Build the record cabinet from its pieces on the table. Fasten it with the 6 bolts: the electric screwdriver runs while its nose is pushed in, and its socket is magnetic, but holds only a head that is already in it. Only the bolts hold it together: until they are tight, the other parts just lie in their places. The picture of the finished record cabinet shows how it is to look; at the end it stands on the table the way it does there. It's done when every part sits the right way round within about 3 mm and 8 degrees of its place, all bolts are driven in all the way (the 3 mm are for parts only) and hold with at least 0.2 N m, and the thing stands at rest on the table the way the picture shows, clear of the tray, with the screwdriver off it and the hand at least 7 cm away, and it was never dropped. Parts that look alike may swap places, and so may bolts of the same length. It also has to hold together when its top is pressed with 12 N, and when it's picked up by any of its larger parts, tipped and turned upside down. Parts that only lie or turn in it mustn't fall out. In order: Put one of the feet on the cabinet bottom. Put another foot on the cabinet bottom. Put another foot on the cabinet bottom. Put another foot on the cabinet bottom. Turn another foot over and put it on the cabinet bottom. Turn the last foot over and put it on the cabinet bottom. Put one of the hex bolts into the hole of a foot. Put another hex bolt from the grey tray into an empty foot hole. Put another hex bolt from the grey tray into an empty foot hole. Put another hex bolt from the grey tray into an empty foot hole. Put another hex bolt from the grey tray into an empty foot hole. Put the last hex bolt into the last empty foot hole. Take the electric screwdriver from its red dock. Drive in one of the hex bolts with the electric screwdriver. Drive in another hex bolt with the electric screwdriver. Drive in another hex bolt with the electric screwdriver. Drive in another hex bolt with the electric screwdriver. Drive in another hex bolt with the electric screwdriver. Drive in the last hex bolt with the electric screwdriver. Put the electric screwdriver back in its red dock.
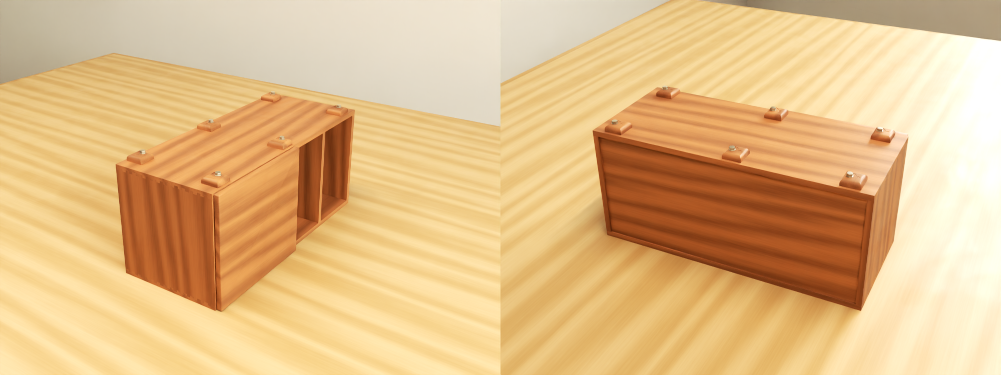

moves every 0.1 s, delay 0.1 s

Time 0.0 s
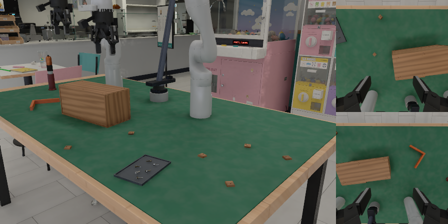C518 R382514583499600500429499571085e392430660 L440530523500600501430499571085e516431534

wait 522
L499502498
L498505495500500500460
L494511487500497500460
L489516477500493500460
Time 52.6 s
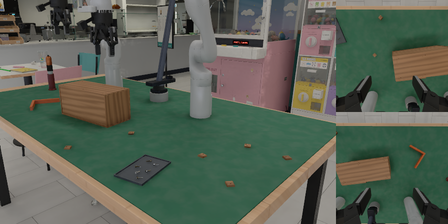C518 R382514583499600500429499571085e392430660 L440532522500600500429499571074e515431533

L484520467500490500470
L481518461500487500500
L479517458500486500500
L478515457500486500500
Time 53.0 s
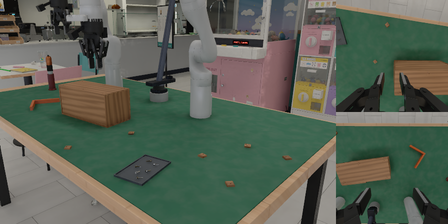C518 R382514583499600500429499571085e392430660 L432539507500600501419499558033e507436525

L478515458500486500500
L478517459499485501500
L479523460499485501500
L481529463499486500500
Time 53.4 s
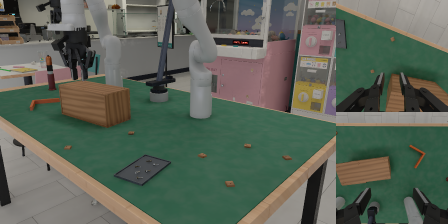C518 R382514583499600500429499571085e392430660 L423546489500600501408499539033e496444514

L483536468500486500500
L484541474500487501500
L489544479499487501500
L493544486499487501500
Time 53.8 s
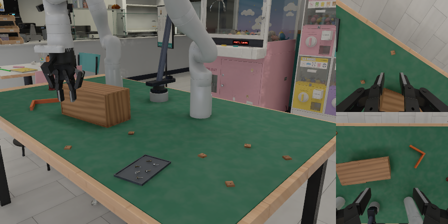C518 R382514583499600500429499571085e392430660 L416562476500600501402500520033e485456505

L496543490499488501500
L498544492499489500500
L499541496500492500500
L499534498500495501500
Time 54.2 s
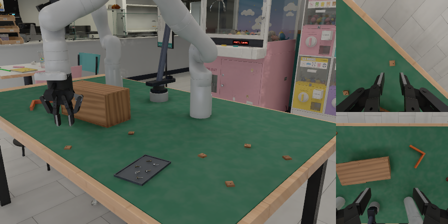C518 R382514583499600500429499571085e392430660 L414581472500600501400500502033e479465500

L500525499499497501500
L500518500
L500513501
L500507499
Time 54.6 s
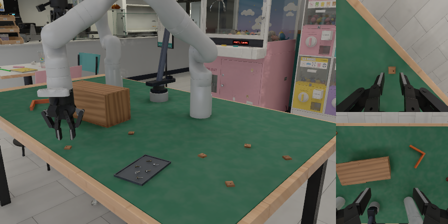C518 R382514583499600500429499571085e392430660 L414592472500600500400500499033e476470498

L500504500
L500502500
hold
L500500500
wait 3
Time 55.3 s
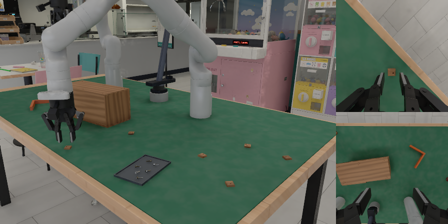C518 R382514583499600500429499571085e392430660 L414593472500600500400500499033e475471497

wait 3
L500501500
L500505501
L501509503
L501511503
L500509502500499500500
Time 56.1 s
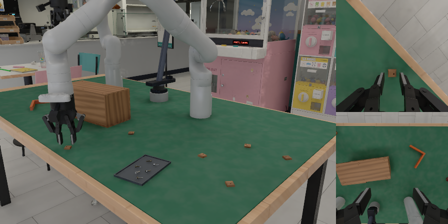C518 R382514583499600500429499571085e392430660 L414596472500600500400500499033e475471497

L500508500
L500507500
L500505499
L500503500
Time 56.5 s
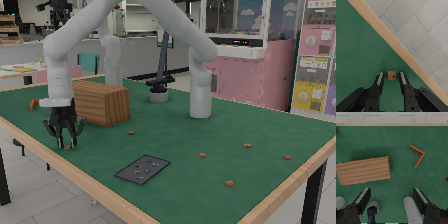C518 R382514583499600500429499571085e392430660 L414599473500600500400500498033e473473497

L500502500
hold
L500500500500500500488
hold
hold
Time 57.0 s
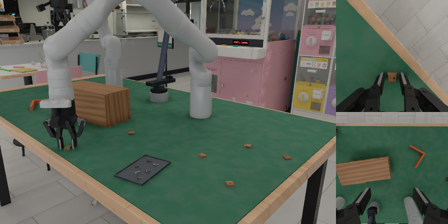C518 R382514583499600500429499571085e392430660 L414600473500600500400500498033e473473496

hold
L500501500500500500495
L500501500
hold
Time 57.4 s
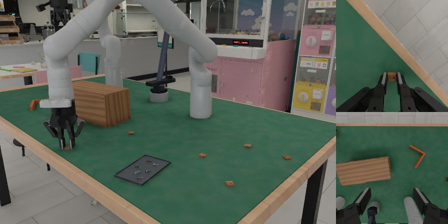C518 R382514583499600500429499571085e392430660 L414599472500600500400500498020e473473497

hold
L500501500500500500495
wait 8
L500500500
L500496500
L500489500
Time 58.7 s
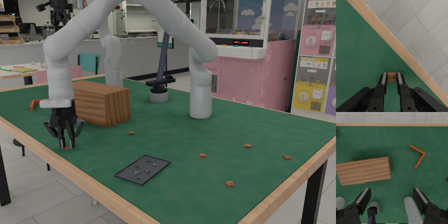C518 R382514583499600500429499571085e392430660 L414599473500600500400500498020e473473497

L499479500500501501500
L499471501500502500500
L500463505500504500500
L498457510500507500500
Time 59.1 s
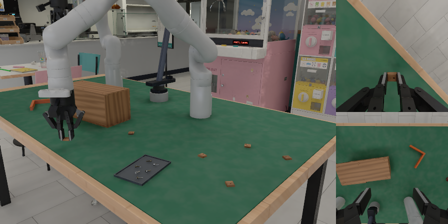C518 R382514583499600500429499571085e392430660 L414590473499600500400499500020e476469498

L497454516500509500500
L496457524501510499500
L497461532501511499500
L499466537500511499500
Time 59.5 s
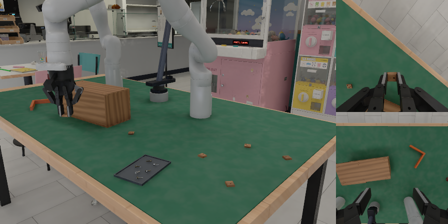C518 R382514583499600500429499571085e392430660 L413571481499600501401499514020e481460504

L501470540500511500500e508478525
L500474542500510500500
L498478544500510500500
L496481547501510499500
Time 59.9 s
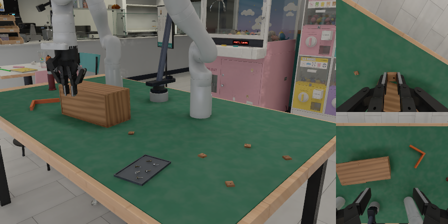C518 R382514583499600500429499571085e391430660 L413559498499600500404499529020e485451514

L496482548500511499500
L498485548500511500500
L498488550500510500500
L499493551501510499500
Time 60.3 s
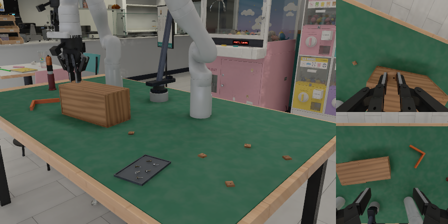C518 R382514583499600500429499571085e391430660 L412551519499600500410499544020e486445523

L498498551501511500500
L498504546500511500500
L498511538500509500500
L500517527500507500500
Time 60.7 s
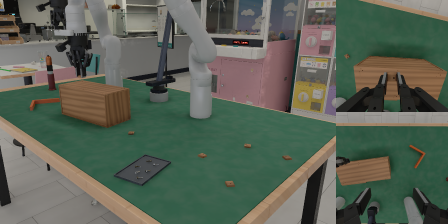C518 R382514583499600500429499571085e391430660 L412551540500600500418500557020e485443530

L500518514
L499514507
L499509502
L500506500
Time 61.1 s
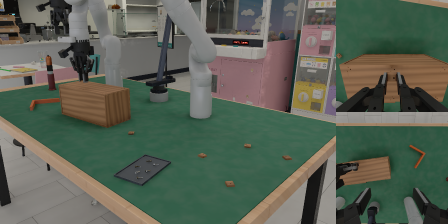C518 R382514583499600500429499571085e392430660 L411558545500600501421500561020e481445532

L500502499
hold
hold
L500500500500501500500
hold
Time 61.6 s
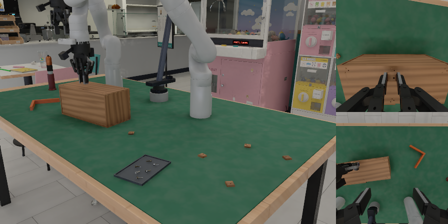C518 R382514583499600500429499571085e392430660 L412559545500600501421500561020e481445531

L500500500500500500500
hold
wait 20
L499503500
L498508501
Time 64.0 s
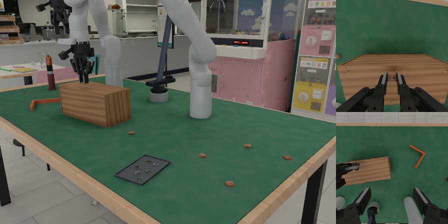C518 R382514583499600500429499571085e392430660 L411559545500600501421500561020e481445531

L498510501
L499508500
L499506499
L500505499
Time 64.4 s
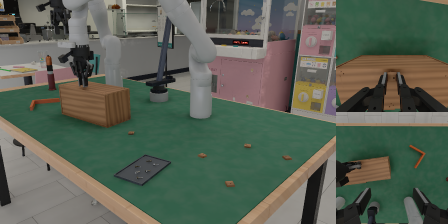C518 R382514583499600500429499571085e392430660 L411563545500600500421500561020e479446531

hold
L500501500
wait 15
L501501500
L501503500
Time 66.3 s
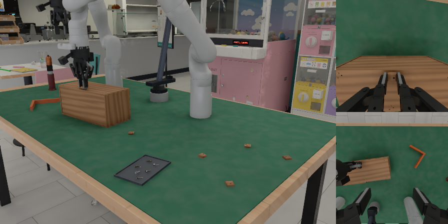C518 R382514583499600500429499571085e392430660 L411564545500600501421500561020e478447531

L500503500
L500503500
hold
hold
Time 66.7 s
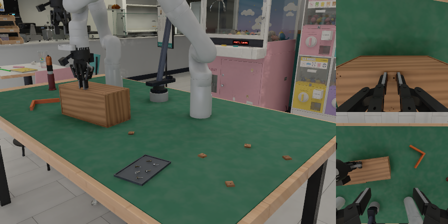C518 R382514583499600500429499571085e392430660 L411565545500600501421500561020e478447531

L500501500
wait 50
L500501500500500500515
L500501500500500500513
hold
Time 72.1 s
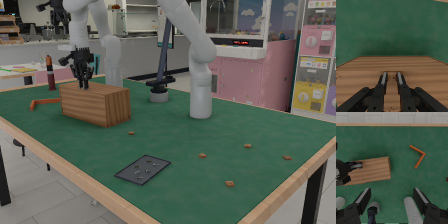C518 R382514583499600500429499571085e392430660 L411565545500600500421500561030e478447531

hold
hold
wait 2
L500496500
L499492500
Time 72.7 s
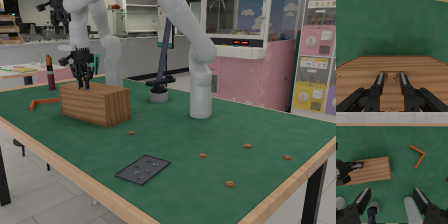C518 R382514583499600500429499571085e392430660 L411565545500600500421500561033e478447531

L499484499
L501478497500499500500
L509473491500497500500
L519471484500494500500
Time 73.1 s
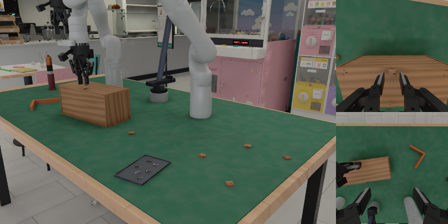C518 R382514583499600500429499571085e392430660 L411559545500600500421500561033e481445531

L529475476500490500500
L536481473501488500500
L539488470501487500500
L539492470500487500500
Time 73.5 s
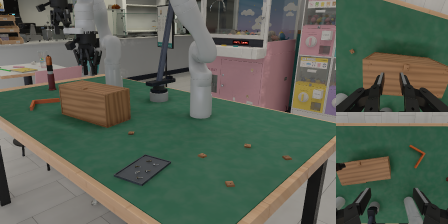C518 R382515583499600500429500571085e392430660 L422549536499600500413499550033e495438531

L541497469500487499500
L542501467500487499500
L542502467500488499500
L540500470500488500500
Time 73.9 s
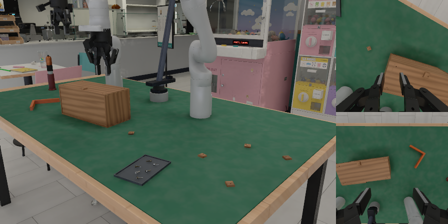C518 R382514583499600500429500571085e392430660 L439547522500600500405500532033e509433532

L540501470500488500500
L540503469500488500500
L539504470500488500500
L538503471500488500500
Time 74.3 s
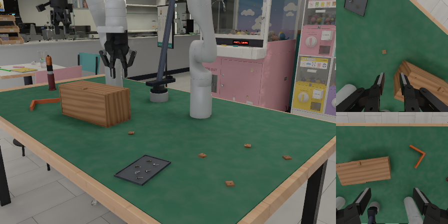C518 R382514583499600500429500571085e392430660 L456548509499600500401499515033e520430536

L538504471500488499500
L540506469500488499500
L540508470500488500500
L539509471500488500500
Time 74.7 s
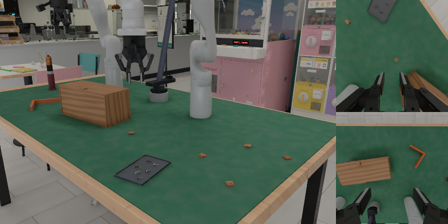C518 R382514583499600500429500571085e392430660 L473550496500600500400500497033e526429537

L539510471500488500500
L539513471500488500500
L538514470500488500500
L538515469500487499500
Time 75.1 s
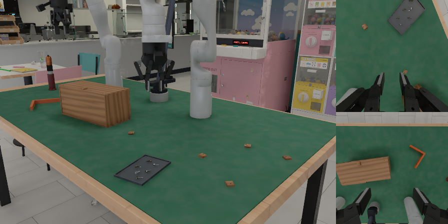C518 R382514583499600500429500571085e392430660 L489554483499600500402499480033e529429534

L538516470499487499500
L536519472499488500500
L535522474500488500500
L534526474500487500500e502510472
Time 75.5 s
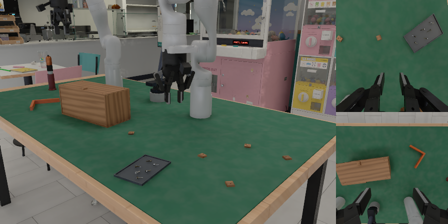C518 R382514583499600500429500571085e392430660 L505562470499600500408499462033e531431526

L532530475499487500500
L529533477499487500500
L525535481499489499500
L520536486499491499500
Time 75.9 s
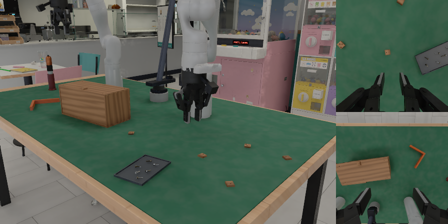C518 R382514583499600500429500571085e392430660 L519574460499600500417499445033e533437512

L513533491500494500500
L508528495500496500500
L502521498
L501516500
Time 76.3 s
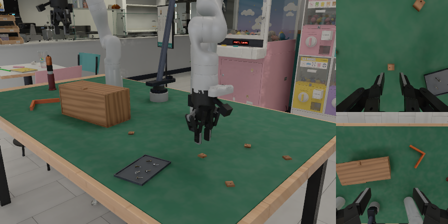C518 R382514583499600500429500571085e392430660 L525588455499600501423500436033e534444500

L499510500
L499506501
hold
hold
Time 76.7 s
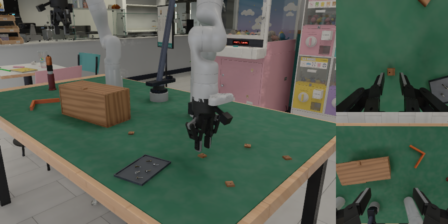C518 R382514583499600500429499571085e392430660 L525593455500600500423500436033e534447496

hold
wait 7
L500501500
L500505501
L500510502
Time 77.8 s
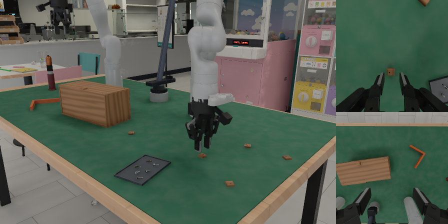C518 R382514583499600500429499571085e392430660 L525593455500600500423500436033e533447496

L500510502
L500508501
L500507501
L500507501
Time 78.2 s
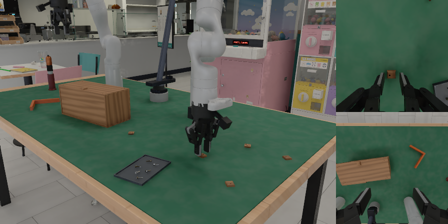C518 R382514583499600500429499571085e392430660 L525597455500600500423500436033e533449494

L500505499
L500503500
hold
L500500500
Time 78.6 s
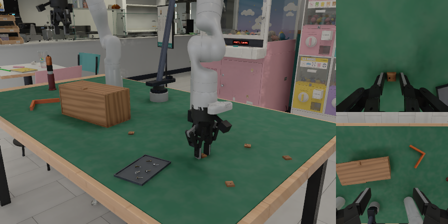C518 R382514583499600500429499571085e392430660 L525599456500600500423500436033e533450492

L500500500499500500488
hold
hold
L500500499
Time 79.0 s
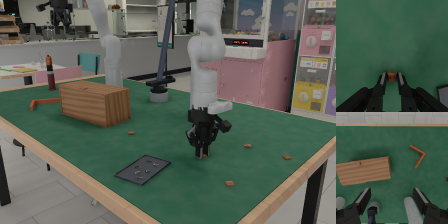C518 R382514583499600500429499571085e392430660 L525599456500600500423499436021e533450493

L500500499500500500496
hold
L500500500500500500495
hold
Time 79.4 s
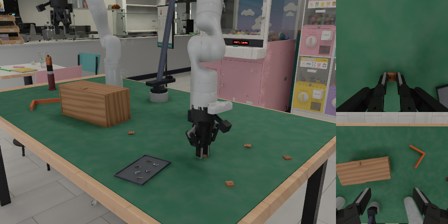C518 R382514583499600500429499571085e392430660 L525599456500600500423499436020e533450493

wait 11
L500499500
L499495500
L499489500
L500481501
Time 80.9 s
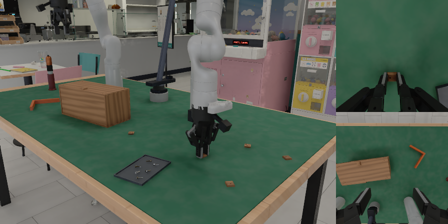C518 R382514583499600500429499571085e392430660 L525599456500600499423499436020e533449493

L500473503501499500500
L496465505501495500500
L491462510501491500500
L486460516500488500500e488478539
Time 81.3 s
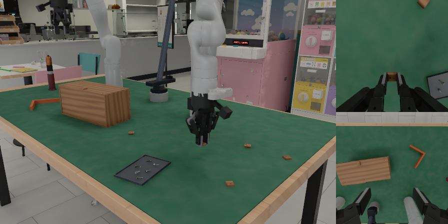C518 R382514583499600500429499571085e392430660 L525588457500600500425500434020e534443502

L481461522500485500500
L476464526500484500500
L474469528501484500500
L474475529501485500500
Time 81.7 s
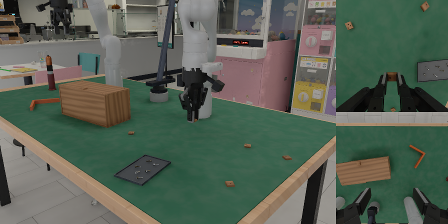C518 R382514583499600500429499571085e391430660 L517571466499600499440499420020e529434519

L473480530501486500500
L474482530500486500500
L474483530500487500500
L474484529501487500500
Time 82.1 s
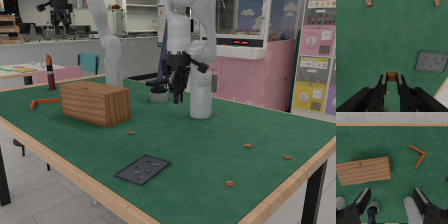C518 R382514583499600500429499571085e391430660 L506561478500600499459499409020e527429534

L474486527501487500500e496496524
L474488527500488500500
L473489528500488500500e498497521
L473489529500488500500
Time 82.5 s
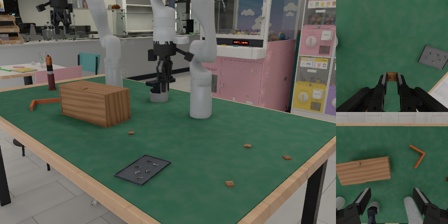C518 R382514583499600500429499571085e391430660 L495555491500600499478499403020e526427545

L473490529501488500500e500498517
L473492529501489501500
L473494529500489500500e499499512
L474493529500488500500
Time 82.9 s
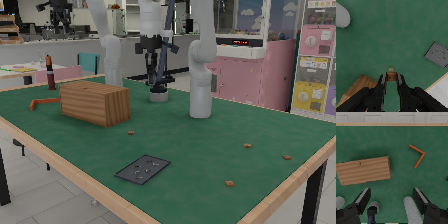C518 R382514583499600500429499571085e391430660 L483551503500600500495500400020e527426552

L473493529500487500500e498500509
L473493529500488500500
L475494529501488500500e495500508
L475494530501488501500
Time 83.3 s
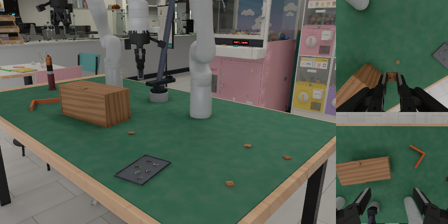C518 R382514583499600500429499571085e391430660 L472548516500600499514499401020e526426555

L472495532500487500500e490501510
L471497535500486500500e485502514
L469498536500485500500
L466497537500485500500
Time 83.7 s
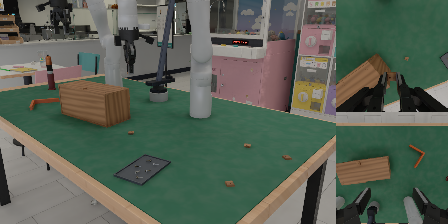C518 R382514583499600500429499571085e391430660 L461546529500600500532500405020e522427560

L465498537500485500500e476505516
L465499536501485500500
L466501537501484500500
L468503538501484500500
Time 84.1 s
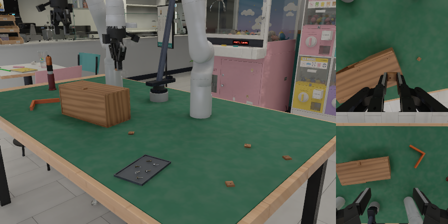C518 R382514583499600500429499571085e391430660 L447545545500600500553500415020e513428567

L469508537500484501500
L468513533500484501500
L471518526500486500500
L476522518500490500500e472514520
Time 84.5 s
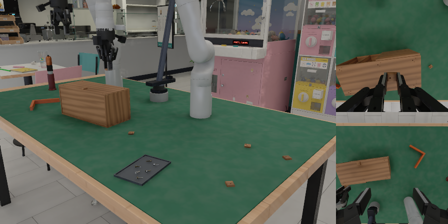C518 R382514583499600500429499571085e391430660 L433548561500600500572500431020e502432575

L485522511501494501500
L494518505
L499512501
L501508500500500500500
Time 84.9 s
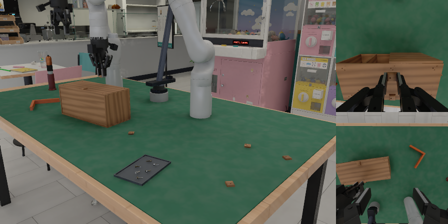C518 R382514583499600500429499571085e392430660 L426557566500600500579500439020e492437581

L500504500
hold
hold
hold
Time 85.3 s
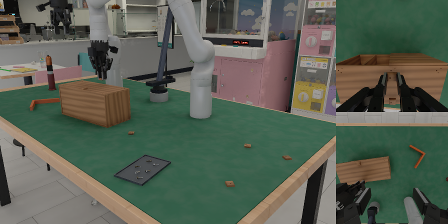C518 R382514583499600500429499571085e392430660 L426559567500600500579500439020e491438581

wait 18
L501504500
L502509500
L503511500
L502508501
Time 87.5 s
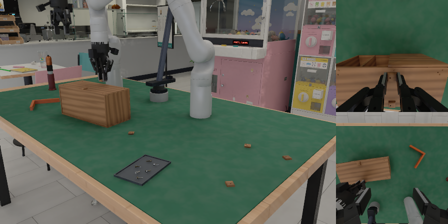C518 R382514583499600500429499571085e392430660 L427562567500600500579500439020e491438582

L501507501
L500506500
L500503499
hold
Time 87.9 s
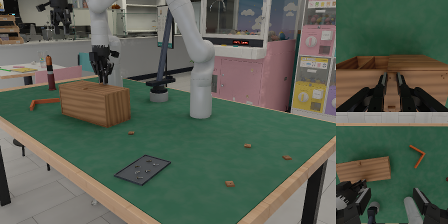C518 R382514583499600500429499571085e392430660 L427564567500600500579500439020e490439582

hold
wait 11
L499500500
hold
L499500500
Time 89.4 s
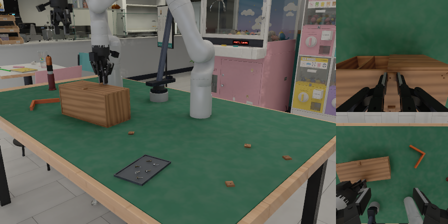C518 R382514583499600500429499571085e392430660 L427564567500600500579500439020e489439582

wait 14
L500501501
L500502501
hold
L500501500
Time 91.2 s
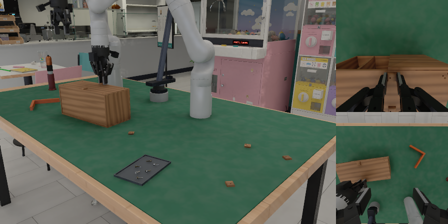C518 R382514583499600500429499571085e392430660 L427565567500600500579500439020e489439582

L500501500
hold
hold
L501501500
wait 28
L500500500500500500514
L500500500500500500513
hold
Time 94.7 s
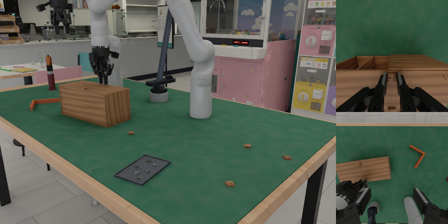C518 R382514583499600500429499571085e392430660 L427565567500600500579500439020e489439582

hold
hold
L500495500
L500490499
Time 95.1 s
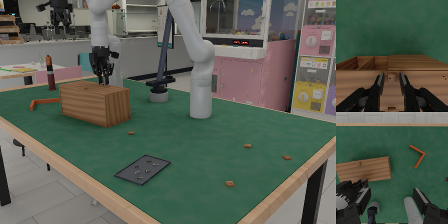C518 R382514583499600500429499571085e392430660 L427565567500600500579500439033e489439582

L500482498
L502477496500499500500
L508474487500498500500
L516476476500497500500
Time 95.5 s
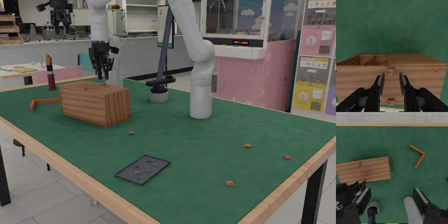C518 R382514583499600500429499571085e392430660 L427558566500600500579500439033e493437580

L523481466500495500500
L529486461500495499500
L531490458500494499500e521491485
L531491458500494500500
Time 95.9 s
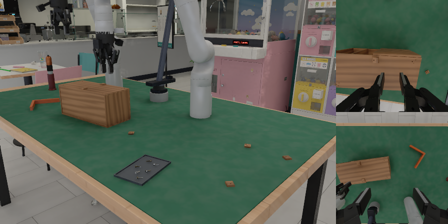C518 R381515583499600500429500571085e392430660 L436550553500600500583500444033e502432573

L531494459500494500500
L531496458500494500500
L531499459500494499500
L532501458499494499500
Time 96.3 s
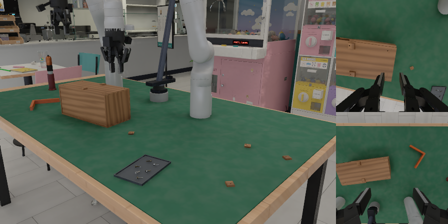C518 R382514583499600500429500571085e392430660 L449547535499600501587501452033e511429566

L531500458499494499500
L530499458500494500500
L530500458500495500500
L531501457500495500500e494501493
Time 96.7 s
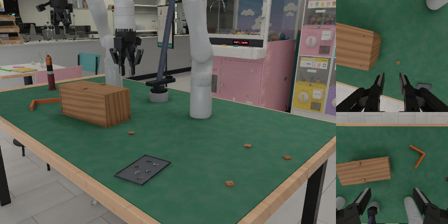C518 R382514583499600500429500571085e392430660 L462547516500600501591500459033e514428561

L532502459499494500500
L534503461499494500500
L534505460500494499500
L532505457500494499500
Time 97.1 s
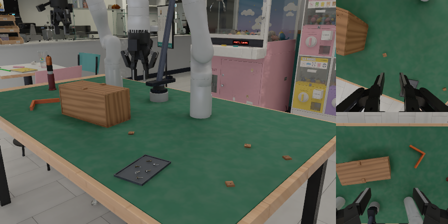C518 R382514583499600500429500571085e392430660 L476548499499600500594501467033e512428557

L531506457499495500500
L531507459499495500500
L530507459500494500500
L530507459500494500500e481512468
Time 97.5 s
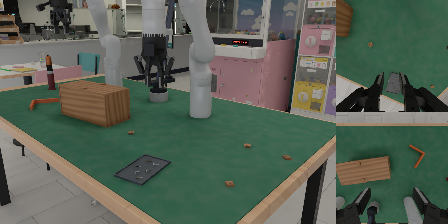C518 R382514583499600500429500571085e392430661 L489550480500600500597500474033e504431547

L530509460499494500500
L530511461499494500500
L530511460500495500500
L529512459500495500500
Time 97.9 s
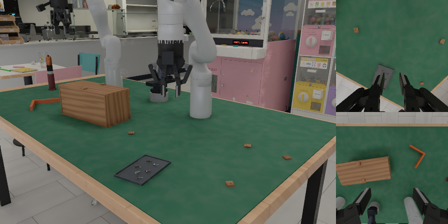C518 R382514583499600500429500571085e392430661 L502554463500600500599500483033e497437532

L529513459499494500500
L530515459499494500500e499521457
L529515459499494501500
L528517460499494501500
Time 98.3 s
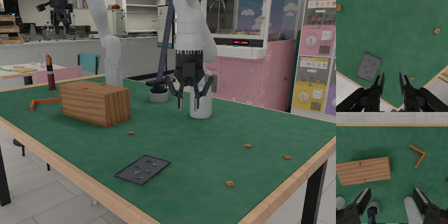C518 R382514583499600500429500571085e392430661 L514560445500600500600500491033e495445513

L529518460499494500500
L528521462500494500500
L527524463500494500500e511530460
L525528464499494500500
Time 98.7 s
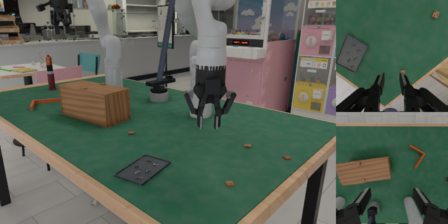C518 R382514583499600500429500571085e392430660 L526568428500600501600500500033e499456495

L520533469499495500500
L517536475499496501500
L511535485499497501500
L507530493
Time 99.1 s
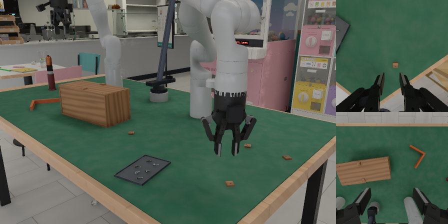C518 R382514583499600500429500571085e392430660 L535581415500600501600500508033e504470479

L502522497
L501517500e495509496
L500511500
L499506501
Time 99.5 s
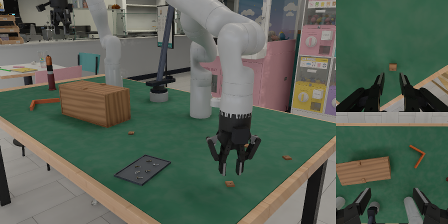C518 R382514583499600500429499571085e392430660 L537592413499600500600501509033e505476475

L500501500
hold
hold
hold
hold
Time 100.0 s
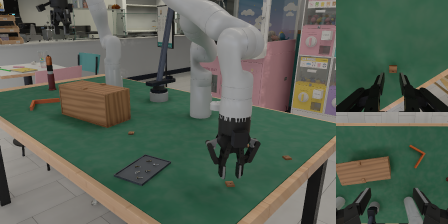C518 R382514583499600500429499571085e392430660 L537593413499600500600501509033e505477475

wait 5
L500501500
L500505502500501499500
L501510504
L500511504500502500500
L501509502
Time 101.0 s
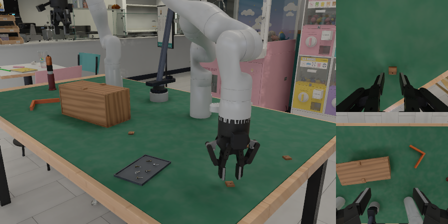C518 R382514583499600500429499571085e392430660 L537595414500600500600500508033e504477474

L500507501
L501507502
L501505501
L500503500
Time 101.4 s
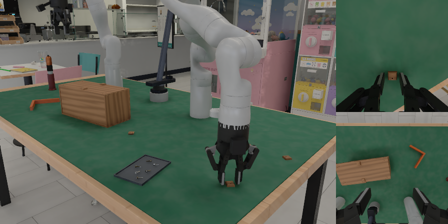C518 R382514583499600500429499571085e392430660 L537599415500600500600500507033e504478474

hold
hold
L500500500500500500488
hold
hold
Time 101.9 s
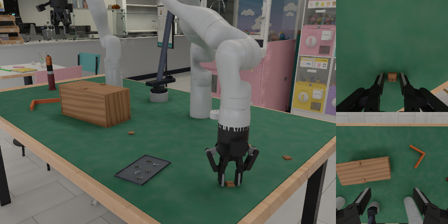C518 R382514583499600500429499571085e392430660 L537600415500600500600500507033e504478473

hold
hold
hold
L499500500500500500496
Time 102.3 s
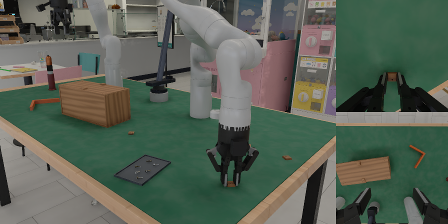C518 R382514583499600500429499571085e392430660 L538599415500600500600500507021e505478473

hold
L500500500500500500495
hold
hold
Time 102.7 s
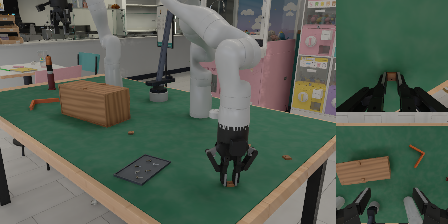C518 R382514583499600500429499571085e392430660 L537599415500600500600500507020e504478474

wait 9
L500499500
L500495500
L499489500
L499481500500501500500
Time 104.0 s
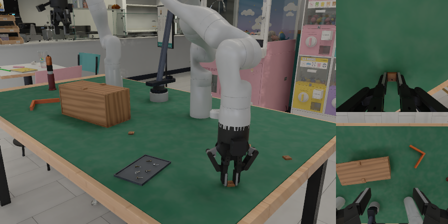C518 R382514583499600500429499571085e392430660 L538599415500600500600500507020e504478474

L499474502500503500500
L497466507500506500500
L493461513501510500500
L487461520501515500500
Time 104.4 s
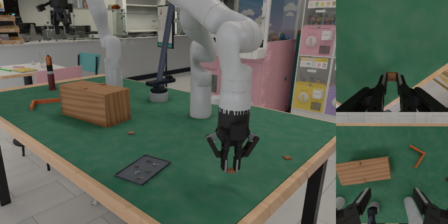C518 R382514583499600500429499571085e392430660 L537588416500600499600500502020e505471478

L483463524500518500500
L479468529500519500500e491469534
L478471531501519500500
L477475533501519500500
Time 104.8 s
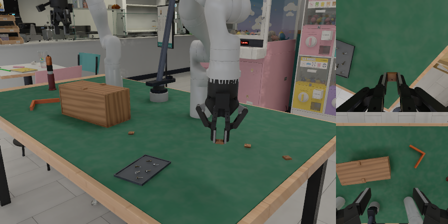C518 R382514583499600500429499571085e391430660 L530572426500600499597500478020e503457492

L476477534501519499500
L475480537501519499500
L474480538501519500500
L473482539501518500500
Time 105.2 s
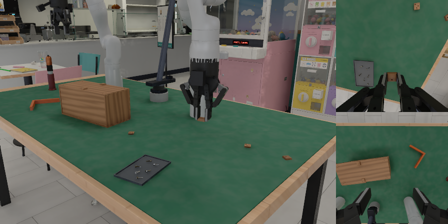C518 R382515583499600500429499571085e391430660 L520562441500600499587500451020e502445508

L471484539500519500500
L471486540500519500500e505482541
L471487540501519500500
L471488540501519499500
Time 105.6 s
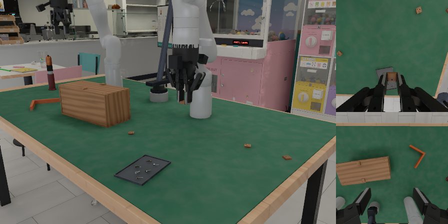C518 R382514583499600500429499571085e391430660 L509555458499600499570500429020e505436527

L471489540500519499500
L472491541500519500500
L473493542501518500500
L473495543501518500500
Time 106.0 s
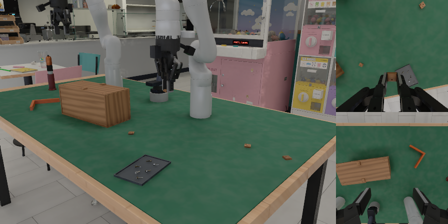C518 R382514583499600500429499571085e391430660 L497550476500600499547499412020e512430542

L474496542501519500500
L475496541500519500500
L474496541500519500500
L474496541500519500500
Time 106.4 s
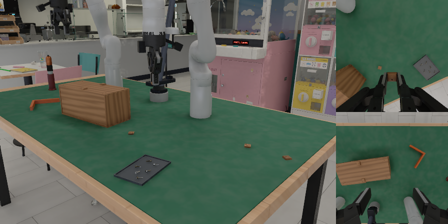C518 R382514583499600500429499571085e391430660 L486548494500600500521500402020e521427551

L473496541501519500500
L472497542501519500500
L470498542501519500500
L472500542500519500500
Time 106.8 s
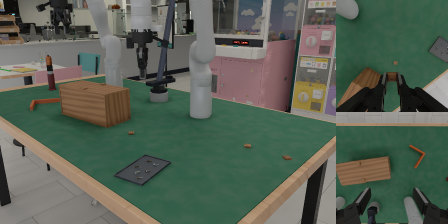C518 R382514583499600500429499571085e391430660 L475547512500600500493500400020e526426555

L473503541500519500500
L474505540501519500500
L474506538501519500500
L474509537501519501500
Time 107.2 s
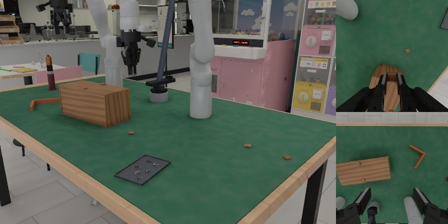C518 R382514583499600500429499571085e391430660 L463548529501600500465500406020e524426556

L476513534500517501500
L479518529500514501500e477504506
L484522523501510501500
L491521513501505500500
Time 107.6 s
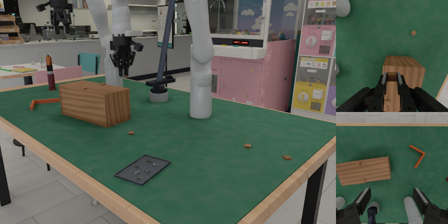C518 R382514583499600500429499571085e392430660 L453553544500600500443500418020e516428558

L496516505500502501500
L499510501
L500505500
hold
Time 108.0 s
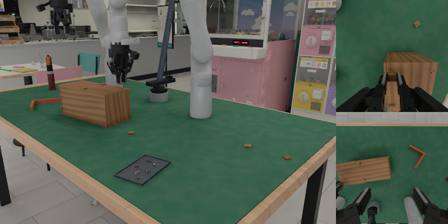C518 R382514583499600500429499571085e392430660 L451561548500600500439500421020e509429559

hold
hold
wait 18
L500502500
L500504500
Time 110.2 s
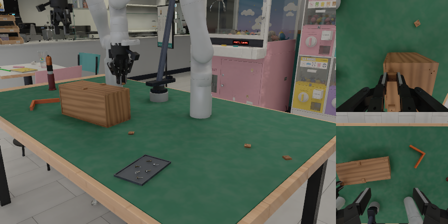C518 R382514583499600500429499571085e392430660 L451561548499600500439500421020e509429559

L501506500
L502506500
L502506500
L500504500
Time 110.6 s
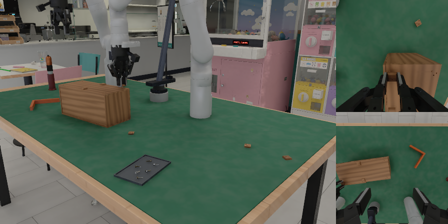C518 R382514583499600500429499571085e392430660 L451563548500600500439500421020e508429559

L500502500
L500501500
hold
hold
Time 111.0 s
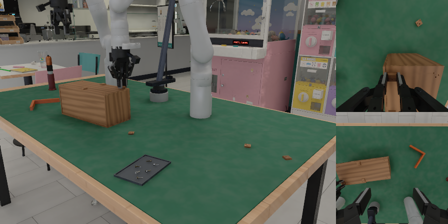C518 R382514583499600500429499571085e392430660 L451564548499600500439500421020e507430559

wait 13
L499501500
L499502500
L500503500
L501502500
hold
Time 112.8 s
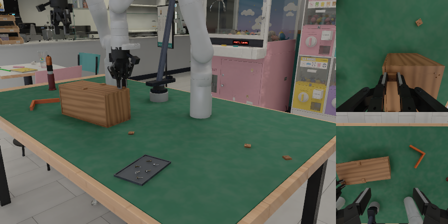C518 R382514583499600500429499571085e392430660 L451565548499600500439500421020e506430559

L500501501
hold
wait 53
L500501500500500500514
L500501500500500500513
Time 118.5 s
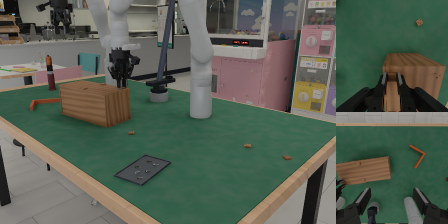C518 R382514583499600500429499571085e392430660 L451565548499600500439500421020e506430559

hold
hold
hold
L501496500
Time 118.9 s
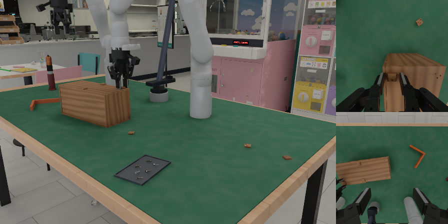C518 R382514583499600500429499571085e392430660 L451565548499600500439499421033e506430559

L501492500
L500484499500500500500
L503479498
L511474492500499500500
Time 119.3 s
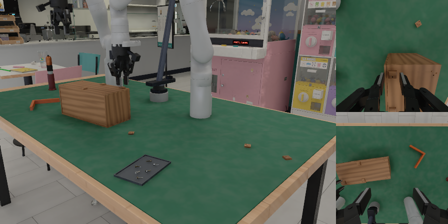C518 R382514583499600500429499571085e392430660 L451560548499600500439500421033e509429559

L522473486500497499500
L530476481500495500500
L536482477500494500500
L540488473500493499500
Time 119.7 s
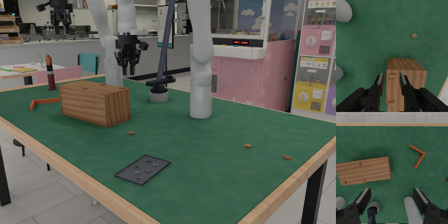C518 R382514583499600500429500571085e392430660 L461550541499600500443499418033e523426558

L540492472500493499500
L542496472500493499500
L543498472500493500500
L543499471500493500500
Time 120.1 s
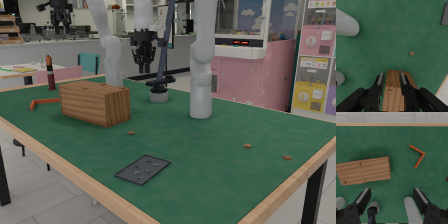C518 R382515583499600500429500571085e392430660 L479547529499600500451500413033e538426558

L542499471500493499500
L542500471500493499500
L543501470499494499500
L543503471499494499500
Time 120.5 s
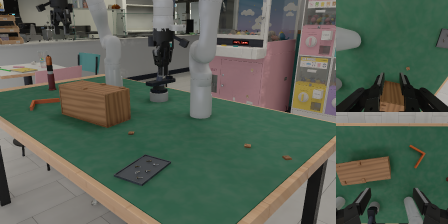C518 R382514583499600500429500571085e392430660 L497547516499600501461500408033e547426561

L542504471499494499500e501500501
L542504471500493499500
L543504471500493499500
L541504472499494499500
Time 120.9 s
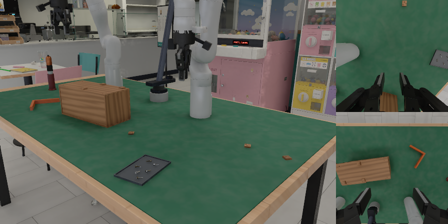C518 R382514583499600500429500571085e392430660 L515548504499600501469500405033e548427562

L538505473499494499500
L536505474499494499500
L535505474499495499500
L534505475500495500500
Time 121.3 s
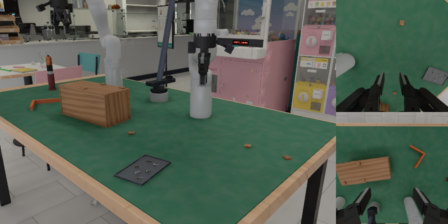C518 R382514583499600500429500571085e392430660 L531550492499600500478500403033e538426559

L534507476500495500500e470504466
L535509476499495500500
L536510476499494500500
L537510475500493499500
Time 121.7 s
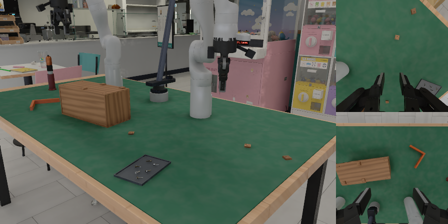C518 R382514583499600500429500571085e392430660 L545554482499600500485500401033e524427545

L538511475500493499500
L539513475500494500500
L539516474499494500500
L540518471499493500500
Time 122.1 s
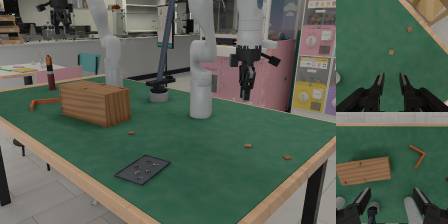C518 R382514583499600500429500571085e392430661 L562559471500600500494500400033e520433524

L540520472499493500500e514524450
L539523473499493500500
L536527475499493500500
L534528477499493500500
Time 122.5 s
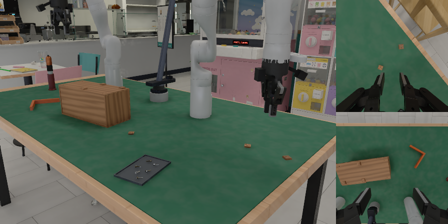C518 R382514583499600500429500571085e392430661 L578568459500600500505500400033e526443502

L528532481499494500500
L521537485499495500500e517527469
L513537489499496500500
L508530493
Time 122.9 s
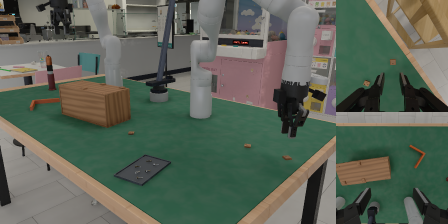C518 R382514583499600500429500571085e392430660 L589583451499600500513500401033e535455486

L504522496
L501517499
L499512500
L499507501
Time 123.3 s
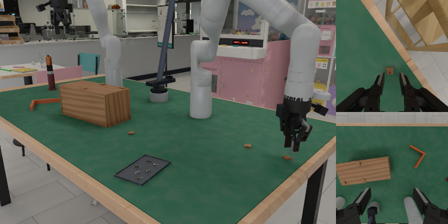C518 R382514583499600500429499571085e392430660 L591592450499600500514500401033e539461481

L499503500
hold
L499500500
hold
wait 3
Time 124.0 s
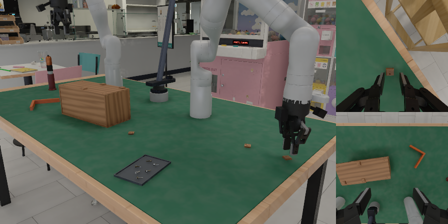C518 R382514583499600500429499571085e392430660 L591593450500600499514499401033e539462480

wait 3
L500501501
L499505502
L499509503
L498510503
L499508502
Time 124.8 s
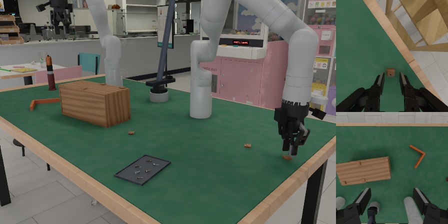C518 R382514583499600500429499571085e392430660 L590595451499600499514500401033e540463480

L498508501
L500507501
L500505500
L500504500e497504496
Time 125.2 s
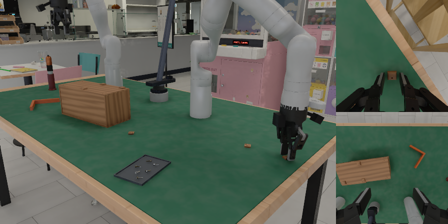C518 R382514583499600500429499571085e392430660 L590599451500600499514499401033e540464478

hold
L499501500500500500488
hold
hold
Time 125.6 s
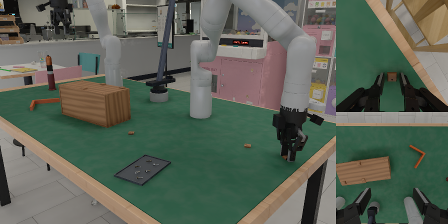C518 R382514583499600500429499571085e392430660 L590600451500600499515499401033e540465478

hold
hold
L500501499500500500496
hold
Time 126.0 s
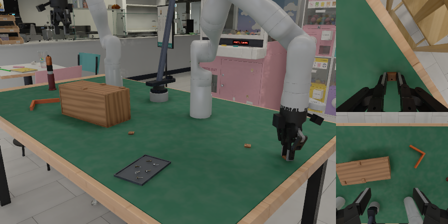C518 R382514583499600500429499571085e392430660 L590599451500600499515499401021e539465478

L500501499
hold
L500501499500500500495
hold
hold
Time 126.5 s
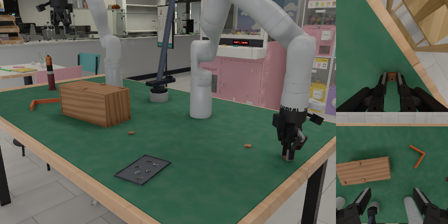C518 R382514583499600500429499571085e392430660 L590599452500600500515500401020e539465478

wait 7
L500498499
L499493499
L500483499
L500474500
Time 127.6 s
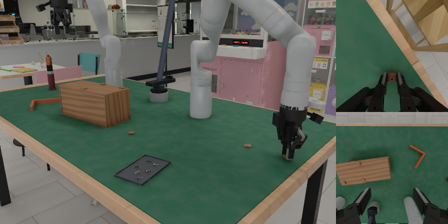C518 R382514583499600500429499571085e392430660 L590597451500600500515500401020e539464478

L496466504500501500500
L489460508500503500500
L478459511500505500500e478472529
L470461513501506500500
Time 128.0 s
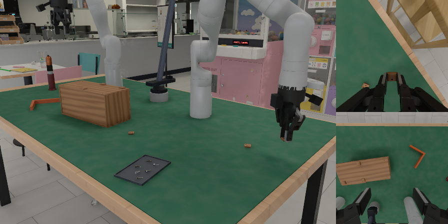C518 R382514583499600500429499571085e392430660 L587582454500600499512499401020e535455486

L465466515501506500500
L464471516501506500500
L462476517501507500500
L460478518501507500500e478480538
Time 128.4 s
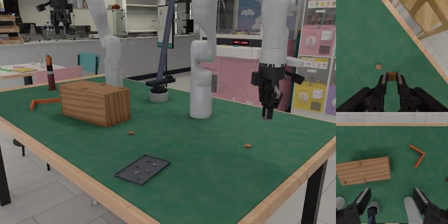C518 R382514583499600500429499571085e391430660 L572568460500600499502499400020e525444502

L460481520501506500500
L458483521501506500500
L457484521500507500500
L457484521500507500500e494485545
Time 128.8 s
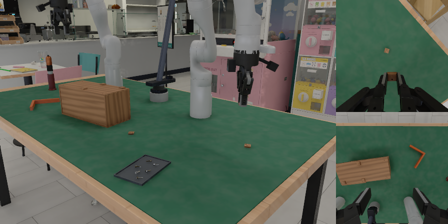C518 R382514583499600500429499571085e391430660 L555560469500600499493499400020e518435519

L457484521501506500500
L455484520501506500500
L454487519501506500500
L453490520501506500500
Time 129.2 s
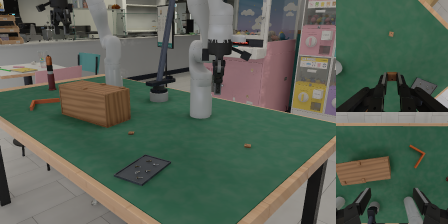C518 R382514583499600500429499571085e391430660 L536553478500600499483499401020e519429539

L452492522500507500500
L453492523500507500500
L453494524501506500500
L453495523501506501500
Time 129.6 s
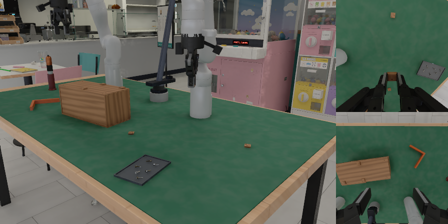C518 R382514583499600500429499571085e391430660 L516550488500600499474500403020e526426552

L455495523500506501500
L457495522500506501500
L458495522500506500500
L458495522500507500500
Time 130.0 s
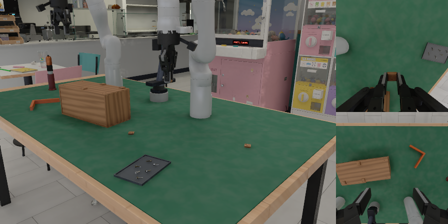C518 R382514583499600500429499571085e391430660 L497548498500600500466499406020e531426556

L457497522501507500500
L455499521501506501500
L455500522500506501500
L456500524500506501500
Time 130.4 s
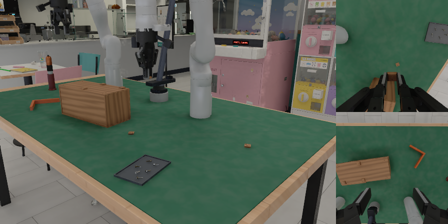C518 R382514583499600500429499571085e392430660 L478546507500600500457500410020e526426556

L455502523500507500500e474503504
L454504521501507500500
L454506520501507500500
L454506519500506501500
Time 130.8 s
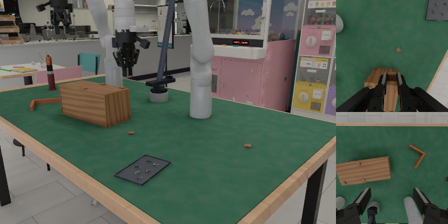C518 R382514583499600500429499571085e392430660 L459548517501600500449500414020e516428557

L456509520500506501500
L458513519500506501500
L466518516500506501500
L474520511500504501500
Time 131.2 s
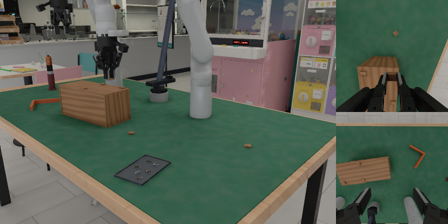C518 R382514583499600500429499571085e392430660 L441552526500600500441500419020e501431558

L484519506
L492516502e486506502
L498510499
L500506499
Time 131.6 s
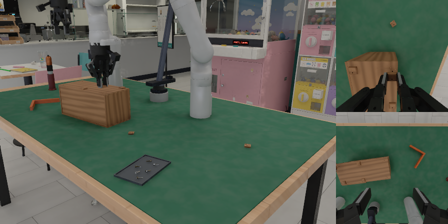C518 R382514583499600500429499571085e392430660 L435560528500600500439500421020e492435559

L501502499
hold
hold
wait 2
L500500500
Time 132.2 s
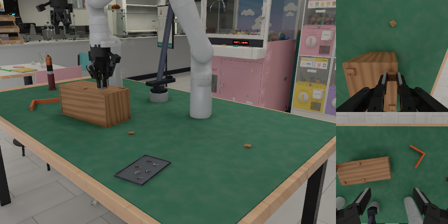C518 R382514583499600500429499571085e392430660 L435561528499600500439500421020e492435559

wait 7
L500503499
L501506499
L502507499
L500506499
L500505499
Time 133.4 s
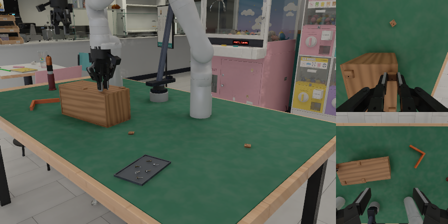C518 R382514583499600500429499571085e392430660 L435563527499600500439499421020e491436559

L500504500
hold
hold
hold
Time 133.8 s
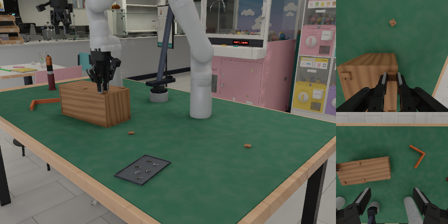C518 R382514583499600500429499571085e392430660 L435564527499600500439499421020e490436558

hold
L500500500
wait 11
L500501500
hold
L500502500
L500502500
L500502500
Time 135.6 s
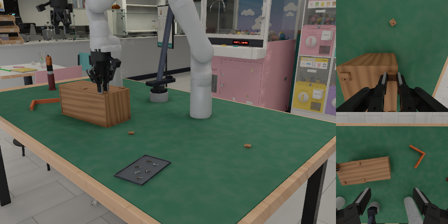C518 R382514583499600500429499571085e392430660 L435565527499600500439499421020e489436558

L500503500
L500503500
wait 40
L500502500500500500515
L500502500500500500513
hold
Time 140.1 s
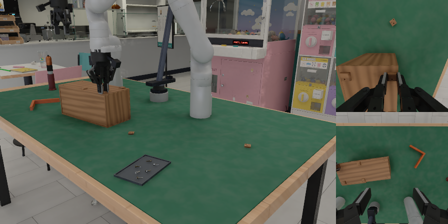C518 R382514583499600500429499571085e392430660 L435565527500600500439500421020e489436558

hold
L500500500
L500497499
L500492500
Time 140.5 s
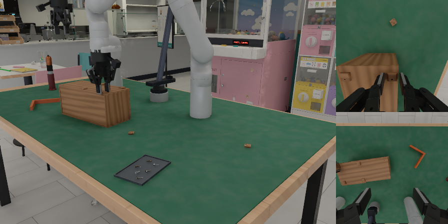C518 R382514583499600500429499571085e392430660 L435565527500600500439500421033e489437558

L500484499
L502480497500499500500
L512484489500493500500
L523492480500488500500
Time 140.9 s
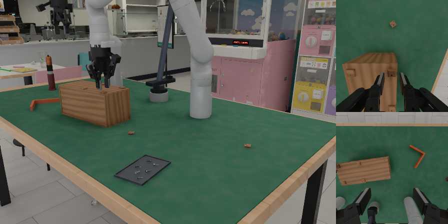C518 R382514583499600500429499571085e392430660 L436560527500600500440500420033e492435558

L531504473500485500500
L533513472500484500500e503499493
L533522472500483500500
L530528473500484500500
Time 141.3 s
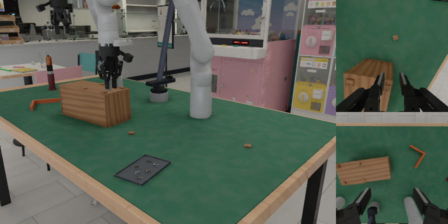C518 R381514583499600500429500571085e392430660 L447560517500600500457500410033e497433556

L526534476500484500500
L520537480500484500500
L515539486500485500500
L510538492499488500500
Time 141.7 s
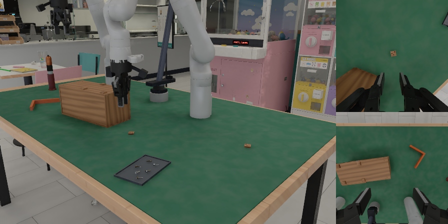C518 R382514583499600500429500571085e392430660 L458574506500600500480500402033e490436549

L505533496499491500500e477515488
L502526498500494500500
L501519500
L500514501
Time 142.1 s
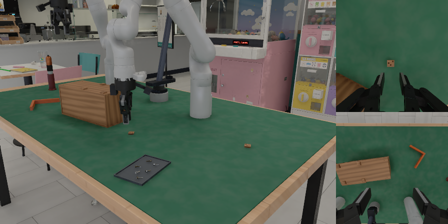C518 R382514583499600500429499571085e392430660 L461589504500600500495500400033e480443543

L500509501
L500505501
L500502500
hold
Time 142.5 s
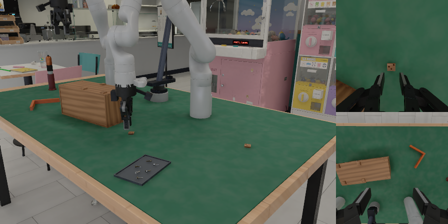C518 R382514583499600500429499571085e392430660 L461593504500600500495500400033e478445540

hold
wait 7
L500502500
L499506501
L500510502
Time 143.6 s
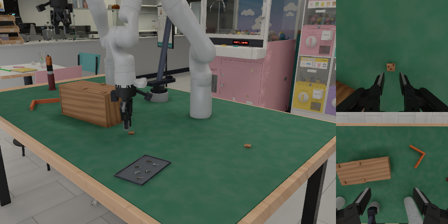C518 R382514583499600500429499571085e392430660 L461594504500600500495500400033e477445540

L500510502500501500500
L500508501
L500506500
L501506501
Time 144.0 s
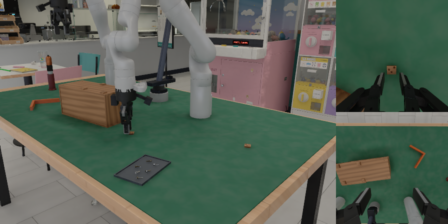C518 R382514583499600500429499571085e392430660 L461598504500600500494500400033e475447538

L500504500
L499502500
hold
hold
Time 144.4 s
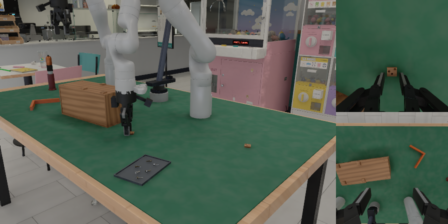C518 R382514583499600500429499571085e392430660 L461599505500600500494500400033e474448536

L500500500500500500488
hold
hold
hold
L500500500500500500496
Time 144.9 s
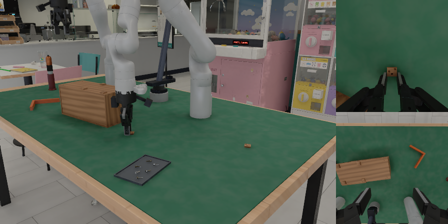C518 R382514583499600500429499571085e392430660 L461599505500600500494500400021e474448536

hold
L500500500500500500496
hold
hold
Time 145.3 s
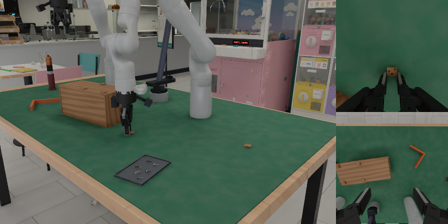C518 R382514583499600500429499571085e392430660 L461599505500600500494500400020e474448536

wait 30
R502501499499501499500 L500496500
R504502497498503498500 L499491500
R505503495496507495500 L499483499500498501500
R506504494493511492500 L500477499502496502500
R506504494491514489500 L498468501506489505500e525483506
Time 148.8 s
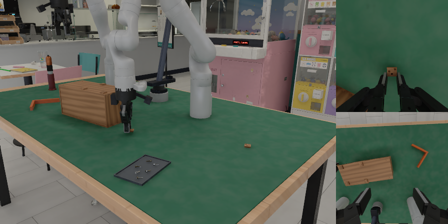C518 R383515582503600497433504574085e392430661 L460595504500600500495500400020e477446538

R508504494491515487460 L498463501509482507500
R507504495491515486460 L497462502512478508500
R507504494491515486460 L497464503515476508500
R506504494492515485470 L495465505517475508500
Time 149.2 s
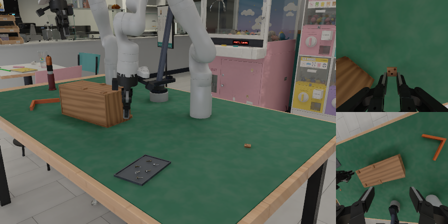C518 R387517579518597483452524584063e394429668 L460581505489599510517512402020e489438540

R506503494493515484500 L493466507518475507500
R506504495493515484500 L490467509518476506500
R508504494494514483500 L489468510519477505500
R508504494494513482500 L488469511521478504500
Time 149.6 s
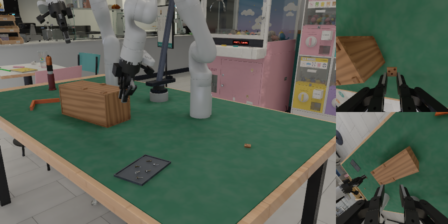C518 R390519577532589467479541589033e395428672 L457566508473592527548537420020e498435537

R507504495495513482500 L487469513522478504500
R507503495495512482500 L486472516523479502500
R507503494496511481500 L485475517523480501500e497503492
R506504494497511481500 L483477518525481501500
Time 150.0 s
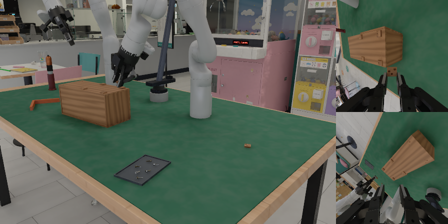C518 R394521574546576454507549587033e391429674 L451552514458580542567559454020e502434535

R507504494497510480500 L482478519525481500500
R507504494497510480500 L481480520526483499500
R507503494498509480500 L480482522527485498500
R508502494498508479500 L480485522528485498500
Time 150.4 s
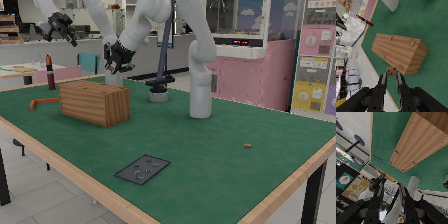C518 R396522571557558443534547582033e380433676 L444543522445564555574567496020e499436532

R506502494498508479500 L479487523528486497500
R506503495499507479500 L477487522528488497500
R507503495499505479500 L477487522528490496500
R507503494499505479500 L478489522529491496500e477517486
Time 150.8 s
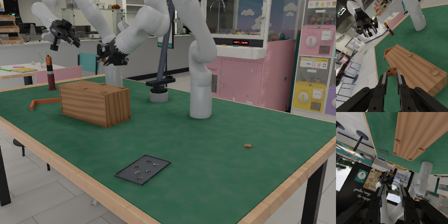C518 R400523569565538435556534576033e364441677 L435536531436542564574556537020e494440527

R508502494500504478500 L479492522529492495500
R508501495500503478500 L479494521530494495500
R507502495500502479500 L479495520529495495500
R508502493499502482500 L478496521527497496500
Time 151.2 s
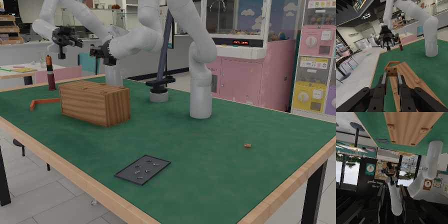C518 R403524566570516431568515572033e346454675 L426532540431519570572528563020e484447521

R509501492500501485500 L479496522523498496500e486519484
R508500493500500491500 L482498519515499497500
R506500494 L487500513
R504500496 L492501510501500500500
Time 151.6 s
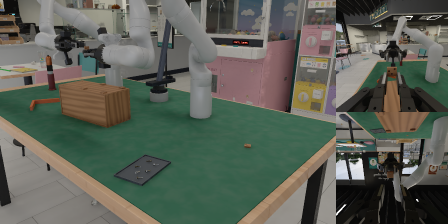C518 R406524563571500430570500571033e335467671 L417530549429500571571501571020e477455515

R502500498 L495501506
hold
L500501501
R500500500
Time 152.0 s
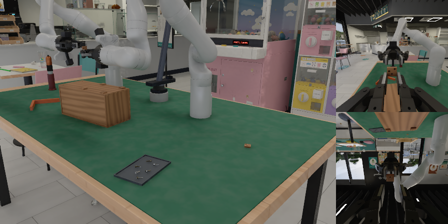C518 R407524562571500430570500571033e335467670 L414530552429500571571501571020e476455517

hold
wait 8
R501500498
R504500493500500501500
R507499489501500501500
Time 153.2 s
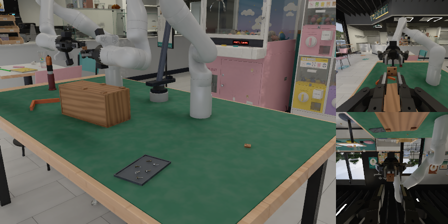C518 R407524562571500430570500571033e335467669 L414531552429500571571501571020e476455517

R507500490501500501500
R506501492
R505501494
R506500495
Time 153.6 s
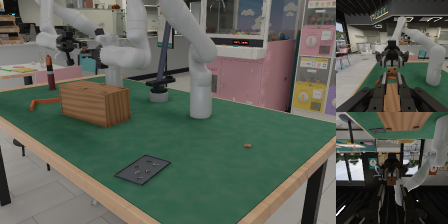C518 R410524557571502430570500571033e335467666 L414531552429500571571501571020e476455517

R504500496
R503500498
hold
R501500500
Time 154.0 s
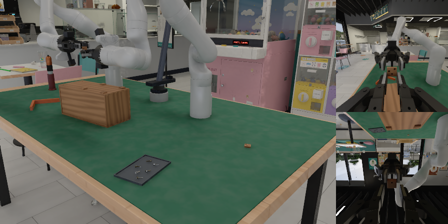C518 R412524556571502430570500571033e335467664 L414531552429500571571501571020e476455517

hold
hold
R500500500500500500488
hold
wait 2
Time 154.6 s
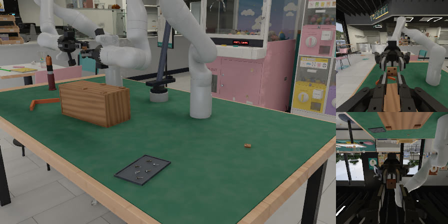C518 R412524556571502430570500571026e335467663 L414531552429500571571501571020e476455517

hold
R500500500500500500496
hold
hold
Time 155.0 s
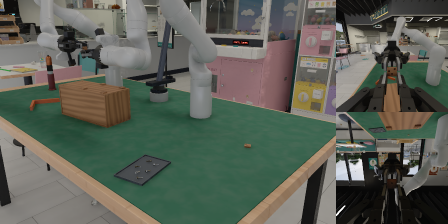C518 R412524556571502430570500571020e335467664 L415531552429500571571501571020e476455517

hold
R500500500500500500495
hold
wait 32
L500500500500500500514
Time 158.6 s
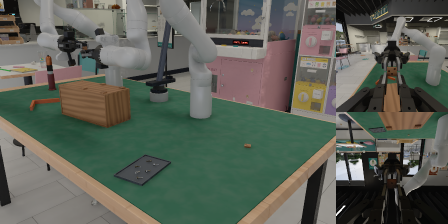C518 R412524556571502430570500571020e335468663 L414531552429500571571501571020e476455517

L500500500500500500513
hold
hold
hold
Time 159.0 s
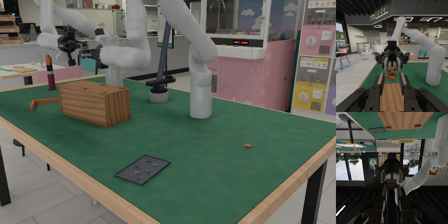C518 R412524556571502430570500571020e335467663 L414531552429500571571501571033e476455517

R498499502 L502500498
R494499505501500501500 L506500494
R488500511503500504500 L512500488
R485502517506500507500 L517500484
R487503519510500512500 L522500480499500498500
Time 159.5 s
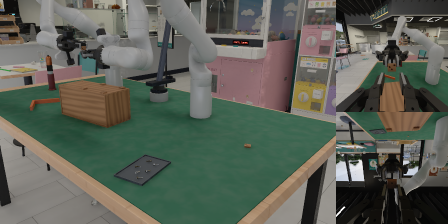C518 R409524558571505429571501571020e338464667 L417531549429500571571501571033e477455515

R491505519514499516500 L527501477498500496500e523492487
R495507518516499519500 L535501475496500493500e535484490
R496509519516499520500 L542502474494500489500
R497511520516498520500 L546503473493500487500
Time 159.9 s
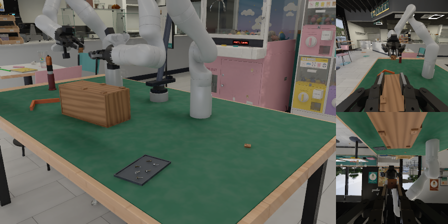C518 R405526566567532433570502571020e359444673 L429531540429506570570499571033e487452509

R497512521517498519500 L547505473493500487500
R499513520517499519500 L547505474493500487500
R500514519517499519500 L546503476493500487500
R499516516517498519500 L545503478493500487500
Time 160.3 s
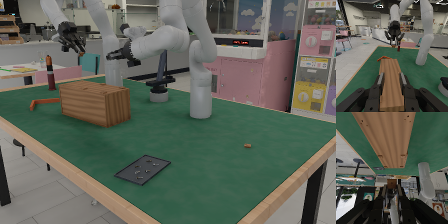C518 R404532575555563445568504573020e386431673 L448533528431526567568493573033e501443512

R498517514517498519500e537492490 L545503479493500487500
R498518512516498518500 L542503480493500488500
R498518510514498517500e520497489 L539502481493500489500
R498519508513498516500 L537503482494500490500
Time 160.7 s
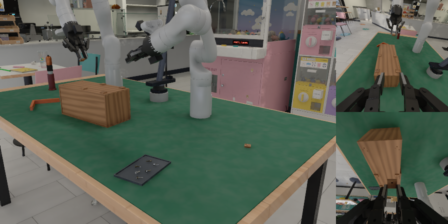C518 R403539581537586465565503576020e400427670 L467534519436544563565489575033e510438518

R499518507513499515500e509500483 L536504481494499490500
R499518506513499514500 L535505482495499490500
R499519505513498514500e506503474 L537505481495499490500
R500521505514498515500 L540506480494499490500
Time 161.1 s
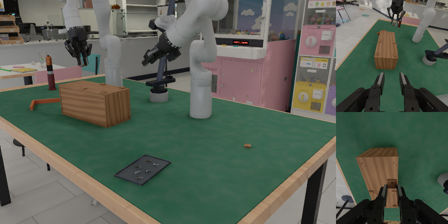C518 R402547584518597483563502578020e403428663 L483536511442558557562486577033e515435521

R501522504513498514500e508506466 L543507479493498489500
R500518501508499510500 L545509479493498489500
R500513501504499505500 L546510479492498488500
R501509501 L547511480492498488500
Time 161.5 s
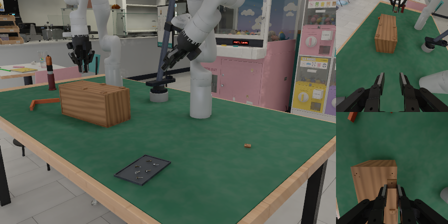C518 R402555586501600500561500579020e406430650 L501539502450571549557485580033e518434522

R501506501 L547512480492497488500
L547514479492497488500
L546516479492497488500
L546519478491497488500e499503493
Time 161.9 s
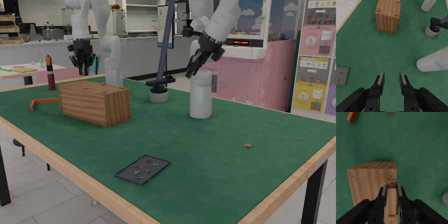C518 R402558586500600501561500579020e405430648 L521544493461584538551485585033e521434521

L546522477491497488500
L545526479491496487500
L543529481490496487500
L540532483490496488500
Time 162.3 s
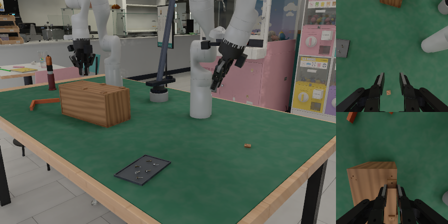C518 R402558586500600501561500579020e405430648 L540553484474593526544488589033e521436517

L536536484490496488500
L531539487490496489500
L525540489490496489500
L519540490491497490500
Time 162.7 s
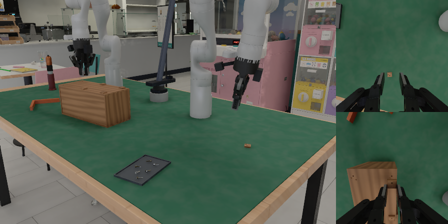C518 R402558586500600501561500579020e405430648 L556569477488599512538494592033e522439510

L514540492493498492500
L508536495495498495500
L502531498496499497500
L500523500
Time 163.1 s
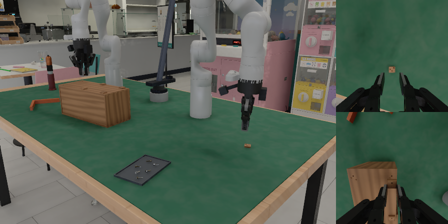C518 R402558586500600501561500579020e405430648 L562585474498600502534499594033e523444501

L500516501
L500510500
L500506500
hold
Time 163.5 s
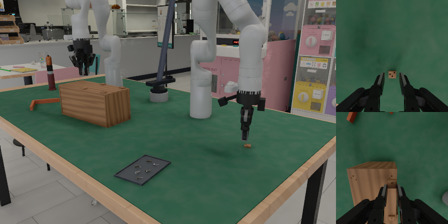C518 R402558586500600501561500579020e405430648 L562593474500600500534500594033e526447497

hold
hold
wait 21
R500504499 L500503501
R499510499 L499507502
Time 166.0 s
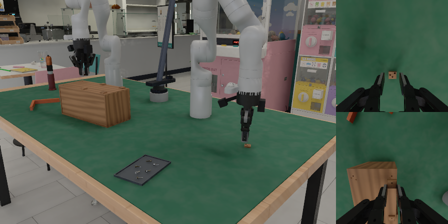C518 R402558586500600501561500579020e405430648 L563593474500600500533500594033e526447496

R499513501 L499509502
R499511501 L499508501500501500500
R500508501 L499508501
R501505501 L499507500
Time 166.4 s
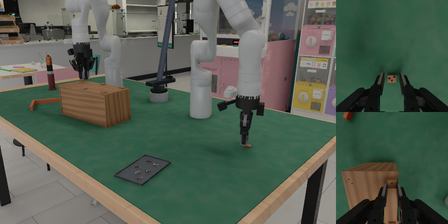C518 R402563586500600501561499579020e404431645 L562597474500600500535500594033e527449494

R501502500 L501505500
R500501500 L500504500
L500503500
hold
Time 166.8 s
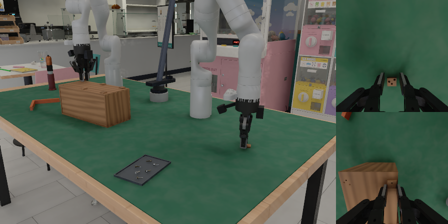C518 R402564586500600501561500580020e404432645 L562599474500600500534500594033e529450492

hold
L500499500500500500488
hold
hold
hold
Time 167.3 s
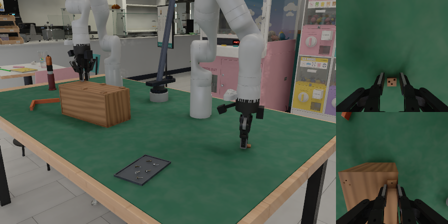C518 R402564586500600501561500579020e404432644 L562599474500600500534500594033e529450492

hold
L500501500
hold
L500500500500500500496
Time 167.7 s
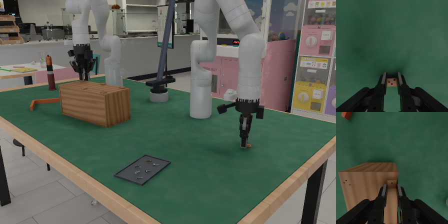C518 R402564586500600501561500579020e404432644 L562599474500600500534500594021e529450492

hold
L500500500500500500496
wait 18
R500501500
R500502500
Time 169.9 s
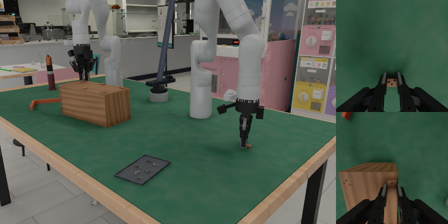C518 R402564586500600501561500579020e404432645 L562599474500600500534500594020e529450492

R500502500
R500502500
R500502500
hold
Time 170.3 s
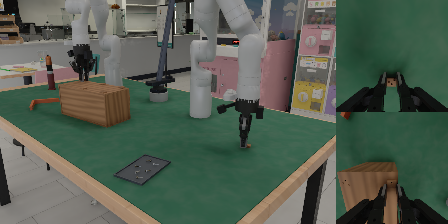C518 R402565586500600501561500579020e404432644 L562599474500600500534500594020e529450492

hold
R500501500
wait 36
R500501500500500500515
R500501500500500500513
hold
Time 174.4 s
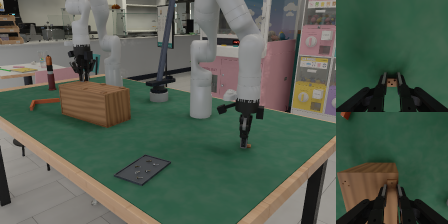C518 R402565586500600501561500579020e404432644 L562599474500600500534500594020e529450492

hold
hold
L500497500
R500498500 L501493500
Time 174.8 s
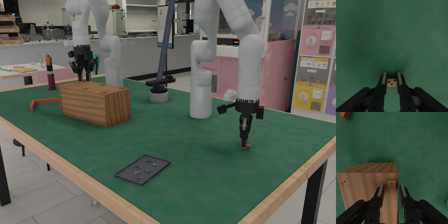C518 R402565586500600501561500580033e404432644 L562599474500600500534500594020e529450492

R500495500 L500485500
R500492499 L499477500501500500500
R500489500 L497467500502500501500
R500487500 L494460501504500503500
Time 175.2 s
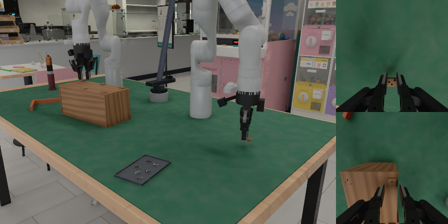C518 R402563586500600501561500579033e404431645 L562591474499600500534500594020e526447497

R500486499498502497500 L489455503506499506500e494484526
R501486500495504494500 L483454507509499508500e507483528
R501486500492505492500 L477454510510499509500e512484526
R501486499491505490500 L474456512511499510500
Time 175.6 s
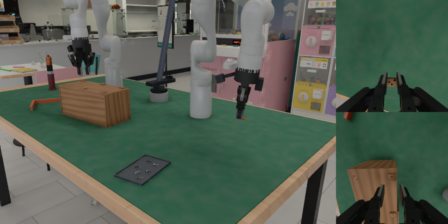C518 R402557586505600495564500577033e405430651 L556572476491599509534495594020e524439509

R500486498491506489500 L469460514511500510500
R500486497491506488500 L465464515511500510500
R500487497491506488500 L461469516511500511500
R500488497491506488500 L459473518511499511500
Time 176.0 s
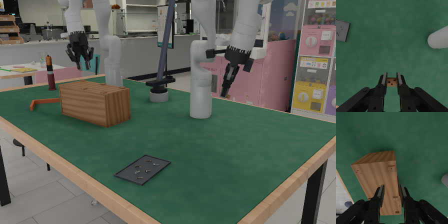C518 R403551585519596481570500571033e405428661 L543556483477595523534486593020e525435518

R500488497491506488500 L457476520511499510500
R499488495491505488500 L457477520510500510500
R499489495492505487500 L455479521510500510500
R499489495492505487500 L454481522510499510500
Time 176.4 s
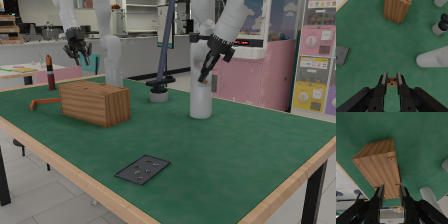C518 R403545583533588467575497566033e405427666 L525545491465586536536477590020e524433522

R500489495492505487500 L453484522510499510500
R500489494492505487500 L452485521510499510500
R500490493492505486500 L451486521510500510500
R500490492493504486500 L453488522510500510500
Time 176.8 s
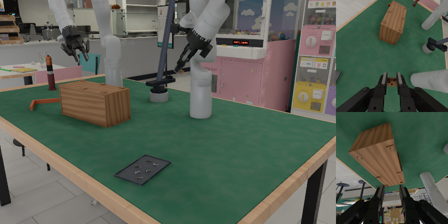C518 R403540581545576454579490561033e401428666 L505538501454575547539469587020e522433524

R500491492493504486500 L454489521510499510500
R500491492493504486500 L453490521510499510500
R501493492493504486500 L451492521510499510500
R502493491493503486500 L450492523510499510500
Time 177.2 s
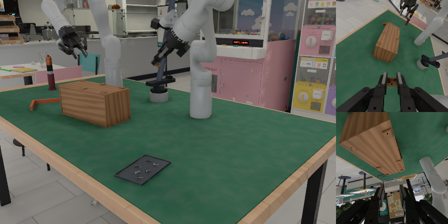C518 R402536577556561444580480557033e393430664 L485534510444561557543463582020e519433524

R502493491493503486500 L450492524509499510500
R501493491493503486500 L451493525509499509500
R501494491493502485500 L452494524510499509500
R501495490493502485500 L453493522510499510500
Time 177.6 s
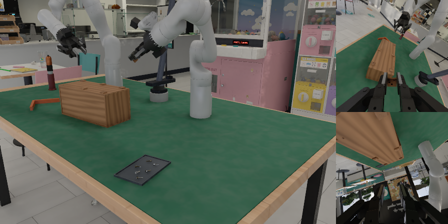C518 R403533573564543436577470556033e381434661 L464530520437545564548457577020e513435522

R501496490494502485500 L454494522510499510500
R503496491494502486500 L454495523510499510500
R502496491494502486500 L453496525510499510500
R503496491494501485500e466526485 L453495526510498509500e471515491
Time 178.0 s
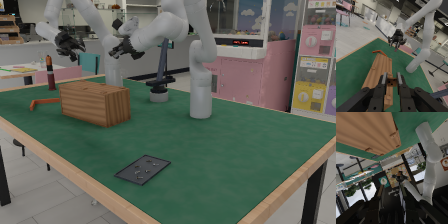C518 R404531569569523431571459557033e366442657 L445528530432526569554453570020e505439517

R504497491494501486500 L453495527511498509500
R506497490494500487500 L454495526510499509500
R506498491496500491500 L458497525509499508500
R506499492498500495500 L463498523506499506500
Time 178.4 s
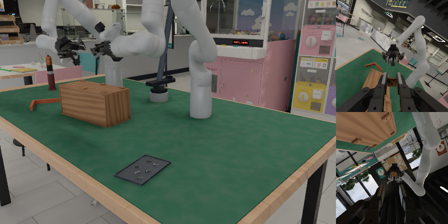C518 R405529565571503429563451561033e353453651 L425525542430507571560451563020e492446514

R506500494 L472499519504499504500
R505501495 L481500515
R504500497 L488501511
R502499498 L493501507
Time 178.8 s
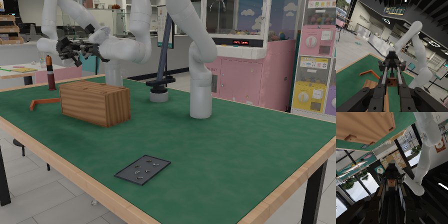C518 R407529563571501429561450561033e350456648 L415525550430500571562451561020e484450514

L496501504500499500500
hold
L500500500
hold
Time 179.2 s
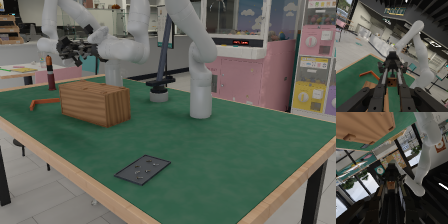C518 R408529562571501429562450561033e350456647 L413525551429500571562451561020e483450516

hold
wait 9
R503501497500500501500
R507502493
R509501491501500501500
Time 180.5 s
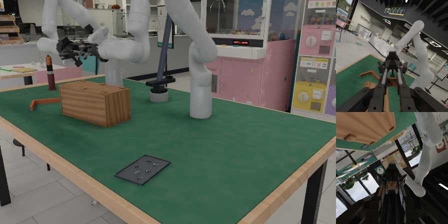C518 R408529561571501429562451561033e351456647 L413525551429500571561451561020e483450516

R508501492501500501500
R506500493
R506501494
R505501495
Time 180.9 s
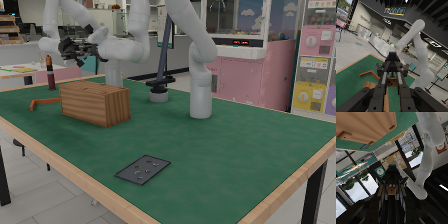C518 R411529558571502429562451561033e352455644 L413525551429500571561451561020e483450516

R503501497
hold
R501500499
R500500499500500500488
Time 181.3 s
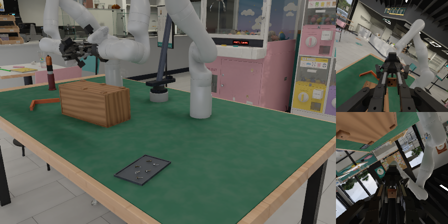C518 R413530557571502429562451561033e353456643 L413525551429500571561451561020e483450516

R500500500
hold
hold
R500500500500500500496
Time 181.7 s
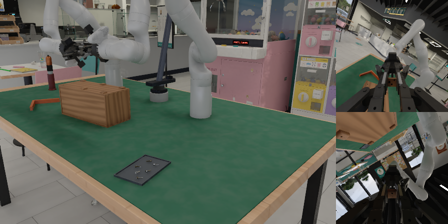C518 R413530557571502429562451561021e352456643 L413525551429500571561451561020e483450516

hold
R500500500500500500495
hold
hold
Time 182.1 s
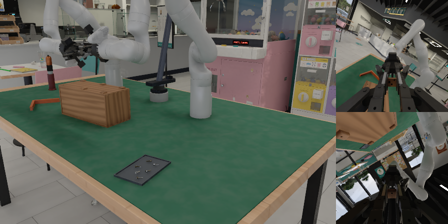C518 R413530557571502429562451561020e352456643 L413525551429500570561451562020e483450516

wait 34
L500500500500500500515
L500500500500500500513
hold
hold
R499500501 L501500498
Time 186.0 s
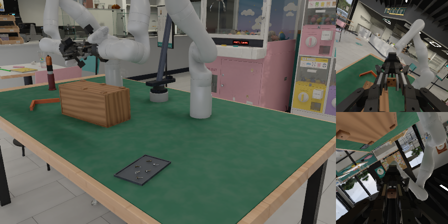C518 R413530557571502429562451561020e352456643 L413525551429500571562451561032e483450516

R496500504 L504500496
R490500509501500503500 L508500491
R485499513503500508500 L512499486
R483500513506499514500 L517500481498500501491
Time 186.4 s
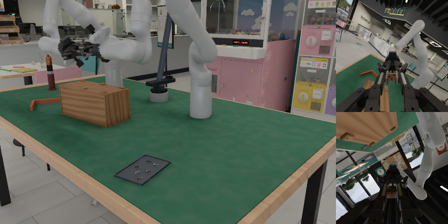C518 R410530559570505429564452560020e353455645 L416525548429500570561451562033e484450515

R484502510508498519500 L522500476494499504500
R484504507510497523500 L524501472487498508500e515495493
R483505506511496524500 L525502468480496511500e525491493
R480506506511496524500 L526503466475496513500e534489490
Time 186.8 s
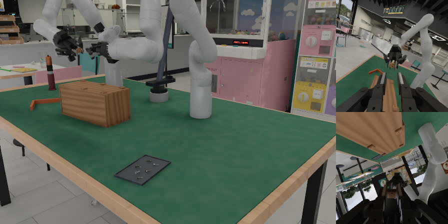C518 R403531564567533434574464557020e368441653 L425525538427503568563465569024e490449511

R480507506511495524500 L526504466473497514500e542489488
R480508505511494524500 L525505467472498513500e545490489
R481509504512494524500 L524505465472498513500
R481511504513493523500 L524505465472498512500
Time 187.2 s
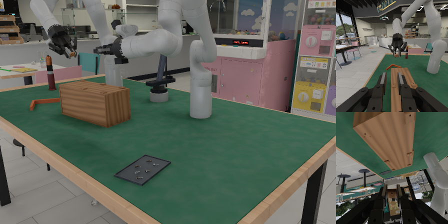C518 R394535566555564446579482559020e385433657 L436527523422513561562508578024e507445506

R483512503513493523500e527495489 L525505464472499511500
R484513503513492522500e527497482 L525505464472500510500
R487515502513491521500e525500478 L524507465472500510500
R488517502514491520500e522502475 L523507466472501509500e522498497
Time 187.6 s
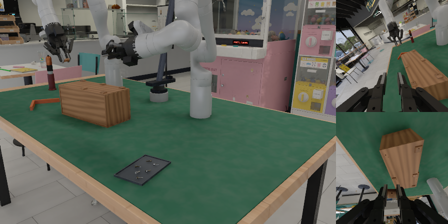C518 R387540568535587466576495565020e395431653 L446529507418523552556549567024e516443505

R490520502515491520500 L523508466472502508500e527498496
R491521503516490520500 L523509466471502508500e528499496
R495523503516490519500 L523509466471503507500
R498521502514492516500 L522509466472504506500e522501496
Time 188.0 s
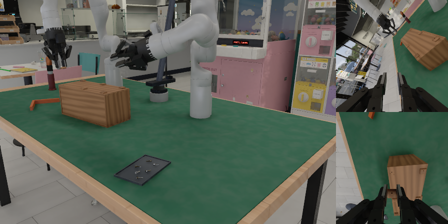C518 R382548569512599489567500575020e402433642 L456533493415532542549579538024e527442504

R500518501509494510500 L521511467472504505500e528502495
R501514501505497505500 L521513468472504505500e534504494
R501510502 L521514468471505504500e538506495
R501506501 L522516467471506503500e541508494
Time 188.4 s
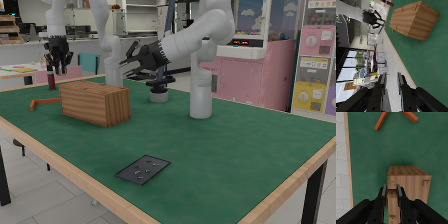C518 R382555569500600501561499579020e406436633 L465538479415541532543590498024e538443502

R500502500 L521518469471507503500e542510494
L521520470471507502500e543513495
L519524470471507501500e543517493
L518527470471508500500e544521492
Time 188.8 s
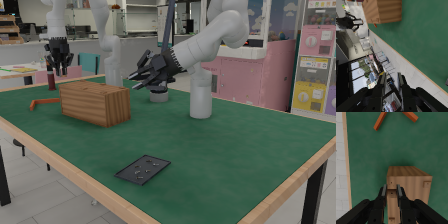C518 R382556569500600501561499579020e406436632 L474546465416549522536582456024e556448499

L517528472471509500500e545525492
L516529475471509499500e546528494
L513534479471509498500e546533493
L509537482471510497500e541535492
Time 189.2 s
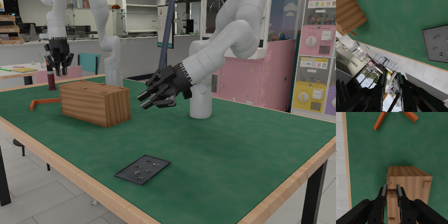C518 R382556569500600501561499579020e406436632 L481559454418556510528555421024e575458495

L508539485472510496500
L508540487473510496500
L508541491476509495500
L506540495481508495500
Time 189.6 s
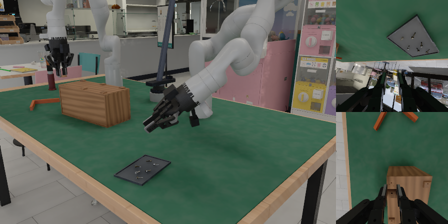C518 R382556569500600501561499579020e406436632 L484576447421562498515516403024e589473490

L503535498488505497500
L502529500494502498500
L500522500
L499516499499500499500
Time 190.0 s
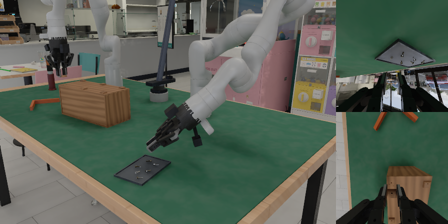C518 R382556570500600501561499579020e406436632 L486589446423564493509500400024e595485486

L500510499
L501506499
L500502499
hold
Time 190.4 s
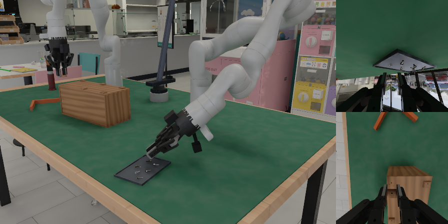C518 R382556569500600501561499579020e406436632 L485593445424564493509499400024e595489484

hold
hold
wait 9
R499505500
R499510500
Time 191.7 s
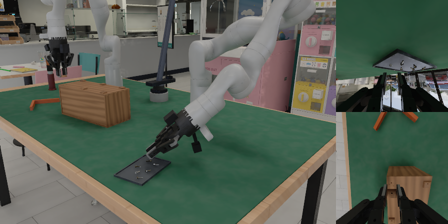C518 R382556569500600501561499579020e406436632 L485593445424564493509499400024e595489484

R499514501
R499512500
R499511500
R500508500
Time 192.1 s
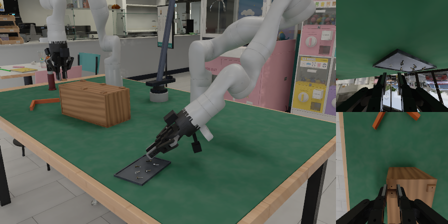C518 R381561570500600501561499579020e405437630 L485593445424564493509499400024e595489484

R500506500
R501504500
R501503500
hold
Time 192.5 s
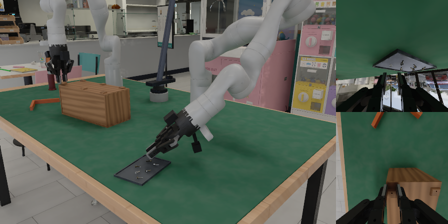C518 R381563569500600501561499579020e405438629 L485593445424564493509499400024e595489484

hold
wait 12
R500501499
R500502499
R500503499
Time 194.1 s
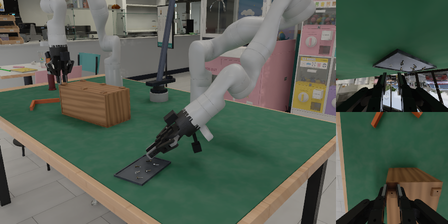C518 R381564569500600501561499579020e405438629 L485593445424564493509499400024e595489484

R500502500
hold
R501501500
hold
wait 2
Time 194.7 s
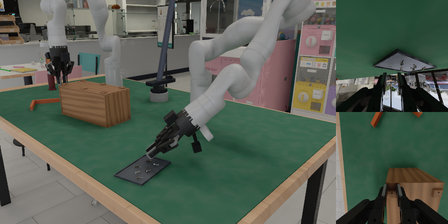C518 R381565569500600501561499579020e404438628 L485593445424564493509499400024e595489484

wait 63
L500501500500501500488
L500502500500507500500
L500504501500513500500
L500505502500514500500
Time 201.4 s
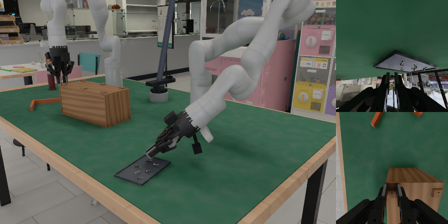C518 R381565569500600501561499579020e404438628 L485594445423564497503499400012e594489483

L500506502501512500500
L501504500501507500500
L500501500
hold
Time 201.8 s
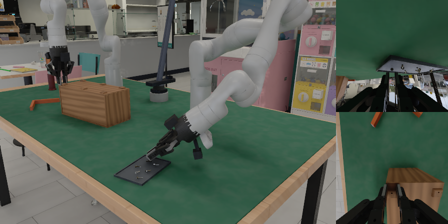C518 R381565569500600501561499579020e404438628 L486596446424564509489500401012e590492479

hold
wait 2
L500502499
L500504499
L500504500
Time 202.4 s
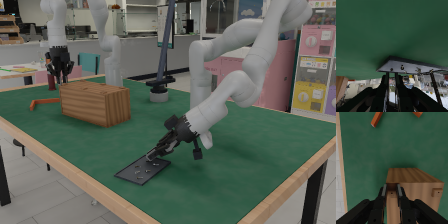C518 R381565569500600501561499579020e404438628 L486596446424564509489500401012e590492479

L499502500
L500502499
L500502499
L500502500
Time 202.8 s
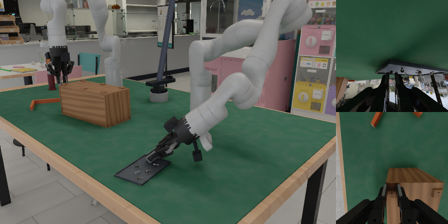C518 R381565569500600501561499579020e404438628 L486597445424564509489500401012e590493478

hold
L500502500
hold
R500500500 L500500500
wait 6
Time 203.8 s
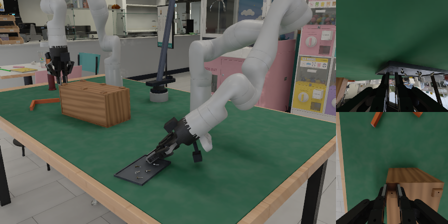C518 R381565569500600501561499579020e404438628 L485598446424564509489500401012e590494478

hold
L500500499500500500494
hold
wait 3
L500501500500500500497
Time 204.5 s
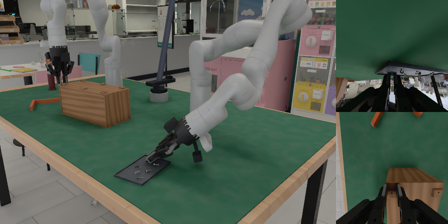C518 R381565569500600501561499579020e404438628 L485598445424564509489500401006e590494478

hold
hold
hold
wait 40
R500500500500500500514
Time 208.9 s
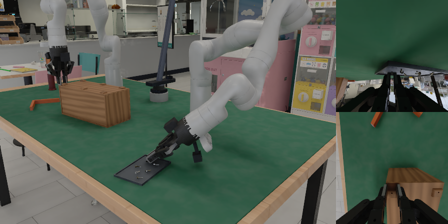C518 R381565569500600501561499579020e404438628 L485598445424564509489500401006e590494478

R500500500500500500513
hold
hold
R500498500 L500499500
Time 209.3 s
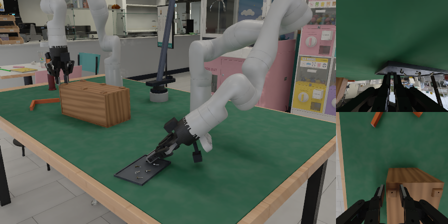C518 R381565569500600501561499579033e404438628 L485598445424564509489500401006e590494478

R499494500 L500495500
R499487500 L500488500
R499480501 L500480500
R500473505500499501522 L500473502500500498500
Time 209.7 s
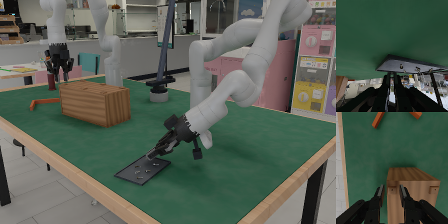C518 R381561569500600501561499579033e405438629 L485594445424564509489500401006e590492478

R500467511500497501500 L500465505501499495500
R501465519500495502500 L499459511502498492500
R502464527499493503500 L496456518503498488500
R503467534500491504500 L492458525504498486500
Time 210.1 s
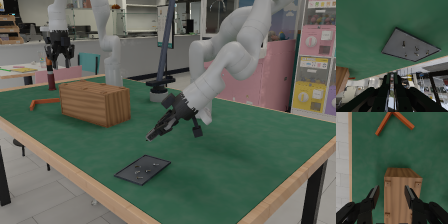C518 R381547575497600500557502582055e407433639 L485579449429570508491503400006e585476485

R502470540500491505500 L487461529504497485500
R500475544500491504500 L486465533503496485500
R498478546500491504500 L484466537503496485500
R496482546501492504500 L484471540503496485500
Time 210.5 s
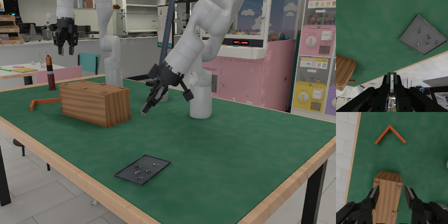C518 R382535593491600498545506589055e413427661 L480563462446583509497509400006e564449500

R495485545501492504500 L483477540502496486500
R493488544501492504500 L483482539502497486500
R492490543500493504500 L485484538502497487500
R492492542500493504500 L485485538501497487500
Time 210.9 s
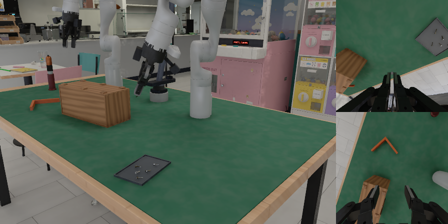C518 R380528612485599497533508594055e419426682 L473553479463593509505512401006e545434519

R491492541501493504500 L485487537501496488500e470488534
R490491540502493504500 L484487536501496488500e470491531
R489492539501494503500e510510537 L485488535501496488500e475494526
R487493538501494503500 L485490536500497489500e479496520
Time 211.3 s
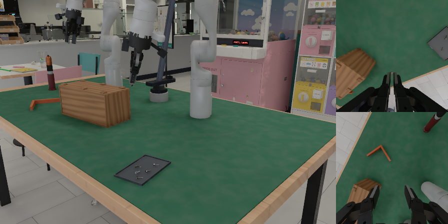C518 R376525630480598495523509597055e425429700 L467548495480597509513512402006e533429533

R486494538502494504500 L485493536500497489500e480498515
R484494538501494504500 L485495537500497488500e479500511
R483495538501494504500 L485496538500496488500e477501508
R482497538502493504500 L484497539500496488500e475502507
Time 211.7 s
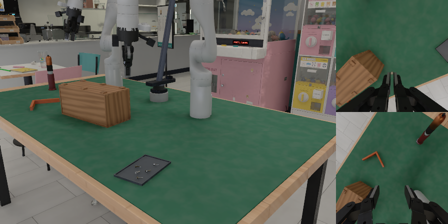C518 R370522646476597494513510599055e430434715 L461545510496600508520509403006e524428541

R481499538502493504500 L483498539499497488500e471504507
R479501538502493504500 L483498540499497487500
R477501538502493504500 L483501542499496487500
R476501538502493505500 L483505543499495486500
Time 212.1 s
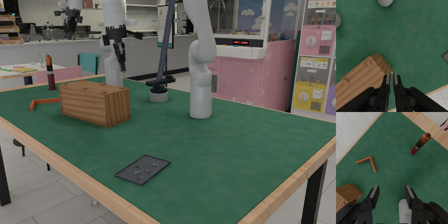C518 R361522663472596493502508600055e434441728 L455544527513599507527503404006e513429544

R474501539502493505500 L484511543499496486500
R472502540502493505500 L486518540498496486500
R469503540502492506500 L491524530498497489500
R467504539503492506500 L496526518499498492500
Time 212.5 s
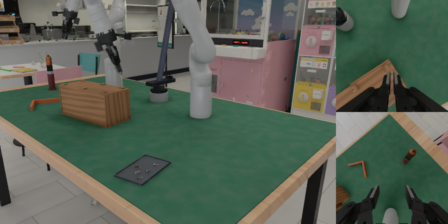C518 R350523680466594491490506599055e434448739 L449549545532594506533494406006e495435544

R465508535503492506500 L499522507
R464513531503492506500 L500518503
R467518525502494505500 L500512500
R472520517502496504500 L500508499
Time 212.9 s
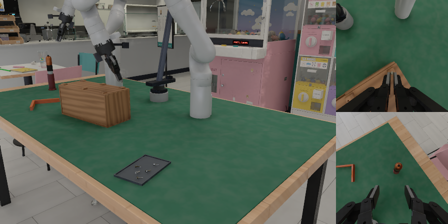C518 R336528695461591489477502597055e429458750 L448558548537593506534492406006e484440544

R480521509
R487520502501500502500
R491519498
R492517496
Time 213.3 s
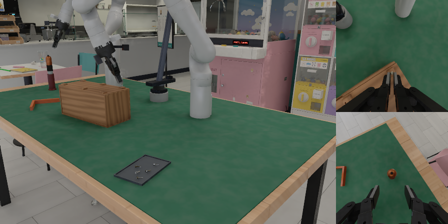C518 R328537698459591489474500597055e423462755 L448559548537593506534492406006e484441543

R493514496
R495511498
R496508498
R497506498
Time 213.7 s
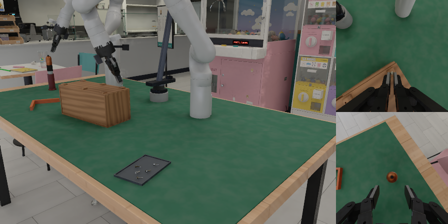C518 R326543697459590490475499597055e419461755 L448559548537593506534492406006e484440543

hold
hold
hold
hold
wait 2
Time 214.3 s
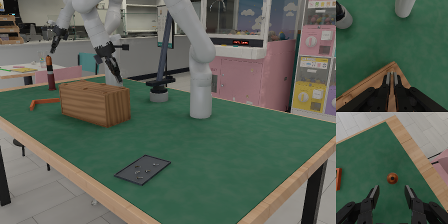C518 R325544697458590490475499597055e418461755 L448559548537593506534492406006e484440543

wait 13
L499501501
L498502501
L498504502
L499504501
L500504501
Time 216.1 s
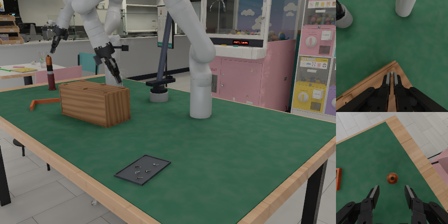C518 R325544697458590490475499597055e418461755 L448560548537593506534492406006e483441543

L500503500
L500503500
L499502499
L499502499
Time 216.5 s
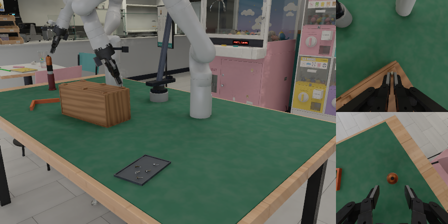C518 R325544697458590490475499597055e418461755 L448561548537593506534492406006e482441543

L500503499
L500503500
L499504500
L498503500
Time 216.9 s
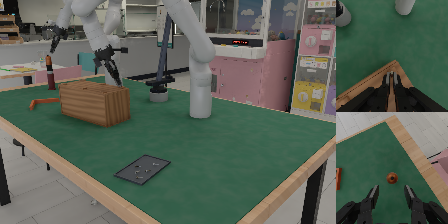C518 R325544697458590490475499597055e418461755 L447563548537593506534492406006e482442543

L499502500
hold
hold
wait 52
L499501500500500500507
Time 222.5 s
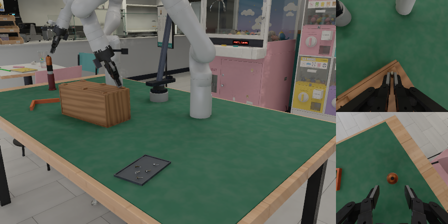C518 R325544697458590490475499597055e418461755 L447563548537593506534492406006e481442543

hold
hold
hold
L501499500
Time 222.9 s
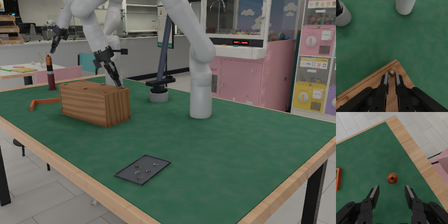C518 R325544697458590490475499597055e418461755 L447564548537593506534492406013e480443543

L501495500
L500490500
L500482500500499500500
L501476497499497500511
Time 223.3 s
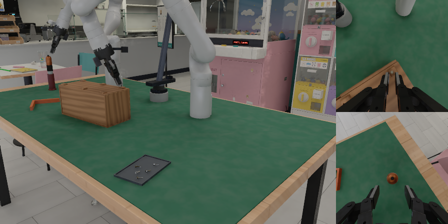C518 R325544697458590490475499597055e418461755 L447561548537593506534492406013e482442543

L504473488496490498500
L509473478493484495500
L511478470491479494500
L512484465489476493500
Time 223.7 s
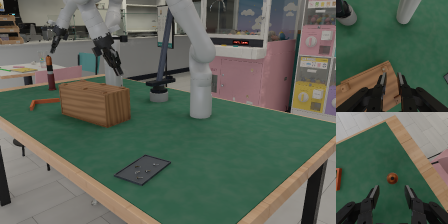C518 R325544697458590490475499597055e418461755 L450549542540592506549484414024e486439544

L514491462488475493500
L515496461488475493500
L516499460488475493500
L517501460487476493500
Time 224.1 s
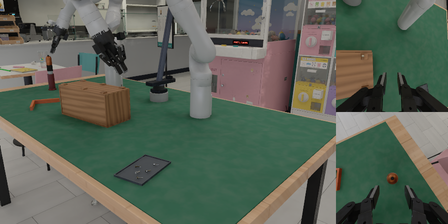C518 R325544697458590490475499597055e418461755 L455546525546589506574466442024e486439542

L517502459486477493500
L517502457486477493500
L516504457486477493500
L515506457485477493500
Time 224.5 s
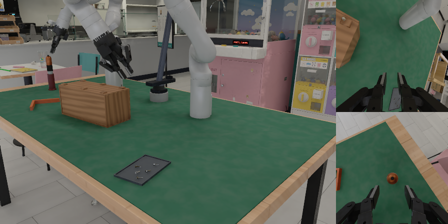C518 R325544697458590490475499597055e418461755 L462547507552585506584450479024e483442538

L516508458485477493500
L516509458485478493500
L515510458484478493500
L514511458483479493500
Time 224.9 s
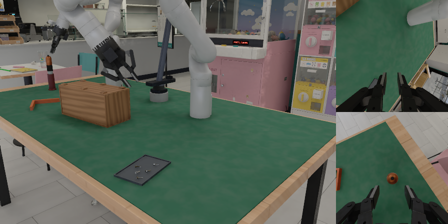C518 R325544697458590490475499597055e418461755 L469550489558581507579442519024e476449531

L514513457483479493500
L515515458483479493500
L515516460482480494500
L516516461482480494500
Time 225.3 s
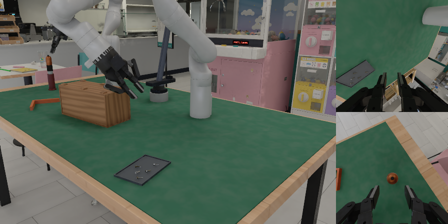C518 R325544697458590490475499597055e418461755 L474556471564576507560444557024e468459523

L515518462482480493500
L514520464481480493500
L513522466481481493500
L514524467480481494500
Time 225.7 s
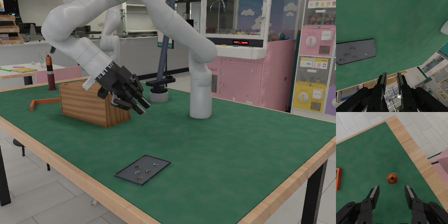C518 R325544697458590490475499597055e418461755 L480564455569572507534459585024e461472514

L514530473480482494500
L511533478480483494500
L509536482482484494500
L506537484484486495500
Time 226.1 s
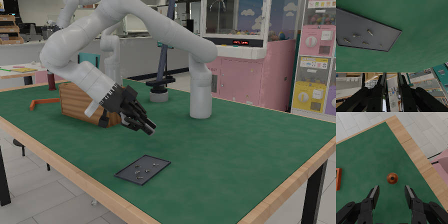C518 R325544697458590490475499597055e418461755 L486577443574567506505485599024e455488506

L502534490489491496500
L501529495494495498500
L501522499497498500500
L502516500
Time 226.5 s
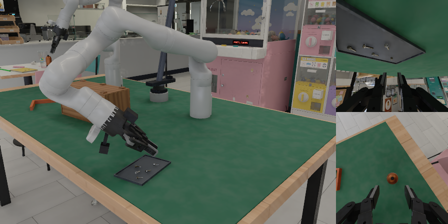C518 R325544697458590490475499597055e418461755 L487590440576564507492499600024e452503501

L501510501
L500506500
hold
hold
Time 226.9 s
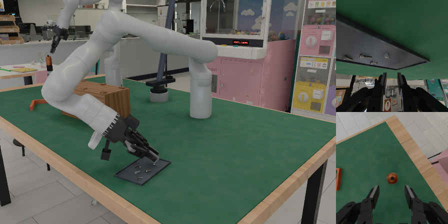C518 R325544697458590490475499597055e418461755 L488594440576565506492499600024e451506501

hold
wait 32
L500500500500500500488
L499502500
L499504499500501500500
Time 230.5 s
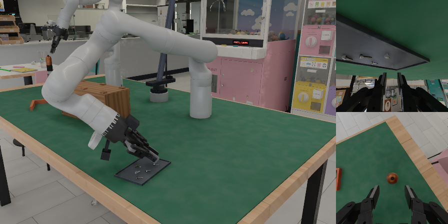C518 R325544697458590490475499597055e418461755 L488594440576565506492499600024e451506501

L499505500
L499505500
L499505500
L500505500
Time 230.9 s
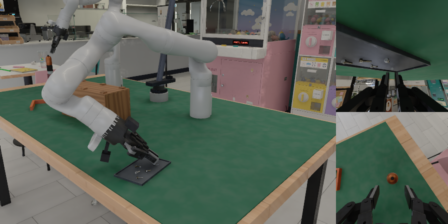C518 R325544697458590490475499597055e418461755 L487596440576565506493499600012e451507501

L500504500
L500503500
L500502500
L500502500
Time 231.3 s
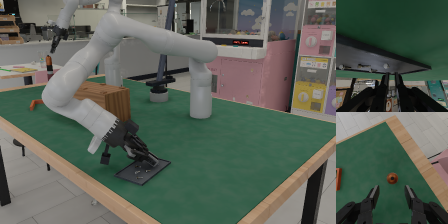C518 R325544697458590490475499597055e418461755 L487597440576565506493499600012e451508500

L500502500
L500502500
L500500500
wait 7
L500501501500500500494
hold
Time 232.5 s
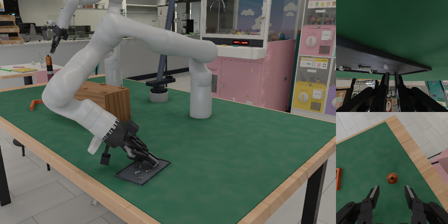C518 R325544697458590490475499597055e418461755 L487598440576565506493499600012e451508500

hold
hold
L500501500
hold
L500501500500500500497
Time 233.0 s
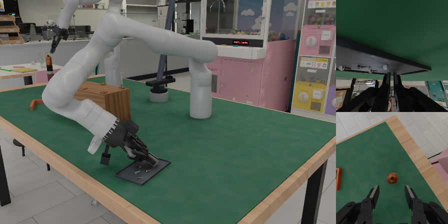C518 R325544697458590490475499597055e418461755 L487598440576565506493499600006e451508501

hold
hold
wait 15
L500498500
L500494500
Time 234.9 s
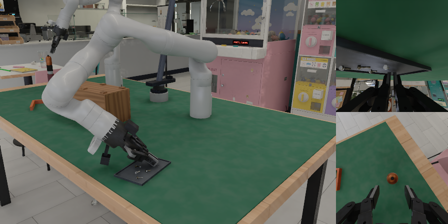C518 R325544697458590490475499597055e418461755 L487598440576565506493499600006e451508501

L500487501
L499480501501501500500
L497472503503502501500
L497463507506505502500
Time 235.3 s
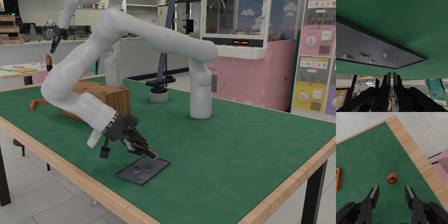C518 R325544697458590490475499597055e418461755 L487592440576565506494498600006e451505502

L494460512511509503500
L490463517515513505500
L488466522517515505500
L486467525518515505500
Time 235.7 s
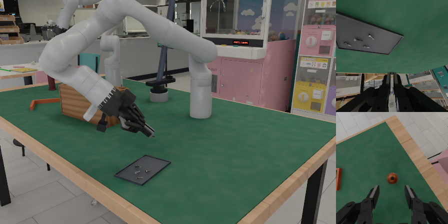C518 R325544697458590490475499597055e418461755 L484576446573568506510481598006e454490506

L483470528518515505500
L482473530517516506500
L481477533517516506500
L481479535517517506500
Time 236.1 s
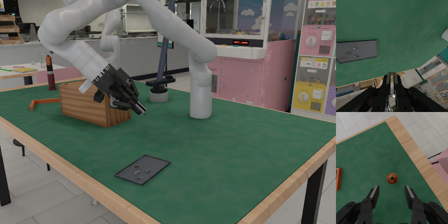C518 R325544697458590490475499597055e418461755 L477563459569572507535459584006e458475514

L480481537517517506500
L481482537516517506500
L481485538516517506500
L480486539516517506500
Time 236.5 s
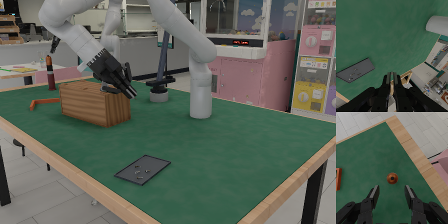C518 R325544697458590490475499597055e418461755 L469555474564576508558445560006e463464523

L479487541516517506500
L479487542515518507500
L480488543515518507500
L481490542514518506500
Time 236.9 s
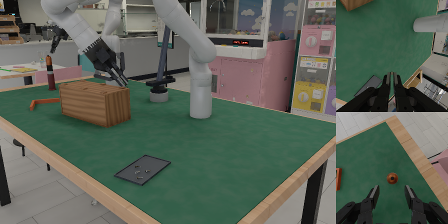C518 R325544697458590490475499597055e418461755 L460549492559580509576441529006e468455531

L480493541514518506500
L479493540514519507500
L479494539514519507500
L479494540513519507500
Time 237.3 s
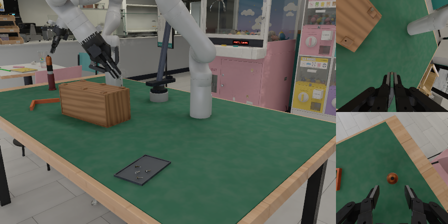C518 R325544697458590490475499597055e418461755 L452546510554584510584446494006e472450537

L479496542513519507500
L479496543513520507500
L479496542512520507500
L479498540512520507500
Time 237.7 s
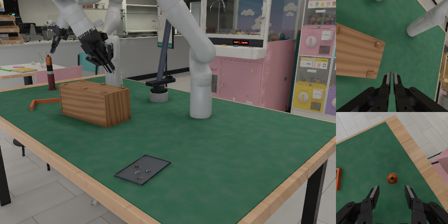C518 R325544697458590490475499597055e418461755 L443544528549587511582459460006e474447541

L479500538512520507500
L480502537511520507500
L481504538511520507500
L481505538511520508500
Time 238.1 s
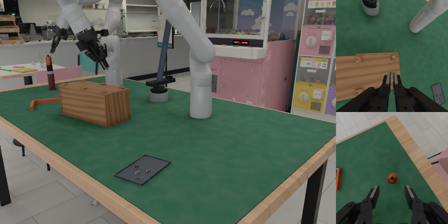C518 R325544697458590490475499597055e418461755 L434544545543590511568476431006e474447545

L481508537510521508500
L480513536510521508500
L484519530508517506500
L489522523506512504500
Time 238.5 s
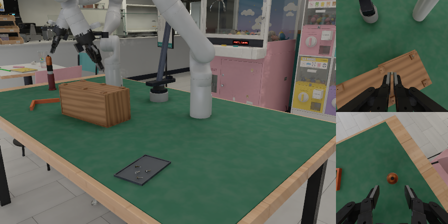C518 R325544697458590490475499597055e418461755 L426549561537592513545494411006e471448548

L494522515503507503500
L497520507501503502500
L498513503
L499509500
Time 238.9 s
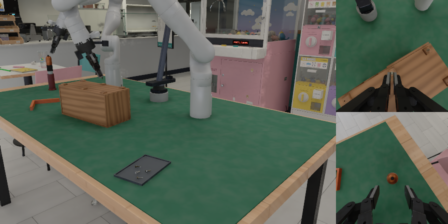C518 R325544697458590490475499597055e418461755 L424557566535593513537499407006e468451549

L499503499
hold
L500500500
hold
hold
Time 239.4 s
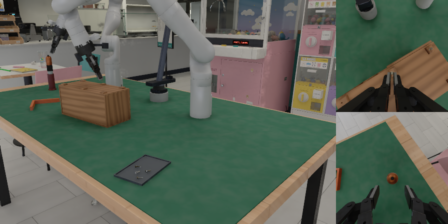C518 R325544697458590490475499597055e418461755 L424559566535593513537499407006e467452549

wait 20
L499502500
L499504500
L499505500
L499504499
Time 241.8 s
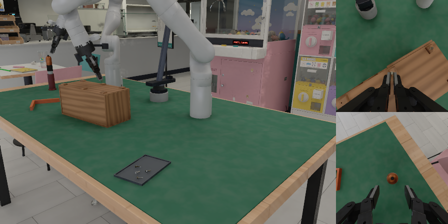C518 R325544697458590490475499597055e418461755 L423560566535593513537499407006e466452549

L499503500
L500502500
L500502501
L501503501
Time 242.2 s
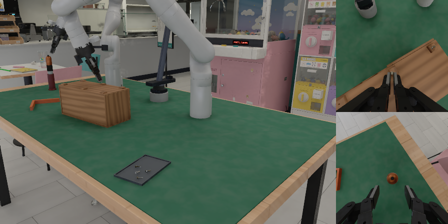C518 R325544697458590490475499597055e418461755 L423561566535593513537499407006e466453549

L500503501
L500500500
hold
hold
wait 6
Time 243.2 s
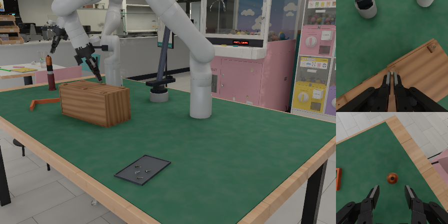C518 R325544697458590490475499597055e418461755 L423561566535593513537499407006e466453549

hold
hold
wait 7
L501500501
L502501501
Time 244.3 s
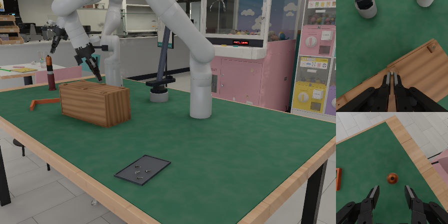C518 R325544697458590490475499597055e418461755 L423561566535593513537499407006e466453549

L503501501
hold
hold
L500501501
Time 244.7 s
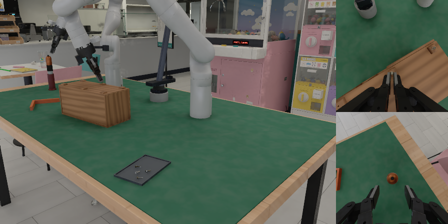C518 R325544697458590490475499597055e418461755 L424561566535593513537499407006e466452549

L500502501
L499503500
L499504500
L500500500
hold
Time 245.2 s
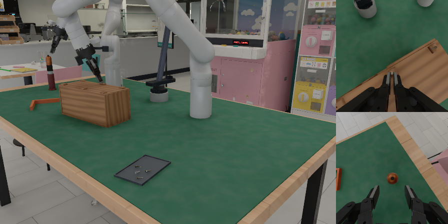C518 R325544697458590490475499597055e418461755 L424562566535593513537499407006e465453549

hold
L500500500
hold
hold
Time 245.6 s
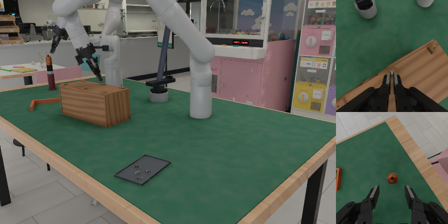C518 R325544697458590490475499597055e418461755 L424561566535593513537499407006e466452549

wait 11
L501500501
hold
hold
L500501501
hold
L500502500
L500503500
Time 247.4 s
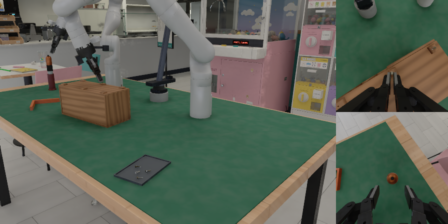C518 R325544697458590490475499597055e418461755 L424561567535593513537499407006e466452549

L500504500
hold
hold
hold
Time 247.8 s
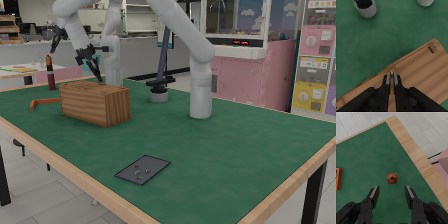C518 R325544697458590490475499597055e418461755 L424562566535593513537499407006e466453549

hold
hold
hold
hold
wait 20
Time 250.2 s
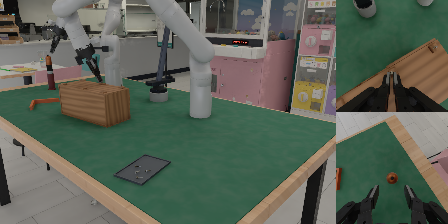C518 R325544697458590490475499597055e418461755 L424562566535593513537499407006e466453549

hold
hold
hold
hold
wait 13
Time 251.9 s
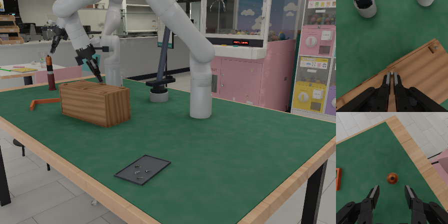C518 R325544697458590490475499597055e418461755 L424562566535593513537499407006e466453549

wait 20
L500501500501500500507
hold
hold
hold
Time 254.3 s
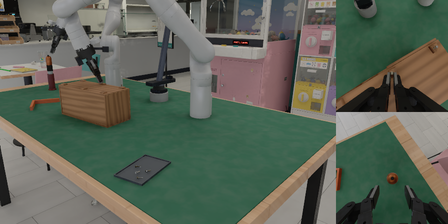C518 R325544697458590490475499597055e418461755 L424563566535593513537499407010e465453548

hold
L500496500
L500491500
L500483499499499500500
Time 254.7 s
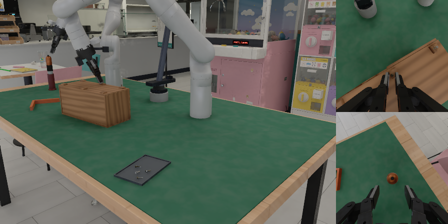C518 R325544697458590490475499597055e418461755 L424562566535593514537499407013e466453548

L501476497499498499511
L506473489497494498500
L512474478495488496500
L515479469493482494500
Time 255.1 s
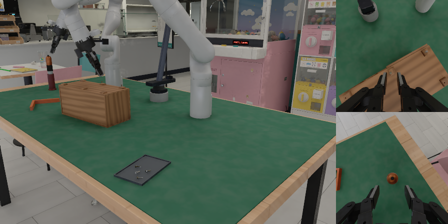C518 R325544697458590490475499597055e418461755 L425553565536593513541497409023e469450549

L515484465492479493500
L516489462491477492500
L515492460490477493500
L515496459489478492500
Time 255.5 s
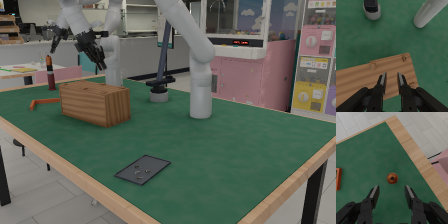C518 R325544697458590490475499597055e418461755 L431546550540591513565483426024e473447546

L516497459489479492500
L516499458489479492500
L515500459489478493500
L516501459489479493500
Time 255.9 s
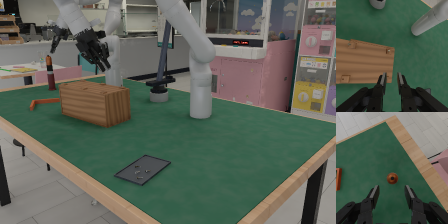C518 R325544697458590490475499597055e418461755 L437544532545588513582465455024e473448542

L516502458488479493500
L516504458488479492500
L515505457488479492500
L515506456487480493500
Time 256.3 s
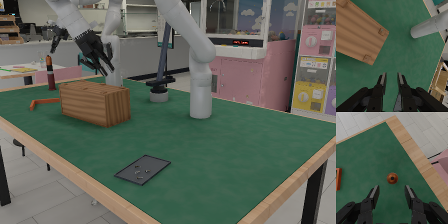C518 R325544697458590490475499597055e418461755 L444545515550586514587451489024e471451537

L516507457487480493500
L518509458487480493500
L519510458486480493500
L518512458486480493500
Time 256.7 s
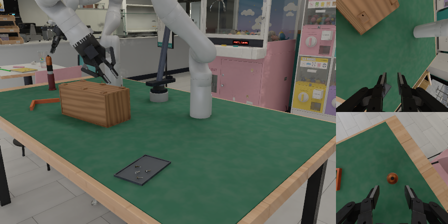C518 R325544697458590490475499597055e418461755 L450548496554583514579444525024e467457530

L517512458486481493500
L518513458485481492500
L517513459485481493500
L517515460485481493500
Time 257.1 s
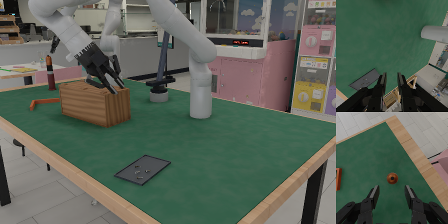C518 R325544697458590490475499597055e418461755 L458553478559580513560445558024e462465522

L518515460484481493500
L516517463484482493500
L516517464484482493500
L514522466484482493500
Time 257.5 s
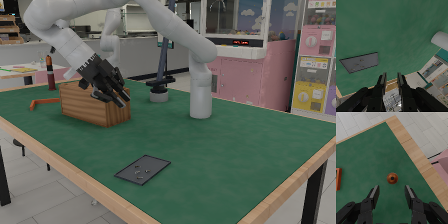C518 R325544697458590490475499597055e418461755 L465560460563576513535457583024e458477512

L514525466484482493500
L513530469484483493500
L511532473483483493500
L508535479484485494500
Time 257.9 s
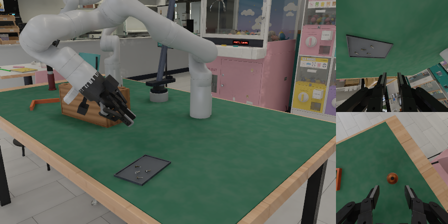C518 R325544697458590490475499597055e418461755 L471570446567573513506476597024e456493501

L507537482486487495500
L504536487490491497500
L502532492494495498500
L499523497497498499500
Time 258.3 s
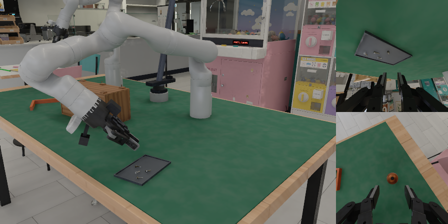C518 R325544697458590490475499597055e418461755 L474585438570570513485496599024e456509494

L499517500
L500510500
L499506500
L499503500
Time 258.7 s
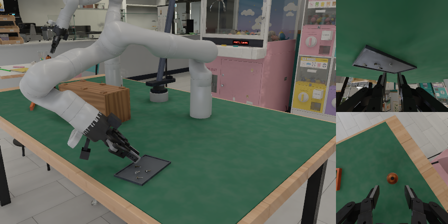C518 R325544697458590490475499597055e418461755 L474593437571569513483499599024e455515493

hold
hold
hold
hold
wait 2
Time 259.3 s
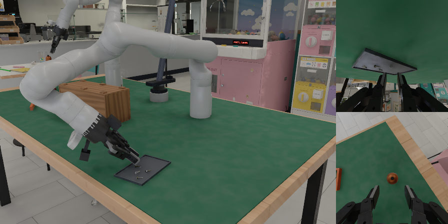C518 R325544697458590490475499597055e418461755 L474594437571570513484499599024e455515493

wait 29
L501501499500498500488
L502503499500495500500
L504504499500494500500
L502504500500496500500
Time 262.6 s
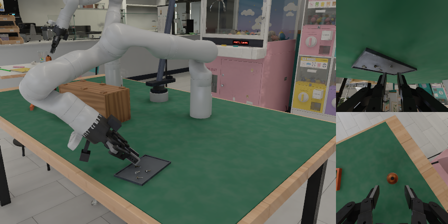C518 R325544697458590490475499597055e418461755 L474594437570570515480499598016e457517491

L500504500
L500505500
L500505499
L499504500
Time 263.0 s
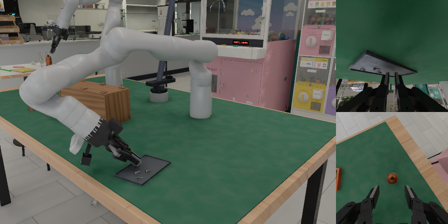C518 R325544697458590490475499597055e418461755 L475596437570570517477499597012e458519488

L500503500
L499502500
L500502500
L500502500
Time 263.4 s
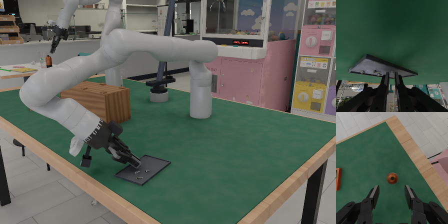C518 R325544697458590490475499597055e418461755 L474597437570570517477499597012e458521488

L500502500
L500502500
L500500500
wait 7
L499501500500500500494
hold
hold
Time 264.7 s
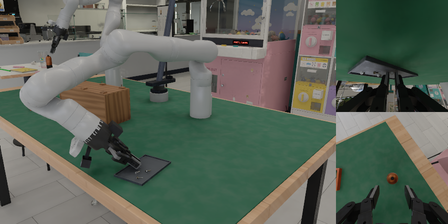C518 R325544697458590490475499597055e418461755 L474598437570570517477499597012e458521488

hold
L500501501
hold
L500501501500500500497
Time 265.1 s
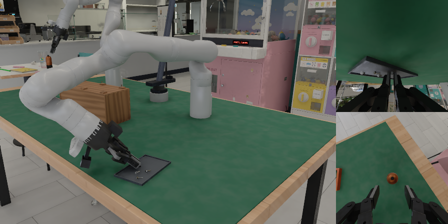C518 R325544697458590490475499597055e418461755 L474598437570570517477499597006e458521488

L500501500500500500504
hold
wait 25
L500497500
L500491500
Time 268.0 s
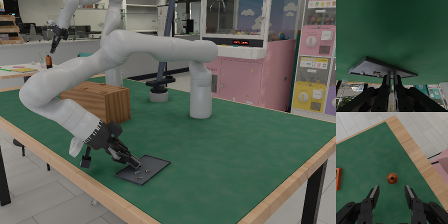C518 R325544697458590490475499597055e418461755 L474598437570569517477499597006e458521488

L499482500
L498475500501500501500
L497469504503502502500
L496464509506505503500
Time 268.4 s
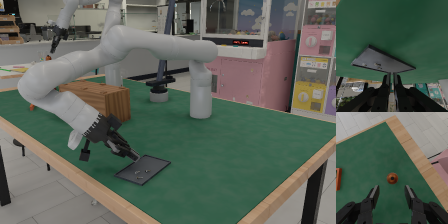C518 R325544697458590490475499597055e418461755 L474591437569570517477499597006e458517489

L490462515509508504500
L488463521512510505500
L486467526513511506500
L485470529513512507500
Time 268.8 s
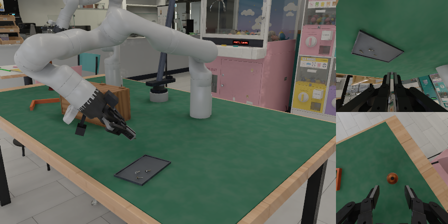C518 R325544697458590490475499597055e418461755 L471576443567572519488485598006e457503494

L485474531513512507500
L485478533512512507500
L483481535512512507500
L481483536512512507500
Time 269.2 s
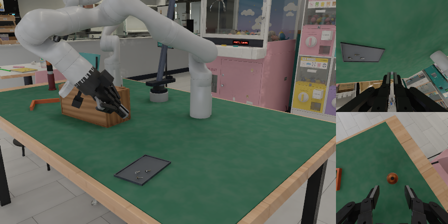C518 R325544697458590490475499597055e418461755 L464565456563575521509467594006e457488504

L480484536512512507500
L480485537512512507500
L479486539512512508500
L478487539512512508500
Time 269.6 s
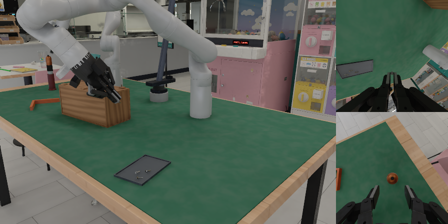C518 R325544697458590490475499597055e418461755 L456558472559578523529453583006e457477514

L479486539511513508500
L481486540511513508500
L481486541511513508500
L478489541511513508500
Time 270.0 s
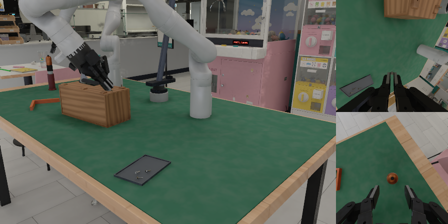C518 R325544697458590490475499597055e418461755 L447552489554580525550445567006e459468523

L476491541510513508500
L476492541510513508500
L478493540510513508500
L479495539510513508500
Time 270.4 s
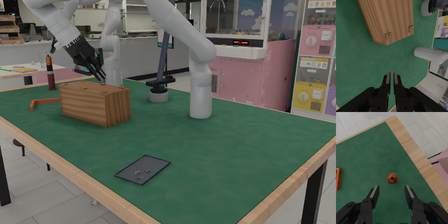C518 R325544697458590490475499597055e418461755 L438548507550583527568444547006e461463530

L478495539510513509500
L477494538509514509500
L478495539509514509500
L479495541509514509500
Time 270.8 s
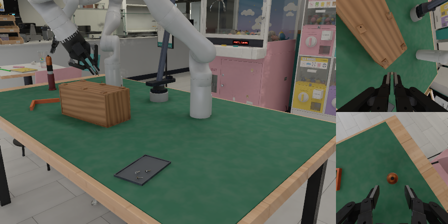C518 R325544697458590490475499597055e418461755 L429545524545584529582448523006e461460536

L480498541509514509500
L480499540508514510500
L479501539508513510500
L477500538508514510500
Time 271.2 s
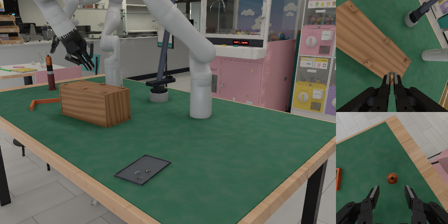C518 R325544697458590490475499597055e418461755 L420544541541586530591458499006e461458541

L477500538508514509500
L478500539507514509500
L480501538507514510500
L481501538507515510500
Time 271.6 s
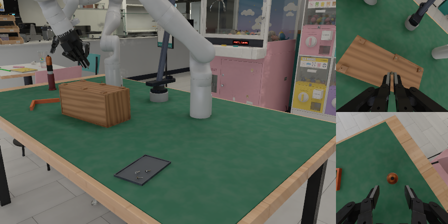C518 R325544697458590490475499597055e418461755 L411544558535588532593472475006e459460546

L481504536507514510500
L481506536507514509500
L483512533506514510500
L485517532505513509500
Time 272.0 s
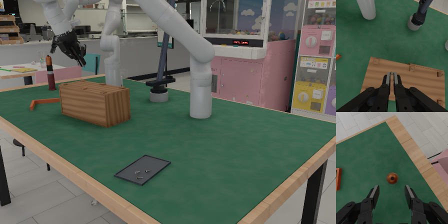C518 R325544697458590490475499597055e418461755 L403545574530589534588488453006e456462550

L486521526504510507500
L489523519503506505500
L493520510502503503500
L497516504
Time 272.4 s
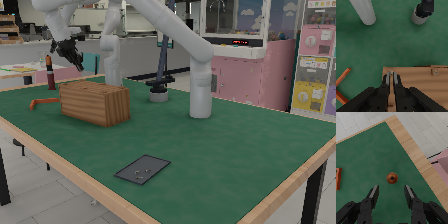C518 R325544697458590490475499597055e418461755 L397554585527590535580500440006e453466554

L500511501
L500506500
L500502500
hold
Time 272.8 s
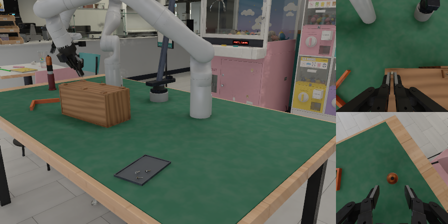C518 R325544697458590490475499597055e418461755 L397559587526590536579501439006e452467554

hold
hold
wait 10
L500501500
L499502499
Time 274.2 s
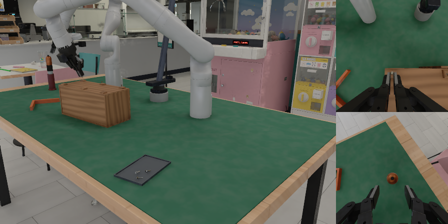C518 R325544697458590490475499597055e418461755 L397559587526590536579501439006e452467554

L499504499
L499504499
L500503500
L500503500
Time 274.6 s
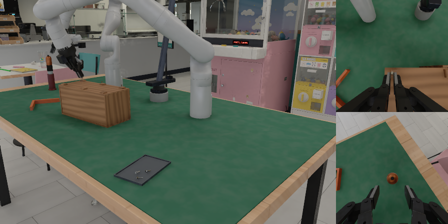C518 R325544697458590490475499597055e418461755 L396560586526590536579501439006e451468554

L500503500
L501503500
L501502500
L500501499
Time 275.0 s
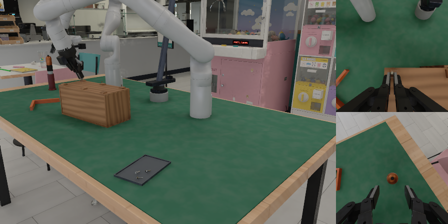C518 R325544697458590490475499597055e418461755 L396562587526590536579501439006e451468554

L499502499
L499503499
L500504499
hold
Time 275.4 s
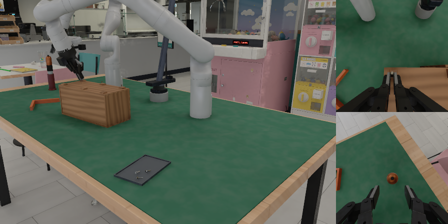C518 R325544697458590490475499597055e418461755 L396563586526590536579501439006e451468554

hold
hold
hold
hold
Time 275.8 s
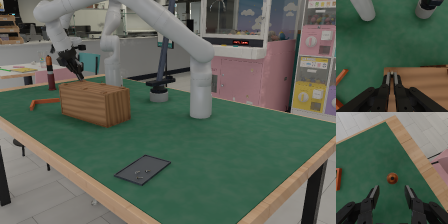C518 R325544697458590490475499597055e418461755 L396563586526590536579501439006e451468554

hold
hold
hold
hold
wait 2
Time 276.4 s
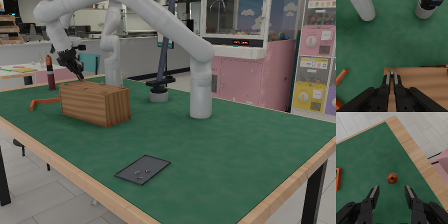C518 R325544697458590490475499597055e418461755 L396563586526590536579501439006e451468554

hold
hold
hold
hold
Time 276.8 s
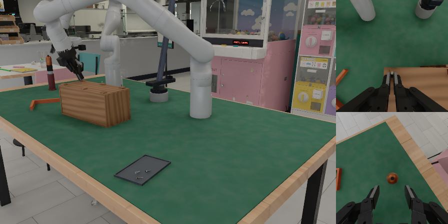C518 R325544697458590490475499597055e418461755 L396563586526590536579501439006e451468554

hold
hold
hold
hold
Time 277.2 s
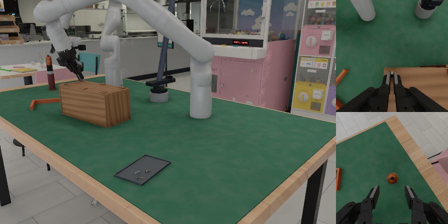C518 R325544697458590490475499597055e418461755 L396563586526590536579501439006e451468554

hold
hold
hold
hold
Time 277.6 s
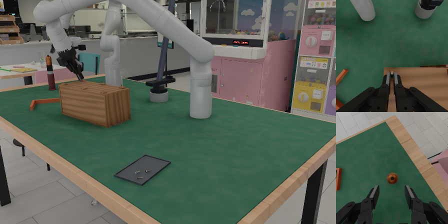C518 R325544697458590490475499597055e418461755 L396563586526590536579501439006e451468554

hold
hold
hold
hold
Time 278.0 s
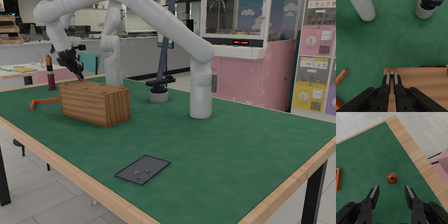C518 R325544697458590490475499597055e418461755 L396563586526590536579501439006e451468554

hold
hold
hold
hold
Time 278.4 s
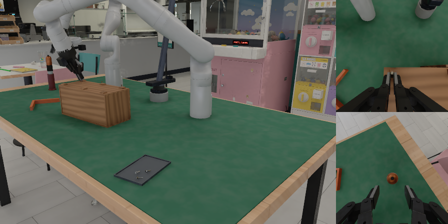C518 R325544697458590490475499597055e418461755 L396563586526590536579501439006e451468554

hold
hold
hold
hold
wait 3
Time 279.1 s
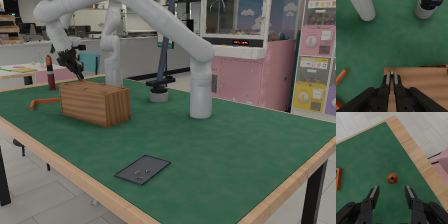C518 R325544697458590490475499597055e418461755 L396563586526590536579501439006e451468554

hold
hold
hold
hold
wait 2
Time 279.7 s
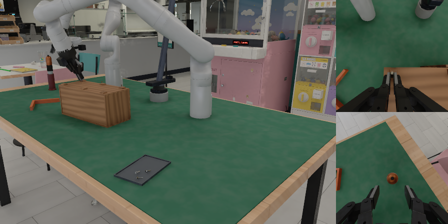C518 R325544697458590490475499597055e418461755 L396563586526590536579501439006e451468554

hold
hold
hold
hold
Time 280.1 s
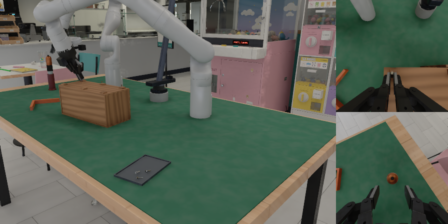C518 R325544697458590490475499597055e418461755 L396563586526590536579501439006e451468554

hold
hold
hold
hold
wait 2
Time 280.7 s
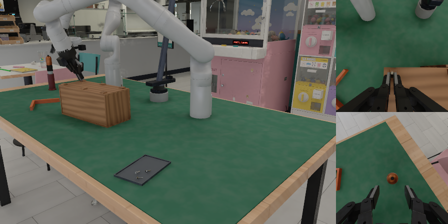C518 R325544697458590490475499597055e418461755 L396563586526590536579501439006e451468554

hold
hold
hold
hold
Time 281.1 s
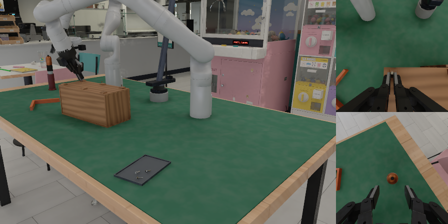C518 R325544697458590490475499597055e418461755 L396563586526590536579501439006e451468554

hold
hold
hold
hold
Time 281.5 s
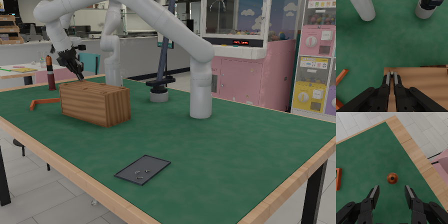C518 R325544697458590490475499597055e418461755 L396563586526590536579501439006e451468554

hold
hold
hold
hold
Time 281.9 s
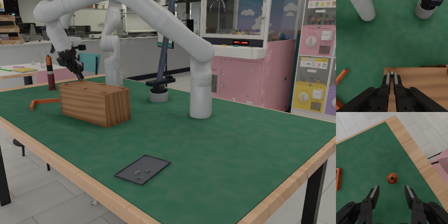C518 R325544697458590490475499597055e418461755 L396563586526590536579501439006e451468554

hold
hold
hold
hold
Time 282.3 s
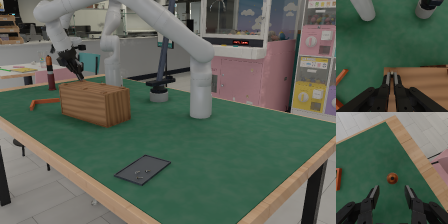C518 R325544697458590490475499597055e418461755 L396563586526590536579501439006e451468554

hold
hold
hold
hold
hold
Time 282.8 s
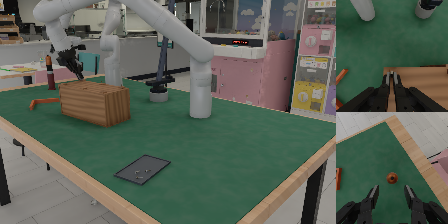C518 R325544697458590490475499597055e418461755 L396563586526590536579501439006e451468554

hold
hold
hold
hold
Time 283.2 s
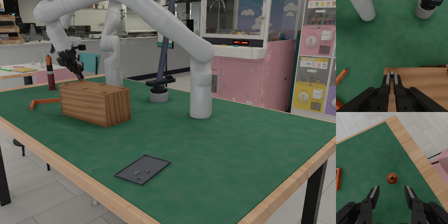C518 R325544697458590490475499597055e418461755 L396563586526590536579501439006e451468554

hold
hold
hold
hold
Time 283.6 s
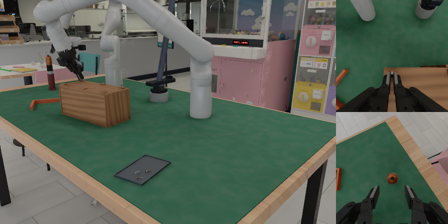C518 R325544697458590490475499597055e418461755 L396563586526590536579501439006e451468554

hold
hold
hold
hold
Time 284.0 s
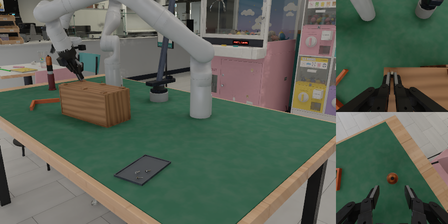C518 R325544697458590490475499597055e418461755 L396563586526590536579501439006e451468554

hold
hold
hold
hold
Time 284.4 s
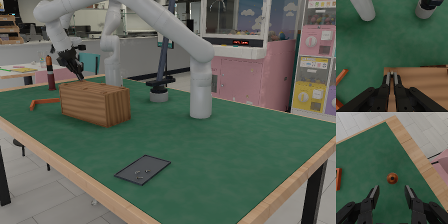C518 R325544697458590490475499597055e418461755 L396563586526590536579501439006e451468554

L500500500499500500515
L500500500499500500507
hold
hold
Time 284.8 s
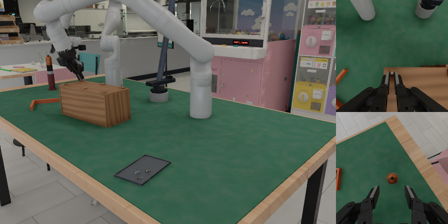C518 R325544697458590490475499597055e418461755 L396563586526590535579501439021e451468554

hold
L500497501
L500493501
L500486500
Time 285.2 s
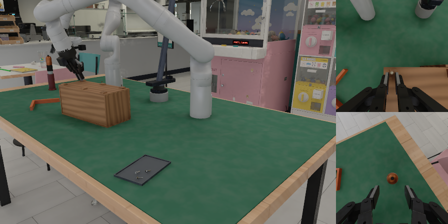C518 R325544697458590490475499597055e418461755 L396563586526590535579501439013e451468554

L501480499500499500511
L505476491499496499500
L511474480497492497500
L517478471496488494500
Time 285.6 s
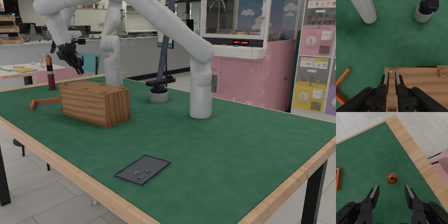C518 R325544697458590490475499597055e418461755 L397555585525590535581500441015e453465554

L519483469496485493500
L518488467495483493500
L518490466494483493500
L519493466494484492500
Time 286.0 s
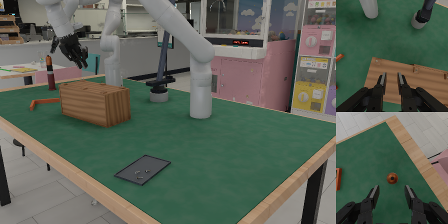C518 R325544697458590490475499597055e418461755 L404547572526590535591490460024e460458550

L520496464495484493500
L521497462495484493500
L523498462494484493500
L524500463494484493500
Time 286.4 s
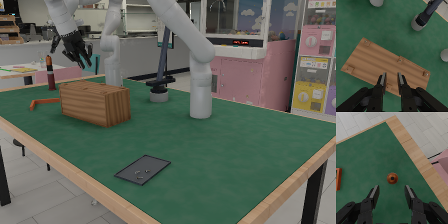C518 R325544697458590490475499597055e418461755 L412545556526590534596478484024e466453545

L522501462494484493500
L520502463494484493500
L519502464494484493500
L519501464494483494500
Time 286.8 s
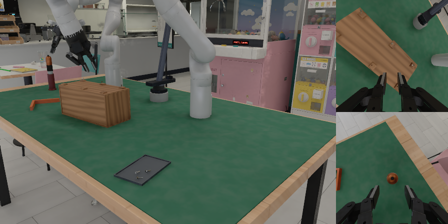C518 R325544697458590490475499597055e418461755 L422545540528590533594468510024e470450541

L521502463494483493500
L522502464494484493500
L523503464494484493500
L523504462494484494500
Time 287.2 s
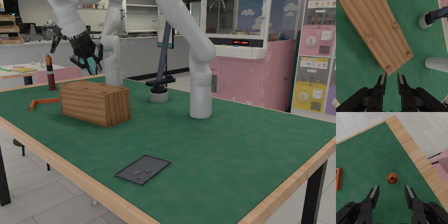C518 R325544697458590490475499597055e418461755 L430546524528591532585461536024e472449537

L522504461494484494500
L522506461494483494500
L522508462494483494500
L523508461494484494500
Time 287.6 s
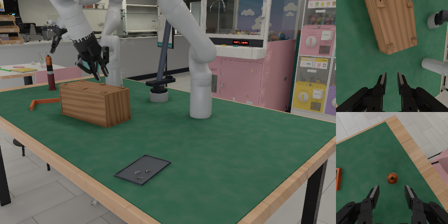C518 R325544697458590490475499597055e418461755 L440548508528591531569458559024e474450532

L522508462494484493500
L521507463493483494500
L521508464493484494500
L521507463493484494500
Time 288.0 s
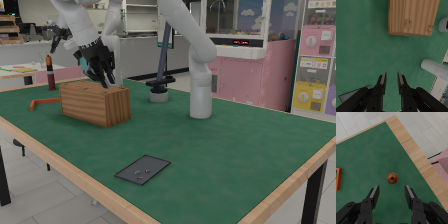C518 R325544697458590490475499597055e418461755 L449552491529591530548459577024e473453525

L521509463494484494500
L522509463494483494500
L522511463494483494500
L522512464493484494500
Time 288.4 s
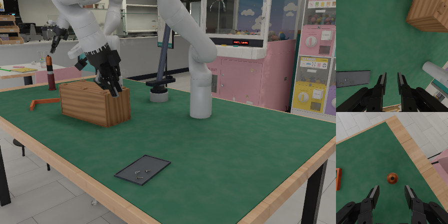C518 R325544697458590490475499597055e418461755 L458555475530591529524464590024e472458517

L521512465493484495500
L519511466493483495500
L518513465493483495500
L518514465494484495500
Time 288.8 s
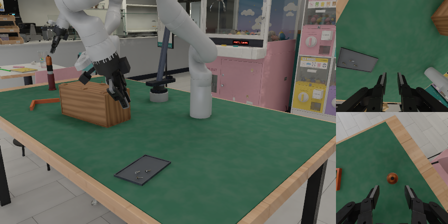C518 R325544697458590490475499597055e418461755 L467560460530591528498472596024e471465508

L520515465494484494500
L519518467493483494500
L515520469493483495500
L514521471493484495500
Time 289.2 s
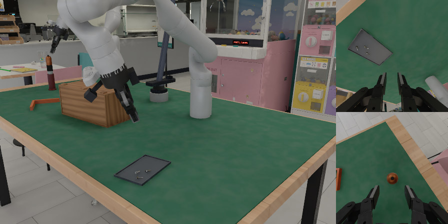C518 R325544697458590490475499597055e418461755 L475567445531591527472482594024e471475497

L514523474493484495500
L513528478493485496500
L512532480494486496500
L508533486496490497500
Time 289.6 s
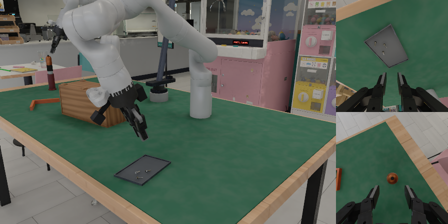C518 R325544697458590490475499597055e418461755 L480577434532591526449494586024e472485488

L505531493497494498500
L503525497
L502519499
L500512499
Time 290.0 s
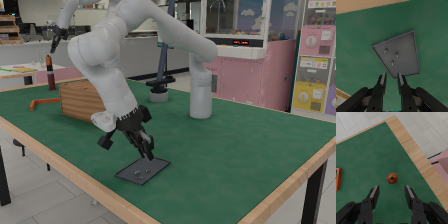C518 R325544697458590490475499597055e418461755 L483590430532591525440499580024e472494484

L500507500
L500505501
hold
L499500500
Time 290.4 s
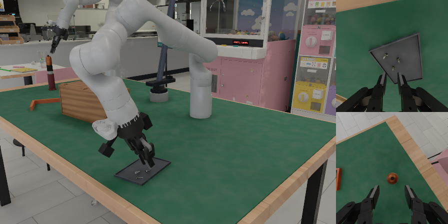C518 R325544697458590490475499597055e418461755 L484594430532591525440499580024e471495484

hold
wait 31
L500500500500499500487
L500502501
L500504501500499500500
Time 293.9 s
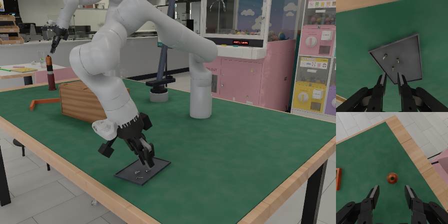C518 R325544697458590490475499597055e418461755 L483594430532591525440499580024e471495484

L500505501500499500500
L500505501
L500505501
L500506501
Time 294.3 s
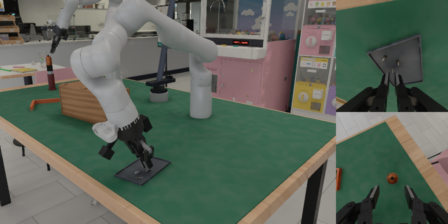C518 R325544697458590490475499597055e418461755 L483595430532591525439499579011e471496484

L500505500
L500504499
L500503499
L500503500
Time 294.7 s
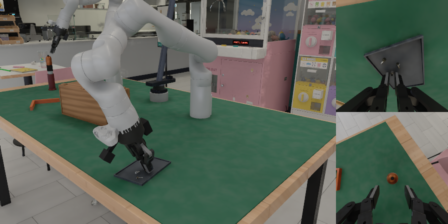C518 R325544697458590490475499597055e418461755 L483598430532591525439499579011e471497483

hold
L500500500
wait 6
L500501500
L500501500500500500494
hold
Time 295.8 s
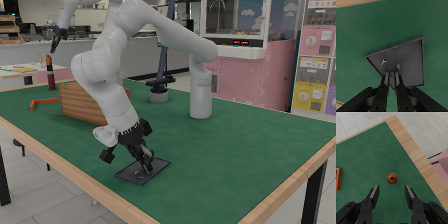C518 R325544697458590490475499597055e418461755 L483598430532591525439499579011e471497483

L500501501500500500496
hold
hold
L500501500500500500497
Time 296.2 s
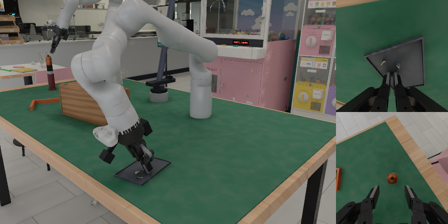C518 R325544697458590490475499597055e418461755 L483598430532591525439500579006e471497483

hold
hold
hold
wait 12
L500500500500505500500
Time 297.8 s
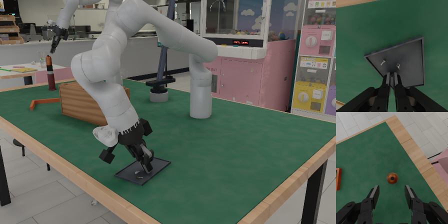C518 R325544697458590490475499597055e418461755 L483598430532591525439500579006e470497483

L500499500500513500500
L499499500500518500500
L499498500500519500500
L500498501500519500500
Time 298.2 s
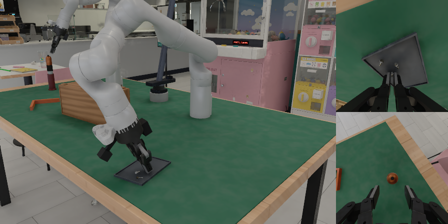C518 R325544697458590490475499597055e418461755 L483598430535591520452499588006e468495487

L501499501500519500500
L500499500500519500500
L499499500500519500500
L499498499499519500500
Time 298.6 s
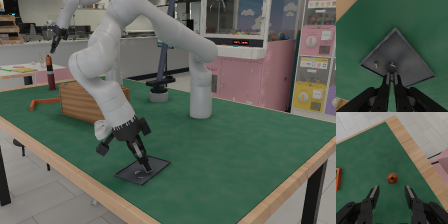C518 R325544697458590490475499597055e418461755 L484598430539592510479499598006e465489493

L500500500499518499500
L500500500499513500500
L500501500
hold
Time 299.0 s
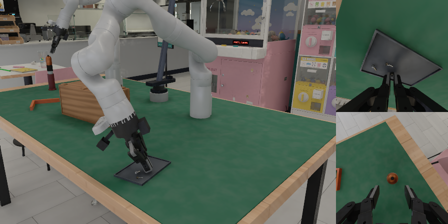C518 R325544697458590490475499597055e418461755 L483598430540592499503499600006e463484498

hold
hold
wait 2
L500500500500500500505
hold
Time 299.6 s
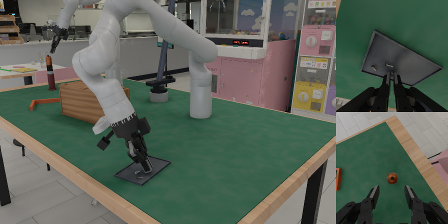C518 R325544697458590490475499597055e418461755 L483598430540592499504500600006e463484499

hold
hold
hold
L500497500
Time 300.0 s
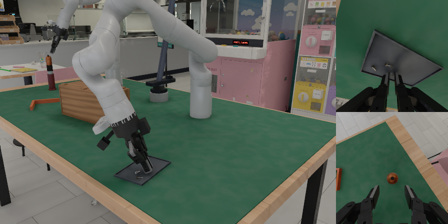C518 R325544697458590490475499597055e418461755 L483598430540592499504500600011e463484499

L501493500500500499513
L500493499500500495500
L498496500500500489500
L498499502500500485500
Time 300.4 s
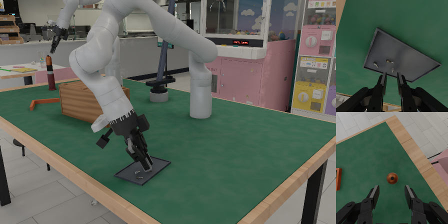C518 R325544697458590490475499597055e418461755 L483595430544590499504500600024e462484499

L498498501500500484500
L499498500500500484500
L498498500500500484500
L498498500499500484500
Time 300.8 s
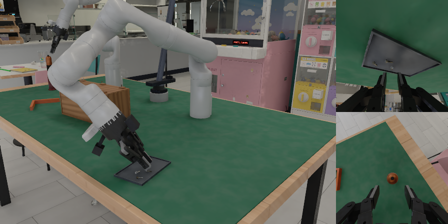C518 R325544697458590490475499597055e418461755 L483594430563578498504499600024e455497501

L499499501500500484500
L499500501500500489500
L501501500500500495500
hold
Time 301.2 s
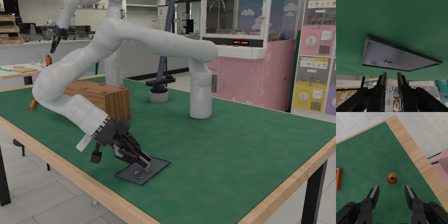C518 R325544697458590490475499597055e418461755 L482594430576565497504500600024e450511500

L500501501
hold
hold
hold
hold
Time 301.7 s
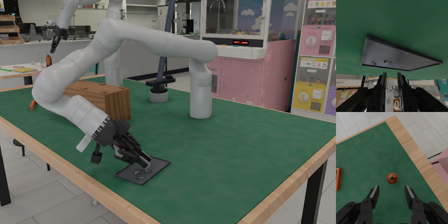C518 R325544697458590490475499597055e418461755 L482594430576565497504499600024e450512500

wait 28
L500501499500499500487
L501503499
L502505499500499500500
L501506500500499500500
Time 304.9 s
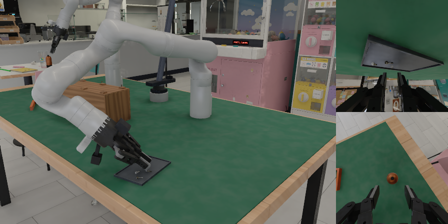C518 R325544697458590490475499597055e418461755 L483595430576565498503499600024e451513499

L500505500
L499505500
L499504500
L500504500
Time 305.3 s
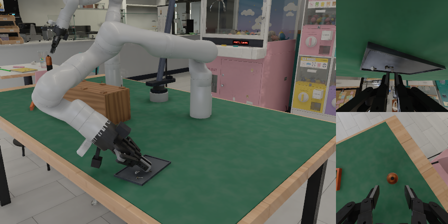C518 R325544697458590490475499597055e418461755 L482597430576565499502499600011e451515498

L500503500
L500502501
L500502501
hold
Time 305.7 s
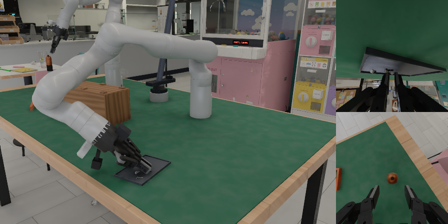C518 R325544697458590490475499597055e418461755 L482598430576565499502499600011e451516498

L500500500
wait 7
L500501500500500500494
hold
hold
hold
L499499501
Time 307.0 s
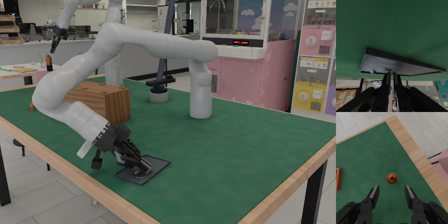C518 R325544697458590490475499597055e418461755 L482598430576565499502499600006e451515498

hold
L500501500
hold
hold
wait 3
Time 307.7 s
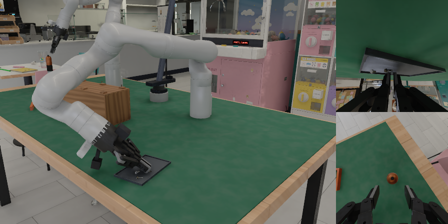C518 R325544697458590490475499597055e418461755 L482598430576565499502499600006e451515498

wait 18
L500498500
L500493500
L500484500
L499476500501501500500
L497469502506506501500
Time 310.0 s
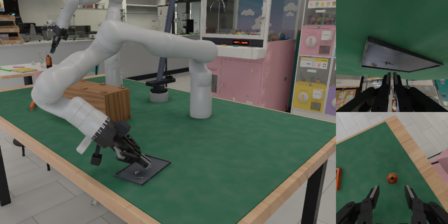C518 R325544697458590490475499597055e418461755 L482593430576565499502499600006e451513499

L495463506511511503500
L492462510515516504500e505454515
L491468513518520504500
L490472516519522504500
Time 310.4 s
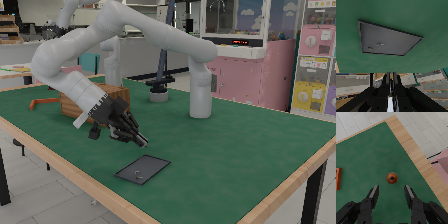C518 R325544697458590490475499597055e418461755 L480579433573568496521482596006e452499503

L488473519519523504500
L488474521519524503500
L488477523519525503500
L486479524519525503500
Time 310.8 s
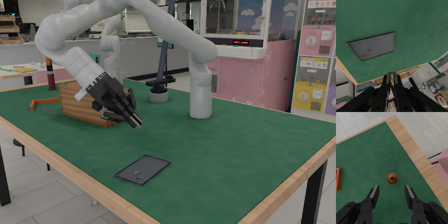C518 R325544697458590490475499597055e418461755 L475568442567574492554459574006e456481512

L485481524518525503500
L483484525518525502500
L483486525517525502500
L482487527516526502500
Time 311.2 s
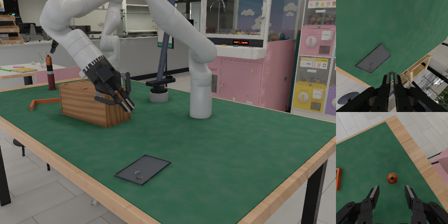C518 R325544697458590490475499597055e418461755 L469560452561579488577446536006e462467520

L482486527515527502500
L482486527515527501500
L482488527515527501500
L483490529515527501500
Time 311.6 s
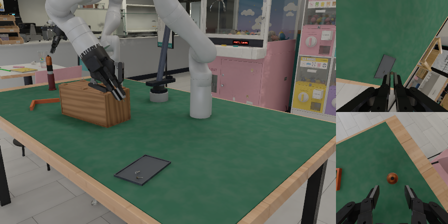C518 R325544697458590490475499597055e418461755 L461554464553583483583445490006e469456528

L483489530514527501500
L482490531513528500500
L482491530512528500500
L480493530512528499500
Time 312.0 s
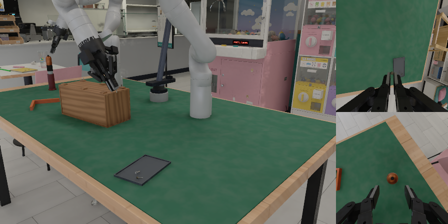C518 R325544697458590490475499597055e418461755 L454550477545587480569452447006e476448533

L480494530511529499500
L480494530511529499500
L481492530510529499500
L480493531509529499500
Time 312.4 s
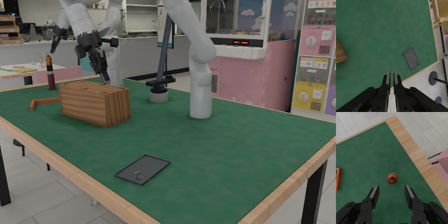C518 R325544697458590490475499597055e418461755 L446547490537590476538462416006e481443538

L479494532509530499500
L481495531508530498500
L481496531507530497500
L480497531507530497500
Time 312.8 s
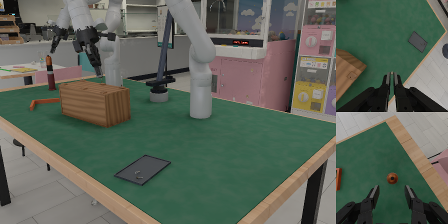C518 R325544697458590490475499597055e418461755 L437544504528592473496473404006e485440542

L481498530506530497500
L481498530506530497500
L481499530505530497500
L482500529504530497500
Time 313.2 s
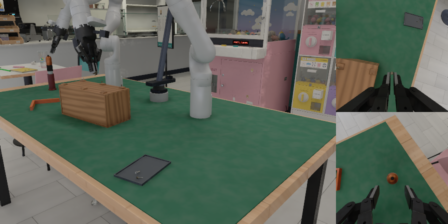C518 R325544697458590490475499597055e418461755 L429543517520593470453482414006e486439544

L483500531503531496500
L483500529502531496500
L483503529502531496500
L484505528502530496500
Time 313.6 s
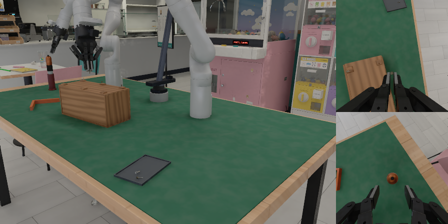C518 R325544697458590490475499597055e418461755 L422543530510594467418489444006e486439547

L485507528501530495500
L484509528500531495500
L484512527499531495500
L484516522499526496500
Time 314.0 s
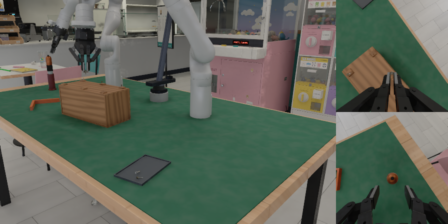C518 R325544697458590490475499597055e418461755 L415547541502594465401497486006e483440549

L486523520499520497500
L492525513499513498500
L497519505
L500512500500502500500
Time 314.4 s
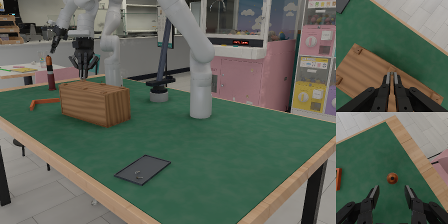C518 R325544697458590490475499597055e418461755 L411556548496593463401501513006e477444551

L500507499
L500504500
hold
hold
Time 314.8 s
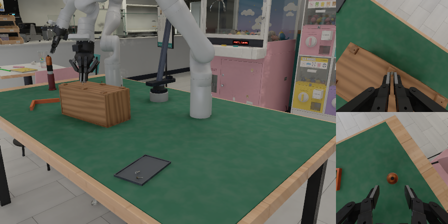C518 R325544697458590490475499597055e418461755 L411559548496593464401501513006e476445551

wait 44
L500501500
L500503501
L500505501
L500505501
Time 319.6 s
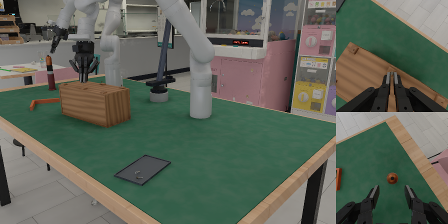C518 R325544697458590490475499597055e418461755 L411559548496593464401501513006e475445550

L500504500
L500503500
L500503500
L500502500
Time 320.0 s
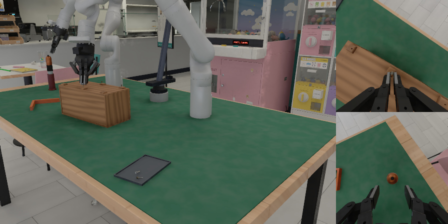C518 R325544697458590490475499597055e418461755 L411561549496593464401501513006e474445551

L500502499
L500502499
L500503500
L500503501
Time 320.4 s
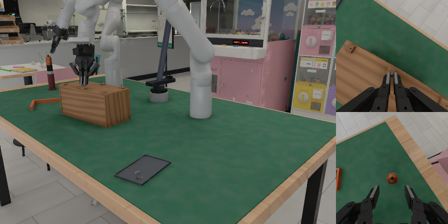C518 R325544697458590490475499597055e418461755 L411562548496593464401501513006e474446551

L500503501
hold
hold
hold
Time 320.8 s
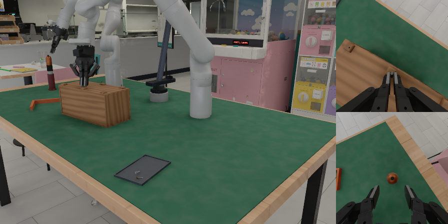C518 R325544697458590490475499597055e418461755 L411563549496593464401501513006e474446551

hold
hold
hold
hold
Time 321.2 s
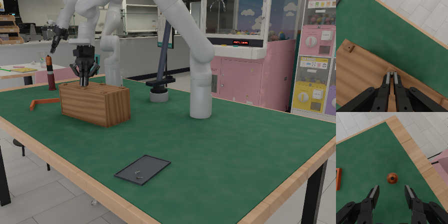C518 R325544697458590490475499597055e418461755 L411563549496593464401501513006e474446551

hold
hold
hold
hold
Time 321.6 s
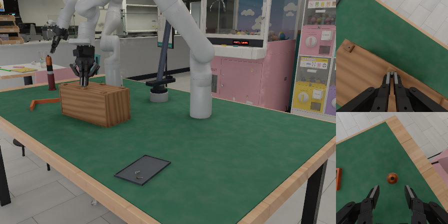C518 R325544697458590490475499597055e418461755 L411563549496593464401501513006e474446551

hold
hold
hold
hold
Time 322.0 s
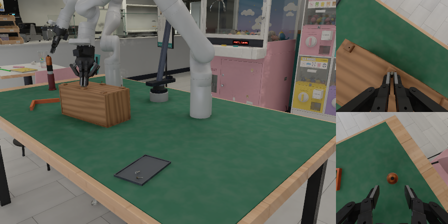C518 R325544697458590490475499597055e418461755 L411563549496593464401501513006e474446551

hold
hold
hold
hold
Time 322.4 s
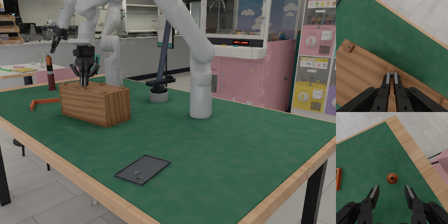C518 R325544697458590490475499597055e418461755 L411563549496593464401501513006e474446551

hold
hold
hold
hold
hold
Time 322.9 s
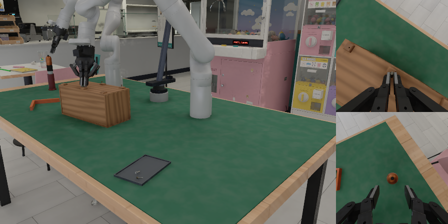C518 R325544697458590490475499597055e418461755 L411563549496593464401501513006e474446551

hold
hold
hold
hold
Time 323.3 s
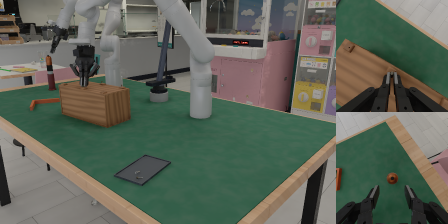C518 R325544697458590490475499597055e418461755 L411563549496593464401501513006e474446551

hold
hold
hold
hold
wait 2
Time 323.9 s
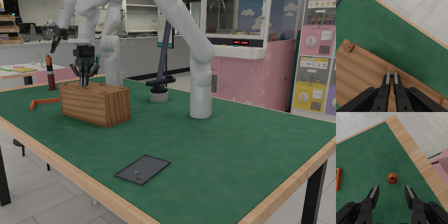C518 R325544697458590490475499597055e418461755 L411563549496593464401501513006e474446551

hold
hold
hold
hold
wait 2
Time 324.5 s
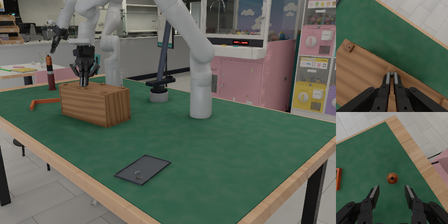C518 R325544697458590490475499597055e418461755 L411563549496593464401501513006e474446551

hold
hold
hold
hold
hold
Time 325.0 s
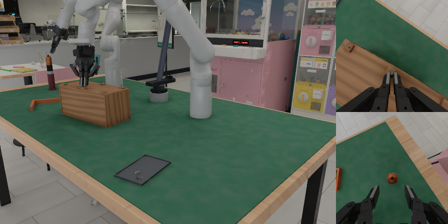C518 R325544697458590490475499597055e418461755 L411563549496593464401501513006e474446551

hold
hold
hold
hold
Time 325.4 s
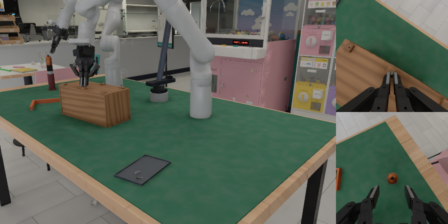C518 R325544697458590490475499597055e418461755 L411563549496593464401501513006e474446551

hold
hold
hold
hold
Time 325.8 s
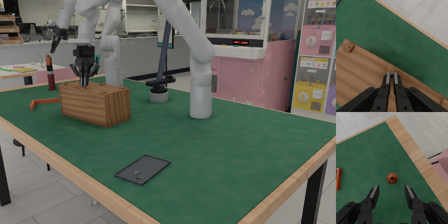C518 R325544697458590490475499597055e418461755 L411563549496593464401501513006e474446551

hold
hold
hold
hold
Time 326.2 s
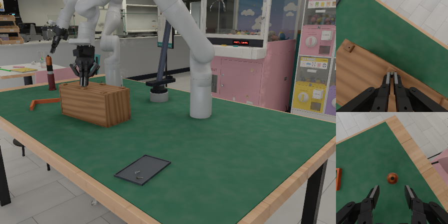C518 R325544697458590490475499597055e418461755 L411563549496593464401501513006e474446551

hold
hold
hold
hold
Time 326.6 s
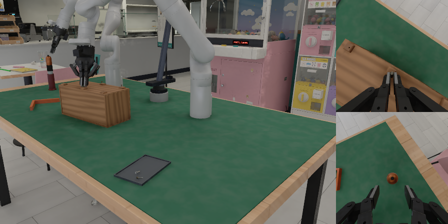C518 R325544697458590490475499597055e418461755 L411563549496593464401501513006e474446551

hold
hold
hold
hold
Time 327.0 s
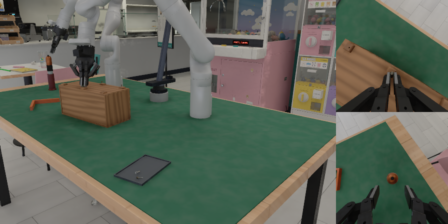C518 R325544697458590490475499597055e418461755 L411563549496593464401501513006e474446551

hold
hold
L500500500500500500507
hold
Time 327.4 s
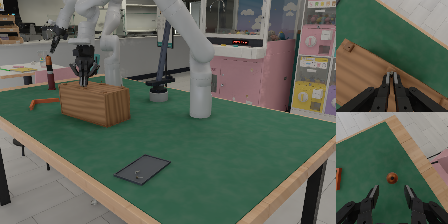C518 R325544697458590490475499597055e418461755 L411563549496593464401501513006e474446551

hold
hold
hold
L500496500
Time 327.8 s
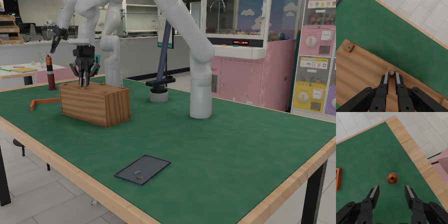C518 R325544697458590490475499597055e418461755 L411563549496593464401501513013e474446551

L500492500
L500483499500499500500
L502477496500497501511
L505473489501489503500
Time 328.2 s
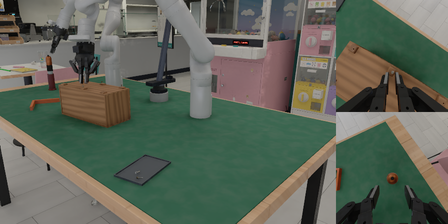C518 R325544697458590490475499597055e418461755 L411558548496593463401501512013e475445551

L511475481502480504500
L513480475502474506500
L514486474503471507500
L515492473502470507500
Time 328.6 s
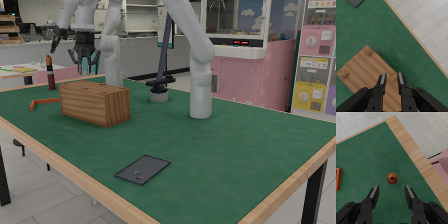C518 R325544697458590490475499597055e418461755 L415549540500594465402493482024e483440549

L516493471502470507500
L517496472502470506500
L516497469501470506500
L516499471500470505500
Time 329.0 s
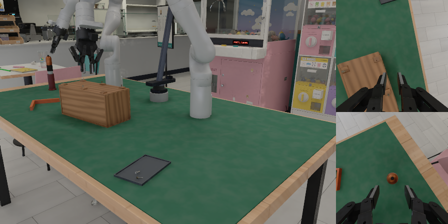C518 R325544697458590490475499597055e418461755 L422546528505595470421485441024e488438546

L516499471500469505500
L515499472500470506500
L515498470499470505500
L516498470498470504500
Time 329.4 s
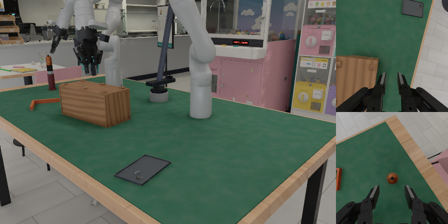C518 R325544697458590490475499597055e418461755 L428546516510596473456480412024e491437544

L517499469498469504500
L517501469498470504500
L516501469498470504500
L516502470497470504500
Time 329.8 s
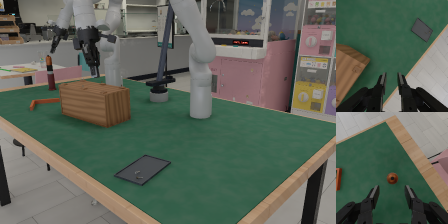C518 R325544697458590490475499597055e418461755 L435545503516596477500476403024e492437541

L517503468496469503500
L516505468496470503500
L517506467496470502500
L518506468496470502500
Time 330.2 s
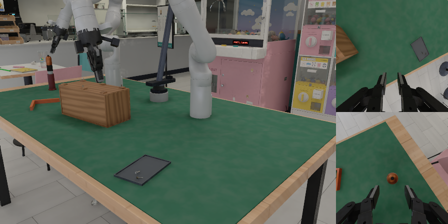C518 R325544697458590490475499597055e418461755 L442547489521596480544472415024e490439538

L518507468495470502500
L516508468495470502500
L514507468494470502500
L516507468494470501500
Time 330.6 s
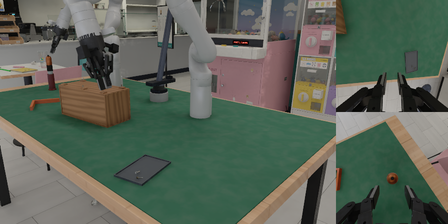C518 R325544697458590490475499597055e418461755 L449550475527595485578470445024e486442532

L517508469493470501500
L518509469493470500500
L516508470493470500500
L516509470493470500500
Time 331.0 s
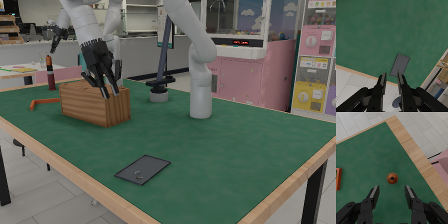C518 R325544697458590490475499597055e418461755 L455553462532594489594467488024e480448526

L516510471492471499500
L516511472491471499500
L516513472491471499500
L516514472491471498500
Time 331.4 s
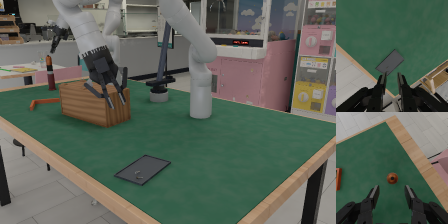C518 R325544697458590490475499597055e418461755 L462558449537593493589468533024e475455518

L515515473491471498500
L514515474490471498500
L515516473489471498500
L513518475490471497500
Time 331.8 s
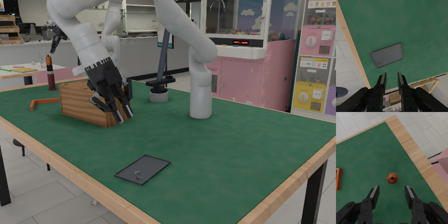C518 R325544697458590490475499597055e418461755 L469564437541591497564473572024e470466509

L512519476489472497500
L511521480489473497500
L511523482489473497500
L511527482489474496500
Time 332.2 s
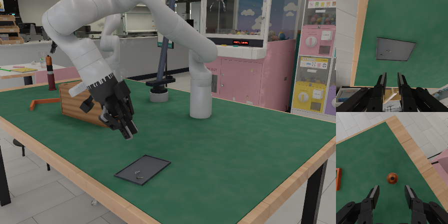C518 R325544697458590490475499597055e418461755 L473572428546589501527485595024e466479499

L509531483489475496500
L506533488491481497500
L503531493495488498500
L501525497498494499500
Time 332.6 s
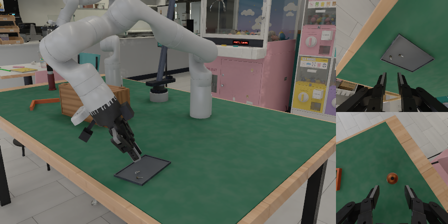C518 R325544697458590490475499597055e418461755 L477585422549587505495498600024e464494490

L501518499499498500500
L500512500
L499508501
L499504501
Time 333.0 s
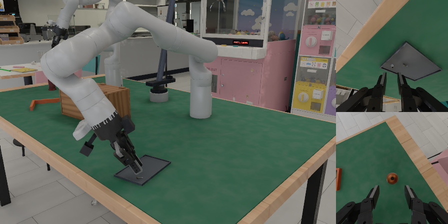C518 R325544697458590490475499597055e418461755 L477593421549587505491499600024e464500488

L500501500
hold
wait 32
L500500500500500500487
L500502500500497500500
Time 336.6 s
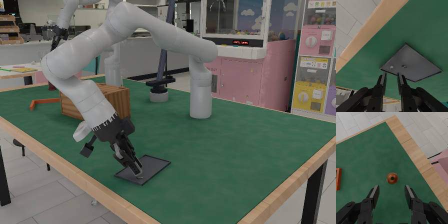C518 R325544697458590490475499597055e418461755 L477593421549587505492499600024e463501488

L501504500500493500500
L503505501500493500500
L502505500
L500505500500499500500
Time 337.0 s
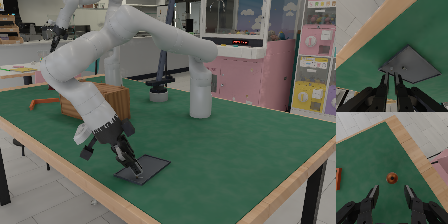C518 R325544697458590490475499597055e418461755 L478595421549587508484499599011e465503486

L500506500
L500505500
L500503500
L500504501
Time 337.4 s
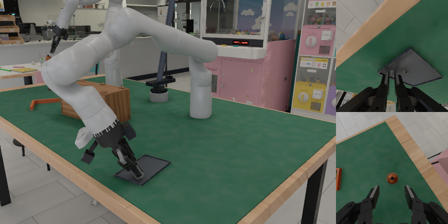C518 R325544697458590490475499597055e418461755 L478597421549587509483499599011e465505485

hold
L500502500
L500502500
L500503500
L500500500
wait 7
L500501500500500500495
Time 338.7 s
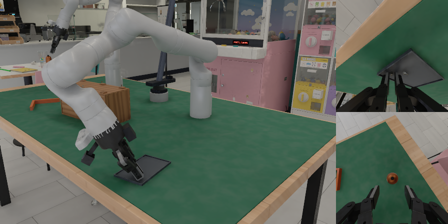C518 R325544697458590490475499597055e418461755 L478598421549587509484499599011e465505485

hold
L500501500
hold
hold
L500501500500500500497
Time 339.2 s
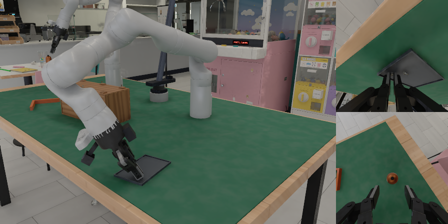C518 R325544697458590490475499597055e418461755 L478598421549587509484499599006e465505485

L500501500500500500504
hold
hold
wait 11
L500500500500502500500
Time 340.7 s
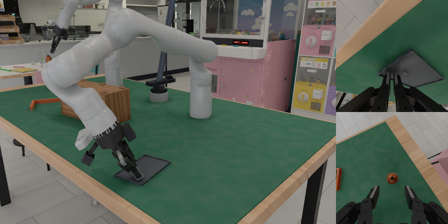C518 R325544697458590490475499597055e418461755 L478598421549587509484499599006e465505485

L500499500500509500500
L500498501500516500500
L500498501500519500500
L499498501499519500500
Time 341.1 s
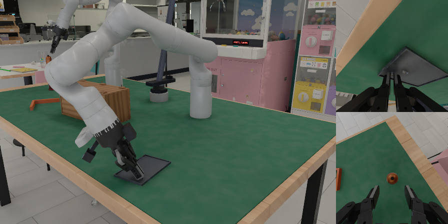C518 R325544697458590490475499597055e418461755 L478598421550587502499499600006e462501489

L499499500499519500500
L499499500499519500500
L500498500500519500500
L499498501500519500500
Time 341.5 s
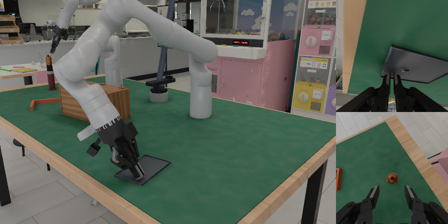C518 R325544697458590490475499597055e418461755 L478598422548587487527499596006e459492498

L499499501500519500500
L499500501499516500500
L500500500499509500500
L500501500
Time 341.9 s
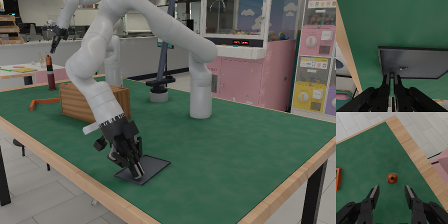C518 R325544697458590490475499597055e418461755 L477597422543587476550499587006e458484505

hold
L500501500500500500500
hold
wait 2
L501500500500500500514
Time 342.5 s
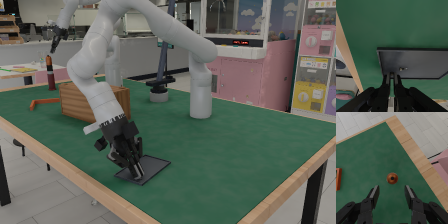C518 R325544697458590490475499597055e418461755 L477598422543587475551500586006e458483506

L501500500500500500505
hold
hold
L500499500
L500496500
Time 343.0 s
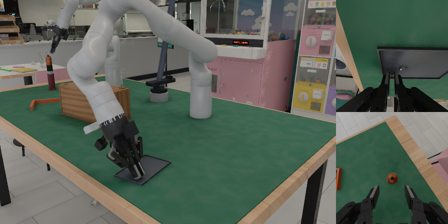C518 R325544697458590490475499597055e418461755 L478598422543587475551500586011e458483506

L499493500499500498513
L499494501496500493500
L499498502494500489500
L499499502492500486500
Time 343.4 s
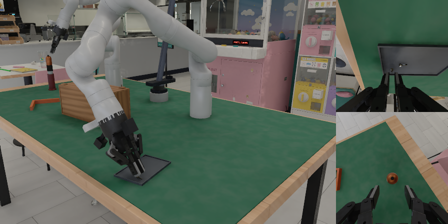C518 R325544697458590490475499597055e418461755 L477595422547584473551500586012e456484508

L500496500491500486500
L498498502492500486500
L500498501493500488500
L498500501496500493500
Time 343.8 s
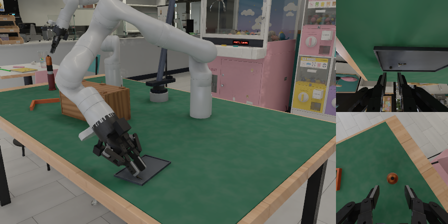C518 R325544697458590490475499597055e418461755 L478594422562570464550500586024e445497516

L500500499499500497500
hold
hold
hold
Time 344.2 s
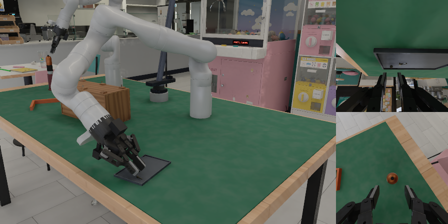C518 R325544697458590490475499597055e418461755 L477594422566565462550499586024e443501518

L500500501
hold
hold
hold
hold
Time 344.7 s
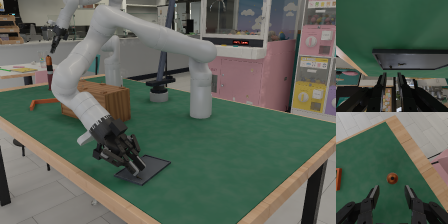C518 R325544697458590490475499597055e418461755 L477594423566565462550499586024e443501519

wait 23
L500500499500500500486
L499501499500502500500
L499503499500503500500
L499504500
L499504500
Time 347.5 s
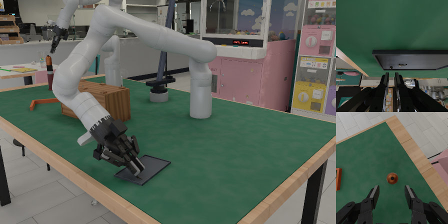C518 R325544697458590490475499597055e418461755 L477595422565565461552499585009e442501519

L499505500
L499505500
L500504500
L500503500
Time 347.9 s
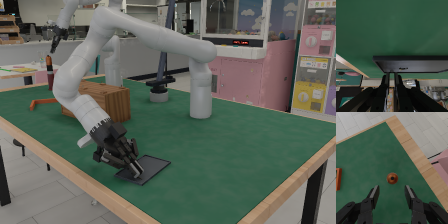C518 R325544697458590490475499597055e418461755 L477597422565565460553499585010e442503519

L500502500
L500502499
hold
L500500500
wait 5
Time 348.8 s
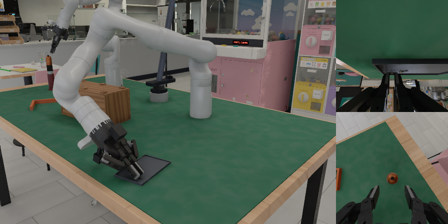C518 R325544697458590490475499597055e418461755 L477598422565565460553499585010e442503519

hold
hold
L500500500500500500495
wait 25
L500496500
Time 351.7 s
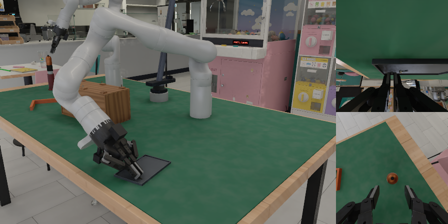C518 R325544697458590490475499597055e418461755 L477598422565565460553499585006e442503519

L500491500
L499483500500501500500
L499477502502502499500
L498470504507507498500
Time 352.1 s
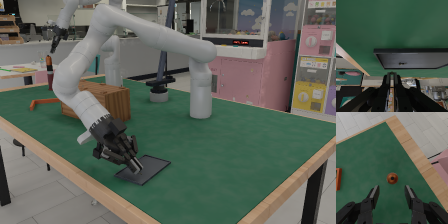C518 R325544697458590490475499597055e418461755 L477593422565565460554499584006e442500520

L496465506512512496500
L495466509515517495500e519456505
L496470511517520494500
L497471513518521493500
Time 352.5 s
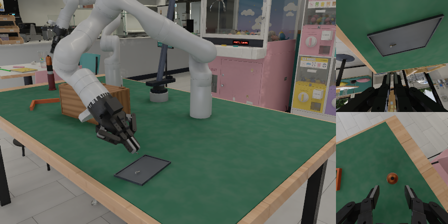C518 R325544697458590490475499597055e418461755 L475579426561568459569481570006e448485522

L494472518518522493500
L492474521518523493500
L491476522518523493500
L491478524517524492500
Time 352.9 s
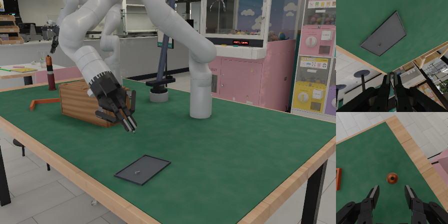C518 R325544697458590490475499597055e418461755 L472567433554573458584458535006e457468526

L490480525517524492500
L488483527517525493500
L488484527516525493500
L488485528515525493500
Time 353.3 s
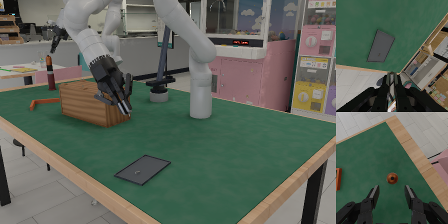C518 R325544697458590490475499597055e418461755 L468559445547578458583445492006e468455531

L488486529514525492500
L489486529514526492500
L489488531514526493500
L489489531513526493500
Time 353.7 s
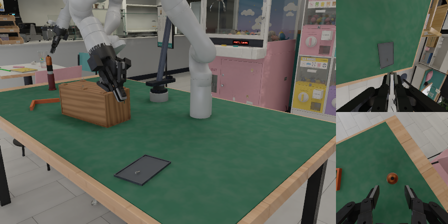C518 R325544697458590490475499597055e418461755 L463553457540581458565442450006e478446537

L488490531513526493500
L486491531512527493500
L487492532511527492500
L486493533511528492500
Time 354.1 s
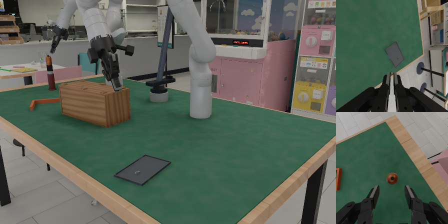C518 R325544697458590490475499597055e418461755 L458549471532585458532448420006e487439541

L487493533511527493500
L487493532510527493500
L488495532509528493500
L487495531508529493500
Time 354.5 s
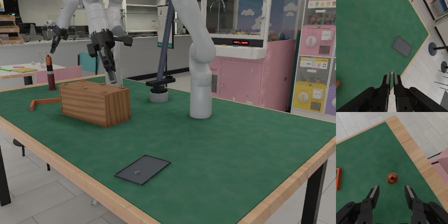C518 R325544697458590490475499597055e418461755 L453546485524588459490460409006e494435544

L486495530508529493500
L487497530508528493500
L488498530507528493500
L488499532506529493500
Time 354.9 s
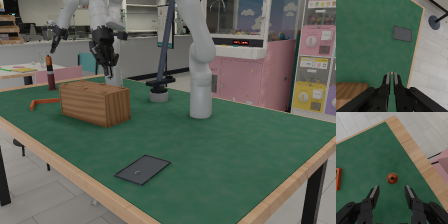C518 R325544697458590490475499597055e418461755 L447544498516590460449473419006e500433546

L488499533505529493500
L487500532505529493500
L487503530504529493500
L488506529504530494500
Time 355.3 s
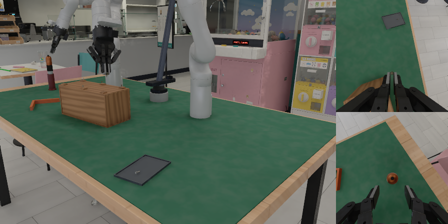C518 R325544697458590490475499597055e418461755 L442544512508592461416485448006e503431548

L488507529503530494500
L488510527502530494500
L488514525502529494500
L491519519501524495500
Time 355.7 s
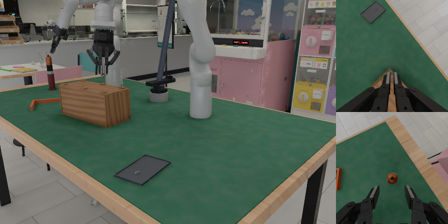C518 R325544697458590490475499597055e418461755 L437548524499593462401495489006e504431549

L494523516501519496500
L497523510501511498500
L499517505500505500500
L500511501500501500500
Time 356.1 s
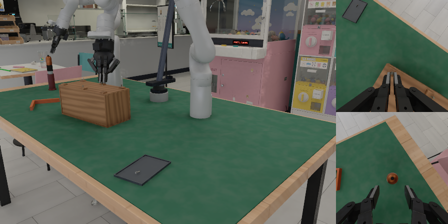C518 R325544697458590490475499597055e418461755 L435556529495593464401500513006e499433548

L500507501
hold
L500501500
L500500499
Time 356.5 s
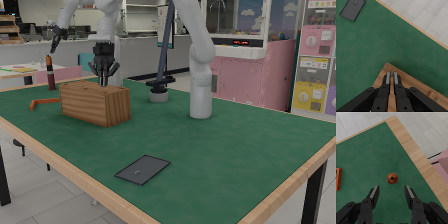C518 R325544697458590490475499597055e418461755 L435559530495593464401500513006e497433548

hold
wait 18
L500502501
L500503501
L500504501
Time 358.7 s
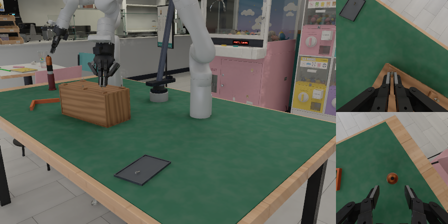C518 R325544697458590490475499597055e418461755 L435560530495593464401500513006e497434548

L500504501
L500504501
L500503501
L501503500
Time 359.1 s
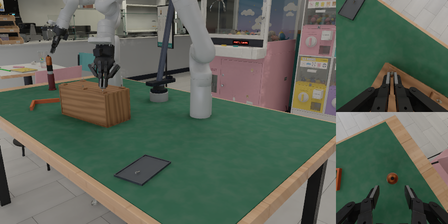C518 R325544697458590490475499597055e418461755 L435561530495593464401500513006e496434548

L501503500
L500502500
L500502500
L500503501
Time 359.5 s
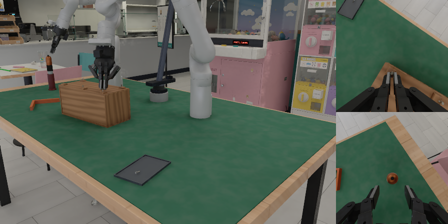C518 R325544697458590490475499597055e418461755 L435562530495593464401500513006e495434548

L500503501
L500502501
hold
hold
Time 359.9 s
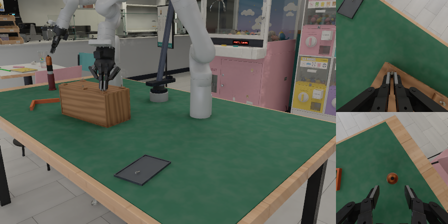C518 R325544697458590490475499597055e418461755 L435563530495593464401500513006e494435548

hold
hold
hold
hold
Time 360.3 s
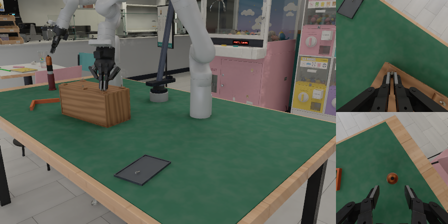C518 R325544697458590490475499597055e418461755 L435563530495593464401500513006e494435548

hold
hold
hold
hold
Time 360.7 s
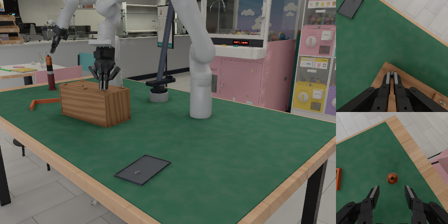C518 R325544697458590490475499597055e418461755 L435563530495593464401500513006e494435548

hold
hold
hold
hold
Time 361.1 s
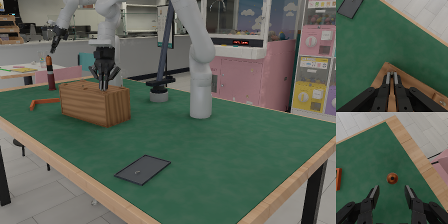C518 R325544697458590490475499597055e418461755 L435563530495593464401500513006e494435548

hold
hold
hold
hold
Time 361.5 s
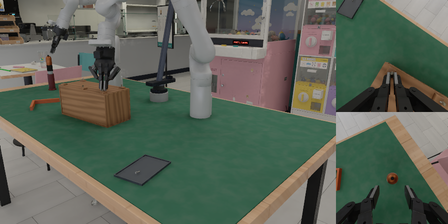C518 R325544697458590490475499597055e418461755 L435563530495593464401500513006e494435548

hold
hold
hold
hold
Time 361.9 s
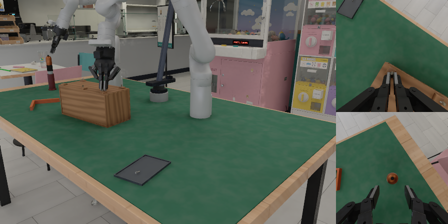C518 R325544697458590490475499597055e418461755 L435563530495593464401500513006e494435548

hold
hold
hold
hold
hold
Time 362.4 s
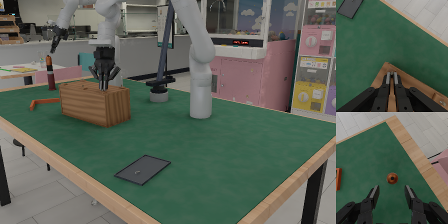C518 R325544697458590490475499597055e418461755 L435563530495593463401500513006e494435548

hold
hold
hold
hold
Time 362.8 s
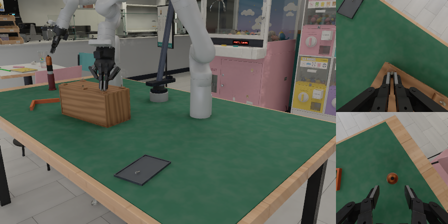C518 R325544697458590490475499597055e418461755 L435563530495593463401500513006e494435548

hold
hold
hold
hold
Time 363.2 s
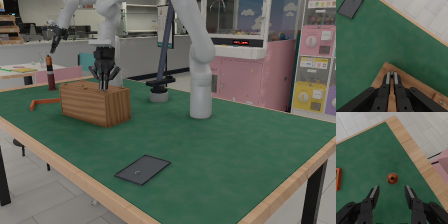C518 R325544697458590490475499597055e418461755 L435563530495593463401500513006e494435548

hold
hold
hold
hold
hold
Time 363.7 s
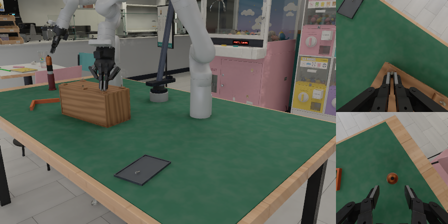C518 R325544697458590490475499597055e418461755 L435563530495593463401500513006e494435548

hold
hold
hold
hold
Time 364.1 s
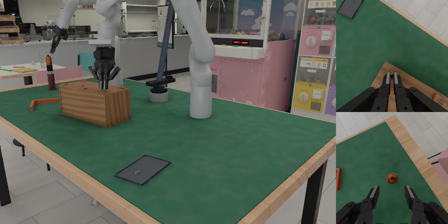C518 R325544697458590490475499597055e418461755 L435563530495593464401500513006e494435548

hold
hold
hold
hold
hold
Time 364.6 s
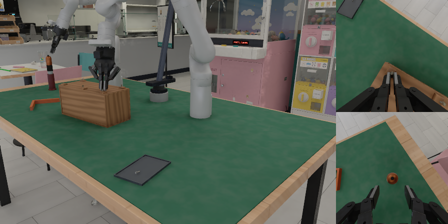C518 R325544697458590490475499597055e418461755 L435563530495593463401500513006e494435548

hold
hold
hold
hold
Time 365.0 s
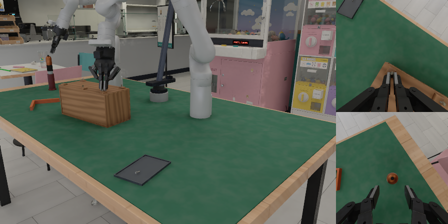C518 R325544697458590490475499597055e418461755 L435563530495593464401500513006e494435548

hold
hold
hold
hold
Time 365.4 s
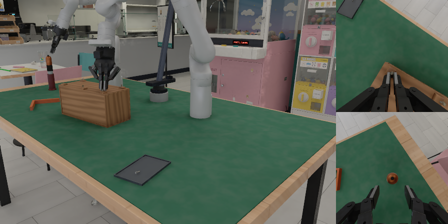C518 R325544697458590490475499597055e418461755 L435563530495593464401500513006e494435548

hold
hold
L500501500500501500507
hold
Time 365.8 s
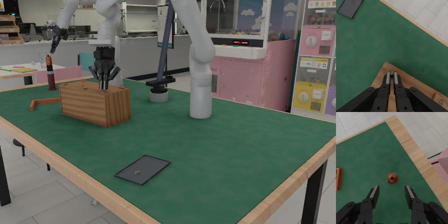C518 R325544697458590490475499597055e418461755 L435563530495593463401500513006e494435548

L500500500500500500500
hold
L500497500
L500492500
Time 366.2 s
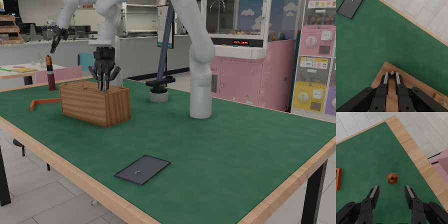C518 R325544697458590490475499597055e418461755 L435563530495593463401500514013e494435548

L500485499500499501500
L501477497501496501500
L503474493502489503511
L505476487503480507500
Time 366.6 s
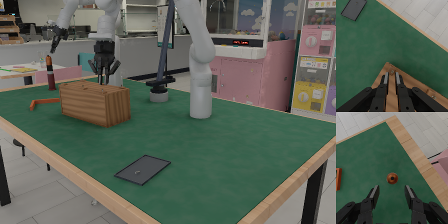C518 R325544697458590490475499597055e418461755 L435556530495593464400498510013e499433548

L507482483504473508500
L507486481505470509500
L508489482505470509500
L508491480504469509500
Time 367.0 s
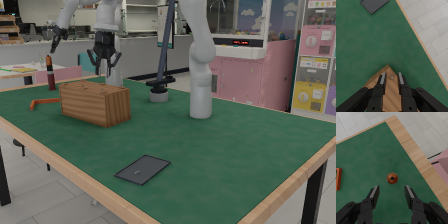C518 R325544697458590490475499597055e418461755 L438548523497595468406487470024e506430548

L508493481504469508500
L509495480504470508500
L509497480504470507500
L509498479503470507500
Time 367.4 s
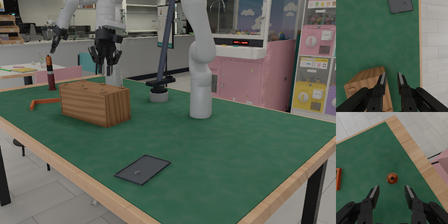C518 R325544697458590490475499597055e418461755 L441546515498596473431479431024e510430548

L509499480503469507500
L509500479503469506500
L509501479504470506500
L511502479504470505500
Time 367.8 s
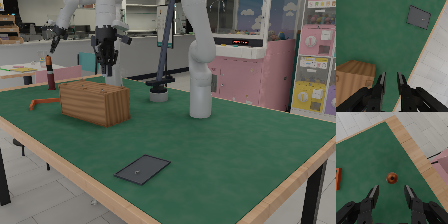C518 R325544697458590490475499597055e418461755 L445545506501598478471479407024e510430546

L510501478503469505500
L509502478502469505500
L509502478502469504500
L509501478502469504500
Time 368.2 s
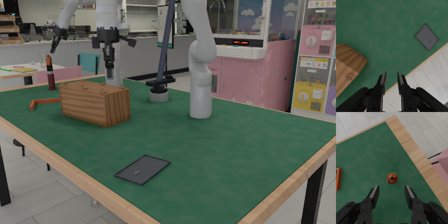C518 R325544697458590490475499597055e418461755 L449546497502599483518483403024e509430544

L509502478503468503500
L509502477503469503500
L509503477502469503500
L510504478501469502500
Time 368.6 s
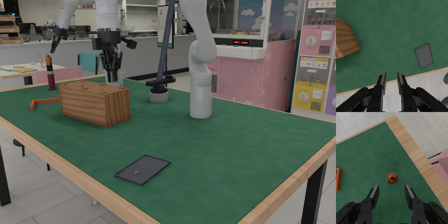C518 R325544697458590490475499597055e418461755 L453547487504599489561488421024e505432540

L509505479502469502500
L510505478502468501500
L510506478501468501500
L508506478501469501500
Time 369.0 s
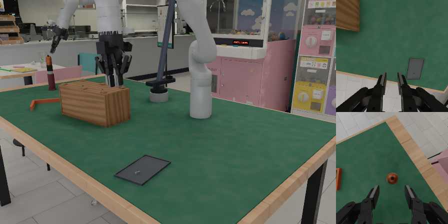C518 R325544697458590490475499597055e418461755 L456549478506600494590492458024e501434535

L509506478501469500500
L509506478501469500500e483511487
L510507478501469499500
L510506477501469499500
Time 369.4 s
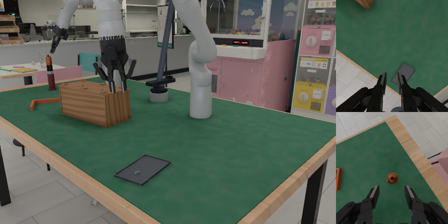C518 R325544697458590490475499597055e418461755 L460551468508600499600492503024e495438530

L510507478501469499500
L511507478500468498500
L510509480500468497500
L508511480500469497500
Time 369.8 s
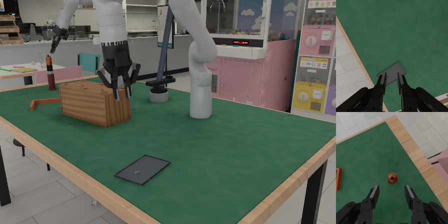C518 R325544697458590490475499597055e418461755 L464554458510599504587490548024e489444523

L509512479500469497500
L509512480500469497500
L508512481500469497500
L507513482500469496500
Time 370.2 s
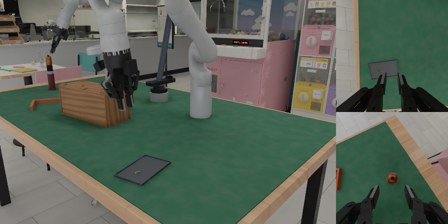C518 R325544697458590490475499597055e418461755 L468559450511599509555486582024e483452515

L507513483500469495500
L507514483500469495500
L508516483499469495500
L508517485499470495500
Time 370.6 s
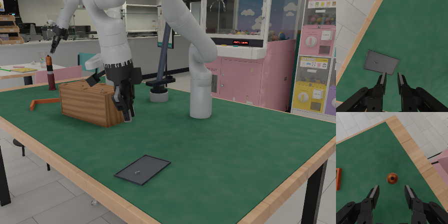C518 R325544697458590490475499597055e418461755 L471565442513598514511484598024e477461506

L505517488499471494500e488527483
L507516487499471494500
L505517488499472494500
L506517488499472493500e493529482
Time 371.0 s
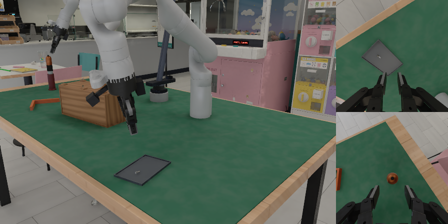C518 R325544697458590490475499597055e418461755 L474572436514597519467487593024e473472498

L504520490499472493500e487536484
L505523490499471493500e483543486
L504526491498472493500e484546487
L502529494499478494500
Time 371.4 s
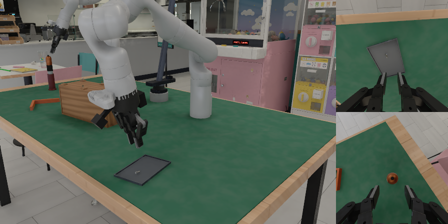C518 R325544697458590490475499597055e418461755 L476581432516596524430494571024e468487491

L500529498499484495500
L501524499499491497500
L501517499
L501510500
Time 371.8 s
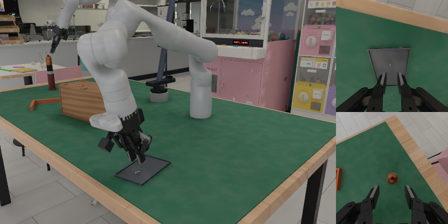C518 R325544697458590490475499597055e418461755 L476592431517595526417500555024e465499488

L500507500
hold
hold
hold
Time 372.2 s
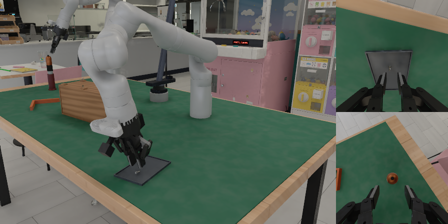C518 R325544697458590490475499597055e418461755 L476594431517595526417499555024e465501487

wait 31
L500500500500500500487
L500501498500501500500
L500503496500503500500
L501505496500503500500
L501505497500503500500
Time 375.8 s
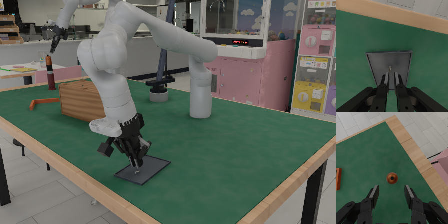C518 R325544697458590490475499597055e418461755 L476595430517595526418499557012e465501487

hold
hold
L500500500
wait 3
L501501499
L502503498
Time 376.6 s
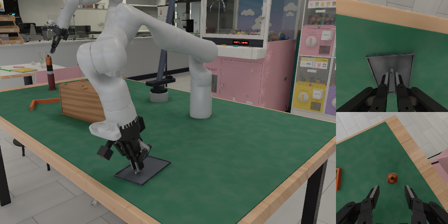C518 R325544697458590490475499597055e418461755 L477596429518595525419499559011e465502486

L502504498
L501503499
L500502499
L500502499
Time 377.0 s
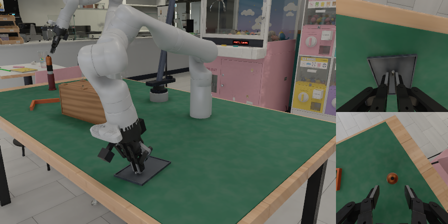C518 R325544697458590490475499597055e418461755 L477597428518595525419499559011e465503485

L500502499
L500502499
L501502500
L501503500
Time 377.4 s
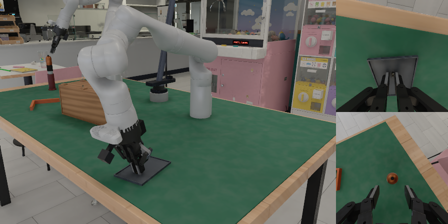C518 R325544697458590490475499597055e418461755 L477598428518595525419499559011e466504485

hold
L500500500
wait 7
L500501500500500500494
hold
hold
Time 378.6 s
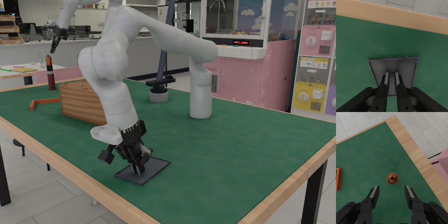C518 R325544697458590490475499597055e418461755 L477598428518595525419499559011e466504485

hold
hold
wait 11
L500500500500504500500
L500499500500511500500
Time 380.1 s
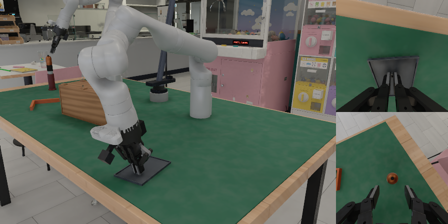C518 R325544697458590490475499597055e418461755 L477598428518595525420499560006e466504485

L500498500500516500500
L500498500500518500500
L501498499500519500500
L500499500500519500500
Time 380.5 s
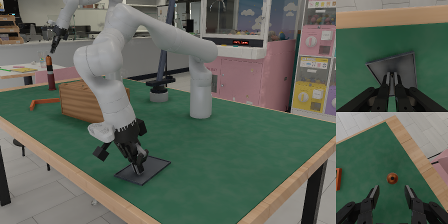C518 R325544697458590490475499597055e418461755 L478598428523595520436499577006e463502488

L500499500500518500500
L500499500500518500500
L500499500500518500500
L499500500499518500500
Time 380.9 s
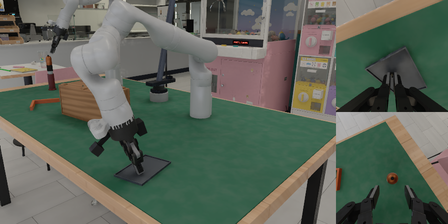C518 R325544697458590490475499597055e418461755 L478597428527595514459498591006e460499492

L500500500499518499500
L499500500500518499500
L500499499500518500500e492494513
L500500499499518500500
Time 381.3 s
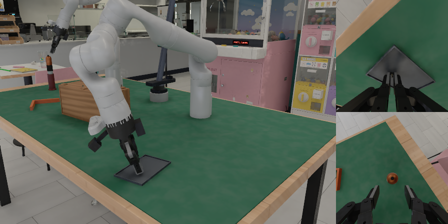C518 R325544697458590490475499597055e418461755 L477597428530595506485499599006e457496498

L500500499499518500500
L499500500500518500500
L501499500500518500500
L500500501500518500500
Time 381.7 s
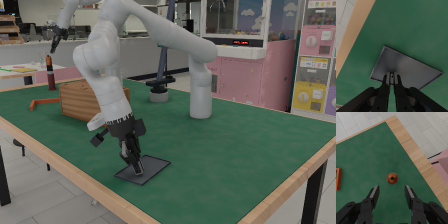C518 R325544697458590490475499597055e418461755 L477597427530595497512499599006e455492503

L500500500499514500500
hold
L499501500500502500500
hold
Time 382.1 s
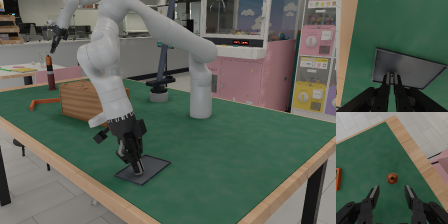C518 R325544697458590490475499597055e418461755 L477598428529595492528500596006e455488506

hold
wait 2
L500501500500500500505
hold
hold
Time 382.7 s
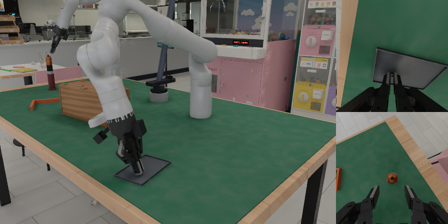C518 R325544697458590490475499597055e418461755 L477598427529595492528500596007e455488506

hold
hold
L501497500
L501494500500500499513
L500493500499500495500
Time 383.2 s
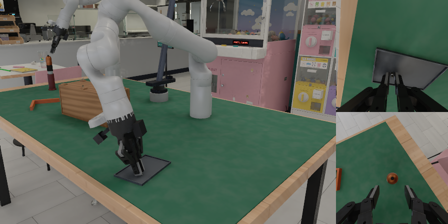C518 R325544697458590490475499597055e418461755 L477598427529595492528499596011e455488506

L498496502497500490500
L497498502496500487500
L498498500496500485500
L498497499496500485500
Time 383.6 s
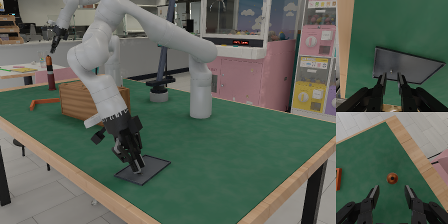C518 R325544697458590490475499597055e417461755 L477596428540591489528500596024e450493510

L498498501496500485500
L498498500496500485500
L498498501496500485500
L499498501496500485500
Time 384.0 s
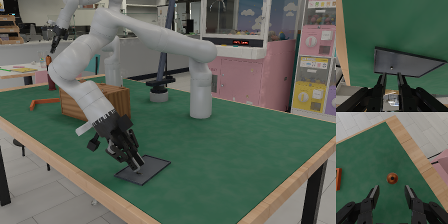C518 R325544697458590490475499597055e418461755 L476594428558579483528500596024e443505515

L498498501496500485500
L499499501497500489500
hold
hold
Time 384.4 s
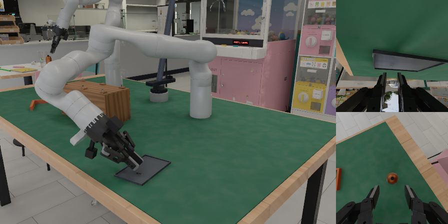C518 R325544697458590490475499597055e418461755 L476594428573565479528499596024e439518518

hold
hold
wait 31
L500500500500500500487
L500502499500498500500
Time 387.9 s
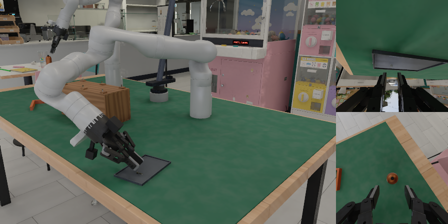C518 R325544697458590490475499597055e418461755 L476593428573565479528500596024e439518518

L501504498500496500500
L503506498500495499500
L502505498
L500505499
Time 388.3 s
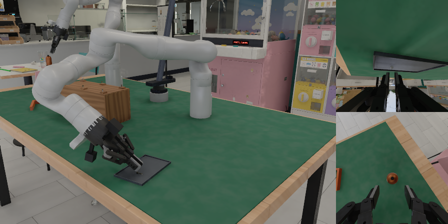C518 R325544697458590490475499597055e418461755 L476595428574564482524500597011e440521514

L500505499
L501505500
L500504500
L500503500
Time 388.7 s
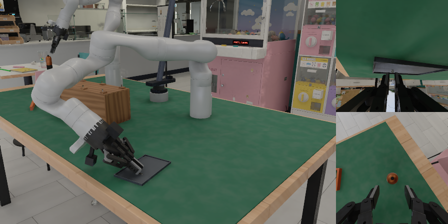C518 R325544697458590490475499597055e418461755 L477597427575564483523499597011e441523513

L500503500
L500502500
L500502500
L500500500
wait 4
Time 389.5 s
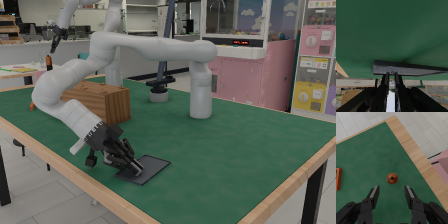C518 R325544697458590490475499597055e418461755 L477598427575564483523499597011e441523513

hold
hold
hold
L500500499500500500494
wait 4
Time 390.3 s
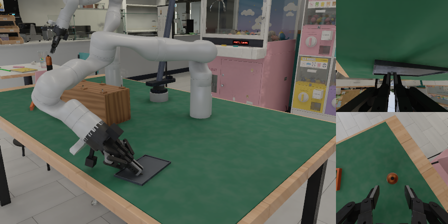C518 R325544697458590490475499597055e418461755 L476598427575564483523499597006e441523513

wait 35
L500496500
L500491500
L500482500501500501500
L500474502502501501500
L498465505505505500500
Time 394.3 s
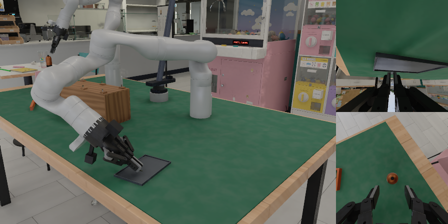C518 R325544697458590490475499597055e418461755 L476594427574565483523499597006e441520513

L494461510510510500500
L489461516515516500500e504452516
L486465520519520499500e511443514
L482470524521523499500e514443515
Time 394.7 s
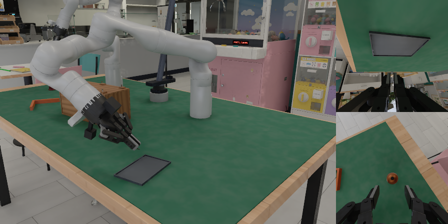C518 R325544697458590490475499597055e418461755 L474578431572567482536486592006e442504518

L481472526521524499500
L479475530521524499500
L478478533520524498500
L477480533519525498500
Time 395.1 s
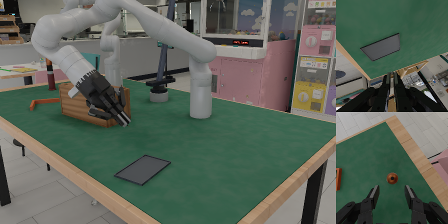C518 R325544697458590490475499597055e418461755 L466566443566572479565460565006e447483526

L476482531519525498500
L476483532518525498500
L476486536518525498500
L475486538518526497500
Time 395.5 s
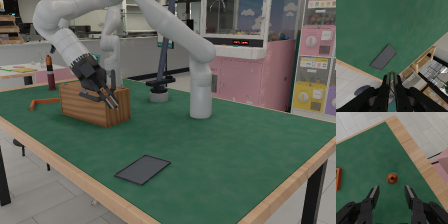C518 R325544697458590490475499597055e418461755 L457558457560577476580445524006e452470536

L476486537517526497500
L475488539516527497500
L476489539516526497500
L475491538516527497500
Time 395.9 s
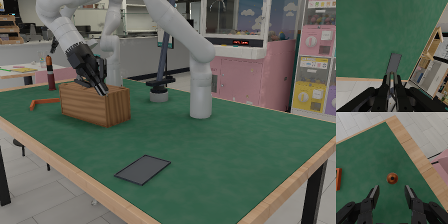C518 R325544697458590490475499597055e418461755 L446552473553581473578441477006e458460545

L474491535515527497500
L475493537514528496500
L477494538513528496500
L477493539513528496500
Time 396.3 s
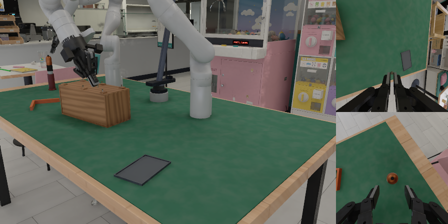C518 R325544697458590490475499597055e418461755 L436549489546584471556447436006e463455550

L477493538513528496500
L475494538512529496500
L473494537511529496500
L473496536511529496500
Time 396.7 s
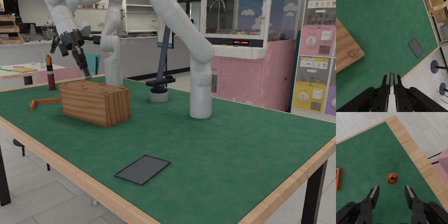C518 R325544697458590490475499597055e418461755 L426546506538587469519459411006e466452555

L472497537510529495500
L473497537509529495500
L473498537509529495500
L473498536508530495500
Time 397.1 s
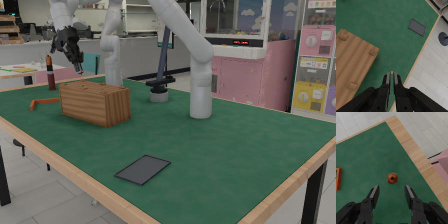C518 R325544697458590490475499597055e418461755 L414544522530589467476473407006e465452558

L474499537508530495500
L475500538507530495500
L476500536506530494500
L476502537505531494500
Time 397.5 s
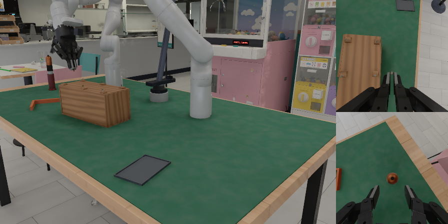C518 R325544697458590490475499597055e418461755 L403543538522591465436487425006e463455562

L476505536505530494500
L477508535505530494500
L478509535504531494500
L478511534503531495500
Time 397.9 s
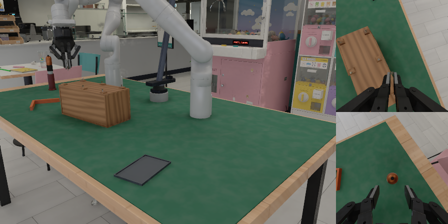C518 R325544697458590490475499597055e417461755 L394545553514592464408499460006e458460567

L478515533502529495500
L482519527501523496500
L487522521501517497500
L493521511501509498500
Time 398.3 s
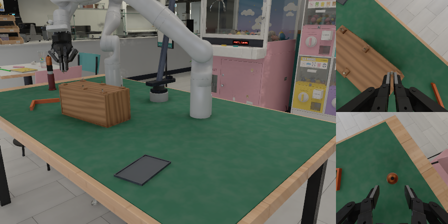C518 R325544697458590490475499597055e417461755 L385551567506593463400507501006e453466573

L497517505
L499512501500501501500
L501507500
L500502500
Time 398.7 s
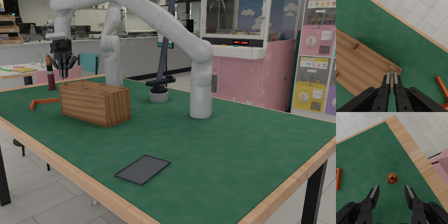C518 R325544697458590490475499597055e418461755 L383559570505593463401509510006e451469575

hold
hold
hold
hold
hold
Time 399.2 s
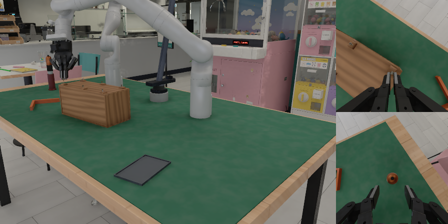C518 R325544697458590490475499597055e418461755 L383559570504593463401508510006e452469575

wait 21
L500502499
L500503498
L500504498
L500504499
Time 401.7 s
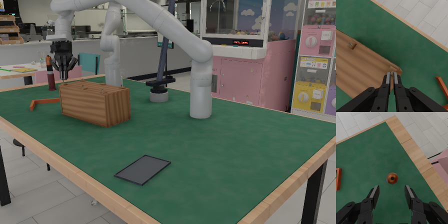C518 R325544697458590490475499597055e418461755 L383560570504593463401508510006e451469574

L500504500
L500503500
L499502500
L499502500
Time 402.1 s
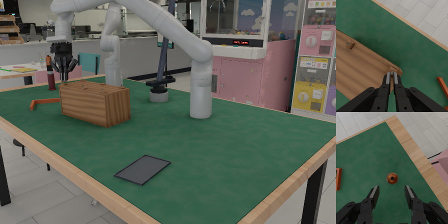C518 R325544697458590490475499597055e418461755 L383562570504593463401508510006e451469574

L499502500
L500503500
L500504501
L500500500
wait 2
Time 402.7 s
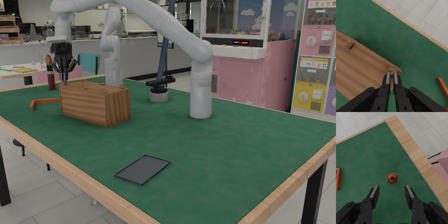C518 R325544697458590490475499597055e418461755 L383562570504593462401508510006e451470574

hold
hold
hold
hold
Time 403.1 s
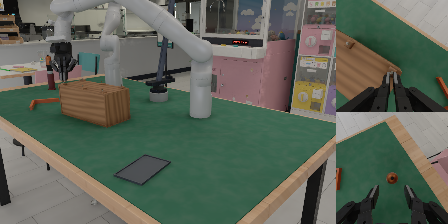C518 R325544697458590490475499597055e418461755 L383562570504593463401508510006e451469574

hold
hold
hold
hold
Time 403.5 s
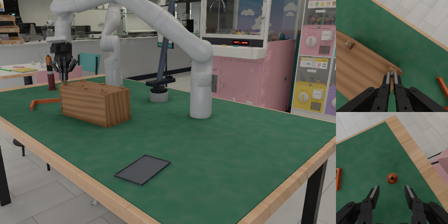C518 R325544697458590490475499597055e418461755 L383562570504593463401508510006e451469574

hold
hold
hold
hold
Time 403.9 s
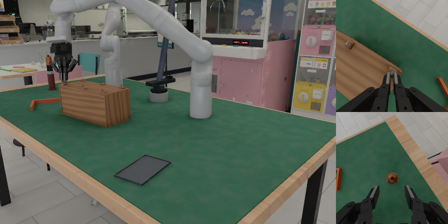C518 R325544697458590490475499597055e418461755 L383562570504593463401508510006e451469574

hold
hold
hold
hold
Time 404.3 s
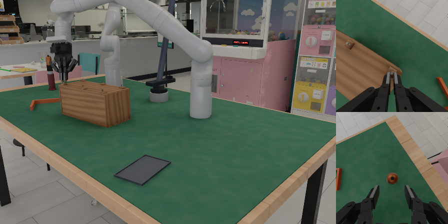C518 R325544697458590490475499597055e418461755 L383562570504593463401508510006e451469574

hold
L500500501
L500501501
hold
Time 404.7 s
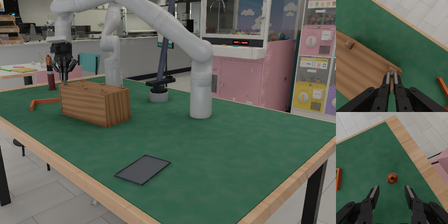C518 R325544697458590490475499597055e418461755 L383562570504593463401508510006e451469574

L500502501
L500502501
L500503501
L500503501
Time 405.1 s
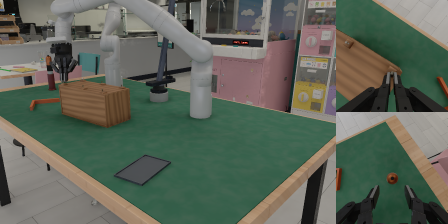C518 R325544697458590490475499597055e418461755 L383562570504593463401508510006e451470574

L500503501
hold
hold
hold
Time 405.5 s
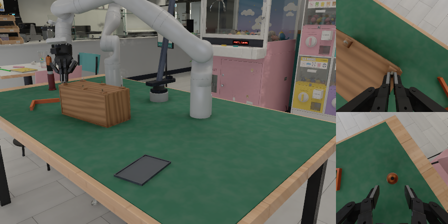C518 R325544697458590490475499597055e418461755 L383563570504593463401508510006e451470575

hold
hold
hold
hold
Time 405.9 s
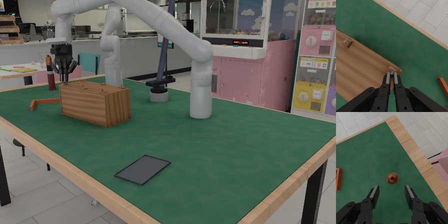C518 R325544697458590490475499597055e418461755 L383563570504593463401508510006e451470575

hold
hold
hold
hold
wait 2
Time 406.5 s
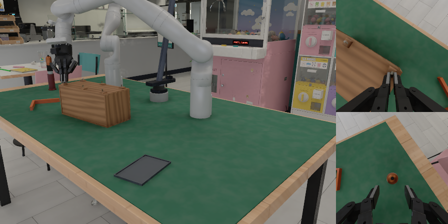C518 R325544697458590490475499597055e418461755 L383563570504593463401508510006e451470575

hold
hold
hold
hold
hold
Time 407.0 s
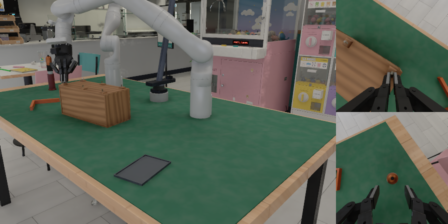C518 R325544697458590490475499597055e418461755 L383563570504593463401508510006e451470575

hold
hold
hold
hold
hold
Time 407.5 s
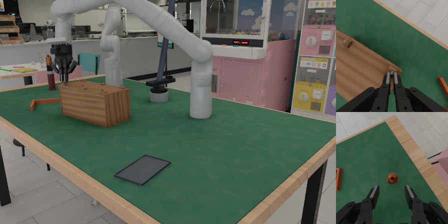C518 R325544697458590490475499597055e418461755 L383563570504593463401508510006e451470575

hold
hold
hold
hold
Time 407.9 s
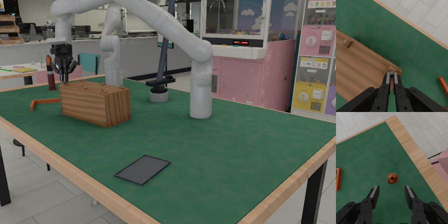C518 R325544697458590490475499597055e418461755 L383563570504593463401508510006e451470575

hold
hold
hold
hold
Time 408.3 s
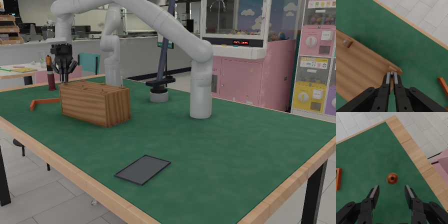C518 R325544697458590490475499597055e418461755 L383563570504593463401508510006e451470575

hold
hold
hold
hold
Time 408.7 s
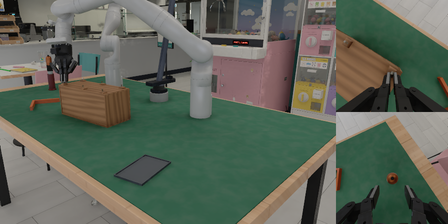C518 R325544697458590490475499597055e418461755 L383563570504593463401508510006e451470575

hold
hold
hold
hold
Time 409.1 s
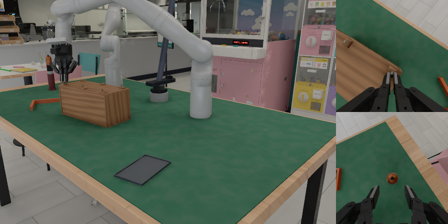C518 R325544697458590490475499597055e418461755 L383563570504593463401508510006e451470575

hold
hold
R496509500
R490520499
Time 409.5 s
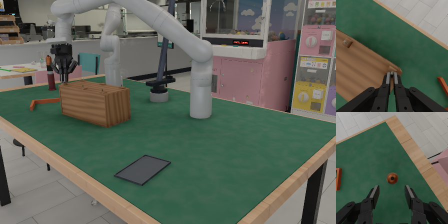C518 R325544697458590490475499597055e418461755 L383563570504593463401508510006e451470575

R488526498
R490524497
R492521497
R492519497
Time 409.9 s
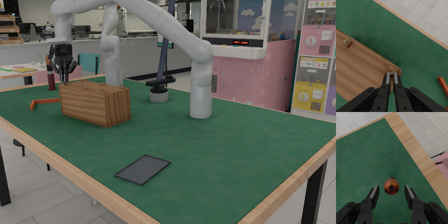C518 R320554696459590490475500597055e410463755 L383563570504593463401508510006e451470575

R493516498
R495512498
R497507499
hold
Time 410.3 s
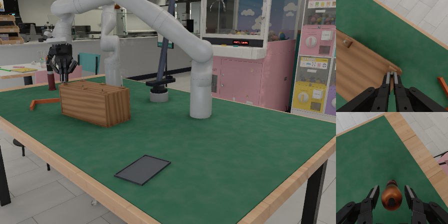C518 R317561695459590489475500597055e404464756 L383563570504593463401508510006e451470575

hold
R500499500500500500460
R500499500500500500460
R500500500500500500460
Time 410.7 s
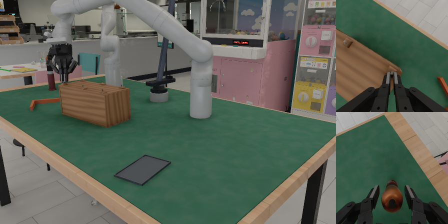C518 R317561695458590489474500597054e403464756 L383563570504593463401508510006e451470575

R500500500500500500460
R500500500500500500490
R500500500500500500490
R500500500500500500490
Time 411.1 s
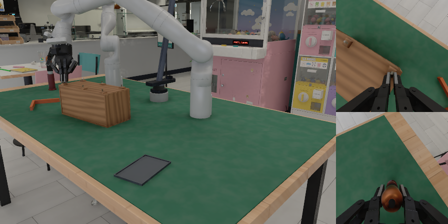C518 R317561695458590490475499597033e403464756 L383563570504593463401508510006e451470575

hold
hold
hold
hold
hold
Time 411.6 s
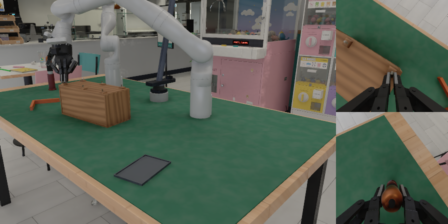C518 R317561695458590490475499597033e403464756 L383563570504593463401508510006e451470575

hold
hold
hold
hold
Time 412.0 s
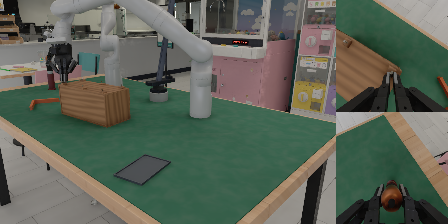C518 R317561695458590490475499597033e403464756 L383563570504593463401508510006e451470575

hold
hold
hold
hold
hold
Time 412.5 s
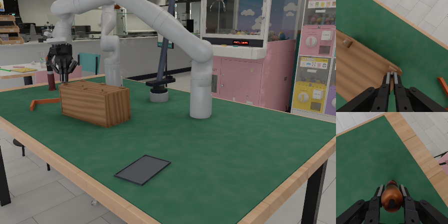C518 R317561695458590490475499597033e403464756 L383563570504593463401508510006e451470575

hold
hold
hold
hold
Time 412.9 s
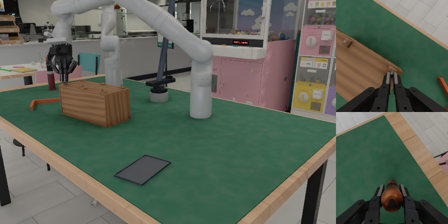C518 R317561695458590490475499597033e403464756 L383563570504593463401508510006e451470575

hold
hold
hold
hold
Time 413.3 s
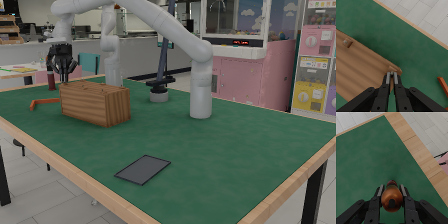C518 R317561695458590490475499597033e403464756 L383563570504593463401508510006e451470575

hold
hold
hold
hold
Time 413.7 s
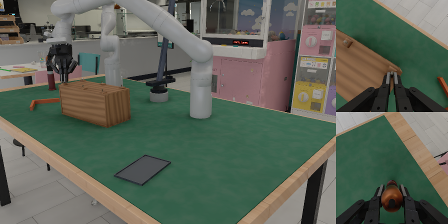C518 R317561695458590490475499597033e403464756 L383563570504593463401508510006e451470575

hold
hold
hold
hold
hold
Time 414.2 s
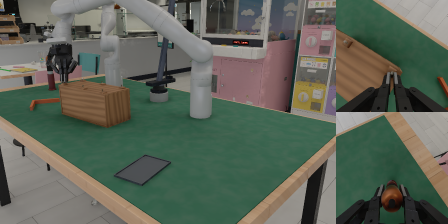C518 R317561695458590490475499597033e403464756 L383563570504593463401508510006e451470575

hold
hold
hold
hold
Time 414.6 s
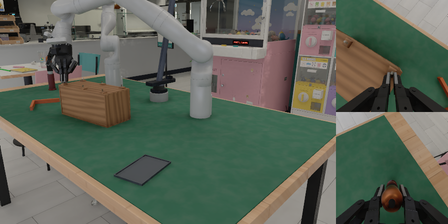C518 R317561695458590490475499597033e403464756 L383563570504593463401508510006e451470575

hold
hold
hold
hold
hold
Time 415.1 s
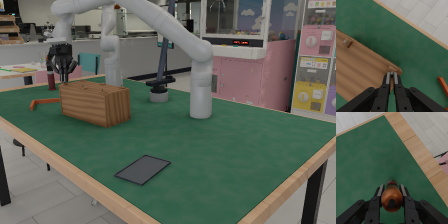C518 R317561695458590490475499597033e403464756 L383563570504593463401508510006e451470575

hold
hold
hold
hold
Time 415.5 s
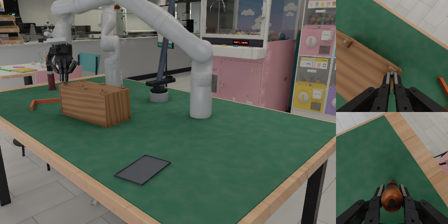C518 R317561695458590490475499597033e403464756 L383563570504593463401508510006e451470575

hold
hold
hold
hold
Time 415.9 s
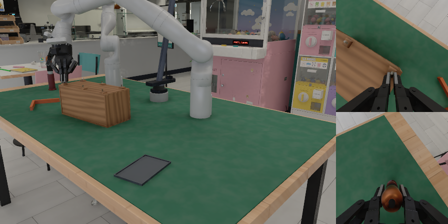C518 R317561695458590490475499597033e403464756 L383563570504593463401508510006e451470575

hold
hold
hold
hold
hold
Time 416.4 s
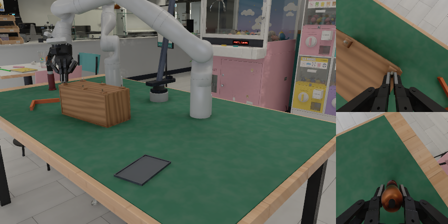C518 R317561695458590490475499597033e403464756 L383563570504593463401508510006e451470575

hold
hold
hold
hold
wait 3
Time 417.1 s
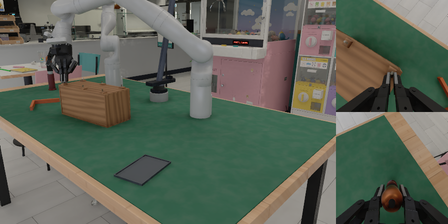C518 R317561695458590490475499597033e403464756 L383563570504593463401508510006e451470575

hold
hold
hold
hold
hold
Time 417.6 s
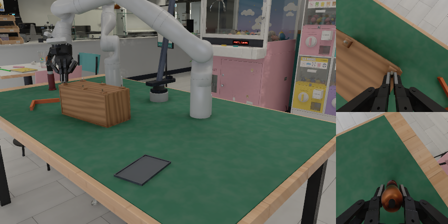C518 R317561695458590490475499597033e403464756 L383563570504593463401508510006e451470575

hold
hold
hold
hold
hold
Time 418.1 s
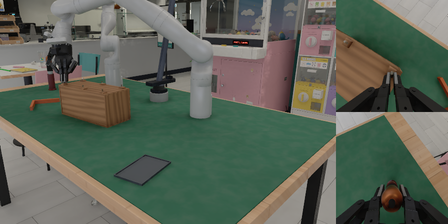C518 R317561695458590490475499597033e403464756 L383563570504593463401508510006e451470575

hold
hold
hold
L499500500500500499507
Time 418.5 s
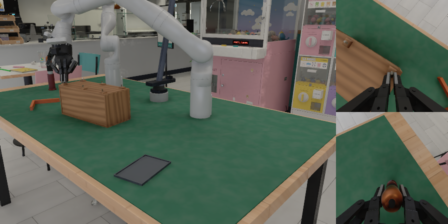C518 R317561695458590490475499597033e403464756 L383563570504593463401508510006e451470575

hold
hold
L500500500
R500498500 L500498499
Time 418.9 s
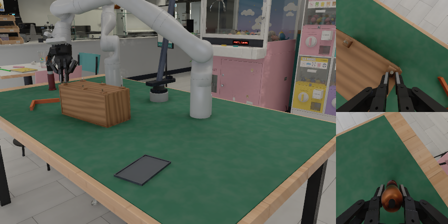C518 R317561695458590490475499597033e403464756 L382563571505593463401509510013e450471575

R499492500 L501495499
R498484500 L501489499500502500500
R498475501 L503483501500505500500
R500471500 L506481503499510498487
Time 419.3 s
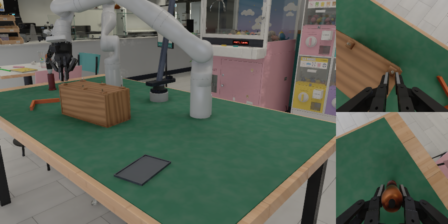C518 R317557695458590489474499597033e404463755 L383560570504593462401509512013e451470575

R500469500 L511484503497518496500
R500470498 L515490503495525493500
R500470498 L518493503495527493500
R501470497 L519495505494527492500
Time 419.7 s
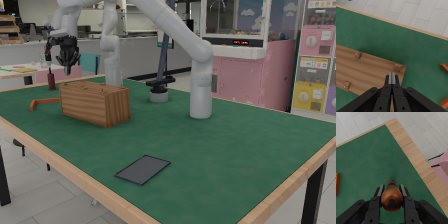C518 R317544695458590490475499597033e409461754 L388554571499591458410517539000e457462575

R501470498 L520497505494526491500
R502469498500501500500 L520497506494526491500
R504466496500503499500 L520497504493526491500
R508464490500507498500 L521499505492526490500
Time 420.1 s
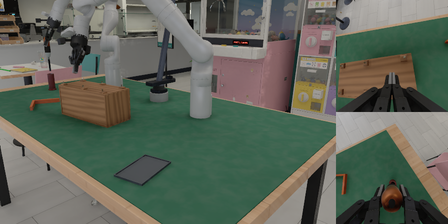C518 R318531694459590490476500597033e412458751 L396553573491587452434532568000e464455575

R514466481500513496500 L521500505492525490500
R520471473499517496500 L520501505492525490500
R525479466499518496500 L519502505491525489500
R528486462500519496500 L519504504490524488500
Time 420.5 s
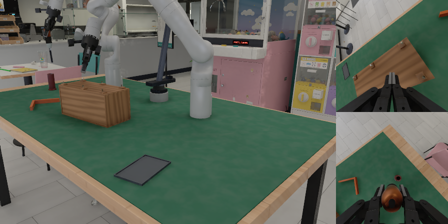C518 R325517685461592497495501600033e416447739 L405553575484583446470548582000e470450575

R529491460500519496500 L520503503490524488500
R530494460500518497500e512476451 L520504502489523488500
R530496462500517497500 L518505500489522489500
R529498463500516497500 L514507499490519489500
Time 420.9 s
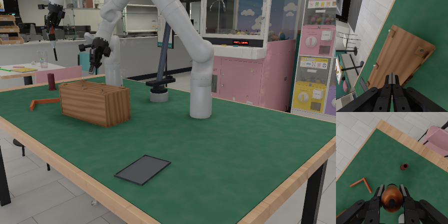C518 R338514668466594507522501597033e421435718 L413555576478577440509563577000e474447577

R529499465500516498500 L508509495493513492500
R529501465500515498500 L502511492496507495500
R529502466501515498500 L498510490498503498500
R528501467501515499500 L496509491
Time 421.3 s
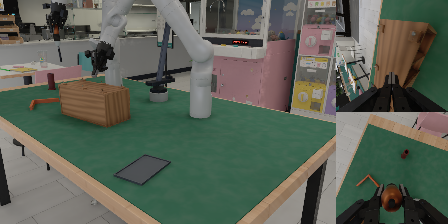C518 R350514652471595514544500590033e421430704 L416559574475574437528568568000e473448578

R528502466501516499500 L497508492
R528503465501516499500 L498508493
R528504463501516500500 L498506496
R529504462501516500500 L498504496
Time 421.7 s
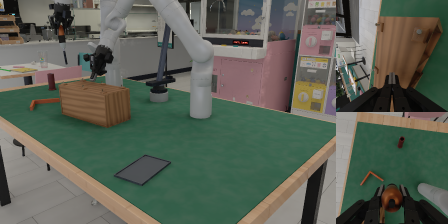C518 R362515637476594522564498577033e419427689 L414562571474574437529568568000e471449577

R530503461502515500500 L498502497
R531503462503516501500
R532502462502517501500
R532502460502517501500 L500500500
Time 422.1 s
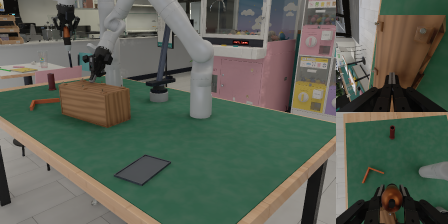C518 R375517620481593530580497559033e416426671 L414563570474574437528568568000e470450577

R530502460503517502500
R529503459504517502500
R528503460503517502500e508513449
R527501463502513502500
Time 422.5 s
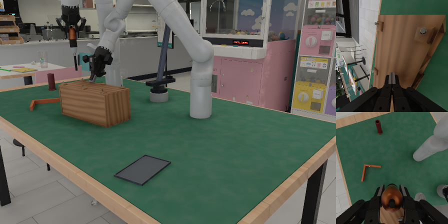C518 R388518603487591539593498537033e416429650 L414563569474574437528568568000e470450577

R523500469502509502500
R516499479501505501500
R510499487
R505498493499501500500
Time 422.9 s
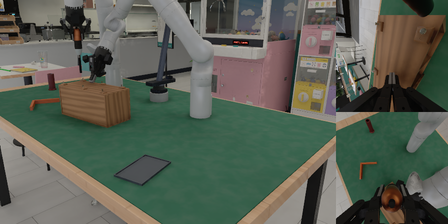C518 R397518591489590542597499526033e420434635 L414563570474574437528568568000e471450577

R503499496
R501499498
hold
hold
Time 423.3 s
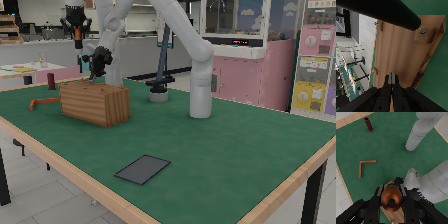C518 R398518589489590542597500525033e420435633 L414563570474574437528568568000e471450577

R500499500
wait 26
L500501500
L500504500
L500507500
L500508500
L500508500
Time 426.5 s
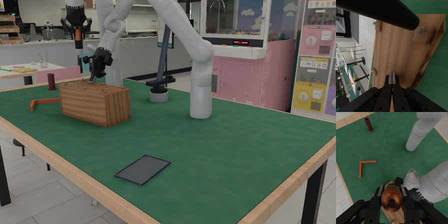C518 R398518589489590542597500525033e420435633 L414564569474573437528568568000e470450577

L500509500
L500510500
hold
L500509500
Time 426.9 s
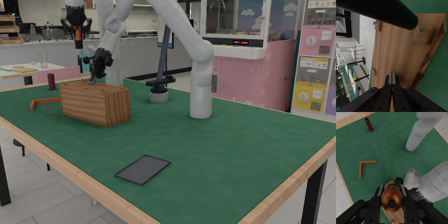C518 R398518589489590542597500525033e420435633 L414565570474573437528568568000e470451578

hold
hold
hold
hold
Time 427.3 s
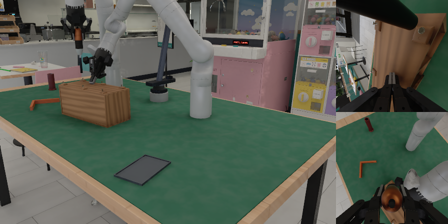C518 R398518589489590542597500525033e420435633 L414565570474573437528568567000e470451578

hold
hold
hold
hold
hold
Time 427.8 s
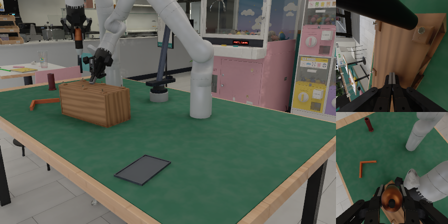C518 R398518589489590542597500525033e420435633 L414565570474573437528568567000e470451578

hold
hold
hold
hold
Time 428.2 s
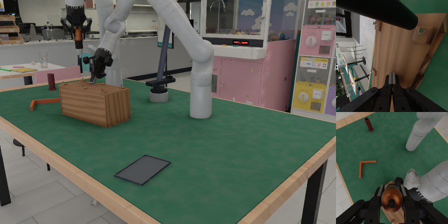C518 R398518589489590542597500525033e420435633 L414565570474573437528568567000e470451578

hold
hold
hold
hold
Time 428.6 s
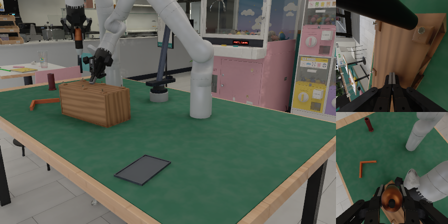C518 R398518589489590542597500525033e420435633 L414565570474573437528568567000e470451578

hold
hold
hold
hold
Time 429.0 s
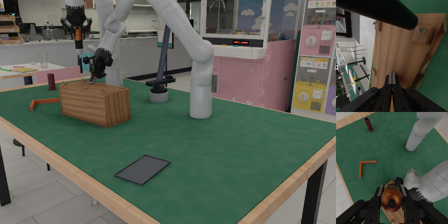C518 R398518589489590542597500525033e420435633 L414565570474573437528568567000e470451578

hold
hold
hold
hold
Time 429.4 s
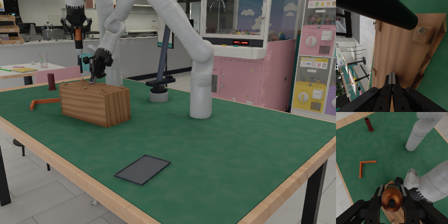C518 R398518589489590542597500525033e420435633 L414565570474573437528568567000e470451578

hold
R500502499
R501506499
R501509500
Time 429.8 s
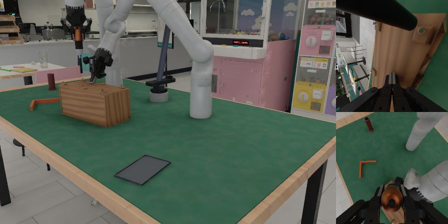C518 R398519589489590542597500525033e420435633 L414565570474573437528568567000e470451578

R501509500
R501508500
R501508500
R501508500
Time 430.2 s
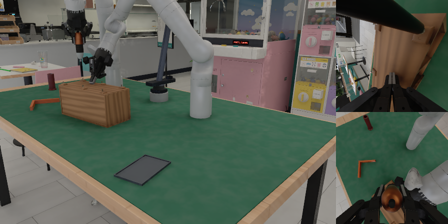C518 R398523589489590542597500525033e420435633 L414565570474573437528568567000e470451578

R501506500
R501503500
R500502500
hold
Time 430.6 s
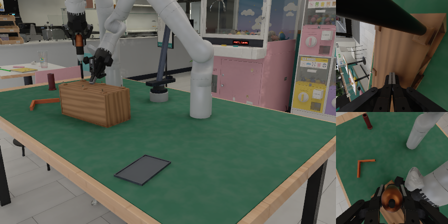C518 R399525589489590541597500525033e420435632 L414565570474573437528568567000e470451578

R500502500
hold
hold
hold
hold
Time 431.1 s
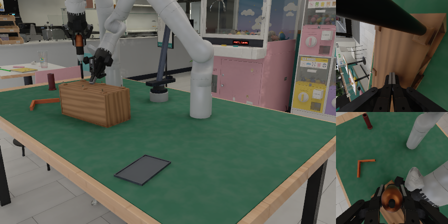C518 R399525589489590542597500525033e420435632 L414565570474573437528568567000e470451578

hold
hold
hold
hold
hold
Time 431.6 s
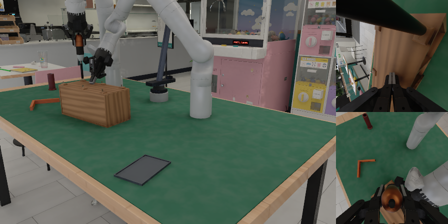C518 R399525589489590542597500525033e420435632 L414565570474573437528568567000e470451578

hold
hold
hold
hold
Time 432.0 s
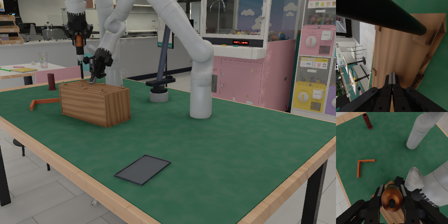C518 R399525589489590542597500525033e420435632 L414565570474573437528568567000e470451578

hold
hold
hold
hold
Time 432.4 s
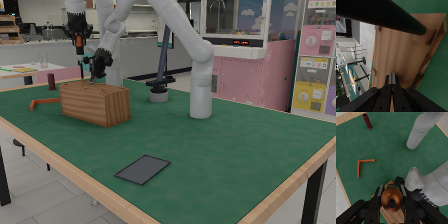C518 R399525589489590542597500525033e420435632 L414565570474573437528568567000e470451578

R500502500
R500503500
R500505500
R500505500
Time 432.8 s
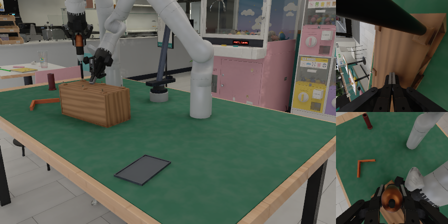C518 R399525589489590542597500525033e420435632 L414565570474573437528568567000e470451578

R500505500
R500504500
hold
hold
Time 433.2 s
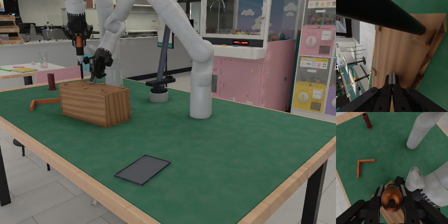C518 R398526589489590541597500525033e420435632 L414565570474573437528568567000e470451578

R501504500
hold
R500505500
hold
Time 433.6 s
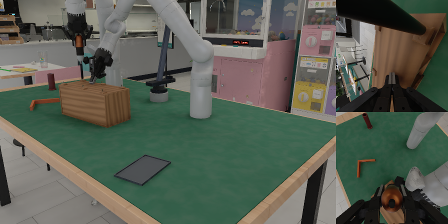C518 R399526589489590542597500525033e420435632 L414565570474573437528568567000e470451578

R500504500
hold
hold
hold
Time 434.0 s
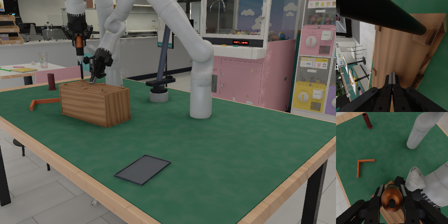C518 R398526589489590542597500525033e420435632 L414565570474573437528568567000e470451578

hold
R500505500
hold
hold
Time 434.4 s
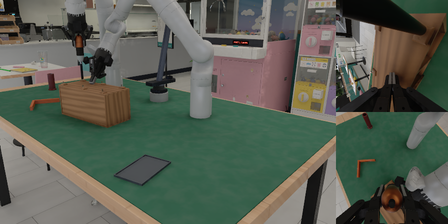C518 R398526589489590542597500525033e420435632 L414565570474573437528568567000e470451578

hold
hold
hold
hold
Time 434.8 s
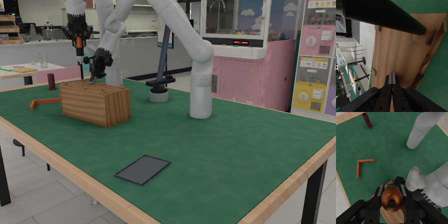C518 R398526589489590542597500525033e420435632 L414565570474573437528568567000e470451578

hold
R501504500
hold
hold
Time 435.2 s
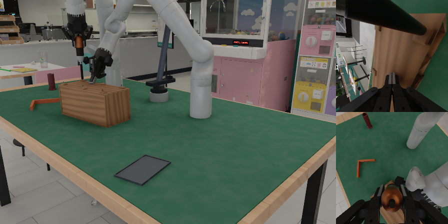C518 R398526589489590542597500525033e420435632 L414565570474573437528568567000e470451578

R500505500
hold
R500504500
hold
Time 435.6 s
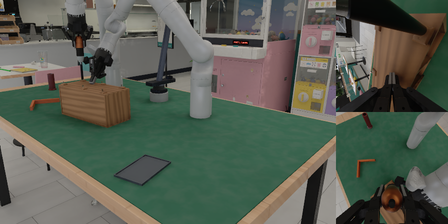C518 R398526589489590542597500525033e420436632 L414565570474573437528568567000e470451578

hold
hold
hold
R501504501
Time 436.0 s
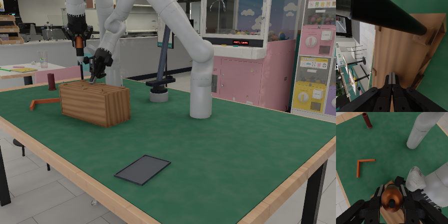C518 R398526589489590542597500525033e420436632 L414565570474573437528568567000e470451578

hold
R500504500
R500504500
hold
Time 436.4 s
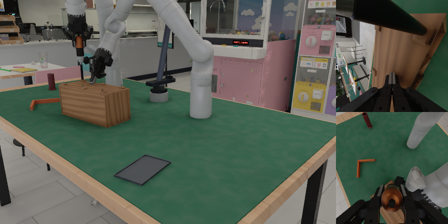C518 R398527589489590542597500525033e420435632 L414565570474573437528568567000e470451578

hold
R501504500
hold
hold
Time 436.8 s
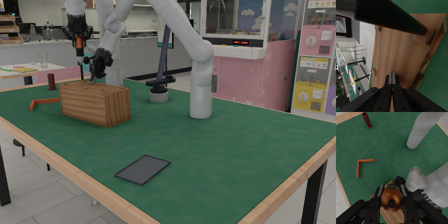C518 R398527589489590542597500525033e420435632 L414565570474573437528568567000e470451578

R500504500
hold
hold
hold
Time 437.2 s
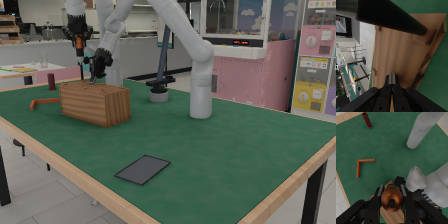C518 R398527589489590542597500525033e420436632 L414565570474573437528568567000e470451578

hold
hold
hold
hold
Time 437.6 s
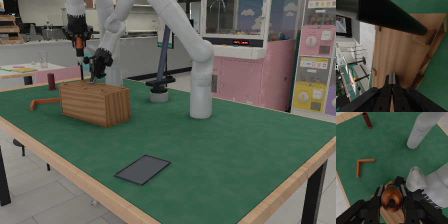C518 R398527589489590542597500525033e420436632 L414565570474573437528568567000e470451578

hold
hold
hold
hold
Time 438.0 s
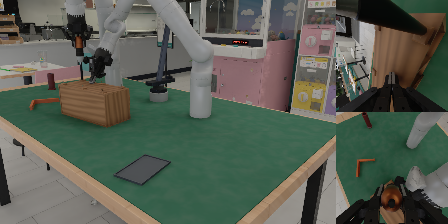C518 R398527589489590542597500525033e420436632 L414565570474573437528568567000e470451578

hold
hold
hold
hold
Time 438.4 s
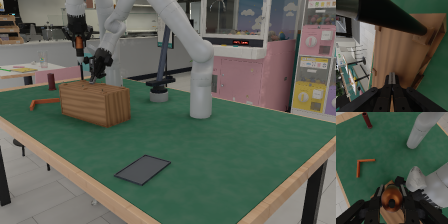C518 R398527589489590542597500525033e420436632 L414565570474573437528568567000e470451578

hold
hold
hold
hold
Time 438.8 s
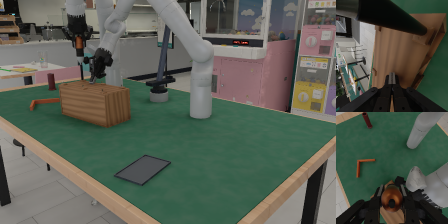C518 R398527589489590542597500525033e420436632 L414565570474573437528568567000e470451578

hold
hold
hold
hold
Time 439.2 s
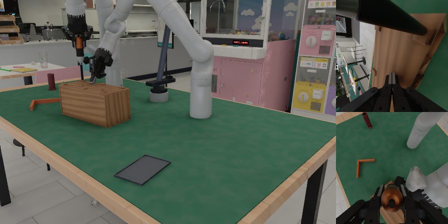C518 R398527589489590542597500525033e420436632 L414565570474573437528568567000e470451578

hold
hold
hold
hold
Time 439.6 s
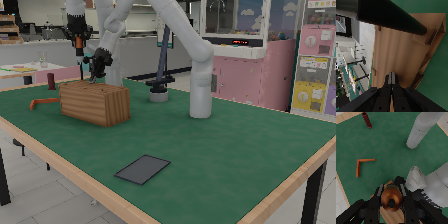C518 R398527589489590542597500525033e420436632 L414565570474573437528568567000e470451578

hold
hold
hold
hold
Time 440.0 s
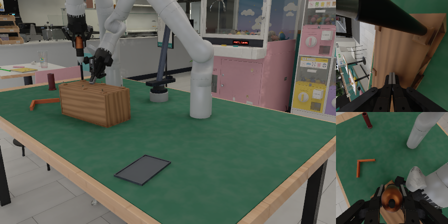C518 R398527589489590542597500525033e420436632 L414565570474573437528568567000e470451578

hold
hold
R500499500
R500493500500501500500
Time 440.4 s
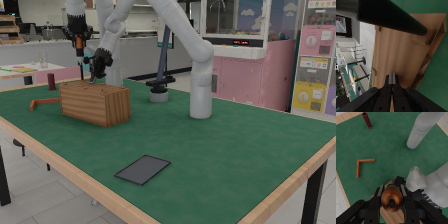C518 R398527589489590542597500525033e420436632 L414565570474573437528568567000e470451578

R499485500499506500500
R499478499497511500500
R496480496495518500500
R495489494495523501500
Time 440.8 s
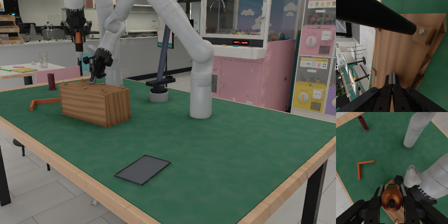C518 R398520589494592540599501514033e420435633 L414565570474573437528568567000e470451578

R492493491496526501500
R492495489496526500500
R491497488497526499500
R492498486497526499500
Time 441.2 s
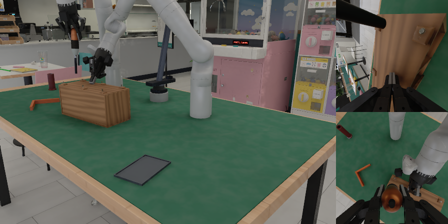C518 R395518585507594534597501476033e417435632 L414565570474573437528568567000e470451578

R492499485498526499500
R492500486499526499500
R491501486499526498500
R491502487500525498500
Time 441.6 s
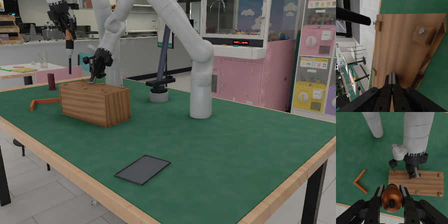C518 R391518578520594527581500441033e413438628 L414565570474573437528568567000e470451578

R490500487501525497500
R492500487502526497500e491508487
R492499487502526496500
R493500487503524496500
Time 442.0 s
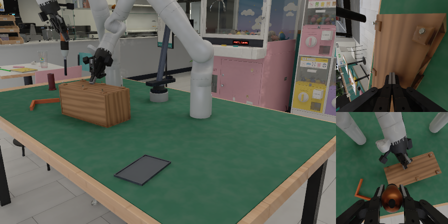C518 R387518573532593518553498415033e408441623 L414565570474573437528568567000e470451578

R492500488503521496500
R494500490503516497500
R495499493501509498500
R497500496500504499500
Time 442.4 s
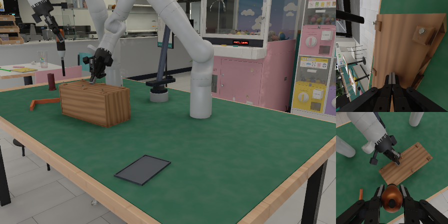C518 R384518568541590512527500404033e404444619 L414565570474573437528568567000e470451578

hold
hold
hold
hold
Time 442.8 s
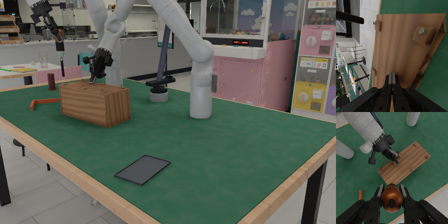C518 R384519567542590511525500403033e403444618 L414565570474573437528568567000e470451578

hold
hold
hold
hold
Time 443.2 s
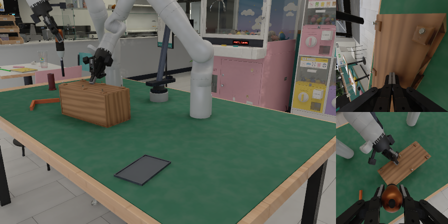C518 R384519567542590511525500403033e403444618 L414565570474573437528568567000e470451578

hold
hold
hold
hold
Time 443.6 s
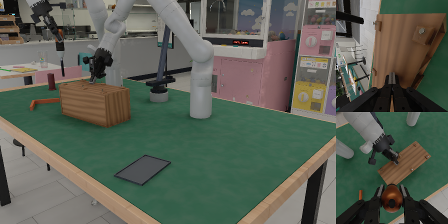C518 R384518567542590511525500403033e403444618 L414565570474573437528568567000e470451578

hold
hold
hold
hold
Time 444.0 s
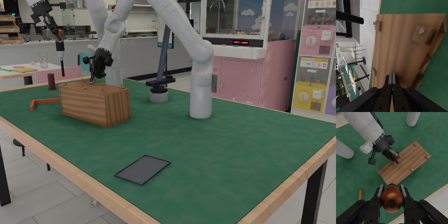C518 R384518567542590511525500403033e403444618 L414565570474573437528568567000e470451578

hold
hold
hold
hold
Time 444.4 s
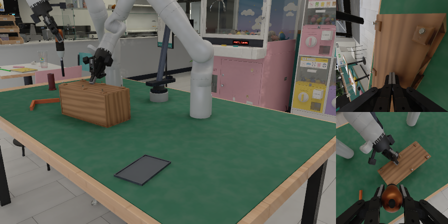C518 R384519567542590511525500403033e403444618 L414565570474573437528568567000e470451578

hold
hold
hold
hold
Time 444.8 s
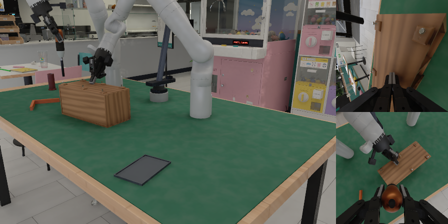C518 R384519567542590511525500403033e403444618 L414565570474573437528568567000e470451578

hold
hold
hold
hold
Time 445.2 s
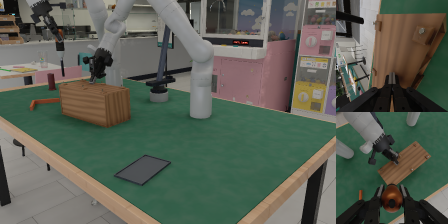C518 R384519567542590511525500403033e403444618 L414565570474573437528568567000e470451578

hold
hold
hold
hold
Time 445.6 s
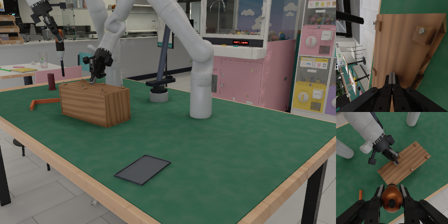C518 R384519567542590511525500403033e403444618 L414565570474573437528568567000e470451578

hold
hold
hold
hold
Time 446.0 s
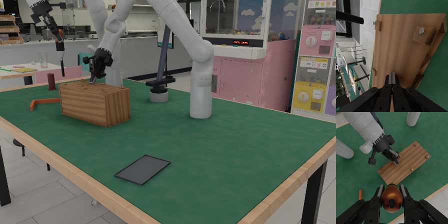C518 R384519567542590511525500403033e403444618 L414565570474573437528568567000e470451578

hold
hold
hold
hold
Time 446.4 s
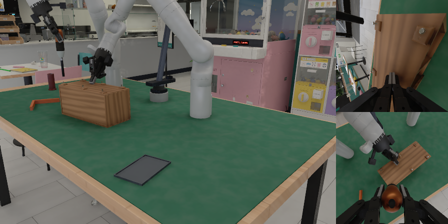C518 R384519567542590511525500403033e403444618 L414565570474573437528568567000e470451578

hold
hold
hold
hold
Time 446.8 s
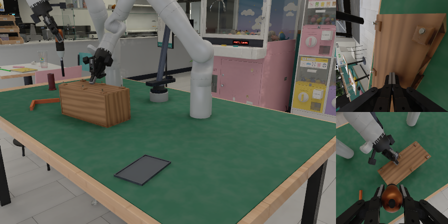C518 R384519567542590511525500403033e403444618 L414565570474573437528568567000e470451578

hold
hold
hold
hold
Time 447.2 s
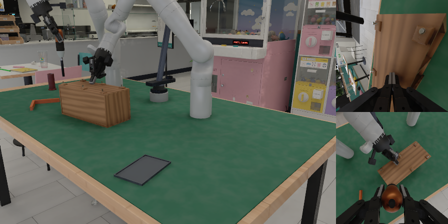C518 R384519567542590511525500403033e403444618 L414565570474573437528568567000e470451578

hold
hold
hold
hold
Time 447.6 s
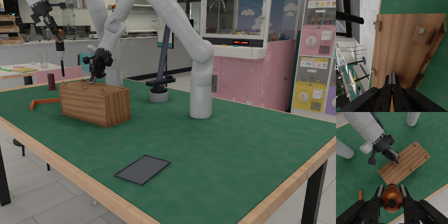C518 R384519567542590511525500403033e403444618 L414565570474573437528568567000e470451578

hold
hold
hold
hold
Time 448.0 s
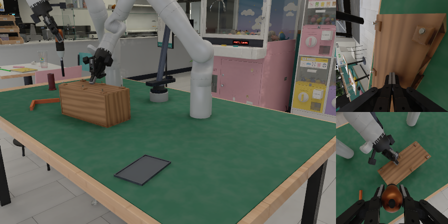C518 R384519567542590511525500403033e403444618 L414565570474573437528568567000e470451578

hold
hold
hold
hold
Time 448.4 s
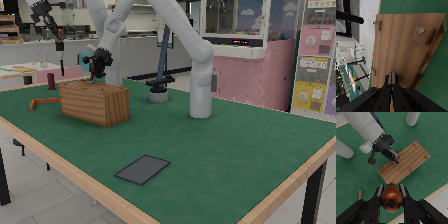C518 R384519567542590511525500403033e403444618 L414565570474573437528568567000e470451578

hold
hold
hold
hold
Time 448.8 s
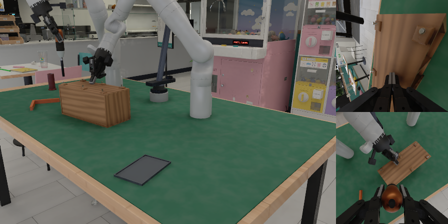C518 R384519567542590511525500403033e403444618 L414565570474573437528568567000e470451578

hold
hold
hold
hold
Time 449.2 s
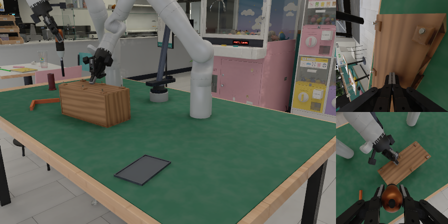C518 R384519567542590511525500403033e403444618 L414565570474573437528568567000e470451578

hold
hold
hold
hold
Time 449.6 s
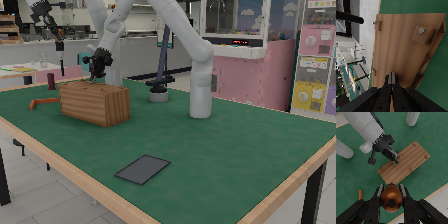C518 R384519567542590511525500403033e403444618 L414565570474573437528568567000e470451578

hold
hold
hold
hold
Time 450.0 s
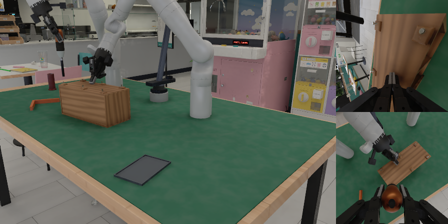C518 R384519567542590511525500403033e403444618 L414565570474573437528568567000e470451578

hold
hold
hold
hold
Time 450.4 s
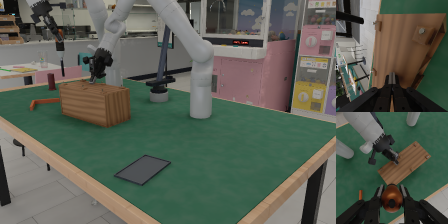C518 R384519567542590511525500403033e403444618 L414565570474573437528568567000e470451578

hold
hold
hold
hold
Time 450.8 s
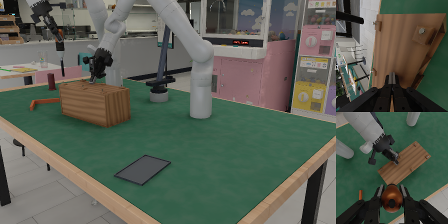C518 R384519567542590511525500403033e403444618 L414565570474573437528568567000e470451578

hold
hold
hold
hold
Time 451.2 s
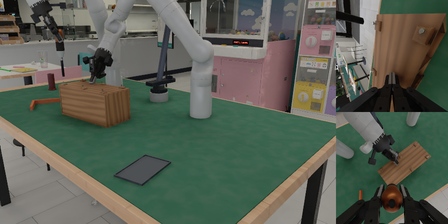C518 R384519567542590511525500403033e403444618 L414565570474573437528568567000e470451578

hold
hold
hold
hold
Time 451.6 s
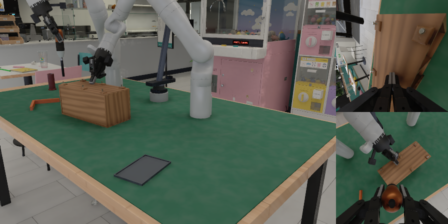C518 R384519567542590511525500403033e403444618 L414565570474573437528568567000e470451578

hold
hold
hold
hold
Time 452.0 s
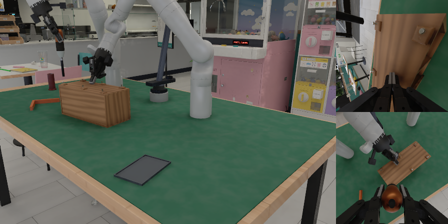C518 R384519567542590511525500403033e403444618 L414565570474573437528568567000e470451578

hold
hold
hold
hold
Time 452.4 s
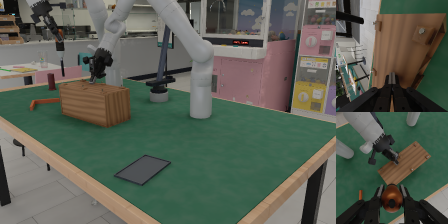C518 R384519567542590511525500403033e403444618 L414565570474573437528568567000e470451578

hold
hold
hold
hold
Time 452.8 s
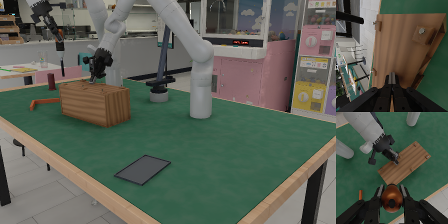C518 R384519567542590511525500403033e403444618 L414565570474573437528568567000e470451578

hold
hold
hold
hold
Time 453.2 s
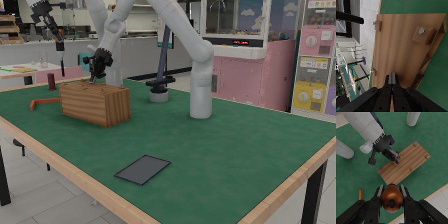C518 R384519567542590511525500403033e403444618 L414565570474573437528568567000e470451578

hold
hold
hold
hold
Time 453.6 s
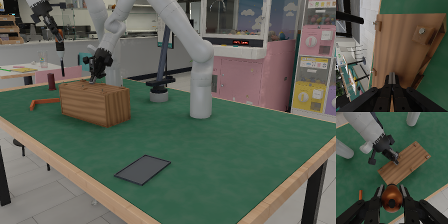C518 R384519567542590511525500403033e403444618 L414565570474573437528568567000e470451578

hold
hold
hold
hold
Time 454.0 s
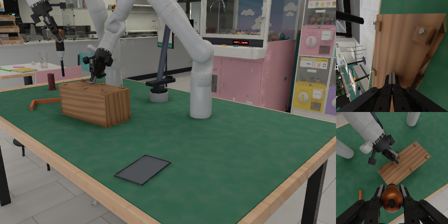C518 R384519567542590511525500403033e403444618 L414565570474573437528568567000e470451578

hold
hold
hold
hold
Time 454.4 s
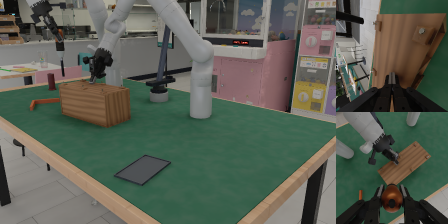C518 R384519567542590511525500403033e403444618 L414565570474573437528568567000e470451578

hold
hold
hold
hold
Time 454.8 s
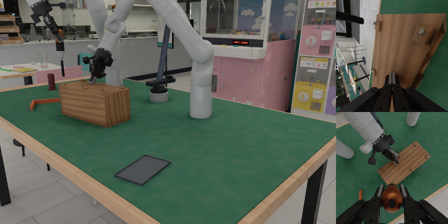C518 R384519567542590511525500403033e403444618 L414565570474573437528568567000e470451578

hold
hold
hold
hold
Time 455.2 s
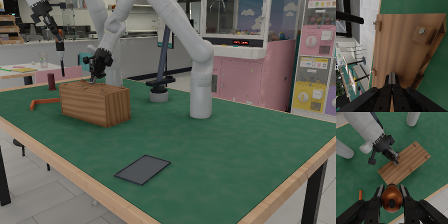C518 R384519567542590511525500403033e403444618 L414565570474573437528568567000e470451578

hold
hold
R499501499
R498505499
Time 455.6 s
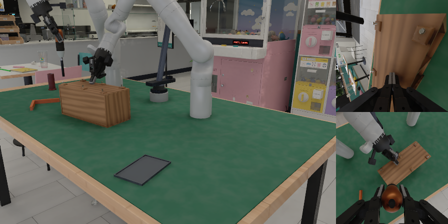C518 R384519567542590511525500403033e403444618 L414565570474573437528568567000e470451578

R498508499
R498508500
R499507500
R499507500
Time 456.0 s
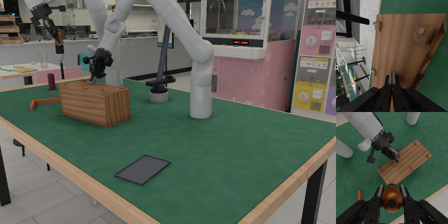C518 R383522567542590511525500403033e402445617 L414565570474573437528568567000e470451578

R500506500
R500504500
R500502500
hold
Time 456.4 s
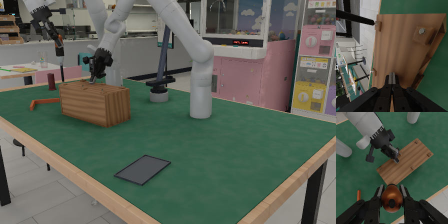C518 R383524567542590511525500403033e403445617 L414565570474573437528568567000e470451578

hold
hold
hold
hold
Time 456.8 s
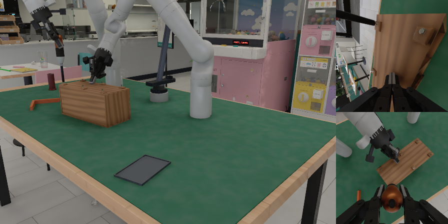C518 R383525567542590511525500403033e403445617 L414565570474573437528568567000e470451578

hold
hold
hold
hold
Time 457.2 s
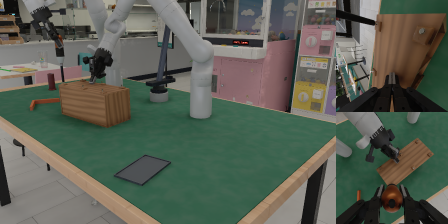C518 R383525567542590511525500403033e403445617 L414565570474573437528568567000e470451578

hold
hold
hold
hold
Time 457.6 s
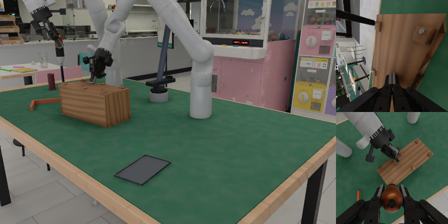C518 R383525567542590511525500403033e403445617 L414565570474573437528568567000e470451578

hold
hold
hold
hold
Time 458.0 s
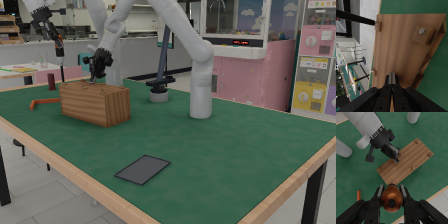C518 R383525567542590511525500403033e403445617 L414565570474573437528568567000e470451578

hold
hold
hold
hold
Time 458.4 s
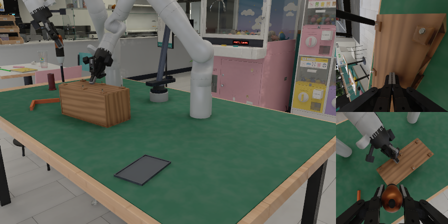C518 R383525567542590511525500403033e403445617 L414565570474573437528568567000e470451578

hold
R500501500
R500504500
R501507501
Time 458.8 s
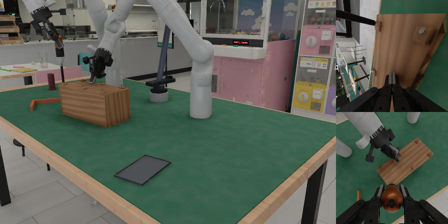C518 R383525567542590511525500403033e403445617 L414565570474573437528568567000e470451578

R500509500
R500506500
R500505500501500500500
hold
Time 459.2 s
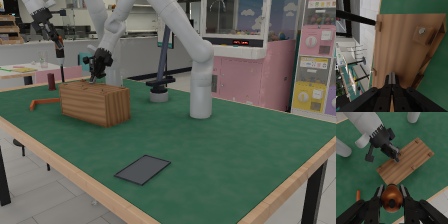C518 R383526567542590511526500403033e403445617 L414565570474573437528568567000e470451578

hold
hold
hold
R500506500
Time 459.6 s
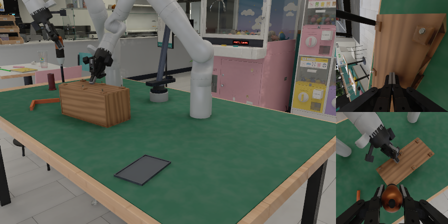C518 R383526567542590511525500403033e403445617 L414565570474573437528568567000e470451578

hold
hold
hold
hold
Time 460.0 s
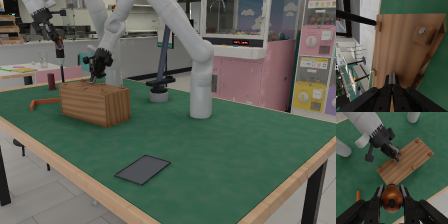C518 R383526567542590511525500403033e403445617 L414565570474573437528568567000e470451578

hold
hold
hold
R500506500
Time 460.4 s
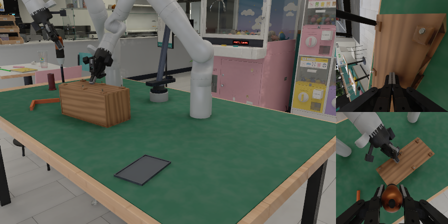C518 R383526567542590511525500403033e403445617 L414565570474573437528568567000e470451578

hold
hold
hold
hold
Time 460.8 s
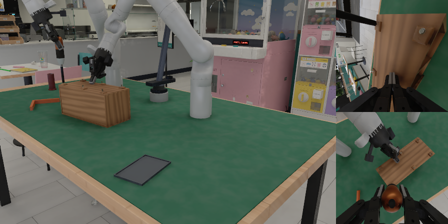C518 R383526567542590511525500403033e403445617 L414565570474573437528568567000e470451578

hold
hold
R500506501
hold
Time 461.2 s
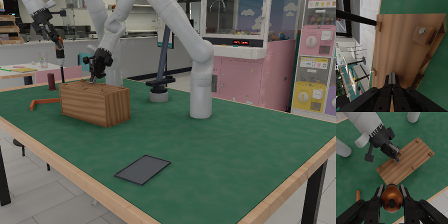C518 R383526567542590511525500403033e403445617 L414565570474573437528568567000e470451578

hold
hold
R500505500
hold
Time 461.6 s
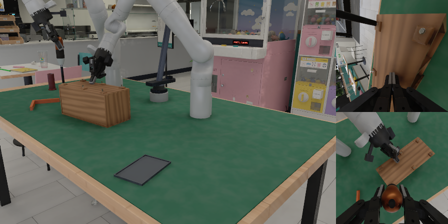C518 R383526567542590511525500403033e403445617 L414565570474573437528568567000e470451578

hold
R500506500
hold
hold
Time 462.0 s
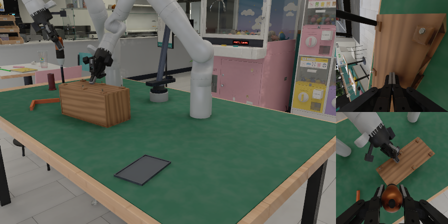C518 R383527567542590511525500403033e403445617 L414565570474573437528568567000e470451578

hold
hold
hold
hold
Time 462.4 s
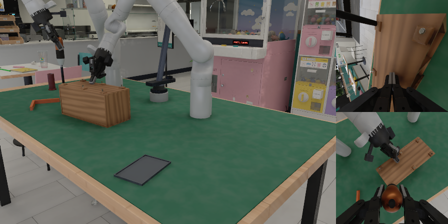C518 R383527567542590511525500403033e403445617 L414565570474573437528568567000e470451578

R500506500
hold
hold
hold
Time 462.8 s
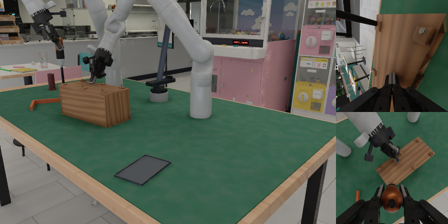C518 R383527567542590511525500403033e403445617 L414565570474573437528568567000e470451578

hold
hold
hold
R500506500
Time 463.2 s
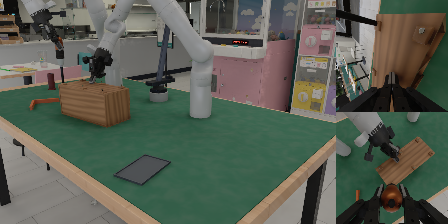C518 R383527567542590511526500404033e403445617 L414565570474573437528568567000e470451578

R500506500
hold
hold
hold
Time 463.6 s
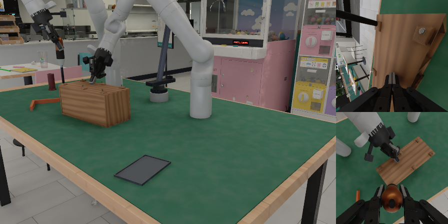C518 R383527567542590511526500403033e403445617 L414565570474573437528568567000e470451578

hold
Re461492527
hold
hold
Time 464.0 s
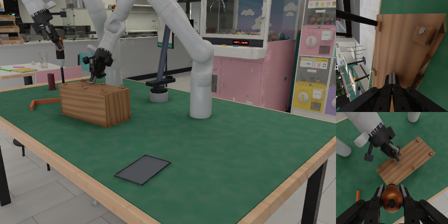C518 R383527567541590511526500403033e401445618 L414565570474573437528568567000e470451578

hold
hold
hold
hold
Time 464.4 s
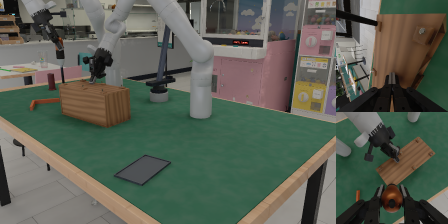C518 R383527567542590511526500403033e393443624 L414565570474573437528568567000e470451578

hold
hold
hold
hold
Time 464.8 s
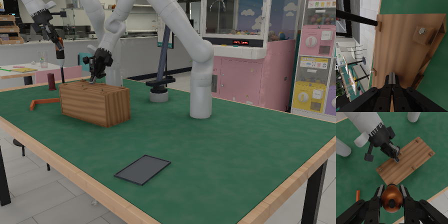C518 R383527567542590511526500403033e393443624 L414565570474573437528568567000e470451578

hold
hold
hold
hold
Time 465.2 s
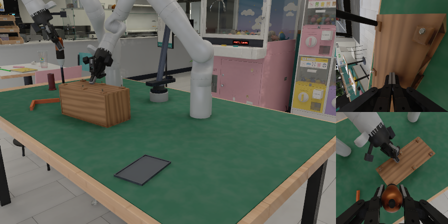C518 R383527567542590511526500403033e393443624 L414565570474573437528568567000e470451578

hold
hold
hold
hold
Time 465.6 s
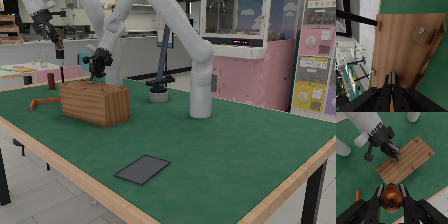C518 R383527567542590511526500403033e393443624 L414565570474573437528568567000e470451578

hold
hold
hold
hold
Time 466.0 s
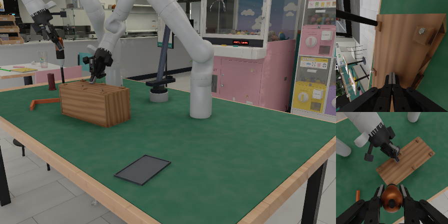C518 R383527567542590511526500403033e393443624 L414565570474573437528568567000e470451578

hold
hold
hold
hold
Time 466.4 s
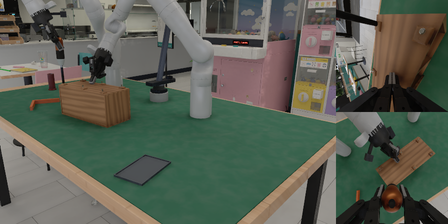C518 R383527567542590511526500403033e393443624 L414565570474573437528568567000e470451578

R500502500
R500496500
R502486499500501500500
R504475499500503500500
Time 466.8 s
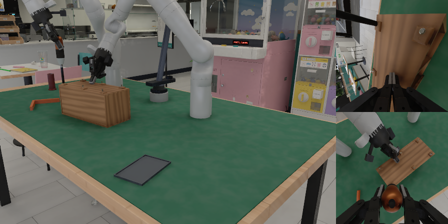C518 R383526567542590511525500403033e393443624 L414565570474573437528568567000e470451578

R515467492500508501500
R525474482500514502500
R536485473500516501500
R539494469500517501500
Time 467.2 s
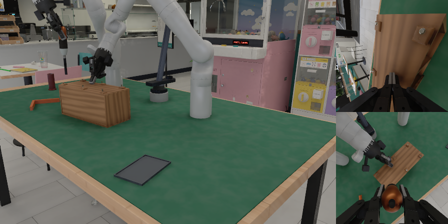C518 R391515562541591505511501401033e397441626 L414565570474573437528568567000e470451578

R542500467500518501500
R543502466499518501500
R541504466499517500500
R539506467499517499500
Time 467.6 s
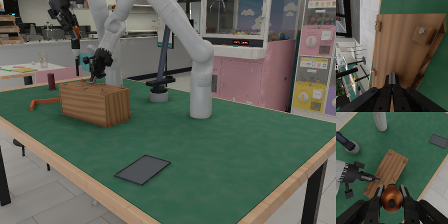C518 R408515548540592495485501401033e406439626 L414565570474573437528568567000e470451578

R539507468499517499500
R541505469499517499500
R539503472499516499500
R532502476498514499500
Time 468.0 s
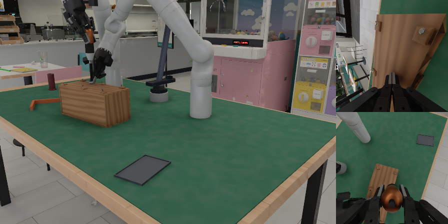C518 R425518534538591485461501408033e414440623 L414565570474573437528568567000e470451578

R523500482498509499500
R515499488499505499500
R509500492
R505500496
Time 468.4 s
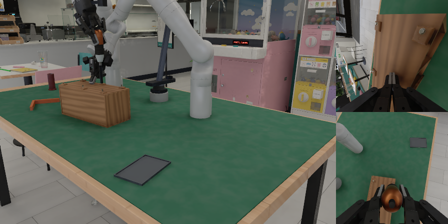C518 R434518527537590479450500413033e419441622 L414565570474573437528568567000e470451578

R502500498
hold
hold
hold
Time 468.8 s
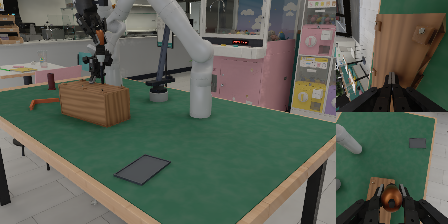C518 R435519526537590479450500413033e419441621 L414565570474573437528568567000e470451578

hold
hold
hold
hold
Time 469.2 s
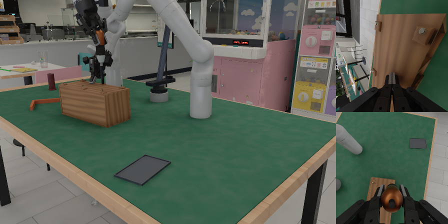C518 R435519527537590479450500413033e419441621 L414565570474573437528568567000e470451578

hold
hold
hold
hold
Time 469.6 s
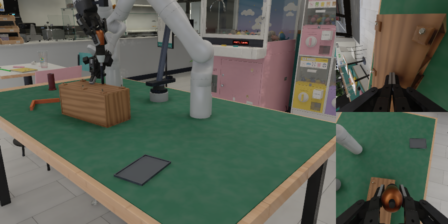C518 R435519527537590479450500413033e419441621 L414565570474573437528568567000e470451578

hold
hold
hold
hold
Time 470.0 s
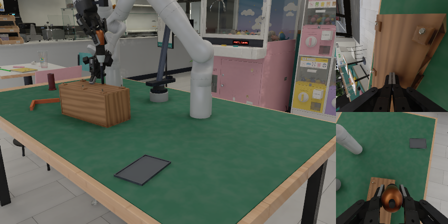C518 R435519527537590479450500413033e419441621 L414565570474573437528568567000e470451578

hold
hold
hold
R499501501
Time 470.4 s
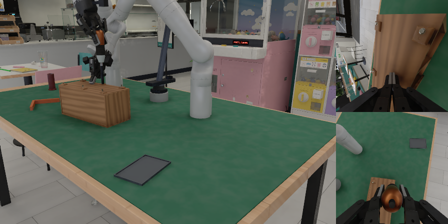C518 R435519527537590479450500413033e419441621 L414565570474573437528568567000e470451578

R499504501
R498506501
R497507501
R497507501
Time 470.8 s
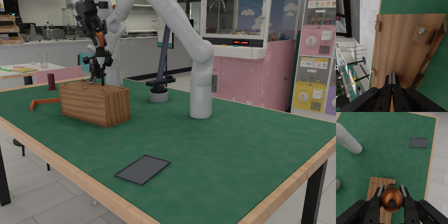C518 R435521527537590479450500413033e419441621 L414565570474573437528568567000e470451578

R498508500
R500507499
R500506499500501500500
R500503500
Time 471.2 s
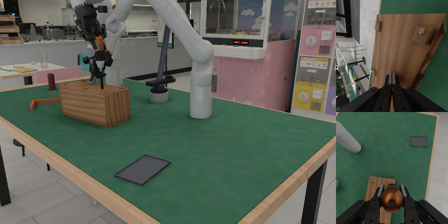C518 R434524527537590478450500413033e419441621 L414565570474573437528568567000e470451578

R500502501
hold
hold
hold
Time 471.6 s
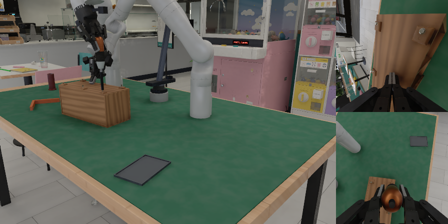C518 R434525527537590478449500414033e419441621 L414565570474573437528568567000e470451578

hold
hold
hold
hold
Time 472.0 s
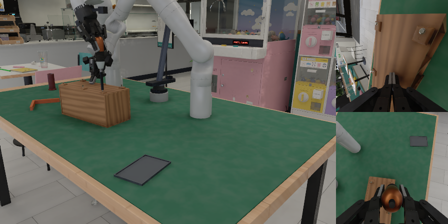C518 R434525527537590478449500414033e419441621 L414565570474573437528568567000e470451578

hold
hold
hold
hold
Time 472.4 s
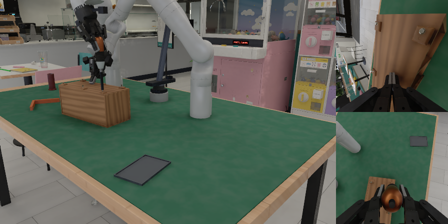C518 R434525527537590478449500414033e419441621 L414565570474573437528568567000e470451578

hold
hold
hold
hold
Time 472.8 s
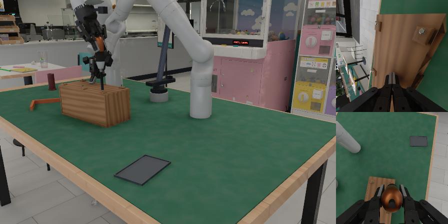C518 R434525527537590478449500414033e419441621 L414565570474573437528568567000e470451578

hold
R500502500
R500504500
R500506500
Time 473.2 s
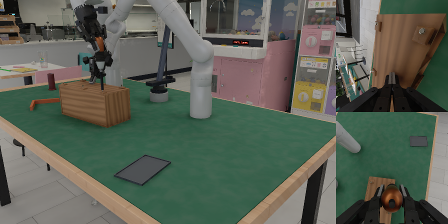C518 R434525527537590478449500414033e419441621 L414565570474573437528568567000e470451578

R500506500
R500505500
R500506500
hold
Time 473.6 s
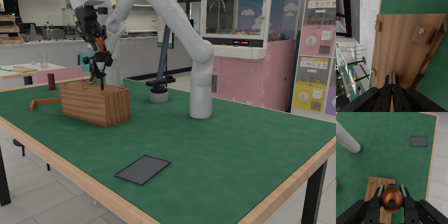C518 R434525527537590478449500414033e419441621 L414565570474573437528568567000e470451578

hold
hold
R500506500
hold
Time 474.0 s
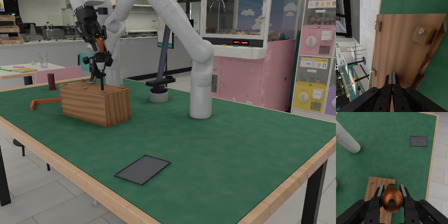C518 R434526527537590478449500414033e419441621 L414565570474573437528568567000e470451578

hold
R500506500
hold
hold
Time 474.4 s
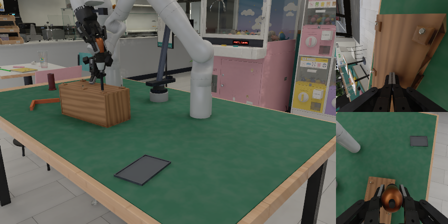C518 R434526527537590478449500414033e419441621 L414565570474573437528568567000e470451578

R500506500
hold
R500507500
hold
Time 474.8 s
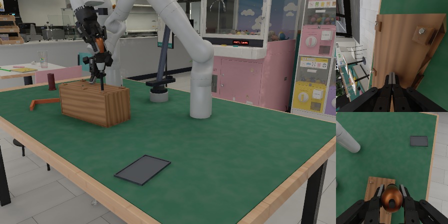C518 R434526527537590478449500414033e419441621 L414565570474573437528568567000e470451578

hold
hold
hold
hold
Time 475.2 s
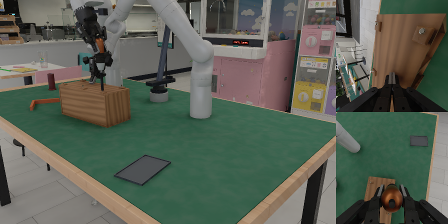C518 R434526527537590478449500414033e419441621 L414565570474573437528568567000e470451578

hold
hold
R500507500
hold
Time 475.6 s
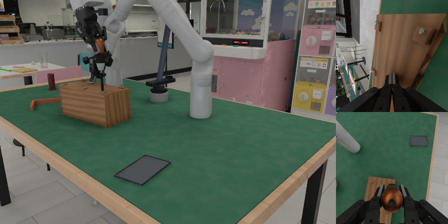C518 R434526527537590478449500414033e419441621 L414565570474573437528568567000e470451578

hold
hold
hold
hold
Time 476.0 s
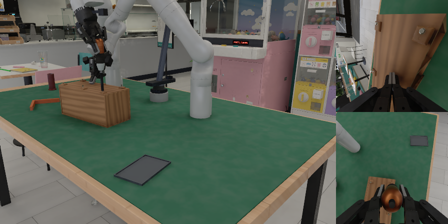C518 R434526527537590478449500414033e419441621 L414565570474573437528568567000e470451578

hold
hold
hold
R500507500
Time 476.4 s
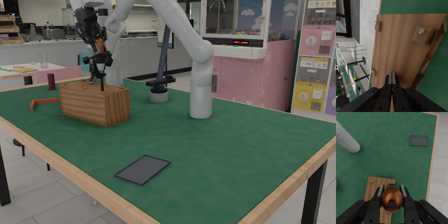C518 R434527527537590478449500414033e419441621 L414565570474573437528568567000e470451578

hold
hold
hold
hold
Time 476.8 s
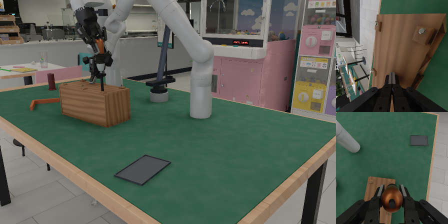C518 R434527527537590478449500414033e419441621 L414565570474573437528568567000e470451578

hold
hold
hold
hold
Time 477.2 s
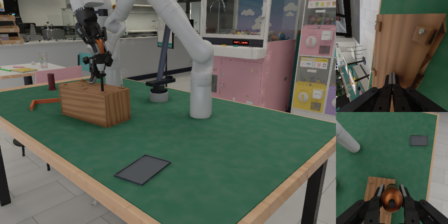C518 R434527527537590478449500414033e419441621 L414565570474573437528568567000e470451578

hold
R500507500
hold
hold
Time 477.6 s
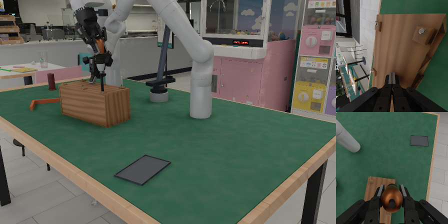C518 R434527527537590479450500413033e419441621 L414565570474573437528568567000e470451578

hold
hold
hold
Re483500501
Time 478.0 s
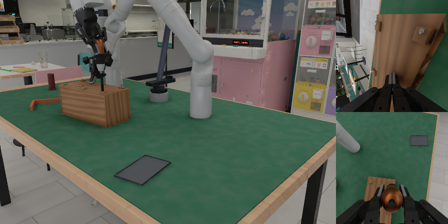C518 R434527527537590478449500414033e419441621 L414565570474573437528568567000e470451578

hold
R499506500
hold
hold
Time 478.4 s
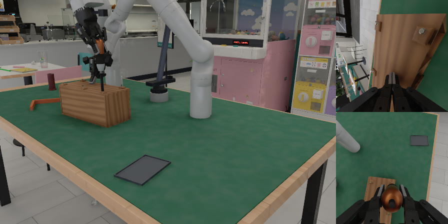C518 R434527527537590478450500414033e415441621 L414565570474573437528568567000e470451578

hold
hold
hold
hold
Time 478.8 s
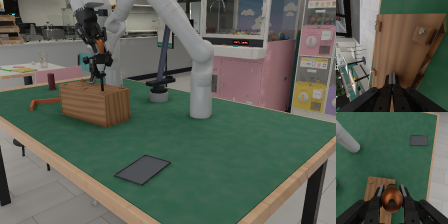C518 R434527527537590478449500414033e415441621 L414565570474573437528568567000e470451578

hold
hold
hold
hold
hold
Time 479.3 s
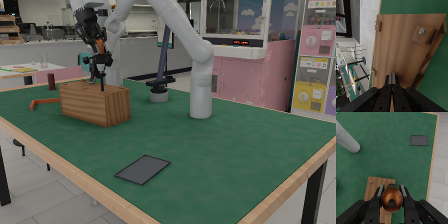C518 R434527527537590478449500414033e415441621 L414565570474573437528568567000e470451578

hold
hold
hold
hold
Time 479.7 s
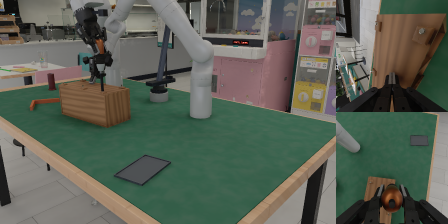C518 R434527527537590478449500414033e415441621 L414565570474573437528568567000e470451578

hold
hold
hold
hold
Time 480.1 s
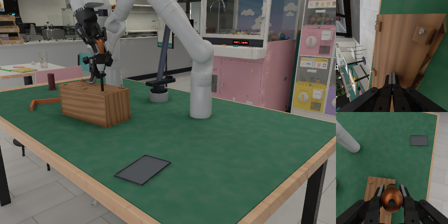C518 R434527527537590478449500414033e415441621 L414565570474573437528568567000e470451578

hold
hold
hold
hold
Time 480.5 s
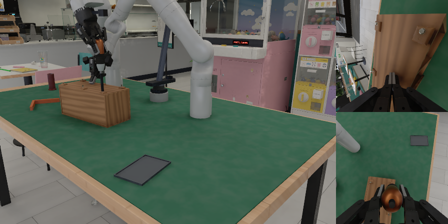C518 R434527527537590478449500414033e415441621 L414565570474573437528568567000e470451578

hold
hold
hold
hold
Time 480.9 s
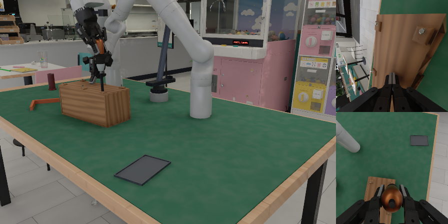C518 R434527527537590478449500414033e415441621 L414565570474573437528568567000e470451578

hold
hold
hold
hold
hold
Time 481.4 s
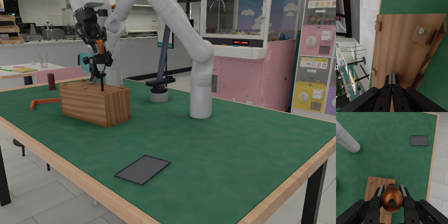C518 R434527527537590478449500414033e415441621 L414565570474573437528568567000e470451578

hold
hold
hold
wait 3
R500503500
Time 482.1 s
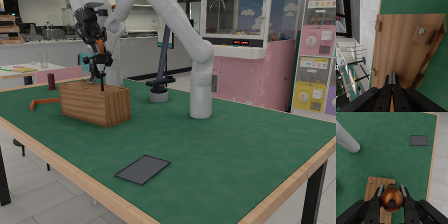C518 R434527527537590478449500414033e415441621 L414565570474573437528568567000e470451578

R499498500
R501489502500498501500
R503479504500495501500
R509472511501490501500
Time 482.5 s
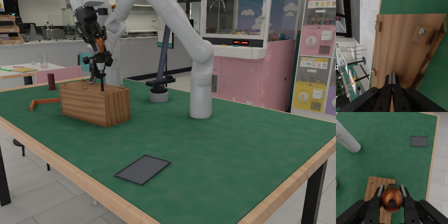C518 R435525527538590478451500413033e415441622 L414565570474573437528568567000e470451578

R516477517501485501500
R521492524501481501500
R522496526500480500500
R522498526500481499500
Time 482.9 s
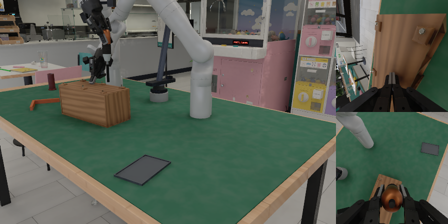C518 R441518535540591489472500404033e415440623 L414565570474573437528568567000e470451578

R521501526500482499500
R517501522500485499500
R513498516500490499500
R508498509500494499500
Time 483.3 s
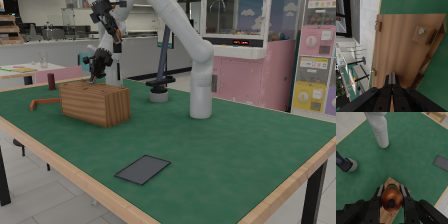C518 R450518545542591498496500400033e416439625 L414565570474573437528568567000e470451578

R504498505
R501498503
hold
hold
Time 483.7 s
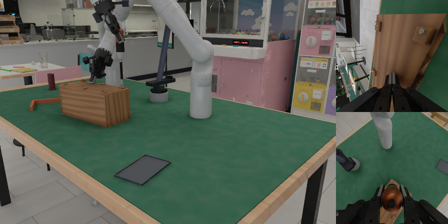C518 R451518547543590500499500400033e416438626 L414565570474573437528568567000e470451578

hold
hold
hold
hold
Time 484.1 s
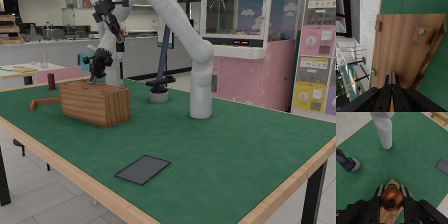C518 R451518547543590500499500400033e416438626 L414565570474573437528568567000e470451578

hold
hold
hold
hold
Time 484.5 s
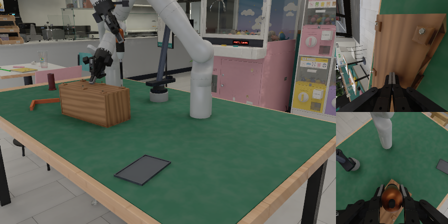C518 R451518547543590500499500400033e416438626 L414565570474573437528568567000e470451578

hold
hold
hold
hold
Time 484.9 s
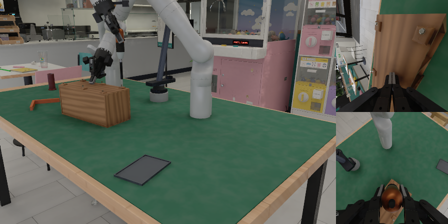C518 R451518547543590500499500400033e416438626 L414565570474573437528568567000e470451578

hold
hold
hold
hold
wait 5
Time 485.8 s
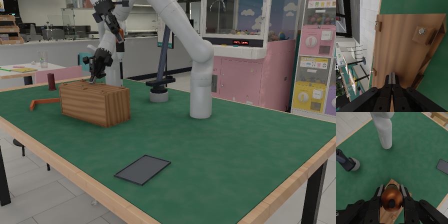C518 R451518547543590500499500400033e416438626 L414565570474573437528568567000e470451578

hold
R499503500
R498506501
R497509501
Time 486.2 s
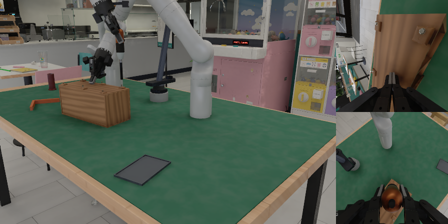C518 R451519547543590500499500400033e416438626 L414565570474573437528568567000e470451578

R497509501
R498509501
R499508501
R500506501
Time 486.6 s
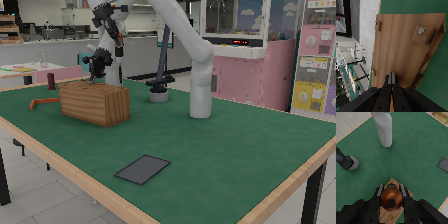C518 R450523548543590500499500400033e415438626 L414565570474573437528568567000e470451578

R500505500
hold
hold
hold
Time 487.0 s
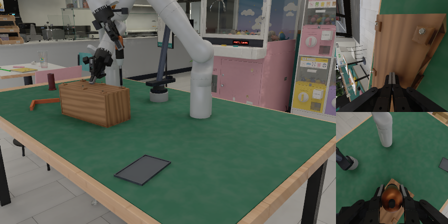C518 R450525548543590500499500400033e415438626 L414565570474573437528568567000e470451578

hold
hold
hold
hold
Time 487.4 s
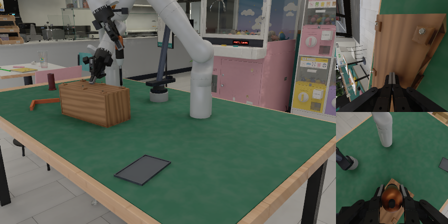C518 R450525548543590500499500400033e415438626 L414565570474573437528568567000e470451578

hold
hold
hold
hold
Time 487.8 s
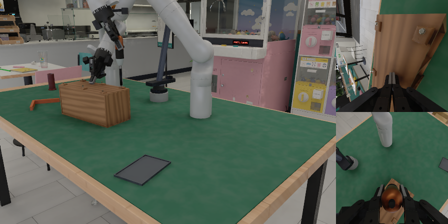C518 R450525548543590500499500400033e415438626 L414565570474573437528568567000e470451578

hold
hold
hold
hold
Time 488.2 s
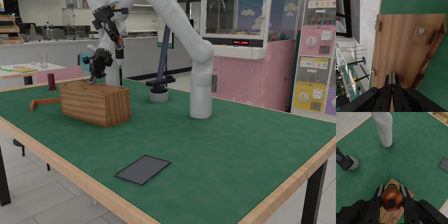C518 R450525548543590500499500400033e415438626 L414565570474573437528568567000e470451578

hold
hold
hold
hold
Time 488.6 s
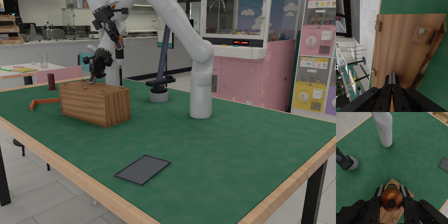C518 R450525548543590500499500400033e415438626 L414565570474573437528568567000e470451578

R500501500
R500502500
R500504500
R500506500
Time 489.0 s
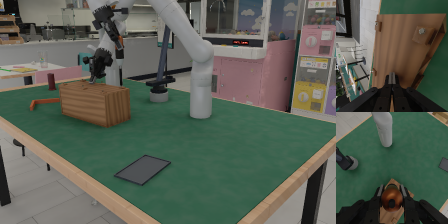C518 R450525548543590500499500400033e415438626 L414565570474573437528568567000e470451578

R500506500
hold
R499505500
hold
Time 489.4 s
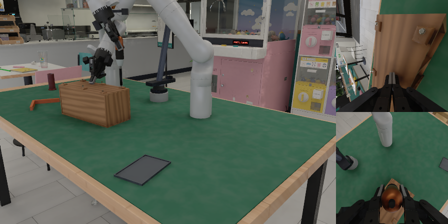C518 R450525548543590500499500400033e415439626 L414565570474573437528568567000e470451578

R499505500
R500505500
hold
R500506500
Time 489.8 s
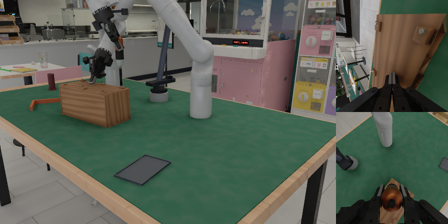C518 R450526548544590500499500400033e415439626 L414565570474573437528568567000e470451578

hold
hold
hold
hold
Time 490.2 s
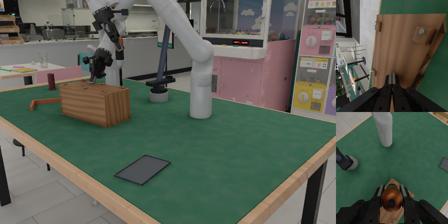C518 R450526548544590500499500400033e415439626 L414565570474573437528568567000e470451578

hold
hold
R500506500
hold
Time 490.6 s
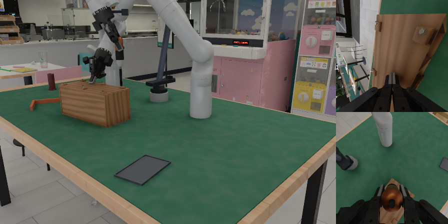C518 R450526548544590500499500400033e415439626 L414565570474573437528568567000e470451578

hold
hold
hold
hold
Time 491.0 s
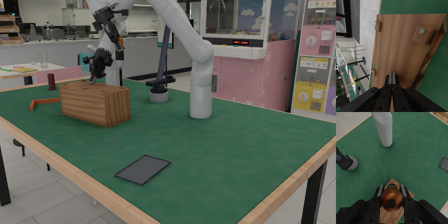C518 R450526548543590500499500400033e415439626 L414565570474573437528568567000e470451578

hold
hold
R499506500
hold
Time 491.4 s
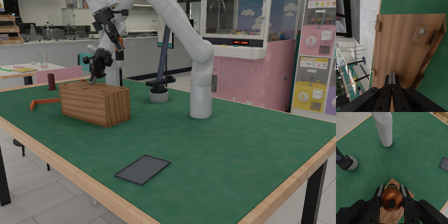C518 R450526548543590500499500400033e415439626 L414565570474573437528568567000e470451578

hold
R500505500
hold
hold
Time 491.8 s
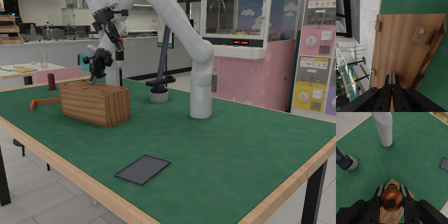C518 R450526548544590500499500400033e415439626 L414565570474573437528568567000e470451578

hold
hold
hold
R500506500
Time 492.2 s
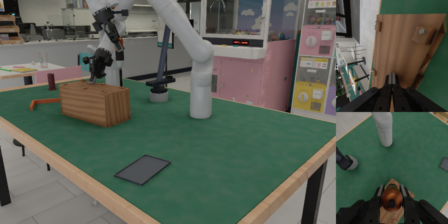C518 R450527548543590500499500400033e415439626 L414565570474573437528568567000e470451578

hold
hold
hold
hold
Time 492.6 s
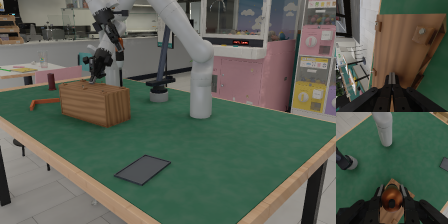C518 R450527548543590500499500400033e415439626 L414565570474573437528568567000e470451578

hold
hold
R499505500
hold
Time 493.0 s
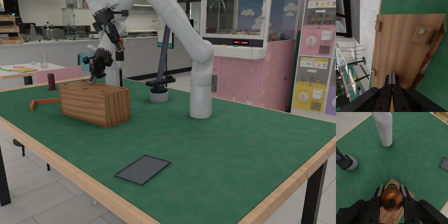C518 R450527548543590500499500400033e415439626 L414565570474573437528568567000e470451578

hold
R500506500
hold
R500505500
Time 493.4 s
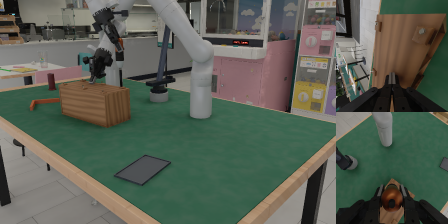C518 R450527548544590500499500400033e415439626 L414565570474573437528568567000e470451578

hold
hold
hold
Re494501498
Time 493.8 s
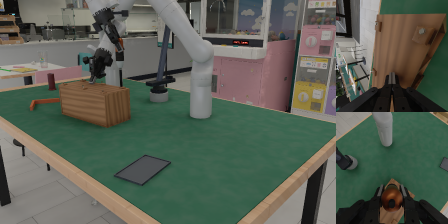C518 R450527548543590500500500400033e415439626 L414565570474573437528568567000e470451578

hold
hold
hold
hold
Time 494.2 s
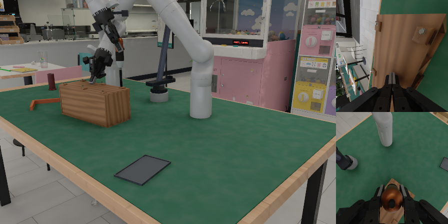C518 R450527548543590500500500400033e414439625 L414565570474573437528568567000e470451578

hold
hold
hold
hold
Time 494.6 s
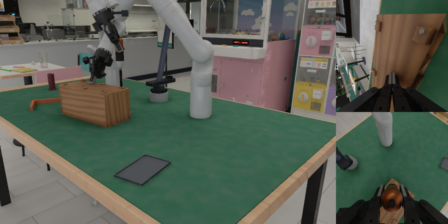C518 R450527548543590500499500400033e414439625 L414565570474573437528568567000e470451578

hold
hold
hold
hold
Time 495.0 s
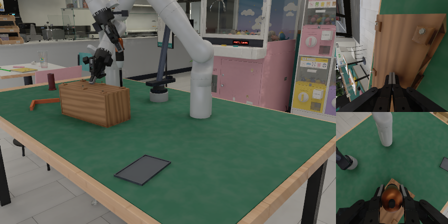C518 R450527548543590500499500400033e414439625 L414565570474573437528568567000e470451578

hold
hold
hold
hold
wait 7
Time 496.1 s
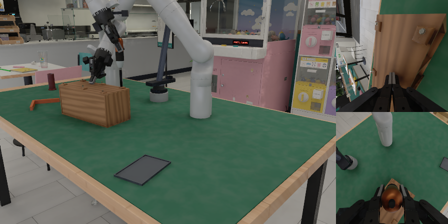C518 R450527548543590500499500400033e414439625 L414565570474573437528568567000e470451578

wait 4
R500501500
R499495500
R497486502500497501500
R493476504500494501500
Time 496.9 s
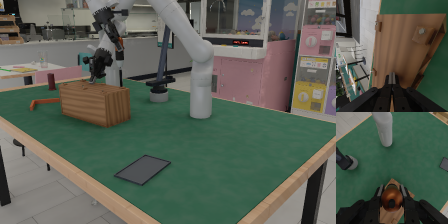C518 R450526548544590500500500400033e414439626 L414565570474573437528568567000e470451578

R485473511500489502500
R478483518500483501500
R472494523501481500500
R469499526501481500500
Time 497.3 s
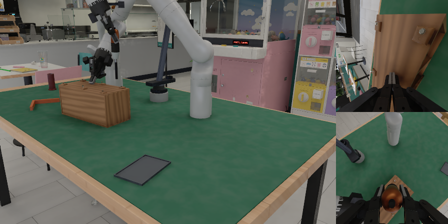C518 R445518552541591506515500401033e412438626 L414565570474573437528568567000e470451578

R470501526501481500500
R471500524500482499500
R477499519501486499500 L501509500
R483499513501491500500
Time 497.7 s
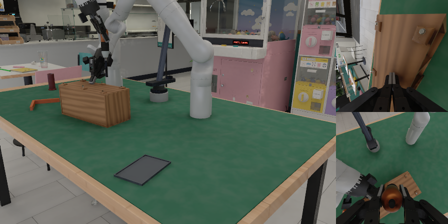C518 R432518563539591517542500409033e407438628 L414565570474573437528568567000e470451578

R490499507501495500500
R495499503500498500500
R498499501
hold
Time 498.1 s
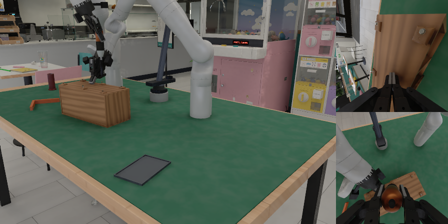C518 R427518567538590522549500413033e405438628 L414565570474573437528568567000e470451578

hold
hold
hold
hold
hold
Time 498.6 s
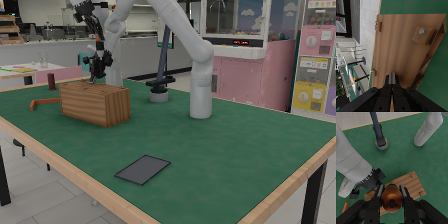C518 R427518567537590521549500413033e405438629 L414565570474573437528568567000e470451578

hold
hold
hold
hold
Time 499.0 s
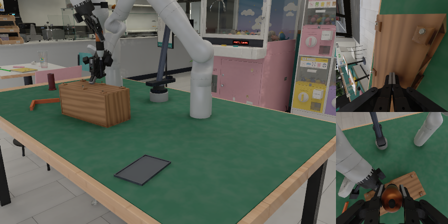C518 R427518567537590521549500413033e405438629 L414565570474573437528569567000e470451578

hold
hold
hold
hold
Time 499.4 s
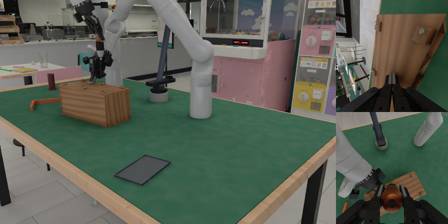C518 R427518567537590521549500413033e405438629 L414565570474573437528569567000e470451578

hold
hold
hold
hold
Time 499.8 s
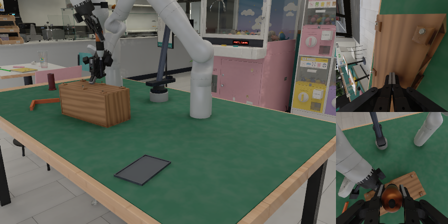C518 R427518567537590521549500413033e405438629 L414565570474573437528569567000e470451578

hold
hold
hold
hold
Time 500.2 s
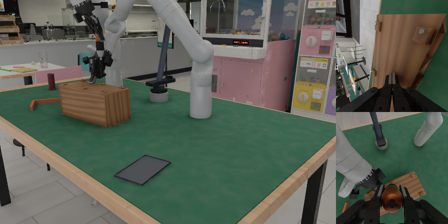C518 R427518567537590521549500413033e405438629 L414565570474573437528569567000e470451578

hold
hold
hold
hold
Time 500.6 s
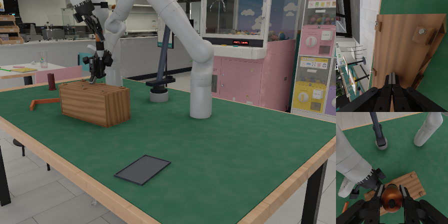C518 R427518567537590521549500413033e405438629 L414565570474573437528569567000e470451578

R499501500
R499504499
R499507499
R499508499
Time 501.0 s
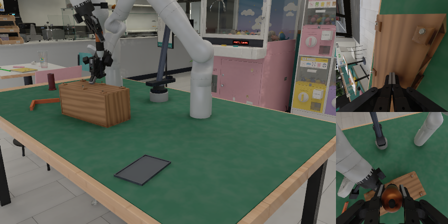C518 R427519567537590521549500413033e405438628 L414565570474573437528569567000e470451578

R499508500
R499509500
R499508500
R500506500
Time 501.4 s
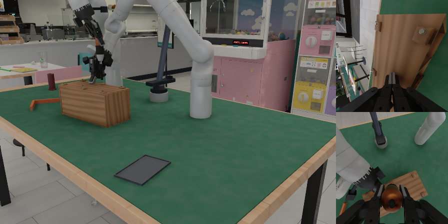C518 R427523567537590521549500413033e404439628 L414565570474573437528568567000e470451578

R500503500
hold
hold
hold
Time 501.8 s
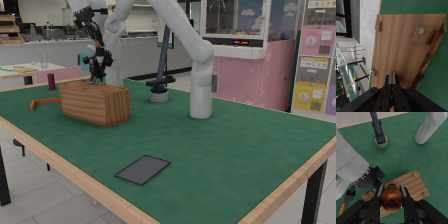C518 R426524567537590522549501413033e404439627 L414565570474573437528569567000e470451578

hold
hold
hold
hold
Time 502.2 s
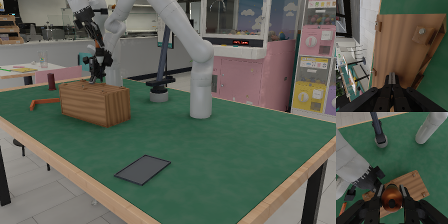C518 R426524567537590522549501413033e404439627 L414565570474573437528569567000e470451578

hold
hold
hold
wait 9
R502502499
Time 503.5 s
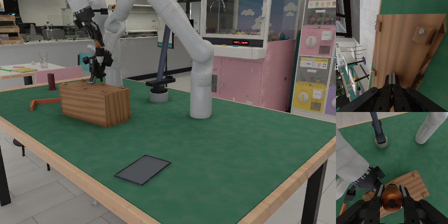C518 R426524567537590522549501413033e404439627 L414565570474573437528569567000e470451578

R504502498
hold
R501501500
hold
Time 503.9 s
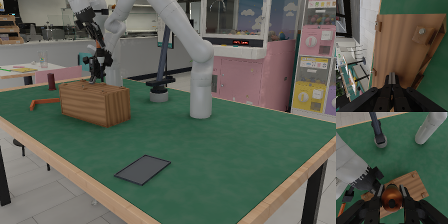C518 R427525566537590522550501413033e405439627 L414565570474573437528569567000e470451578

R499501500
hold
hold
hold
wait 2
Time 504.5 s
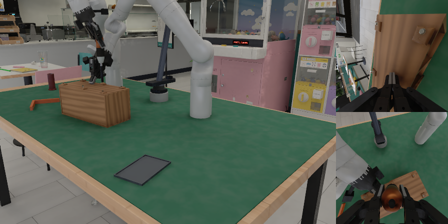C518 R427525566537590521550500413033e404439627 L414565570474573437528569567000e470451578

hold
hold
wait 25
R499501501
R498501501
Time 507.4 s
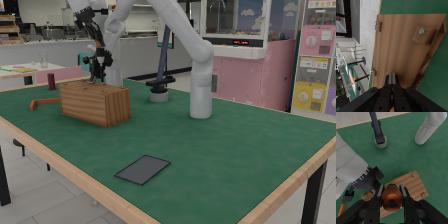C518 R427525566537590521550500413033e404439627 L414565570474573437528569567000e470451578

hold
hold
R500501500
hold
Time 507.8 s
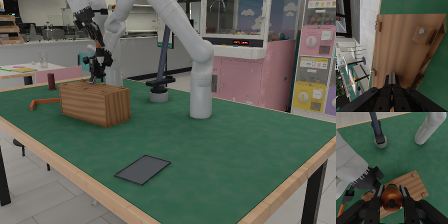C518 R427525566538590521549500413033e404439627 L414565570474573437528569567000e470451578

hold
hold
hold
hold
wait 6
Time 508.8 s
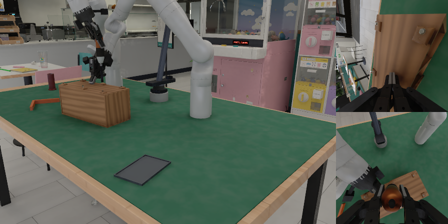C518 R427525566538590521549500413033e404439627 L414565570474573437528569567000e470451578

hold
hold
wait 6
R500502501
R499503501
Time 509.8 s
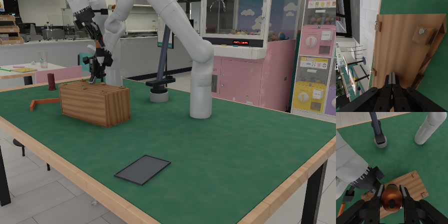C518 R427525566538590521549500413033e404439627 L414565570474573437528569567000e470451578

R499504501
R499505501
hold
hold
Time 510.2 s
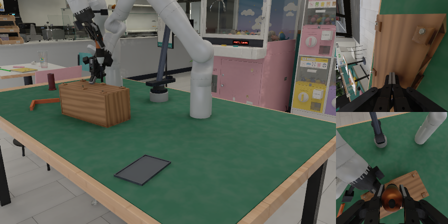C518 R427525567538590521549499413033e404439628 L414565570474573437528569567000e470451578

R500504500
hold
hold
R500504500
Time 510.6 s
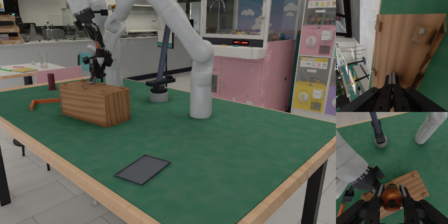C518 R427526567538590521549500413033e404439627 L414565570474573437528569567000e470451578

hold
hold
R500504501
hold
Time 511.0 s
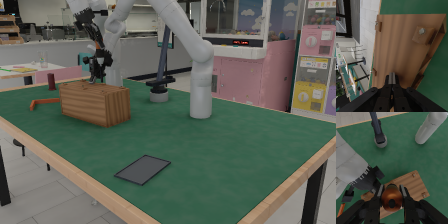C518 R427526567537590521549500413033e404439627 L414565570474573437528569567000e470451578

hold
R500504500
hold
hold
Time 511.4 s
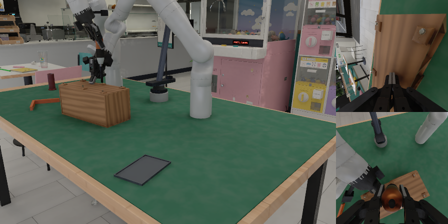C518 R427526567537590521549500413033e404439628 L414565570474573437528569567000e470451578

R500504500
hold
R500505500
hold
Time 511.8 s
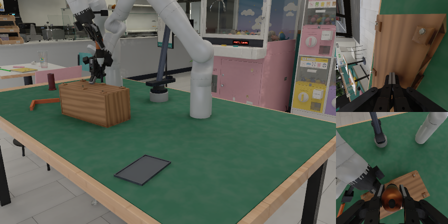C518 R427526567537590521549500413033e404439627 L414565570474573437528569567000e470451578

hold
hold
hold
hold
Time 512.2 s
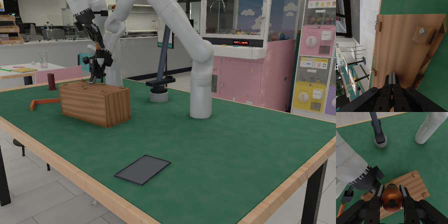C518 R427526567537590521549500413033e404439627 L414565570474573437528569567000e470451578

hold
hold
hold
R500504501
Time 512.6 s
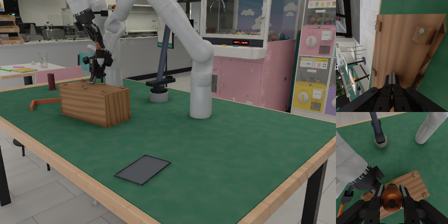C518 R427526567537590521549500413033e404439627 L414565570474573437528569567000e470451578

hold
R500504500
hold
hold
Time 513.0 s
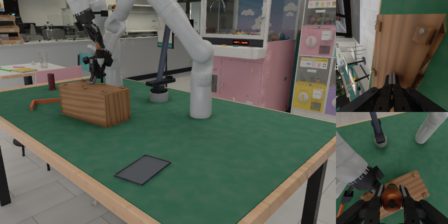C518 R427526567537590521549500413033e404439627 L414565570474573437528569567000e470451578

R500504501
hold
R500504500
hold
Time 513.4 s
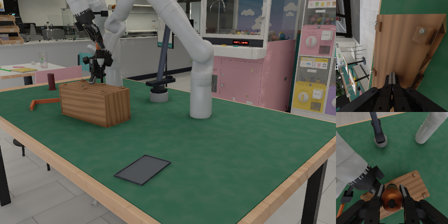C518 R427527567537590521550500413033e404439628 L414565570474573437528569567000e470451578

hold
hold
R500504501
hold
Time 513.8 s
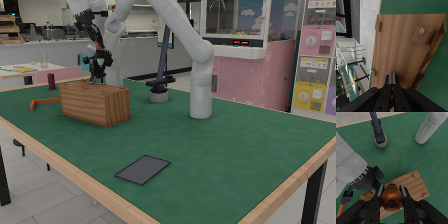C518 R427527567537590521550500413033e404439627 L414565570474573437528569567000e470451578

R500504500
hold
hold
hold
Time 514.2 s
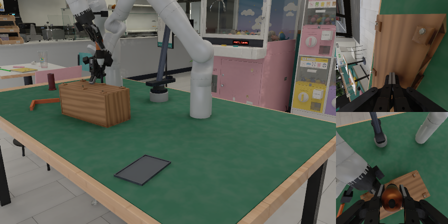C518 R427527567537590521549500413033e404439627 L414565570474573437528569567000e470451578

R500504501
hold
hold
R500504500
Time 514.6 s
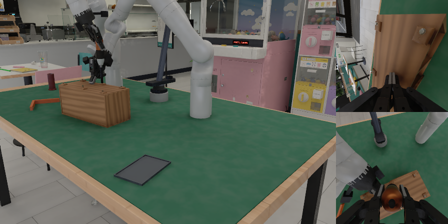C518 R427527567537590521550500413033e404439627 L414565570474573437528569567000e470451578

hold
hold
hold
hold
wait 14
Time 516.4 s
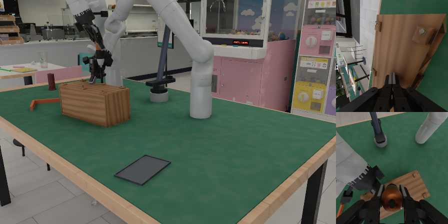C518 R427527567538590521550500413033e404439627 L414565570474573437528569567000e470451578

hold
hold
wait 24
R500501500
R500496500
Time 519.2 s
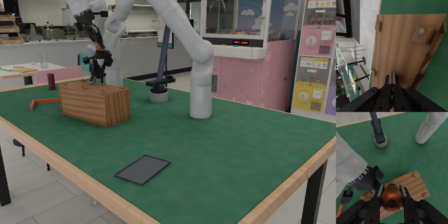C518 R427527567538590521549500413033e404439627 L414565570474573437528569567000e470451578

R499487499500502500500
R497478497500505501500
R493473491500510501500
R489482483500514501500
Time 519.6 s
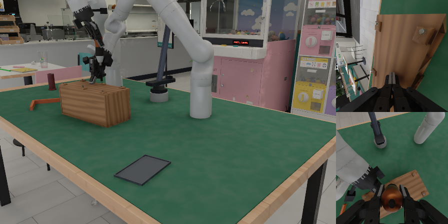C518 R426522566538590520546500411033e404438628 L414565570474573437528569567000e470451578

R483493477500518500500
R481498473500519500500
R481500472499519499500
R481502473499518499500
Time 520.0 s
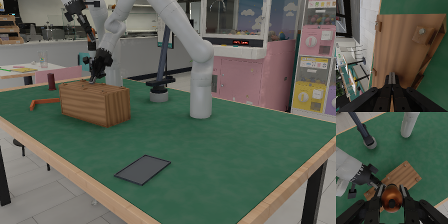C518 R419517557541591510523501403033e402439627 L414565570474573437528569567000e470451578

R484501477500515499500
R489499482500510500500
R494498489500506500500
R496498494
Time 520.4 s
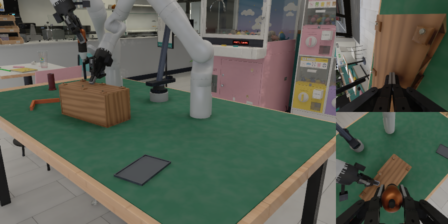C518 R413518548543590502502501400033e400442623 L414565570474573437528569567000e470451578

R497499498
hold
hold
hold
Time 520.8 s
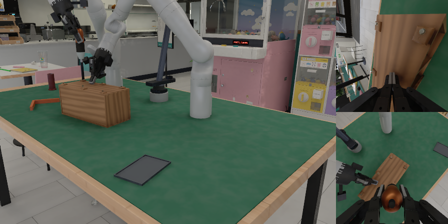C518 R411518546543590500500501400033e399443622 L414565570474573437528568567000e470451578

hold
hold
hold
hold
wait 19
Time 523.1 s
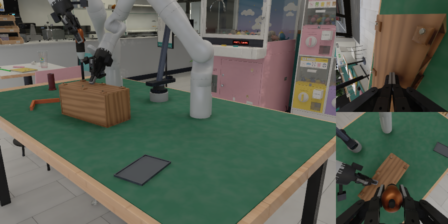C518 R412518546543590500500501400033e399443622 L414565570474573437528568567000e470451578

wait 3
R500500500
R499504499
R499508499
R499510498
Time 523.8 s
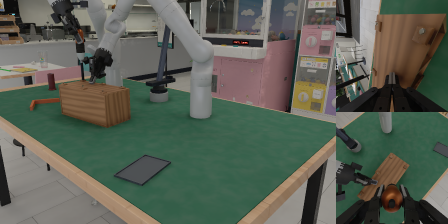C518 R411519546543590500500500400033e399443622 L414565570474573437528568567000e470451578

R499510498
R499509499
R500509500
R500506500
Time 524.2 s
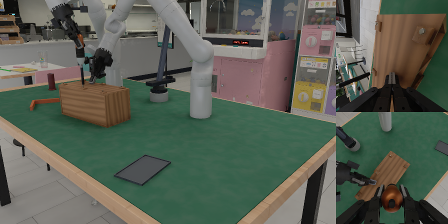C518 R411524545543590501500501400033e399444621 L414565570474573437528568567000e470451578

R500503499
hold
hold
hold
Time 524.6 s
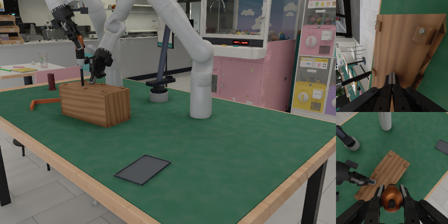C518 R411524545542591500500501400033e399444621 L414565570474573437528569567000e470451578

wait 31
R500500500
R500498501
hold
R501498502
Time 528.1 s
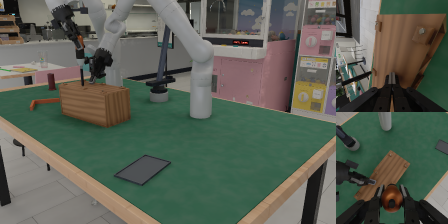C518 R411524545543590501500501400033e399444621 L414565570474573437528569567000e470451578

R501499501
R501501500
R500502500
R499502500
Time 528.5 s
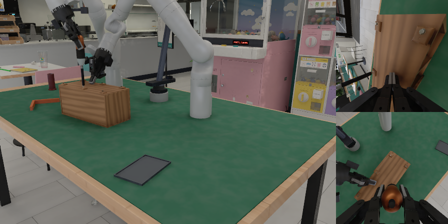C518 R411524546543590500500500400033e399443621 L414565570474573437528569567000e470451578

hold
hold
hold
hold
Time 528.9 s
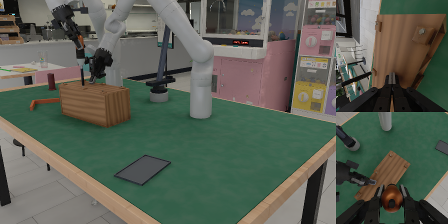C518 R411524546543590500500500400033e399443621 L414565570474573437528569567000e470451578

hold
hold
hold
hold
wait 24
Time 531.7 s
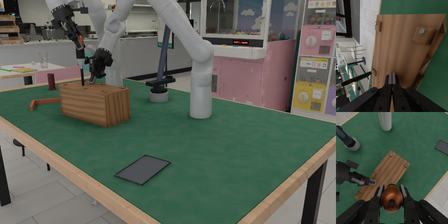C518 R411524546543590500500500400033e399443621 L414565570474573437528569567000e470451578

hold
R500503500
R500504500
R500506500
R500507500
hold
R501505500
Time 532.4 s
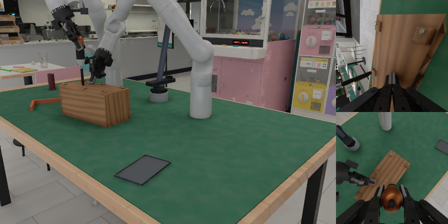C518 R411525546542591500500500400033e399443621 L414565570474573437528569567000e470451578

R500504500
hold
R500505500
hold
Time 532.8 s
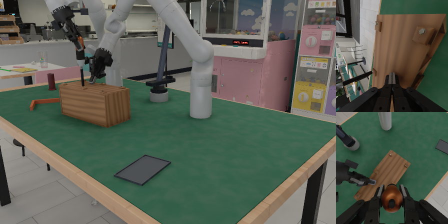C518 R411525546543591500500500400033e399443621 L414565570474573437528569567000e470451578

R500505500
R501505500
hold
R501506500
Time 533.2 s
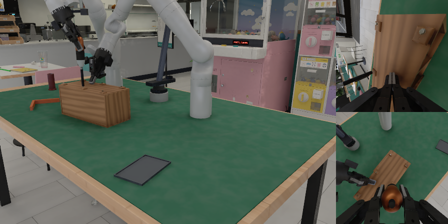C518 R411526546543590500500500400033e399443621 L414565570474573437528569567000e470451578

hold
R500505500
hold
hold
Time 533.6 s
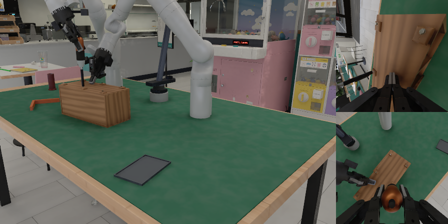C518 R411526546542591500500500400033e399443621 L414565570474573437528569567000e470451578

hold
R500506500
hold
hold
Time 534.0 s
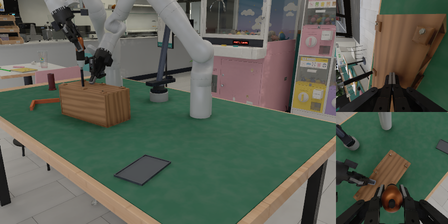C518 R411526546543591500500500400033e399443621 L414565570474573437528569567000e470451578

hold
hold
hold
R501506500
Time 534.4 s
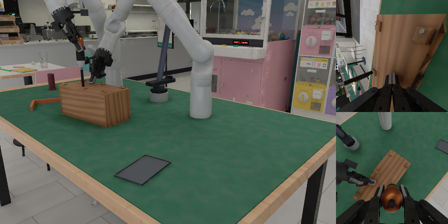C518 R411526546543590500500500400033e399443621 L414565570474573437528569567000e470451578

hold
hold
hold
hold
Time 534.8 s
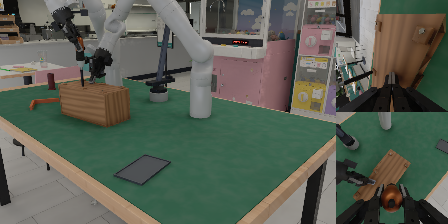C518 R411526546542591500500500400033e399443621 L414565570474573437528569567000e470451578

hold
hold
hold
R500506500
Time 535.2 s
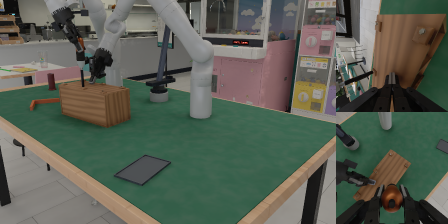C518 R411526546542591500500500400033e399443621 L414565570474573437528569567000e470451578

hold
hold
hold
hold
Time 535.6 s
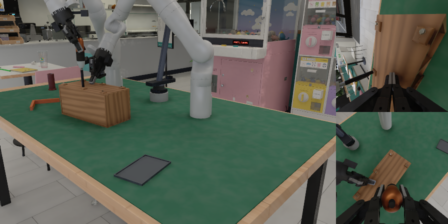C518 R411527546543591500500500400033e399443621 L414565570474573437528569567000e470451578

hold
hold
hold
hold
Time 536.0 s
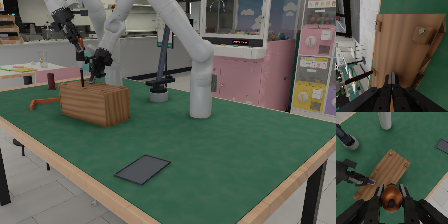C518 R411527546543591500500500400033e399443621 L414565570474573437528569567000e470451578

R501506500
hold
hold
hold
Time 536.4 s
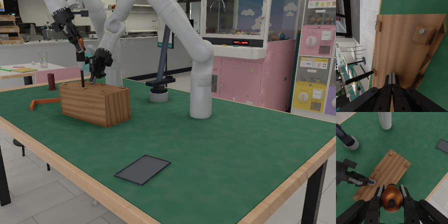C518 R411527546542591500500500400033e399443621 L414565570474573437528569567000e470451578

R500505500
hold
hold
hold
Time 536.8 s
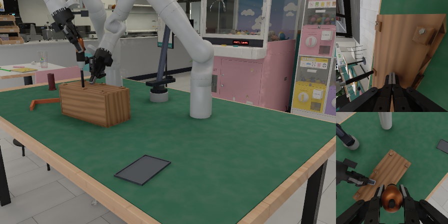C518 R411527546542591501501500400033e399444621 L414565570474573437528569567000e470451578

R501505500500501499500
hold
hold
hold
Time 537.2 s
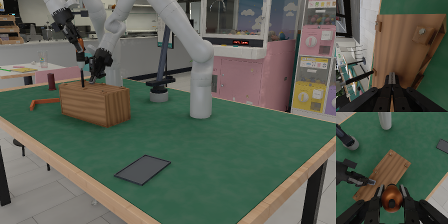C518 R411527546543590500500500400033e399443621 L413565570474573437528569567000e470451578

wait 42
R500501500
R500495501
R500484502
R499472506500498500500
R491465517499494502500
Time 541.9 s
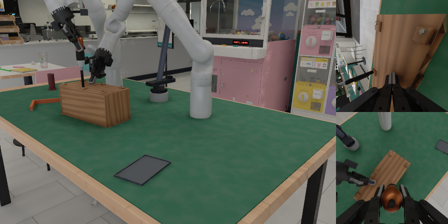C518 R411525546543590500499500400033e399443622 L413565570474573437528568567000e470451578

R481471529498490503500
R473477538498488503500
R470481543499485503500
R471486544499484503500
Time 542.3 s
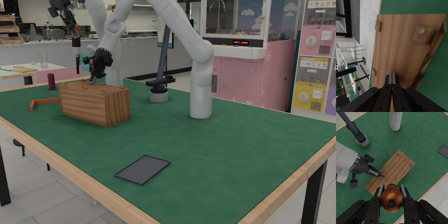C518 R404512557539592503512498401033e398439630 L413565570474573437528568567000e470451578

R472490544499485503500
R472493543499485503500
R470493543499485503500
R470494543500485503500
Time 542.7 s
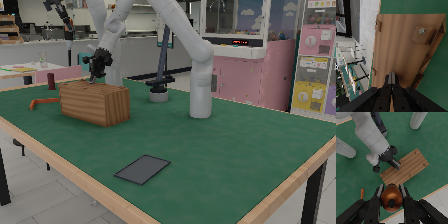C518 R392508576534594509534496406033e398434641 L413565570474573437528568567000e470451578

R470494544500485503500
R471496544500485503500
R472498545500486503500
R472499545501486502500
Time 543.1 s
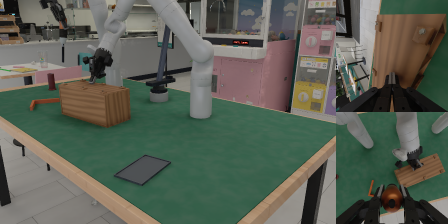C518 R380506594528595515554497416033e399431651 L413565570474573437528568567000e470451578

R471499546501486502500
R470499546501486502500
R470499545501486502500
R470500544501486501500
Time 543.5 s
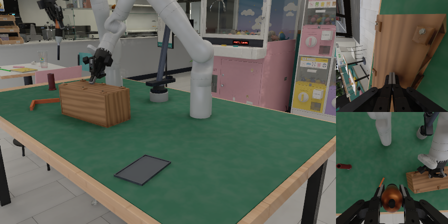C518 R368506614522595521571499429033e401428660 L413565570474573437528568567000e470451578

R471501544501486501500
R472503544502485501500
R472503544502485501500
R472504545502486501500
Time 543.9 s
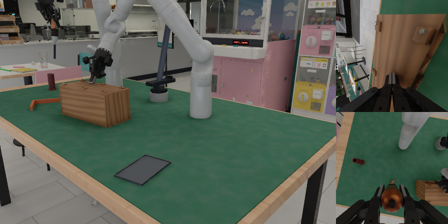C518 R356507633516595526584500446033e403427665 L413565570474573437528568567000e470451578

R472505545502486501500
R472506544502485501500
R472505544503485501500
R472507543503486501500
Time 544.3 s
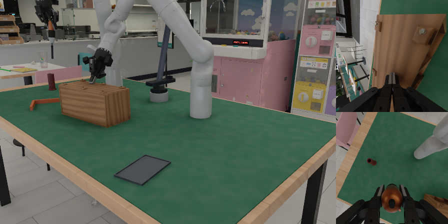C518 R345509653510595531594502466033e404427669 L413565570474573437528568567000e470451578

R473511542503486500500
R472513542503485500500
R472515542503485500500
R472516542504485500500
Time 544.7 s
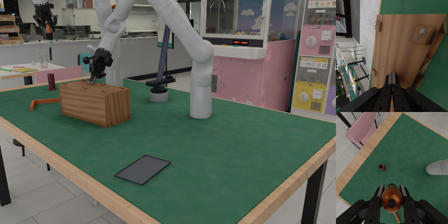C518 R334514671503593536599502487033e404427671 L413565570474573437528568567000e470451578

R473518541504484500500
R476522536504486500500
R479528531504488500500
R485532520503492500500
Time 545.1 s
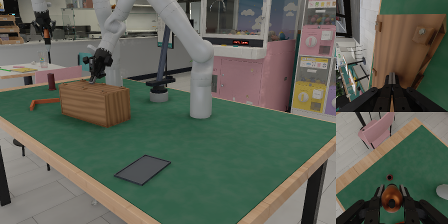C518 R323522689496591541600500509033e400427672 L413565570474573437528568567000e470451578

R491532511501496500500e486503502
R495530502
R498529500
R499528499
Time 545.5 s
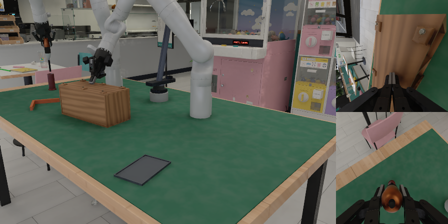C518 R319535695493590543599499517033e394429672 L413565570474573437528568567000e470451578

R499528499
R500527498
R501525498
R502522499
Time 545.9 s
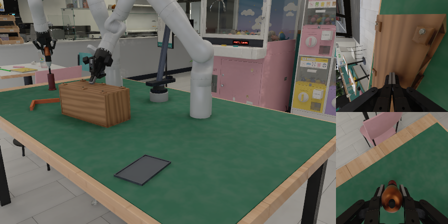C518 R318548695493590543599499517033e387431670 L413565570474573437528568567000e470451578

R502519499
R501515499
R500511499
R499505499
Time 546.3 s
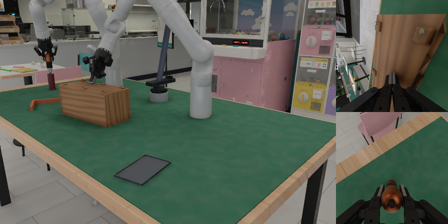C518 R319557695493590543599499517033e383432669 L413565570474573437528568567000e470451578

R500502499
hold
hold
hold
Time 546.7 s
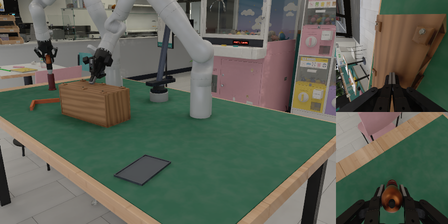C518 R319558695493590543599500517033e382433668 L413565570474573437528569567000e470451578

hold
R500501500
R499504500
R500505501
R500504500
R500503500
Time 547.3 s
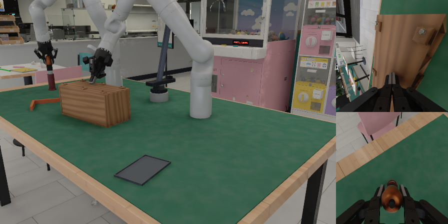C518 R319560695493590543599500517033e380433668 L413565570474573437528569567000e470451578

R500504499
R500499499
hold
hold
R500498499
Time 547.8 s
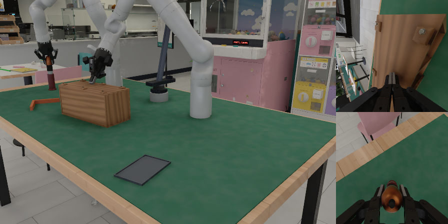C518 R319561695493590543599500517033e380433668 L413565570474573437528569567000e470451578

hold
hold
hold
R500500499500500500522
L501505500
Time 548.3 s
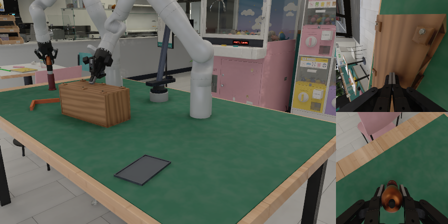C518 R319560695493590543599500517033e380433668 L413565570474573437528569567000e470451578

R500499498 L501500500
R502489492 L501495500
R504478485 L502488502
R504473482 L504476508
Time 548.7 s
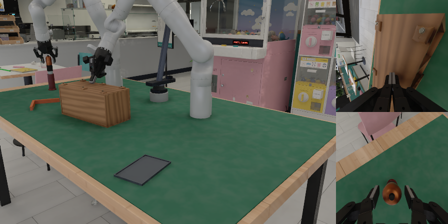C518 R319557693493590543599500517055e381433668 L414563570474573437529568568000e470450577

R504475485 L507468515500500500533
R502478490 L508466519
R500482496 L507469517
R500487499 L506472516
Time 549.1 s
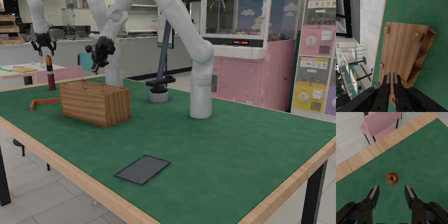C518 R320547687492590543599500517055e389430668 L417550576474574437528568568017e476445577

R499491500 L505475514
R500495500 L504477512
L503479510
L502485508
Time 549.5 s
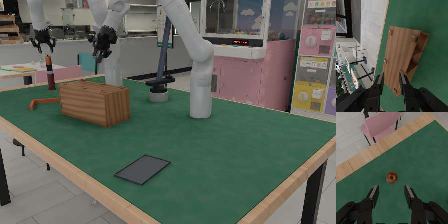C518 R320543687493590543599500517055e391430669 L419539582474574437529568568033e481443578

L502489506
L501494504
hold
hold
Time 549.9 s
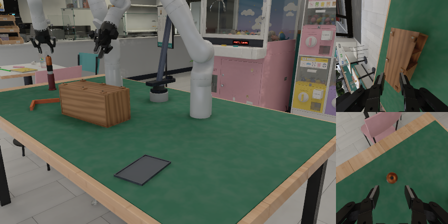C518 R320543687493590543599500517055e391430669 L420535584474574437529568568033e483442578

hold
hold
hold
hold
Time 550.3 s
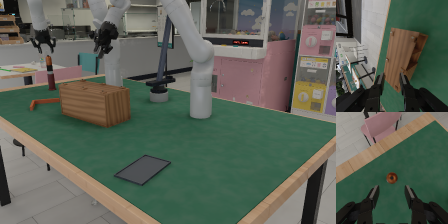C518 R320543687493590543599500517055e391430669 L420536584474573437529568568033e482442578

hold
hold
hold
hold
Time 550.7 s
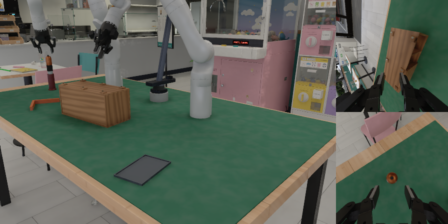C518 R320543687493590543599500517055e390430669 L420536584474573437529568568033e482442578

done
